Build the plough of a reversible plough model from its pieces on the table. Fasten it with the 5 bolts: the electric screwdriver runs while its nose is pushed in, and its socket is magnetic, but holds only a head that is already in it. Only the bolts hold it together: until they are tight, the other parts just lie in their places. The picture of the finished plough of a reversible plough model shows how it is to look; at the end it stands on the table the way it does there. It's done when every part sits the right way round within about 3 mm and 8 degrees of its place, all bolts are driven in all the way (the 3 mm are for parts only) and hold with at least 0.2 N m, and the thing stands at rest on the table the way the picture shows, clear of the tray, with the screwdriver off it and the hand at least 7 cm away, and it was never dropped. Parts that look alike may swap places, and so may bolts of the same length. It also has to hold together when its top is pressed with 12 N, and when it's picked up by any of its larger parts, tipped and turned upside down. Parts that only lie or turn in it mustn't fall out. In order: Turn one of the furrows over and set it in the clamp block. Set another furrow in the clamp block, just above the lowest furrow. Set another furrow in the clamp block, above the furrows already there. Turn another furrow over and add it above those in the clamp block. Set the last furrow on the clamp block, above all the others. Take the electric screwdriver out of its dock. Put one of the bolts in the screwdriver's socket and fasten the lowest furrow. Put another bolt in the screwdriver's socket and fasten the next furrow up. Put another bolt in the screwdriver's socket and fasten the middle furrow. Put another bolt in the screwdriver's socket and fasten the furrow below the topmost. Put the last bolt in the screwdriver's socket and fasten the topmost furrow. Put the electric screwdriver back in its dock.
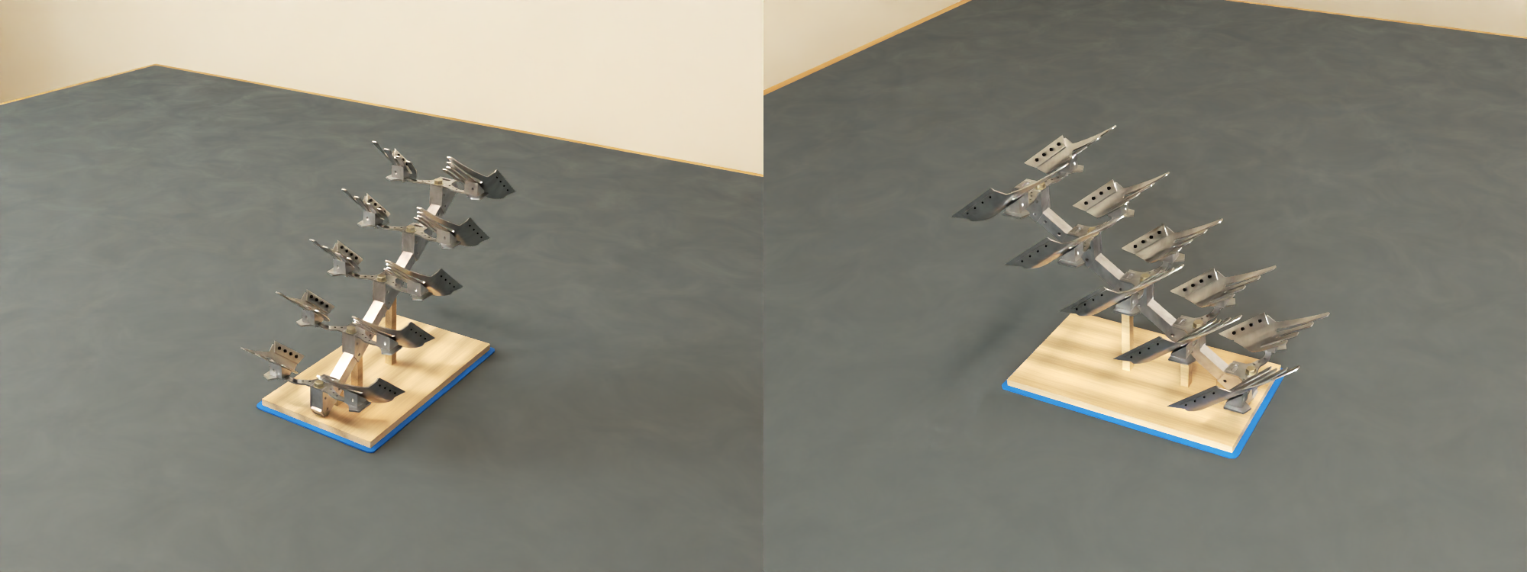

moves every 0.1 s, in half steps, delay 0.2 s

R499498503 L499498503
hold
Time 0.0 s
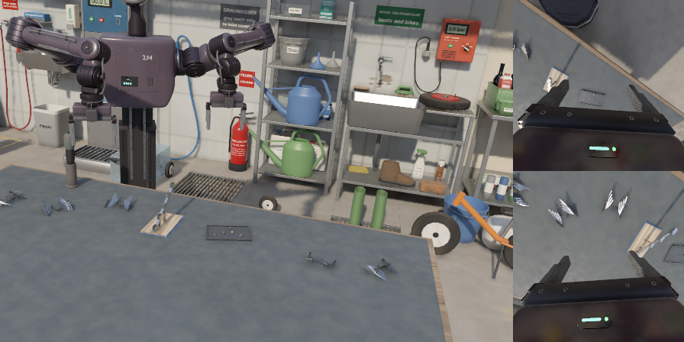C521 R379625615499600501596500527110e314546649 L479618664500600500596500527110e505541733

hold
hold
R496500502
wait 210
R499498503
R499492503 L496492502
R499480503e504482498 L496480502e497480493
R498466501e504466498 L498466501e500462494
R496454502e506456498 L499456503e500452494
R497448503e504450498 L497448503e500446494
R499440503e506442498 L497438503e500438494
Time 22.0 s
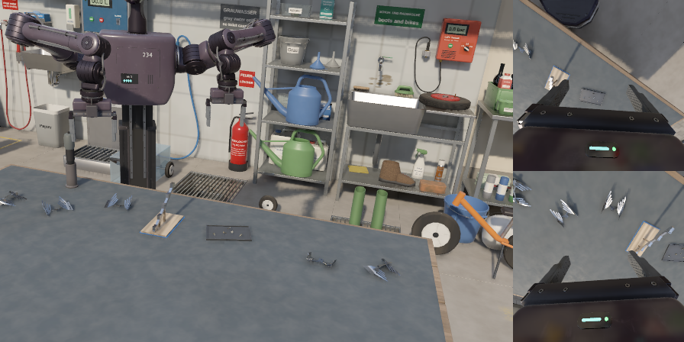C521 R379620615500600500596500527110e314542649 L479613664500600500596500527110e505536733

R499436503e505436496 L499434503e501434493
R496434502e504434494 L499434503e502430490
R497438503e502436490 L497438503e506430489
R499444503e501442487 L498444501e510436487
R498454501e502450484 L498452501e514444486
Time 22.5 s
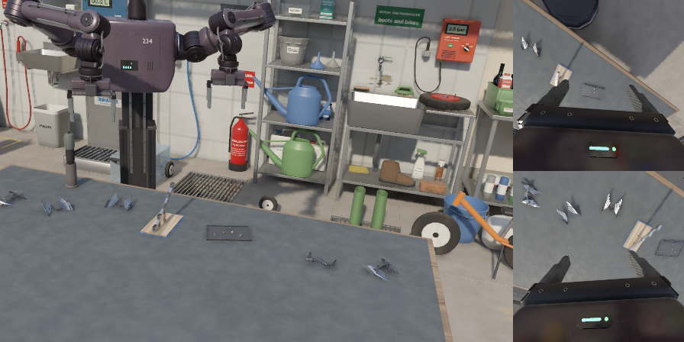C521 R379603615500600501596500527110e315526651 L479597664500600500596500527110e504521734

R498466501e501460482 L499464503e514454486
R499478503e500472485 L499478503e514466488
Re501486487 Le512482486
L496498502
hold
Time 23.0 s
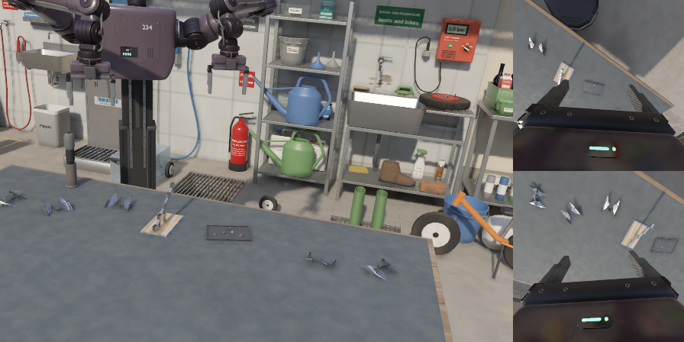C521 R379592615500600501596500527110e315514650 L479585664500600500596500527110e504509734

hold
hold
hold
hold
L499498503 B500499497
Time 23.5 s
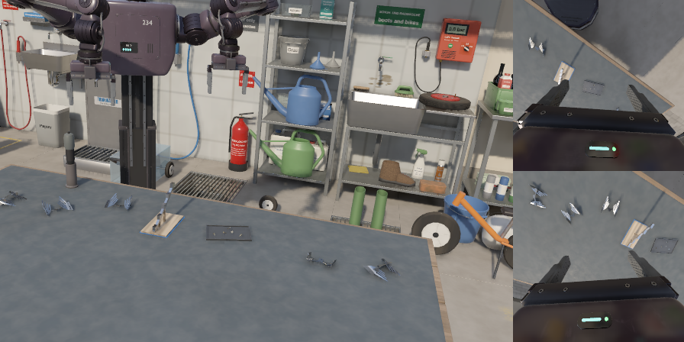C521 R379592615499600501596500527110e315514649 L479585664500600500596500527110e505508733

B501497487
B501495472
B502493458
B502490447
B503488438
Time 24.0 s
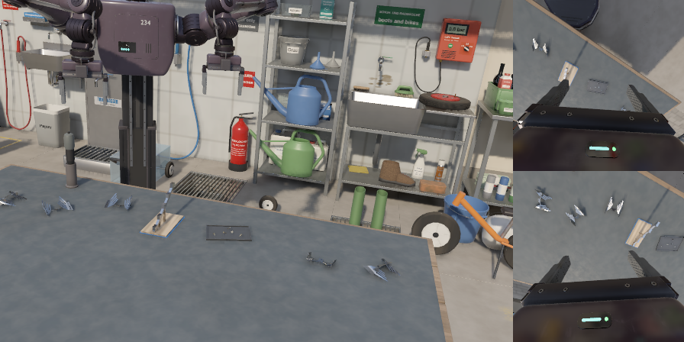C521 R370592615499600501598501521110e309514652 L473585658500600500598501521110e503508727

B503487433
B503487430
B502487430
B502487434
B502489441
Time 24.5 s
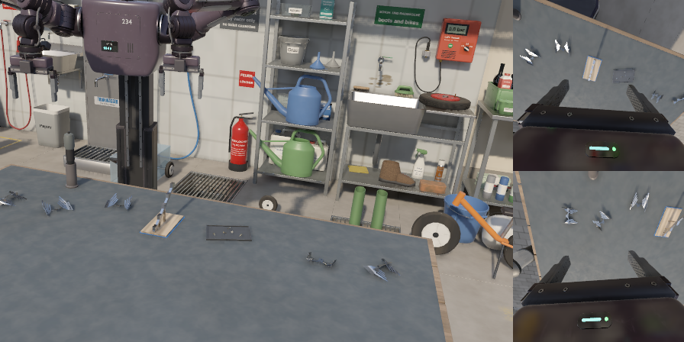C521 R330592618500600501600500496110e282514669 L440585634500600500600500496110e489508696

B502491450
B502493461
B501495475
B500498490
hold
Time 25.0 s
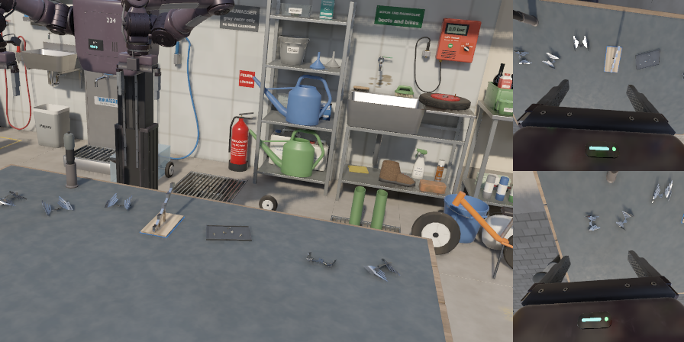C521 R300592629500600501597500477110e262514689 L411585623500600500597500477110e469508672

hold
hold
hold
R494500502
hold
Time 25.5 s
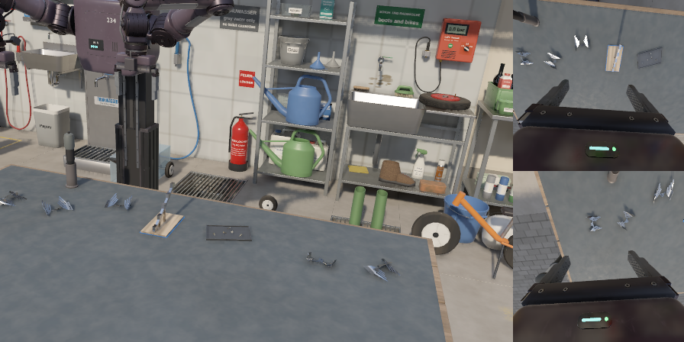C521 R300592629500600501597500476110e260514691 L411585623500600500597500476110e468508670

hold
hold
hold
hold
hold
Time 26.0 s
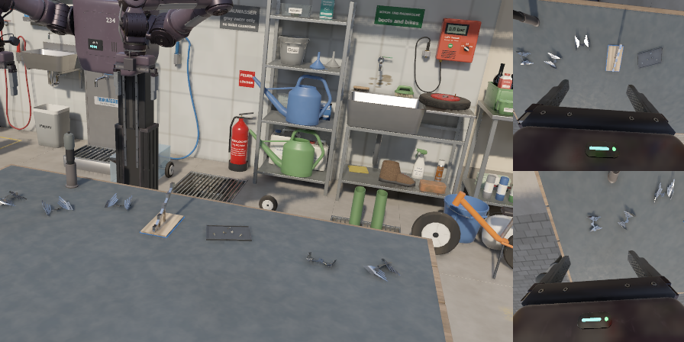C521 R299592629500600501597500476110e260514691 L411585623500600500597500476110e467508670

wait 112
R499500503500500500492
R499504503500496500500
R500510504500490500500e506498498
R498522505500480500500e508490499
R498534505500468500500e510484498
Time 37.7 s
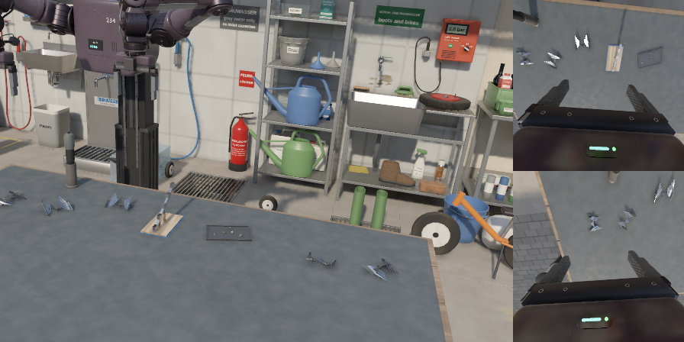C521 R299592629500600501597500477110e260514691 L411585623500600500597500476110e467508670

R499552507499456498500e508494494
R498570510499444498500
R496584510498434501500
R495594509498428501500
R496598510500428500500
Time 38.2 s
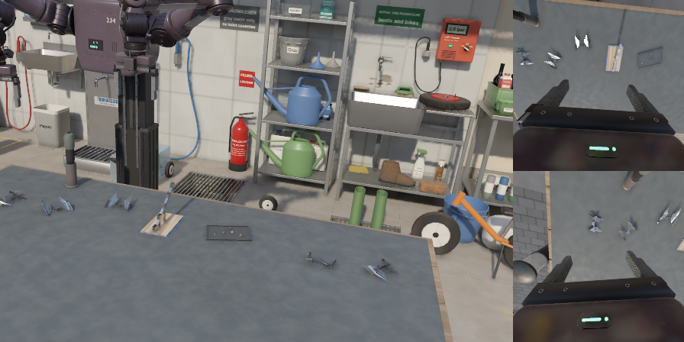C521 R299605630500600501599500513102e261513691 L411585623500600500597500476110e467508670

R494598511499432498500e499554481
R491598510499438498500
R493600509498442501500e505558481
R496600510498448501500
R495600513500452500500e505572487
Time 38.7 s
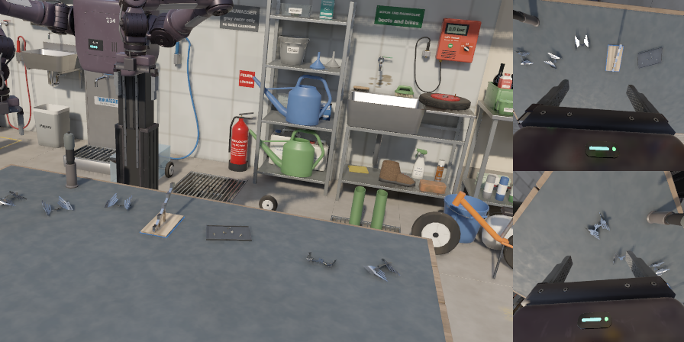C521 R297633632500600501570499571102e261525686 L411585623500600500597500476110e467508670

R496598512497458499500e501582493 Le493498494
R498596512497464499500
R496584512498472501500e518558490
R495572513500478500500e511558500
R495548509500486500500
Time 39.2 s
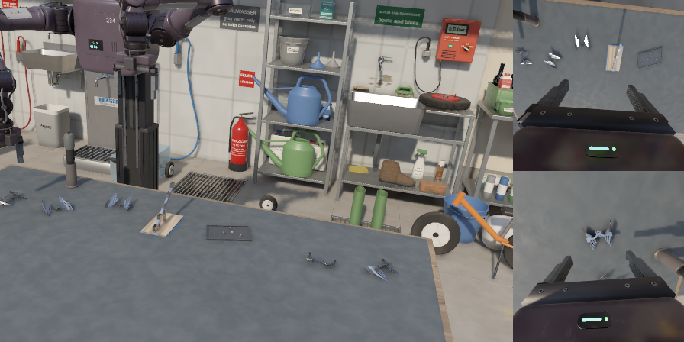C521 R297661634500600500533500594102e263544682 L411585622500600500597500476110e467508670

R496530506
R498516505
hold
hold
hold
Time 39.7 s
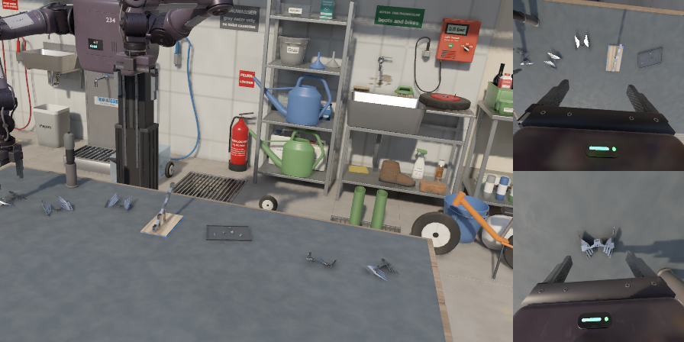C521 R296674636500600501522500598102e265553682 L411585623500600500597500476110e467508670

hold
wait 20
R499506503
R498514501497498499500
R500528500
R501538502500498500500
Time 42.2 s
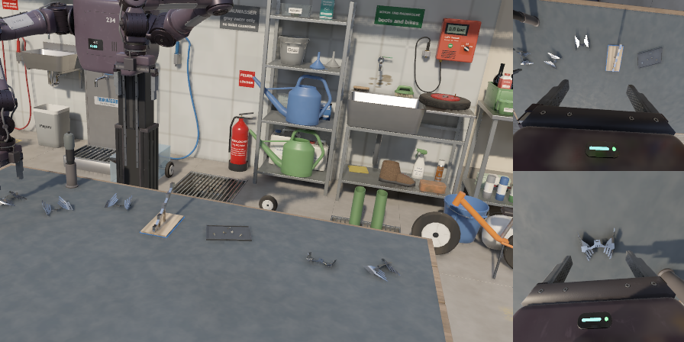C521 R296675636500600500522500598102e265554682 L411585623500600500597500476110e467508670

R501540502
R501536502
R499528503
R499518503
R499508503
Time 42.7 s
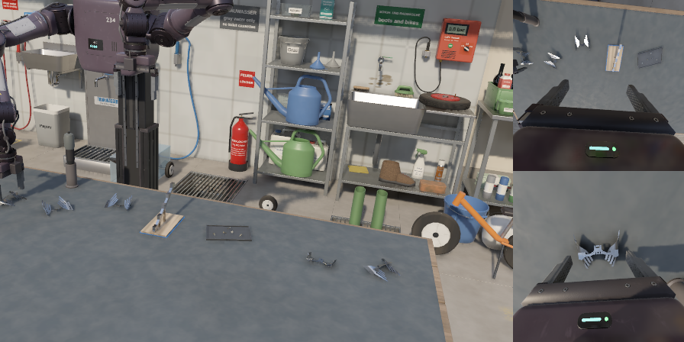C521 R296685636500600500521500598102e269561681 L411585622500600500597500476110e467508670

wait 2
R499498503500500500460
R498498501500500500460
R498498501500500500460
hold
R499500503498500501460
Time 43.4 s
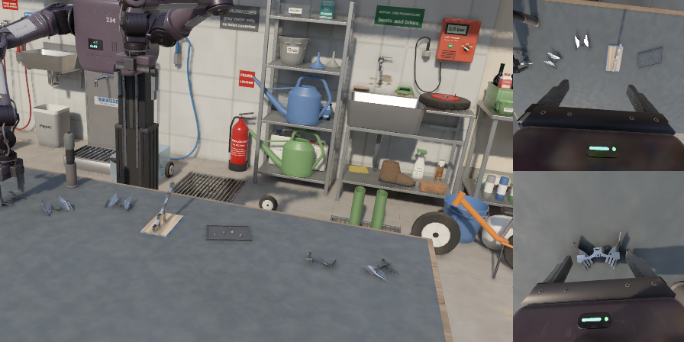C521 R296687636500600500521500598102e270563681 L411585623500600500597500476110e467508670

R499500503498500501460
R499500503499500498490
R499500503499500498490
R499500503500500500490
hold
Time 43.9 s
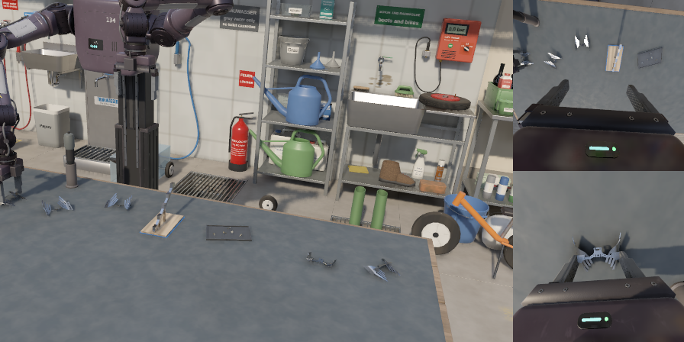C521 R296687636500600500520500598076e270563681 L411585623500600500597500476110e467508670

hold
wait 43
R501498502 L497500503500502500492
R501490502 L495504504501506502500
R503480501498500496500 L491508504500512506500e498500501
R509468501495496487500 L483516507500524511500
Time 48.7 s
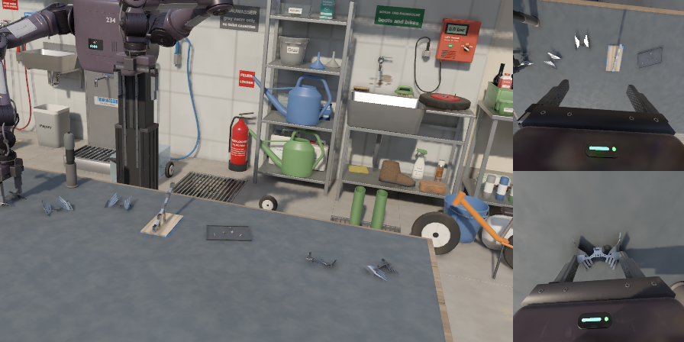C521 R296687636500600500520500598076e270563681 L411585623500600500597500475110e467508670

R520458502491492478500 L476524510498536516500
R534454503487490464500 L467536509497548523500
R549452503483486453500 L461546510495558530500
R564450504476484447500 L454554510490564534500e526558500
R576448505473484444500e456506551 L450558510486566538500e528572499
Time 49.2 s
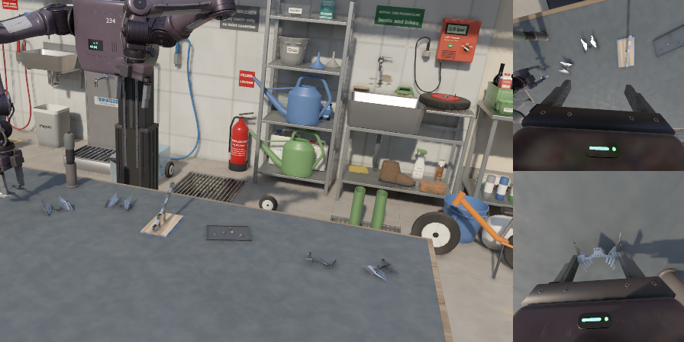C521 R300678636517598494516504599076e260557687 L405592624487599501585512449102e471512671

R580446506470484443500 L449560513482564540500
R580442506470484443500 L449560513476562542500e518558506
R577442507468486444500 L444560512473558544500
R574444506466488445500 L442564511470554547500
R566448507468492448500 L441568509466550549500e498546490
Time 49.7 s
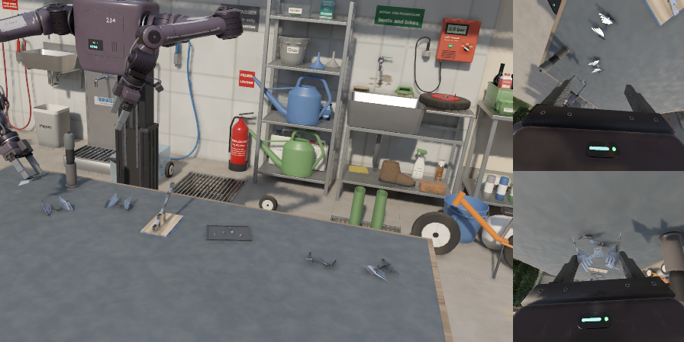C521 R321663636565573478507523597076e248560701 L391608626454589506532523408102e478529672

R557452507470494454500 L444570510464544549500
R544460506473496461500 L443570513463538552500
R533468506479496470500 L439570515462534555500
R521478504488498481500 L439570515464526554500
R512486504494500490500 L439568515467520551500
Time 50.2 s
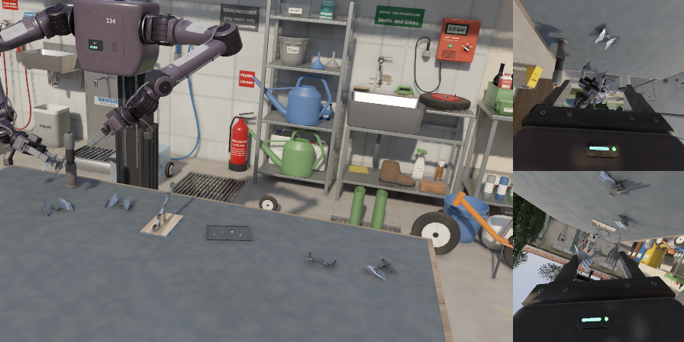C521 R337649638590529469516546588076e248572709 L375627629422562510482493402102e476542669

R504494505496500495500 L445564514471512549500
L452556515476508542500
L455544517486504530500
L453530513492500518500
L463516509
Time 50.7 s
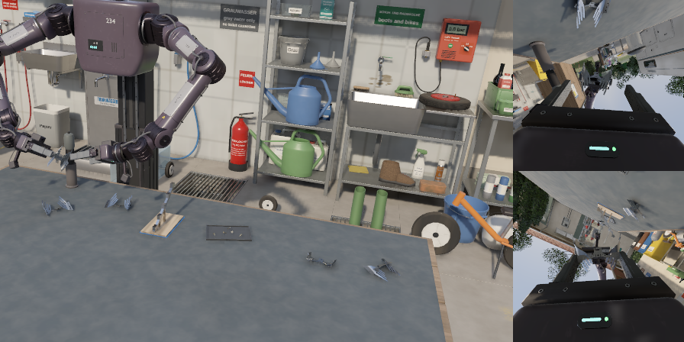C521 R340646638593518468520550584076e250576710 L360646632404525513476455414102e462565660

L476506504499500503500
L488502503
hold
hold
hold
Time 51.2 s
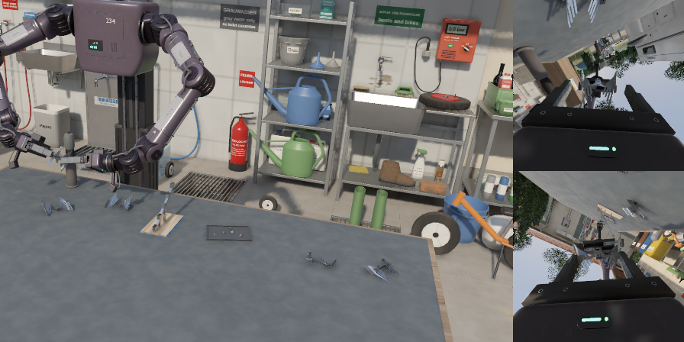C521 R340646638593518468519550584076e250576710 L352650633402517513480450416102e455575660

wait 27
L493500503
L484500504
L473502507
L464502508498498501500
L460504508
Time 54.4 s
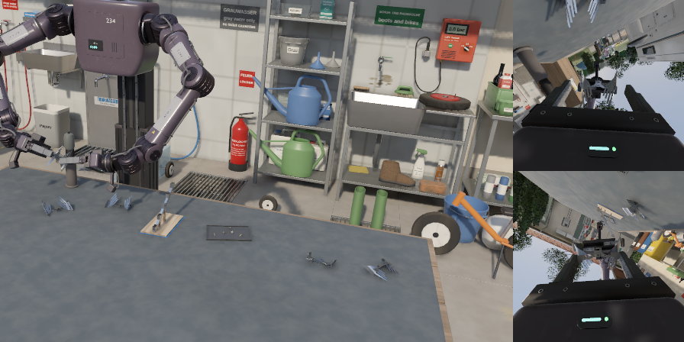C521 R340646638593518468519550584076e250576710 L350651634402517513480450416102e454575660

L460504508
L470504506
L480502504
L491500504
hold
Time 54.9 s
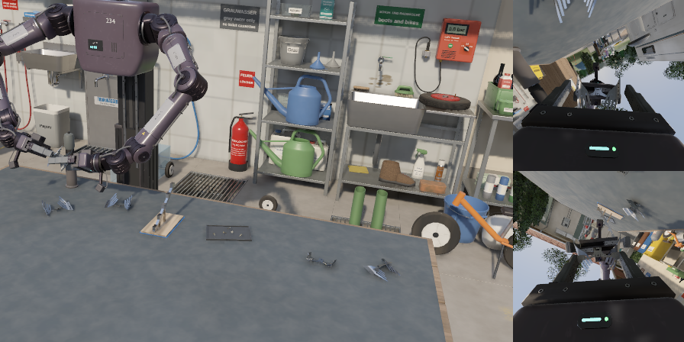C521 R340646638593518468519550584076e250576710 L340652635402517512481449416102e449579658

hold
L501498502500500500460
L500498500500500500460
L500498500500500500460
hold
L501498502500500500460
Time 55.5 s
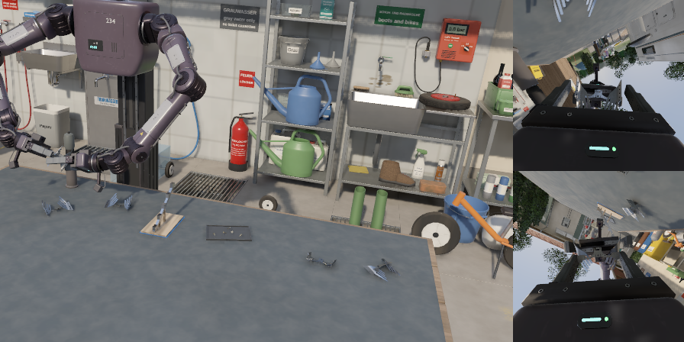C521 R340646638593518468519550584076e250576710 L339652635402517512481450416102e448579658

L502498504500500500460
L502500504500500500490
L501500502500500500490
L501498502500500500490
hold
hold
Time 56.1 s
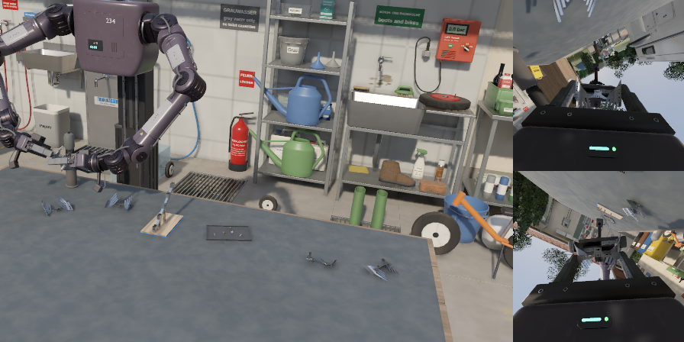C521 R340646638593518468519550584076e250576710 L339652635402517512481450416083e448579658

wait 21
R501500502500500500520
hold
hold
hold
hold
R501498502
hold
hold
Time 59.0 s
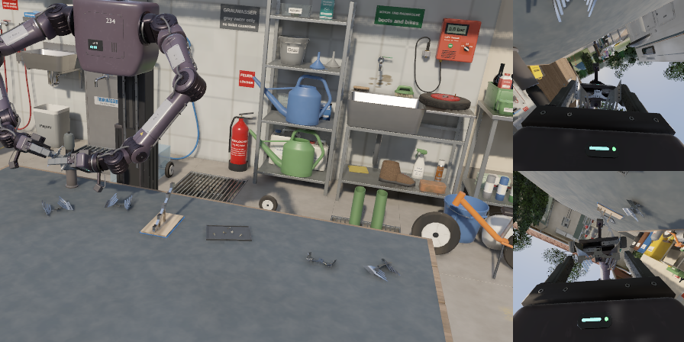C521 R340646638593518468519550584096e250576710 L339652635402517512481450416083e448579658

R497498503
R493496505
R484494509
R470492512e490486506
R462492513
R460490514
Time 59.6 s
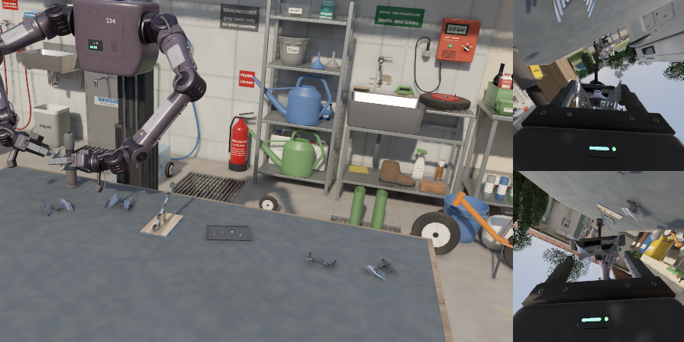C521 R337646639593518468519550585096e249575711 L339652635402517512481450416083e448579658

R469492515
R480494510
R489498505
R496498502
R501498502
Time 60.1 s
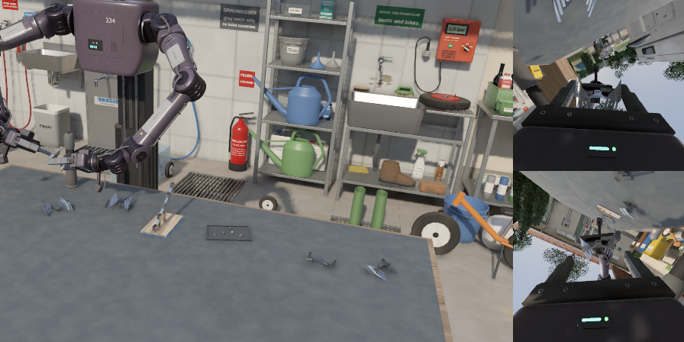C521 R329644642593518468519550585096e245571715 L339652635402517512481450416083e448579658

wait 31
L503500501
L508502499503500497500
L516502498510500492500
L529504492518498486500
L542508487526496479500e515468489
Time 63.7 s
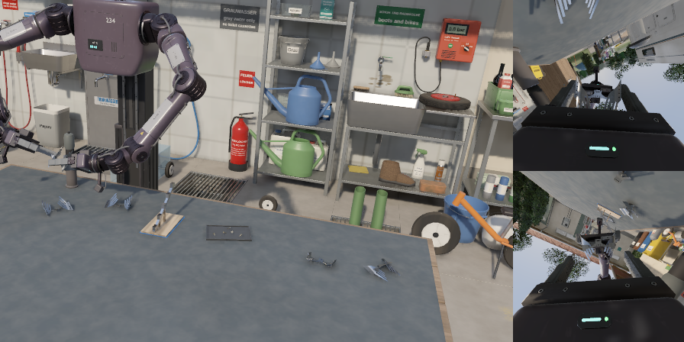C521 R329644642593518468519550585096e245571715 L340653635402518512480452415083e448579658

L559512480533494471500
L572516475541490463500
L585518471546484455500
L594518470548480450500
L599520468549474447500
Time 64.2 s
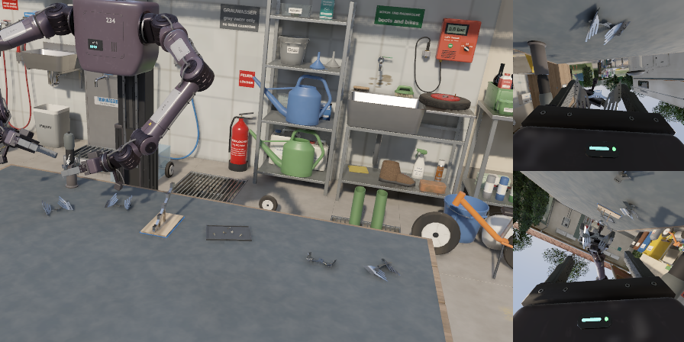C521 R329644642593518468519550585096e245571715 L355656629409540515479487403083e455569657

L602520464548468448500e504456490
L601518462543464447500
L599518463541462446500
L602518464538458445500
L602516464532454446500
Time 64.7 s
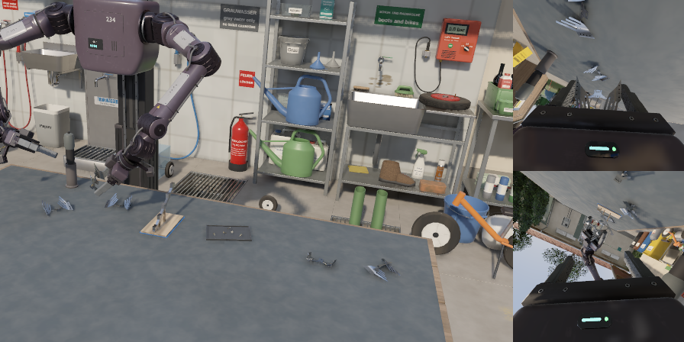C521 R329644642593518468519550584096e245570715 L383662619433573516515534407083e460556656

L600516465527452445500
L600514465523450445500e466488475
L601512462516448446500
L598514464511448448500
L585520471506450452500
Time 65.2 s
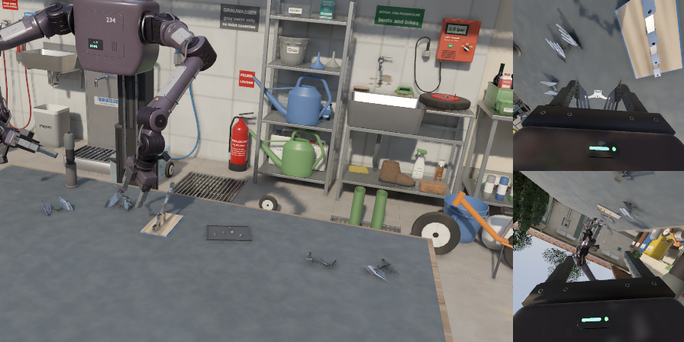C521 R329644642593518468519550585096e245571715 L411666609469594517571534439083e456551652

L569528478502456458500
L547536487500466468500
L526540494499476477500
L512534497499488487500
L504522500
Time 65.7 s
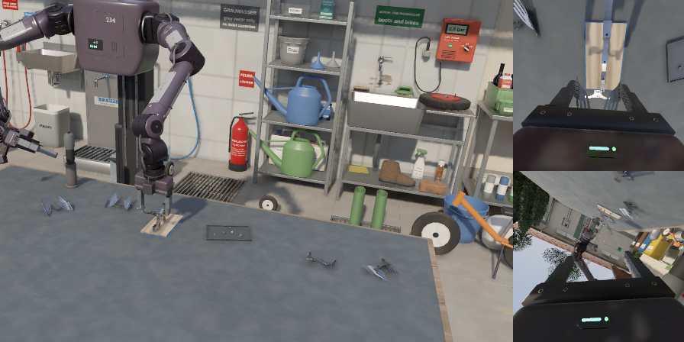C521 R329644642593518468519550585096e245571715 L431674602500599515597504476083e447556648

L501510502
hold
L500498504
hold
hold
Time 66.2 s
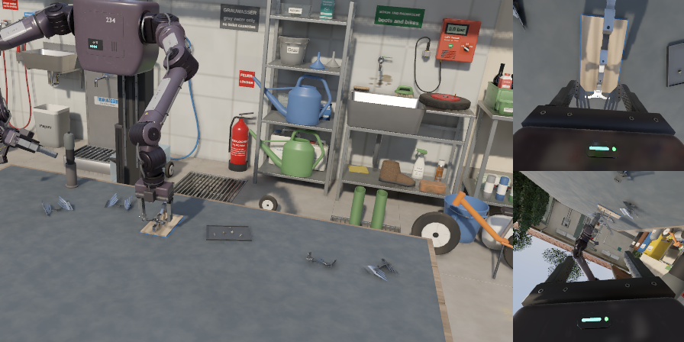C521 R329644642593518468519550584096e245571715 L431678601503599514598500479083e442560647

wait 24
L499500503
L499508503497500499500
L500514504
L502514504
L501512502
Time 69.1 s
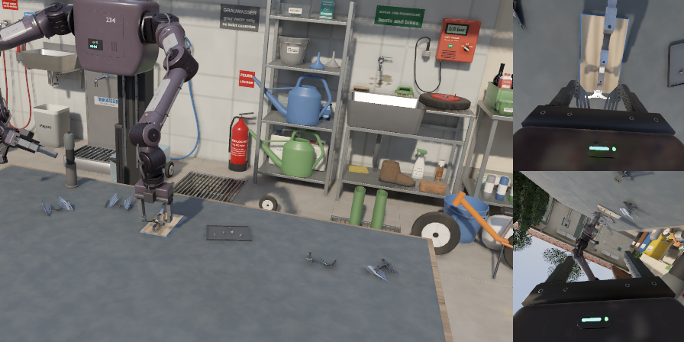C521 R329644642593518468519550585096e245571715 L431680601503599514598500479083e442561648

L499510503
L499506503
hold
hold
hold
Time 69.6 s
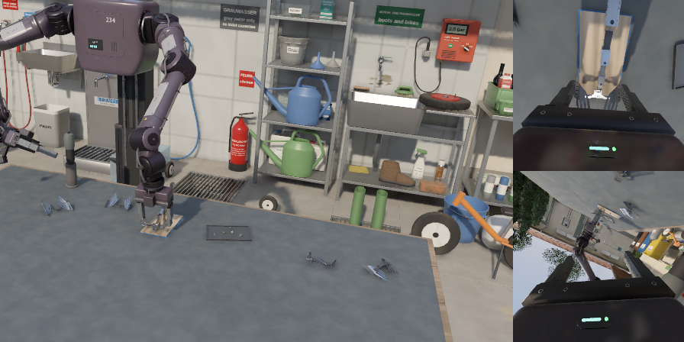C521 R329644642593518468519550584096e245571715 L431683601503599513598500479083e440564648

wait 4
L505500502
L507500501
L508500503
L506500504
L505500502
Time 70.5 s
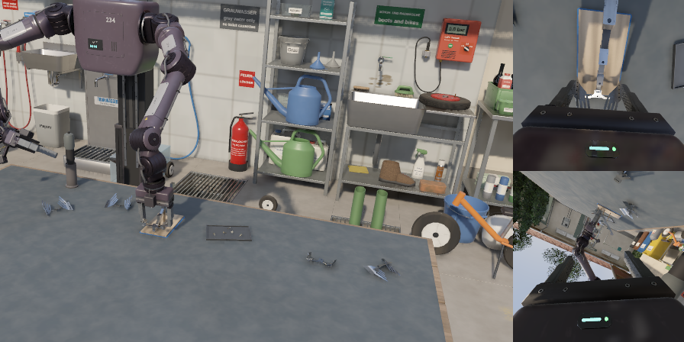C521 R329644642593518468519550585096e245571715 L432683601503599513598500479083e440564648

L504500500497498499500
L504500498496498500500
L503502497494500500500
L503502497490500502500
L502502499490500502500
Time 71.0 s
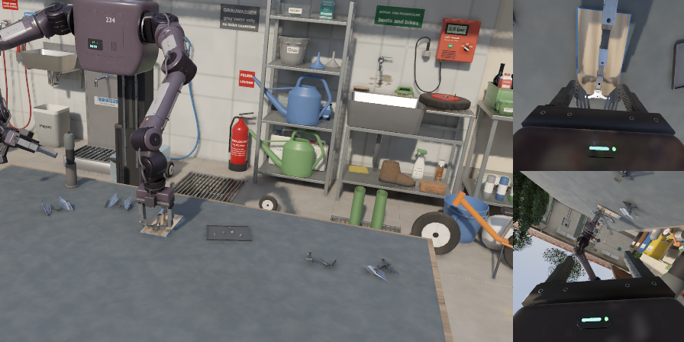C521 R329644642593518468519550584096e245571715 L432683601503599512598500479083e441564648

L498500501494500500500
L496500502496500500500
L494500502
L493500503496500502500
L494500502494500502500
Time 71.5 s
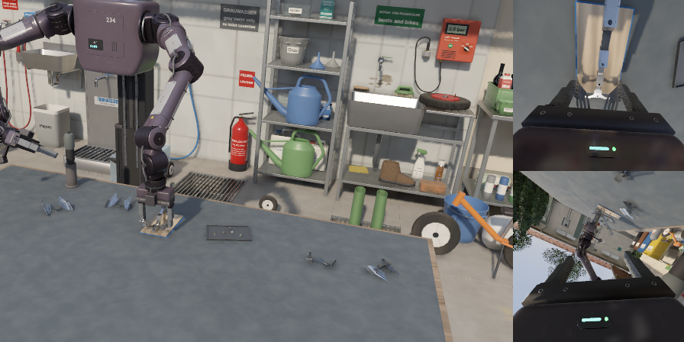C521 R329644642593518468519550585096e245571715 L432684600502600505598499479083e446562650

L496500502
L498500501499500503500
L498500501498500501500
hold
hold
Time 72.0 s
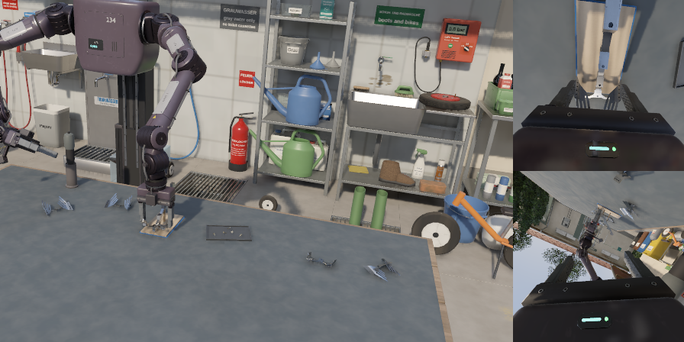C521 R329644642593518468519550584096e245571715 L432684600501600502598499479083e448562650

hold
hold
hold
hold
L499498503
L498498505500500500517
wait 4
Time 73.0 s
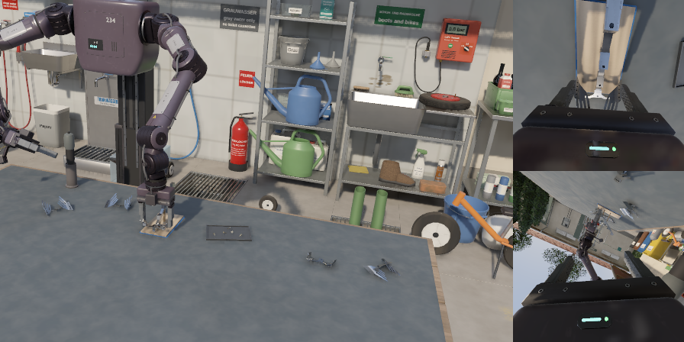C521 R329644642593518468519550585096e245571715 L432684600502600502598499479083e449562651

hold
hold
hold
hold
hold
L501494502
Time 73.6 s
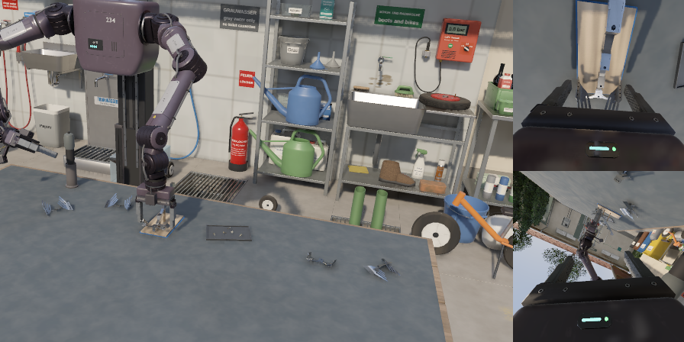C521 R329644642593518468519550584096e245571715 L431684601501600502598499479100e449562651

L501486502
L501476502
L501462502
L501454502
L499462503
L499476503
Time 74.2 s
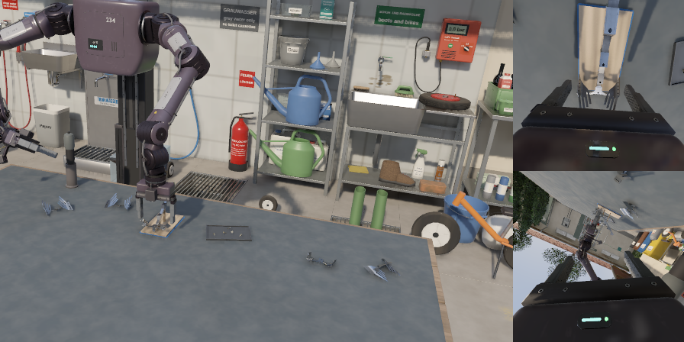C521 R329644642593518468519550585096e245571715 L432679601501600502598499479100e452558651

L499488503
hold
hold
hold
hold
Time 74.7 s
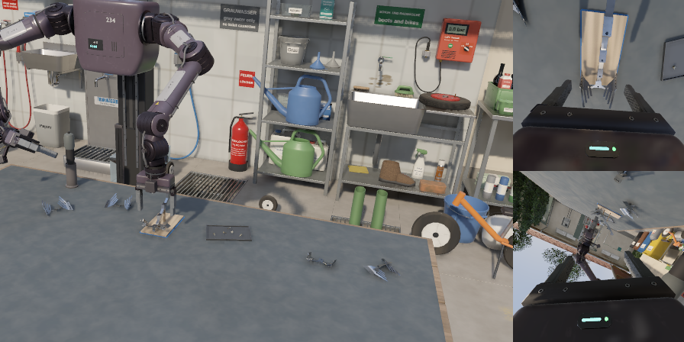C521 R329644642593518468519550585096e245571715 L431673601501600502598499479100e454555652

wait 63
L499494503
L499486503
L495472509498508501500
L490460517498518501500
L479458533501526502500
L461468551501538502500
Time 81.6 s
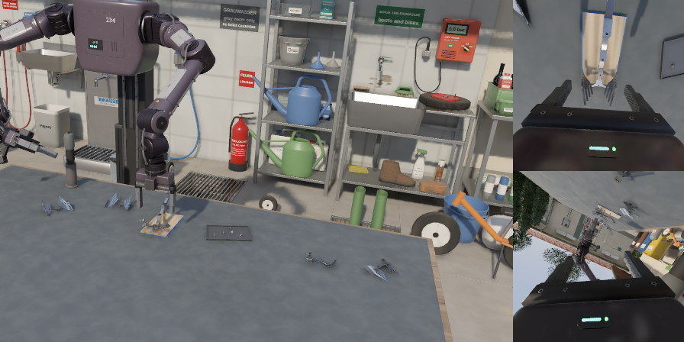C521 R329644642593518468519550585096e245571715 L431670601501600501597499477100e456553652

L449478565500546500500e510478502
L443484571500548500500
L441486577500548500500
L440486579501550502500
L440490579501550502500
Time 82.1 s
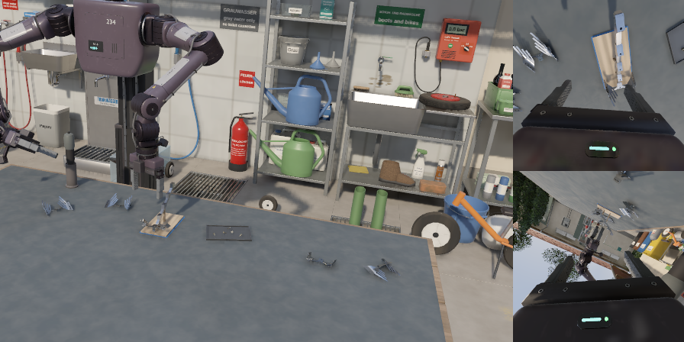C521 R329644642593518468519550585096e245571715 L420662615501600501582500443100e462547655

L442492578500550500500e489510494
L442492578500550500500
L442492574501550502500
L440492575501550502500
L438488575500550500500
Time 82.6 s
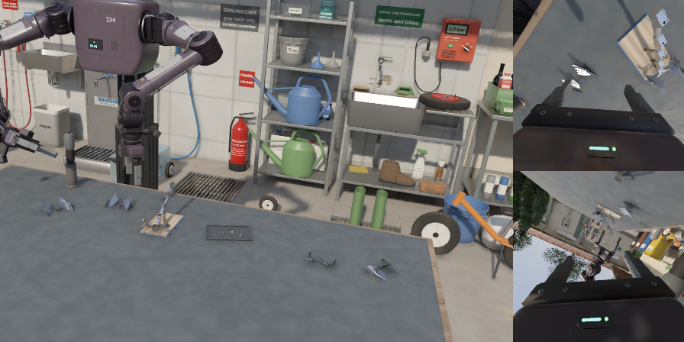C521 R329644642593518468519550584096e245570715 L403659637501600500546500411100e460547654

L440488575500548500500e448500469
L442488574501546502500
L450488566498540501500
L462490555498532501500
L474492541500524500500
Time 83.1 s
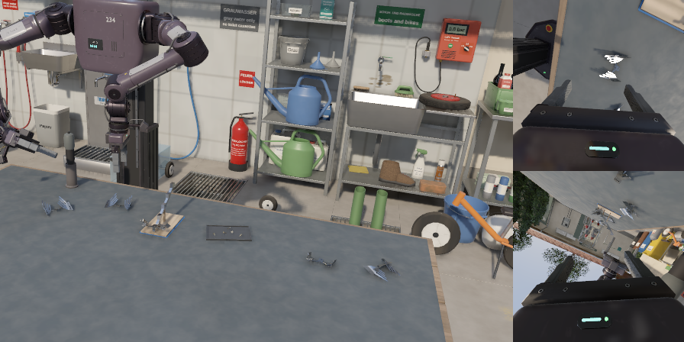C521 R329644642593518468519550585096e245571715 L386657657500600500499500400100e449548648

L483494527500514500500
L491498515501508502500
hold
hold
hold
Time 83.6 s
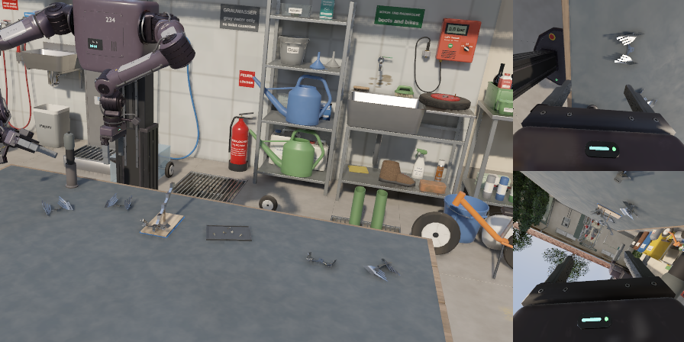C521 R329644642593518468519550584096e245571715 L379655667500600500479500402100e440550644

hold
hold
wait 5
R501494502
R501488502
R501474502
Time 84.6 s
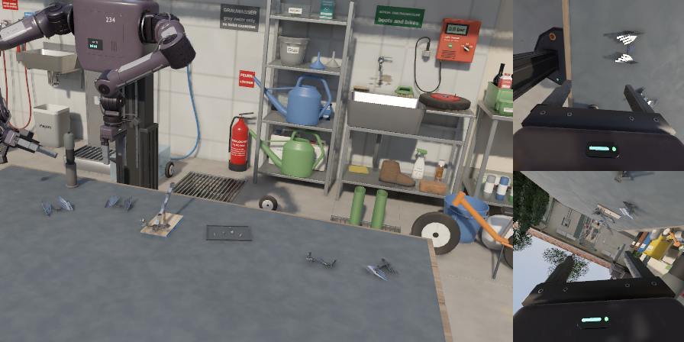C521 R329644642593518468519550585096e245571715 L379655667499600500479500402100e440550644

R501458502
R501440502
R503426501
R503426501
R502434504
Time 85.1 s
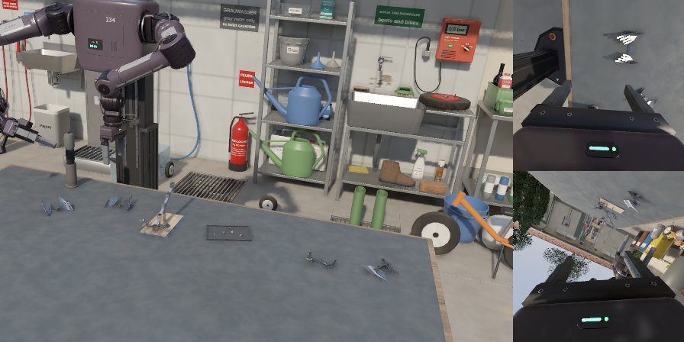C521 R329633642593518468519550584096e242565717 L379655667499600500479500402100e440550644

R502450504
R501468502
R500482500
hold
hold
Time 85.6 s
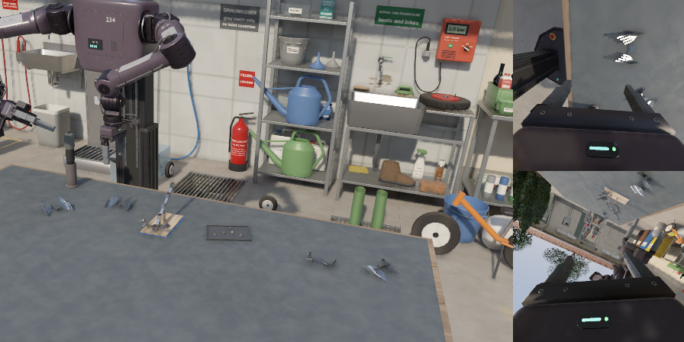C521 R328619642593518468519550584096e238558722 L379655667499600500479500402100e440550644

hold
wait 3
R504500500502500499500
R509502496509500501500
R516506491518500506500
R522510486528502510500
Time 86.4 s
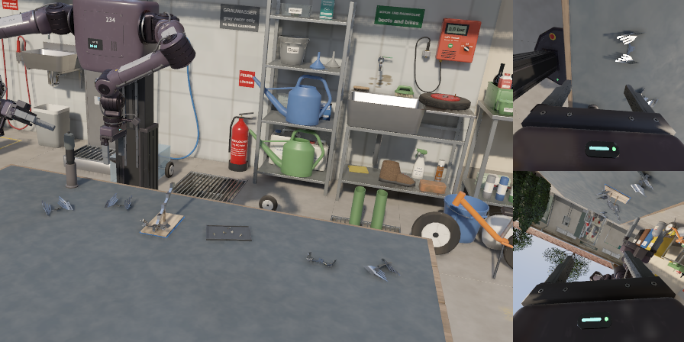C521 R329619642593518468519548585096e238558722 L379655667499600500479500402100e440550644

R527514482538504513500
R531516481544506517500
R529518481549510523500
R524518484551514529500
R516514487551518533500e522488450
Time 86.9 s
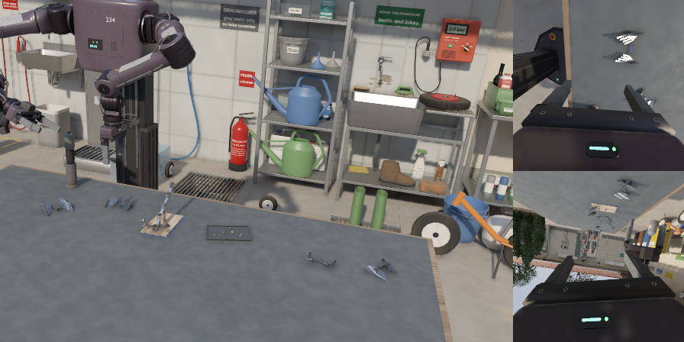C521 R335623637589539475519520596096e240556715 L379655667499600500479500402100e440550644

R509510490548522538500
R497504493544526543500e528482447
R486496493535530544500 Le492494497
R478490494527530543500e532478452
R471480493519530542500
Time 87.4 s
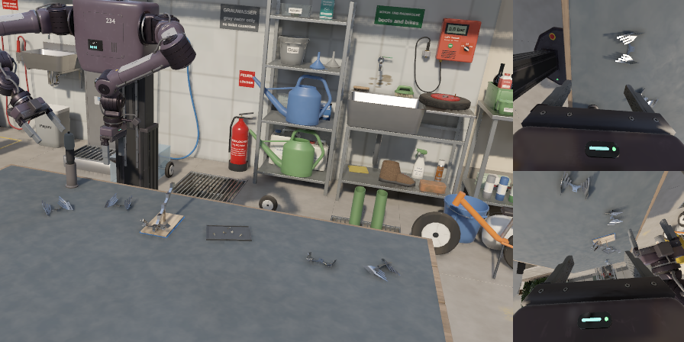C521 R337626633564575484540486591096e246552701 L379655667499600500479500402100e440550644

R467476494514530540500e531478461
R467474494508526536500
R472474494503520529500e523486473
R476478495500516522500
R484482498499510513500
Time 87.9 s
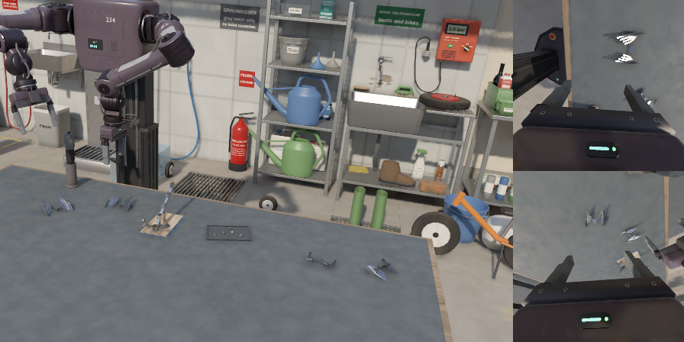C521 R329620630528594483567493574096e254545691 L379655667499600500479500402100e439548644

R493488499499504507500
hold
hold
hold
hold
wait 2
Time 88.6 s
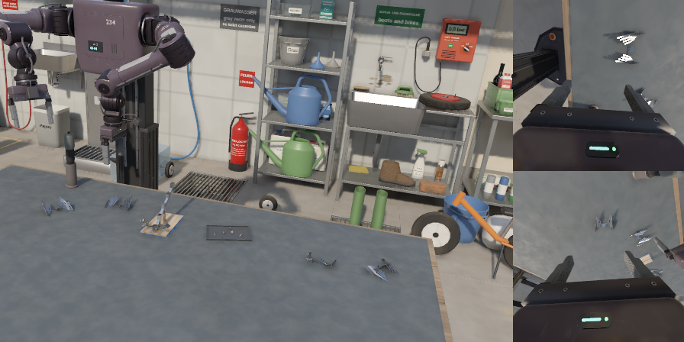C521 R326617629518597481572500570096e256543688 L379655667499600500479500402100e440549644

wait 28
R502500504500502500506
R503508503
R504518500
R508536499
R514554498
R519572494
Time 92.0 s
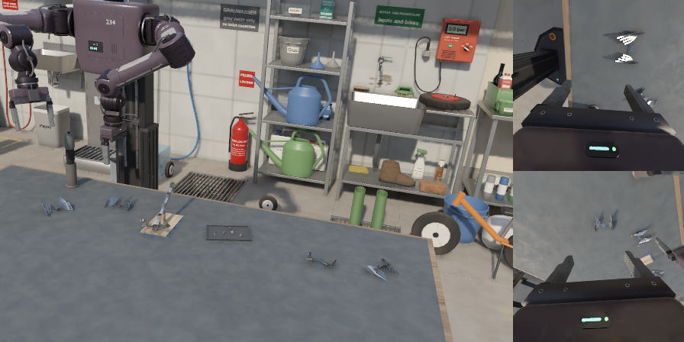C521 R327621629518596481572500569101e257544688 L379655667499600500479500402100e440549644

R522584491
R523588493
R523590493e532540484
R521590493
R522590495
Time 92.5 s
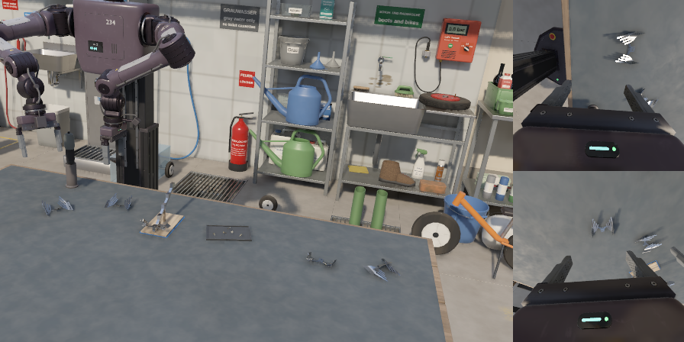C521 R332643627518597482572499569102e263555684 L379655667499600500479500402100e440549644

R520590496
R519584494
R519570494e539534490
R518554497
R512534497
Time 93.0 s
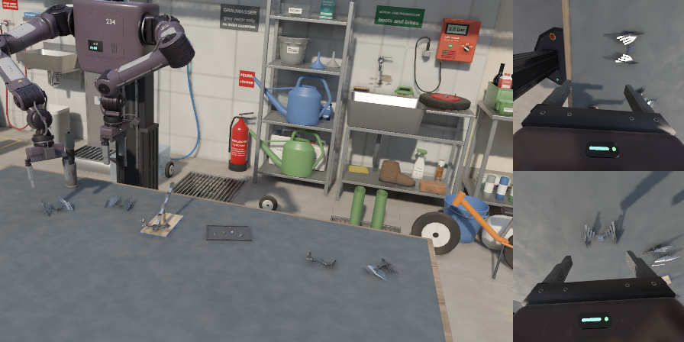C521 R338668624518597482572499569102e273567681 L379655667499600500479500402100e439549644

R504520500
R499508503
hold
hold
hold
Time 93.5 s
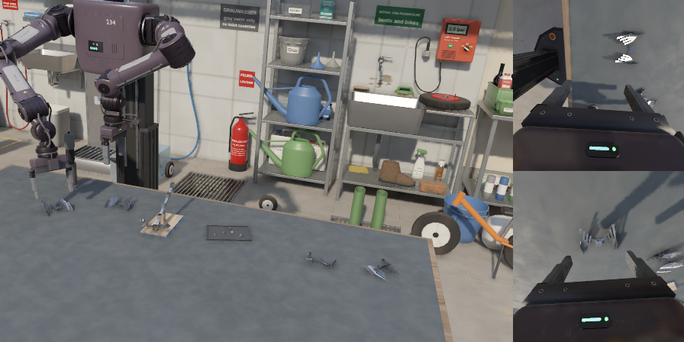C521 R341675624518597481572500569102e278572680 L379655667499600500479500402100e440549644

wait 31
R501502502
R503508501
R506518500
R507530495
R508536494
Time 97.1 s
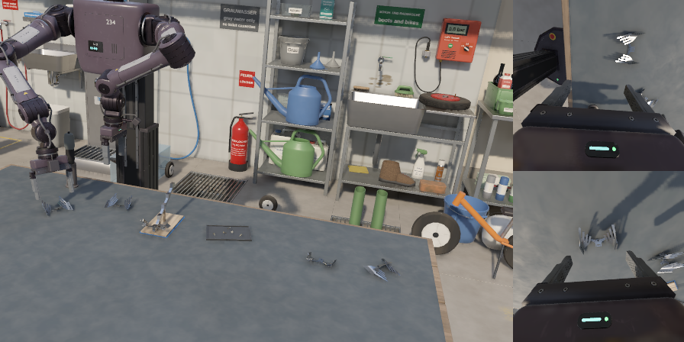C521 R341677623518596481573500569102e279572680 L379655667499600500479500402100e440549644

R510538494
R507534497
R504524498
R504514498
R500506500
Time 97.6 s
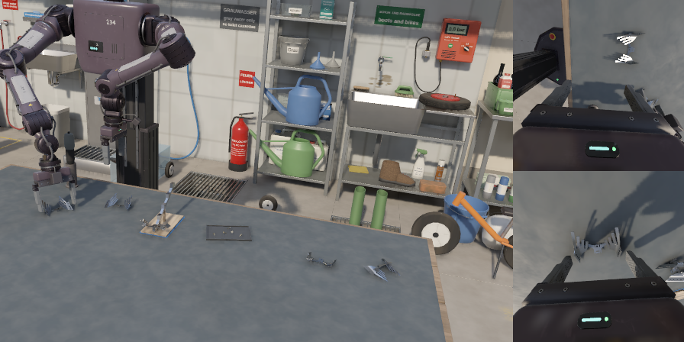C521 R343687622518597481572500569102e286578680 L379655667499600500479500402100e440549644

hold
hold
R499498503500500500460
R499498503500500500460
R499498503498500501460
hold
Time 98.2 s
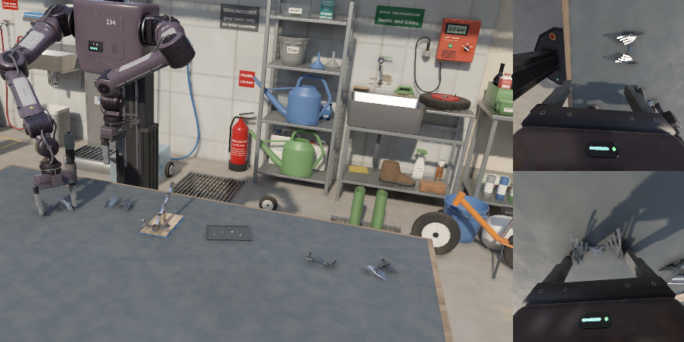C521 R344688621518597481572500569102e288579680 L379655667499600500479500402100e440549644

R499498503500500500460
R501498502500500500490
R501498502500500500490
R499498503500500500490
hold
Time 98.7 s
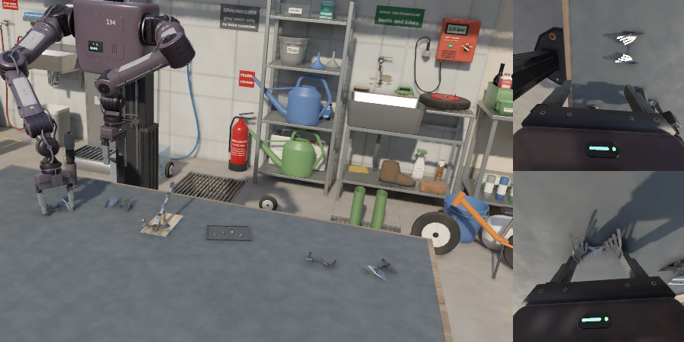C521 R344688621518597481572500569083e288579680 L379655667499600500479500402100e440549644

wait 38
R501494502 L499496503
R501486502 L500488504
R499476503 L500484504
R497462503e486478493 L502482504
R497448503 L502484504
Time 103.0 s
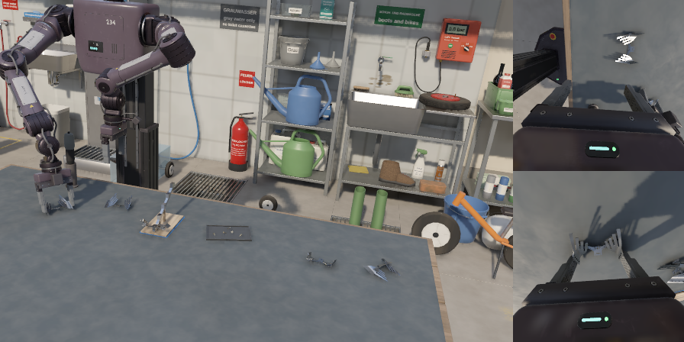C521 R344686621518597481572500569083e288578680 L379654667499600500479500402100e440549644

R499438503
R501436502
R501440502
R499454503
R501470502e497482493
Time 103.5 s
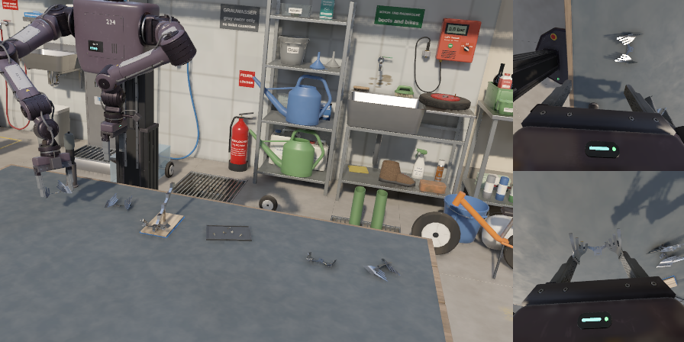C521 R344671621518597481572500569083e281571679 L379652667499600500479500402100e441547644

R498486501
R498494501
hold
hold
hold
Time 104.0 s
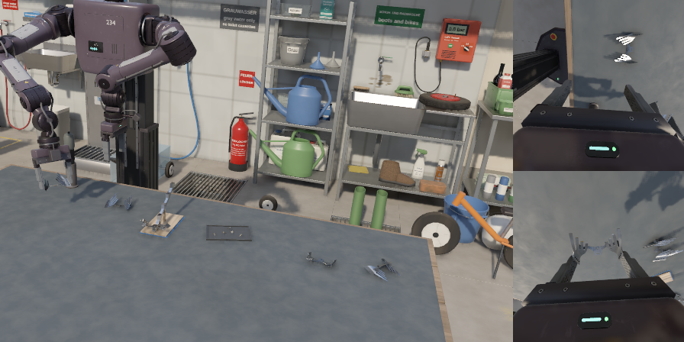C521 R344666621518597481572500569083e279567678 L379652667499600500479500402100e441547644

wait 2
B500502500
B500507500
B501512500
B502518500
L504500500500500500500 B502524500
B502529500
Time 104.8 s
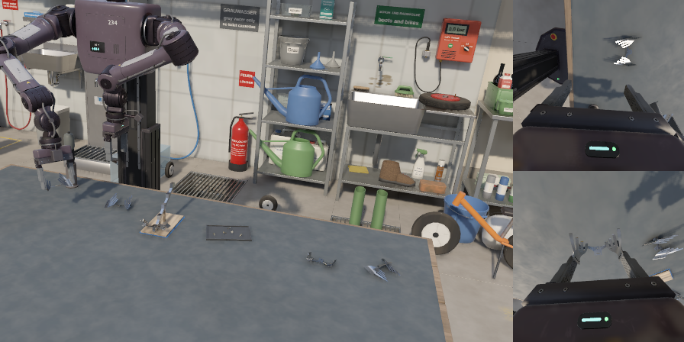C521 R347666620518596481572500569083e281567677 L382651666499600500479500402100e443547643

B502533500
B502538500
B502542499
B503546499
B503550500
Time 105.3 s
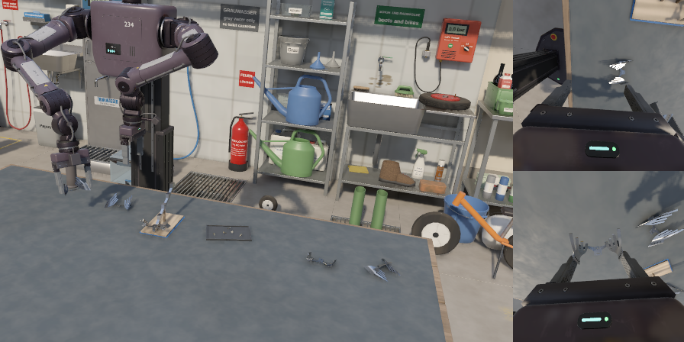C521 R364666614518597481572500569083e298567672 L400652660500600500479500402100e459547638

B503553500
B504556500
B504559500
B504561500
B504562499
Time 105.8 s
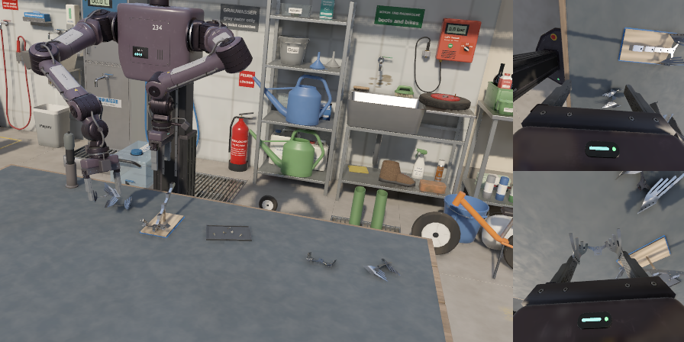C521 R392666605518597481573500569083e325567663 L428652651499600500479500402100e486547629

R502498504 B504563499
B504563500
B504564500
B504563500
B504562500
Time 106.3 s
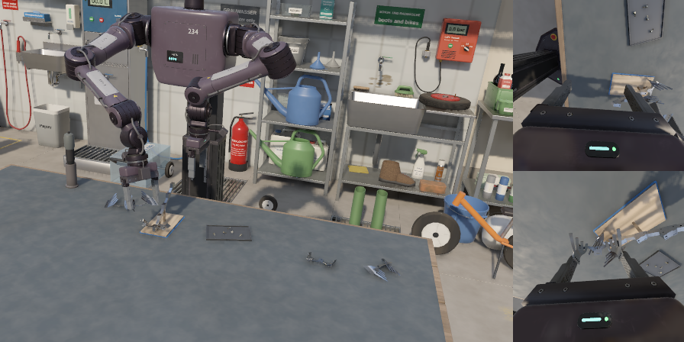C521 R426666595518597481573500569083e358567653 L462652641499600500479500402100e519547619

B504560500
B504559499
B504557499
B503554500
B503551500
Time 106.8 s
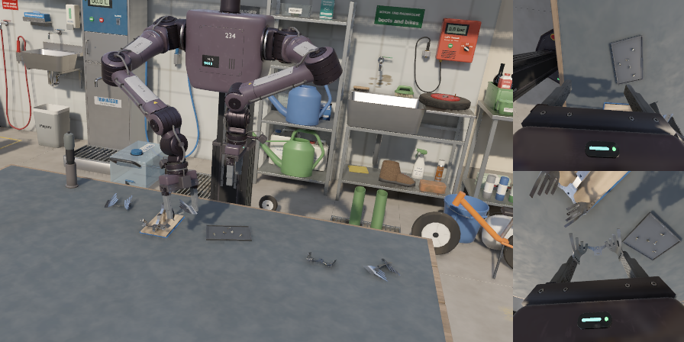C521 R458666584518597481573500569083e391567642 L494652630499600500478500402100e552547608

L497498503 B503547500
B503543500
B503539500
B502534499
B502529500
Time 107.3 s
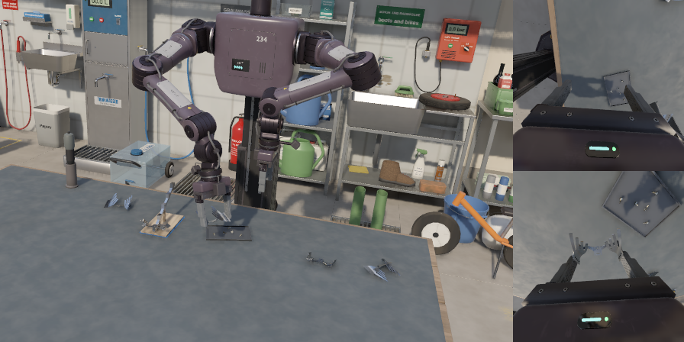C521 R484666576517597481573500569083e417567634 L520652622499600500478500402100e578547599

B501524500
B501519500
B501514500
B501509500
hold
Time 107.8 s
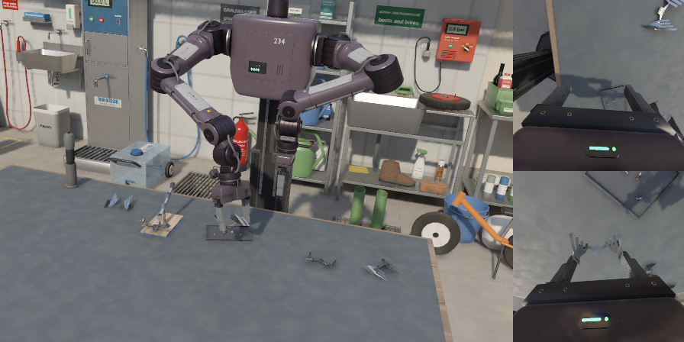C521 R497666572517597481573500569083e432567630 L533652618499600500478500402100e593547595

hold
hold
hold
hold
hold
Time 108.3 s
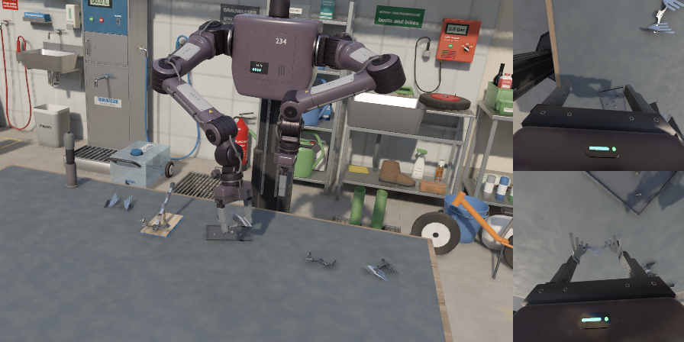C521 R498666572518597481573500569083e434567629 L534651617499600500478500402100e595547594

hold
hold
hold
hold
hold
hold
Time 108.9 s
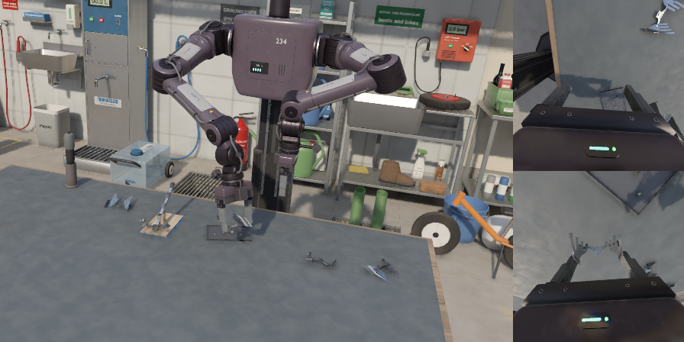C521 R499666572518597481573500569083e434567629 L534652617499600500478500402100e595547594

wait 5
R497496503
R494490507501496502500
R487484510502492504500
R473480518502484504500
R456482529502476506500
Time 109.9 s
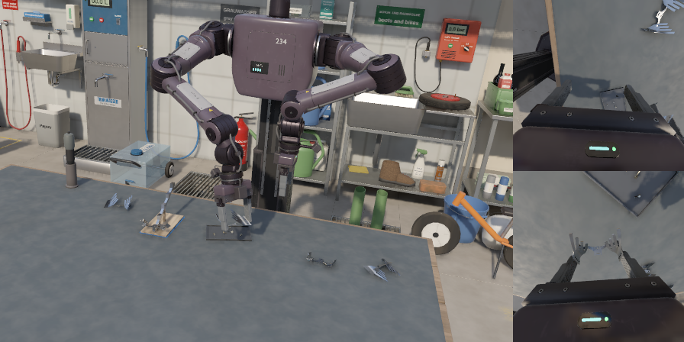C521 R498665572517597482571501570083e433567629 L534652617499600500478500402100e595547594

R437490541504468509500
R423498549505458511500
R417498550503450512500e453466522
R415498550502442510500
R415498550504436509500
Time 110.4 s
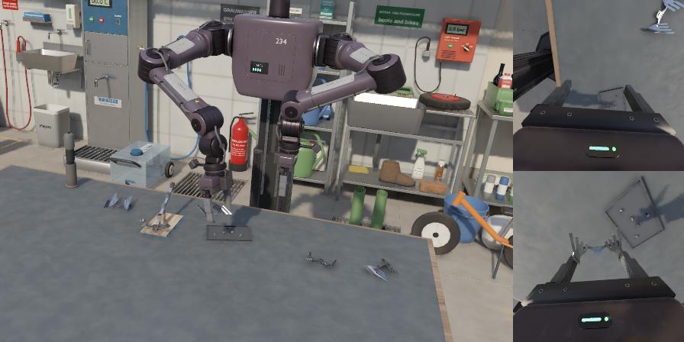C521 R482662582514598489546504589083e423561633 L534652617499600500478500402100e595547594

R413500551504430509500
R414498553501422508500e467462525
R418498553501418508500
R423500549502418506500
R426502546503418503500
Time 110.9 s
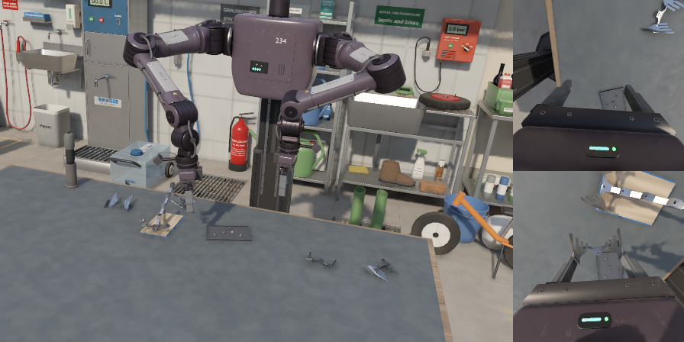C521 R458662596510600498480503598083e410551641 L534651617499600500478500402100e595547594

R431500542503418501500e475494530
R438504539503418501500e477510529
R449516534504422500500e488514518
R465524525504432498500e497520508
R476530516501448497500
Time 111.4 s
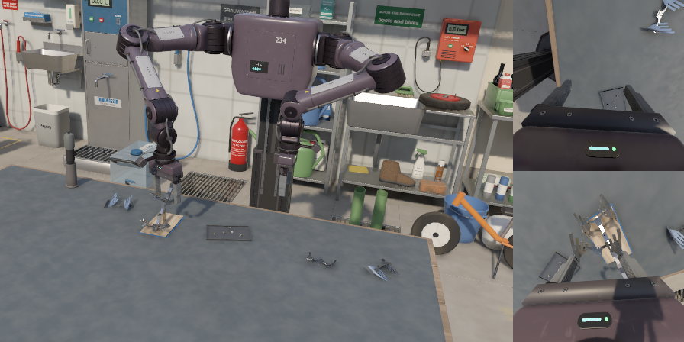C521 R438663607506600507416501555083e403546649 L534652617500600500478500402100e595547594

R485534511501466497500e505524496
R493528505500484500500
R499516503500494500500e506520498
R501504502
R502502504
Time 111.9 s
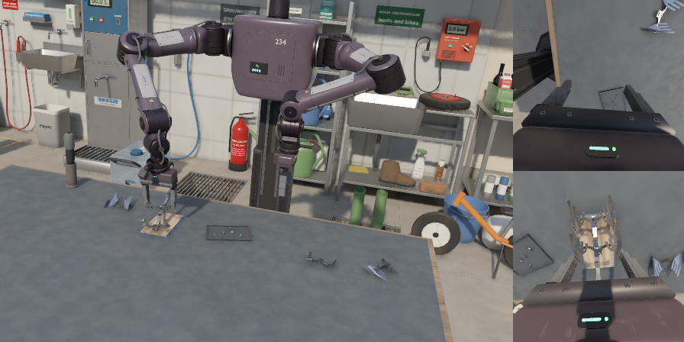C521 R433671610504599511402502522083e402552650 L534651617499600500478500402100e595547594

hold
hold
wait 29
R503504501
R505512502499500503500
R507516501
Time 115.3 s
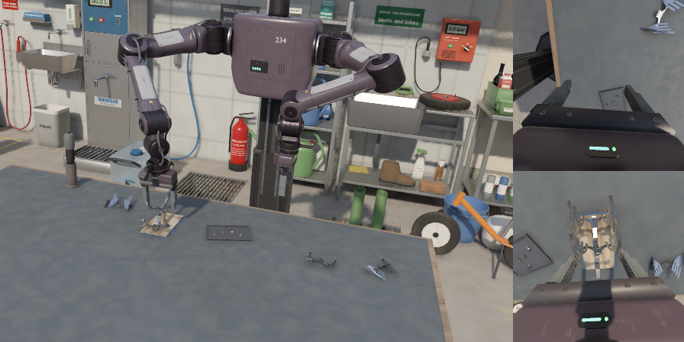C521 R433672610504599511402502522083e403553651 L534651617499600500478500402100e595547594

R504516500501500502500
R502512499
R501510502
hold
hold
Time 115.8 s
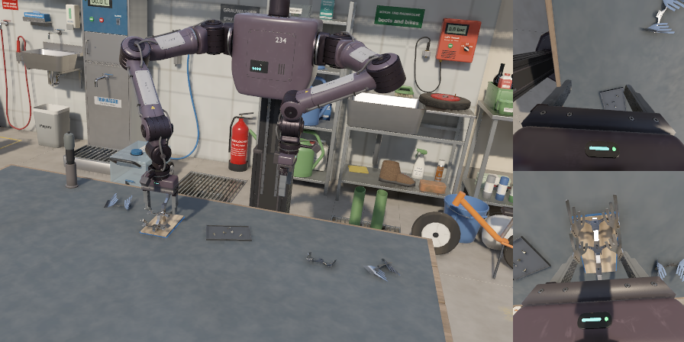C521 R434677610503599511402501522083e405556649 L534652617499600500478500402100e595547594

R501502502
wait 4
R503500501
R504500500
R506500500
R506500500
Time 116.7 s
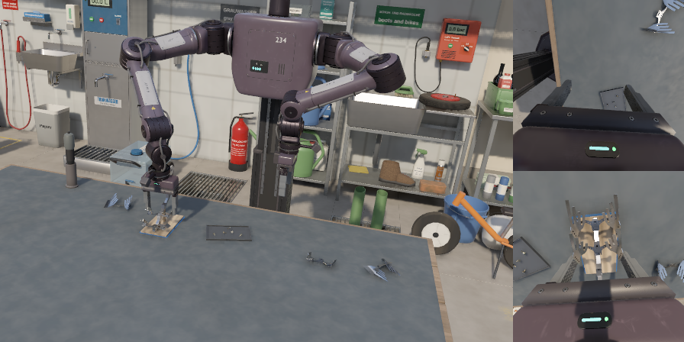C521 R434677610503599511402500522083e405556649 L534652617499600500478500402100e595547594

R508498499
R510498498
R508498494497500499500
R506498493496500500500
R506500493492500501500
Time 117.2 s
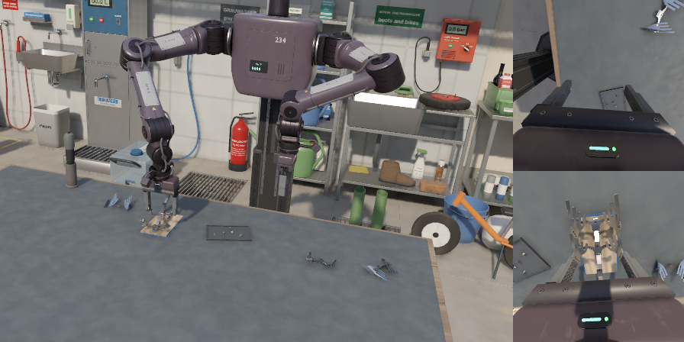C521 R434677610502599511402500522083e405556648 L534651617500600500478500402100e595547594

R506500493487500501500
R504500494489500500500
R501500497493498499500
R499500498496498500500
R497500499496500500500
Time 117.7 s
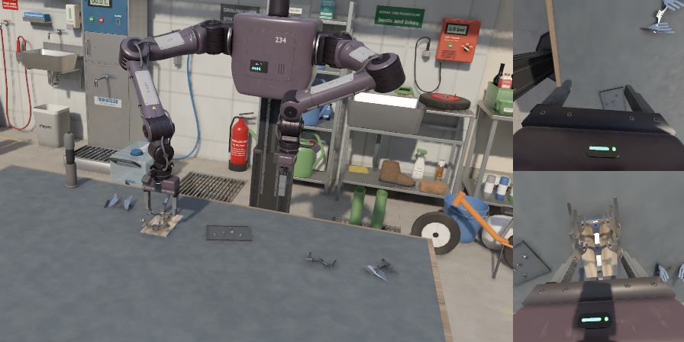C521 R434677609501600505403500522083e404556650 L534651617500600500478500402100e595547594

R497500499494500500500
R499500498494500502500
R501500497
R503500497496500502500
hold
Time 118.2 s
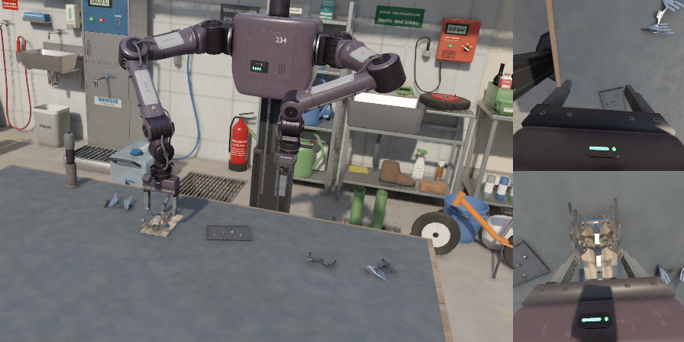C521 R434678609500600501402500522083e402556652 L534651617499600500478500402100e595547594

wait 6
R504498498
R504498500499500498517
hold
hold
hold
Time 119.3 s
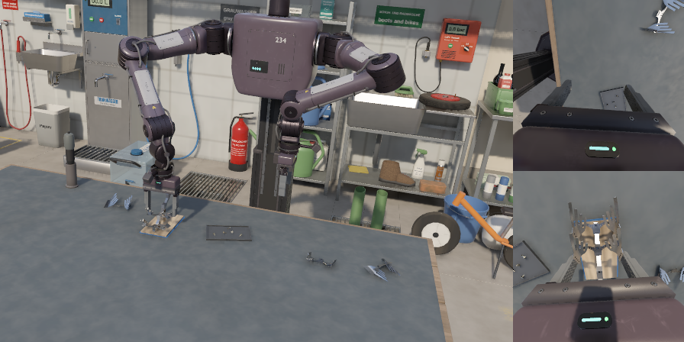C521 R434678609500600500402500522083e402556652 L534652617500600500478500402100e595547594

hold
hold
hold
R501490502
R501478502
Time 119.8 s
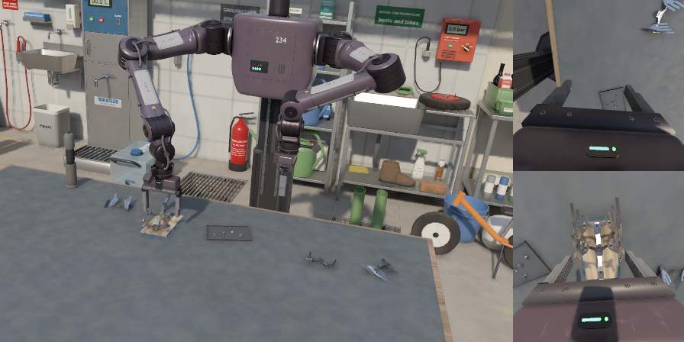C521 R434678609501600500402501522100e402556652 L534651617499600500478500402100e595547594

R500464500
R502454499
R503460501
R503472503
R501486502
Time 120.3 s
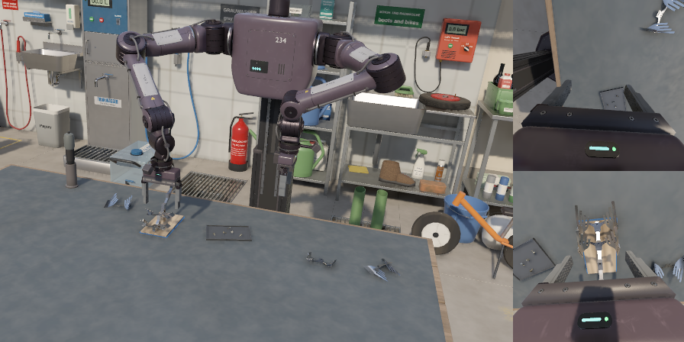C521 R434669609501600499402501522100e400552654 L534651617499600500478500402100e595547594

hold
hold
hold
hold
hold
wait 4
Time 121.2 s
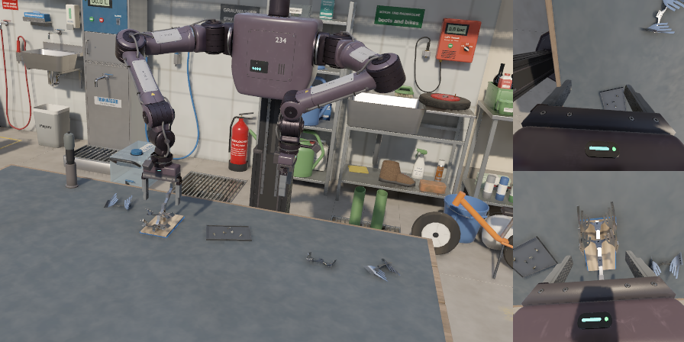C521 R434667609501600500402501522100e399551655 L534651617500600500478500402100e595547594

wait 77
R502496504
R502488504498504501500
R497482503498510501505
R492486508498528501500
R486492512498550501500
R478498520497568499500e485504528
R472502522495580498505
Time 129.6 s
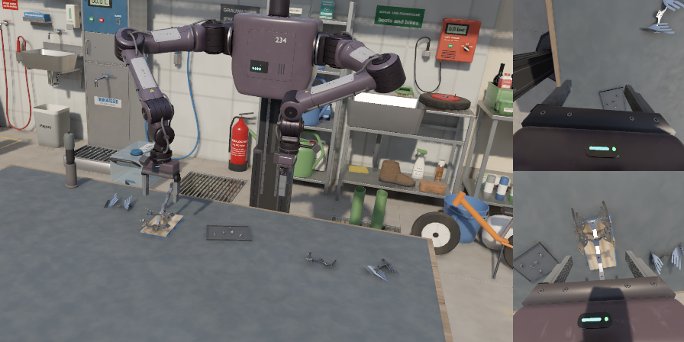C521 R433664610500600498407501537100e398550658 L534652617499600500478500402100e595547594

R469502524493584499497
R468502526495586498500
R466500527494588496500
R465500525493588494500e487498547
R464500528493588494500
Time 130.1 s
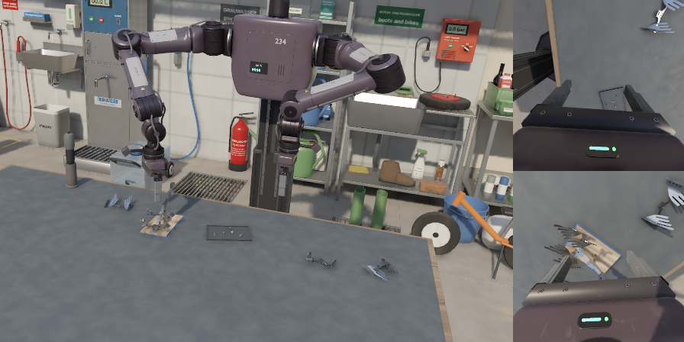C521 R424665616499600494461505592105e393552670 L534651617499600500478500402100e595547594

R464500528493586494500
R460502529492586492500
R457502531490586491500
R455502532489586489500
R452502535490586487500
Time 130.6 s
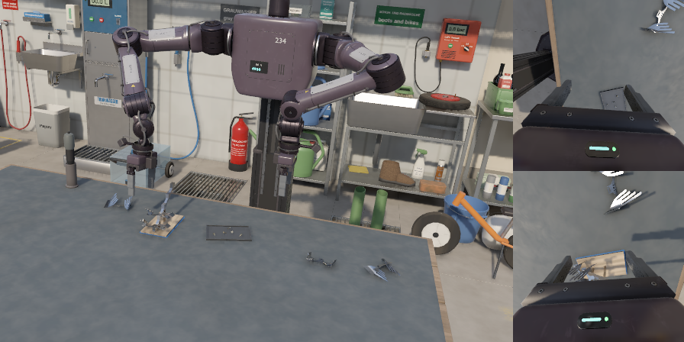C521 R413666623498599488544512589102e389552685 L534652617500600500478500402100e595547594

R449504539490586487500
R445504540490584487500
R443506541488578486500
R449512539488568486500
R460524529491554489500
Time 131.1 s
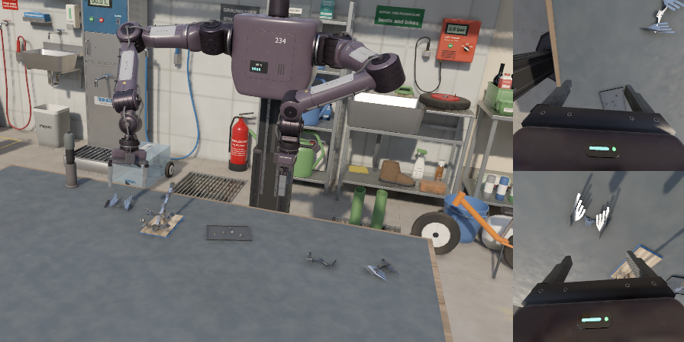C521 R398667633498598480596508527102e389548701 L534651617500600500478500402100e595547594

R475532517492538492500
R490530508494520496500
R497522503497506499500
hold
hold
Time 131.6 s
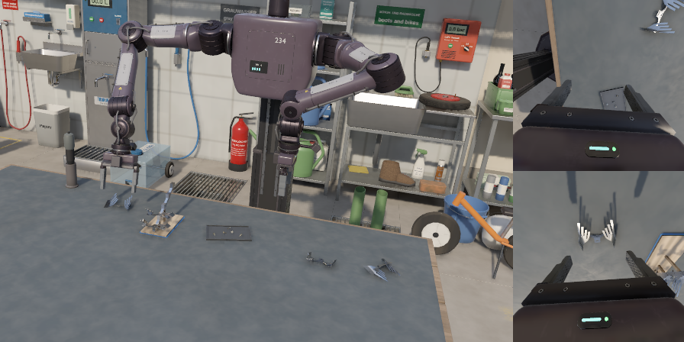C521 R390675639497596474599500488102e390548705 L534651617500600500478500402100e595547594

R503498503
hold
R503498501
hold
hold
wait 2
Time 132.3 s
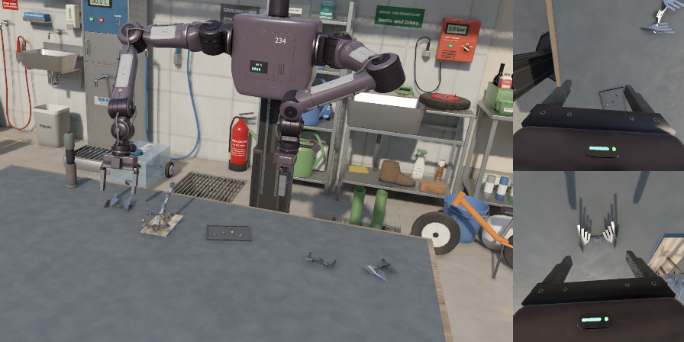C521 R390675639497596474599500489102e390549704 L534651617500600500478500402100e595547594

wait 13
R503500501
R503506501
R503514501
R502526499
R501536497498500501500
R501540493e499522461
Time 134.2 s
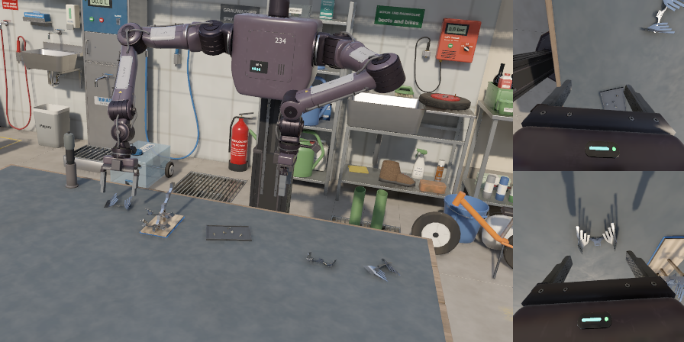C521 R390678639497596474599500489102e389550703 L534651617500600500478500402100e595547594

R499536492
R499524492
R502516499
R503506501
hold
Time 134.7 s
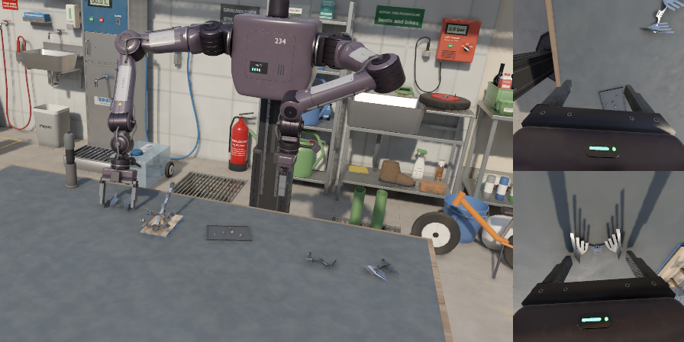C521 R389688637497596473599500489102e389555695 L534651617500600500478500402100e595547594

hold
R500498500500500500460
R500498500500500500460
R503498501500500500460
hold
hold
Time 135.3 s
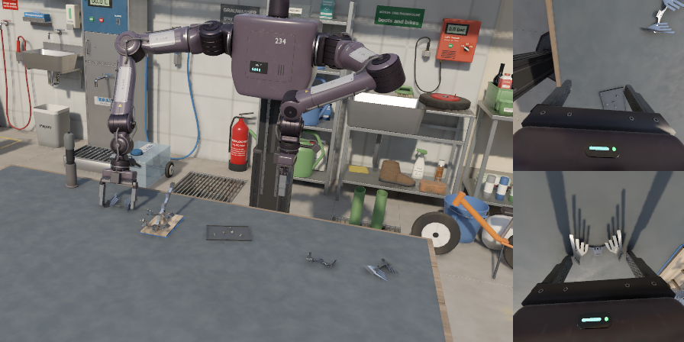C521 R389688637497596473599500489102e390556694 L534651617500600500478500402100e595547594

R501498502500500500460
R501498502500500500490
R501498502499500503490
R503498501499500503490
R503498501500500500500
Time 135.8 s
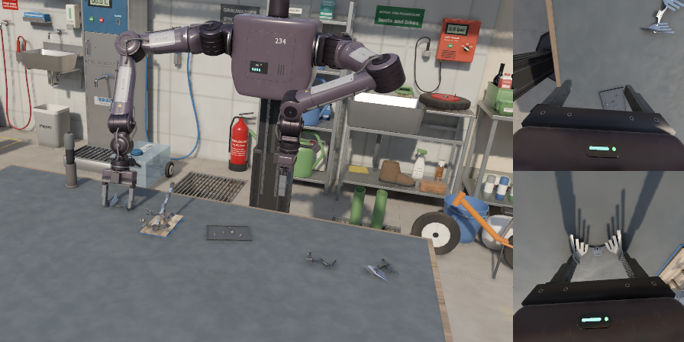C521 R389688637497596473599500489083e390556694 L534651617500600500478500402100e595547594

hold
hold
hold
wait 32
R503492501
R503482501500498500500
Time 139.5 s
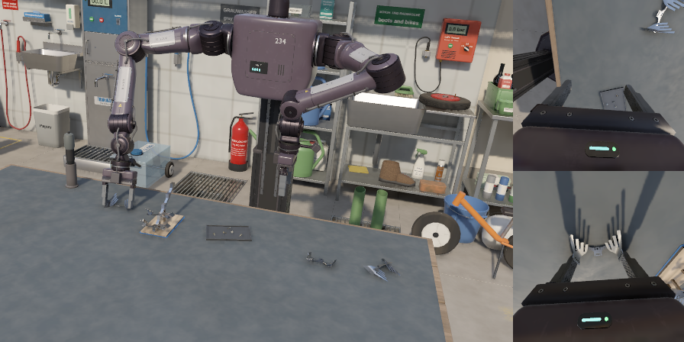C521 R389688637497596473599500489083e390556694 L534651617500600500478500402100e595547594

R508470499502486504500
R516462498506470508500
R522454495509452511500
R527448491511434515500
R530444490511424517500
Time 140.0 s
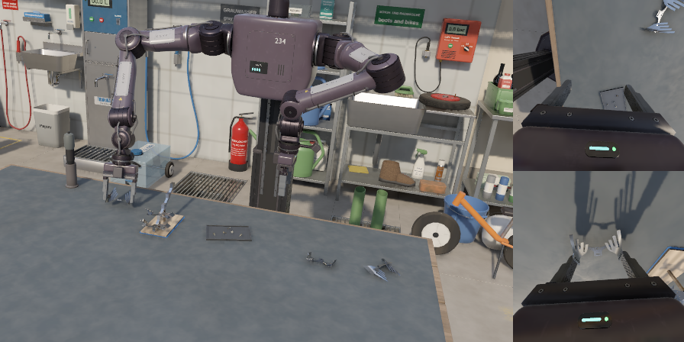C521 R391681636497597475600505506083e389553697 L534651617500600500478500402100e595547594

R532442489513418516500
R533442491514414514500
R535440490514412512500
R538448487514412512500
R543458484513412510500e497494462
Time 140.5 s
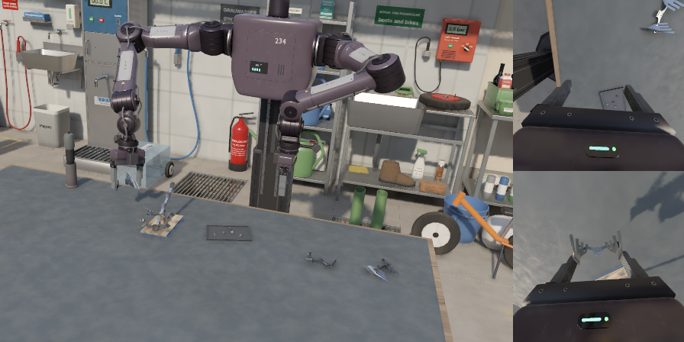C521 R400666633498599485566513574083e389549700 L534651617500600500478500402100e595547594

R551470481511414506500
R556482479512414504500
R562492477512412504500e504506425
R565496475512412502500
R565496475511412500500
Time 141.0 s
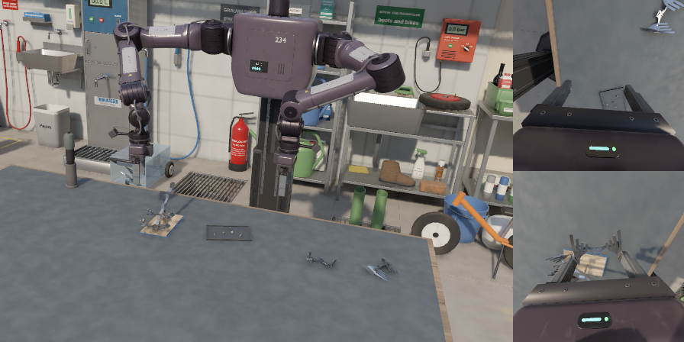C521 R413657628500600496486504599083e389548691 L534652617500600500478500402100e595547594

R564498476509414496500
R561504479508416494500e523500419
R558512483510418494500
R544520486508428494500
R529530492506446493500
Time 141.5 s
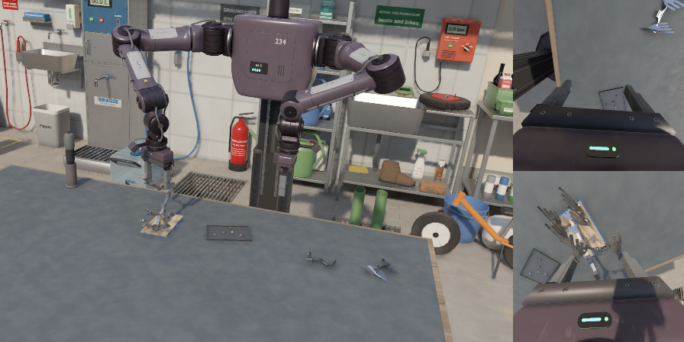C521 R430658621502600507417498555083e392549669 L534652617499600500478500402100e595547594

R516532498502466495500
R505526502501484497500
R501514502
hold
R503500501
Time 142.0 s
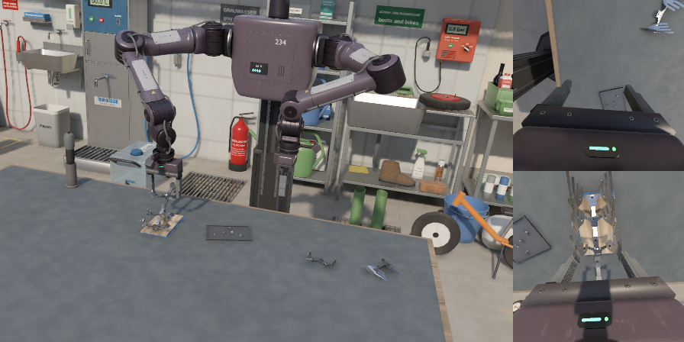C521 R435666619503599512402500521083e398552658 L534651617499600500478500402100e595547594

hold
hold
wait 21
R501500502
R502508499
R503516497
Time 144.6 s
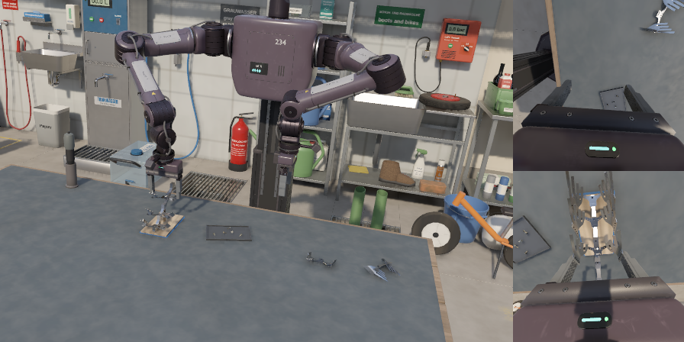C521 R436666619503599512402500522083e398552658 L534651617499600500478500402100e595547594

R503516497
R502512499
R501510502
R501508502
hold
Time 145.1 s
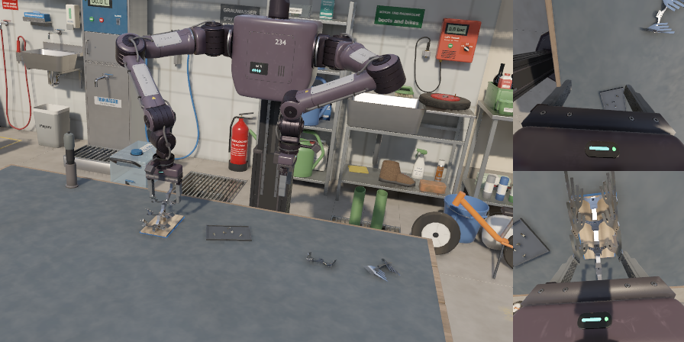C521 R436670618503599512402500522083e399554656 L534652617499600500478500402100e595547594

hold
hold
hold
hold
hold
hold
R501502502
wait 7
R504500500
R506500500
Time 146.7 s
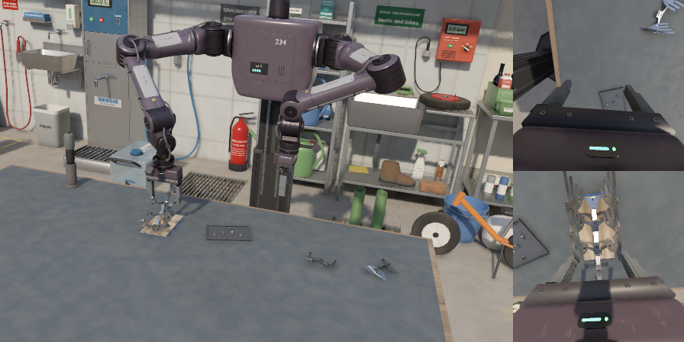C521 R436671618503599511402500522083e399555656 L534652617499600500478500402100e595548594

R506500500
R508500499500498500500
hold
R510498498
R508498494497500499500
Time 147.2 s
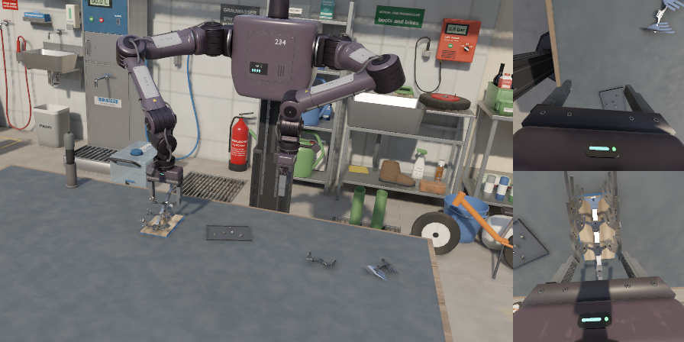C521 R436671618502599512402499521083e400555655 L534651617500600500478500402100e595547594

R506500493496500500500
R505500491491498499500
R504500494489498500500
R503500497489500500500
R501500497
R498500496496500500500
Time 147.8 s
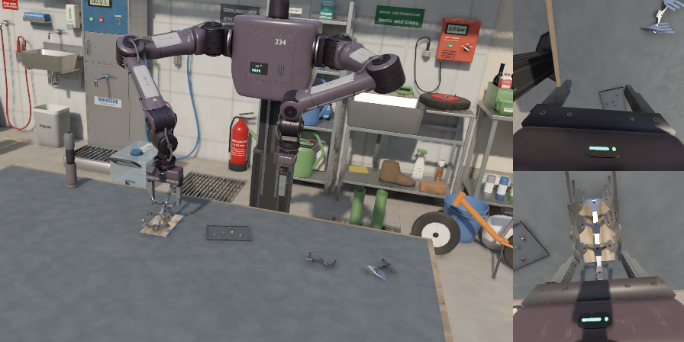C521 R436671618501600507402499521083e399555656 L534651617500600500478500402100e595547594

R497502497496500502500
R497502497494500502500
R498502496494500500500
R500502496494500500500
R502500495496500502500
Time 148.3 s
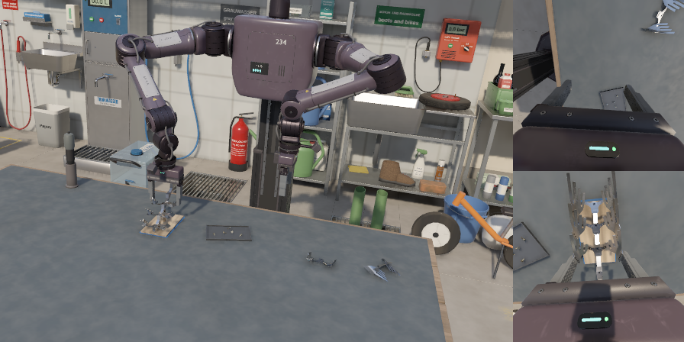C521 R436672618500600503402500521083e398555658 L534651617499600500478500402100e595547594

hold
hold
hold
hold
hold
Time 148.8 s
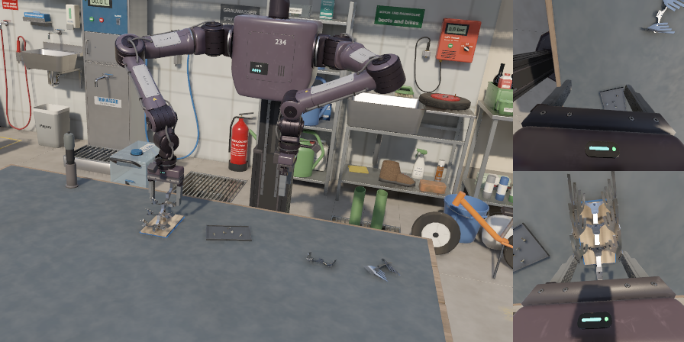C521 R436672618500600502402500521083e398555659 L534651617499600500478500402100e595548594

hold
hold
R502498499
R502498499498500501517
hold
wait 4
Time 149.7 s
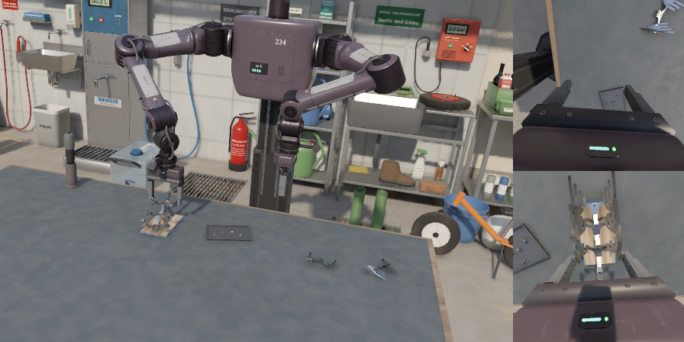C521 R436672617500600501402499521096e398555659 L534651617500600500478500402100e595547594

R502494504
R501486502
R500472500
R500458500
R501458502e494476507
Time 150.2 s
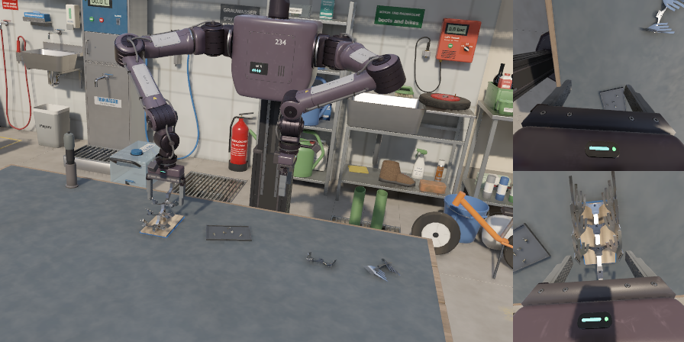C521 R436670617500600501402499521100e397554660 L534651617500600500478500402100e595547594

R502468504
R502482504
R503492501
hold
hold
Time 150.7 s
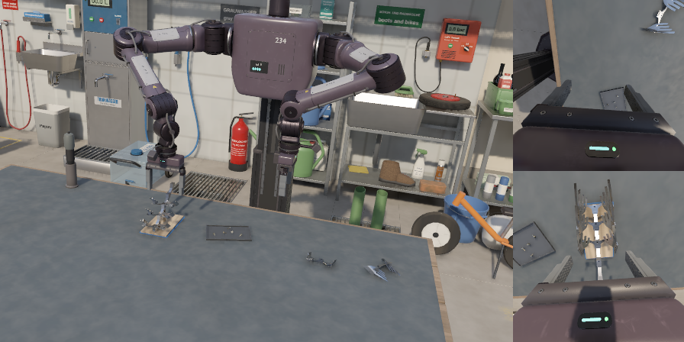C521 R436662618499600501402499521100e396550662 L534652617500600500478500402100e595547594

hold
hold
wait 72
R501496502 L504500500500500500505
R501488502 L510502494500502500500
R497476503500506500500 L521504487500506500500
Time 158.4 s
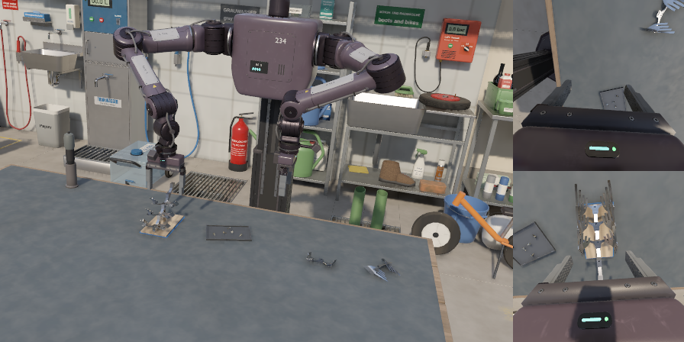C521 R436661617500600501402499521100e396550662 L534652617500600500478500402100e595547594

R491464504500516500500 L536506477500510500500
R476460505500526500500 L553508465500514500505
R454468510500540500500 L568512455500518500497
R433482515500550500500 L575514445498522501500e581504544
R416492517498554501500 L579514441498522501500
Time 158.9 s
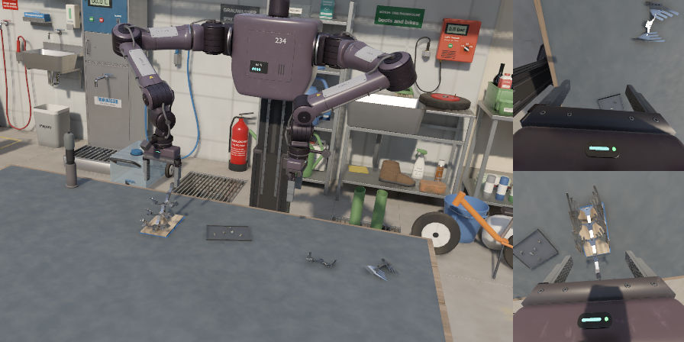C521 R431654618500600501407500536100e393547667 L544653610500600500469500405105e604546597

R409496516498558501500 L582514442500522500507e566506550
R407498517500560500500 L582514442500524500500
R407500517500558500500 L583516444500524500500
R406500518500558500500 L581516440500522500500e533504532
R404498518498558501500 L581514440497522499500
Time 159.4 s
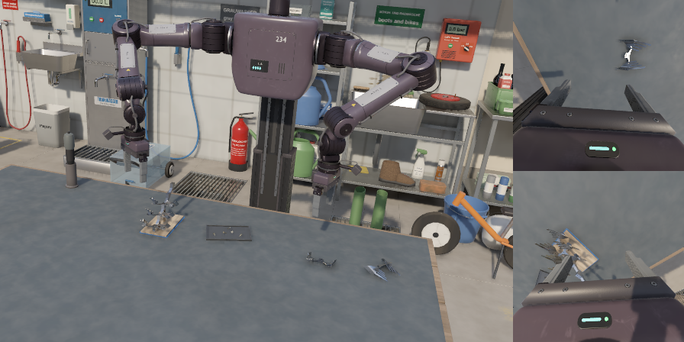C521 R407652622500600500439500580100e389545682 L566658594500600501449500414102e624546610

R406496518498558501500 L580512443497524499500
R407498517500556500500 L580512443500524500500
R413500514501552502500 L579514439500522500500
R425502512501546502500 L579516439500522500500
R441506509500538500500 L578518442498522501500e496516495
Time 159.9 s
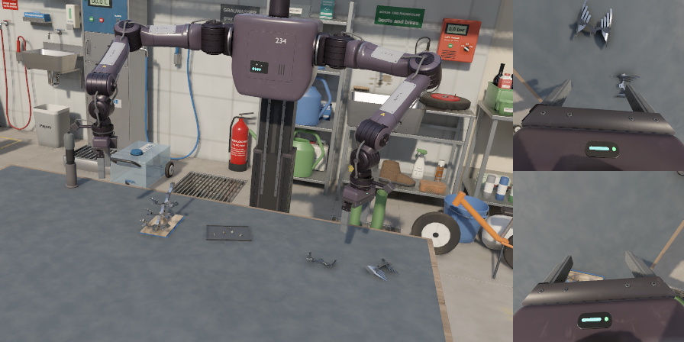C521 R380652627501600500491500600100e389546690 L588662577500600501432500427102e630546618

R460510508500528500500e500500485 L570524449497520499500
R480510508500518500500 L552534463499518498500
R491506504499510503500 L529538477500514500500
R497506503 L514534492
R501500502500502500500 L504520500497502499500
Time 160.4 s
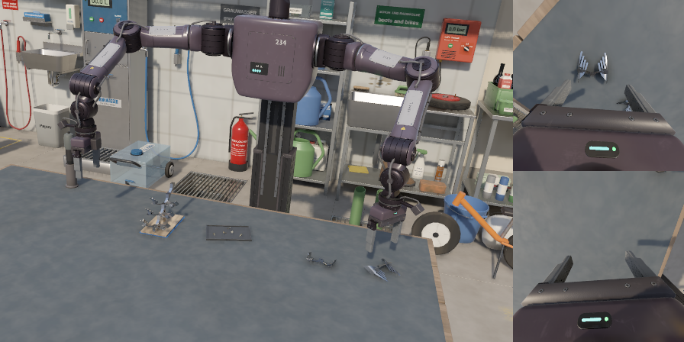C521 R368655628501600500520500598100e389546689 L606670563500600501419501441102e628550615

L501508502
hold
hold
hold
hold
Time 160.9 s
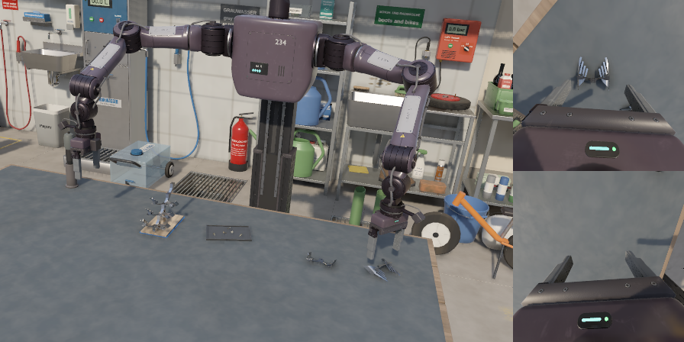C521 R368655628500600500521500598100e389547689 L607674562500600500418500443102e626552613

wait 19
L502500504
L506506504500498500500
L509514507500494500500
L514528507500492500500
L516538508501490502500
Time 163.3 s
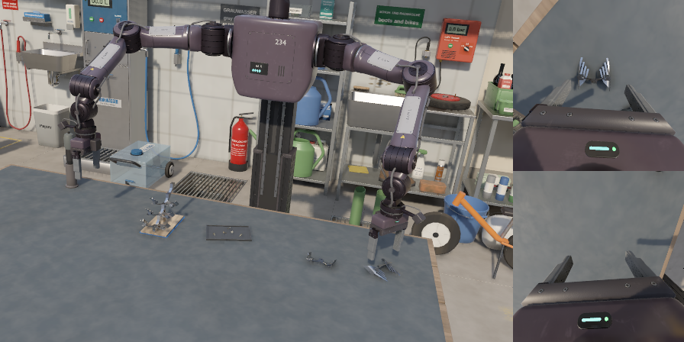C521 R368655628500600500521500598100e389547689 L608675563501600500419500442102e626552613

L510540504
L503538501
L500528500
L498518501
hold
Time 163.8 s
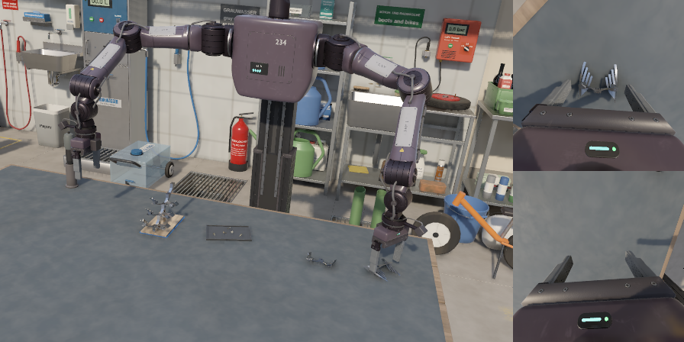C521 R368655628500600500521500598100e389547689 L610685564500600501422500438102e623558612

L501500502
hold
L501498502500500500460
L501498502500500500460
L501500502500500500460
L501500502499500498460
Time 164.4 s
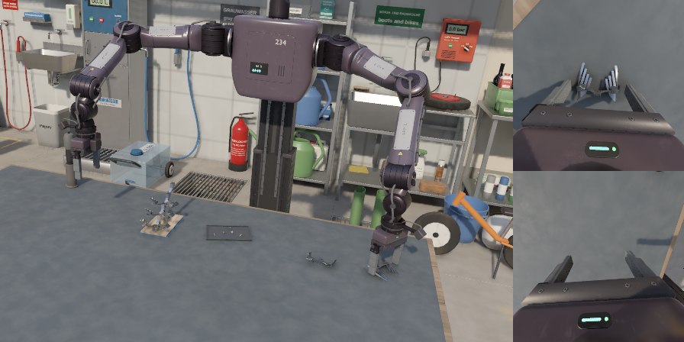C521 R368655628500600500521500598100e389547689 L610687563500600500422500438102e622560611

L501498502500500500460
L501498502500500500490
L503500501500500500490
L501500502500500500490
L501498502
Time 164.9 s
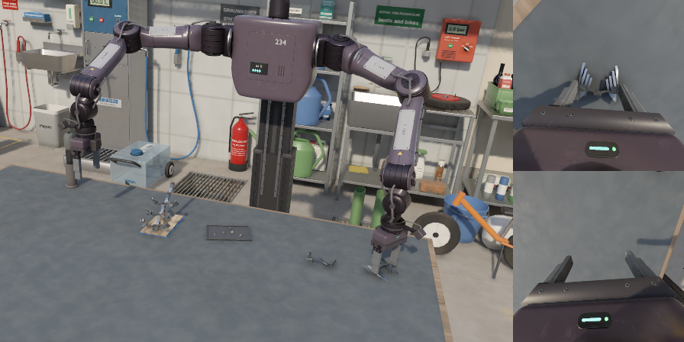C521 R368655628500600500521500598100e389547689 L610687563500600500422500438076e622560611

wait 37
R501498502500500500505
R503496501499494498500 L501492502
R506490500498488496500 L499482503
R516482498498478494500 L492468506500508506500
R526474494495466489497 L482456508503518512500
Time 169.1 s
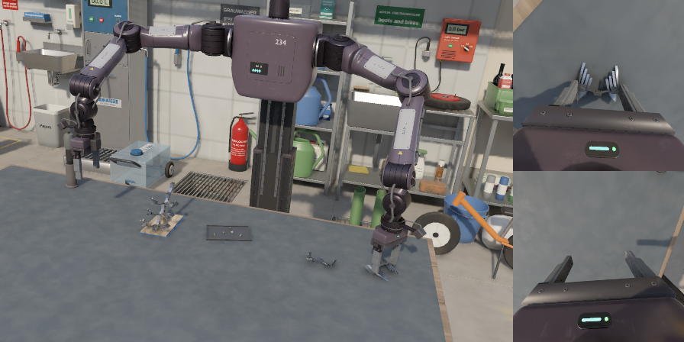C521 R368655628501600500518500598101e389547689 L610686563500600500422501438076e622559611

R544472491493450483500 L459454511504528520500
R562478487492436480500 L433460515505540528500
R574486480486428476500 L413466519503546533500
R583492476480424474500 L401470522500550537500
R589496474476424473500e501496476 L395472524496550538500e489494489
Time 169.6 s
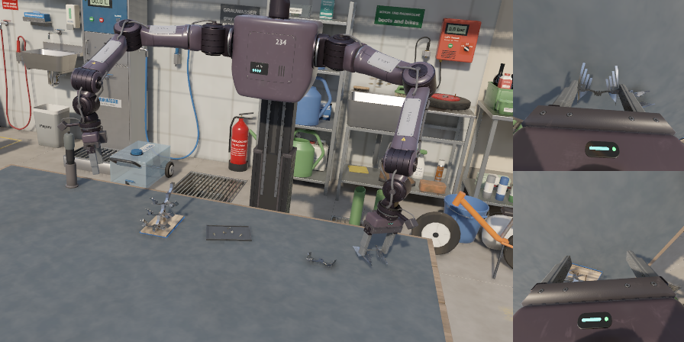C521 R380649625516599497473507596102e388545690 L598675566483598505409487460076e626554614

R594496472471426473500 L393470525493550542500
R600496469467428473500 L396472526490548543500
R603496472463430472500 L397474528487546542500
R605492472458434472500 L396470526483544544500
R605492472455440471500 L395468524482542544500
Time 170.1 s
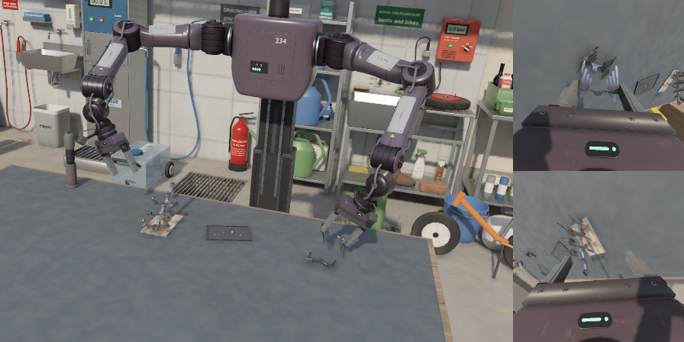C521 R406648617545589494424542549102e389545685 L569668572452586515413451507076e625553613

R606492469454444472500 L397470523478540546500
R608492468453448470500 L396472526476538547500
R607490466451456471500e510518461 L398470525474534547500
R603490466451462471500 L397468523471532549500
R602490469451468471500 L398470525468528548500
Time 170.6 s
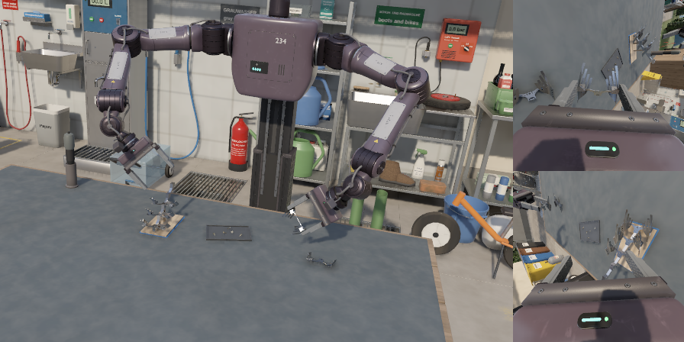C521 R435646608572569491431570480102e390549678 L539660579427564524452427548076e621557610

R602492469453474470500 L400470526466524549500
R599492468455478471500 L406470524468520548500
R600492465455482471500 L411472522469516545500
R595500467459488469500 L424474516472512537500
R586510473464490470500 L441478514477508529500
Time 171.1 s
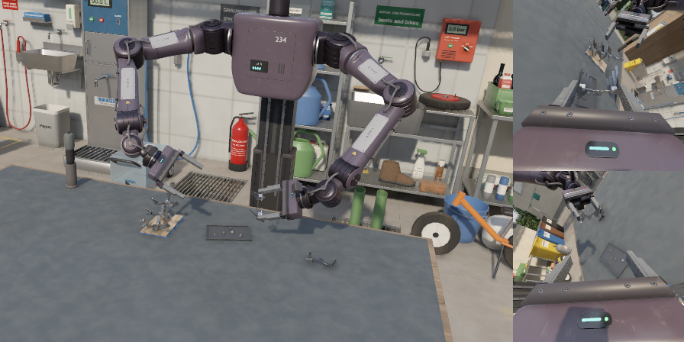C521 R464644598591541489463565433102e395558668 L511651585411534530501435576076e612567607

R571520479473494477500 L459484511485504521500
R557528487483498485500 L475490508491502515500
R543522493491502493500 L489494505
R530512499497502497500 L497498503498500501500
R517504499
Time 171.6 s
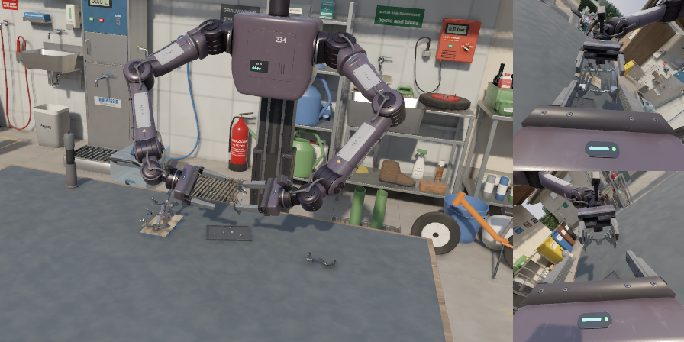C521 R484649592598517489481551416102e405575659 L498647587407519531518451585076e605574606

hold
R501500502
hold
hold
hold
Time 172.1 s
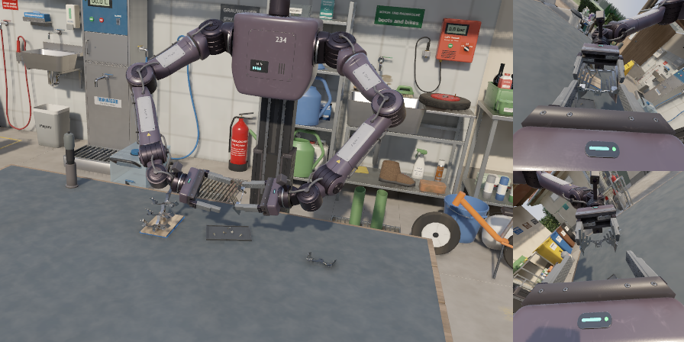C521 R487650592598516488481550416102e407577659 L498647587407519531518451585076e605575606

hold
hold
hold
hold
hold
hold
hold
R501498502
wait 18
R507502501
R516504502499500498500
R529508501
R539510499497500499500
R542508498
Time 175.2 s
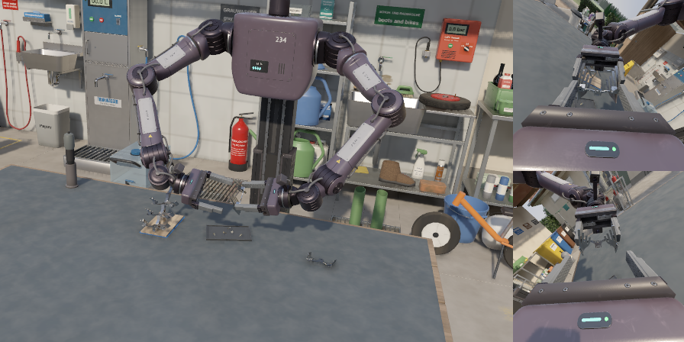C521 R489651592598516488481550416102e408578658 L498647587407519531518451585076e605575606

R539506499
R530504499
R519502499
R509500501
hold
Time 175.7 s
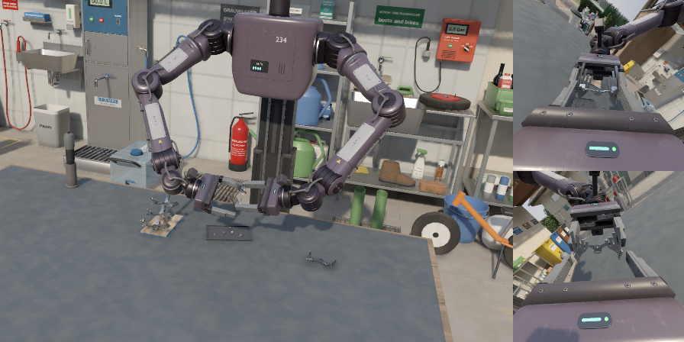C521 R499653591598515488482549415102e413582656 L498647587407519531518451585076e605575606

hold
R501498502500500500460
R501498502500500500460
R501498502500500500460
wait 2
R499498503499500498460
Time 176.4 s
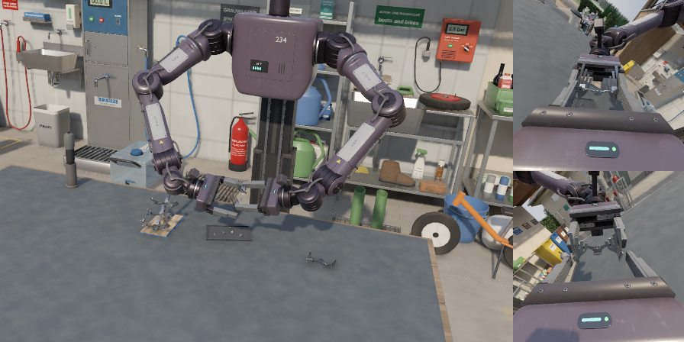C521 R500653590598515488482550415094e413583655 L498647587407519531518451585076e605575606

R499498503499500498490
R501498502500500500490
R501498502500500500490 L501498502501500502500
hold
hold
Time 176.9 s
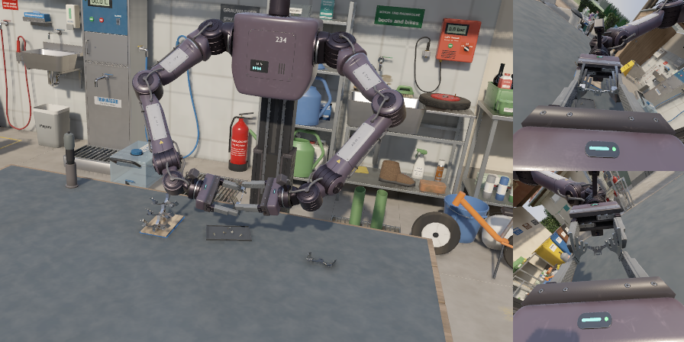C521 R500653590598515488482550415083e414583655 L498647587407519530518451585076e605574606

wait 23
L502498504500500500520
hold
hold
hold
hold
hold
hold
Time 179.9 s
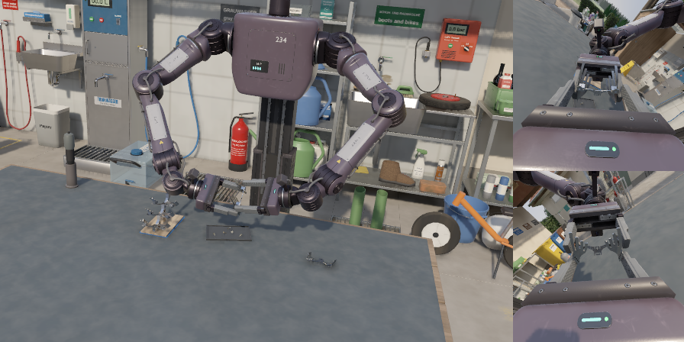C521 R500653590598515488482550415083e414583655 L498647587407519530518451585095e605574606

L506496500
L514496496
L525494492
L535494490
L539492490
L537492491
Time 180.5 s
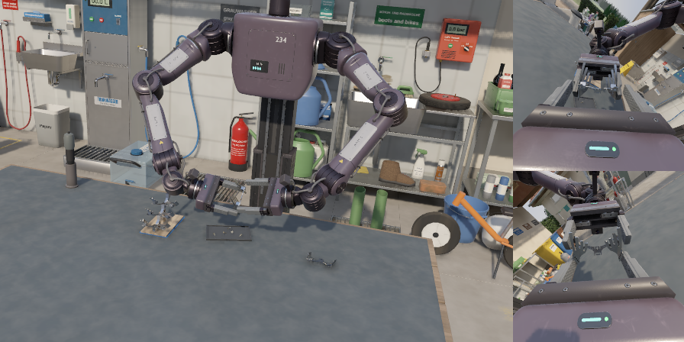C521 R500653591598515488482550415083e414583655 L501647586407519530518451585096e607574607

L527492493
L517494495
hold
hold
hold
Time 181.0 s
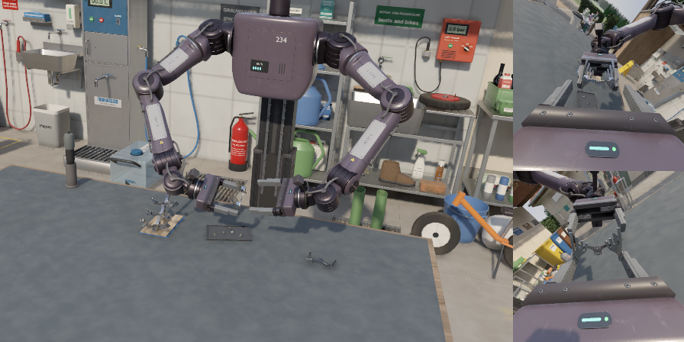C521 R500653591598515488482550415083e414583655 L510645583407519530518451585096e611571608

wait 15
R499498503
R496492506503500501500
R490484508507502501500
R482478514516502502500
R472474520525502503500
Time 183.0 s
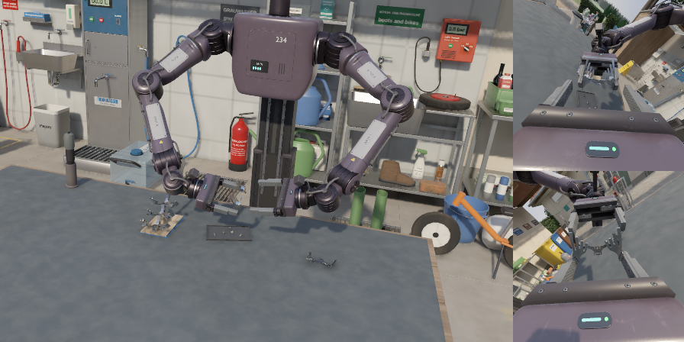C521 R499653591598515488482550416083e413582656 L510645583407519530518451585096e611571608

R455478532534504508500
R438486543540506514500
R427496550545510520500
R421506554549512529500
R417510556550512538500
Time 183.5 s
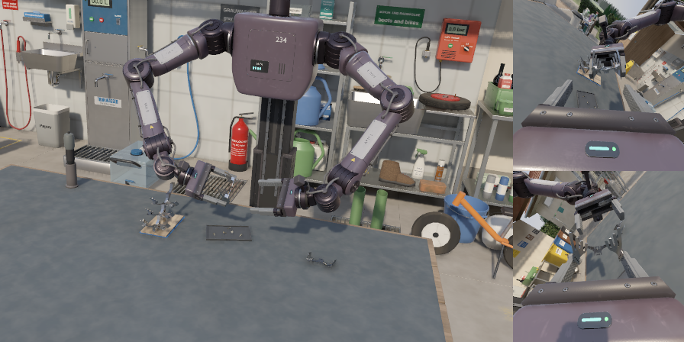C521 R489648598596525489474569433083e403573663 L510645583407519530518451585096e611571608

R418510553548514543500
R421510550546518548500
R424510547541518552500
R426510546536518555500
R427508543532520556500
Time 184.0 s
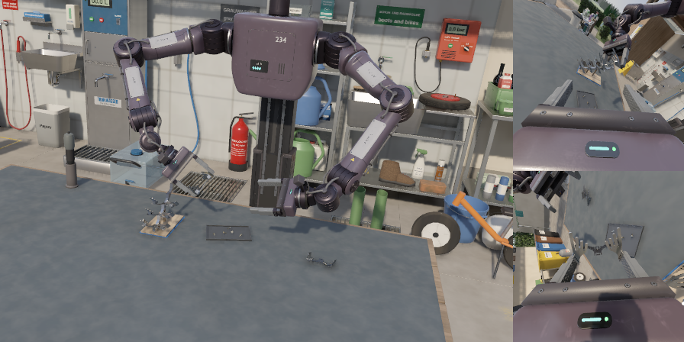C521 R466650612579562495439575475083e393558674 L509645583407519530518451585096e611571608

R430506540526522558500
R435504538522520558500
R442510533519520555500
R451516527515518552500e511496454
R466526518509514544500
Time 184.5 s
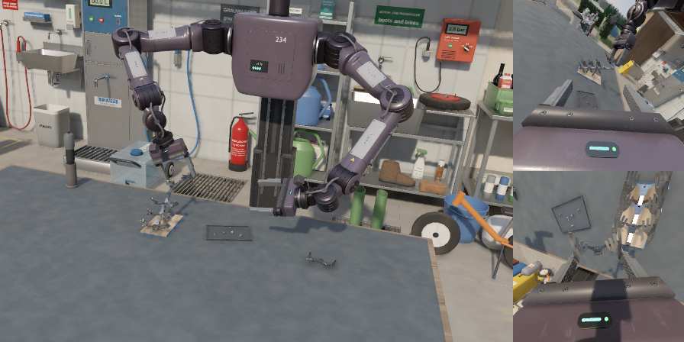C521 R446652623536593505407536508083e391551677 L509645583407519530518451585096e611571608

R479532511506510534500
R490528506504504520500
R497520503 L502498504
R501510502
hold
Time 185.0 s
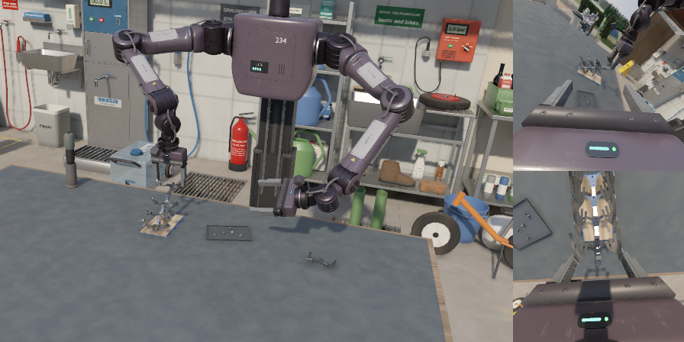C521 R438659628502599512402500521083e394552667 L510645583407519530518451585096e611571608

R501498502500502500500
hold
hold
hold
R501500502
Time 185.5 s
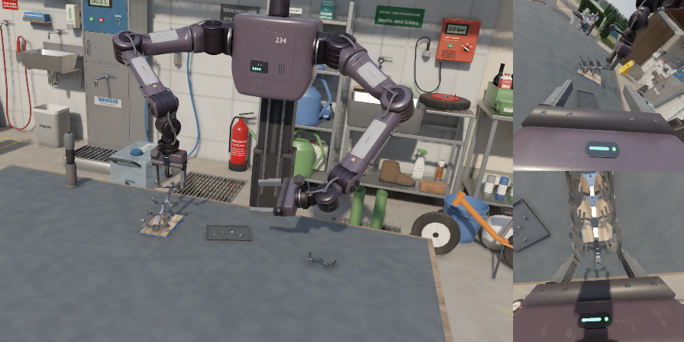C521 R438660628502599512402499522083e394553666 L510645583407519530518451585096e611571608

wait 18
R501502502
R501510502498500501500
R501516502
R501516502497500499500
R500514500
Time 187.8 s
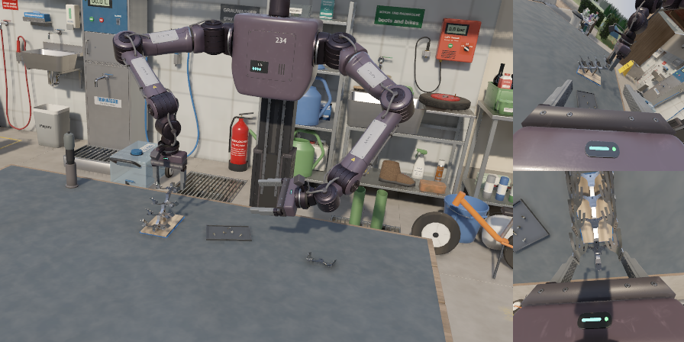C521 R438662628502599511402499522083e394554666 L510645583407519530518451585096e611571608

R498510501
R501506502
hold
hold
hold
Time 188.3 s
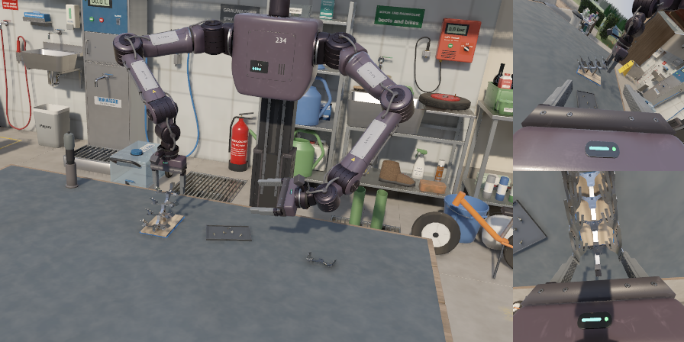C521 R437665627502599510402500522083e395555666 L510645583407519530518451585096e611571608

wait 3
R503502503
R505502502
R507502501
R507500501
R507500501
R506500500
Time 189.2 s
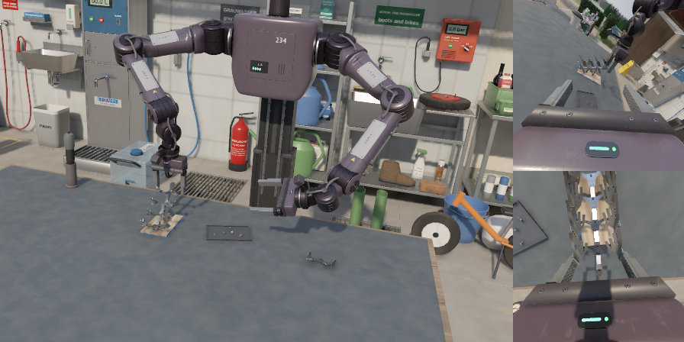C521 R438665627502599510403500522083e395555666 L510645583407519530518451585096e611571608

R506500498498498501500
R505500496496498500500
R504502494494500500500
R503502492491500499500
R502502495489498500500
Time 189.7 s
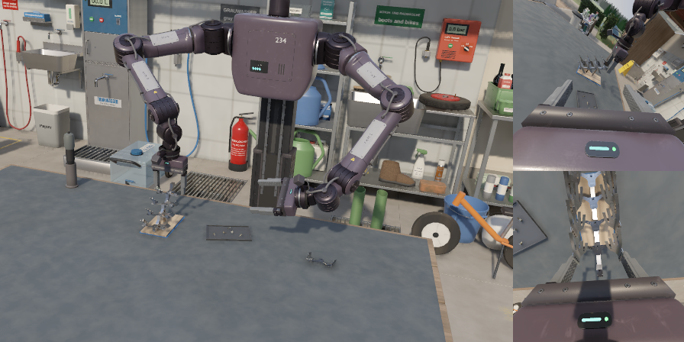C521 R438666627501600509402499522083e395555665 L510645584407519530518451585096e611571608

R499502498492498501500
R497500499496500500500
R496500500496500500500
R496502500496500502500
R496502500494500502500
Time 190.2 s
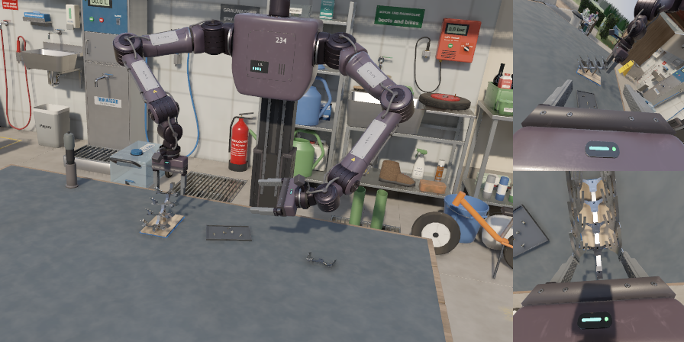C521 R438666627501600503402500521083e394555668 L510645583407519530518451585096e611571608

R497502499494502502500
R499502498496502502500
R499502498498500501500
hold
hold
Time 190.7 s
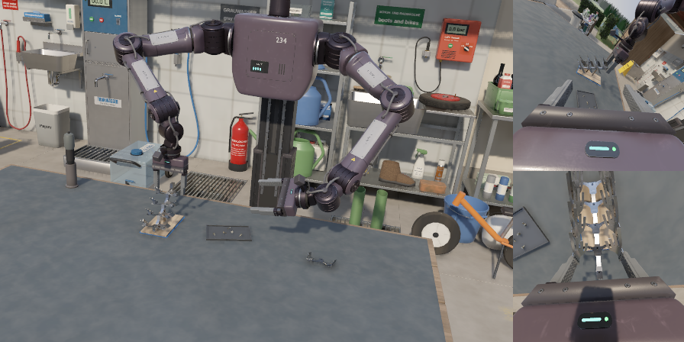C521 R438666627500600499402500522083e393555670 L510645583407519530518451585096e611571608

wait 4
R500502500
R501500502498500501517
R501500502500500500500
hold
hold
R500500504
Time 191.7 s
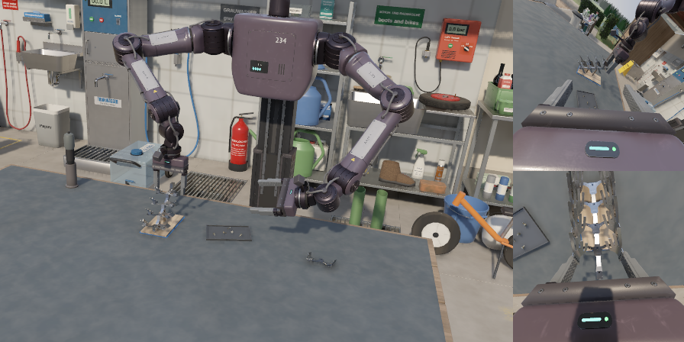C521 R438666627500600499402500522084e393555670 L510645583407519530518451585096e611571608

hold
hold
R501492502
R501484502
R501470502
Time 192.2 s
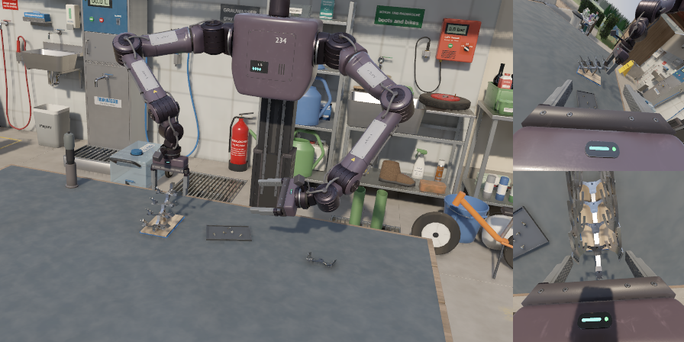C521 R438666627500600499402500522100e393555670 L510645583407519530518451585096e611571608

R501456502
R500456500
R501470502
R501482502
hold
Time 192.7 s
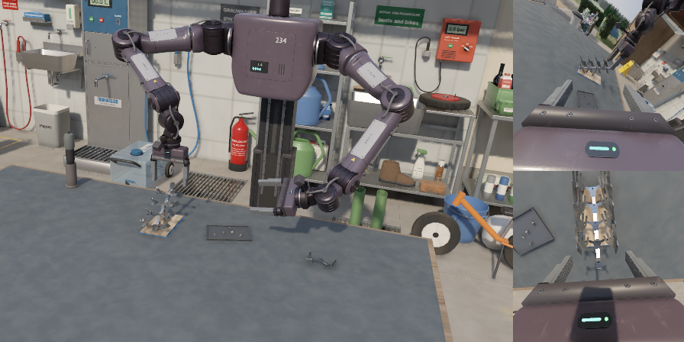C521 R438657627500600499402500522100e392552673 L510645583407519530518451585096e611571608

hold
hold
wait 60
R501496502
R501488502
R497478503500498500500
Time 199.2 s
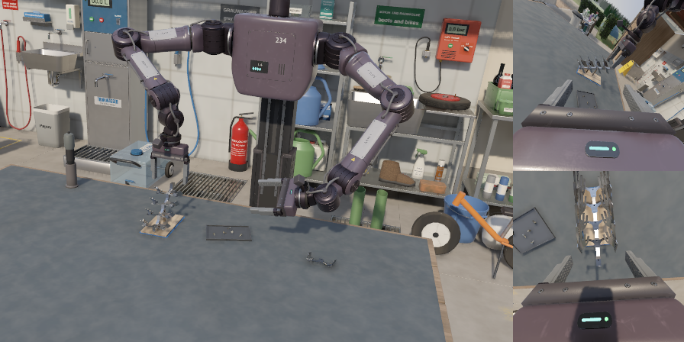C521 R437656627500600499402500522100e392551673 L510645583407519530518451585096e611571608

R482470510500490500500e493480520
R463468520500482500500
R433480532500476500500
R413494540500472500500
R406500545500470500500
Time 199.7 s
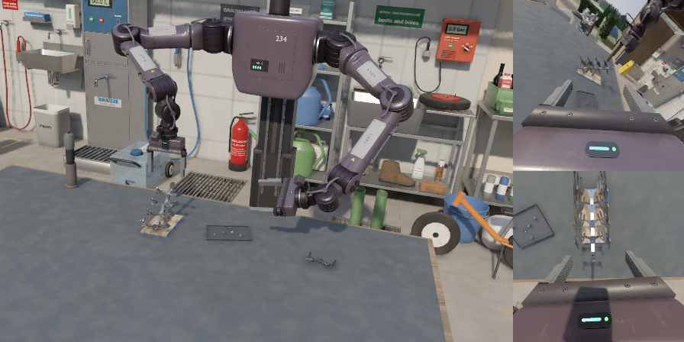C521 R433650629500600499401500514100e390547679 L510645583407519531518451585096e611570608

R406500545500470500500
R408498545502470499500
R410496544502468499500
R410498544501468502500
R409500542501468502500e509500544
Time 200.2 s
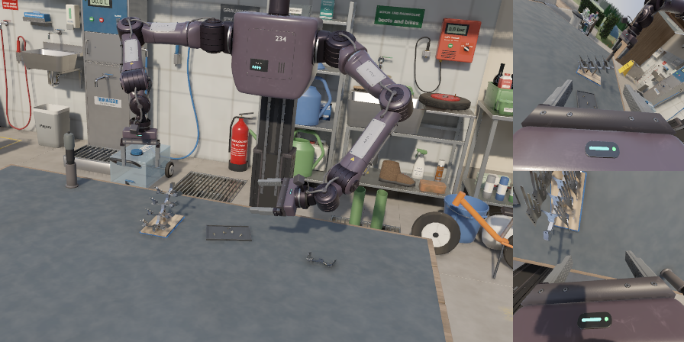C521 R407649640501600499401501486100e389544703 L509645584407519530518451585096e611571608

R410502539500468500500
R416504537500470500500
R433516532500474500500
R452526526500478500500
R472524516501486502500
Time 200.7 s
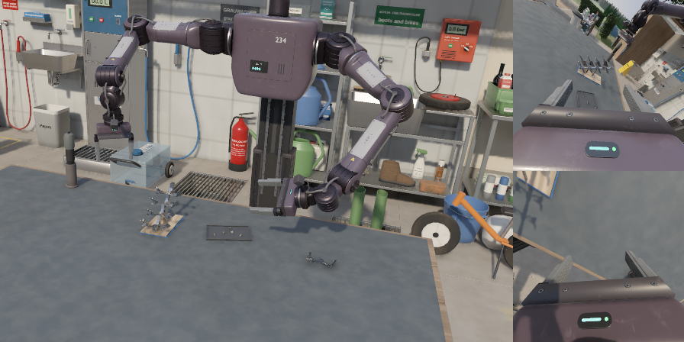C521 R382650651501600500410501457100e392543715 L509645583407519530518451585096e611571608

R489516509501492502500
R500508504
hold
hold
hold
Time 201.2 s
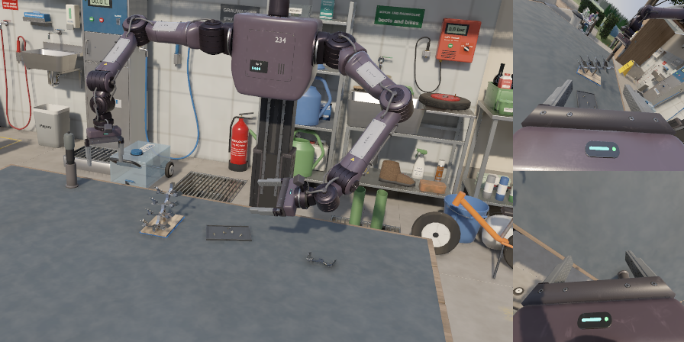C521 R374655655501600500416501446100e391543713 L509645583407519530518451585096e611571608

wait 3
L500498500501500497500
L497498499507502491500
L497498499515502483500
L497496497519502473500
L499496498521500463500
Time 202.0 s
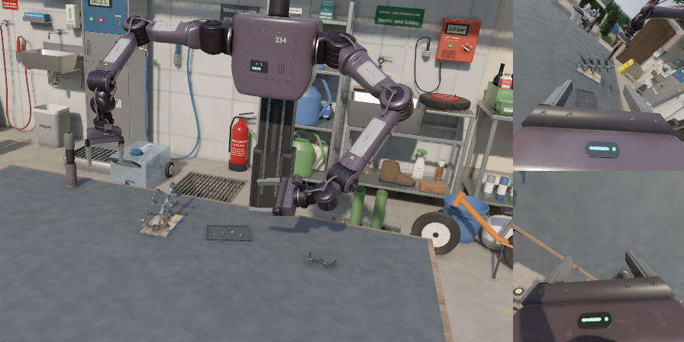C521 R374655655501600500416501446100e391543713 L509645583408523532516447583096e610570607

L508496499523500456500
L521498498523498447500
L533496497523494441500
L551492498518492434500
L570486497514490429500
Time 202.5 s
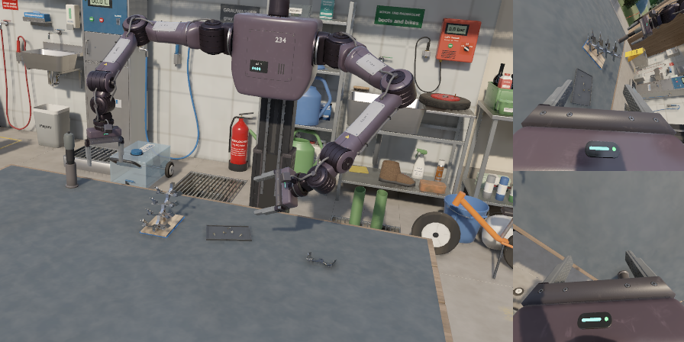C521 R374656655501600500416501446100e391543713 L511644582423551539488429569096e608559601

L586480493509486427500
L599472489504482427500
L609462485499480429500
L612454484494480433500
L607450486493482440500
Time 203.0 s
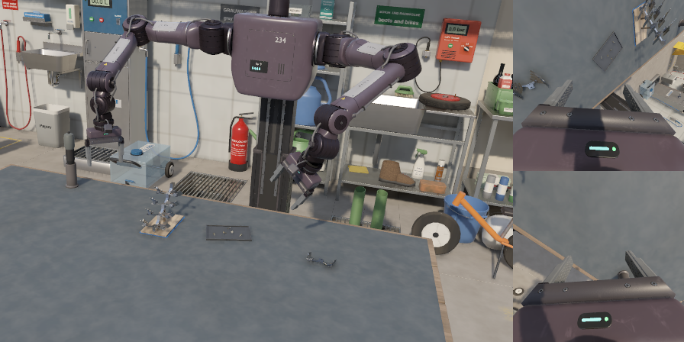C521 R374656655501600500416501446100e391543713 L533639580465586537435449556096e607540598

L597448488491484447500
L582452490491486456500
L564460493491488467500
L542472498493492479500
L522486500498498490500
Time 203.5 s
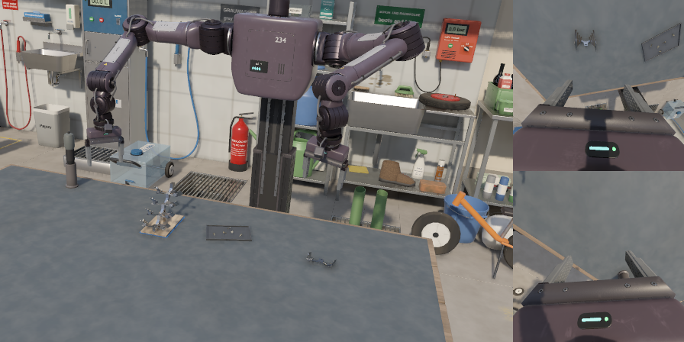C521 R374656655501600500416501446100e391543713 L559625576505596526411493545096e606525600

L509496501498500496500
hold
hold
hold
hold
hold
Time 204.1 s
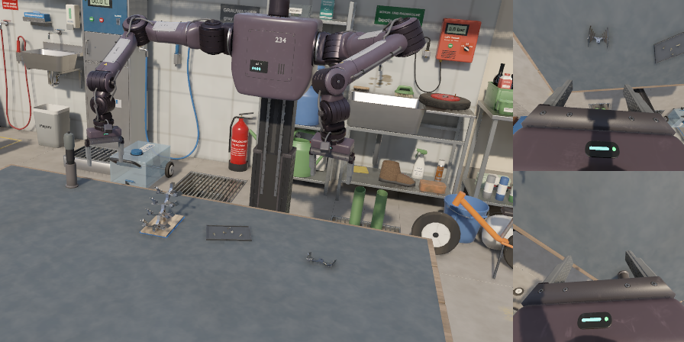C521 R374655655501600500416501446100e391543713 L563623575512596524410501543096e607522601

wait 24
L503500501500500500506
L503506501
L503516501e488502492
L504534498
L504554498
L503572497
L503584492500498500500
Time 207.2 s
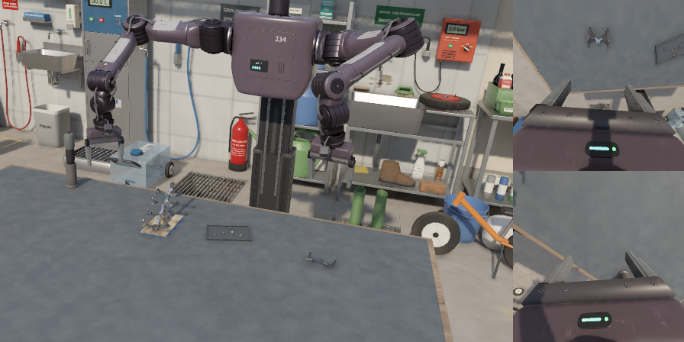C521 R374655655501600500416501446100e391542713 L563627575512596524410501543102e605523600

L504594494e477566481
Re500508500 L504600494e484582487
L504600494
L502596495e474578494
L500586494499500503500
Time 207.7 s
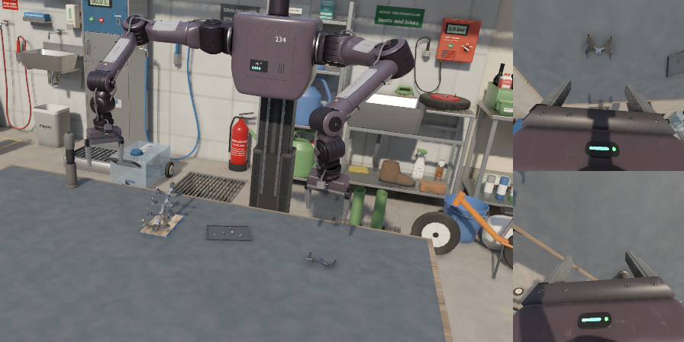C521 R374656655501600500416501446100e391543713 L563651573512596525409501542102e600539595

L501574497
L501552497
L502532499
L503514501
hold
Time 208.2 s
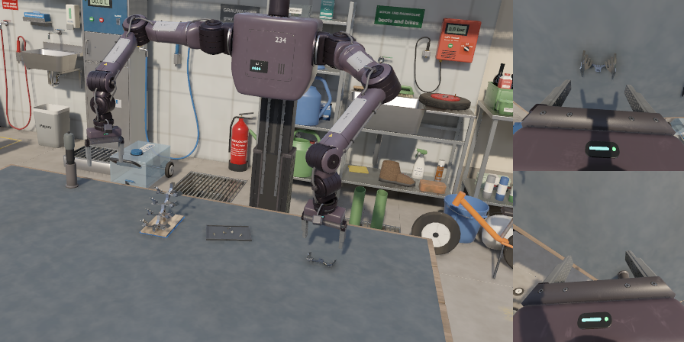C521 R374656655501600500416501446100e391543713 L563673571511596525409500542102e593555594

hold
hold
hold
L501500502
hold
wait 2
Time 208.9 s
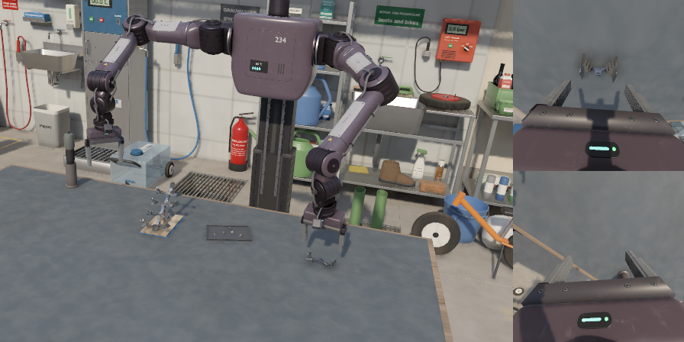C521 R374656655501600500416501446100e391543713 L563675571511596525409500542102e592557594

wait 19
L503502503
L504510505
L508522508
L507534512
L508540514
L508540514
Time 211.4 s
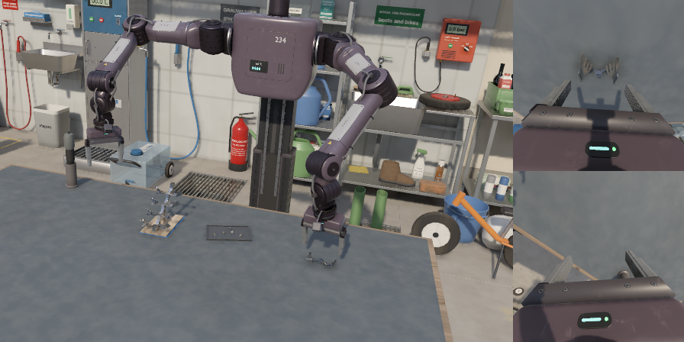C521 R374656655501600500416501446100e391543713 L564679572511596525409500542102e592558595

L509534511
L506524508500498500500e492528508
L504512505
L503504503500500500500
L503500501
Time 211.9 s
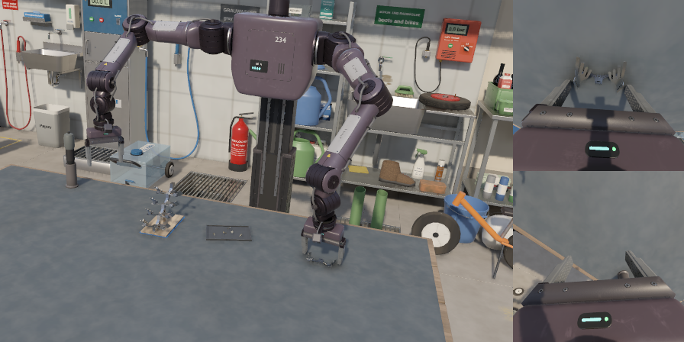C521 R374655655501600500416501446100e391542713 L565688575511596525409500541102e590565596

hold
L503500501500500500460
L503500501500500500460
L501498502500500500460
L501498502
L501498502500500500460
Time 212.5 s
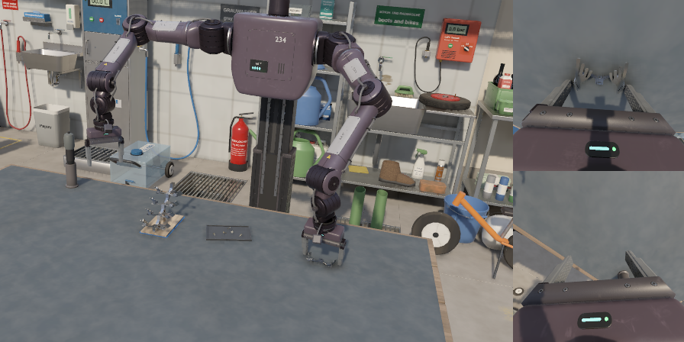C521 R374656655501600500416501446100e391542713 L566689575512596525409500541094e589566597

L503498501500500500490
L503500501500500500490
L503500501498500501490
hold
hold
hold
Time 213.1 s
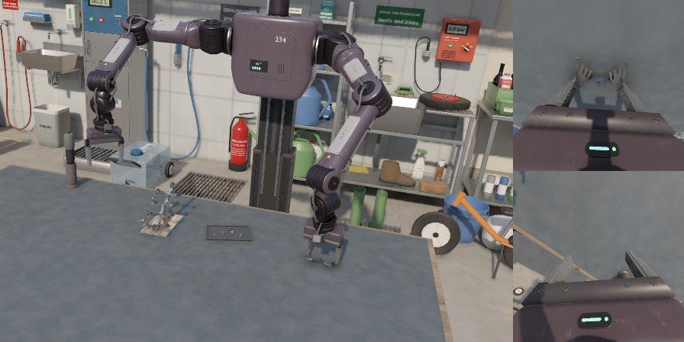C521 R374656655501600500416501446100e391542713 L565689575511596525409500541083e590566597

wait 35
R501494502 L503496501
R501486502 L503492501
R503474501 L501482502
R503458501 L502470504
R503440501 L503466501
R502424504 L503474501
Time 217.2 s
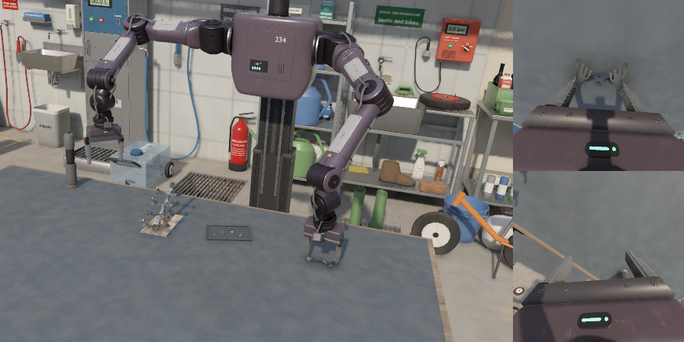C521 R374653655501600500416501447100e392542715 L565687575511596525409500541083e591565596

R502422504 L503484501
R503432501
R502446499 L503498501
R501464502
R501478502
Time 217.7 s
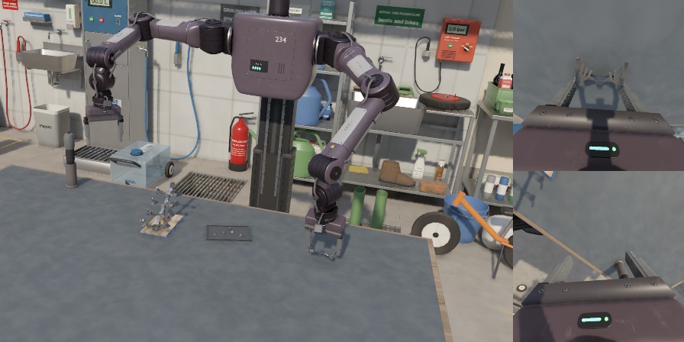C521 R374634656501600500416500446100e394540722 L565681575511596525409500541083e594561596

R503490501
hold
hold
hold
hold
hold
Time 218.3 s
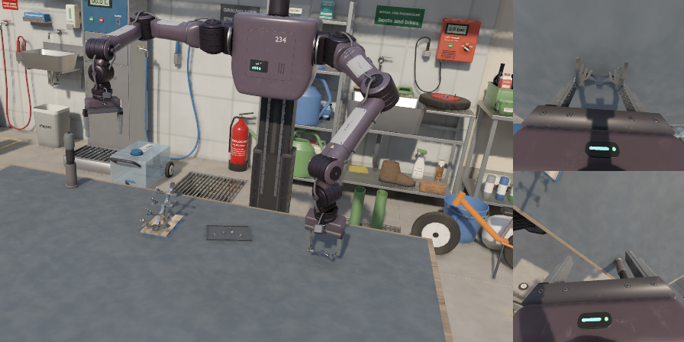C521 R374629655501600500416501446100e395539723 L565681575511596525409500541083e594561596

B499496500
B498488500
B496478500
B494469500
B492461499
B491454499
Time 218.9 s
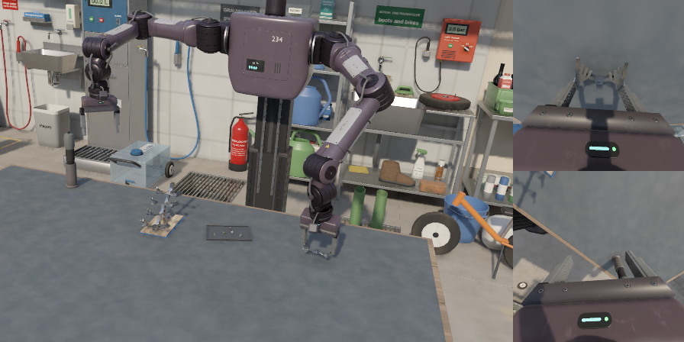C521 R369628658500600501416501446100e390539725 L560681577511596525409500541083e589561598

B491449500
B490446500
B490446499
B490447499
B491451500
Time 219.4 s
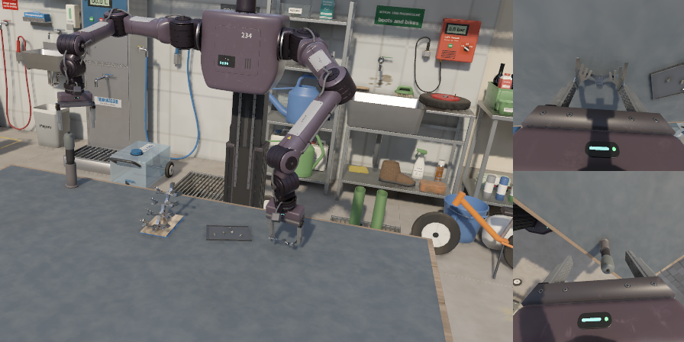C521 R342629670501600500415501447100e366539736 L534681589511596525409500542083e565561609

B491456500
B493463499
B495471499
B496481500
B498491500
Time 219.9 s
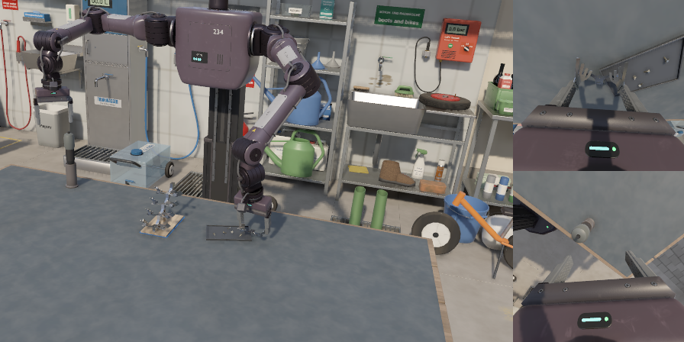C521 R319629682501600500415501447100e342539748 L510681600512596524409500542083e541561621

L505500502501500502500
hold
hold
hold
L496496502
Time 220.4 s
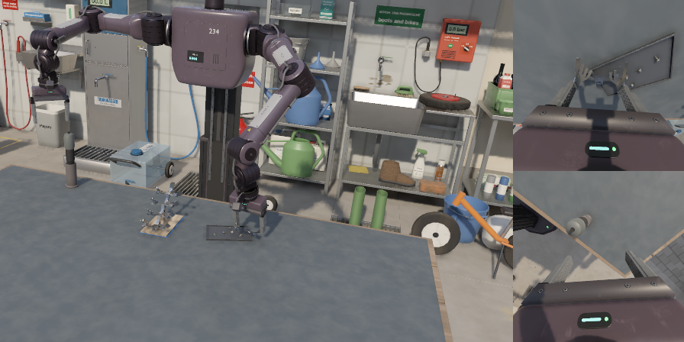C521 R317628683501600500415501447100e337539750 L508681601511596525409499542083e536561623

hold
hold
hold
hold
hold
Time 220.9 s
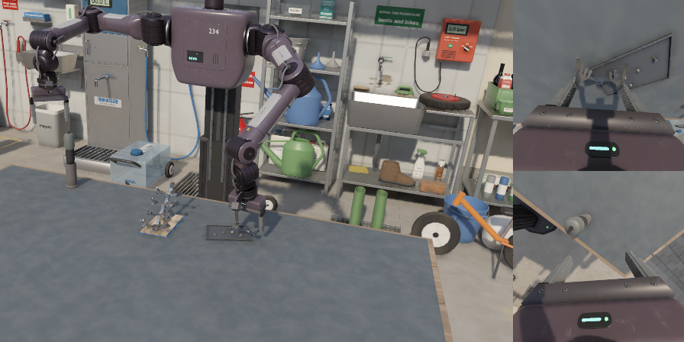C521 R316629683501600500415501447100e337539750 L507681601511596525409500542083e536561623

L501498502
hold
hold
hold
hold
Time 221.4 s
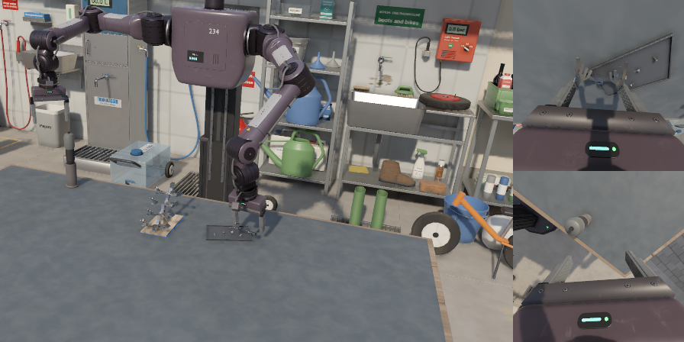C521 R316629683501600500415501447100e337539750 L507681601511596525409500542083e536561623

L503496501
L501488502
L497476503
L488460507498498501500
L470450517496496502500
L445454529496494502500
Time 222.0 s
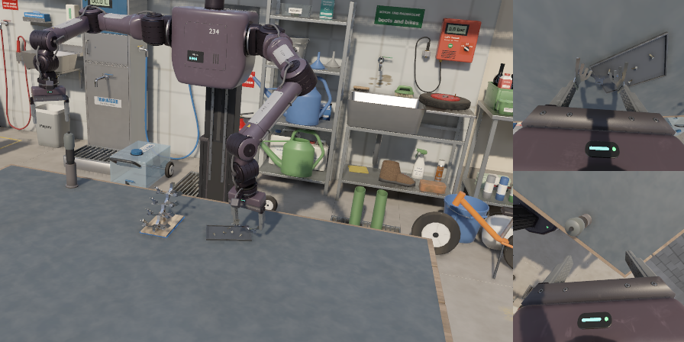C521 R316629683501600500415501447100e337539750 L506677601511596524409500542083e537559623

L426464541496492502500
L415470546496492502500
L411472548496492502500
L415472546494492502500
L417472545494492502500
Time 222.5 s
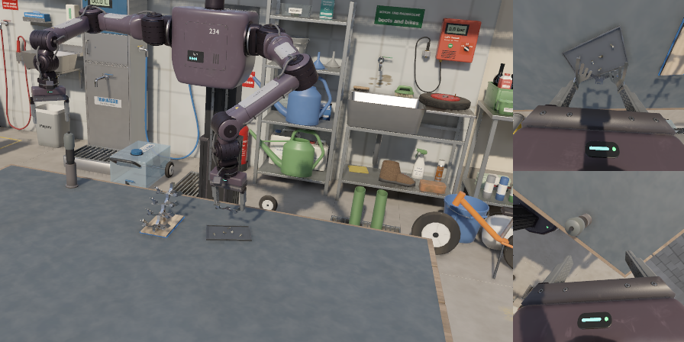C521 R316629683501600500415501447100e337539750 L488666611508597521407500536083e538555622

L418474547494492502500e450500488
L414474549494492502500
L414470549494492502500
L416468548496492502500
L416470548496494502500
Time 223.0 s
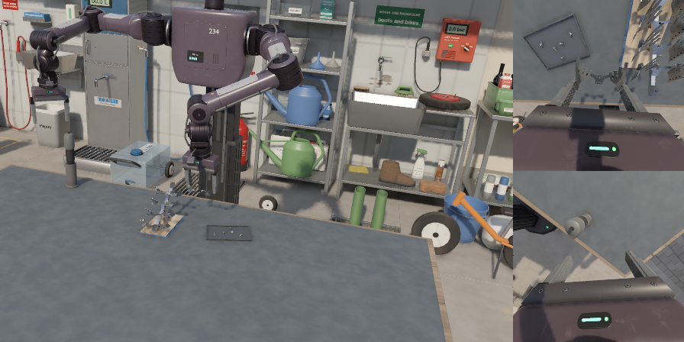C521 R316629683501600500415501447100e337539750 L463659624505599516404500528083e526556619

L419474544494494502500
L431482537495494504500
L451492529497494503500
L475506517
L493514505
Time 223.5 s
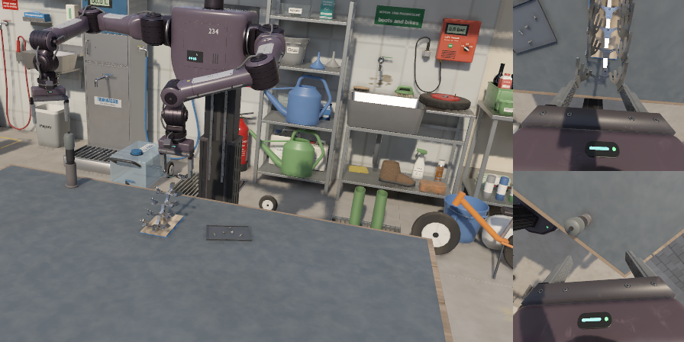C521 R316629683501600500415501447100e337539750 L441652635502599512402500522083e509557619

hold
L503500501
hold
hold
hold
hold
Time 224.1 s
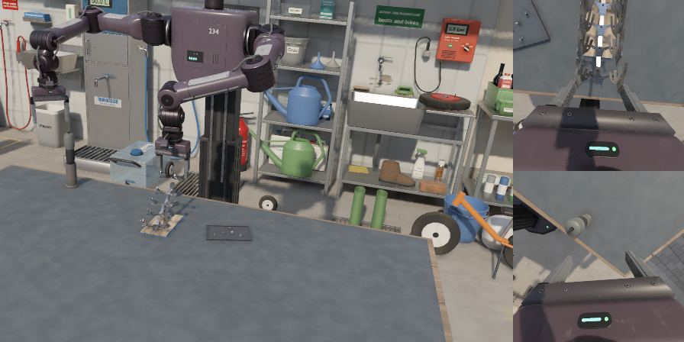C521 R316629683501600500415501447100e337539750 L439654636502599512402499521083e506559620

hold
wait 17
L503502501
L504510500
L507518501
L504518500
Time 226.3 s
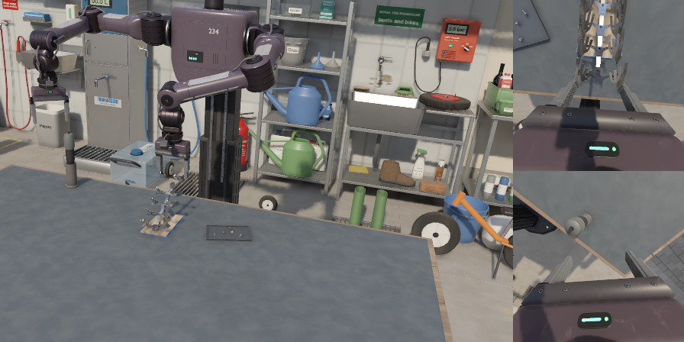C521 R316629683501600500415501447100e337539750 L439655636502599512402499521083e506559620

L503516501
L503512501498500501500
L503508501
hold
hold
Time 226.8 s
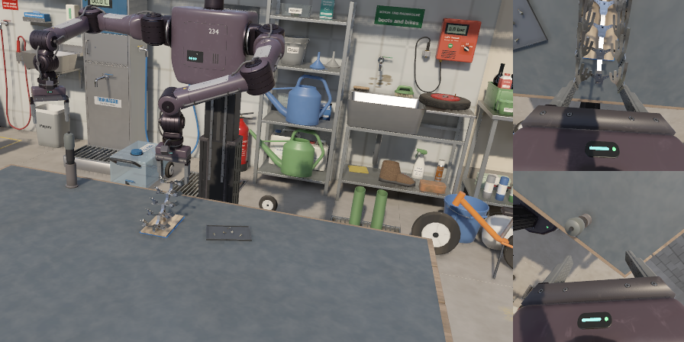C521 R316629683501600500415501447100e337539750 L439659636502599511402499521083e506561620

hold
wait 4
L506502500
L508502499
L509502501
L509502501
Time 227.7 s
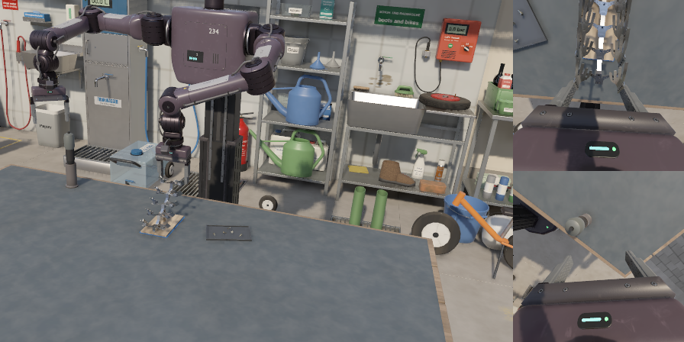C521 R316629683501600500415501447100e337539750 L440659636501599511402499521083e506561620

L511502500
L510502498
L508502494497498499500
L506502493495498498500
L506502493491498499500
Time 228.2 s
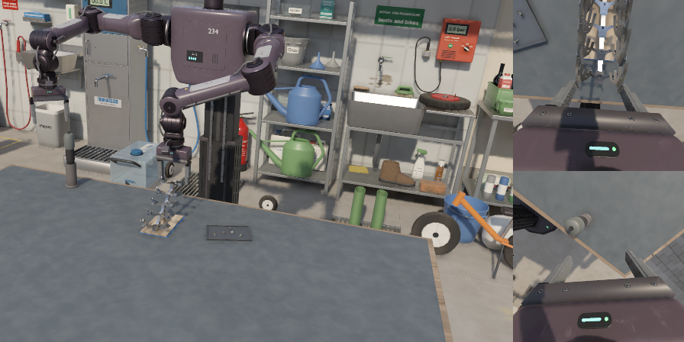C521 R316629683501600500415501447100e337539750 L440659636501599511402498521083e507562620

L506504493489500500500
L505502496492500501500
L501502497494498500500
L499502498496498500500
L497502499496500500500
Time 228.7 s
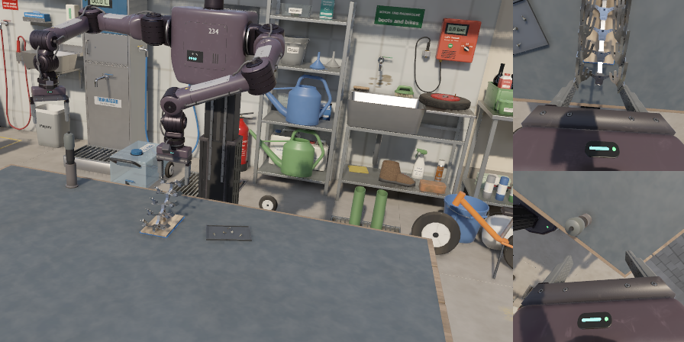C521 R316629683501600500415501447100e337539750 L440660635500600505402499521083e507561620

L499502498494500502500
L501502497494500502500e496494500
hold
L502502495
L502502495498500501500
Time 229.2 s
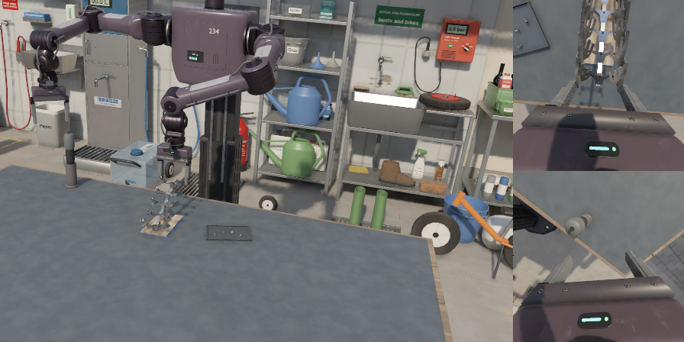C521 R316629683501600500415501447100e337539750 L440660635500600501402499521083e506561620

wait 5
L503502497
L504500498498500501517
hold
hold
hold
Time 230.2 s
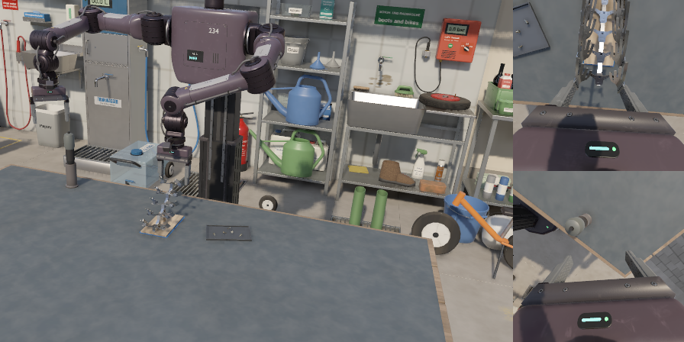C521 R316629683501600500415501447100e337539750 L440660635500600500402499521083e506561620

hold
hold
L502498504
L502492504
L501484502
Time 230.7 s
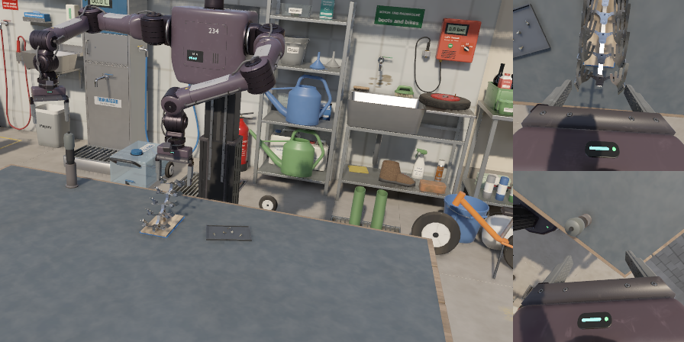C521 R316629683501600500415501447100e337539750 L440660635500600500402500521100e506561620

L503472501
L501456502
L501456502
L503470501e496474495
L503484501
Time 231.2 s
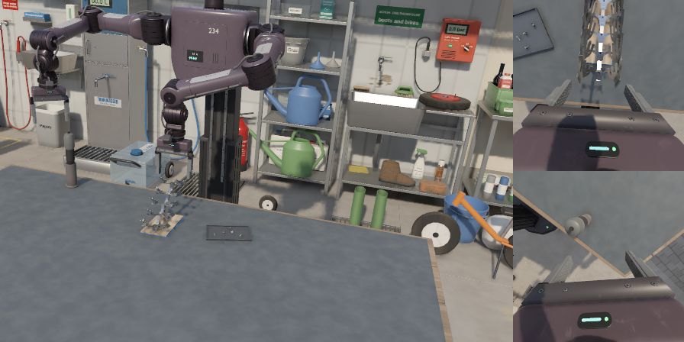C521 R316629683501600500415501447100e337539750 L439653635499600500402499521100e507558619

hold
hold
hold
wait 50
R503498503500502500472 L503494501
R505496502498506496500 L506486500500498500500
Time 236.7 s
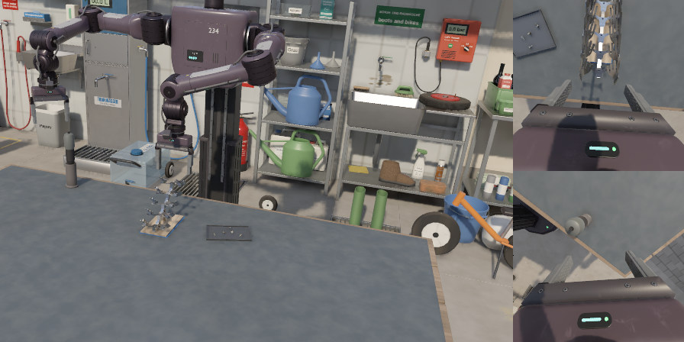C521 R316629683501600500415501447100e337539750 L440650635499600500402500521100e507554619

R507490501496514491500 L516482496500494500500
R509484501494528485500e500492500 L538486487500486500500
R512478504495540478500e501484502 L562494477500480500500
R519478505497552471500e503476501 L582502468500472500500
R524484505499562466500 L594504465500466500500
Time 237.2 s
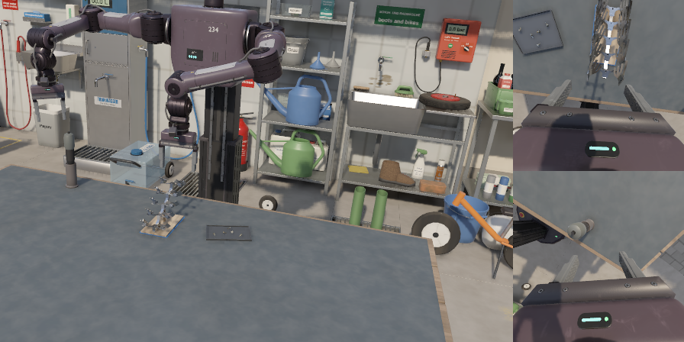C521 R317627683510599497408508461072e337538751 L445647633500600500401500513100e511552618

R520502502502566462500 L599502461500464500500
R513518499505568461500 L598502459500464500500
R512530502514568460500 L599504461502464499500
R513532499517568458500 L599504461502464499500e584488530
R511532500523566460500 L599506463500464500500
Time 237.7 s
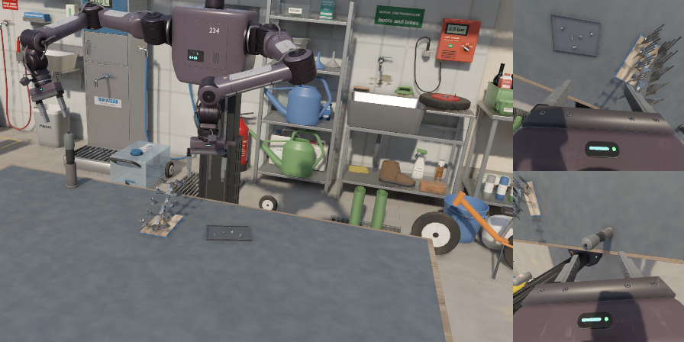C521 R322627683538591484411540521072e338536751 L471648622499600500402499480100e537551621

R510530502527566461500 L592508466499466498500
R509530501531564461500 L574518474499470498500
R507534501537562463500 L553528482500476500500
R506536500541562463500 L532526489500484500500
R505538502544562465500 L517518495500492500500
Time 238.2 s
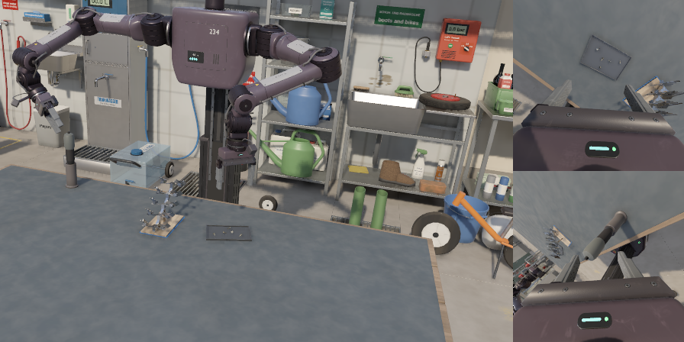C521 R324636683558577475463552577072e334541743 L494652613500600500413500451100e557550630

R505536502545558468500 L506508500500496500500
R506532504544554471500 L503500501
R506526504540546477500
R505520502532534484500
R504512500520522490500
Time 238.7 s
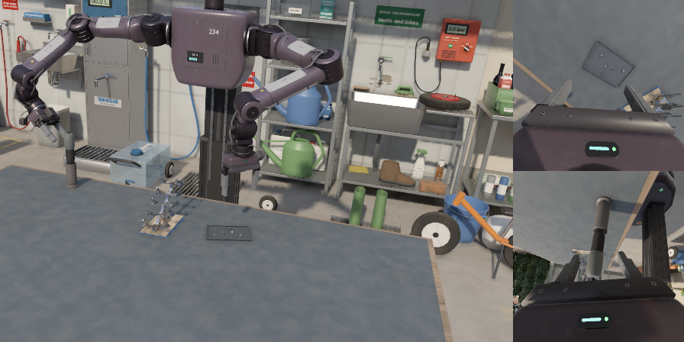C521 R325647683567569471525516596072e332546733 L497655611500600500416500445100e560551632

R502506499511514495500
R503502501
hold
R503498501500500500500
hold
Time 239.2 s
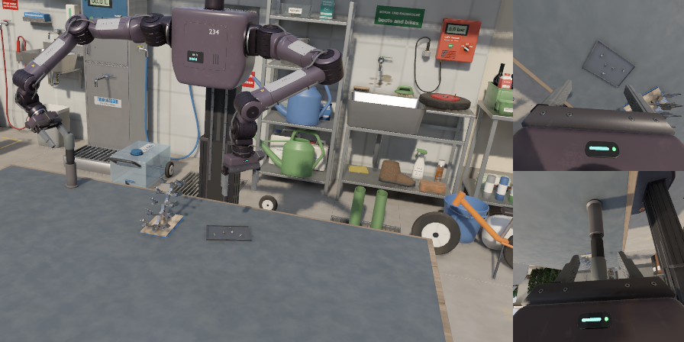C521 R325650683567568471540500592072e332548731 L497655611500600500416500445100e560551632

hold
hold
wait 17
R508504499
R515512494
R524524490
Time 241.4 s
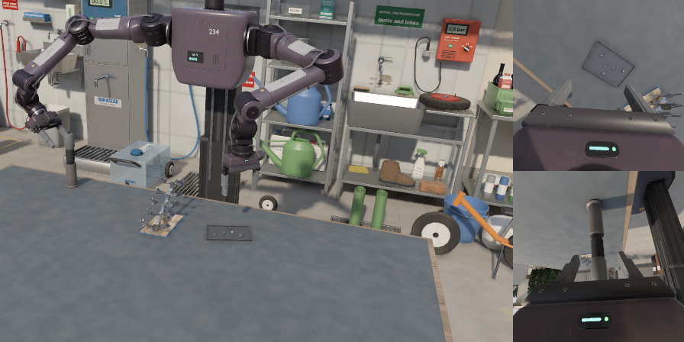C521 R325650683567568471540500592072e332548731 L497655611500600500416500445100e560551632

R533532486
R535532485
R531528487
R527522491
R521516493
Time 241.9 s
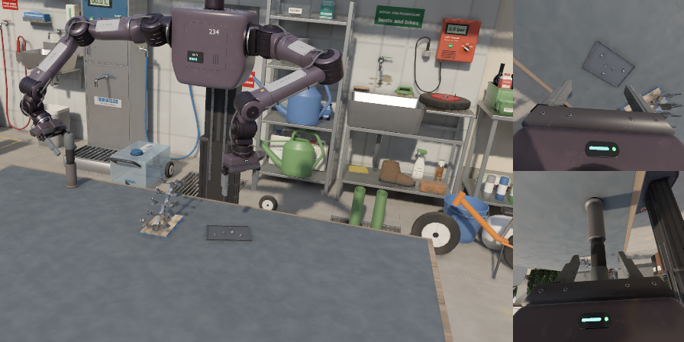C521 R332657679567568471540500592072e332550731 L497655611500600500416500445100e560551632

R512508497
hold
hold
R501498502500500500460
R501498502500500500460
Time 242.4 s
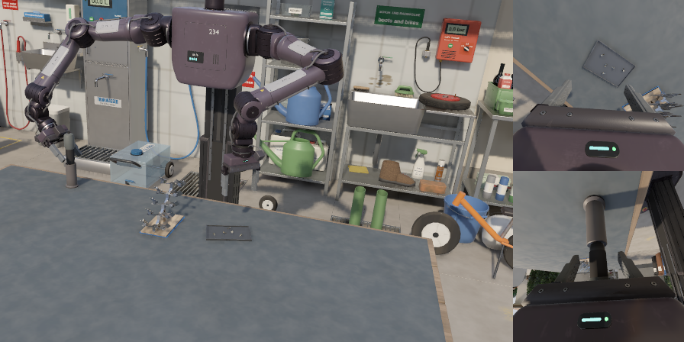C521 R336661678567568471540500592072e332551730 L497655612500600500416500445100e560551632

R503498501500500500460
hold
R503498501500500500460
R503498501500500500460
R503498501500500500465
hold
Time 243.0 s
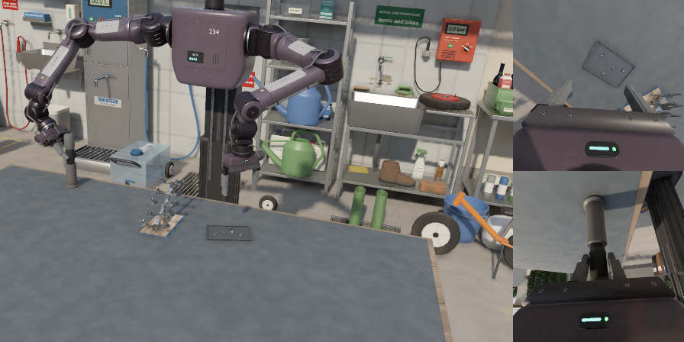C521 R336661677567568471540500592032e332551730 L497655612500600500416500445100e560551632

hold
hold
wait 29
L503500501500500500460
R503492503 L501504502500502500460
R503482503 L498510505500506500460
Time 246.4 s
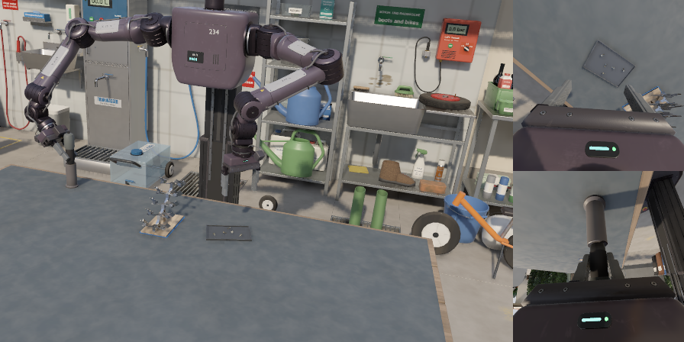C521 R336661677567568471540500592031e332551730 L497655611500600500416500445100e560551632

R503464503 L494524507498514501500
R503442501 L490540508498522501500e474512485
R504430498 L487556510500530500460
R504426498 L480566510500536500460
R502424499 L479568513500536500460
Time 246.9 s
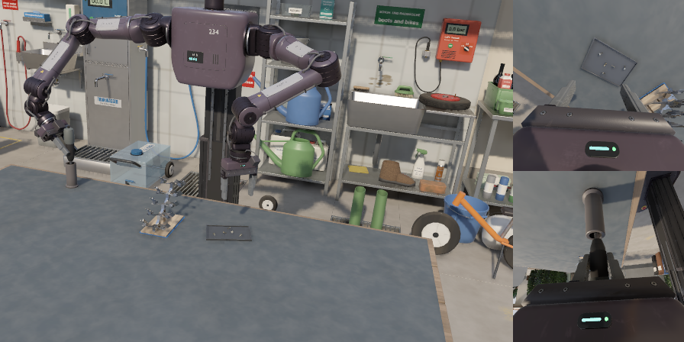C521 R336654678567568471540500592031e332547734 L495661613500600500411500454078e557553631

R502422499 L481558512498532501460
R506422498 L487540510498524501460
R513422495500498500500 L492524508501514502473
R534434484498496501500 L498512505501506502500
R560452467499496498500
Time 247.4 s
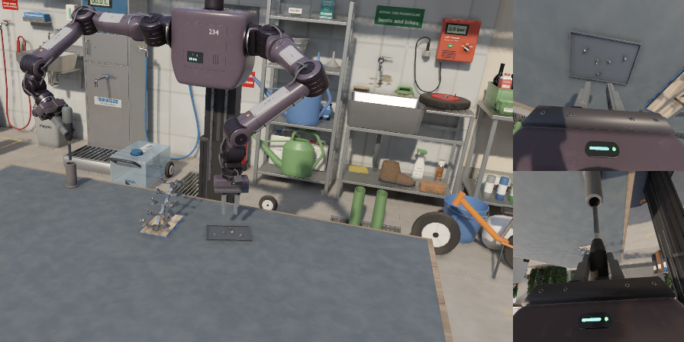C521 R336633677567568471540500592031e335539743 L490677615501600500401501484022e547561627

R578472453499496498500 L501500502
R585490445500496500500
R588496442500496500500
R589496444499494498500
R589496448
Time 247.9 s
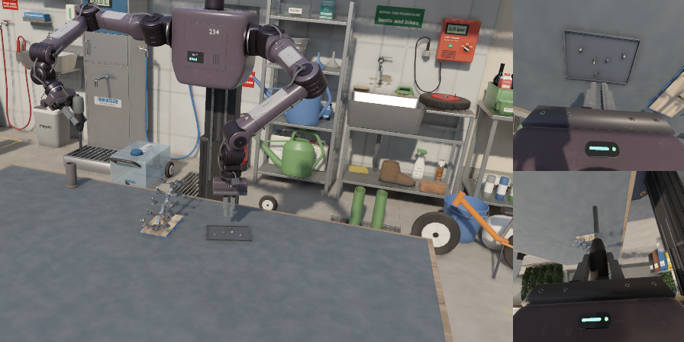C521 R352623667568569474536499593031e336537746 L489679616500600500401500486009e546562627

R591498447498496501500 L503498501
R589498448498496501500
R586496447500496500500
R586496447500496500500
R588496446498494501500e493524431
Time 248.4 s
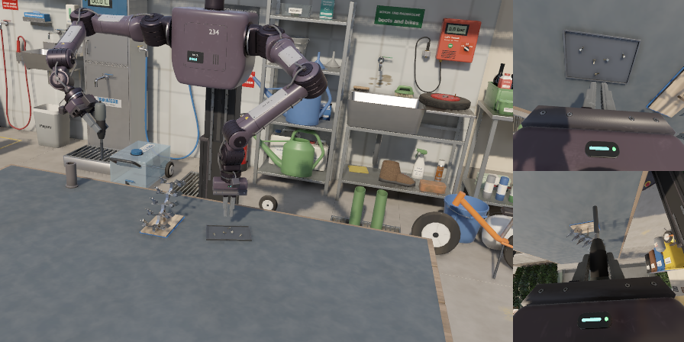C521 R376623651569569477532500595031e333542737 L489678615500600500401500486009e546562627

R586496447
R585494445499496498500
R586496447499496498500e506528415
R587496444500496500500
R588494446500496500500
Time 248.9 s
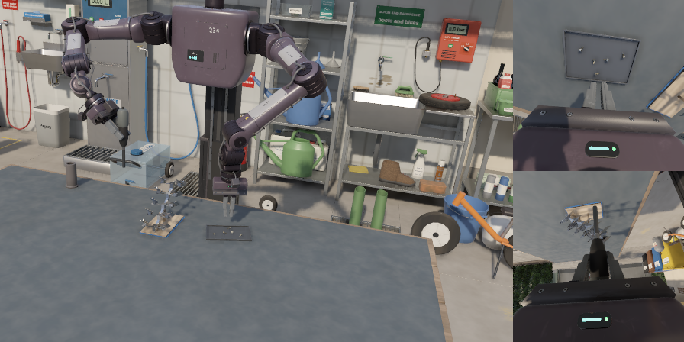C521 R400623636570568480528499596031e331550719 L489679616500600501401500486009e546561627

R586494447498496501500
R584496448498496501500e530520410
R584500448499496498500
R571512458499496498500
R549528473
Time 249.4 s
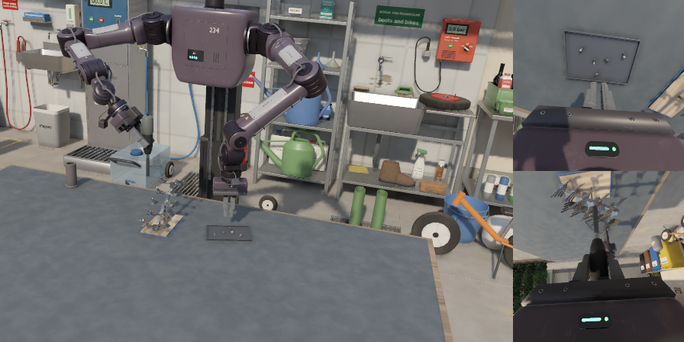C521 R424623620571569483524499597031e337557695 L489679615500600500401500486009e546561627

R525536487498498501500
R508528499
R501514502
R497504503
hold
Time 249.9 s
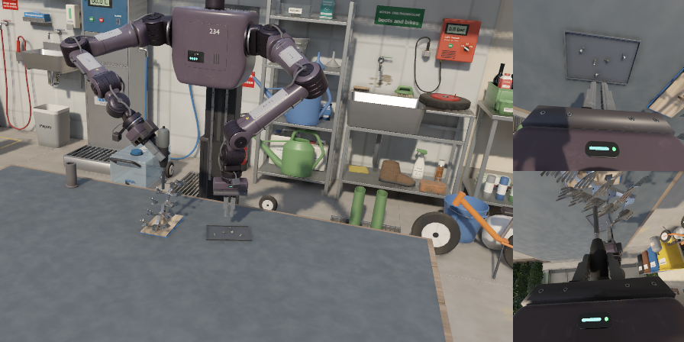C521 R437630612572568485521500598031e345562683 L489679615500600500401500486009e546561627

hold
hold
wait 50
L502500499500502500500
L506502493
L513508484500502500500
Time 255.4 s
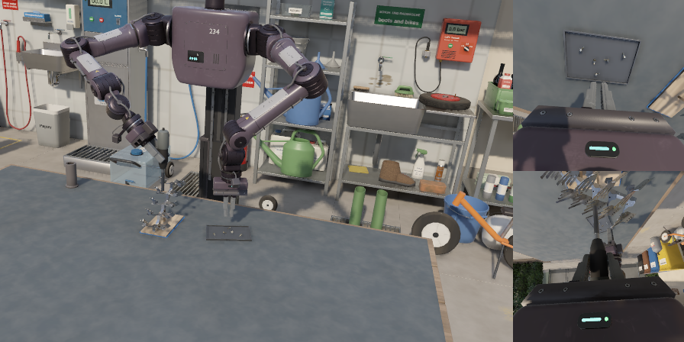C521 R436631612571568485521500598031e345563683 L489679615500600500401500486009e546561627

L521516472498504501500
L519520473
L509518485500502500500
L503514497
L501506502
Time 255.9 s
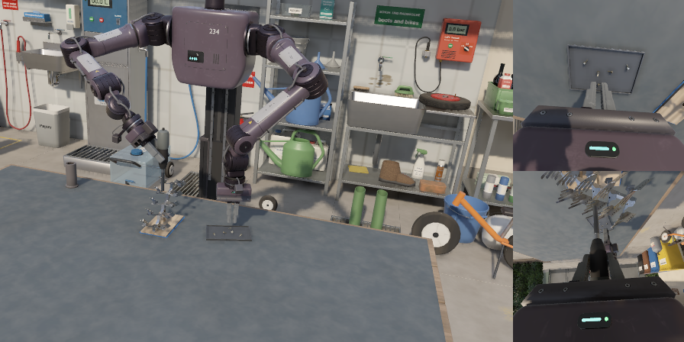C521 R436631612571568485521500598031e345563683 L493682610500600500401500489009e546562627

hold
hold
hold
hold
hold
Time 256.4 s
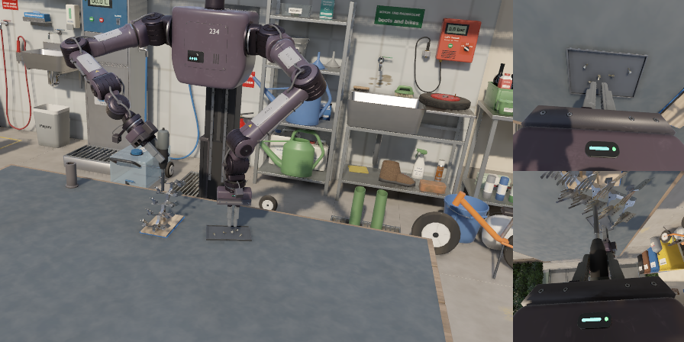C521 R436631612571568485521500598031e345563683 L493684609500600500401500489009e545563627

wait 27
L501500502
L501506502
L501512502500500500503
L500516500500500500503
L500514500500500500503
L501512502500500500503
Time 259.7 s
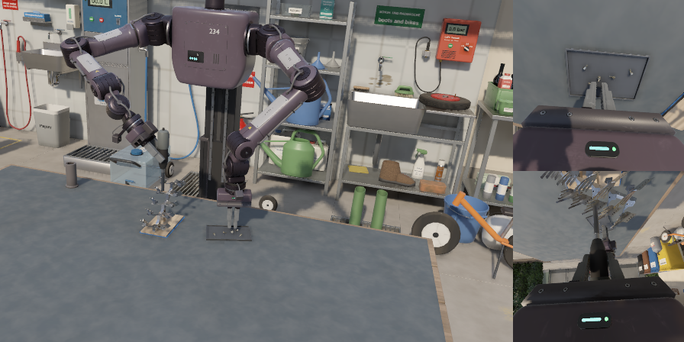C521 R436631612571568485521500598031e345563683 L493686609500600500401500489009e545564627

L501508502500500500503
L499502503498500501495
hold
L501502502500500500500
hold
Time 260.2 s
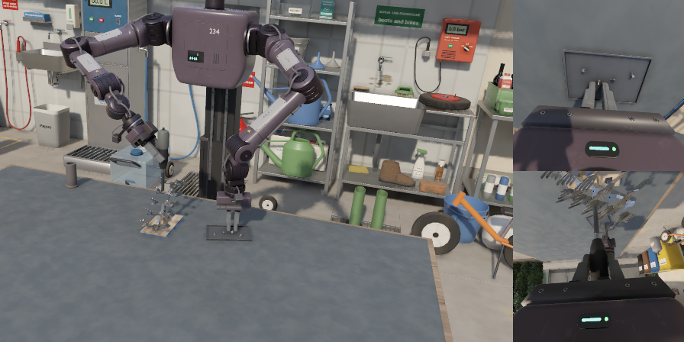C521 R436631612571568485521500598031e345563683 L493688609500600500401500489012e543566627

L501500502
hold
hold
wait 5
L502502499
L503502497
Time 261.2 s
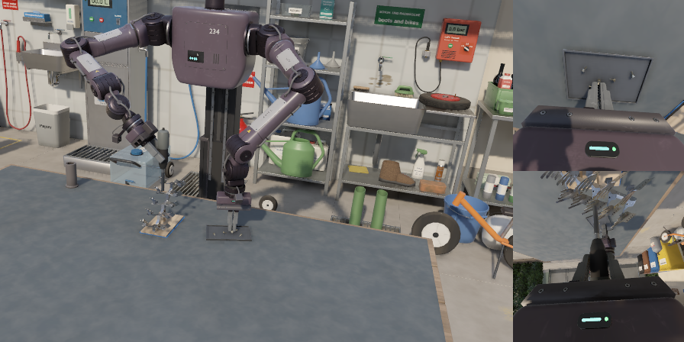C521 R436631612571568485521500598031e345563683 L493689609500600500401500489003e543566627

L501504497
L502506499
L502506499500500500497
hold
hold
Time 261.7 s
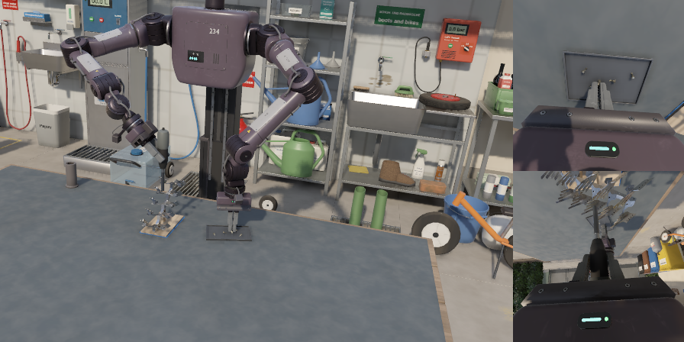C521 R436631613571568485521500598031e345563683 L493689608500600500401500489003e543566627

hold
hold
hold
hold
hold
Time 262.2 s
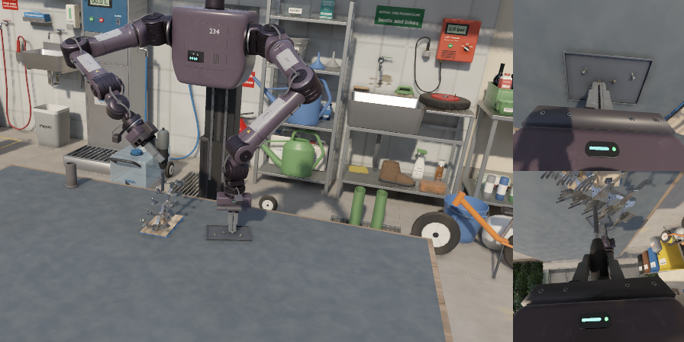C521 R436631613571568485521500598031e345563683 L494689608501600501401501489002e543566627

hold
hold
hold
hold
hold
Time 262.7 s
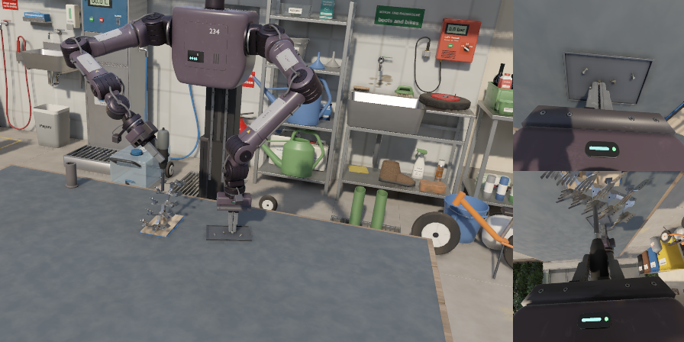C521 R436631612571568485521500598031e345563683 L494689608501600501401501489002e543566627

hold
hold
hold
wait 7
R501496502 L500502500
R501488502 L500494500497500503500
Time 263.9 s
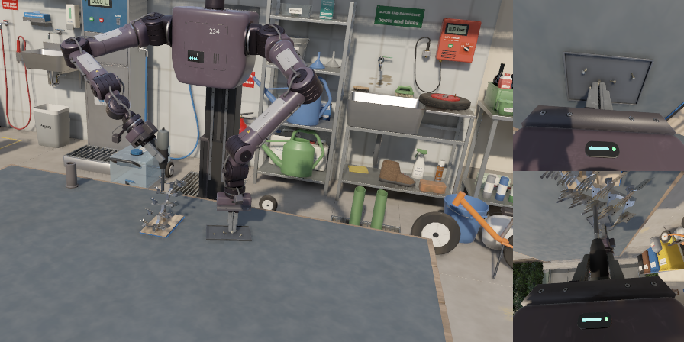C521 R436631612571568485521500598031e345563683 L493689608501600501401501489002e543566627

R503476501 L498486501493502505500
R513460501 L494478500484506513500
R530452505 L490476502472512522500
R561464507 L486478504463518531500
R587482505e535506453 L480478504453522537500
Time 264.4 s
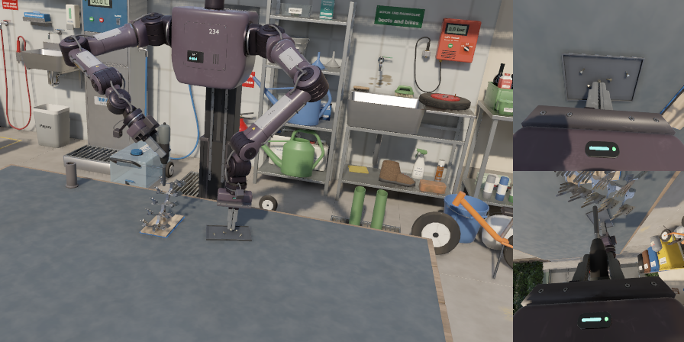C521 R438625612572568485521500598031e344561682 L492686608493599492401493493002e548564628

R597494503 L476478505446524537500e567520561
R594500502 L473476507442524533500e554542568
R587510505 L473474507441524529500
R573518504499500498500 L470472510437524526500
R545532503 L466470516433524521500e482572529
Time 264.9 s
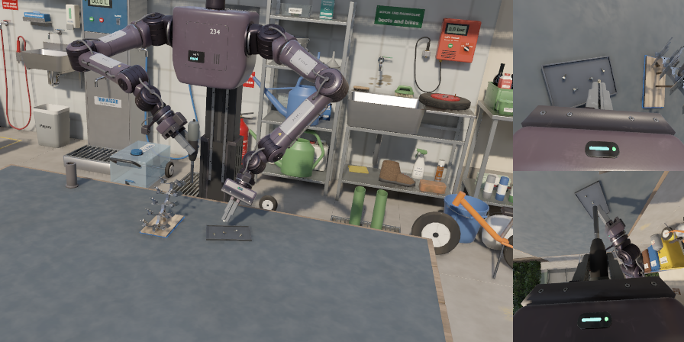C521 R462623613571569485521500598031e353564671 L486680609459579455409467524002e566567643

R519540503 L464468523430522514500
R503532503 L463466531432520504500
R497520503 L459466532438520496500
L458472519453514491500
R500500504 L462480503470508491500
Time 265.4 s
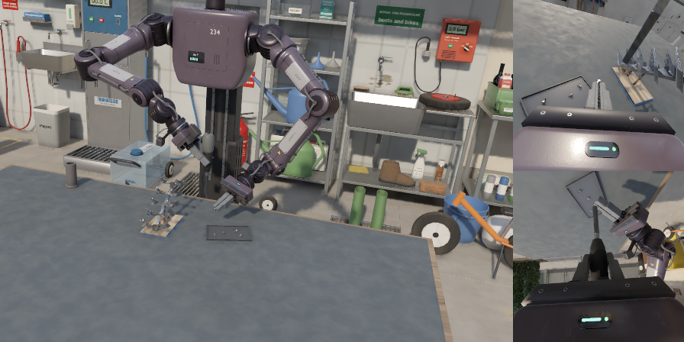C521 R471632613572568485521500598031e362570667 L477672614438537431422483560002e561584650

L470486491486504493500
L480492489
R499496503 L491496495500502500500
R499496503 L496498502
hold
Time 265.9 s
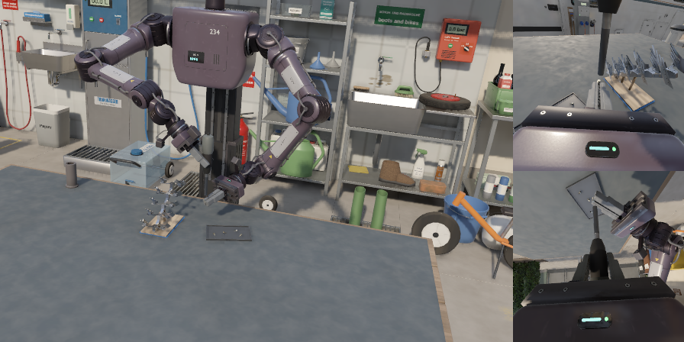C521 R472633613572568485521500598031e362571667 L469668613436527428425500566002e555590650

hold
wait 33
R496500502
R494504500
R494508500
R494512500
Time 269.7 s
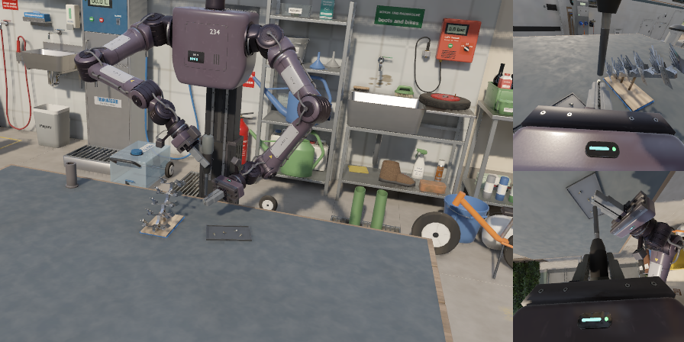C521 R471633613572568485521500598031e362571667 L469668613436527428426500567002e555590650

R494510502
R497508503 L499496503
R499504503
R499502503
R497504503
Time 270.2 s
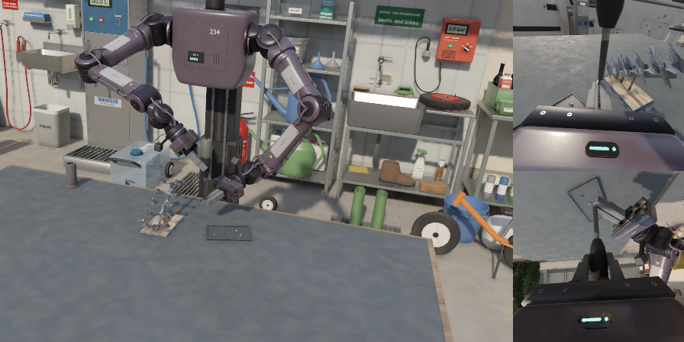C521 R470636612572568485521500598031e362572667 L469668613436527428426500567002e555589650

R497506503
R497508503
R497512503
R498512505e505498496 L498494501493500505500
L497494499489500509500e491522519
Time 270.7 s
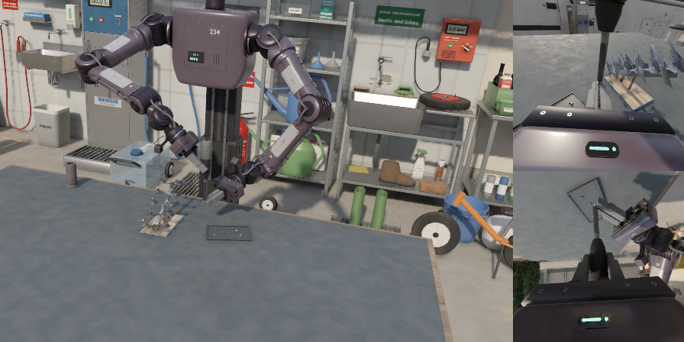C521 R470637612572568485521499598031e362573668 L469668614436528429426500567002e555589650

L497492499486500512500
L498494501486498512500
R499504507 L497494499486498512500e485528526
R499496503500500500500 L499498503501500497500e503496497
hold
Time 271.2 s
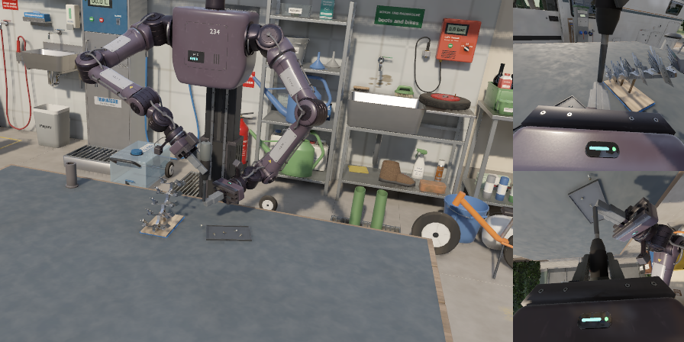C521 R470638612572568484521500598031e362572668 L469668613434518427426500567000e552594654

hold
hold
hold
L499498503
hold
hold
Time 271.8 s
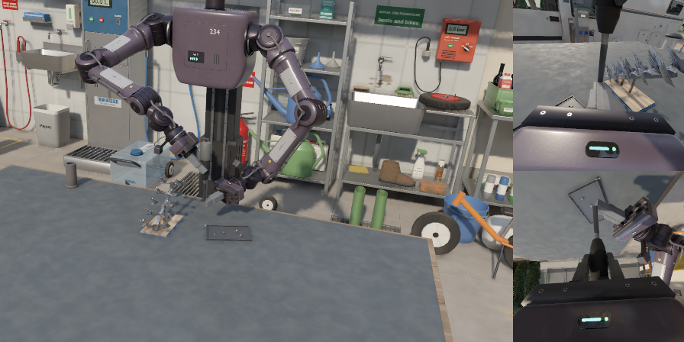C521 R470638612572568484521500598031e362572667 L469668613435519427426501567000e553594654

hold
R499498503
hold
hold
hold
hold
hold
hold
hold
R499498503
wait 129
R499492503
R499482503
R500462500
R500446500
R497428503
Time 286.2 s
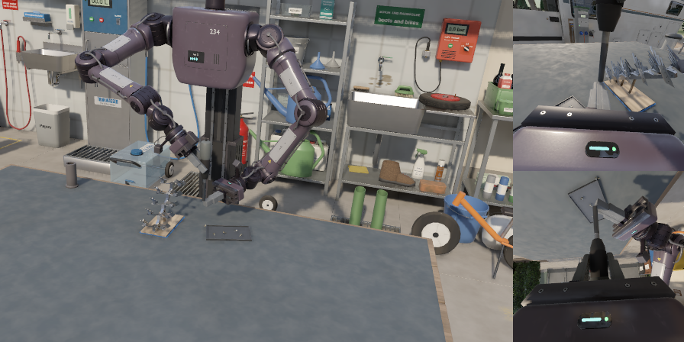C521 R470637612572568484521500598031e362571667 L469668613435519427426501567000e553594654

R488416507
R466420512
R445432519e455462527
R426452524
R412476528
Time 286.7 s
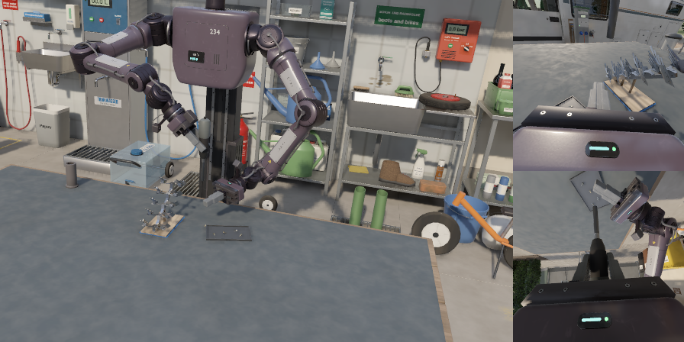C521 R467618613571568484521501598031e357564668 L469668613435519427426501567000e553594654

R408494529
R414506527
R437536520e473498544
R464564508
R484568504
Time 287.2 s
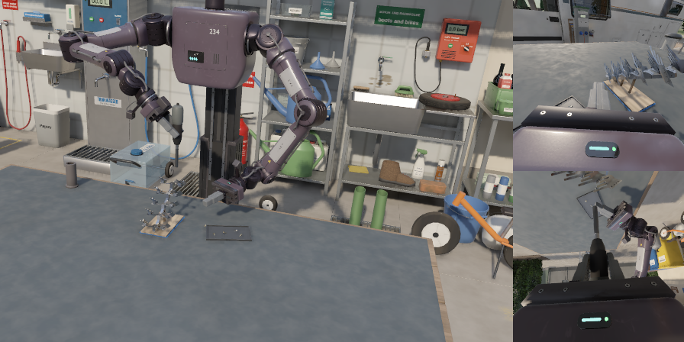C521 R444613620572568484521500598031e342558685 L469668613434519427426501567000e553594654

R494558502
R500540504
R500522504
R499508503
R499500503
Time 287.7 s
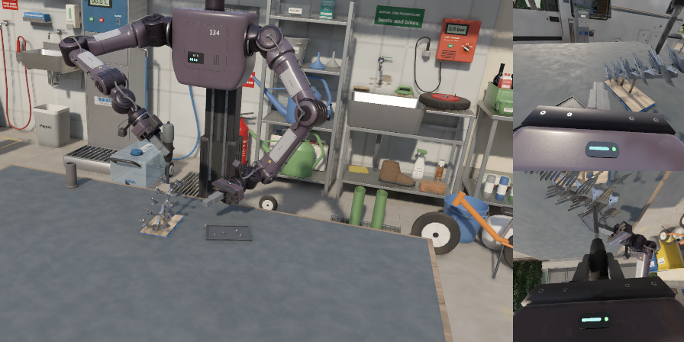C521 R439629621572568485521500598031e342563688 L469668613435519427426501567000e553594653

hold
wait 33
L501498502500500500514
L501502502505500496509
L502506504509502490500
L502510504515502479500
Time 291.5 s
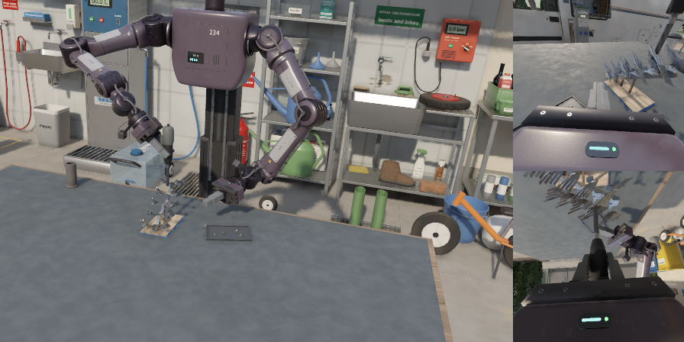C521 R439630621572568484521500598031e342563688 L469668613435519427426501567000e553594653

L504514505524502469500
L505518507533504458500
L508520510537508452500e525428466
L509520511538508452500
L509520511541508453500e501442461
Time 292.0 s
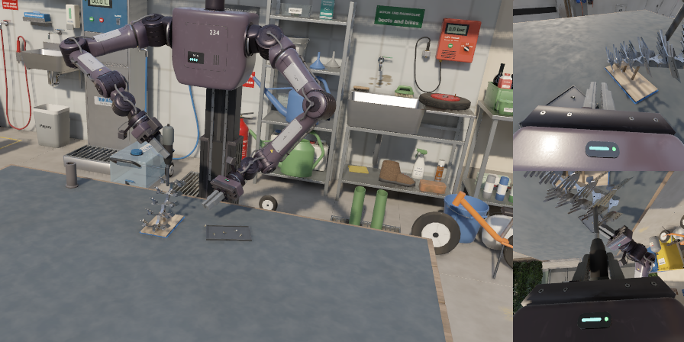C521 R439630621572568484521500598031e342563688 L470672614441548434428505569008e560584648

L509518511540510455500
L513514510537510459500
L514514512536510461500
L511514511538510461500
L511512511538508461500
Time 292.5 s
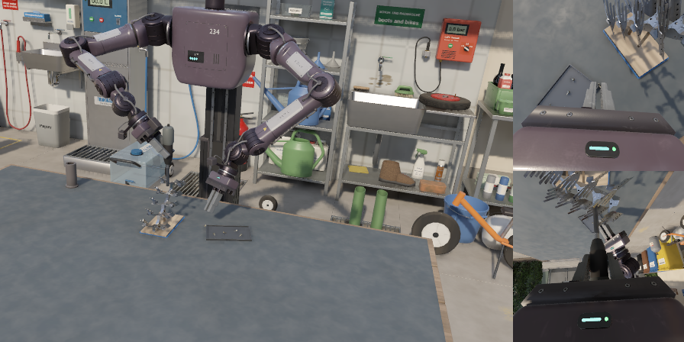C521 R439630621572568484521500598031e342563688 L472677617466587463438508578008e559570639

L509508511535508464500
L506508510530506473500
L504510509521502483500
L501510508511502491500
hold
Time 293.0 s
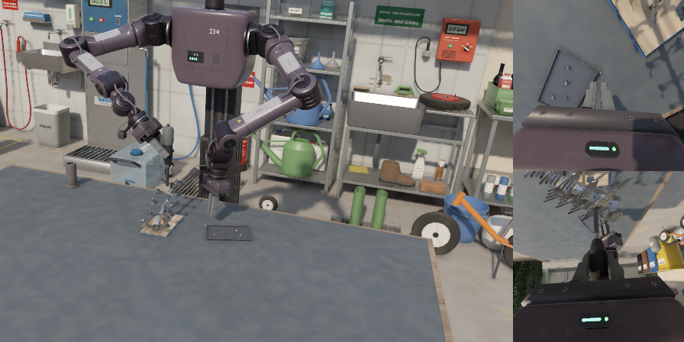C521 R438630621572568484521500598031e342563688 L475680619496600495447502585008e543571629

hold
L501500502
hold
hold
hold
hold
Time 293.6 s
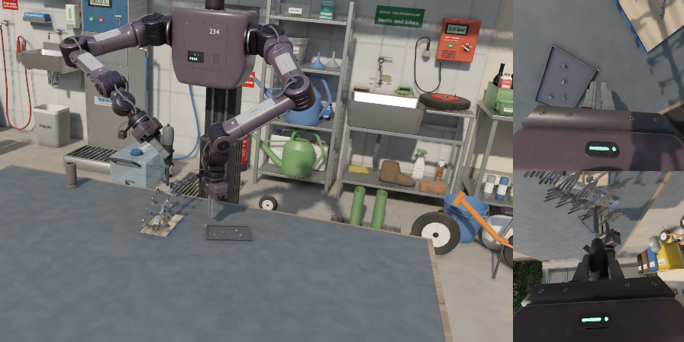C521 R439630621572568484521500598031e342563688 L475682619500600500447500585008e539572628

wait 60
L501498502500500500509
L500500500500494500500
L500500500500486500500
L498500501500474500500
L496500500499458498500
L496500500499440498500
L493498499500424500500e496514506
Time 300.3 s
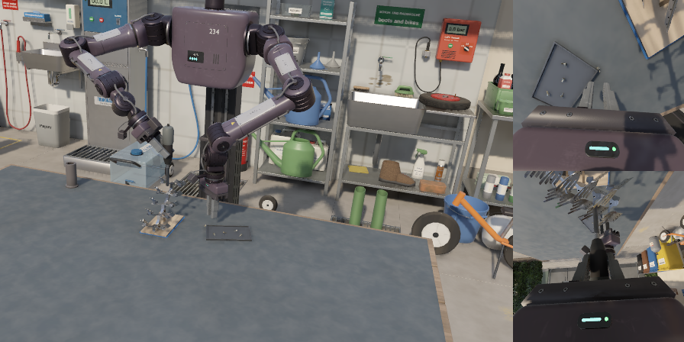C521 R439630621572568484521500598031e342563688 L475682619500600500438500578017e539573628

L492500497500418500500
L490500496500416500500
L490500498500414500500
L492498497500414500500
L490498498500414500500
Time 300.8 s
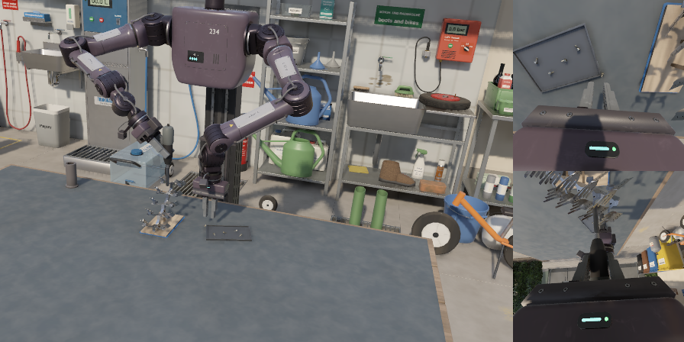C521 R439630621572568484521500598031e342563688 L473682618500600500402500519017e538578631

L490500498499412498500
L490502498499414498500
L493502499500416500500
L497502497500422500500
L497504499500436500500
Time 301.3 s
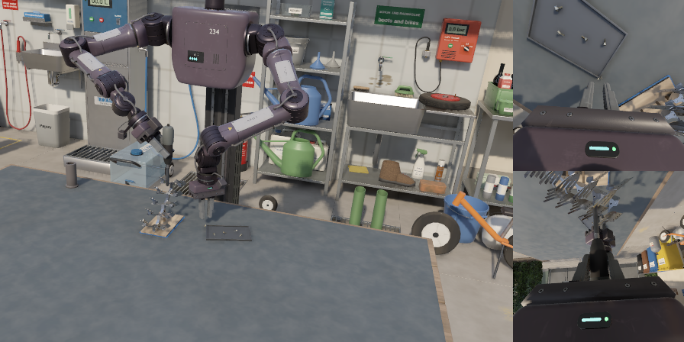C521 R439630621572568484521500598031e342563688 L470682617501600500420501440017e536585634

L498508501500456500500
L498510501500476500500
L500508500498490501500
hold
hold
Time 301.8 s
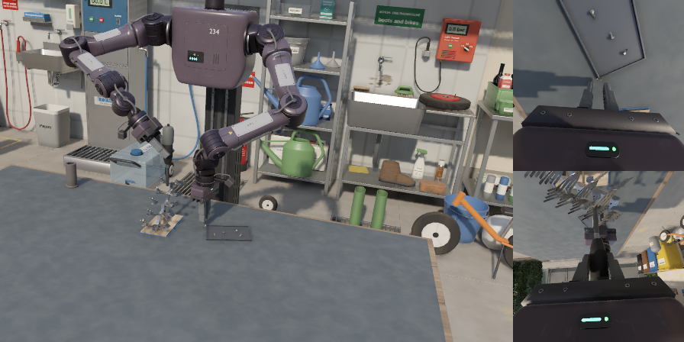C521 R439630621572568484521500598031e342563688 L469685616500600501461501408017e535589638

L501498502
hold
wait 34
L501502502
L502510504
L502518504
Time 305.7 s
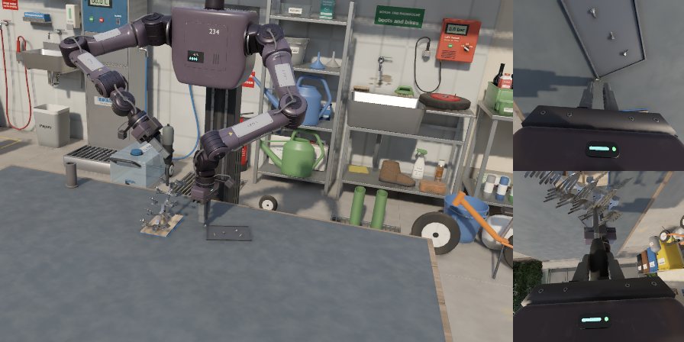C521 R438630621572568484521500598031e342563688 L469685616500600500462500407017e535589638

L503520501
L503516501
L501512502
L501508502
L501504502
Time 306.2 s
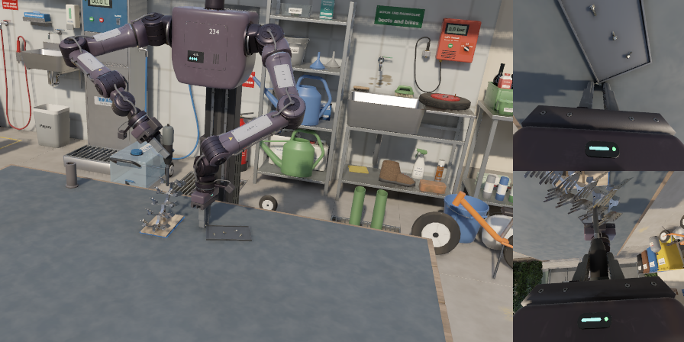C521 R438630621572568484521500598031e342563688 L469690616500600500462500407017e534590639

hold
L501504502500500500495
hold
L501504502500500500495
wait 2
L502504504499500498496
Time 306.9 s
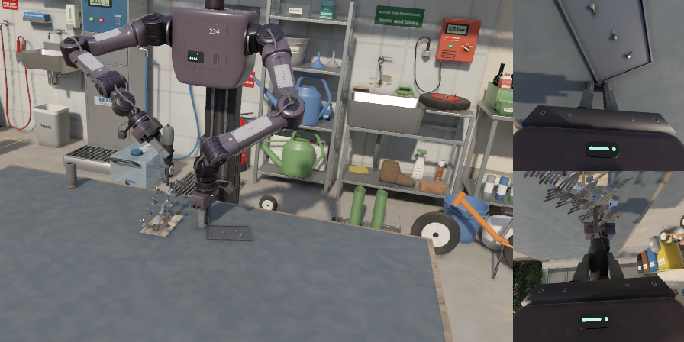C521 R439630621572568484521500598031e342563688 L469690616500600500462500407017e534591639

hold
L502504504500500500500
hold
L501504502500500500497
hold
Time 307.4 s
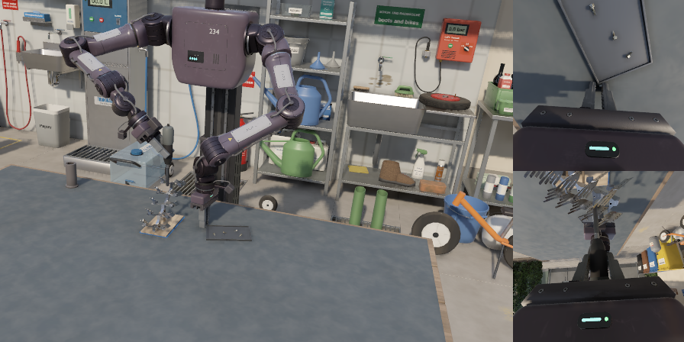C521 R439630621572568484521500598031e342563688 L469690616500600500462500407011e534591639

L501504502500500500497
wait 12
L502498504
L502490504
L504482498
L510480494
L521484487
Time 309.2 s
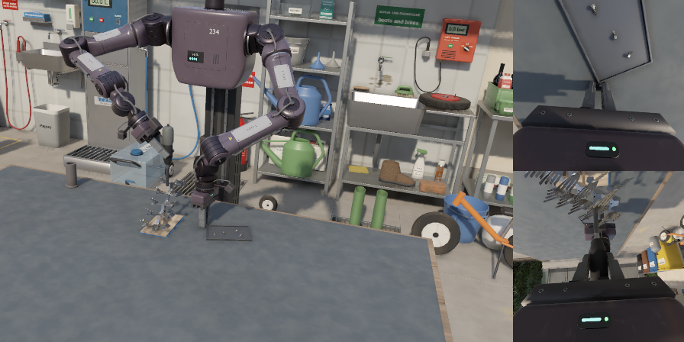C521 R438630621572568484521500598031e342563688 L469689616500600500462500407011e534591639

L533494480e514484492
L538500476
L537500474
L526504480
L518510490
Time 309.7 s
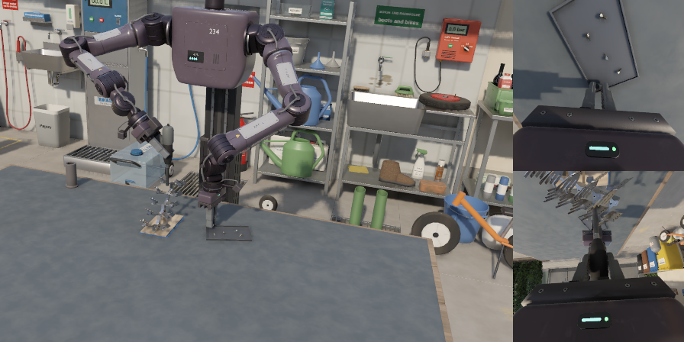C521 R438630621572568484521500598031e342563688 L476687611500600500462500407011e539587637

L508512499
L503508501500500500506
L499504503
hold
L501500502
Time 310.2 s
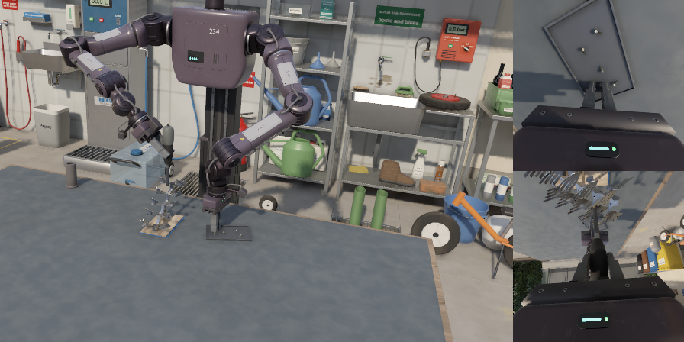C521 R439630621572568484521500598031e342563688 L479689608500600501462501407011e540587638

hold
hold
hold
hold
hold
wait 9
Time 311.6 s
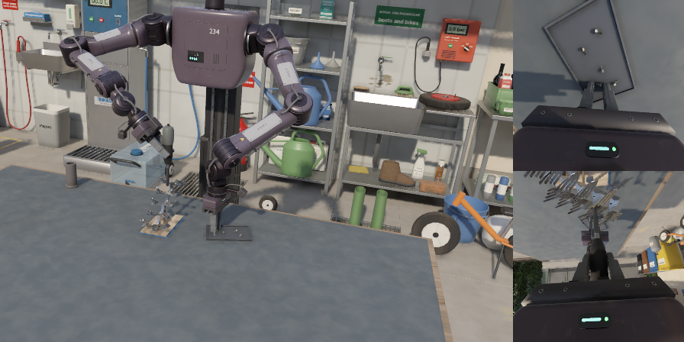C521 R439630621572568484521500598031e342563688 L479689608500600501462501407016e540587638

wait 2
L501498502498500501493
L501490502498502501500
L503482501500512500500
L501482502500534500500
L502486506500556500500
L504488505500574500500
L506490504500584500500
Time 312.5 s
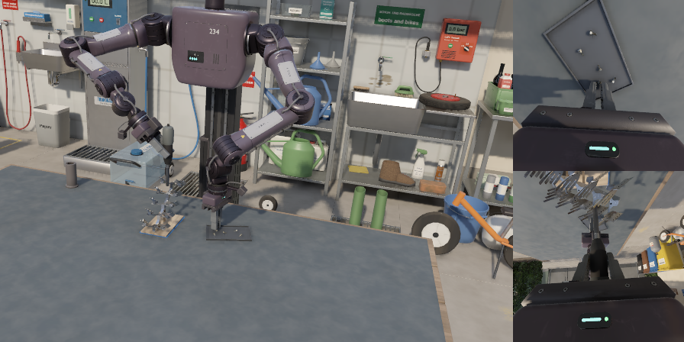C521 R439630621572568484521500598031e342563688 L480687608500600500451500413009e541585637

L507490506500588500500
L507490506500590500500
L507490506500590500500
L507490506500584500500
L504492505500572500500
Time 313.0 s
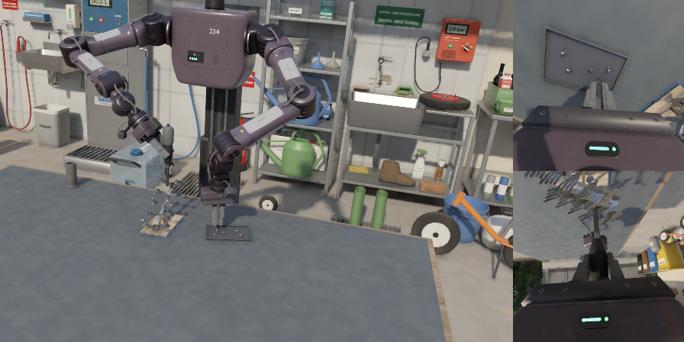C521 R439630621572568484521500598031e342563688 L481684609500600500403500475009e542579633

L503496503500558500500e495482487
L502504504500536500500
L501506502498518501500
L502504504
hold
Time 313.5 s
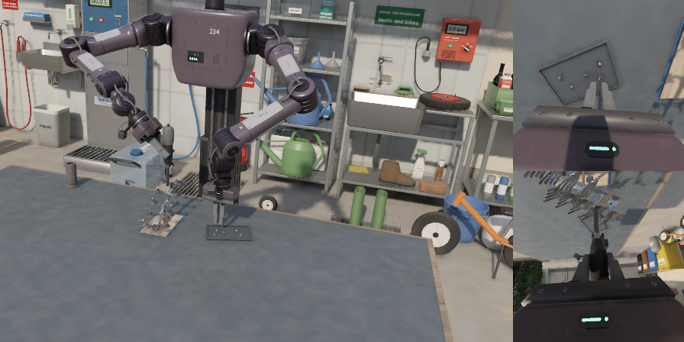C521 R439630621572568484521500598031e342563688 L482683610501600500406501535009e542575630

hold
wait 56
L501500502
L501506502500502500500
L501512502500502500503
L501516502500502500503
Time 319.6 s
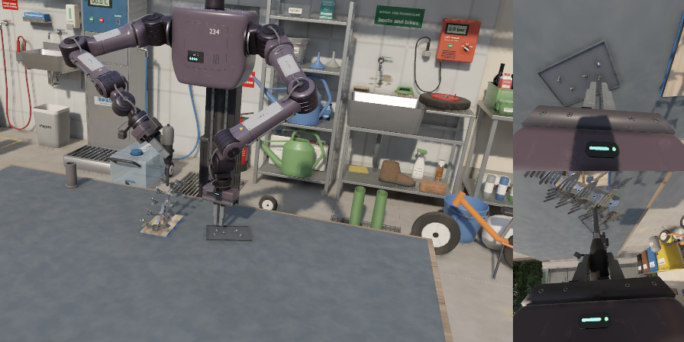C521 R439630621572568484521500598031e342563688 L482684610500600499407501538009e542575630

L501516502500502500503
L501514502500502500503
L499510503500502500503
L499504503500500500495
hold
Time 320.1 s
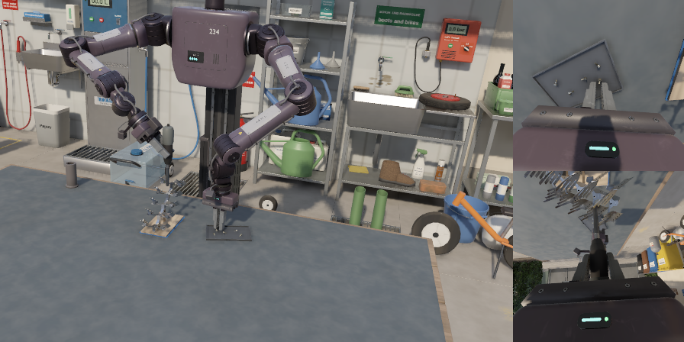C521 R439630621572568484521500598031e342563688 L482689610501600500408501540012e540577631

hold
hold
hold
hold
hold
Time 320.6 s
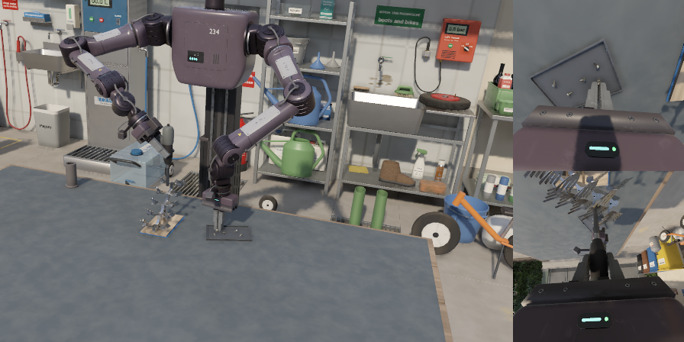C521 R439630621572568484521500598031e342563688 L482689610501600500408501540004e540577631

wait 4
L500500500
L499500498
L497500499
L497502497
hold
L499502498498500501497
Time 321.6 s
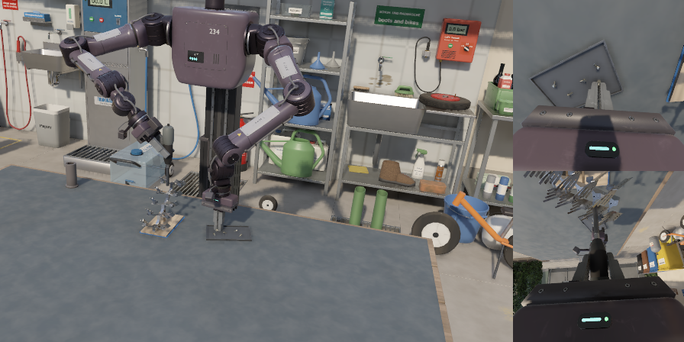C521 R439630621572568484521500598031e342563688 L482689610501600500408501540003e539577631

hold
hold
hold
hold
hold
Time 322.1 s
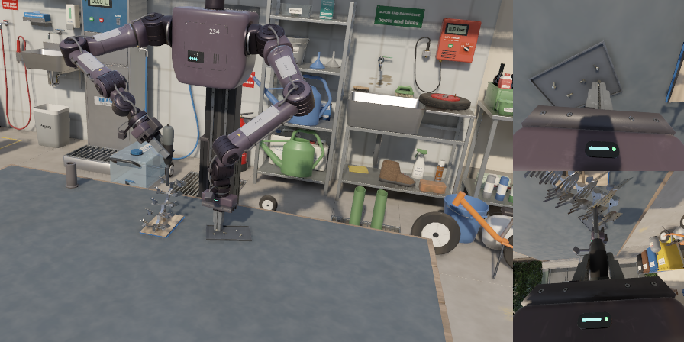C521 R439630621572568484521500598031e342563688 L482689609500600500408500540002e539577631

hold
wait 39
R501496502
R503488501 L501494502
R504476500 L501484502497502503500
R513458499 L499476503488504512500
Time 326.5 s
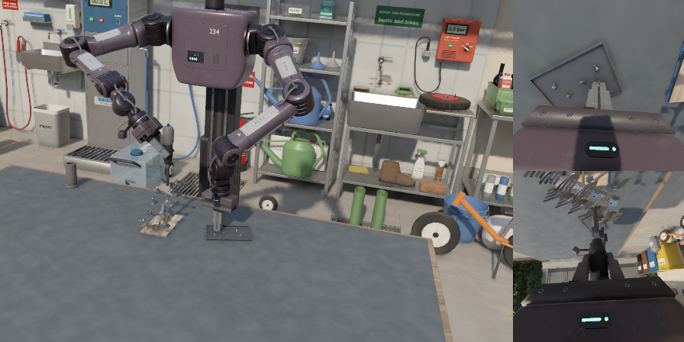C521 R439630621572568484521500598031e342563688 L482689609501600500408501540002e539577631

R524442496 L494472502476508521500
R549436493 L489474509463512531500
R573442487 L485476515453514539500
R584470484e543502437 L485476517451514540500e580504567
R586500482 L487474516452512535500e563520573
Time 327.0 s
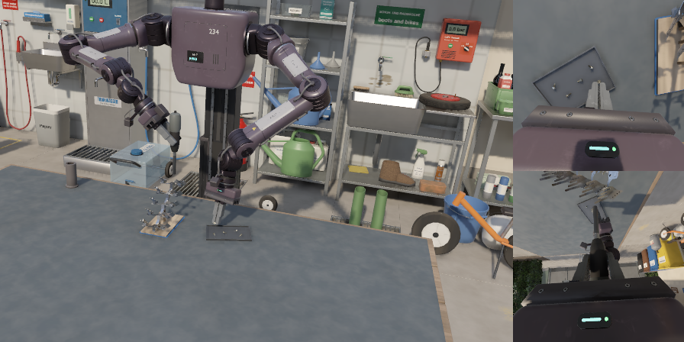C521 R446617619572568484521500598031e343560684 L479683610481596479412494547002e552573635

R577530483 L487472516449512534500e542532571
R564554488 L485470515445512536500e523542566
R549564493 L487468516443510535500
R533562495 L488466518440508533500
R516550498 L485466515445506529500
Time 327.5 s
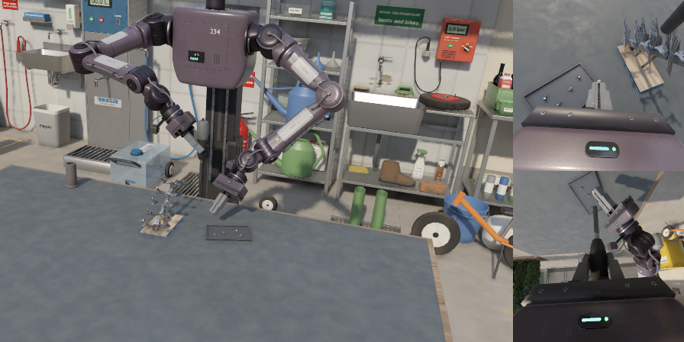C521 R468623614572568485521500598031e356565669 L476676614449565444421491561002e568579654

R504536500 L479470507455504523500
R498518501 L475476497472504516500
R497506503 L476484490486502508500
L485492491
hold
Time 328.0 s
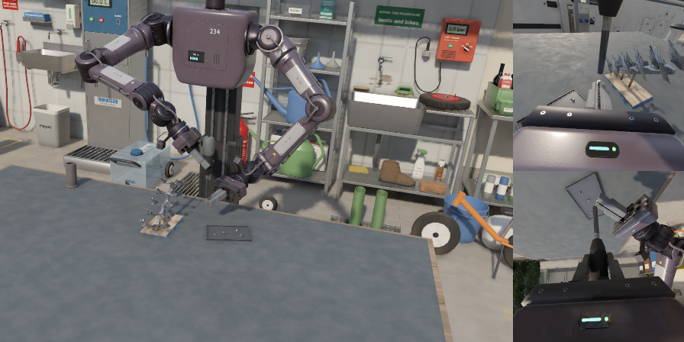C521 R472634613572568484521500598031e362571667 L471668615436528428425500567002e562591661

hold
hold
hold
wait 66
R497500503
R494502502
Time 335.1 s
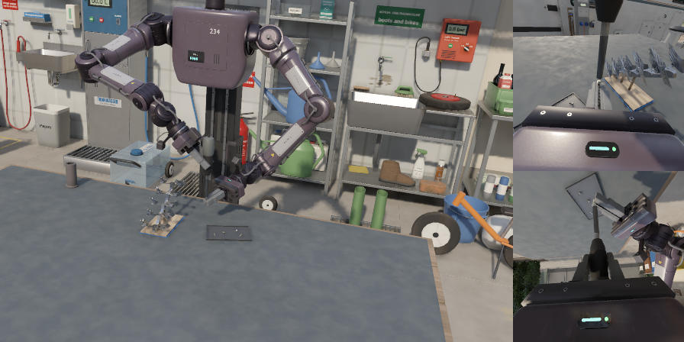C521 R472634613572568484521500598031e362572667 L470668614436527428425500567002e561592660

R494504500
R496504502
R497502503
R498500505
R497502503
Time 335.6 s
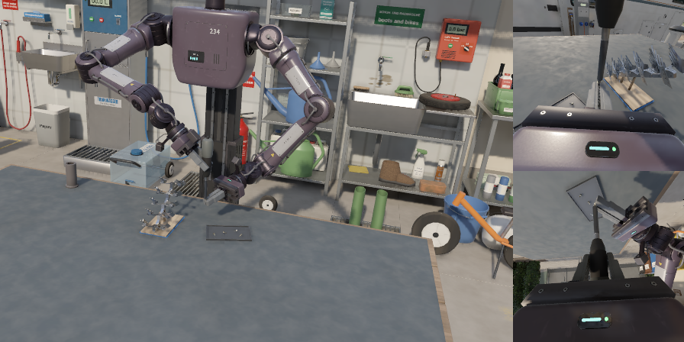C521 R471636613572568485521500598031e362572668 L470668614436527428425500567002e561592660

R499504503
R499506503
R498508505
R497508503 L497494499495500504500
R497508503 L495494498489500509500
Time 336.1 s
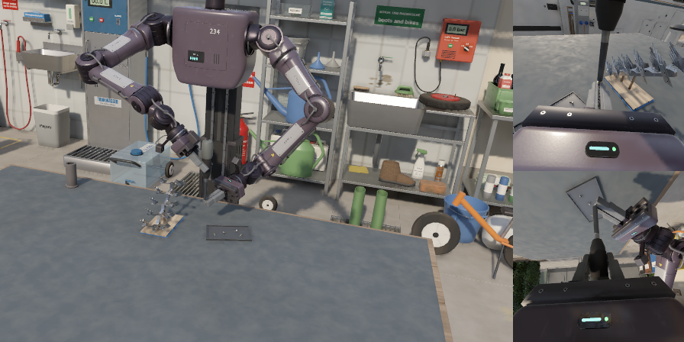C521 R471637613572568485521500598031e362573668 L470668614436528428425500567002e561592660

L495494498488500512500
L496492500486500512500
L498492501486500512500
R493504505 L499494503488498512500
R494504507 L498492501486498512500
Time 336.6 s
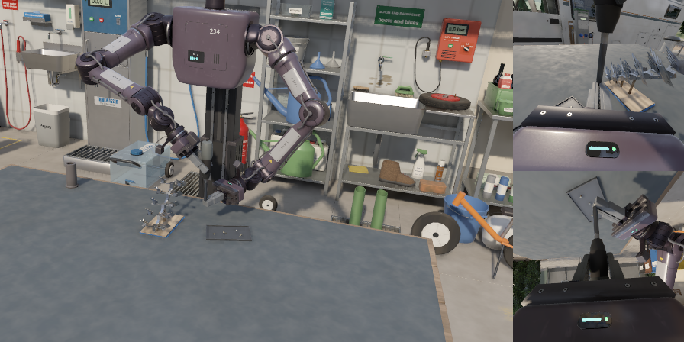C521 R471638613572567484521501598031e362573668 L469668613434516427426500567001e557596662

R497504508 L500494500486500512500
R499504507 L500496500490500508500
R500504506
R502504504
R501504502
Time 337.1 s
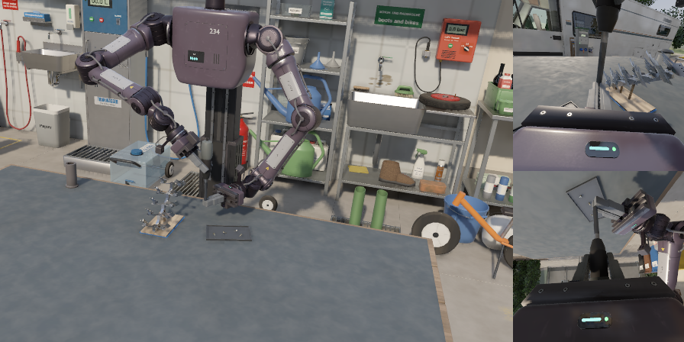C521 R471637613572567484521501598031e362573668 L469668613433503426426500567001e551602666

hold
R496502502
hold
R494504502
R495504504
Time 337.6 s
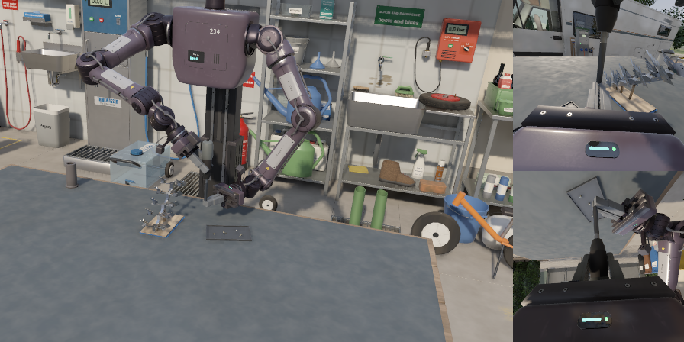C521 R471637613572567484521500598031e363573668 L469668613434503425425500566001e551602666

R496502506
R496496506
R496490506
R498490505
hold
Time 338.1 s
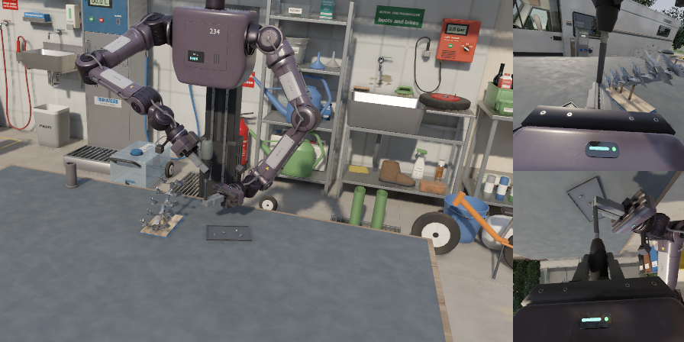C521 R471637613572567484521501598031e362573668 L469668613433502425425500567001e551602666

hold
L503502501
hold
hold
hold
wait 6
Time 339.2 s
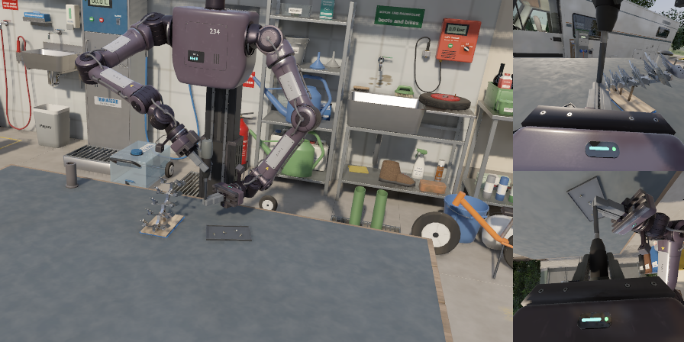C521 R471636613572567484521501598031e362573668 L469667613433501426426500567001e551602666

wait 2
R497490503
R497484503
R497480503
R498482501
R499488503
hold
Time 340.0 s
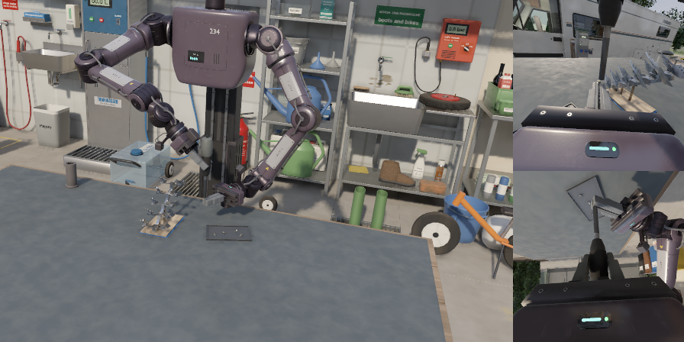C521 R471634613572568484521500598031e362572668 L469667613433502425425500567001e551602666

hold
hold
hold
hold
hold
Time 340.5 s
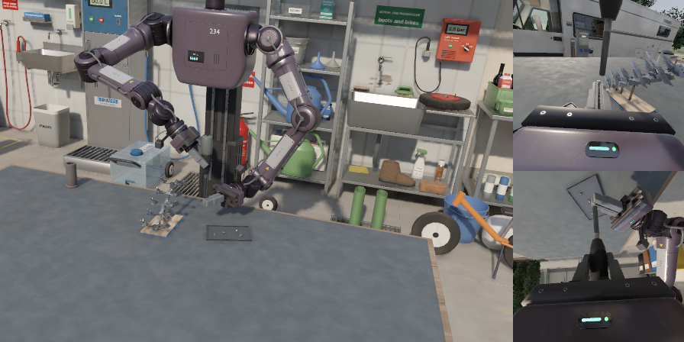C521 R471633613572568484521500598031e361571668 L469668613433502425425500567001e551602666

hold
hold
hold
hold
hold
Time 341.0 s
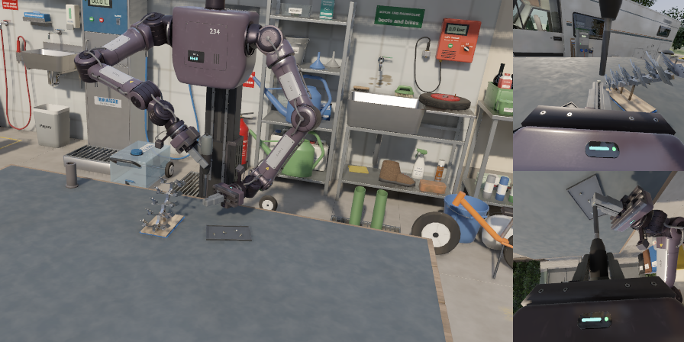C521 R471633613572568484521500598031e361571668 L469668613433502425425500567001e551602666

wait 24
R501500502e502496495
R503506501
R503508501
R503510501
R500506500
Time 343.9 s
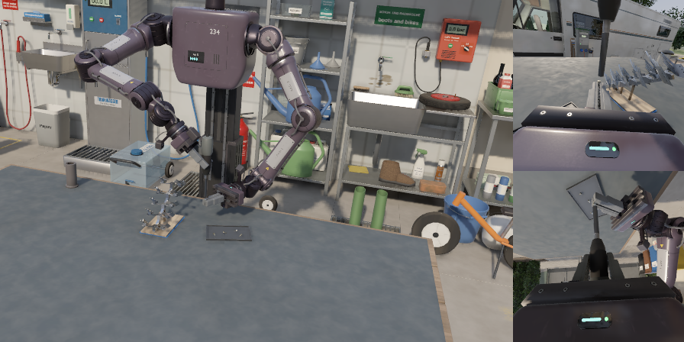C521 R471634613572568484521500598031e362571667 L469668613433502425425500567002e551602666

R499504503
R499504503
R499504503
R499506503
R497510503
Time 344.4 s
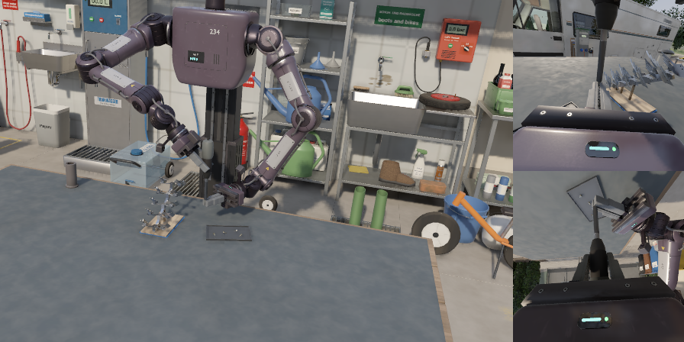C521 R472637613572568484521500598031e363572667 L469668613434502425425500566002e551602666

R497510503
hold
R499506503
hold
R498504505
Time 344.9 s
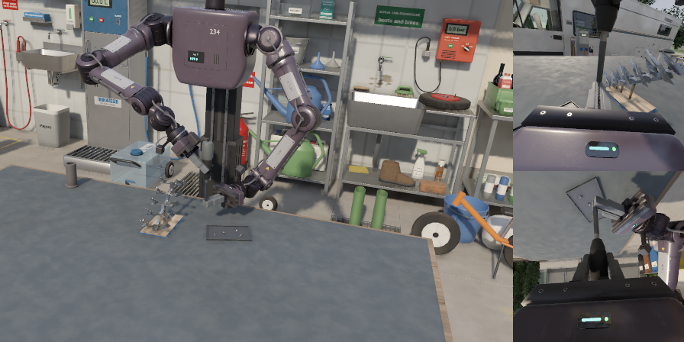C521 R472638613572568485521500598031e363573667 L469668613434503425425500566002e551602666

R495504504
R496506506
hold
R500504506
R502504506
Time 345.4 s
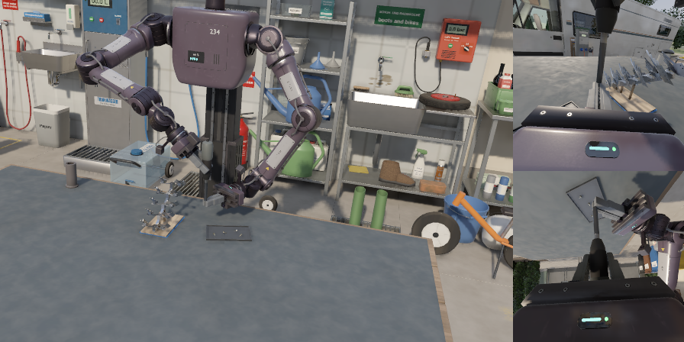C521 R471638613572567484521500598031e363573668 L469668613433503425425500567001e551602666

hold
R503504501
R500504500
R497504499
R494504500
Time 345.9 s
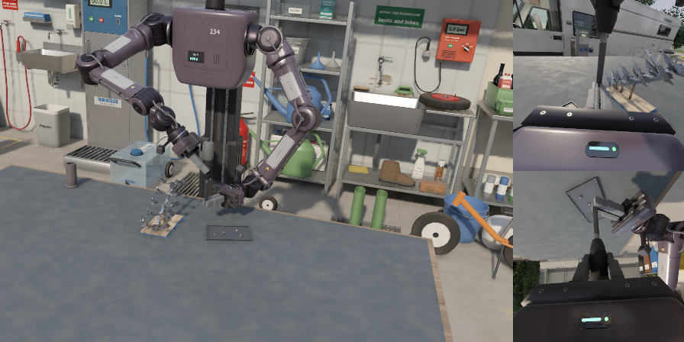C521 R472638613572568485521500598031e363573667 L469668613433503425425500567002e551602666

hold
R495504504
hold
R500500504
R499494503
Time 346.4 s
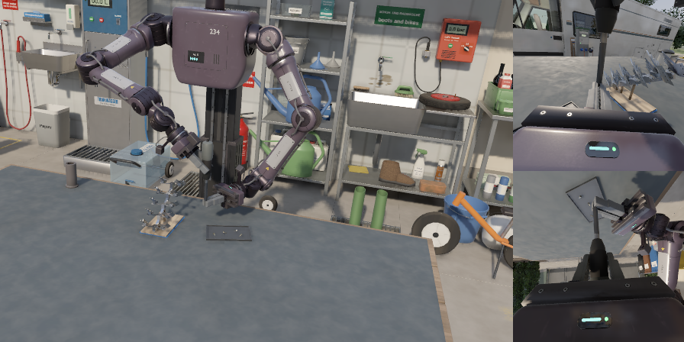C521 R471638613572567485521500598031e363573667 L469668613433503425425500567003e551602666

R499494503
R499496503
hold
hold
hold
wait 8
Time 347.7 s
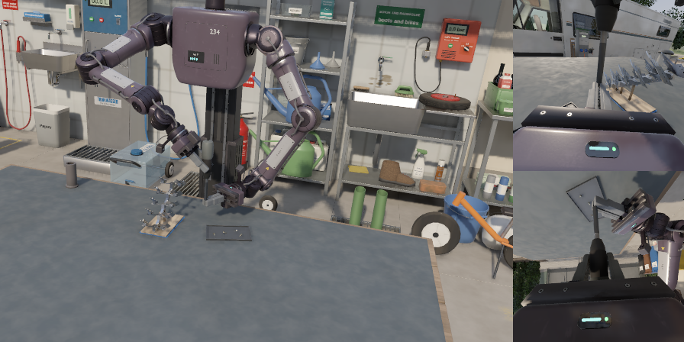C521 R472637613572568485521500598031e363573667 L469668613433502425425500567002e551602666

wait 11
L499500503500500500515
L499500503500500500513
hold
hold
hold
hold
R497494503
R497484503
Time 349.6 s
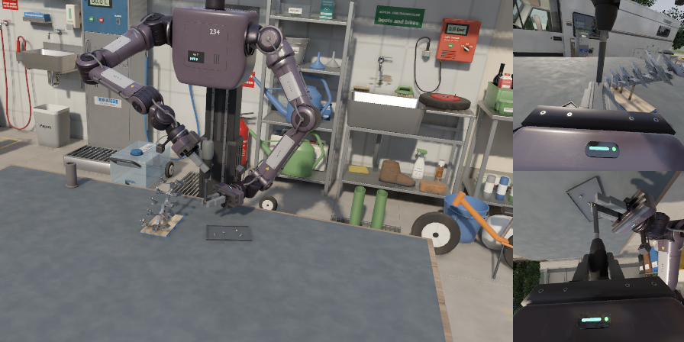C521 R472637613572568484521500598031e363573667 L469668613433502425425500567015e551602666

R499474503
R502468504
R496468502
R488470498
R475478491e487480501
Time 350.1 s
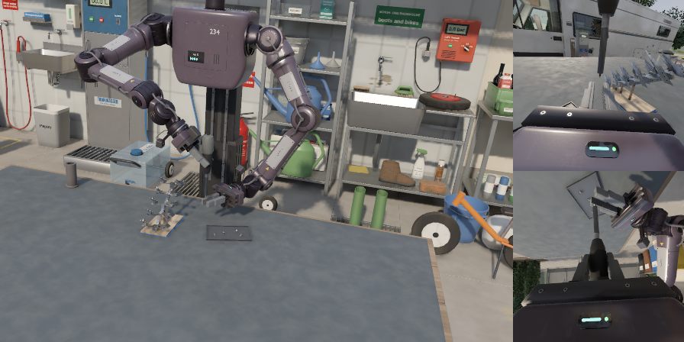C521 R472632613572568484521500598031e362571667 L469668613433502425425500567015e551602666

R455490480
R433496469 L499498503
R415498462
R407498458
R404498457
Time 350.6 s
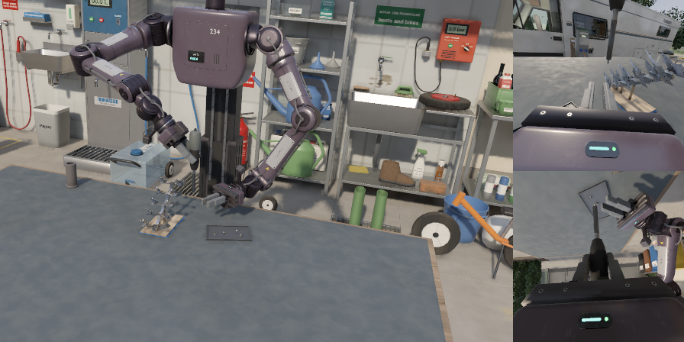C521 R460628607572568485521500598031e357567669 L469668613433502425425500567015e551602666

R410508460
R418524465
R438544476
R471564488e517516489
R496570500
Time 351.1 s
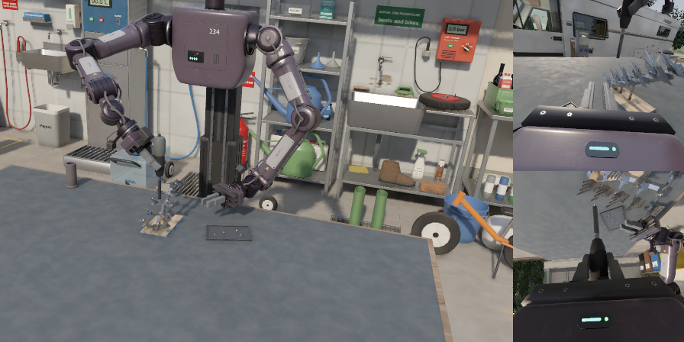C521 R435633596572568484521500598031e353563672 L469668613433502425425500567015e551602666

R502558504
R502540504
R502528504
R500516504
R499504503
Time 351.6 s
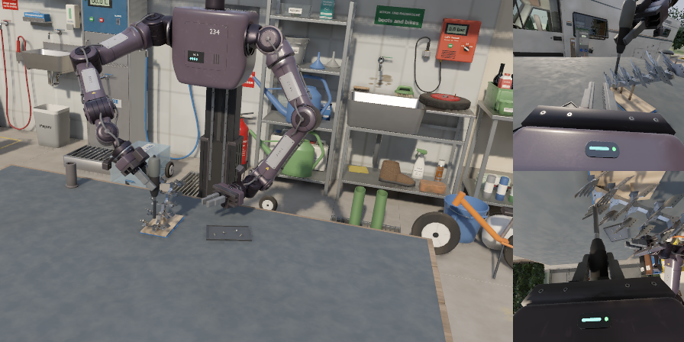C521 R433649595572568485521500598031e357568670 L469668613433502425425500567015e551602666

hold
hold
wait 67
L497500503502500499494
R499498503 L492502506503500497500
L482508508508500492500
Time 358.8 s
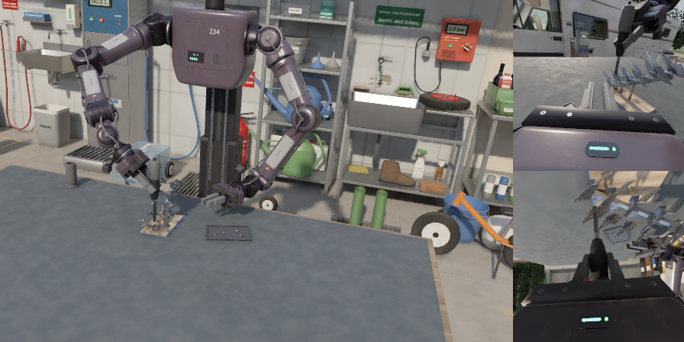C521 R433650595572568484521500598031e358570670 L469668613433502425425500567015e551602666

R498500505 L468516511512500488500
R498502505 L451524518519500483500
R499504503 L435532527525500477500
R499502503 L430536529530500473500
R500502504 L432540530530500473500
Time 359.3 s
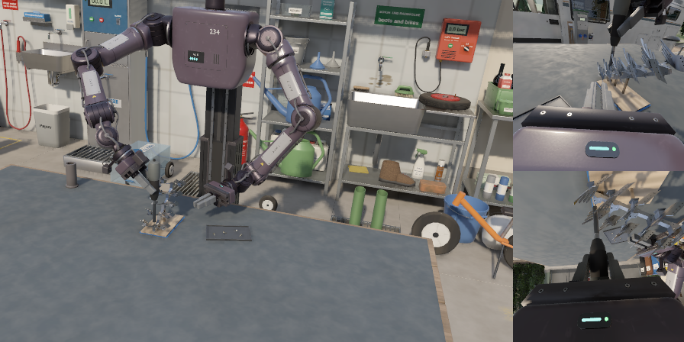C521 R433651595572568484521500598031e358570670 L460673616435519427425500566008e551601664

R500502504 L443540524527502476500
L458538509521502483500
R499498503 L472530494512500488500
L479516485
L484506487
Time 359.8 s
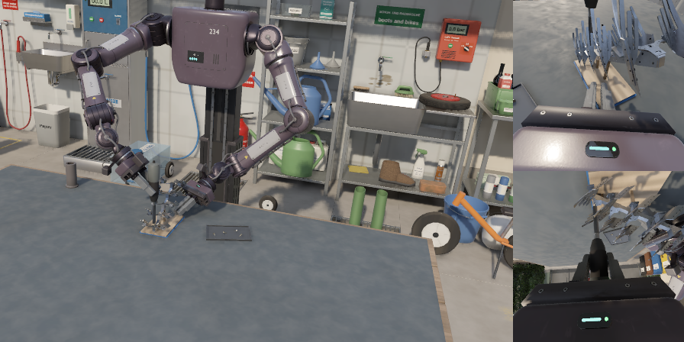C521 R433653595572568484521500598031e358571670 L444684621442549435426500567008e544603661

R502496504 L494506496
L499506503
L502504504
L501504502
L501506502
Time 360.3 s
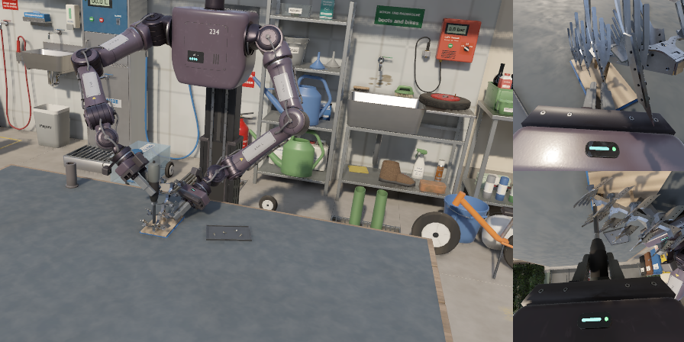C521 R433653595572568484521500598031e358571670 L441686618443550435425500567008e540604660

L501506502
L503510503
hold
L503512503
hold
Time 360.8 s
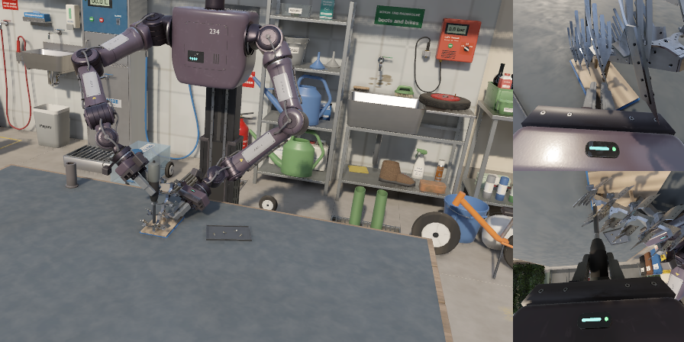C521 R433653595572568484521500598031e358571670 L441687618442549435425500566008e540605661

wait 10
R500498500
R500500500
R502500499
R502502499
R500502500
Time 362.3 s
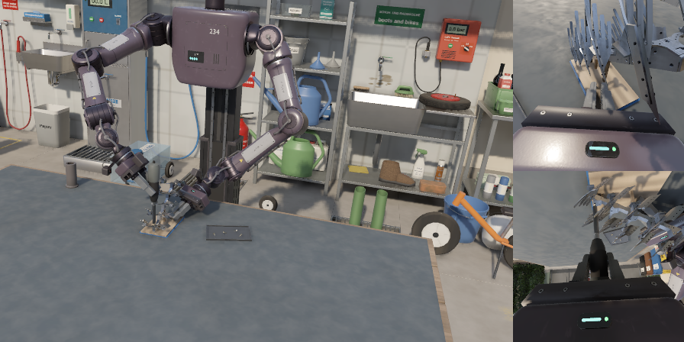C521 R433653595572568484521500598031e358571670 L441687618442549435425500566008e539605661

R499502503
hold
hold
hold
hold
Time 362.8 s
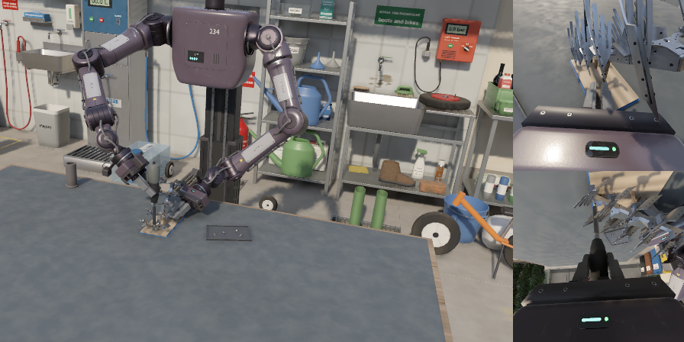C521 R433653595572567484521500598031e359571670 L441687618442549435425500566008e539605661

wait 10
R500500504
hold
R499500507
hold
R498496505
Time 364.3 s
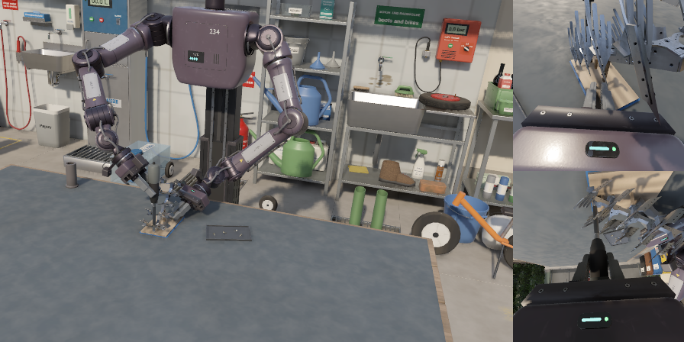C521 R433654595572568484521501598031e359571670 L441687618442549435425500566008e539605661

R499496503
R500496500
R502498499
R502498499
hold
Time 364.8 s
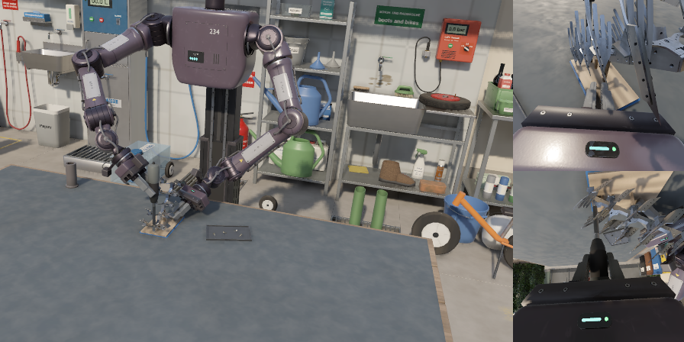C521 R433654595572567484521501598031e358571671 L441687618442549435425500566008e539605661

hold
hold
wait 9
R500500500
R500502500
R499504503
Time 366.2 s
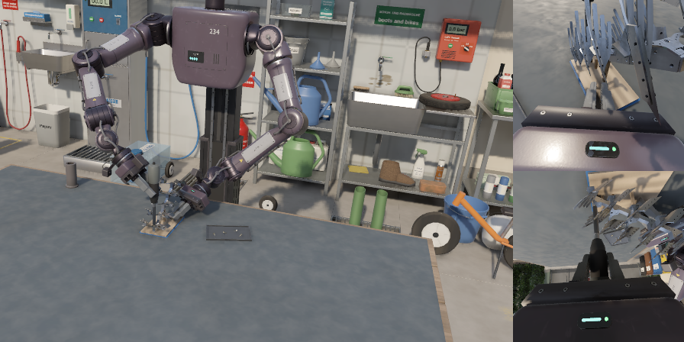C521 R433654595572568484521500598031e359571670 L441687618442549435425500566008e539605661

R499504503
R499506503
R501508502
R501508502
hold
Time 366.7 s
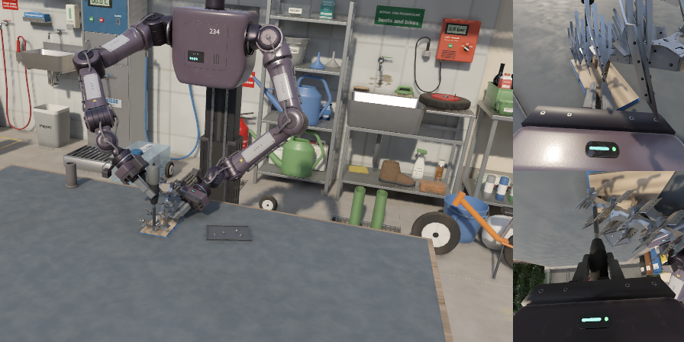C521 R433655595572567484521500598031e359572670 L441687618442549435425500566008e539605661

hold
R501506502
R501508502
hold
hold
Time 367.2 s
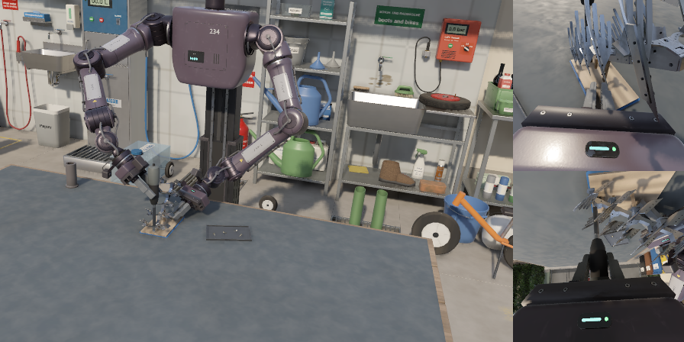C521 R433655595572567484521500598031e360572669 L441687618442549435425500566008e539605661

hold
hold
R501508502
hold
hold
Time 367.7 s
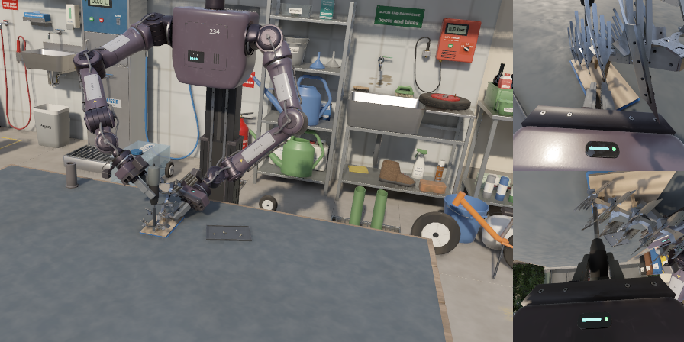C521 R433655595572567485521500598031e360572669 L441687618442549435425500566008e539605661

hold
hold
hold
hold
hold
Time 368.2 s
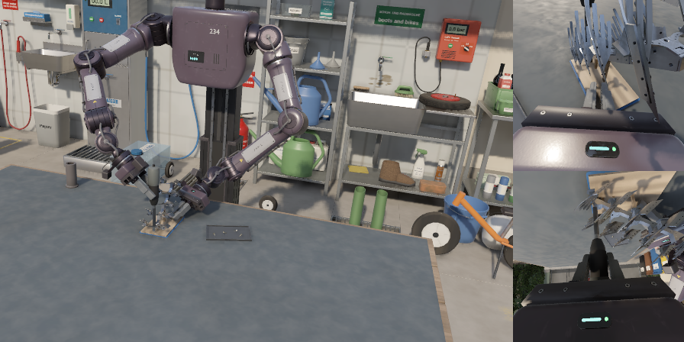C521 R433656595572567485521500598031e360572669 L441687618442549435425500566008e539605661

hold
hold
hold
R501506502
hold
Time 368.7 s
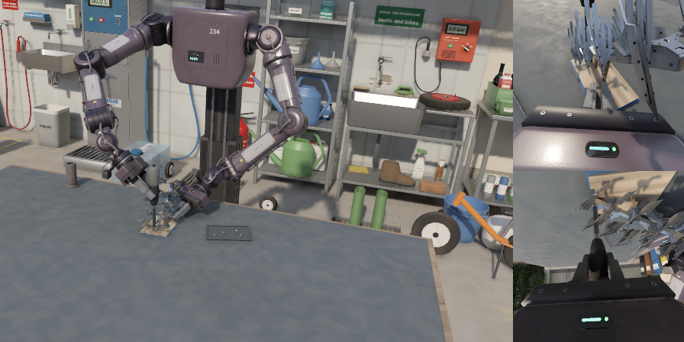C521 R433656595572567485521500598031e360572669 L441687618442549435425500566008e539605661

hold
hold
hold
R501506502
hold
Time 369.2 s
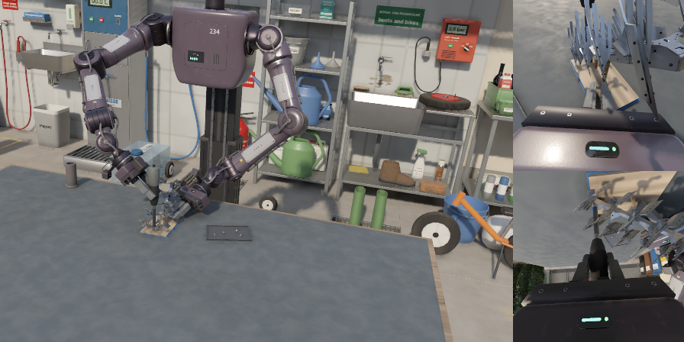C521 R433656595572567485520500598031e360572669 L441687618442549435425500566008e539605661

R499504503
R499500503
R501498502
R500498500
R498498501
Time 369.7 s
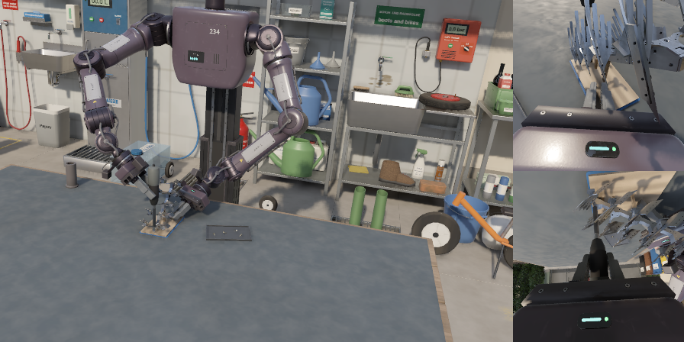C521 R433655595572567484521500598031e360572669 L441687618442549435425500566008e539605661

hold
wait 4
R500496500
R501494502
R499488503
R499480503
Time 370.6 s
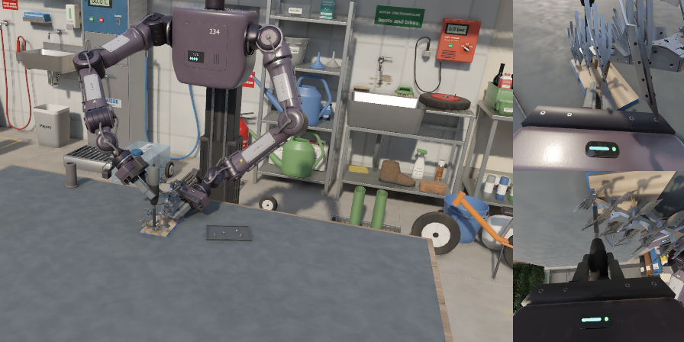C521 R433655595572567485521500598031e360572670 L441687618442549435425500566008e539605661

R500476500
R503478501
R503480501
R501486502
hold
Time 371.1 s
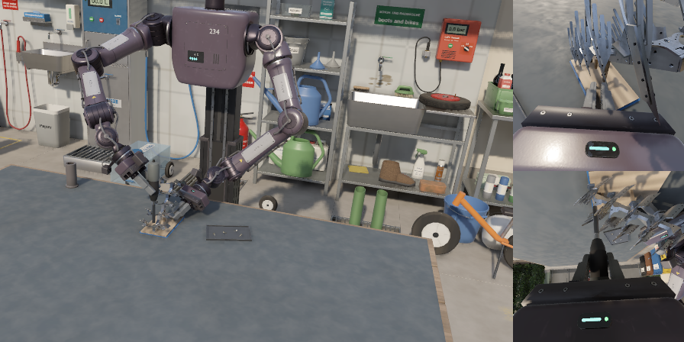C521 R433651595572568484521500598031e358570670 L441687618442549435425500566008e539605661

R501498502
hold
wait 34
L508510508
L514508514
L522502521
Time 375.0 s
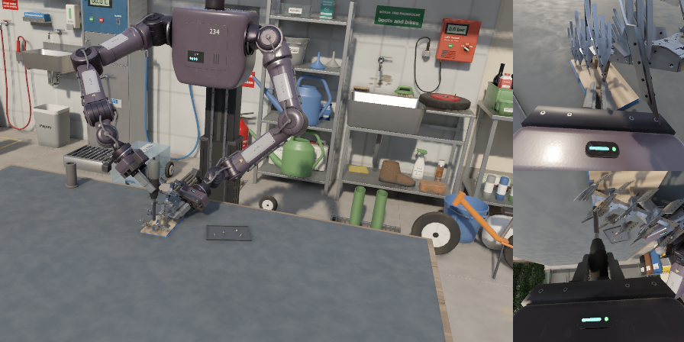C521 R433650595572568484521500598031e357570670 L441687618442549435425500566008e539605661

L530492526500502494500
L541476520497506488500
L548462500495512478500
L558468478495518467500
L572492464502524458500
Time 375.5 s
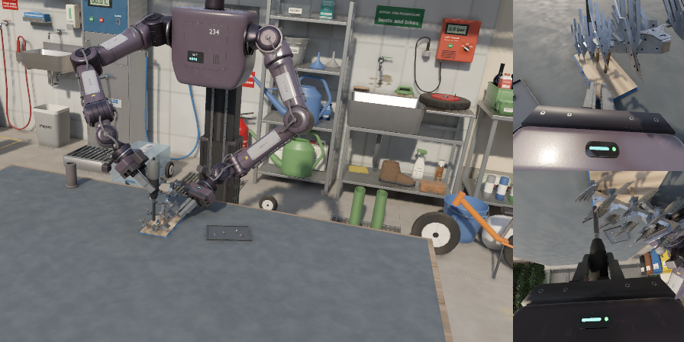C521 R433650595572568484521500598031e357570670 L448684623443551436427504568008e546602661

L581508456510526450500
L582508457519528447500
L577504466526528448500e522428454
L571502473529526449500
L566502477532526452500
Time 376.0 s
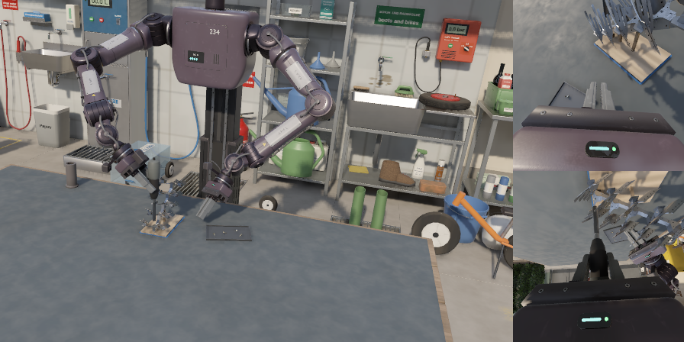C521 R433650595572568484521500598031e357570670 L467682613456576451451525583008e561584651

L561502479535524455500
L555502481536522457500
L544500486533518465500
R499496503 L533500491526512474500
L518504497517506484500
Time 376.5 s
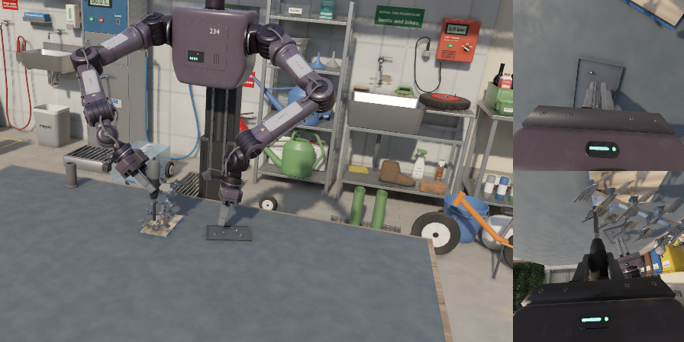C521 R433650595572568484521500598031e357570671 L485683606487598485483513598008e556575639

L507506501510504492500
L503504503
hold
hold
hold
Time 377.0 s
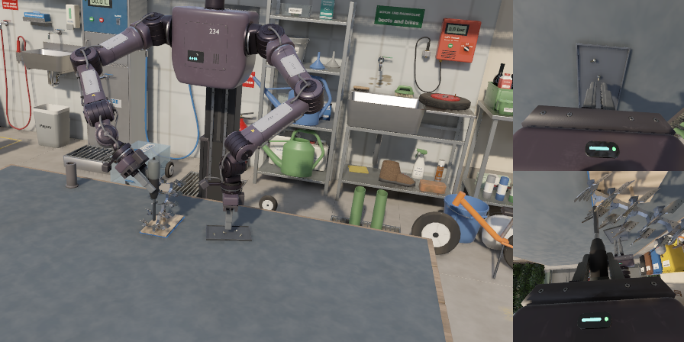C521 R433650595572568484521500598031e357570671 L490684604500600500490500600008e547575633

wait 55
L499500503
L499506503
L500512504499498498503
L500514504499498498503
L501516502500500500503
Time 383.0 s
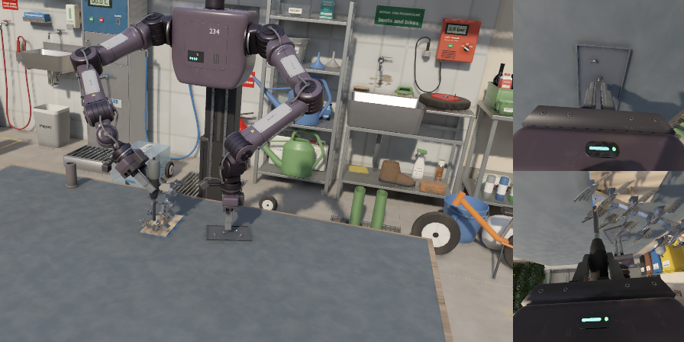C521 R433650595572568484521500598031e357570671 L490685604500600500490500600008e547576633

L501514502500500500503
L499510503500500500503
L501504502500500500496
hold
hold
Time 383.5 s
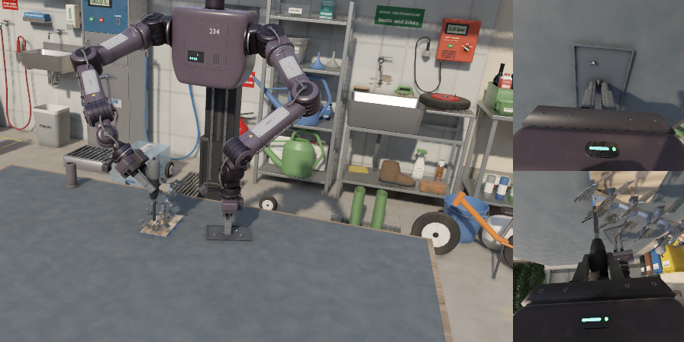C521 R433650595572568484521500598031e357570671 L490689604501600500490500599011e545578634

hold
hold
hold
hold
hold
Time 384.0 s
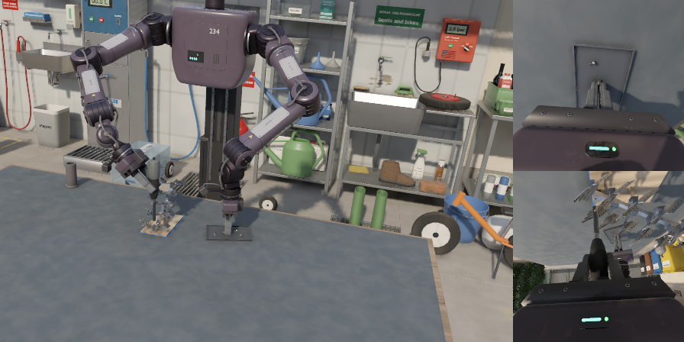C521 R433650595572568484521500598031e357570671 L490689604501600500490500599003e545578634

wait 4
L499498503
L496498502
L496500502
L496500502
L499502503
hold
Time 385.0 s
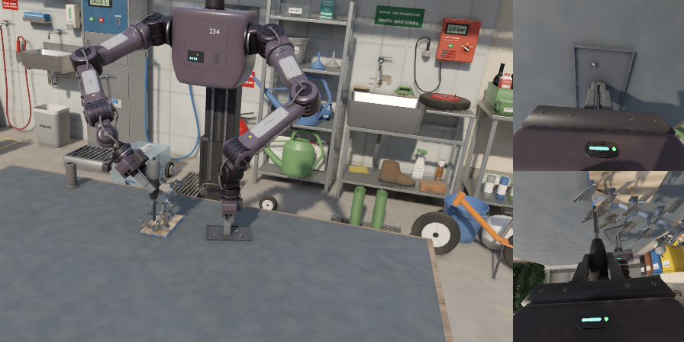C521 R433650595572568484521500598031e357570671 L489689604501600500490500599003e544578633

hold
L499502503500500500497
hold
hold
hold
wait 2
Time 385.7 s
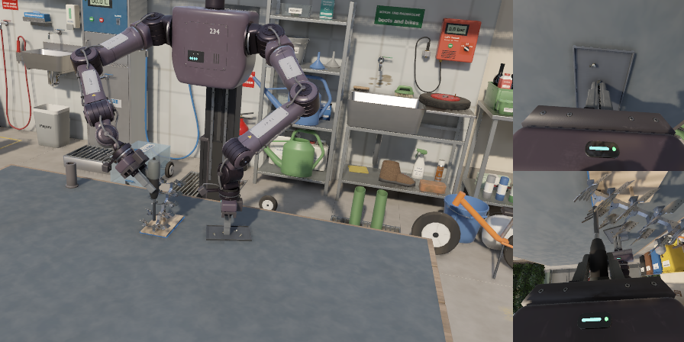C521 R433650595572568484521500598031e357570671 L489689604501600500490500599002e544578633

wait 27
L502500504
R499488503 L502492504498500501500
R500476504 L499484503497498503500
R500456504 L494474502491492510500
R502440504 L492470506482486518500
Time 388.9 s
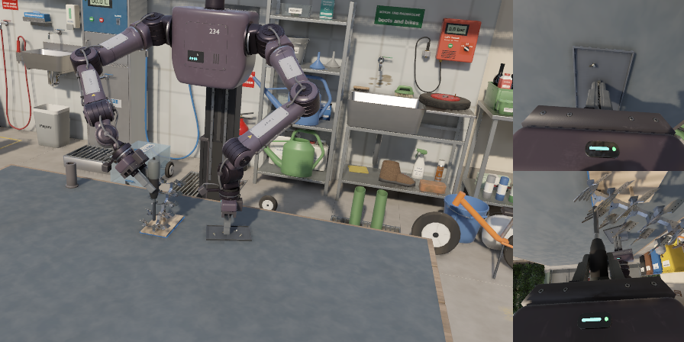C521 R433649595572568484521500598031e357569671 L489689604500600499490501599002e545578634

R513424505e486468497 L485472511473478529500
R531422513 L478474514468474537500
R556446526 L475476519465472545500e568490554
R579476539 L473478524464470549500
R590492545 L473476524468470552500
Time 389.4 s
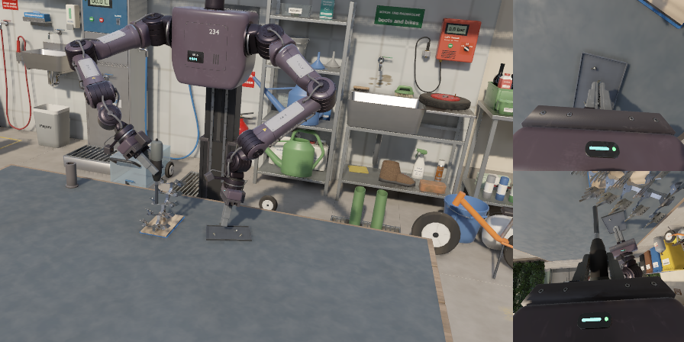C521 R436633596572568484521500598031e352563672 L486682606481596479472515595002e560575642

R589494543 L472474522468474554500
R589494541e528514480 L472474522469476556500
R583494539 L473472524472478557500
R568502534 L476472525474482556500
R549512529 L476476525475486554500
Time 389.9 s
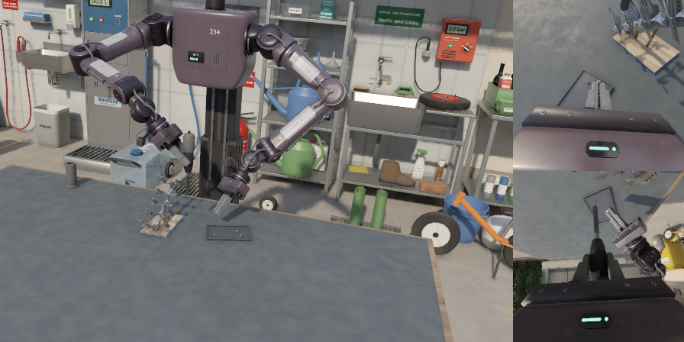C521 R460630607572568484521500598031e357567669 L478676612450567445439518577002e569578655

R526516520 L471476514482490544500
R508516508 L468476500487494531500
R499510503 L475484491492498516500
L482492488
L491496493
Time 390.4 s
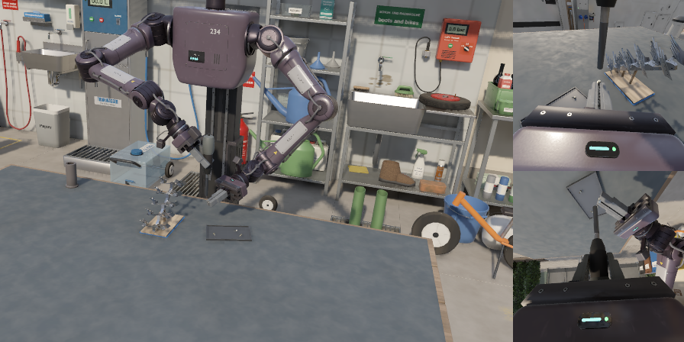C521 R472633613572568484521500598031e362571667 L471669615436530429426501567002e563591663

L498498501500500500500
hold
L499498503
hold
hold
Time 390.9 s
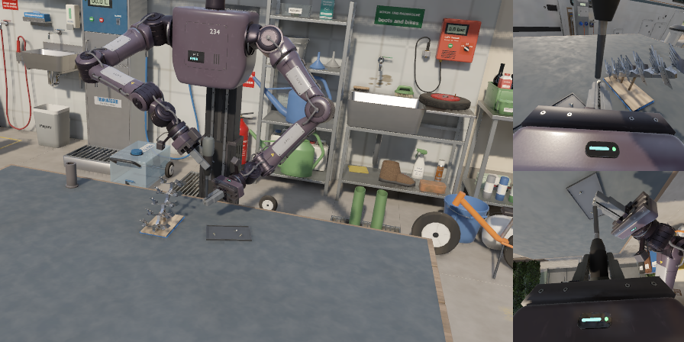C521 R472634613572568484521500598031e362571667 L469668614436527428426500567002e561592663

L499498503
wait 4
L499500503
hold
L499498503
hold
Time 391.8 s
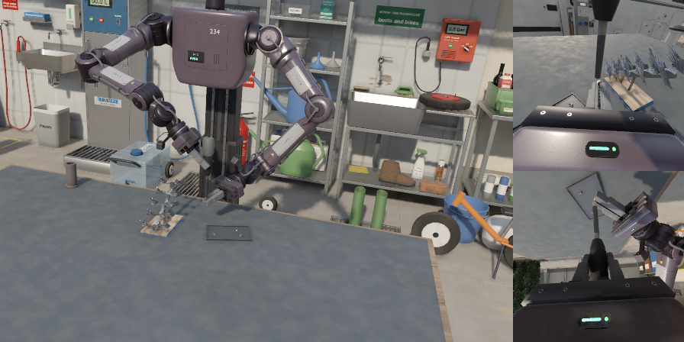C521 R472634613572568484521500598031e362571667 L469668614436527428426500567002e561592663

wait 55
R495498504
R492502508
R492506508
R496506506
R497506503
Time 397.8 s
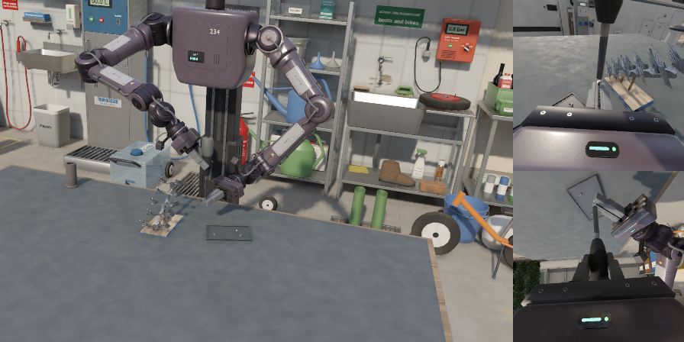C521 R471635613572568484521500598031e362572667 L469668614436527428426500567002e561592663

R499504503
R499504503
R497504503
R497508503
R497510503
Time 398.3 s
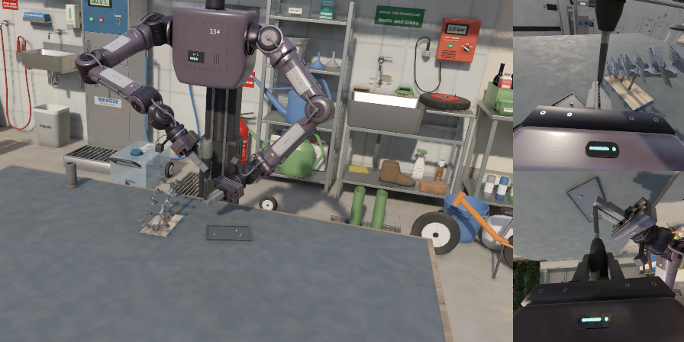C521 R471637613572568484521500598031e362572668 L469668614436527428426500567002e561592663

R498508505 L498492501495500504500
R498508505 L497492499489500511500
L497492499486498512500
L496492502486498512500
R496506506 L498492501486500512500
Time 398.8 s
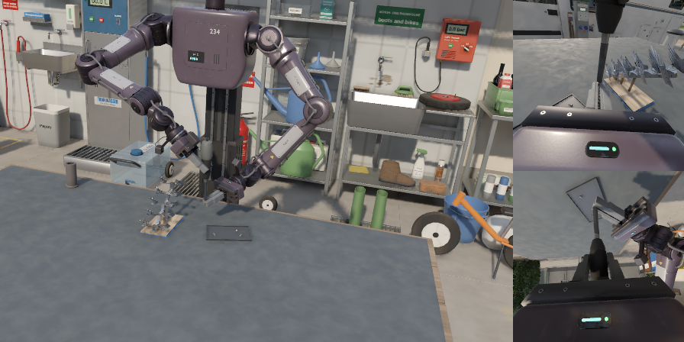C521 R471638613572567484521501598031e362573668 L469669613435522428426500567002e560594663

R493506505 L500494500486500512500
R494506507 L499494498488498512500
R497506508 L499494498488498512500
R499506509 L500496500490500508500
R501506508
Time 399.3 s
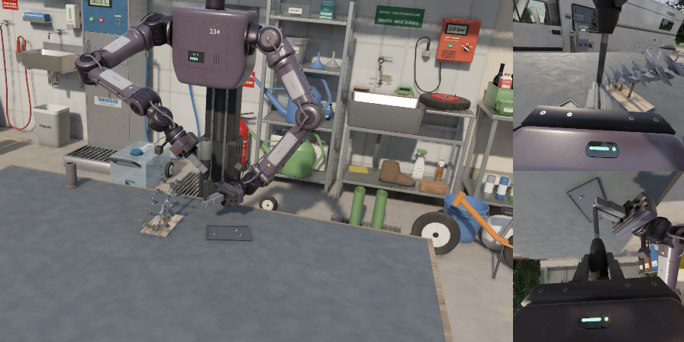C521 R471638613573567484521501598031e362573669 L469668613433506426425500567002e554600667

hold
R500506504 L500494500
R499506503
R496504502
R493504503
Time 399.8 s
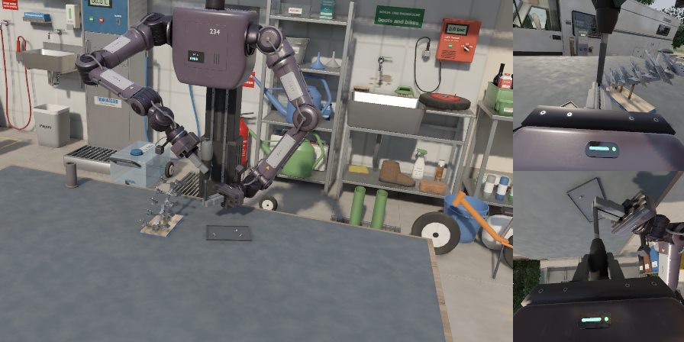C521 R471638613572567484521501598031e362573668 L469668613433503426426500567003e552602668

R492506506
R494506507
R497504508
R497500508
R497494508
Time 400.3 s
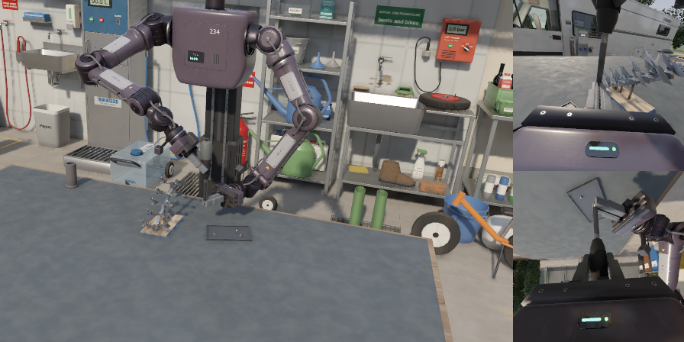C521 R471638613573567484521501598031e362573669 L469668613433503426426500567003e552602668

R497494508
hold
hold
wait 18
L501502502500498500514
L501502502500498500513
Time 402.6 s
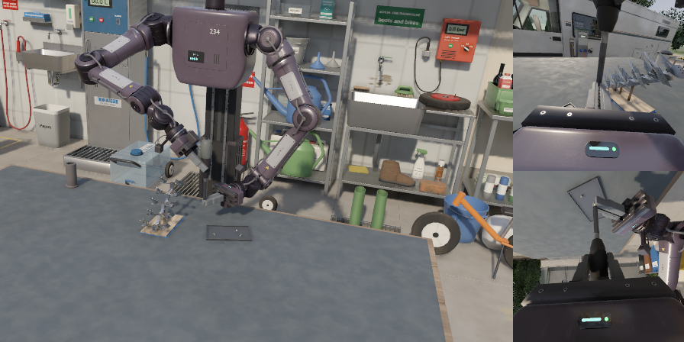C521 R471637613572567483521502598031e361573669 L469667613433502426426500567002e552602668

hold
hold
hold
L499500503
R501492502
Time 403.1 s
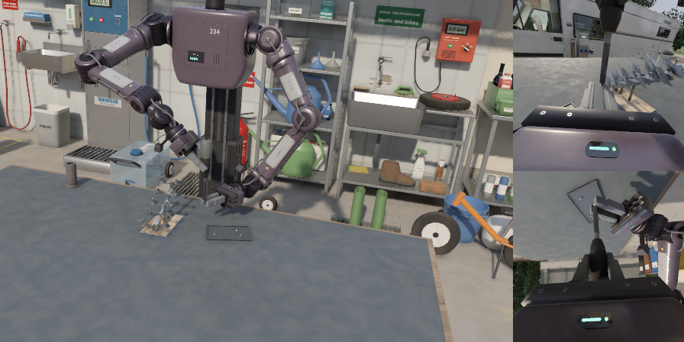C521 R470637614572568484521501598031e361573669 L469667613434502425425500566015e552602669

R499484503
R499474503e498486494
R499468503
R494470500
R481474497
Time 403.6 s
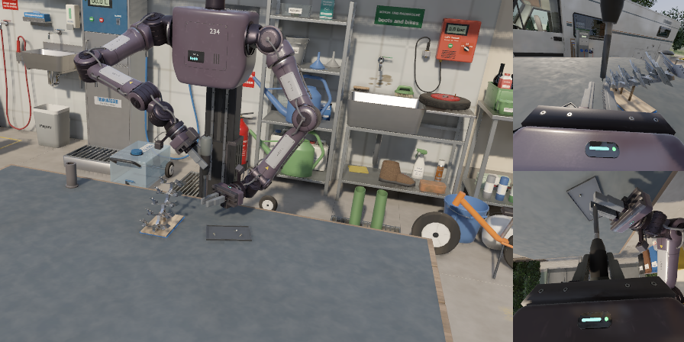C521 R470633614572568484521500598031e361571668 L469667613434502425425499566015e552602669

R465480493
R442490490
R421496483
R408496477
R401498474e469474524
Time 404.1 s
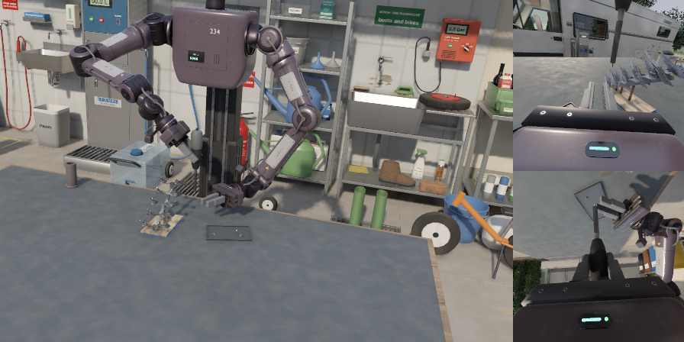C521 R460629611572568485521500598031e356568671 L469668613434502425425499566015e551602669

R398500473
R418516480
R452550489
R480564498
R496554500
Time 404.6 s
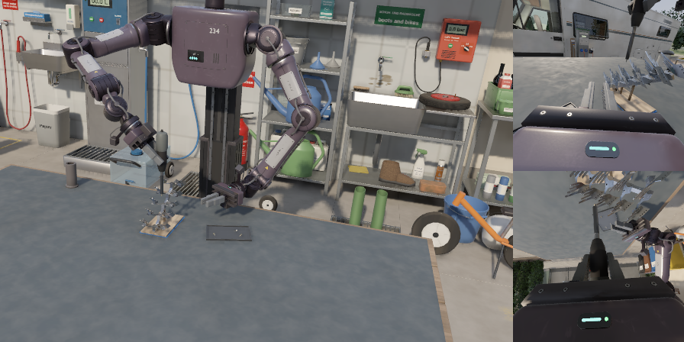C521 R436632604572568484521500598031e348563677 L469668613434502425425500566015e551602669

R501538502
R502528504
R499518503
hold
hold
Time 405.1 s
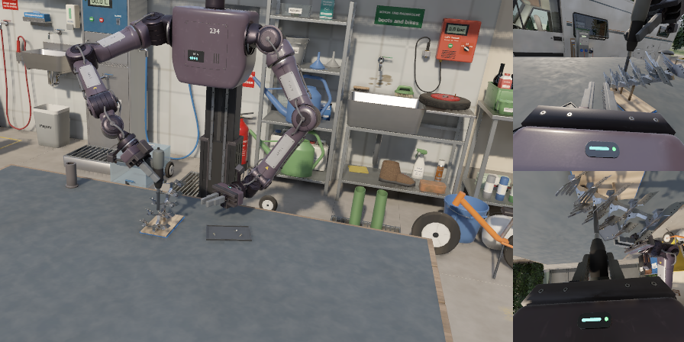C521 R434645604572568485521500598031e351568677 L469668613434502425425500566015e551602669

hold
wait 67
L497500503501500497494
R502498504 L493504505503500497500
R502500504 L483508507508500492500
R501502502 L467514514514500488500
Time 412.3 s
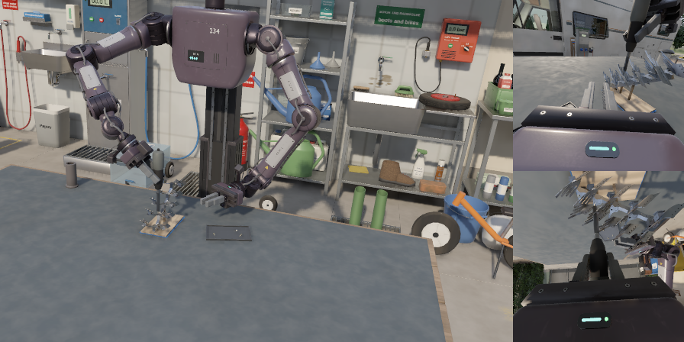C521 R434646604572568484521500598031e351568677 L468668613434503425425500566015e551602669

R501502502 L454522519519500483500
L441532525525500477500
L434538529530500473500e485502474
L433540532530502473500
L443540524525502477500
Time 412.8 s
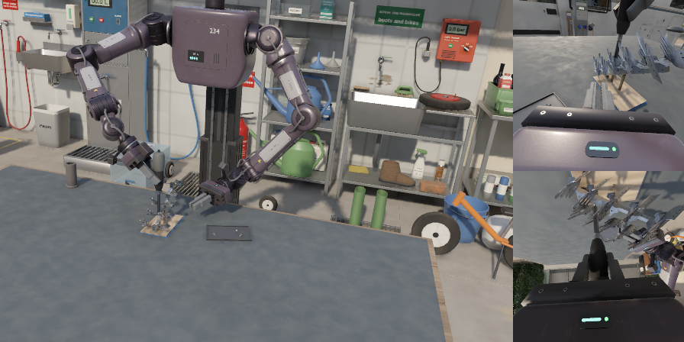C521 R435647604572568484521500598031e352569676 L456675618436527428425500566008e551601666

R501496502 L459538511519500483500
Re503494492 L471532497513500490500
L479520485507500495500
L487510484
L495506493
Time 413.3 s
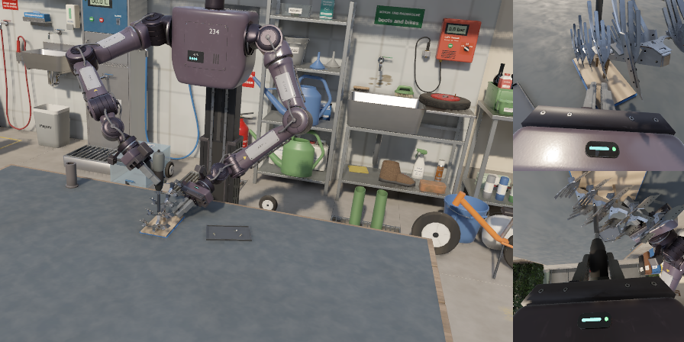C521 R435647604572568484521500598031e351569676 L443685620442550435425500567008e544604662

L500504500
L501504502
L501504502
R501498502 L501504502
L501506502
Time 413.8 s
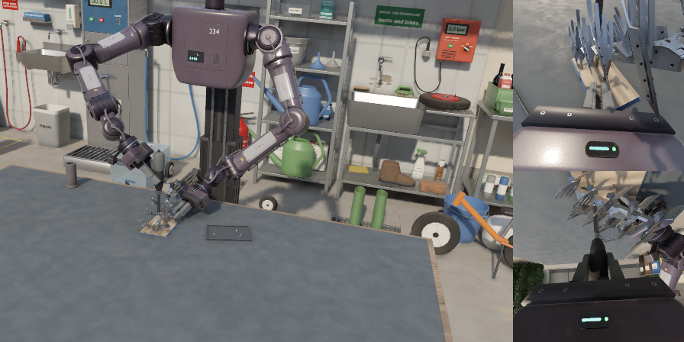C521 R435647604572568484521500598031e351568676 L442687618442550436425500567008e541605661

L502510504
hold
hold
hold
hold
hold
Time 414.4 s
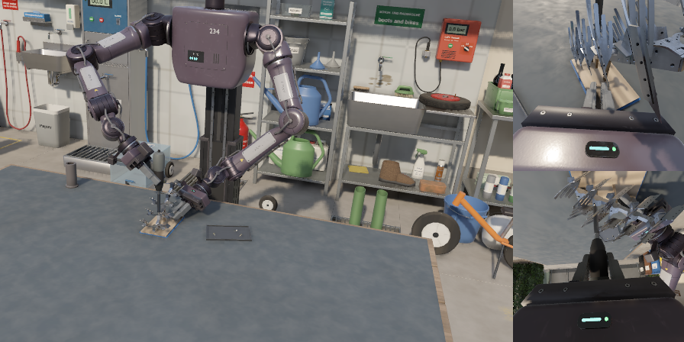C521 R435647604572568484521500598031e352568676 L442687618442549435425500566008e540605662

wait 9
R500500500
hold
R501502502
R501502502
hold
R501500502
hold
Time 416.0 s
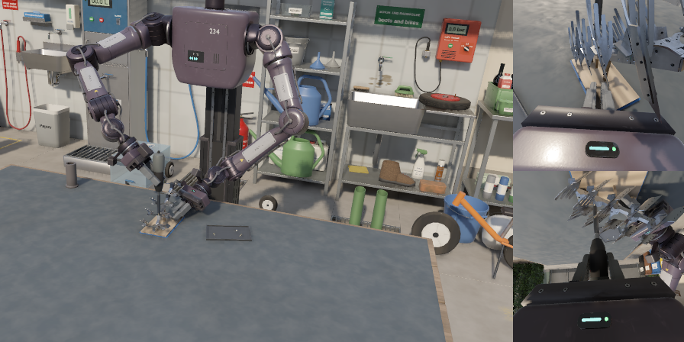C521 R435648604572568484521500598031e352569676 L442687618442549435425500566008e540605662

hold
hold
hold
hold
hold
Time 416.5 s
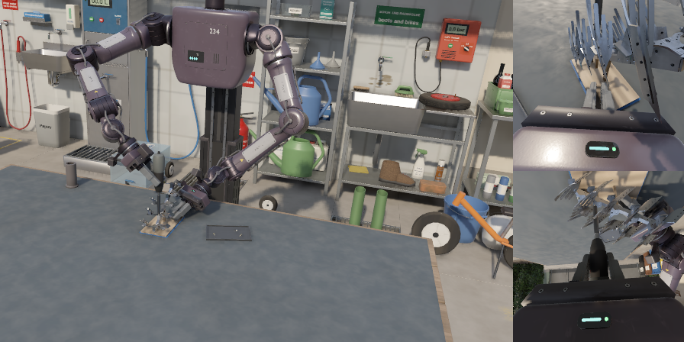C521 R435648604572568484521500598031e352569676 L442687618442549435425500566008e540605662

hold
hold
hold
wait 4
R501500502
R501504502
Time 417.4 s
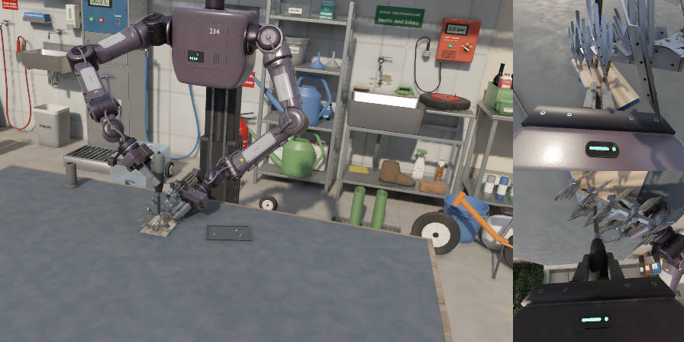C521 R435648604572568484521500598031e352569676 L442687618442549435425500566008e540605662

R501506502
R500506500
R500508500
R500510500
hold
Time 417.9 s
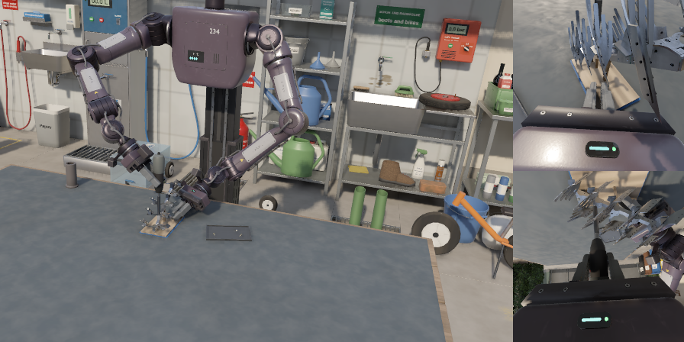C521 R435649604572567484521500598031e353569676 L442687618442549435425500566008e540605662

R499508503
hold
hold
hold
L503510503
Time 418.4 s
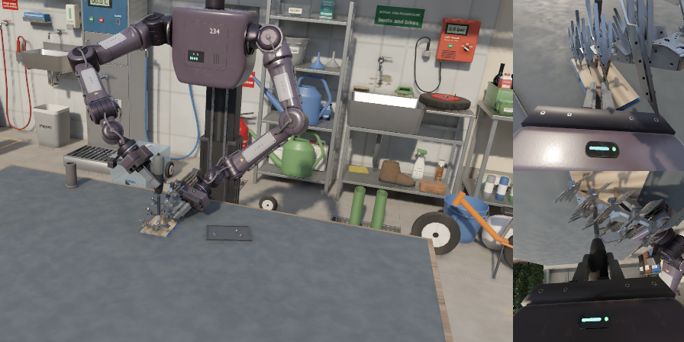C521 R435649604572567485521500598031e353570676 L442687618442549435425500566008e540605662

R501508502
hold
hold
hold
hold
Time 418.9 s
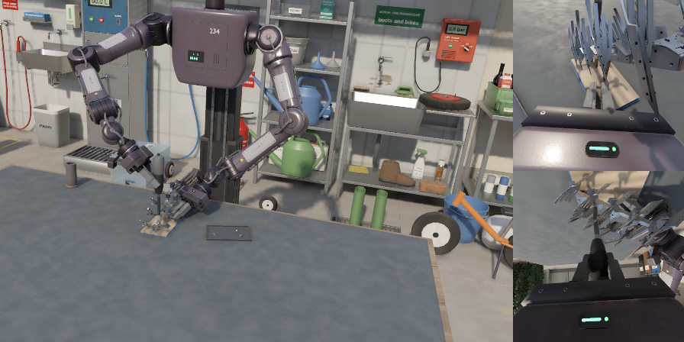C521 R435650604572567485521500598031e353570675 L442687618442549435425500567008e540605662

hold
hold
hold
hold
hold
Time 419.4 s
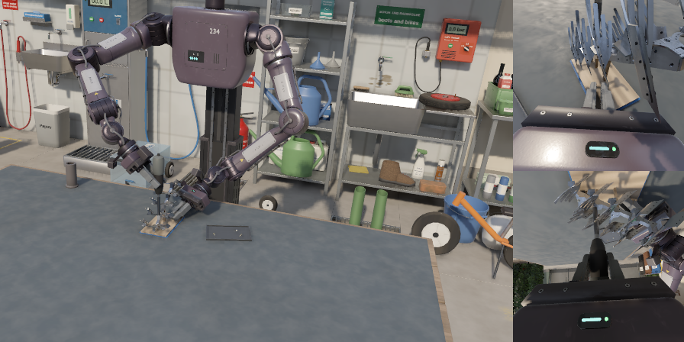C521 R435650604572567485521500598031e353570675 L442687618442549435425500567008e540605662

R501508502
hold
hold
hold
hold
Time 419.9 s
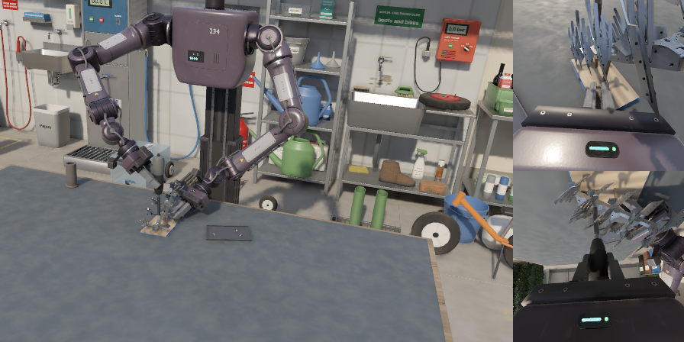C521 R435650604572567485521500598031e353570675 L442687618442549435425500567008e540605662

hold
hold
hold
hold
hold
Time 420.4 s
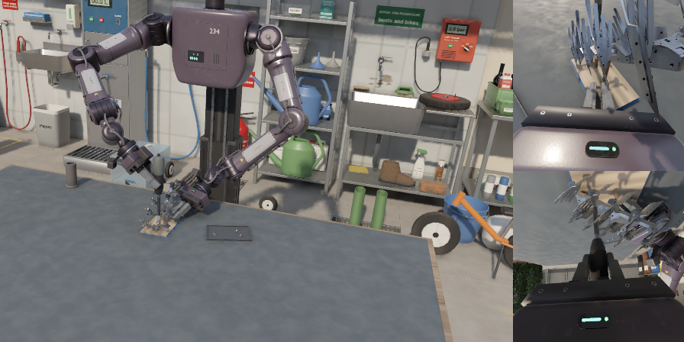C521 R435650604572567485520500598031e353570675 L442687618442549435425500567008e540605662

hold
hold
R501504502
R501500502
R500498500
R500498500
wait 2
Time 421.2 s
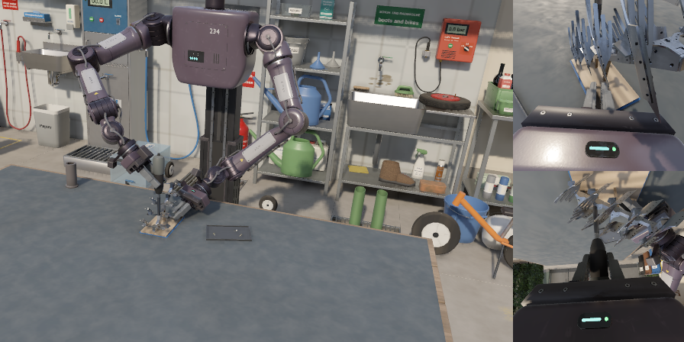C521 R435649604572567485521500598031e353570675 L442687618442549435425500567008e540605662

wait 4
R501496502
R501490502
R500484500
R500474500
R501476502
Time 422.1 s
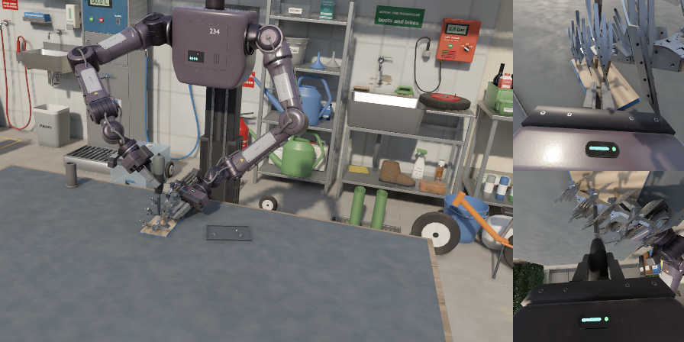C521 R435649604572568484521500598031e352570676 L441687618442549435425500567008e540605662

R502480504
R501486502
hold
hold
hold
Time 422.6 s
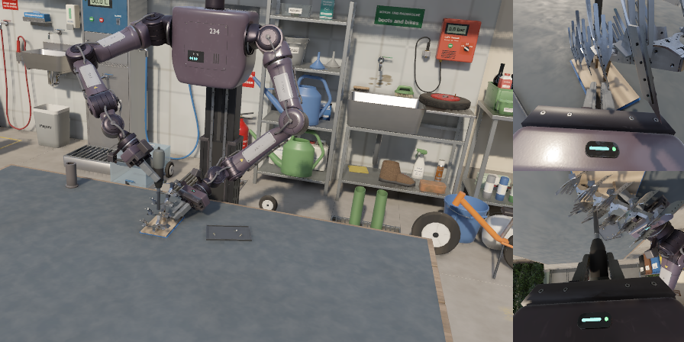C521 R435644604572568484521500598031e351568676 L442687618442549435425500566008e540605662

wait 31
L505510507
L511508511
L518504518
L528494525504498500500
L537480526510494504500
L541466509523484514500
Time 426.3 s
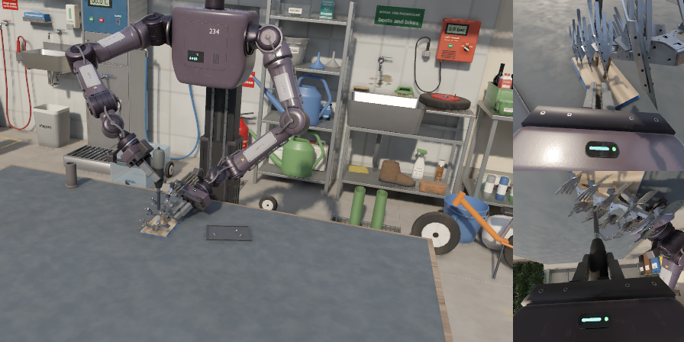C521 R435644604572568484521500598031e351568676 L443687620442550435425500566008e542605662

R501496502 L549464493535474522500
L559478480547466526500
L567494472556460526500
L565500475559454523500
L561502481559450521500
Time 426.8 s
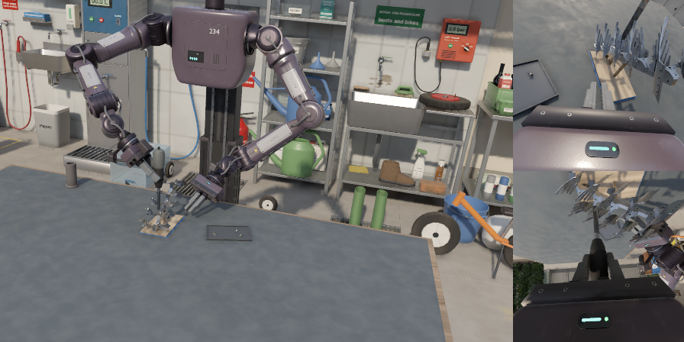C521 R435644604572568484521500598031e351568676 L456680620446558439416472547008e556597663

L554502484557446517500
L550502486557444513500
L548502486555440512500
L545502488553438508500
L544504491551436503500
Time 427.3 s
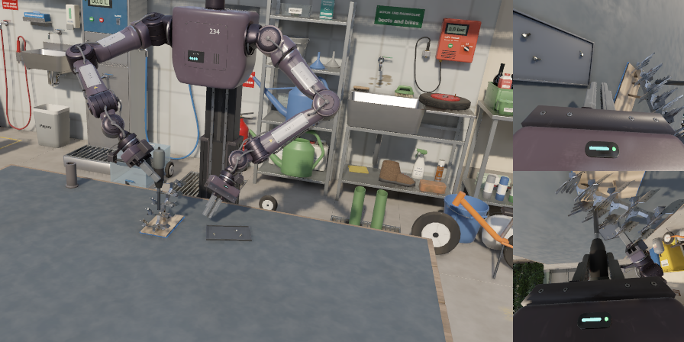C521 R435644603572568484521500598031e351568676 L472681614460580455418447480008e567588663

L544504491548434500500e480512484
L540502492544432497500
L536500492540432492500
L537500495538432488500
L533500497536434487500
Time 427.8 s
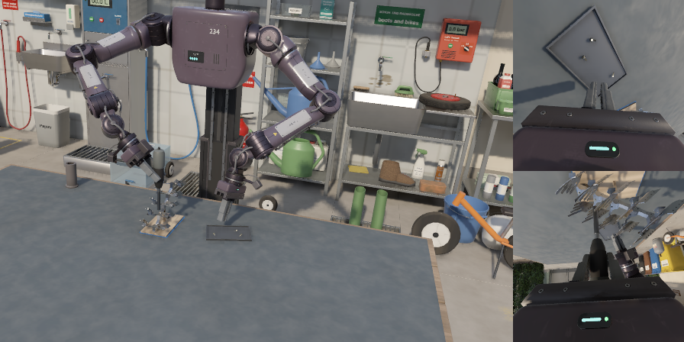C521 R435644603572568484521500598031e351568676 L485681611479595476454469417008e564589661

L525500498527444487500
L517502499521456487500
L509506501511472491500
L505510502507488495500
L503506503503496497500
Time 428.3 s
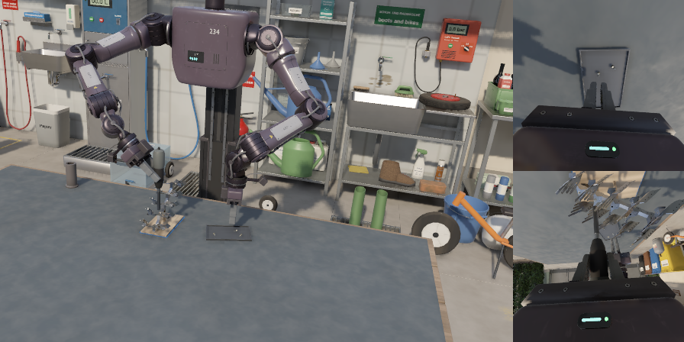C521 R435644603572568484521500598031e351568676 L493682609498600498505498400008e552596657

hold
hold
hold
hold
hold
hold
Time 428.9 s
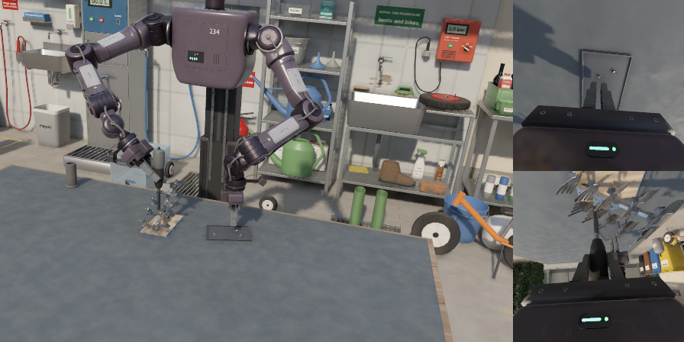C521 R435644603572568484521500598031e351568676 L494683609500600500511500401008e550597656

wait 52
L499500503
L498508501
L498514501500500500503
L501520502500500500503
L501522502498500501503
L502516504498500501503
L502510504500500500496
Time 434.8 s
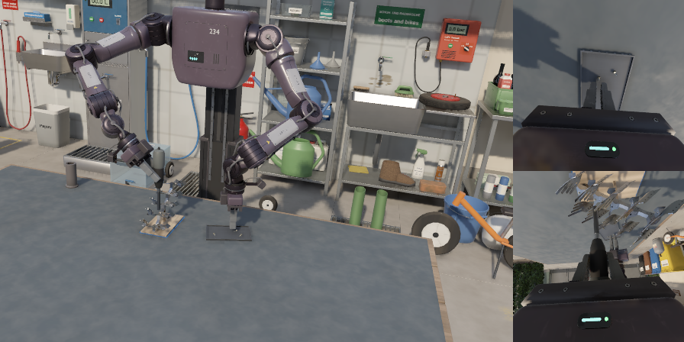C521 R435644603572568484521500598031e351568676 L494686609500600500511500401008e549597656

hold
L498500501
hold
hold
hold
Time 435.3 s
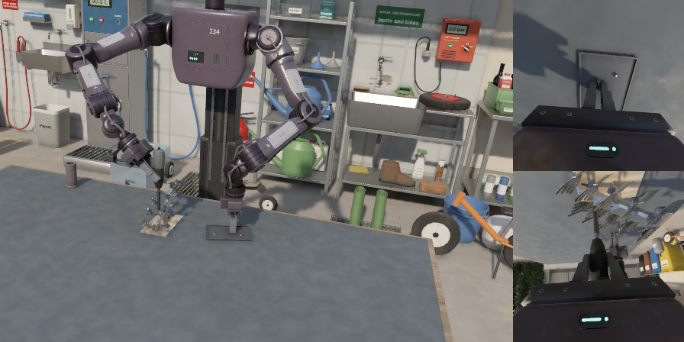C521 R435644603572568484521500598031e351568676 L494689609500600500511500401003e549598656

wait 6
L502498504
L503498503
L505500502
L503502503
L502502504
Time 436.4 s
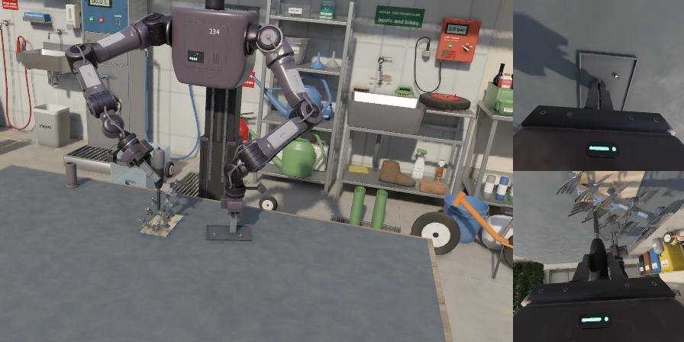C521 R435644603572568484521500598031e351568676 L494689609500600500511500401003e549598656

L502502504
L502502504500500500497
hold
hold
hold
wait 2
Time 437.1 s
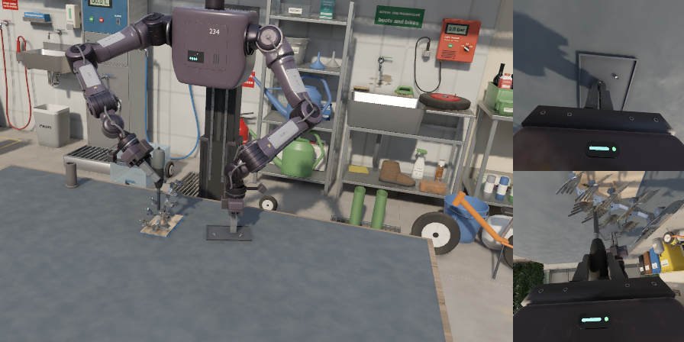C521 R435644603572568484521500598031e351568676 L494689609500600500511500401003e549598656

hold
hold
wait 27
R501496502
R501488502 L502492504
R502476504 L502484504500506500500
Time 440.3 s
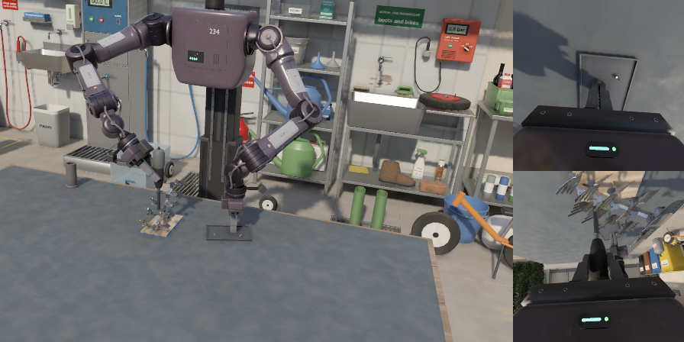C521 R435644603572568484521500598031e351568676 L494689609500600500511500401002e549598656

R500456504 L497474503498524501500
R505440507 L493472505496542502500
R531438513 L487474510492560506500
R561450522e506490484 L483478511486574508500
R587472527 L479482513482580508500
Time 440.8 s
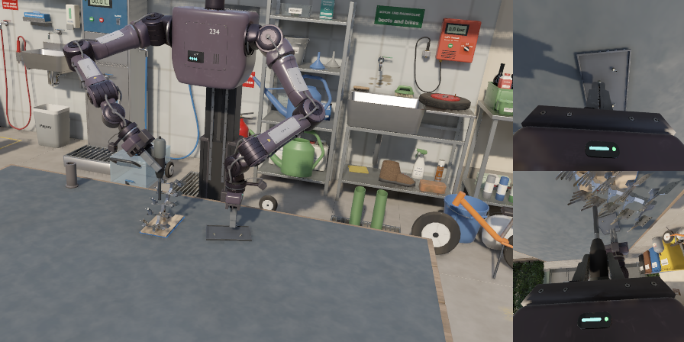C521 R436634604572568484521500598031e349565677 L493684610499600498487498401002e552596656

R598492527 L479486513475578508500
R598500528 L478486514470576510500
R591500527499500498500 L476486514465574510500
R575506523 L475484513458570509500
R555512518e534512477 L474484511453566507500
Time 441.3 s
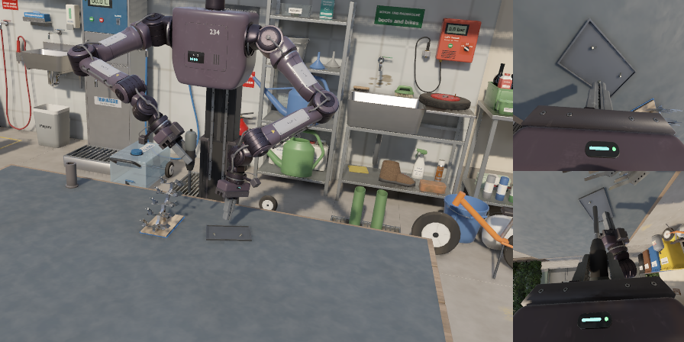C521 R461630611572568485521500598031e355567672 L487680613484597482425476439002e563589658

R530516509 L473484509448562506500
R508516503 L474484506446556505500
R497510503 L477484507441552503500
L477482507436548503500
L480482508434542502500
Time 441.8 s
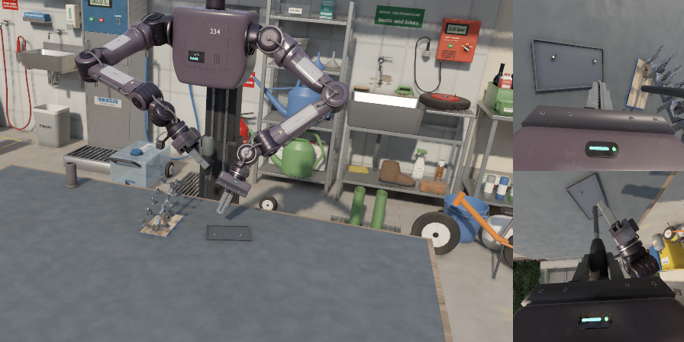C521 R472634613572568484521500598031e362571667 L480676615461581456409460507002e572580663

L480480510433536500500
L480480508430530499500
L479482507430524499500
L476482499444516500500
L475482491459510500500
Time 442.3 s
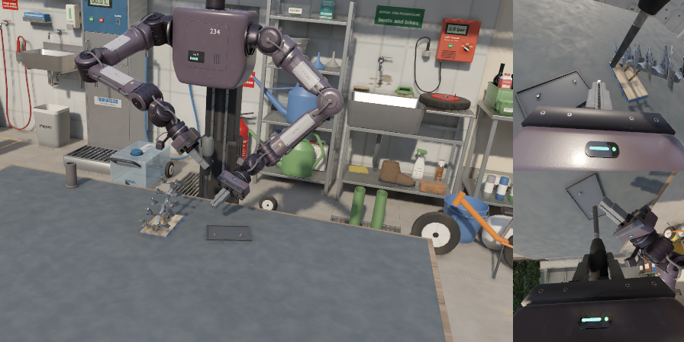C521 R471634613572568484521500598031e362571667 L475671617441545434421483559002e570586668

L478488488478506498500
L482492488491502499500
R499498503 L490494491
hold
hold
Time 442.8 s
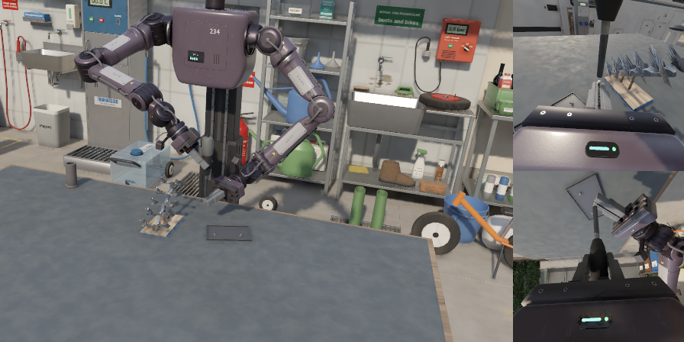C521 R471634613572568484521500598031e362571667 L470668614436527428425500567002e564594670

hold
hold
hold
L499498503
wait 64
R499498503
R499500503
R499502503
R499504503
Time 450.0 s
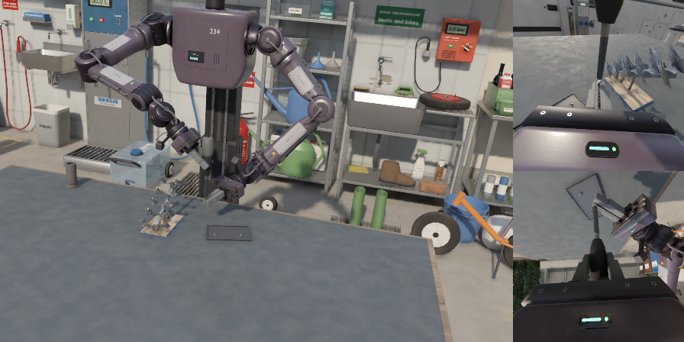C521 R471635613572568484521500598031e362571667 L470668614436527428425500567002e564594670

R497504503
R497502503
R497502503
R499504503
R499506503
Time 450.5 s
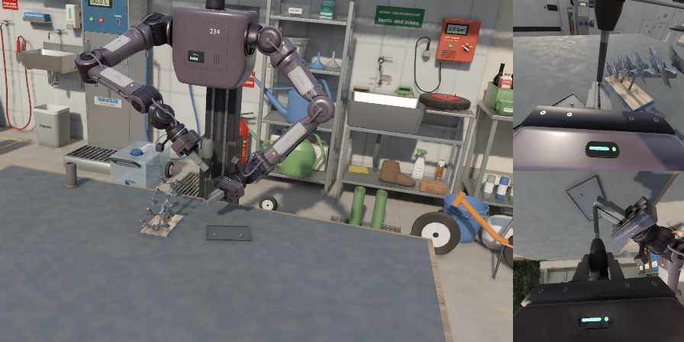C521 R471636613572568484521500598031e362572668 L470668614436527428425500567002e564594670

R497508503
R497508503 L498494501497500503500
L496494502490500508500
R497506503 L496494500488500512500
L498494501486500512500
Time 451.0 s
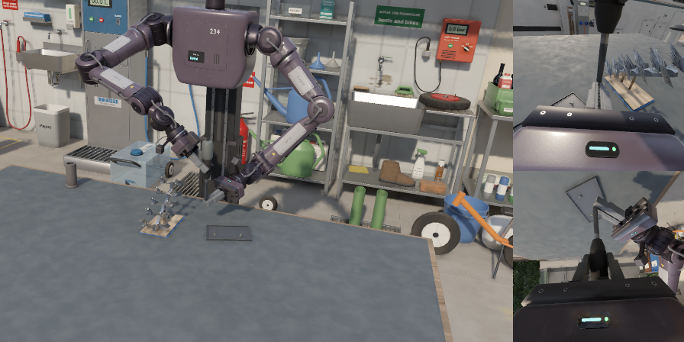C521 R471637613572567484521500598031e362573668 L470668614436526428425500567002e564594670

L498492501486500512500
R495502504 L498494501488500512500
L497494499488500512500
R497504508 L498494501486500512500
R499504509 L498494501489500509500
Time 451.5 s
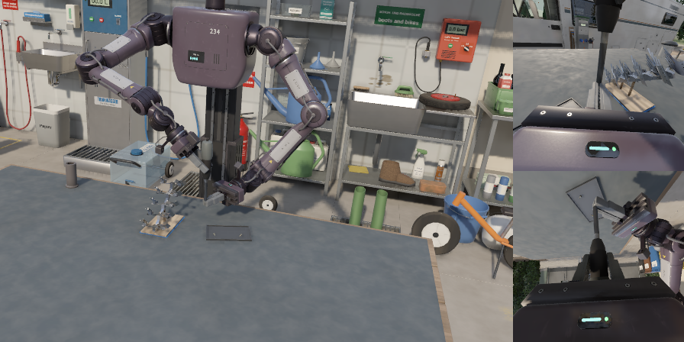C521 R471637613573567484521500598031e362573668 L469668613434510426426500567001e558599673

R502504506
R503504503
R503504503
R501504502
R498502501
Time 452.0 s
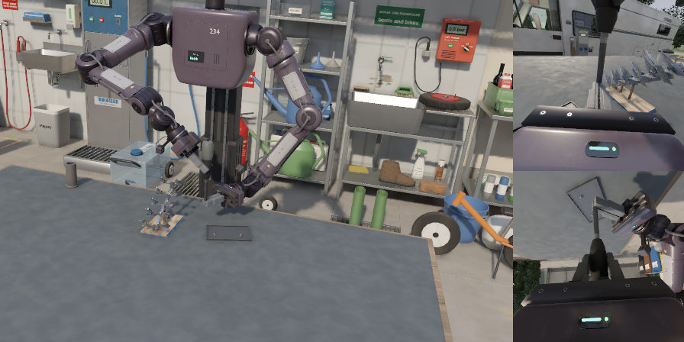C521 R471638613572568484521501598031e362573668 L469668613433503426426500567001e554603674

R496502502
R495504504
hold
R498502505
R500498504
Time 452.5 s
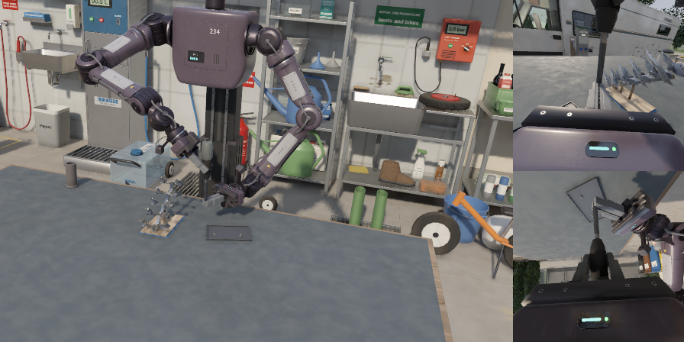C521 R471638613572567485521500598031e362573668 L469668613433503426426500567001e554603674

R500492504
R500490504
L501500502498500501500
hold
hold
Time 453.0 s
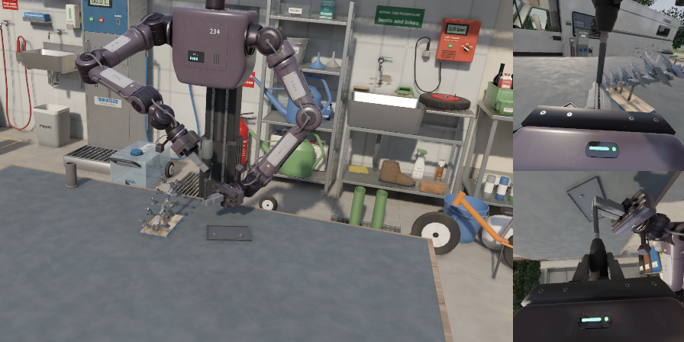C521 R471636613572568484521501598031e362572668 L469667613433502426426500567001e554603674

hold
hold
hold
L499500503
hold
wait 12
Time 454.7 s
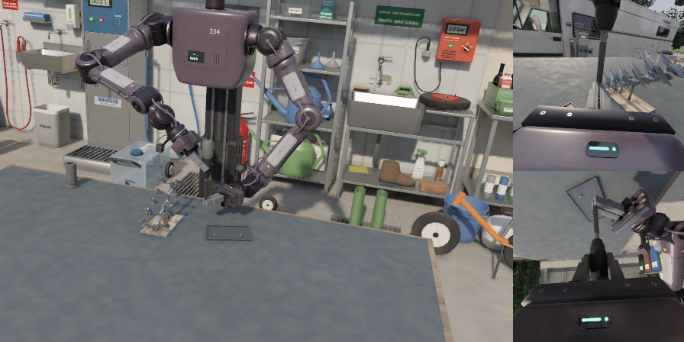C521 R471636613572568484521501598031e362572668 L469668613433502426426500567001e554603675

hold
L499500503500500500515
L499500503500500500514
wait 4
R496494502
R496486502
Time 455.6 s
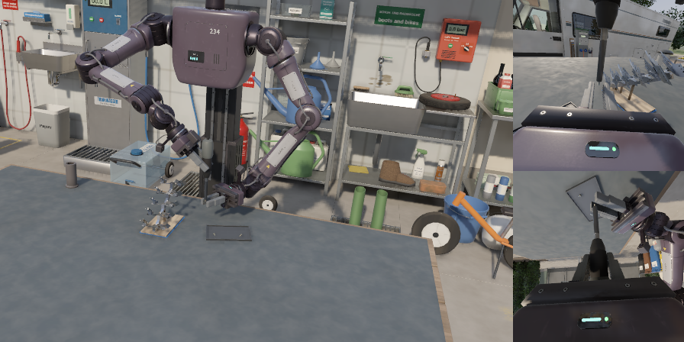C521 R471636613572567484521500598031e362572668 L469668613433502426426500567015e554603675

R499476503
R498468501
R498466501
R499464503
R499466503
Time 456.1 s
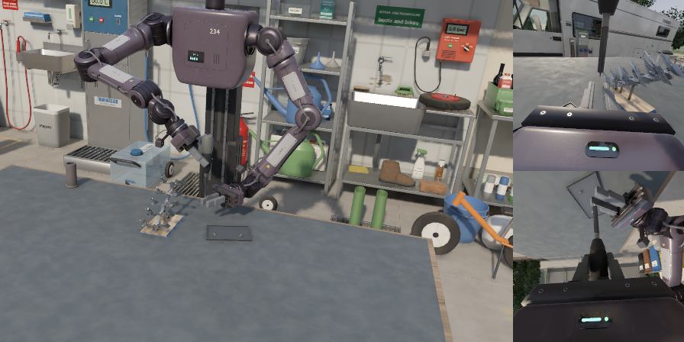C521 R471631613572568484521500598031e361571668 L469668613433502426426500567015e554603675

R499466503
R496466502
R490470502
R471478503e482482508
R446488501
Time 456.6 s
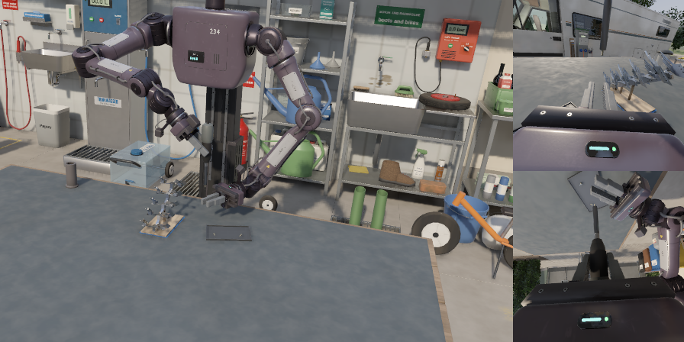C521 R470623613572568484521500598031e360567667 L469668613433502426426500567015e554603675

R422496500
R406498502
R399502501
R396508500e460478545
R418528501
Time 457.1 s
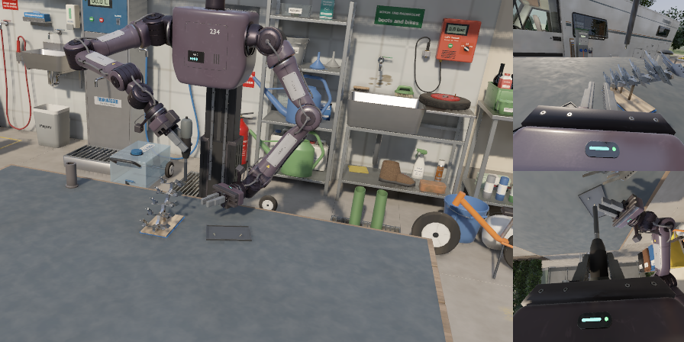C521 R451621613572567484521500598031e350563675 L469668613433502426426500567015e554603675

R457556501
R486568504
R498556501
R498540501
R499528503
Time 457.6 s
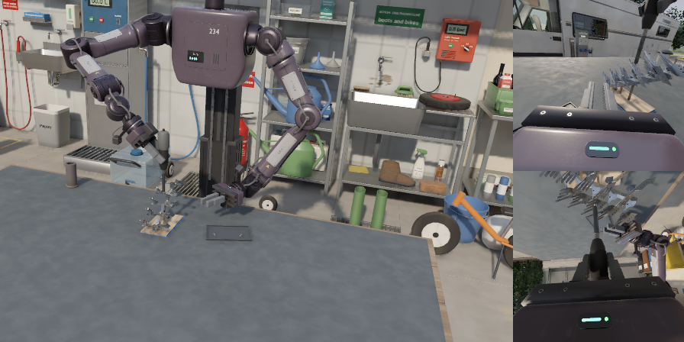C521 R437633612572567484521500598031e345564683 L469668613433502426426500567015e554603675

R499516503 L501498502
R499504503
hold
hold
hold
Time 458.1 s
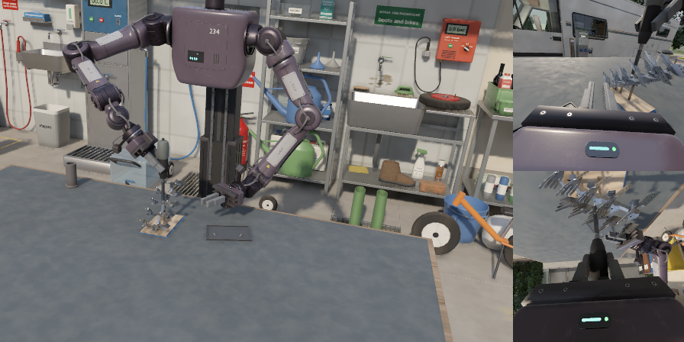C521 R436640612572567484521500598031e346567682 L469668613433502426426500567015e554603675

hold
hold
hold
hold
hold
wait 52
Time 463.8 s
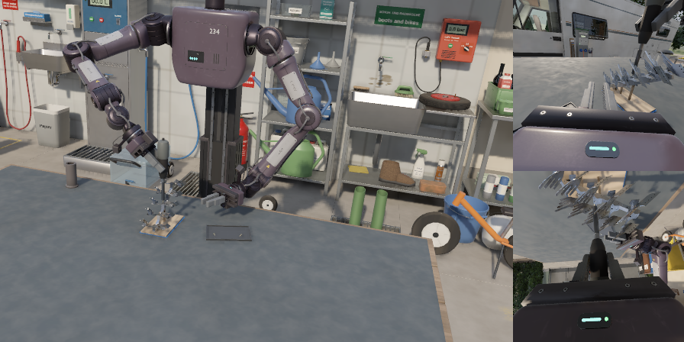C521 R436639612572567484521500598031e346567682 L469668613433502426426500567015e554603675

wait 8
L499500503500500500494
R501498502 L493502505503500497500
R501500502 L486506508506500493500
R501502502 L474512511511498491500
R499502503 L459520517518498486500e497498482
L445528523524500479500
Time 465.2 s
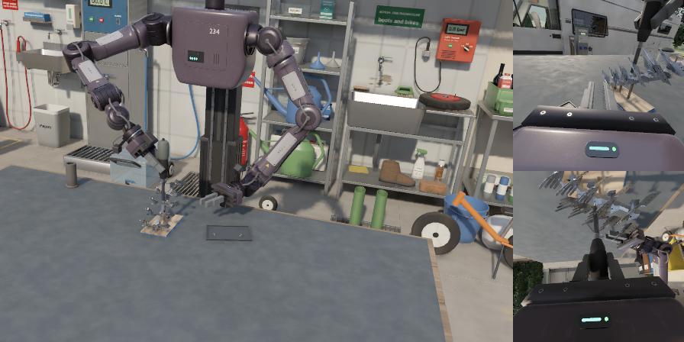C521 R436640612572567484521500598031e346567682 L467669614433505426426500567015e554603674

R499500503 L435534527528502473500
L432538530530502473500
R500498504 L438540528529500475500
L454538515522500480500
L468536502515500485500
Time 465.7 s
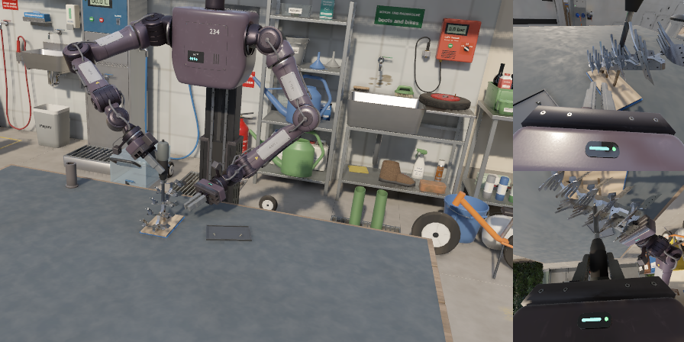C521 R436641612572567484521500598031e347567682 L452677620438535430425500567009e551603670

L478524489508500492500
L483510485
L490506491
L495504498
L501504502
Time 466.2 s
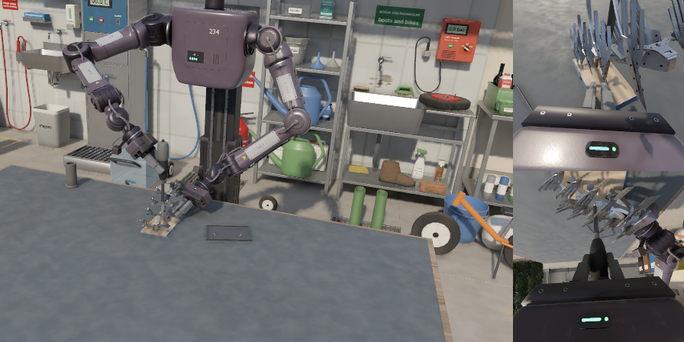C521 R436641612572567484521500598031e346567682 L443685619443550435425500566009e544606668

L503504501
L503504501
L501504502
L501504502
L501506502
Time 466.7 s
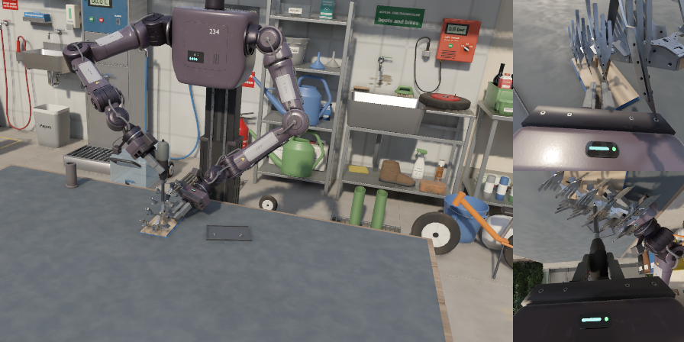C521 R436641612572567484521500598031e346567682 L442687619443550435425500567009e542607668

L503508503
L503508503
hold
hold
hold
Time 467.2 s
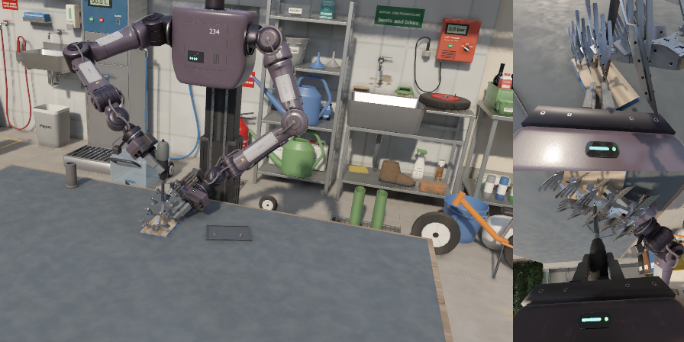C521 R436641613572567484521500598031e346567682 L442687618442549435425500566009e542607668

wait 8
R503498501
R504500498
R502502499
R501502502
R501502502
R501502502
hold
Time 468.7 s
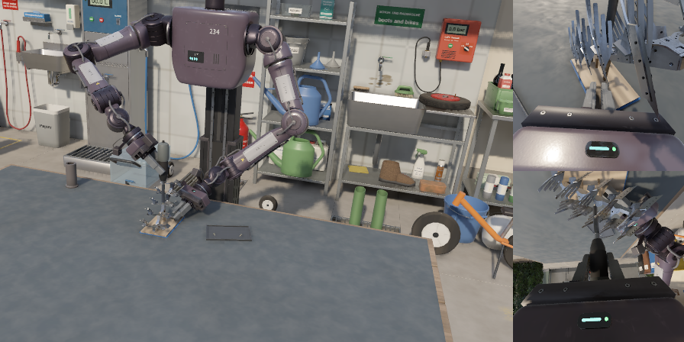C521 R437641612572567484521500598031e347568682 L442687618442549435425500566009e542607668

hold
hold
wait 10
R501500502
R501504502
R501504502
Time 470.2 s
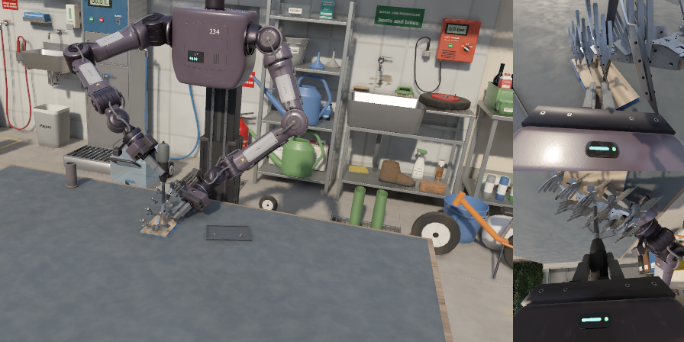C521 R437642612572567484521500598031e347568682 L442687618442549435425500566009e542607668

R501506502
R502508499
R502510499
hold
hold
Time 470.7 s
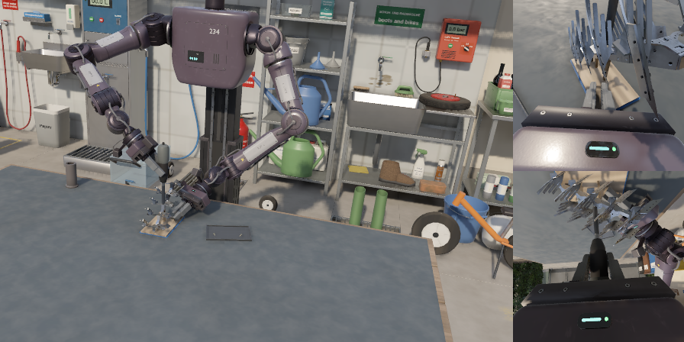C521 R437643612572567485521500598031e347568682 L442687619442549435425500566009e542607668

hold
hold
R503508501
hold
hold
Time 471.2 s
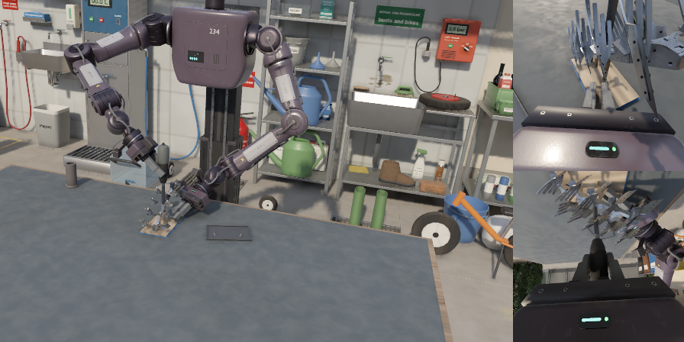C521 R437643612572567485521500598031e348569681 L442687618442549435425500566009e542607668

hold
hold
R500506500
hold
hold
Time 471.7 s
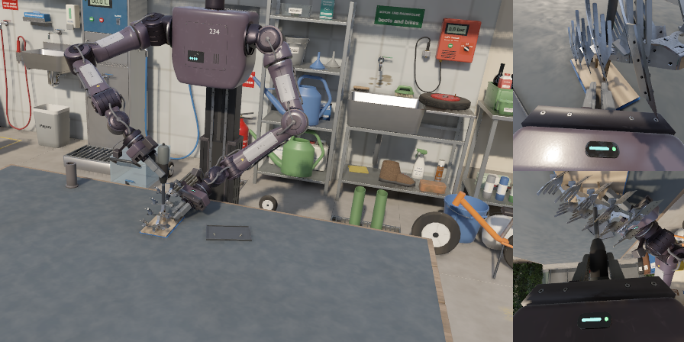C521 R437644612572568485521500598031e348569681 L442687618442549435425500566009e542607668

hold
hold
R501508502
hold
hold
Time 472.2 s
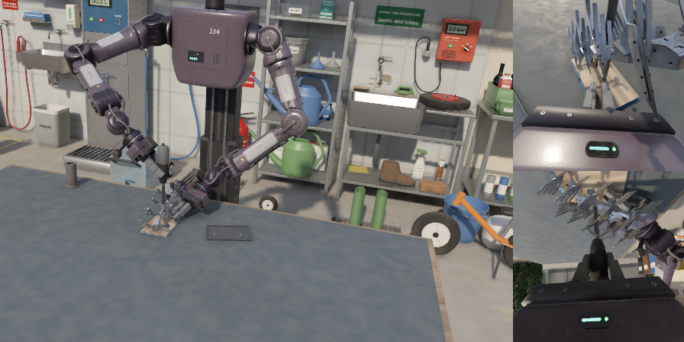C521 R437644612572567485521500598031e348569681 L442687618442549435425500566009e542607668

hold
R502506499
hold
R503506501
hold
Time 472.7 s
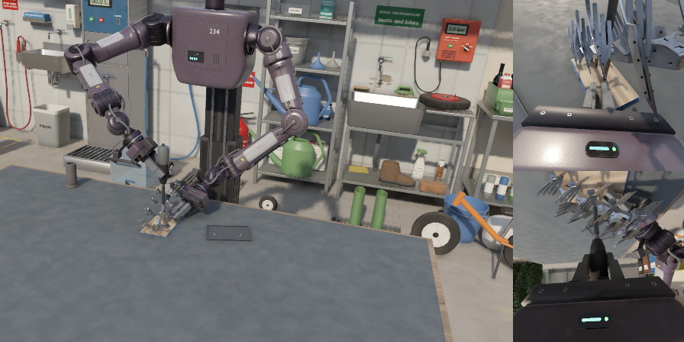C521 R437644612572567485521500598031e348569681 L442687618442549435425500566009e542607668

hold
R503506501
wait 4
R503504501
R503500501
R503498501
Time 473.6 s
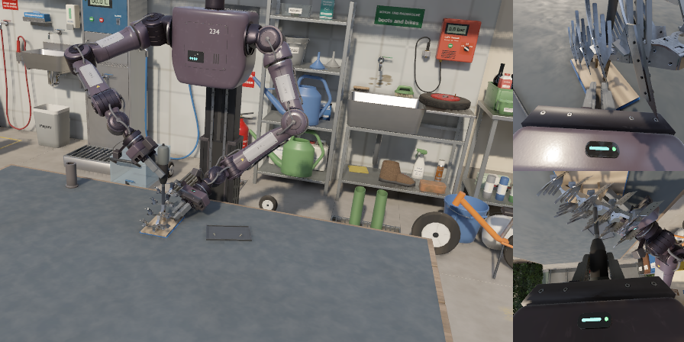C521 R437644612572568485521500598031e348569681 L442687618442549435425500566009e542607668

R502498499
hold
hold
hold
hold
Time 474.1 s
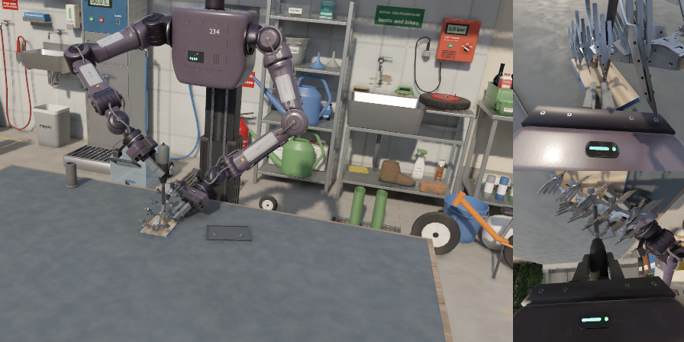C521 R437643612572568485521500598031e348569681 L442687618442549435425500566009e542607668

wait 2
R503500501
R503494501
R503488501
R502480499
R500474500
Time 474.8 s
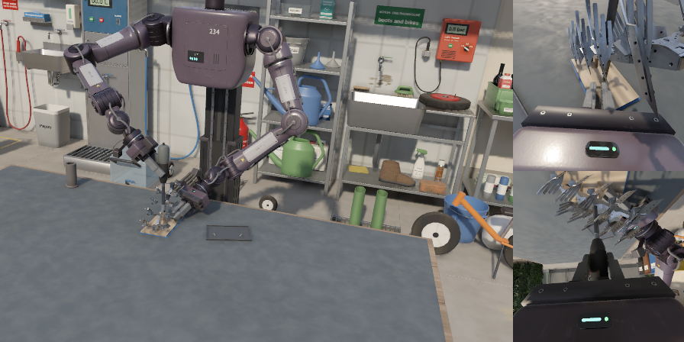C521 R437643612572568484521500598031e348569682 L442687618442549435425500566009e542607668

R500480504
R501484502e498488494
R501490502
hold
R501498502
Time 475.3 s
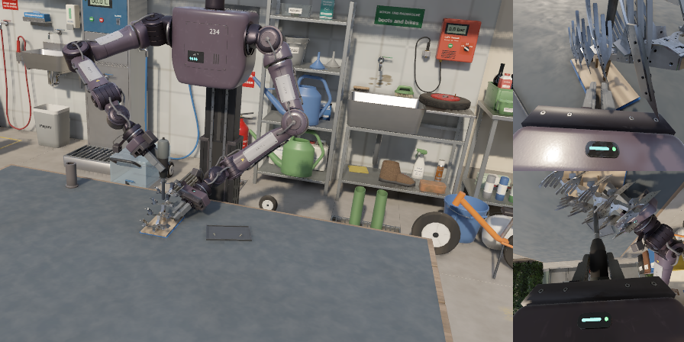C521 R437639612572567484521500598031e346566682 L442687618442549435425500566009e542607668

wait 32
L505506507
L512502512
L519496520505498502500
L528488525513490510500
L530478520524480522500
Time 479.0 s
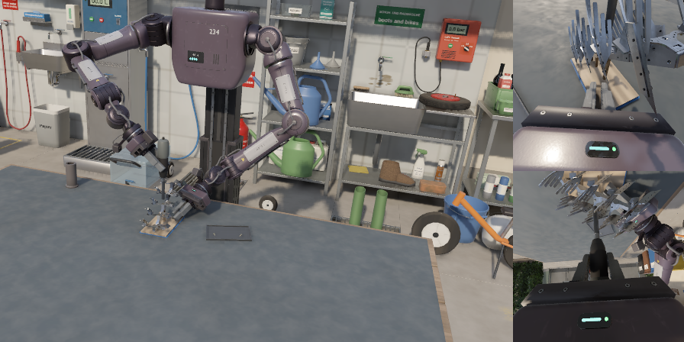C521 R436639612572567484521500598031e346566682 L443687619442550435425500566009e543607668

L522476506538468539500
L516476496548460547500
L515480489551456550500
L517484484553454549500
L517490484555454549500
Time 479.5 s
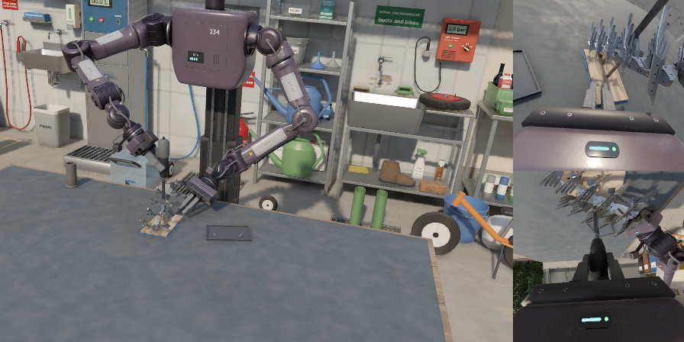C521 R437638612572567484521500598031e346566682 L449682622443553437418462542009e551605673

L521494483554452547500
L524498484556450546500
L525502481557448543500
L525502481555446540500
L523502482555446538500
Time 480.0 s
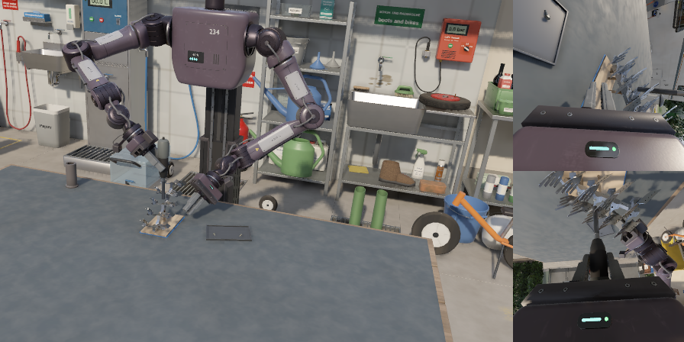C521 R437639612572567484521500598031e346566682 L454679617446560440442423475009e556603679

L524500484554444536500
L524500484553442534500
L524502484552440532500
L524502484552438531500
L524500484552436526500
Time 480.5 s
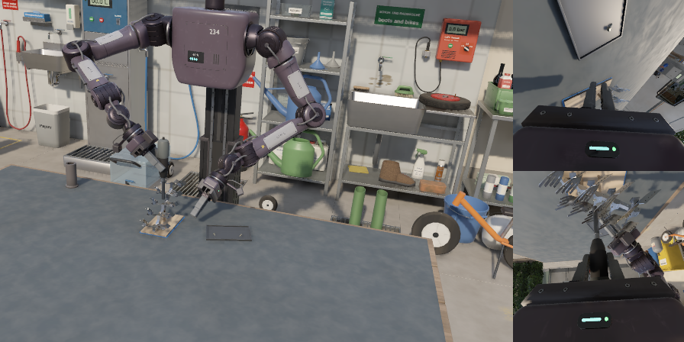C521 R437639612572567484521500598031e346566682 L460680612453571448499440420009e556604685

L524500484550436522500
L522500485547434519500
L522500486546432518500
L524502486547430513500
L524502486545428509500
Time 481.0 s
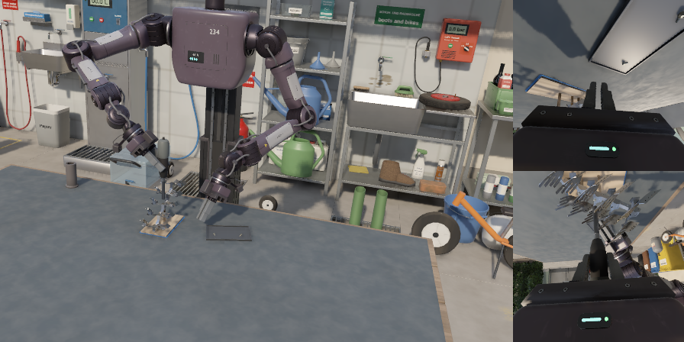C521 R437639612572567484521500598031e346566682 L467681607463584459561488422009e548609691

L524500484542428507500
L524502486539426501500
L525502487538426497500
L525498487534426494500
L525498487531426491500
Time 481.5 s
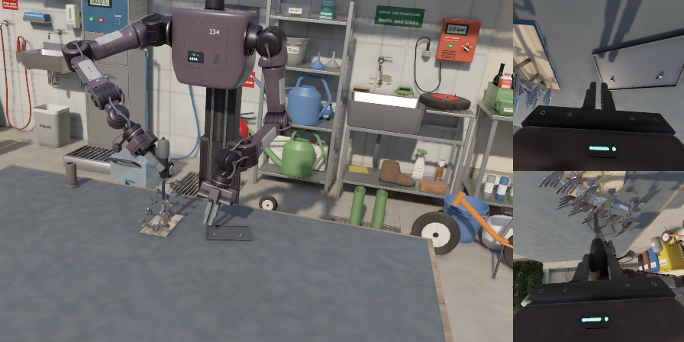C521 R437639612572567484521500598031e346566682 L474681602479595476597517482009e525616693

L523498488526432489500
L522498491521442487500
L517500495515458489500
L510506498508476492500
L504508500503490497500
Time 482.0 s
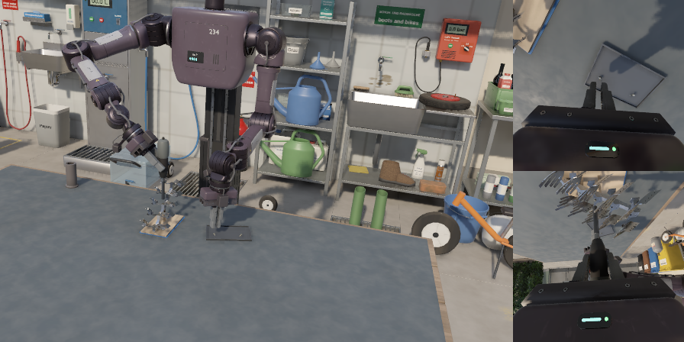C521 R436639612572567484521500598031e346566682 L480681599496600496587505549009e513616685

L503504501501496497500
hold
hold
L503498501
hold
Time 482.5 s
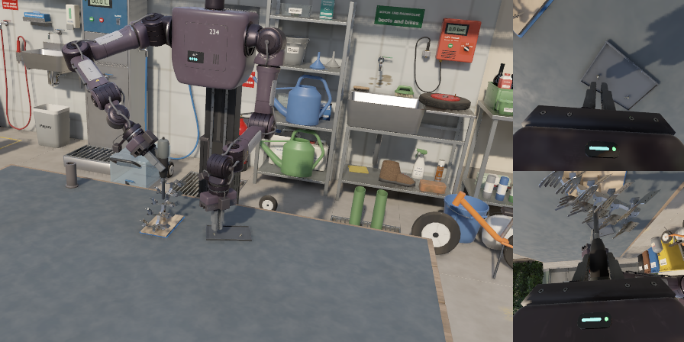C521 R437639612572567484521500598031e346566682 L481683598501600500580499560009e513616682

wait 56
L501504502
L499512503498500501503
L498518501498500501503
L499522503500500500503
L501520502500500500503
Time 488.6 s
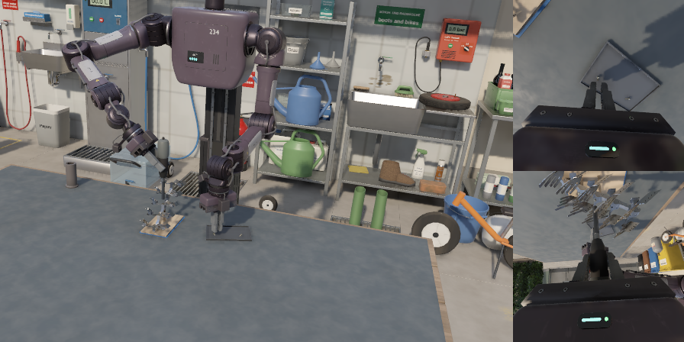C521 R437639612572567484521500598031e346566682 L481685598500600499580500560009e513616682

L501514502500500500503
L501508502500500500495
hold
hold
hold
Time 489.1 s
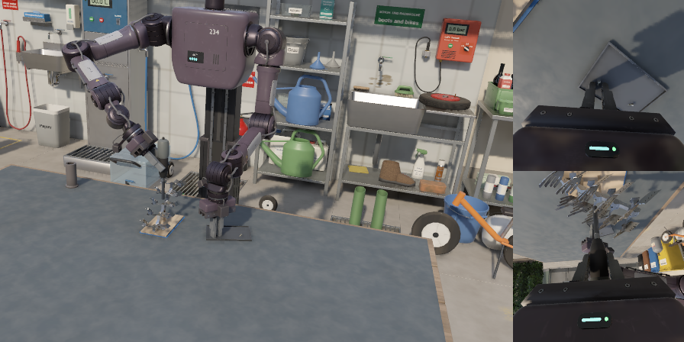C521 R437639612572567484521500598031e346566682 L481689598501600500580500560012e513616681

hold
hold
hold
hold
hold
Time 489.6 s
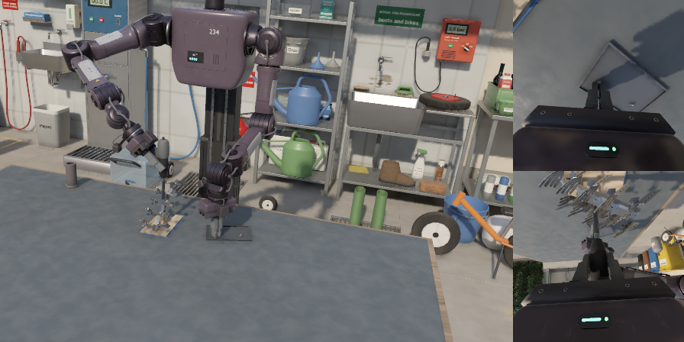C521 R437639612572567484521500598031e346566682 L481689598501600500580500560003e513616681

hold
hold
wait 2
L500498504
L498500505
L498502505
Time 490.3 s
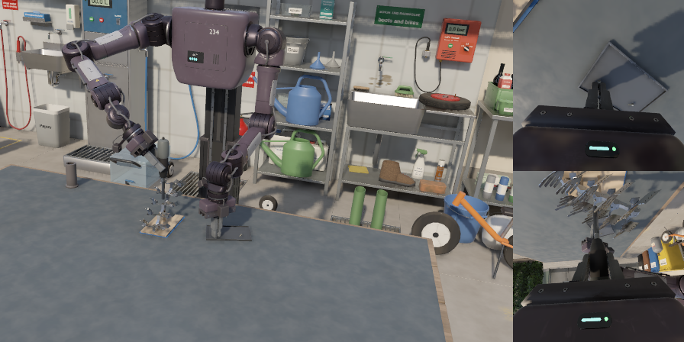C521 R437639612572567484521500598031e346566682 L481689598500600500580500560003e513616681

hold
L502502504
L502502504501500502497
hold
hold
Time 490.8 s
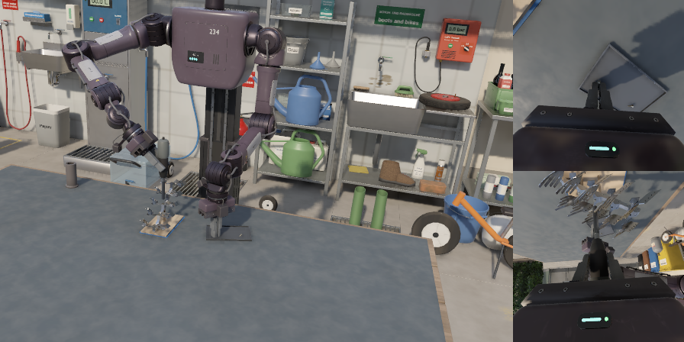C521 R437639612572567484521500598031e346566682 L480689599500600500580500560003e513616681

hold
hold
hold
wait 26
L501494502500502500500
L501486502500506500500
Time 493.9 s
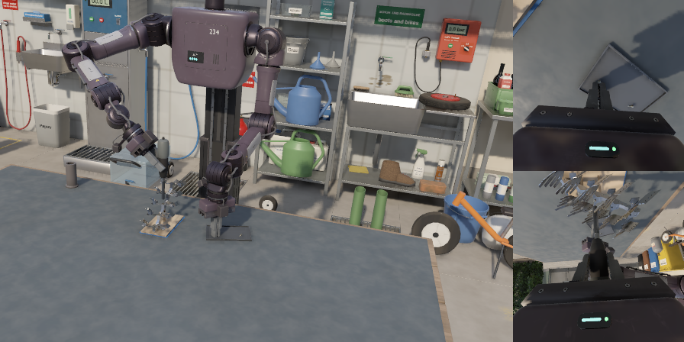C521 R437639612572567484521500598031e346566682 L480689599500600500580500560002e513616681

L501480502496520502500
L501480502493540505500
L500484504490560506500
L500486504485576506500
L498488505483582505500e529498503
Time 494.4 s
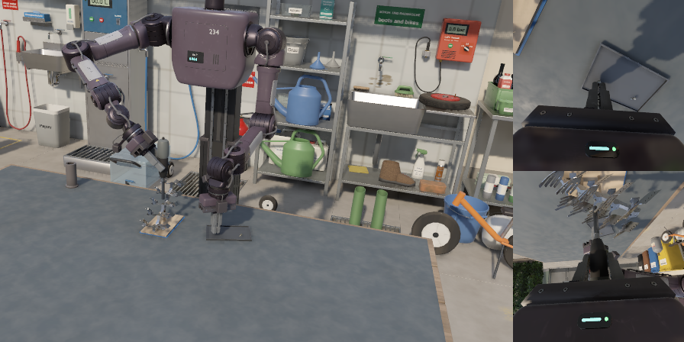C521 R436639612572567484521500598031e346566682 L480686599497600497592504540002e514616683

L497488503482584503500
L498490505479584502500
L496490506478584500500
R501490502 L497490508475584497500
R501482502 L499492509472582496500
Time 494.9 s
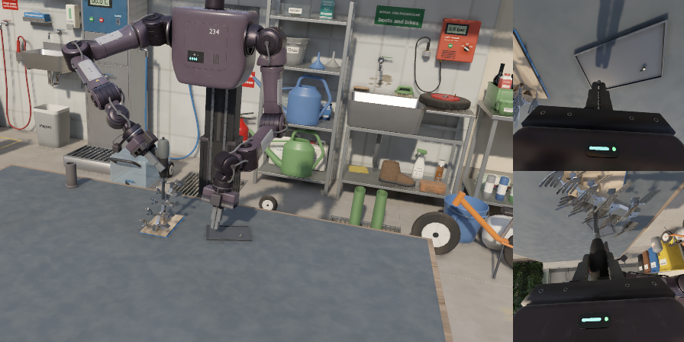C521 R437639612572567484521500598031e346566682 L479683600487598485592506460002e523616686

R501468502 L498492510470582495500
R501452502 L496492510469580493500
R516442502 L496492512466578490500
R539440501 L496492512463578489500
R565458506 L496492512460576488500
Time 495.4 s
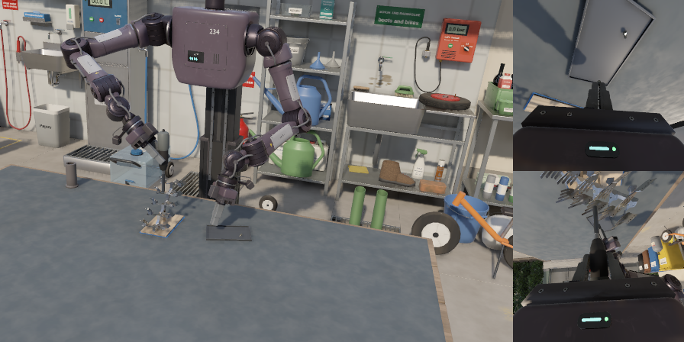C521 R437631612572568484521500598031e345564683 L478681602476593473535482408002e544610682

R585482506 L496490510458574487500
R594498507 L496490512456572483500
R595498504e548516450 L496490512453570481500e536468492
R586502503 L495490515450568479500
R573510504 L494488518448566478500
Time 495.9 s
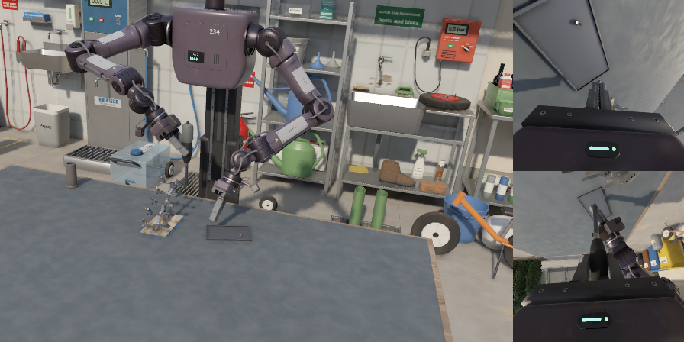C521 R458624613572568485521500598031e351565674 L477679605464584459464447423002e562598677

R547524504 L496488517445562477500
R518538506 L494488518443560476500
R498536505 L492486518440556475500
R493524505 L491484519437552474500
R496510502 L491484521435548473500
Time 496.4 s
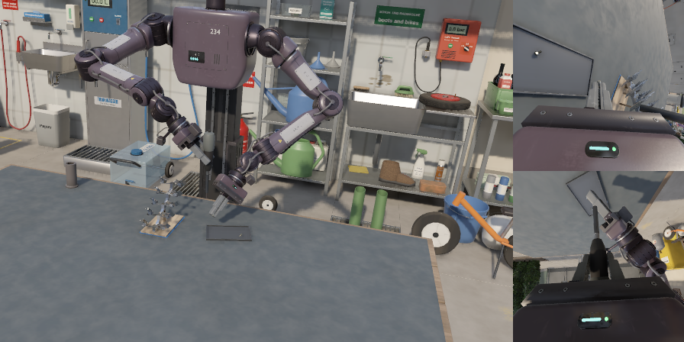C521 R472631613572568485521500598031e362570667 L476676609451568446422438492002e569591676

R499500503 L493482520432544472500
L494482522431536474500
L493482525430530477500
L487482516438522482500
L482480503454514489500
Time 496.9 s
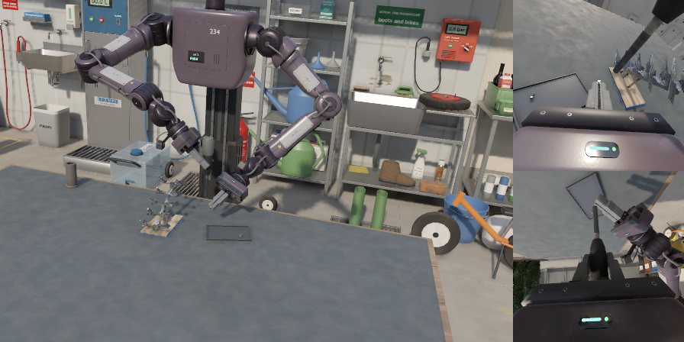C521 R472634613572568484521500598031e362572667 L474672615440543432420475555002e570591678

L480484493474508494500
L482490488
L489494489
L495496498500500500500
hold
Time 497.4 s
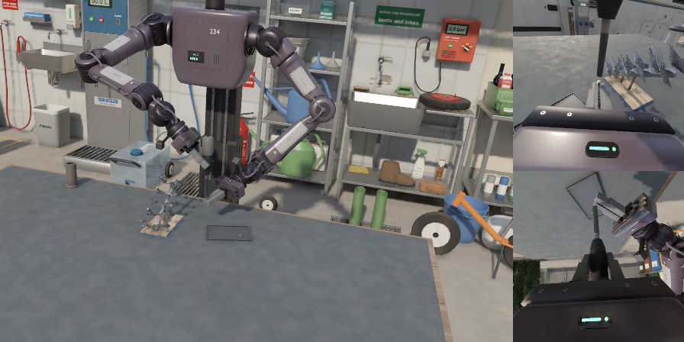C521 R472634613572568484521500598031e362572667 L470668613436527428425500567002e565596679

L500498504
hold
hold
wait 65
R496500502
R496504502
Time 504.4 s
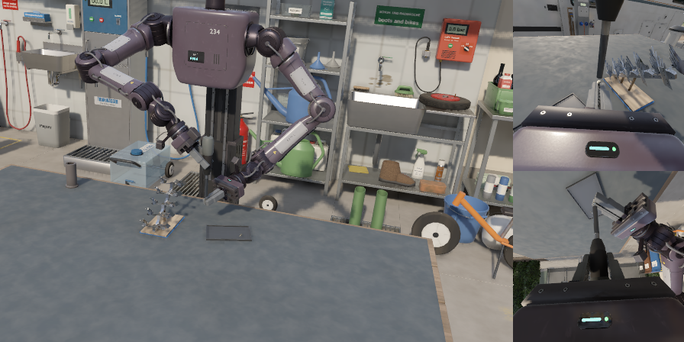C521 R472634613572568484521500598031e362572667 L470668613436527428425500567002e565596679

R496506502
R497506503
R497504503
R499502503
R499504503
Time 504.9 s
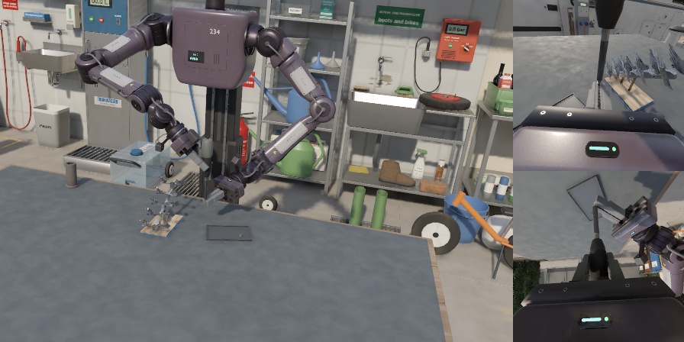C521 R471636613572568484521500598031e362572668 L470668613436527428425500567002e565596679

R498506505
R497508503
R497508503
R497508503 L498494501493500505500
R499508503 L498492501489500509500
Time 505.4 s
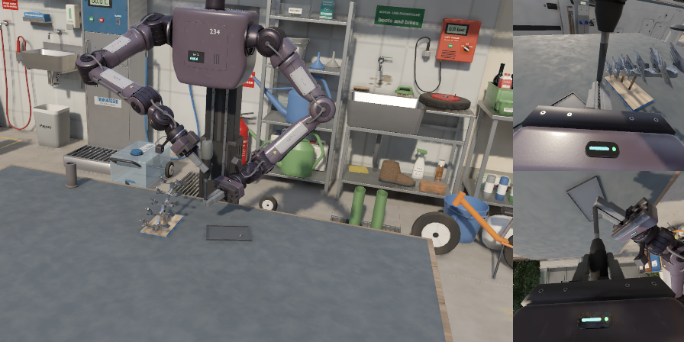C521 R471637613573567484521500598031e362573668 L470668614436528428425500567002e565596679

L496492502486500512500
L496492500486500512500
R495506504 L497492499486500512500
R493504505 L498494501486500512500
R496506506 L498494501486500512500
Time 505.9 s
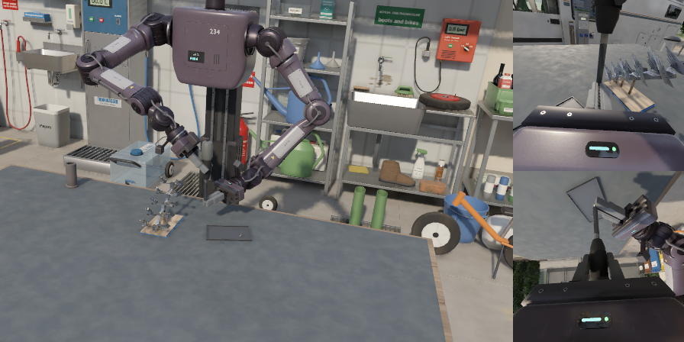C521 R471638613572567484521500598031e363573668 L469668613434515426426500567002e562599680

R499506507 L498494501488498512500
R501504508 L498494501492498508500
R502506506
R503506503 L500496500498500501500
R501504502
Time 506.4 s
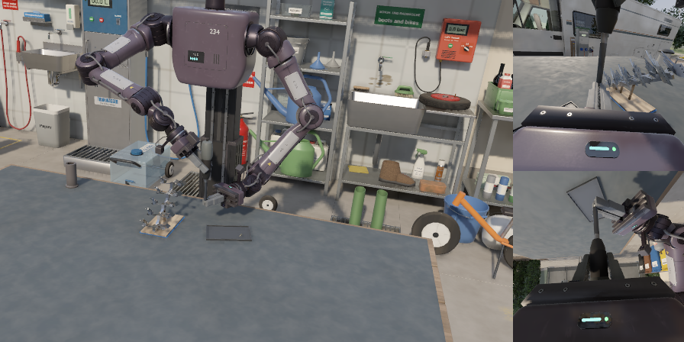C521 R471638613572567484521501598031e362574668 L469668613434503425425500566002e556604683

R498504501
R496504500 L497494503
R494504500
R494504502
R497504503
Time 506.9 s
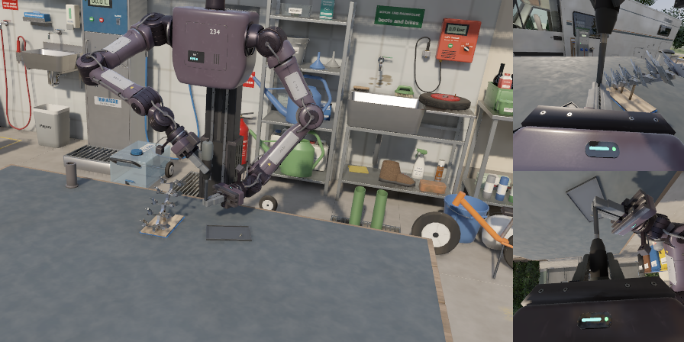C521 R471638613572567485520500598031e363574668 L469668613434503425425500566003e556604683

R498502505e502494495
R498498505
R497492503
hold
hold
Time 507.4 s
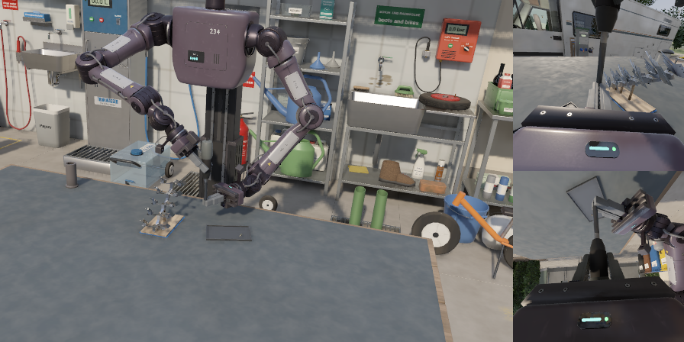C521 R471637613572567484521500598031e362573668 L469667613433503425425500567001e556604683

R500498504
hold
hold
hold
hold
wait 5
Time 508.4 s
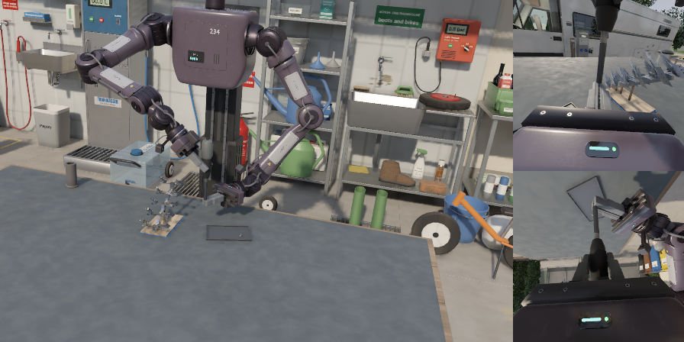C521 R471637613572567484521501598031e362572668 L469667613433502425425500567001e556604683

hold
hold
hold
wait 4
L501500502500500500515
L501500502500500500513
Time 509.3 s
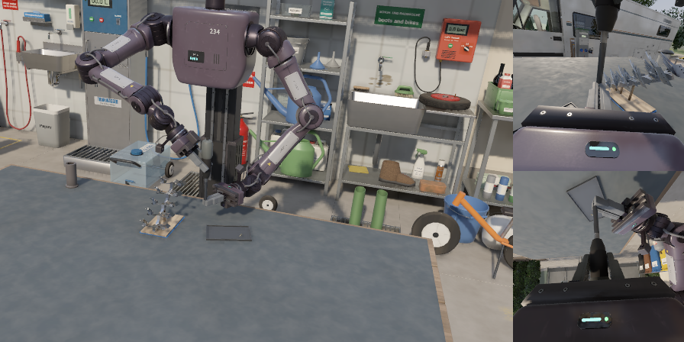C521 R471637613572567484521501598031e362572668 L469667613433502425425500567002e556604683

hold
R497496503
hold
hold
R499494503
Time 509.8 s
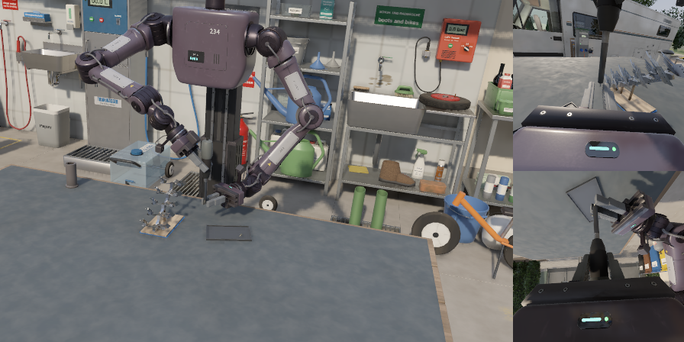C521 R471637613572568484521500598031e362572668 L469668613433502425425500567015e555604683

R499486503
R501476502
R501470502
R498468501
R499468503
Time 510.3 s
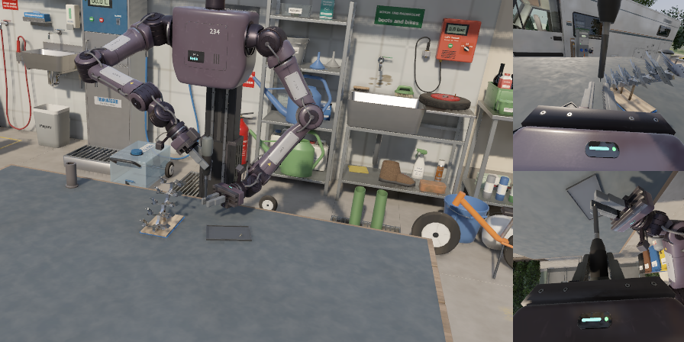C521 R471634613572568484521500598031e362572668 L469668613433502425425500567015e555604683

R499468503
R499468503
R499466503
R498466501
R496468502
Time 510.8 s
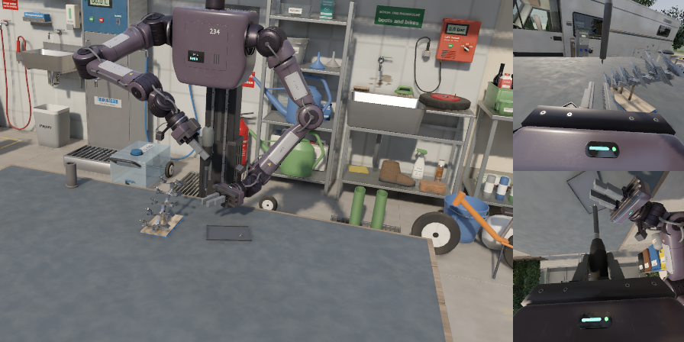C521 R471625613572568484521500598031e360569667 L469668613433502425425500567015e555604683

R499468503
R495468504
R486474508
R470482510
R446490516e464484528
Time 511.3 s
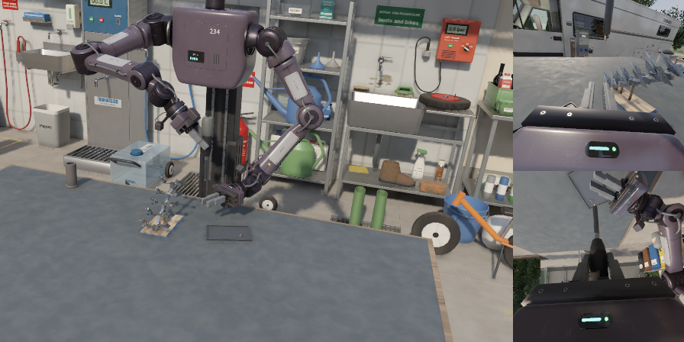C521 R470617613572568484521500598031e359565667 L469668613433502425425500567015e555604683

R427494522
R410496522
R404502525
R409510525
R427526522
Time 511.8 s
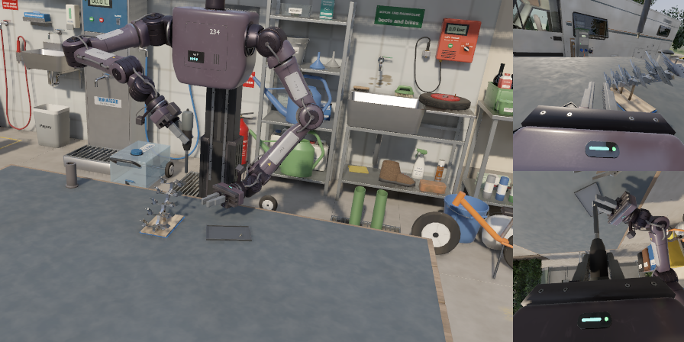C521 R452616618572567484521500598031e348562677 L469667613433502425425500567015e556604683

R458548513e488504524
R486560504
R498554501
R502540504
R502528504
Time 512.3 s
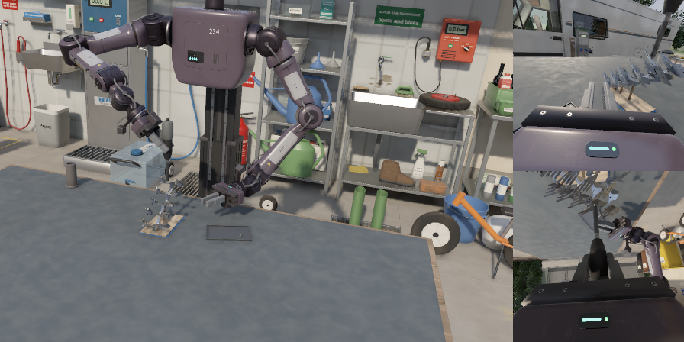C521 R438627621572567484521500598031e341562688 L469668613433502425425500567015e556604683

R501516502
R499506503
hold
hold
hold
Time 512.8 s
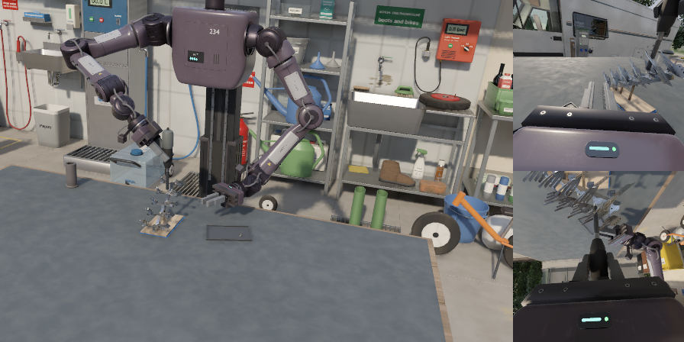C521 R438633621572567484521500598031e342565688 L469667613433502425425500567015e556604683

hold
hold
hold
hold
hold
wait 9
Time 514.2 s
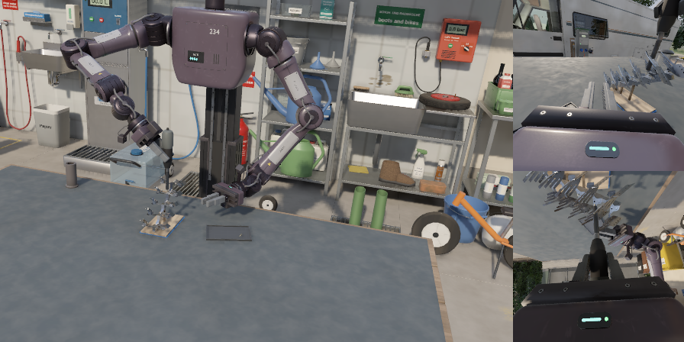C521 R438633621572568484521500598031e342565688 L469667613433502425425500567015e556604683

hold
hold
hold
hold
hold
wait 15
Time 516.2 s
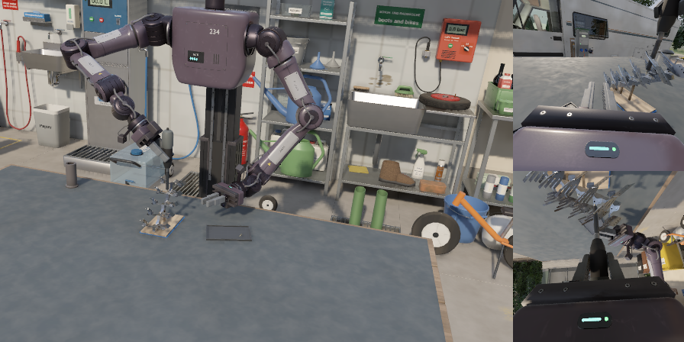C521 R438633621572568484521500598031e342565688 L469667613433502425425500567015e556604683

hold
hold
hold
hold
hold
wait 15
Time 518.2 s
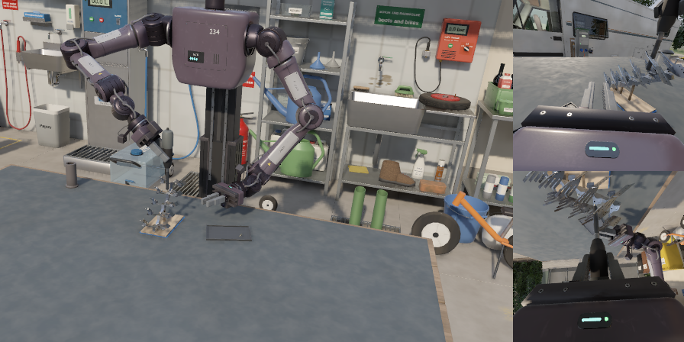C521 R438633621572568484521500598031e342565688 L469667613433502425425500567015e556604683

hold
hold
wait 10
L499498503500500500494
R501498502 L493502505501500497500
R501500502 L485506506506500493500
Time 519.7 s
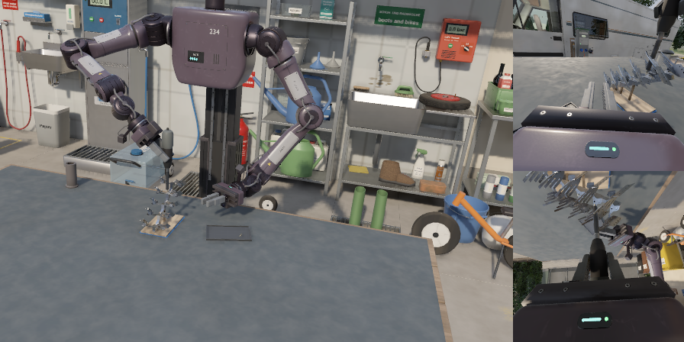C521 R438633621572568484521500598031e342565688 L469667613433502425425500567015e556604683

R501502502 L472512511511500491500
R501502502 L459520517517500484500
R501502502 L443528524524500479500
L430534529529500475500
R499500503 L429538534530500473500
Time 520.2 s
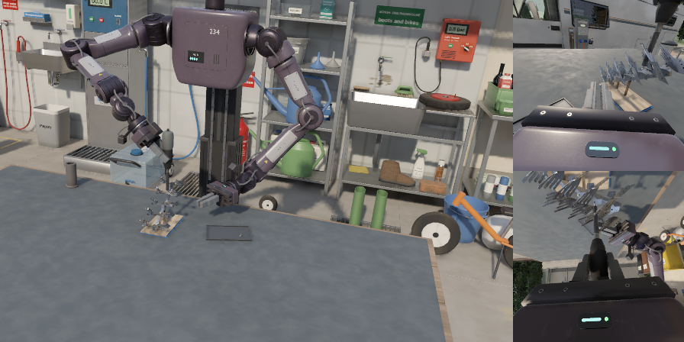C521 R438634621572567484521500598031e343565688 L463671615434514426425500566007e556604682

R499498503 L438538528528502473500
L454540515522502480500
L467538499514500488500
L478526488508500492500
L483512485
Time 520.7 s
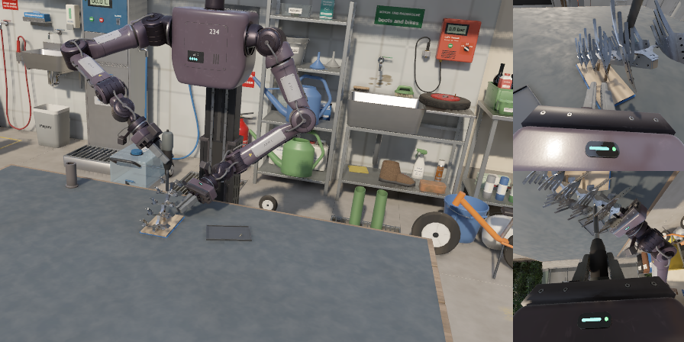C521 R438635621572567484521500598031e343566688 L446681622441546434426501567007e548608679

L492506490
L499506498
L503504501
L501504502
L501504502
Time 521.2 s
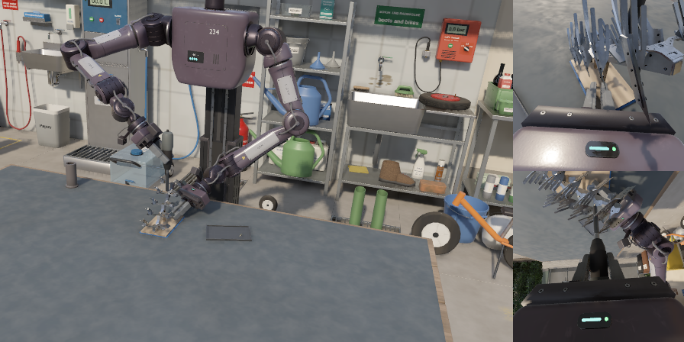C521 R438635621572567484521500598031e343566688 L441686619443551436426501567007e543610678

L500504500
L503506501
L503508501
hold
hold
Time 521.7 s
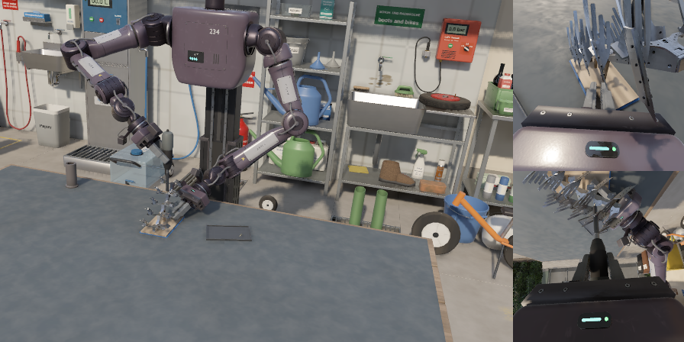C521 R438635621572567484521500598031e343566688 L441687618442550435426501567008e542610678

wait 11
R501500502
R503502501
R503502501
R501500502
R501500502
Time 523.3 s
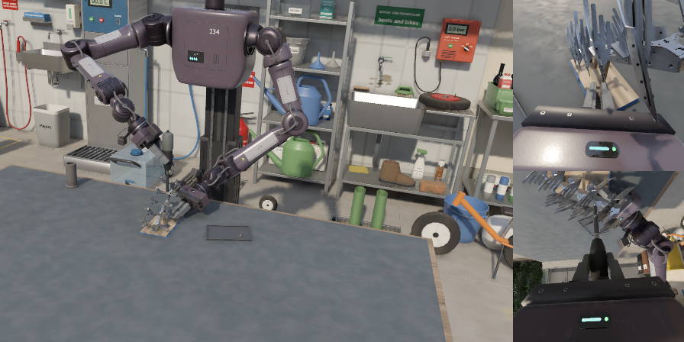C521 R438635621572567484521500598031e343566688 L441687618442549435426500567007e542610678

R501500502
hold
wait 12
R501500502
R501504502
R501506502
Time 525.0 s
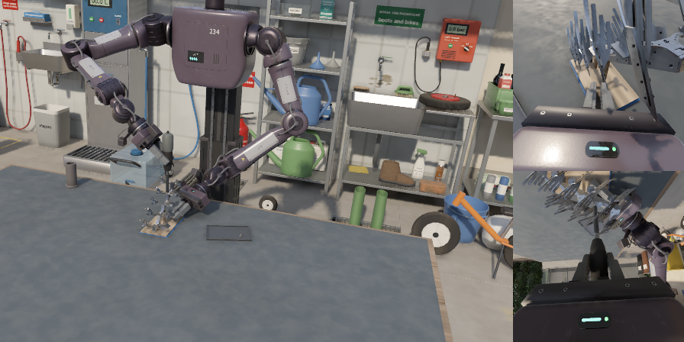C521 R438636621572567484521500598031e343566688 L441687618442549435426500567008e542610678

R501504502
R501508502
R501510502
hold
R501508502
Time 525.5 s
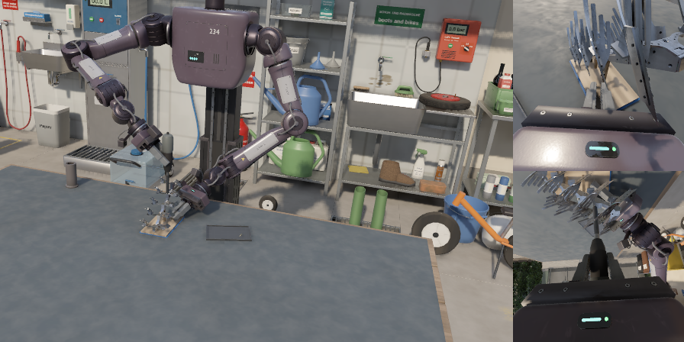C521 R438637621572567484521500598031e343567688 L441687618442549435426501567007e542610678

hold
hold
hold
hold
R501508502
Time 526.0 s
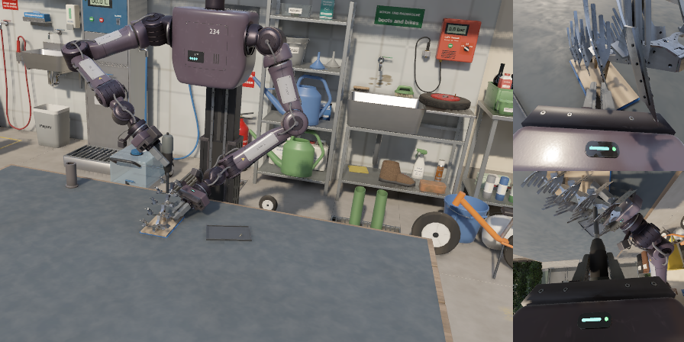C521 R438637621572567484521500598031e343567687 L441687618442549435426501567007e542610678

hold
R503508501
hold
hold
hold
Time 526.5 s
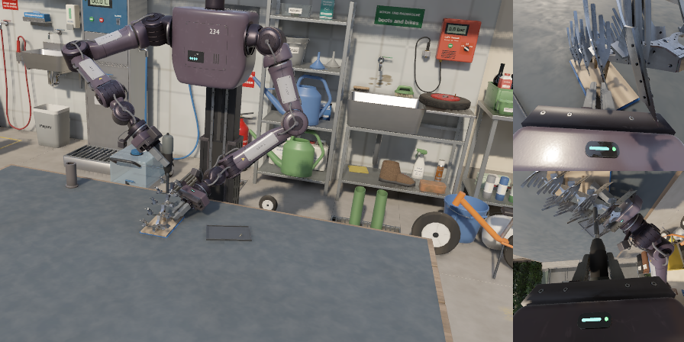C521 R438638621572567485521500598031e343567687 L441687618442549435426501567007e542610678

R501508502
hold
hold
hold
hold
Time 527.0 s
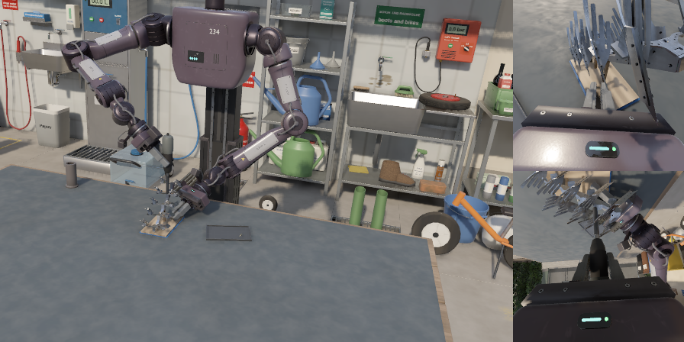C521 R438638621572567485521500598031e344567687 L441687618442549435426501567007e542610678

hold
hold
R501508502
hold
R503508501
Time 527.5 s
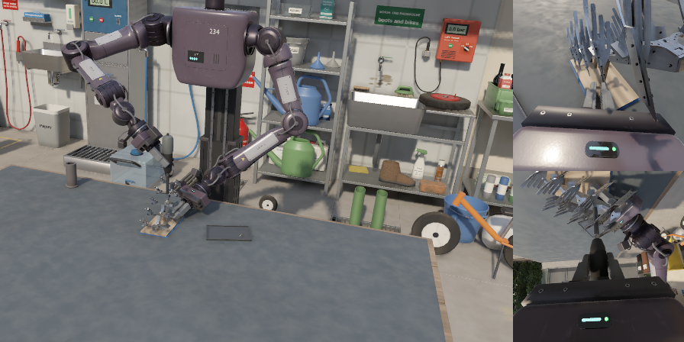C521 R438638621572567485521500598031e344567687 L441687618442549435426501567007e542610678

hold
hold
hold
hold
hold
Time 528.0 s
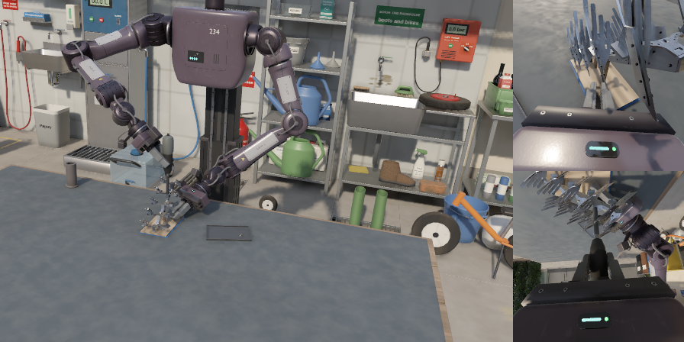C521 R439638621572568485520500598031e344567687 L441687618442549435426501567007e542610678

hold
R501502502
R501500502
R501498502
R501498502
R501500502
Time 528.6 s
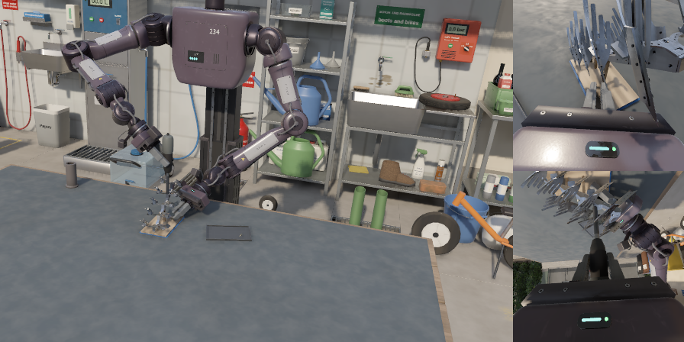C521 R438638621572567485521500598031e343567687 L441687618442549435426500567007e542610678

hold
L504508505
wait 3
R501496502
R501492502
R501486502
R501478502
R501476502
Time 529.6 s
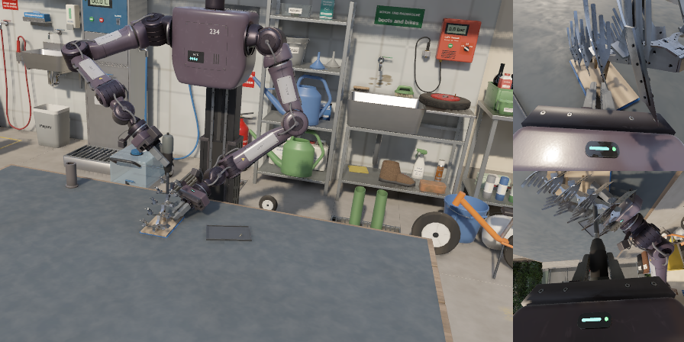C521 R438637621572567484521500598031e343567688 L441687618442549435426500567007e542610678

R500480500
R500484500
hold
R503496501
hold
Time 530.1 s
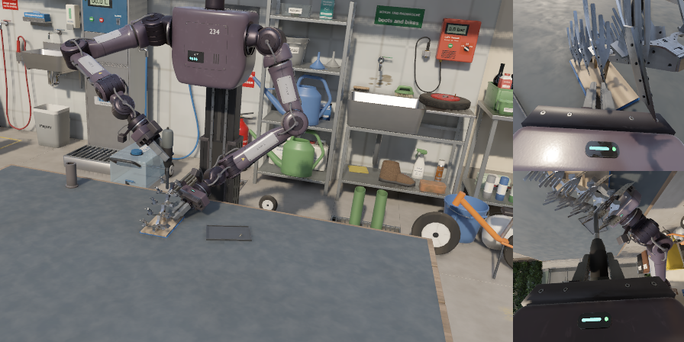C521 R438633621572568484521500598031e342565688 L441687618442549435426501567007e542610678

hold
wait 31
L510506509
L517502515
L527492523504498500500
L536480529509494505500
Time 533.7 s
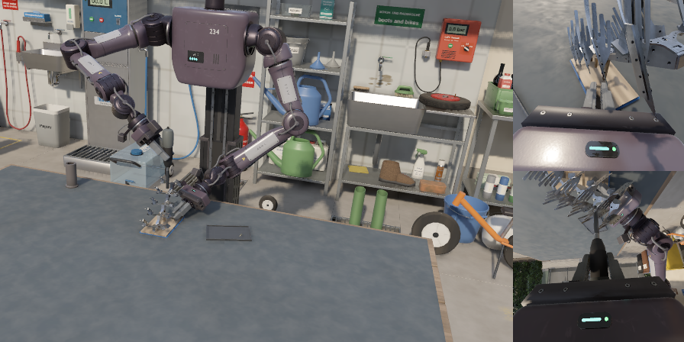C521 R438632621572567484521500598031e342565688 L442687619442550435426501567007e543610678

L538466514519486514500
L541462494531478522500
L551474477543468530500
L561492468552458532500
L562500466557454533500
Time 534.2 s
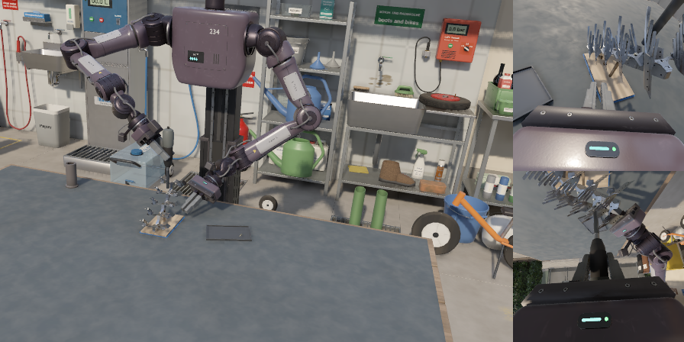C521 R439632621572567484521500598031e342565688 L452680621444555438419479554007e554605681

L559500469558452530500
L557502474557448528500
L551502477556444525500
L546502481555442523500
L544500480553440519500
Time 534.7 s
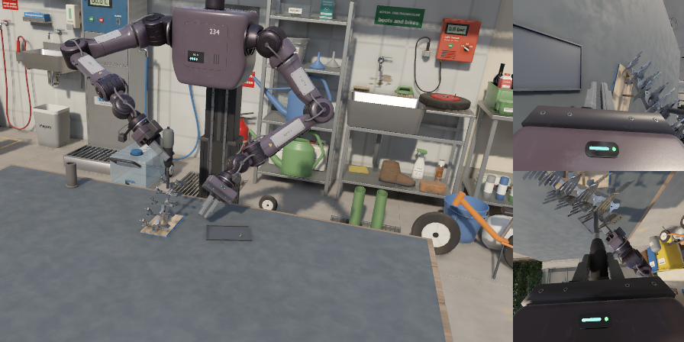C521 R439632621572568484521500598031e342565688 L469680613453571448420441491007e563598682

L542500482552438515500
L541500485549438514500
L542502487546434511500
L538502487545432509500e450534505
L536500487544432506500
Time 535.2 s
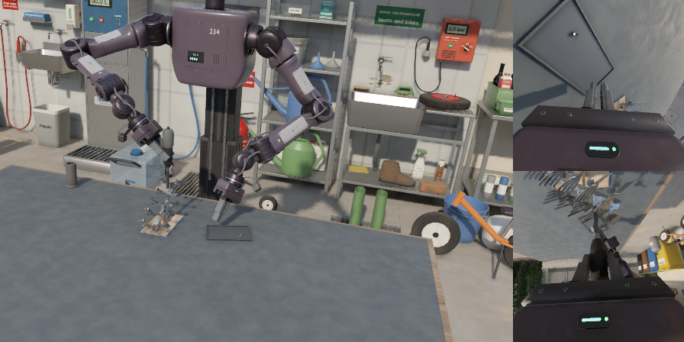C521 R439632621572568484521500598031e342565688 L481680607467587463457451424007e562600683

L534500488539430501500
L533500486538428497500
L532498489535426496500
L531498491532428493500
L531498491528430489500e403526475
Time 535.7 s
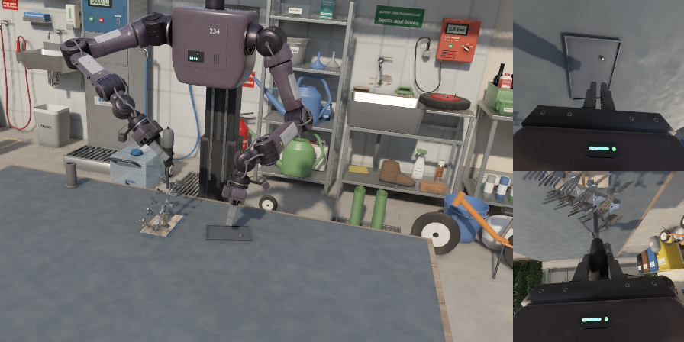C521 R439633621572568484521500598031e342565688 L491680603484597482521485403007e546609683

L525498492523440488500
L516500496517452489500
L509504496511468491500
L506508500507482495500
hold
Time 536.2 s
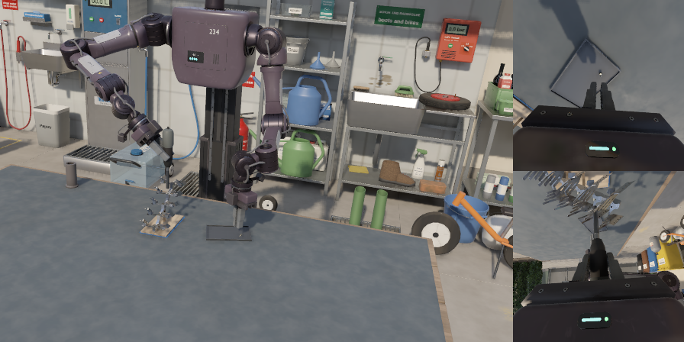C521 R438632621572567484521500598031e342565688 L498681600499600498569500428007e525615679

L503500501
hold
hold
hold
hold
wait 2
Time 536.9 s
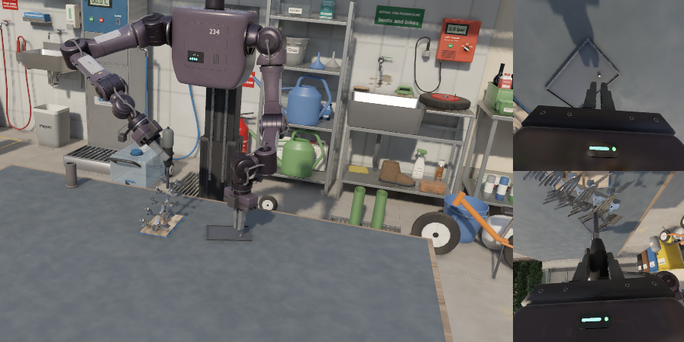C521 R439632621572567484521500598031e342565688 L499682600500600500573500431007e523615677

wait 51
L501500502
L499506503500496500500
L501514502500492500503
L501522502500490500503
L503526501500490500503
L503522501498494501503
L501516502498498501503
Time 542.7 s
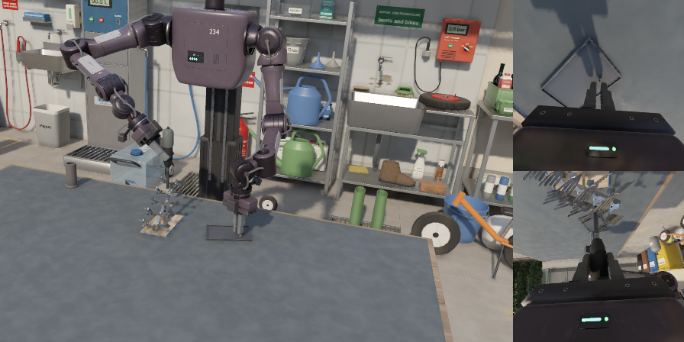C521 R439632621572567484521500598031e342565688 L498686600500600501577500436007e525614677

L501508502500498500503
L501500502500500500503
L499498503500500500496
hold
hold
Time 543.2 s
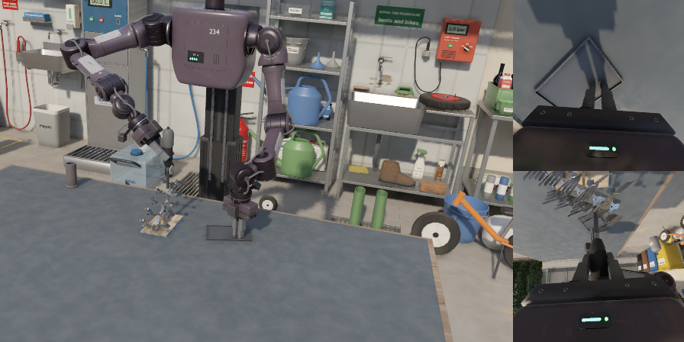C521 R439632621572567484521500598031e342565688 L499689600500600500578500438004e528614676

hold
hold
hold
hold
hold
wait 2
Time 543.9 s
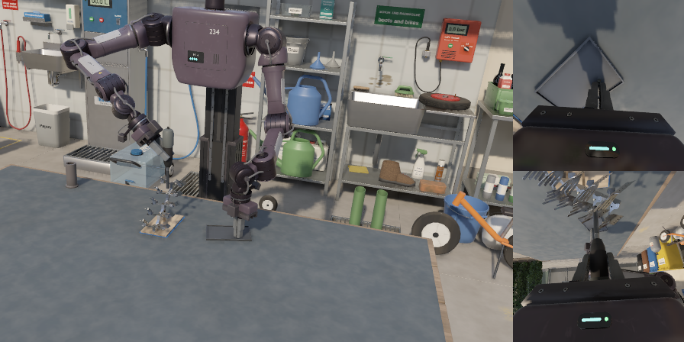C521 R439632621572567484521500598031e342565688 L499689600500600500578500438003e528614676

L502500504
L502500506
L502500506
L502502504
hold
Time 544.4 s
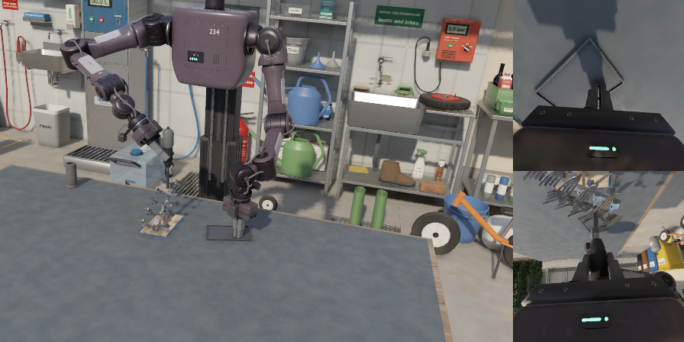C521 R439632621572567484521500598031e342565688 L499689600500600500578500438003e528614677

hold
L502500504500500500497
hold
hold
hold
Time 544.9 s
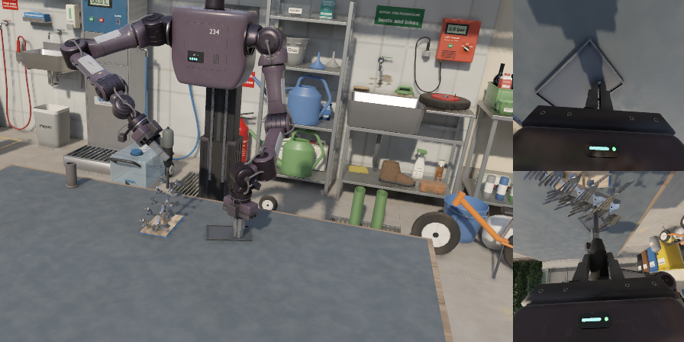C521 R439633621572567484521500598031e342565688 L499689601500600500578500438003e528614677

hold
hold
hold
hold
hold
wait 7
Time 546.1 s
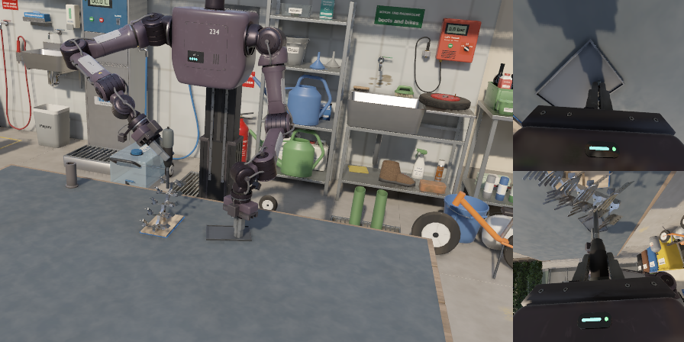C521 R439632621572567484521500598031e342565688 L499689601500600500578500438002e528614677

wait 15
R501492502 L501496502
R501482502 L501488502498502501500
R499466503e496482495 L500478500496514502500
R499448503 L497476503493532505500
R511434500 L493478505490550506500
R537428495 L491482504484566509500
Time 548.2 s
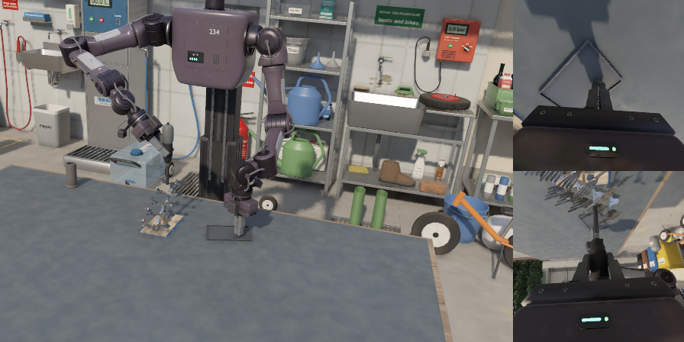C521 R438628621572568484521500598031e342563688 L499686601499600498573500432002e528614678

R564442488 L493484503480574508500
R588470483 L492486506477578507500
R599490478e556512427 L488486507474580504500
R603500477 L484486509471580503500
R587518479 L482488510466578501500
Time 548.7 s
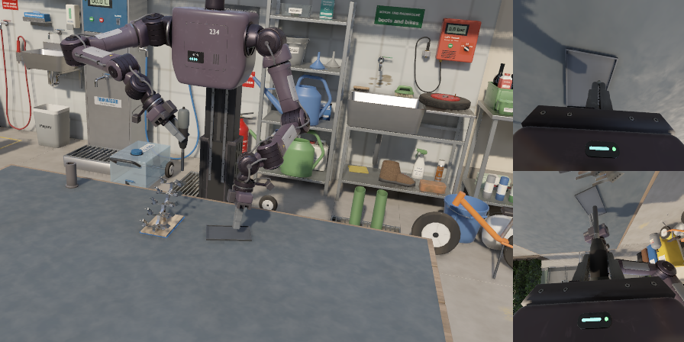C521 R454614618572568485521500598031e346561679 L496682602487598485515487402002e543610679

R557550487 L481490512462574498500
R528570495 L478488515462572496500
R505570502e518528497 L476486514458572493500
R494556502 L476488514453570491500
R494536502 L478488515450566490500
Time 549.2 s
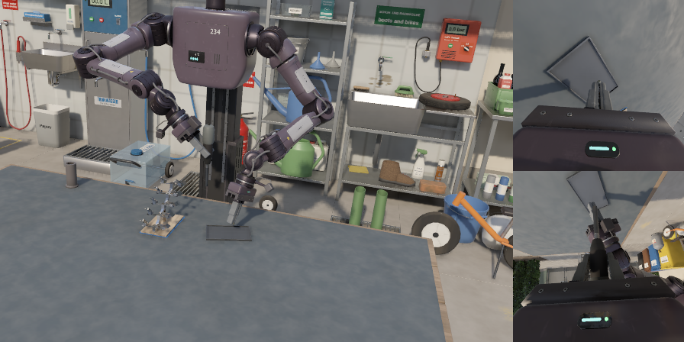C521 R472626613572568485521500598031e360568667 L491679605472591469447458427002e562599681

R496518502 L479488517448564489500
R499508503 L477488518444560486500
L477488518442556485500e507492512
R497496503 L473484518439552484500
L472482520437546483500
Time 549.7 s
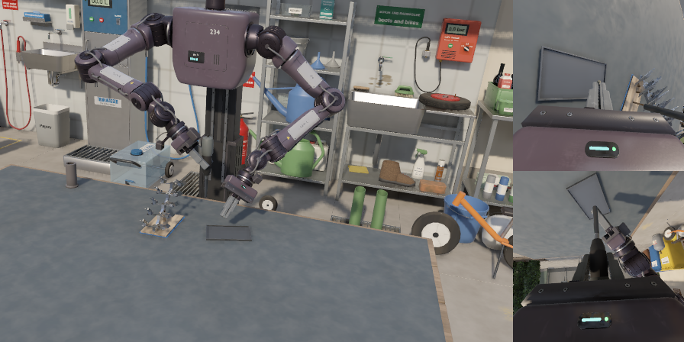C521 R471634613572568484521500598031e362571667 L485677609455574450415447497002e572590682

L472480520432542483500
L471482523433536484500
L471482525432530487500
L471482519440522490500
L468480507456512494500
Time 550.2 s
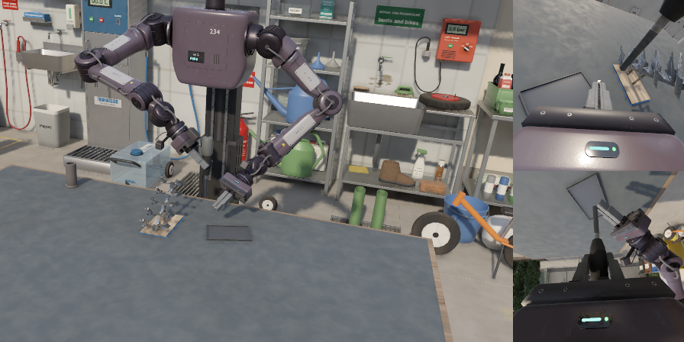C521 R471634613572568484521500598031e362571667 L477672614441546434420479556002e571591686

L469482493473506498500
L476488488
L485494489497502499500
hold
L499498503500500500500
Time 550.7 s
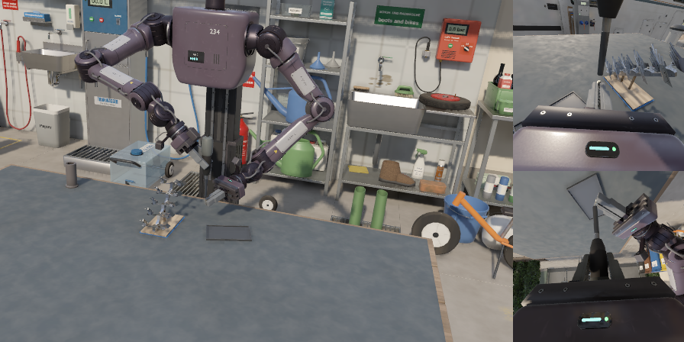C521 R471634613572568484521500598031e362571667 L470668614436527428425500567002e565597688

hold
hold
hold
hold
hold
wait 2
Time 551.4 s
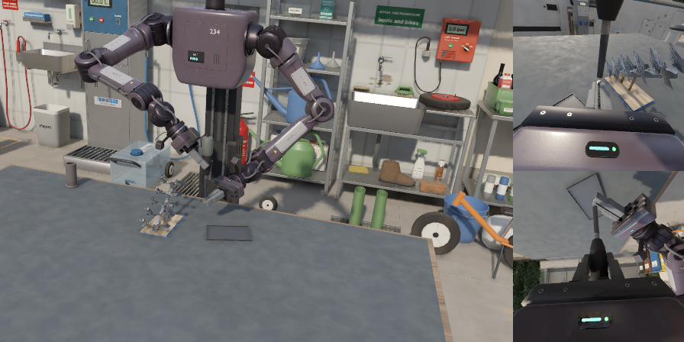C521 R471634613572568484521500598031e362571667 L469668613436527428426500567002e565598687

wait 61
R499500503
R500504504
R500506504
R499506503
R499504503
R499504503
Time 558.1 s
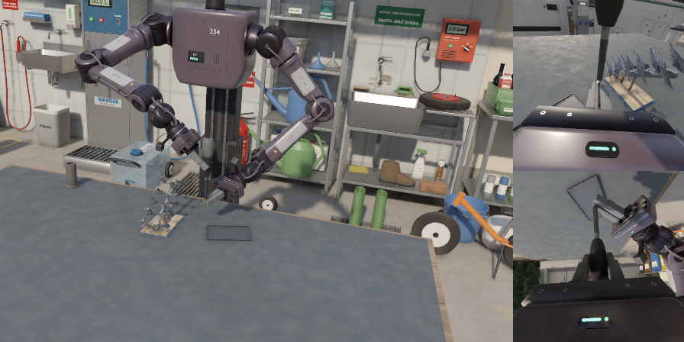C521 R471635613572568484521500598031e362572667 L469668613436527428426500567002e565598687

R499504503
R497504503
R497506503
R497510503
R499510503 L498494501495500504500
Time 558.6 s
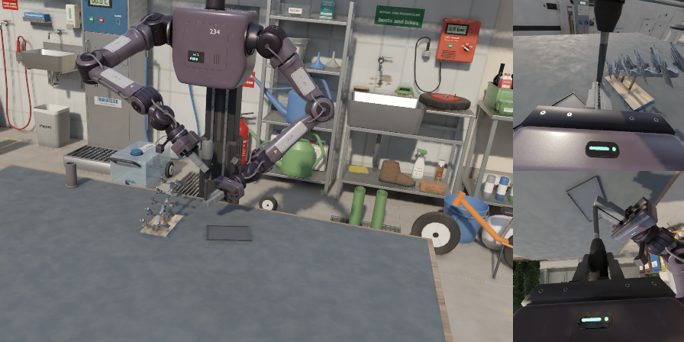C521 R471637613572567484521500598031e362573668 L470668613436528428426500567002e565598687

R499508503 L496492500490500508500
L496492500486500512500
L494492500486500512500
R498504505 L496494502486500512500
R495504504 L496492502486500512500
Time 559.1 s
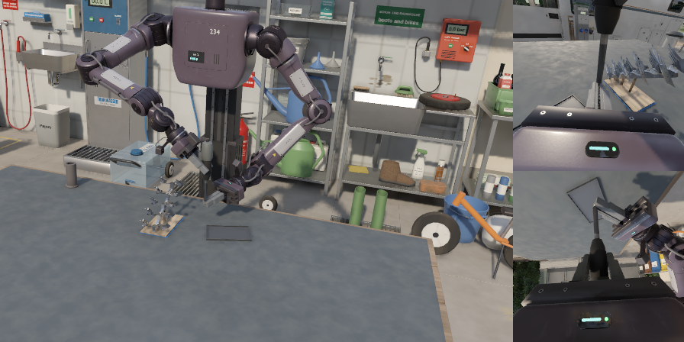C521 R471638613572568484521500598031e363573668 L469669613435520427426500567001e562600688

R496506506 L496492502486500512500
R499504507 L497492499486500512500
R500504506 L498494501489500509500
R502506506
R503506503
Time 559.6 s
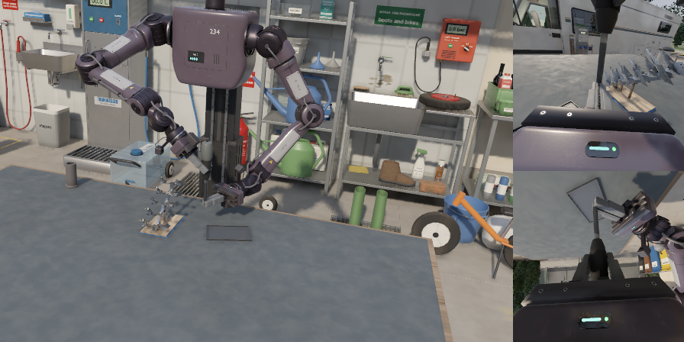C521 R471638613572567484521501598031e362573668 L469668613433504426426500567002e556604690

R503504501
R502504499
R499504498
R496504500
L497494503
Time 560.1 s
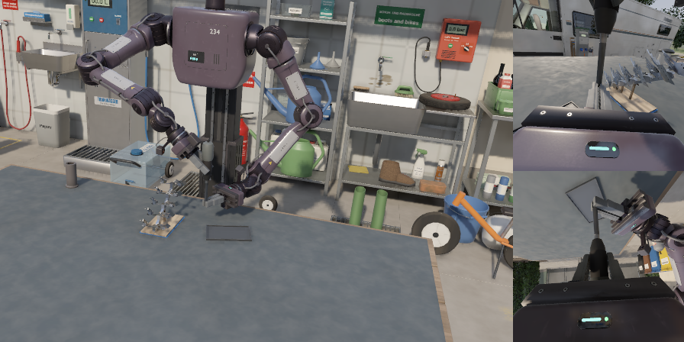C521 R472638613572568485521500598031e363573667 L469668613433503425425500567003e555605690

R495504504
R498502505
R500500504
R499494503
R499492503
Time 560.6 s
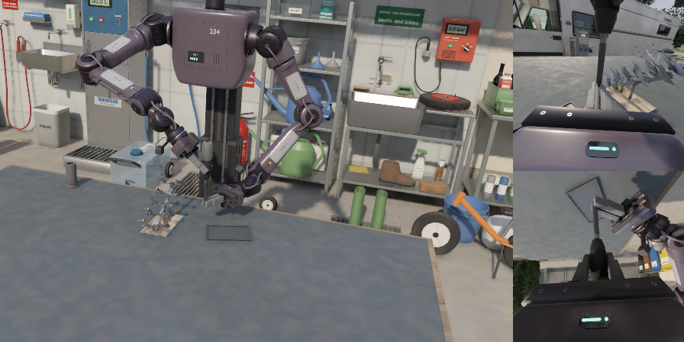C521 R471638613572567485521500598031e363573668 L469668613433503426426500567003e555605690

hold
hold
hold
hold
hold
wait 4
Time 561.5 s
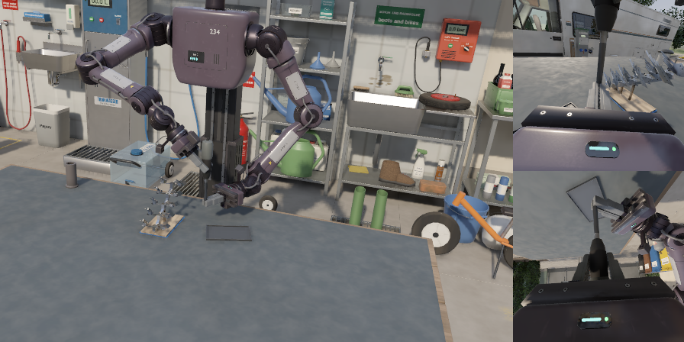C521 R471637613572567484521500598031e362573668 L469668613433502426426500567001e555605690

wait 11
L499500503500500500514
hold
hold
hold
hold
hold
R499494503
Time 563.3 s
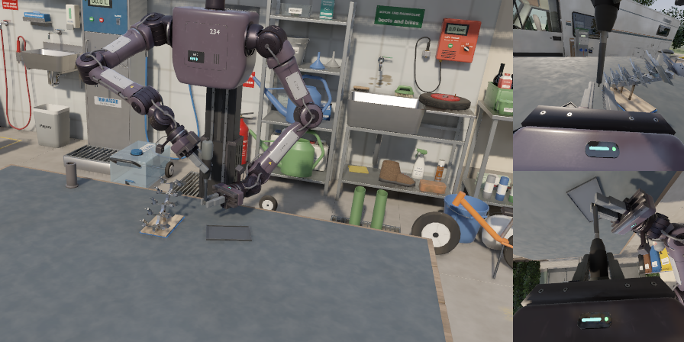C521 R471637613572568484521500598031e362573668 L469668613433502426426500567015e555605690

R499488503
R499480503
R499472503
R499468503
R498466501
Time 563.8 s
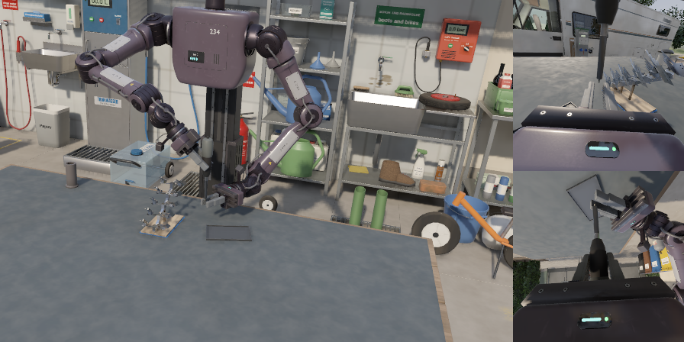C521 R471635613572568484521500598031e362572668 L469668613433502426426500567015e555605690

R497466503
R489472509
R476478514e479482511
R455484523
R436488533
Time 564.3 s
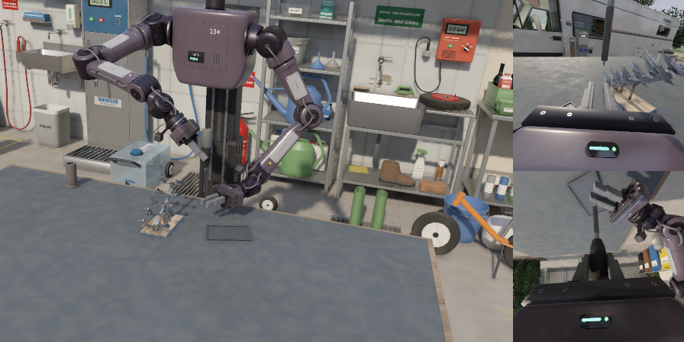C521 R470627614572568484521500598031e360569668 L469668613433502426426500567015e555605690

R423488543
R418484547
R420486548
R433494543 L501498502
R452508531
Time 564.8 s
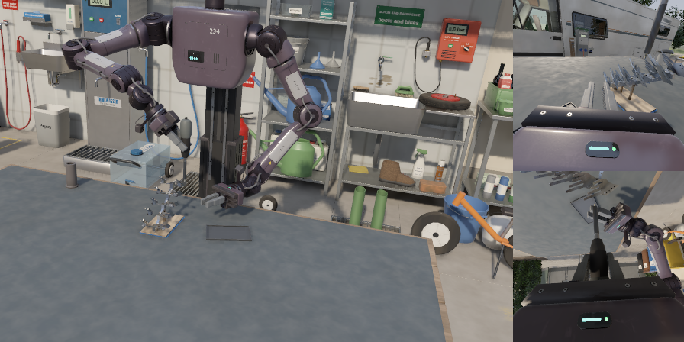C521 R450623624572567484521501598031e346564682 L469668613433502426426500567015e555605690

R472520520
R487522510
R497518503
R501508502
L501498502
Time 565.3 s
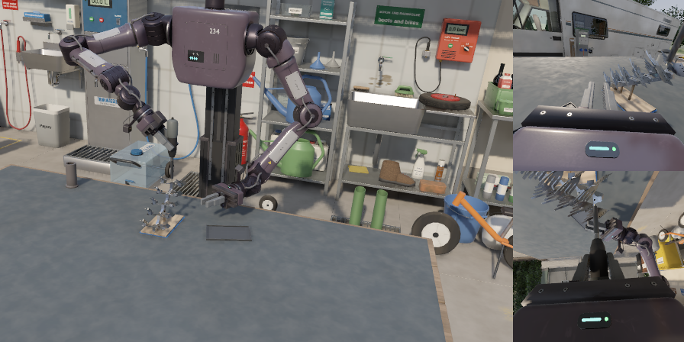C521 R440627630572567484521500598031e339563693 L469668613433502426426500567015e555605690

hold
hold
hold
hold
hold
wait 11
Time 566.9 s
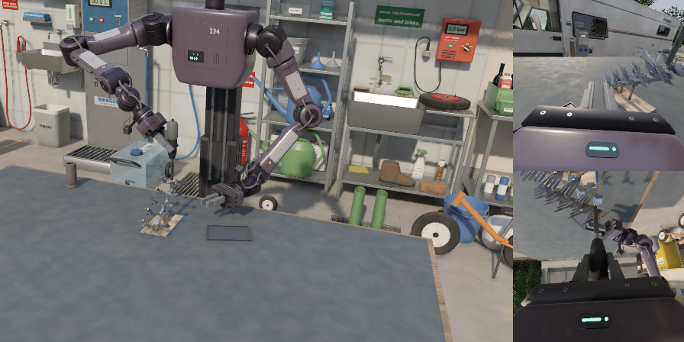C521 R441628630572568484521500598031e340563693 L469668613433502426426500567015e555605690

hold
hold
hold
hold
hold
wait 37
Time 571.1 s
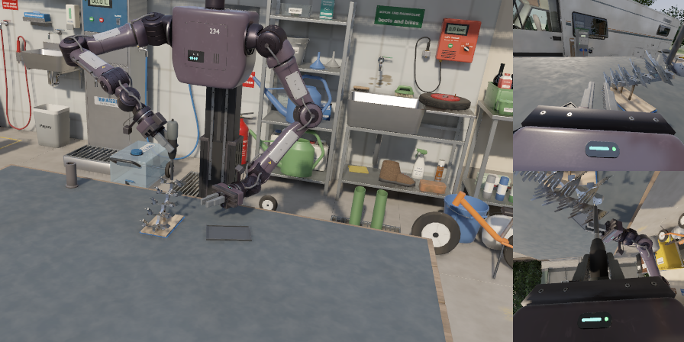C521 R441628630572568484521500598031e340563693 L469668613433502426426500567015e555605690

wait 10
L497500503502500499494
L492504506503500497500
R499500503 L480510510508500492500
L467518514514500488500
R499500503e500494494 L454524519521500483500
L439530525525500477500
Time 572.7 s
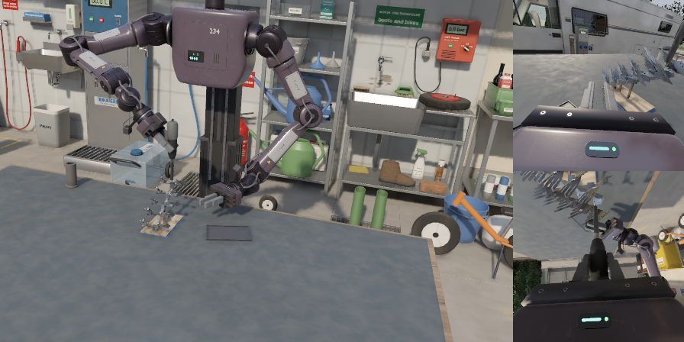C521 R440628630572568484521500598031e340563693 L466669614433507426426500567015e555605690

L433534532528500473500
L433538532530500473500
R501498502 L445540523527500476500
L461538505519500483500
L474530494511500491500
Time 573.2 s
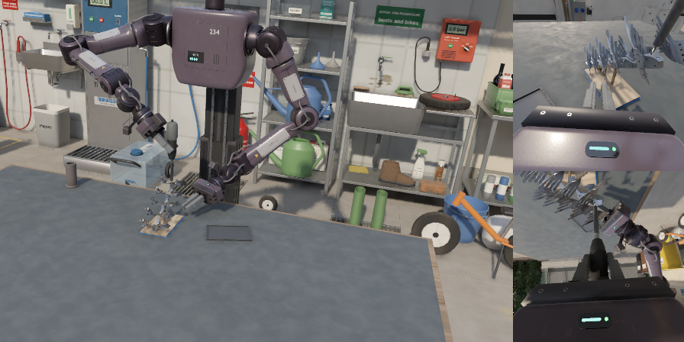C521 R440629630572568484521500598031e339562692 L450678620439539431425500567009e551608688

L479518487505500496500
L486508488
L494504496
L501504502
L501504502
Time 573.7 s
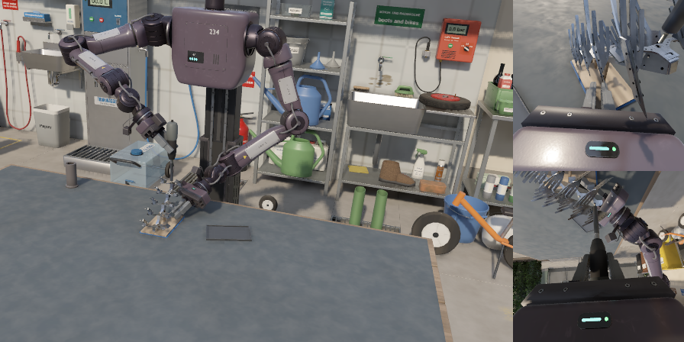C521 R440629629572568484521500598031e339562692 L442686619443550435425500567009e543611686

L501504502
L503504501
L503504501
L503506501
L503508501
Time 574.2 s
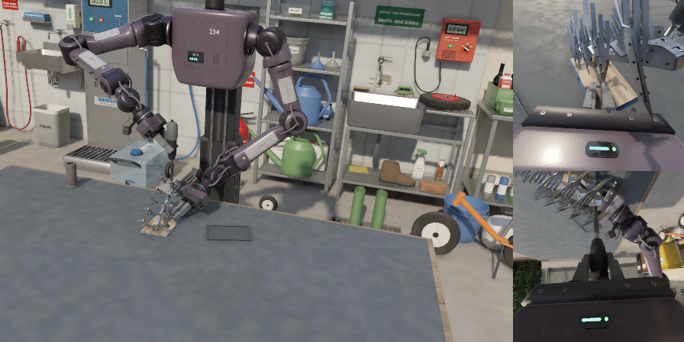C521 R440629630572568484521500598031e339562692 L441687619442550435425500567009e542612686

hold
hold
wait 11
R501500502
R501502502
R501502502
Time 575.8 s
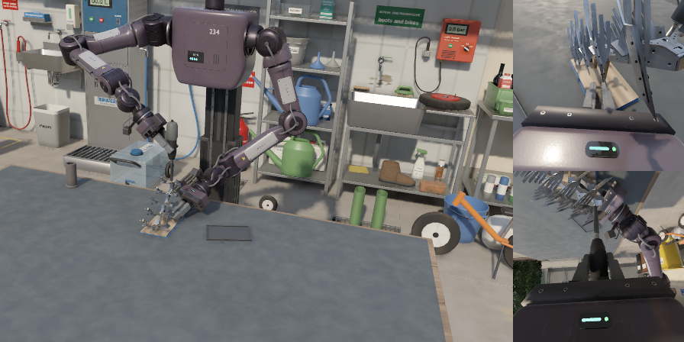C521 R440629630572567484521500598031e339562692 L441687618442549435425500567009e541612686

R503502501
hold
R501500502
hold
hold
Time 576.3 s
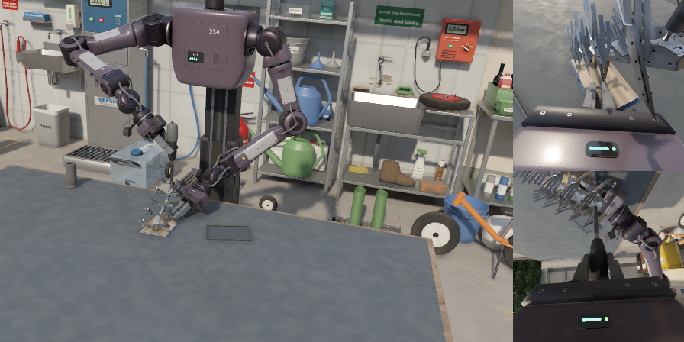C521 R440630630572567484521500598031e340563692 L441687618442549435425500567009e541612686

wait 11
R500500500
R500504500
R503506501
R503506501
R501508502
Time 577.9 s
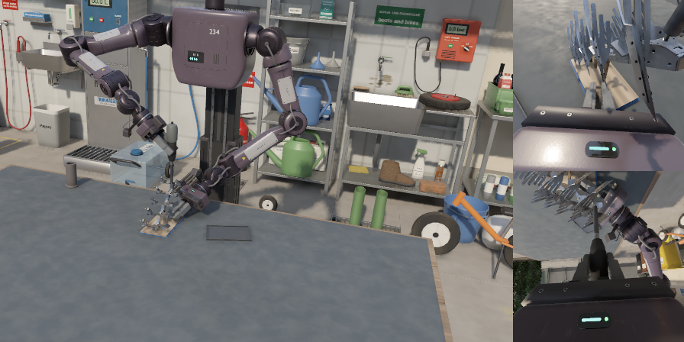C521 R440631630572567485521500598031e340563692 L441687618442549435425500567009e541612686

R501508502
hold
hold
R500508500
hold
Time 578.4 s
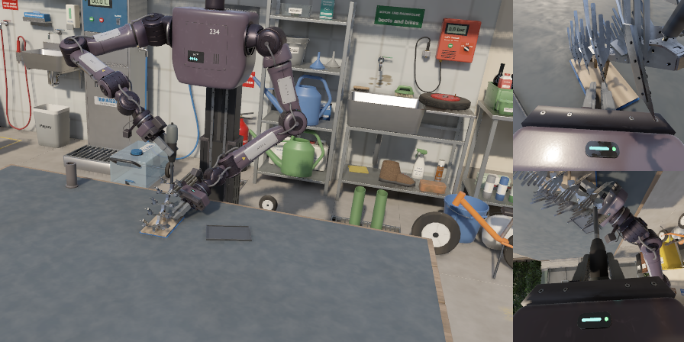C521 R440631630572567484521500598031e340564692 L441687619442549435425500567009e541612686

hold
R503506501
hold
R501506502
hold
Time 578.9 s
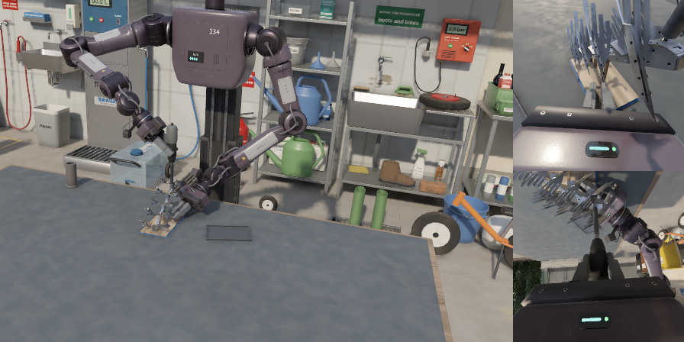C521 R440632630572567485521500598031e340564692 L441687619442549435425500567009e541612686

R501508502
hold
hold
hold
hold
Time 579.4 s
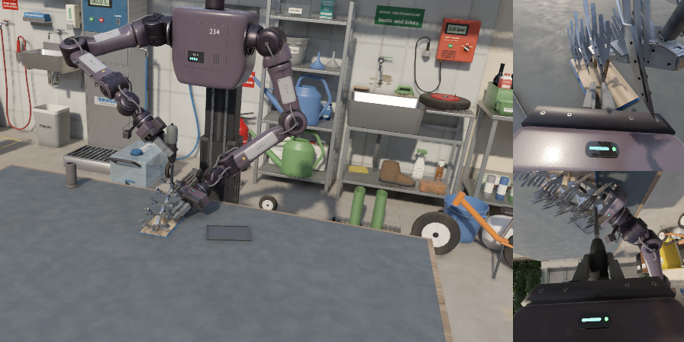C521 R440632630572567485521500598031e340564692 L441687619442549435425500567009e541612686

hold
hold
hold
hold
hold
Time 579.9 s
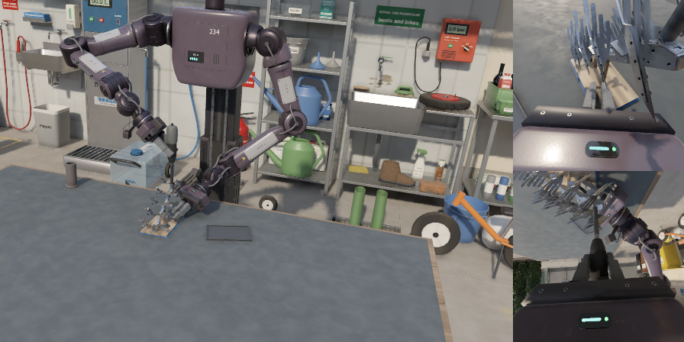C521 R440632630572567485521500598031e340564692 L441687619442549435425500567009e541612686

R503506501
hold
hold
hold
R501506502
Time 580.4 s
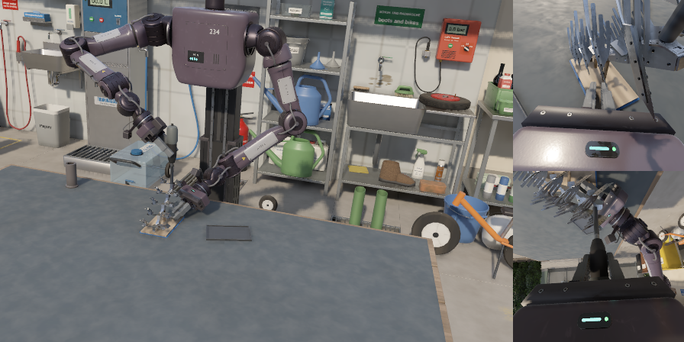C521 R440632630572567485521500598031e340564692 L441687619442549435425500567009e541612686

hold
hold
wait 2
R503504501
R503500501
R503498501
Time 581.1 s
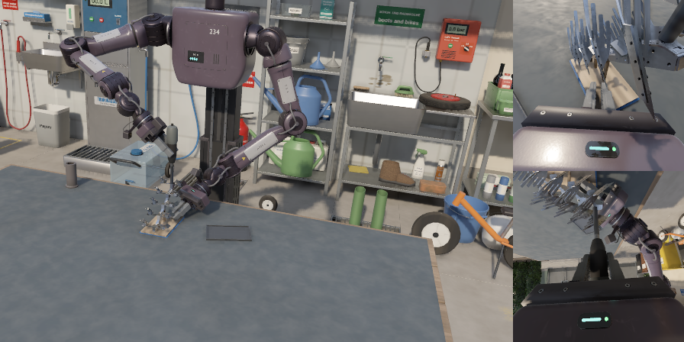C521 R440632630572567485521500598031e340564692 L441687618442549435425500567009e541612686

R501498502
hold
hold
hold
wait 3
R503498501
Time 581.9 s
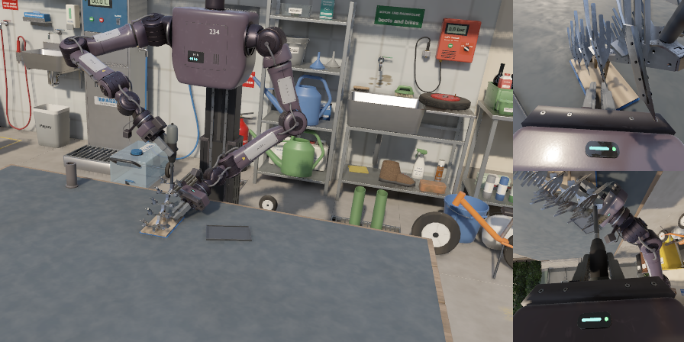C521 R440631630572567484521500598031e340564692 L441687618442549435425500567009e541612686

R501492502
R501486502
R501478502
R499476503
R501478502
R502484499
R502492499
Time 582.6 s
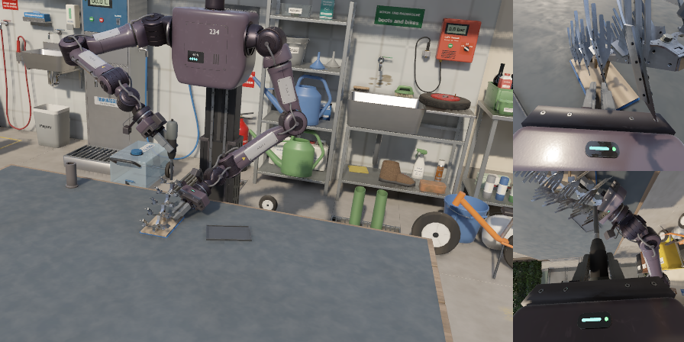C521 R440628630572568484521500598031e339562693 L441687618442549435425500567009e541612686

hold
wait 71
R501492502 L508506508
R499484503 L514504514
R490478506 L522496521
R470476517500502500500 L532484530504500498500
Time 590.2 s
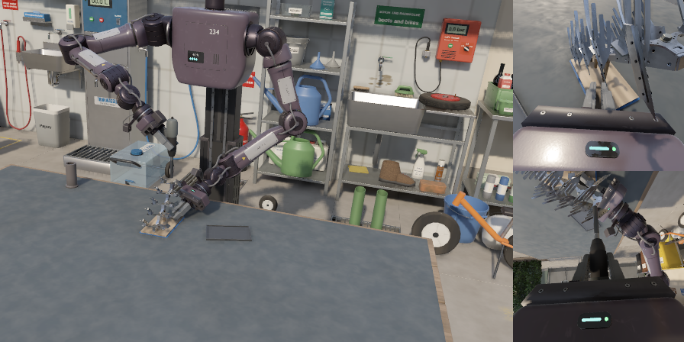C521 R440626630572567484521500598031e339562693 L442687619442549435425500567009e542612686

R447482529 L543468532504498500500
R425492540500504500500 L557456522507496501500
R413500545500504500500 L574452511513494501500
R408502545500504500500 L590458504518492501500e581440501
R410504544500504500500 L601464504522490500500
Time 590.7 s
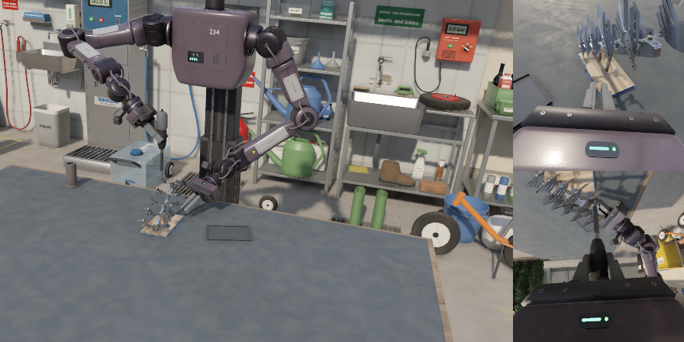C521 R429622635572568483523500597031e334556705 L452681625443552436424498565009e554606689

R411504546500504500500 L604468505527488497500
R411504548500506500500 L601470508533486495500
R410502544500506500500 L602472510536484494500
R409502542500504500500 L603472509537480491500
R409502542500504500500 L604472506540476488500
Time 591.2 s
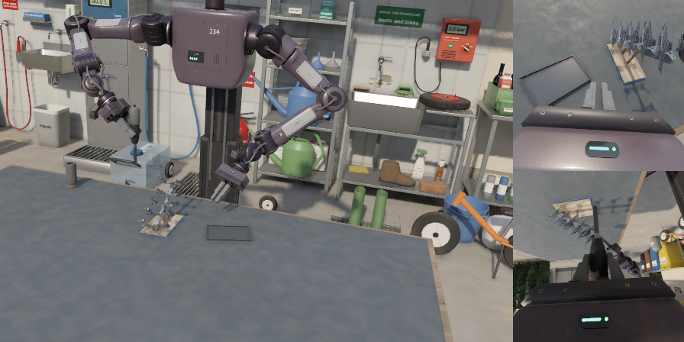C521 R403623648571568479528501596031e332546729 L479670627451568445418485555009e576585686

R410502544501504502500 L605472508545474483500
R410502544501504502500 L609472511547472478500
R408502545500506500500 L607472512548470476500
R408500545e508492525 L601472514545468473500
R408502545502504499500 L588472513539470473500
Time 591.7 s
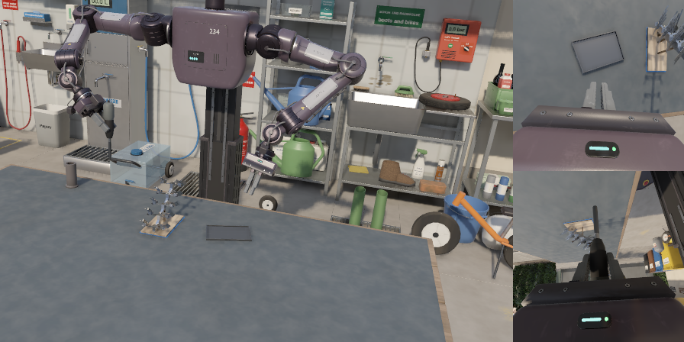C521 R377624659569568476532501595031e335538743 L507662629472591468406480527009e587555673

R408500540500506500500 L569478510532474478500
R409504542500506500500 L551486507525480481500
R407504541500504500500 L533490506516488487500
R418514536500504500500 L517496504510494492500
R441530529 L508500503
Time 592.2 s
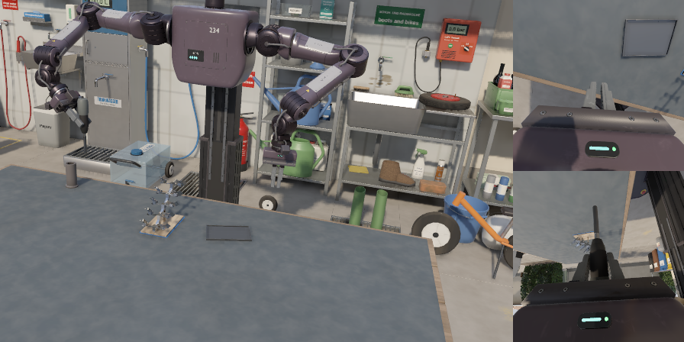C521 R350625671569567472537501593031e336536748 L528655632497600496400497498009e586551670

R465538519501502502500
R484532509
R497518503
R503504503500500500500
R503498503
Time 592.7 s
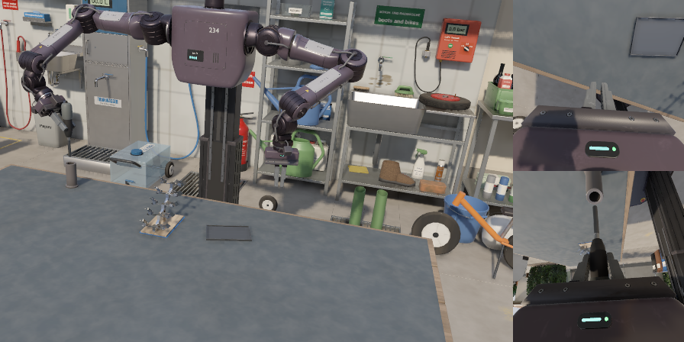C521 R335633677568568471539501592031e334538742 L530655632501600500400501495009e586554670

hold
hold
hold
hold
hold
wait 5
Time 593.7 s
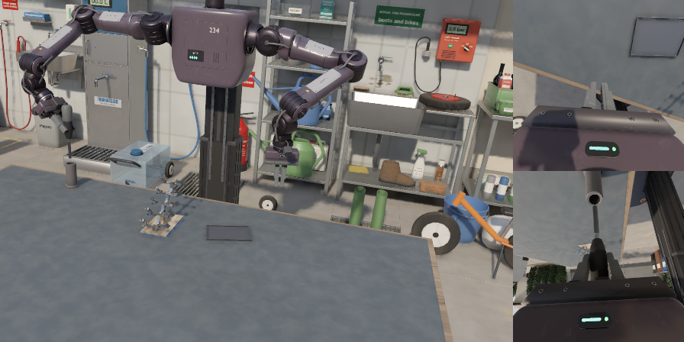C521 R335634677568568471539500592031e334539742 L530655632501600500400501495009e586554670

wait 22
R503498501
R503504501
R503514501
R501528502
R503540501
R503550503
R503558503
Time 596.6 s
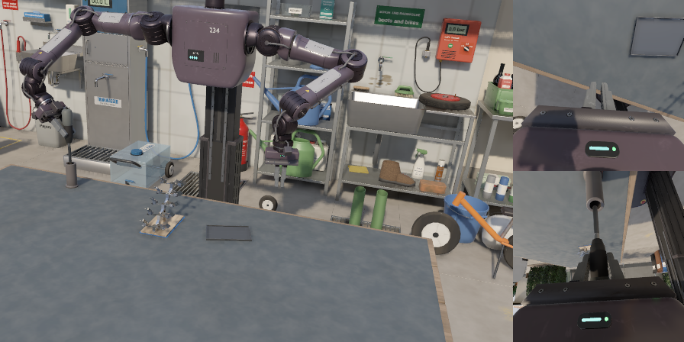C521 R335639677568567471539500592031e333540740 L530655632501600500400501495009e586554670

R503558501
R503556501
R501544502
R502528504
R502518504
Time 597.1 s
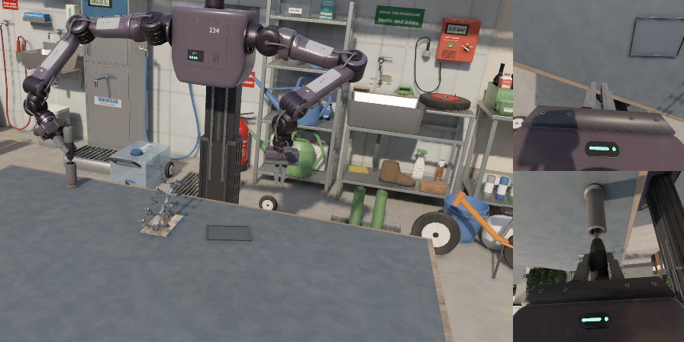C521 R336656677568567471539500592031e332547732 L530655632501600500400501495009e586554670

R503512501
R501504502
hold
hold
hold
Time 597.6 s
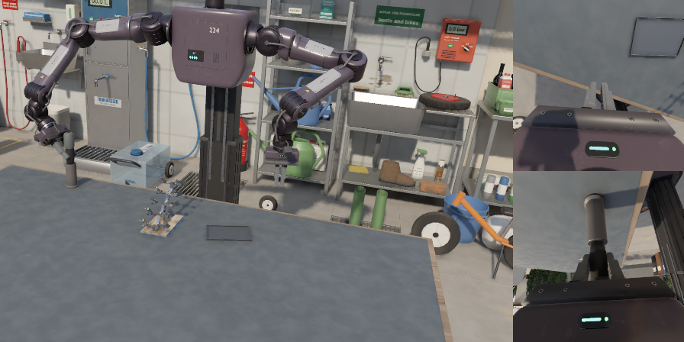C521 R335660677568568471539500592031e332551729 L530655632501600500400501495009e586554670

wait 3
R503498501
hold
R503502501
R503504501500500500540
R503500501500500500540
R503498501500500500540
R503498501500500500540
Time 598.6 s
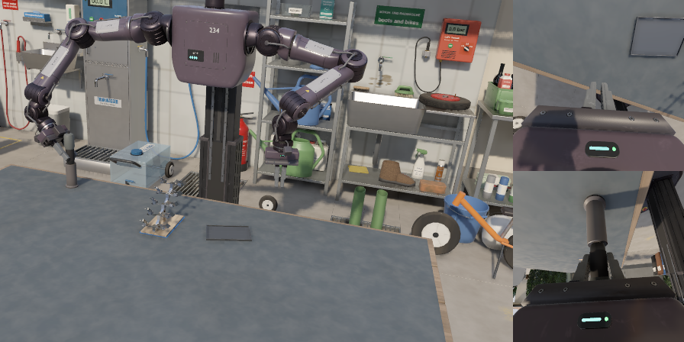C521 R336661677568567471539500592031e332551729 L530655632501600500400501495009e586554670

R503498501500500500534
hold
hold
hold
R497496503
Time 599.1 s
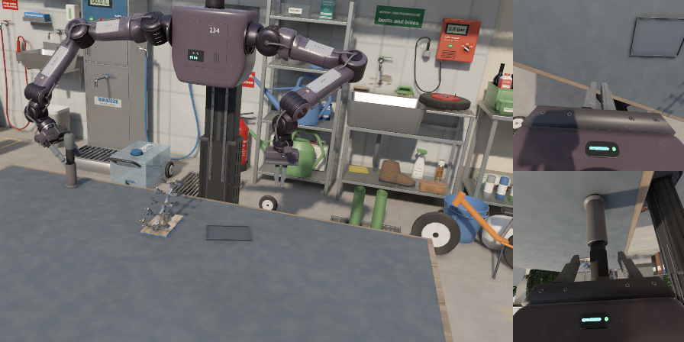C521 R336661677568567471539500592072e332551729 L530655632501600500400501495009e586554670

R492490506
R482478510
R471466514
R461458521
R452450524
R452448524
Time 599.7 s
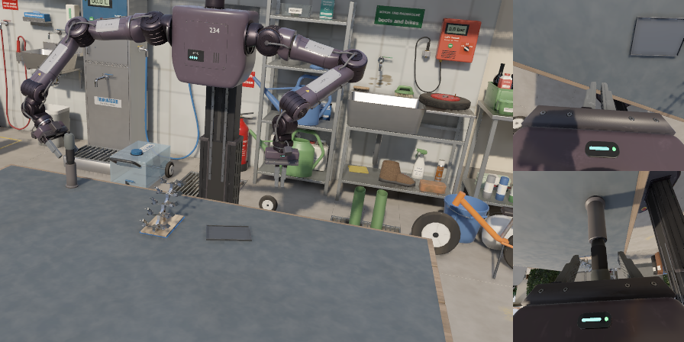C521 R331656679568567471540500592072e332550730 L530655632501600500400501495009e586554670

R455452523
R466460516
R480474508
R492486506500500500500
hold
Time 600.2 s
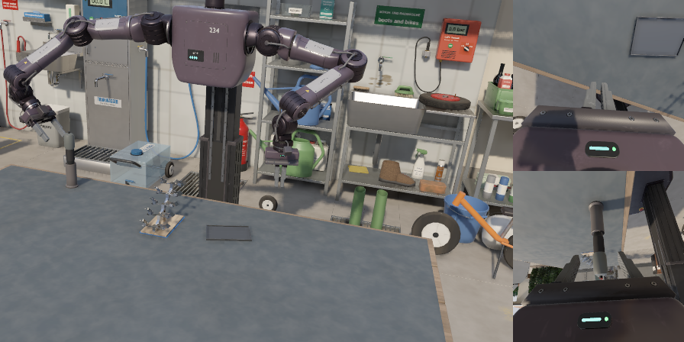C521 R318644685568568470540500592072e332549725 L530655632501600500400501495009e586554670

hold
hold
R503498501
hold
hold
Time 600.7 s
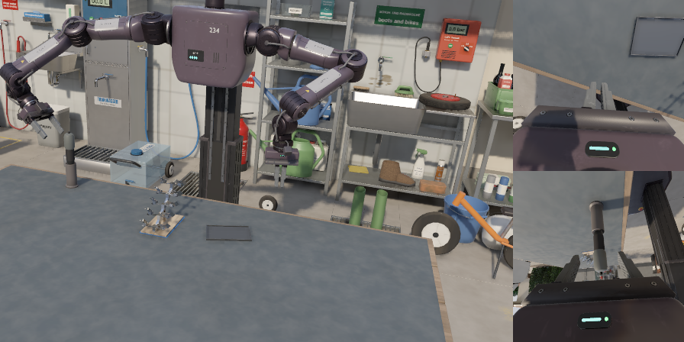C521 R317642685568567470540500592072e331549724 L530655632501600500400501495009e586554670

hold
hold
hold
hold
hold
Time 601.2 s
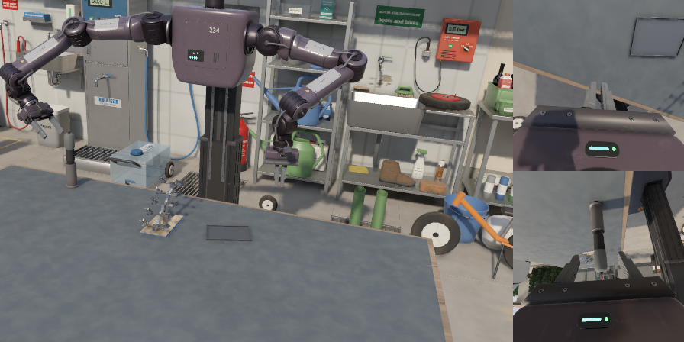C521 R317642685568567470540500592072e331549723 L530655632501600500400501495009e586554670

hold
hold
hold
hold
hold
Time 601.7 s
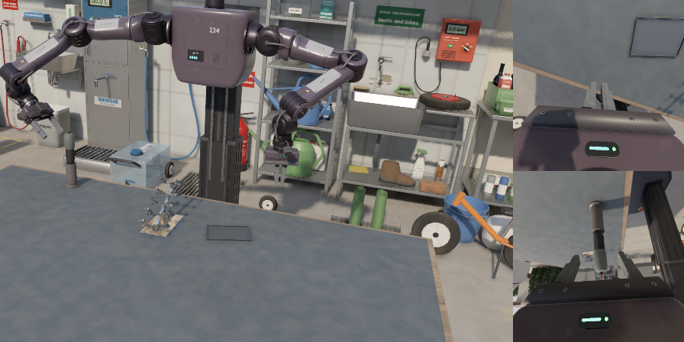C521 R317642685568567470540500592072e331549723 L530655632501600500400501495009e586554670

done
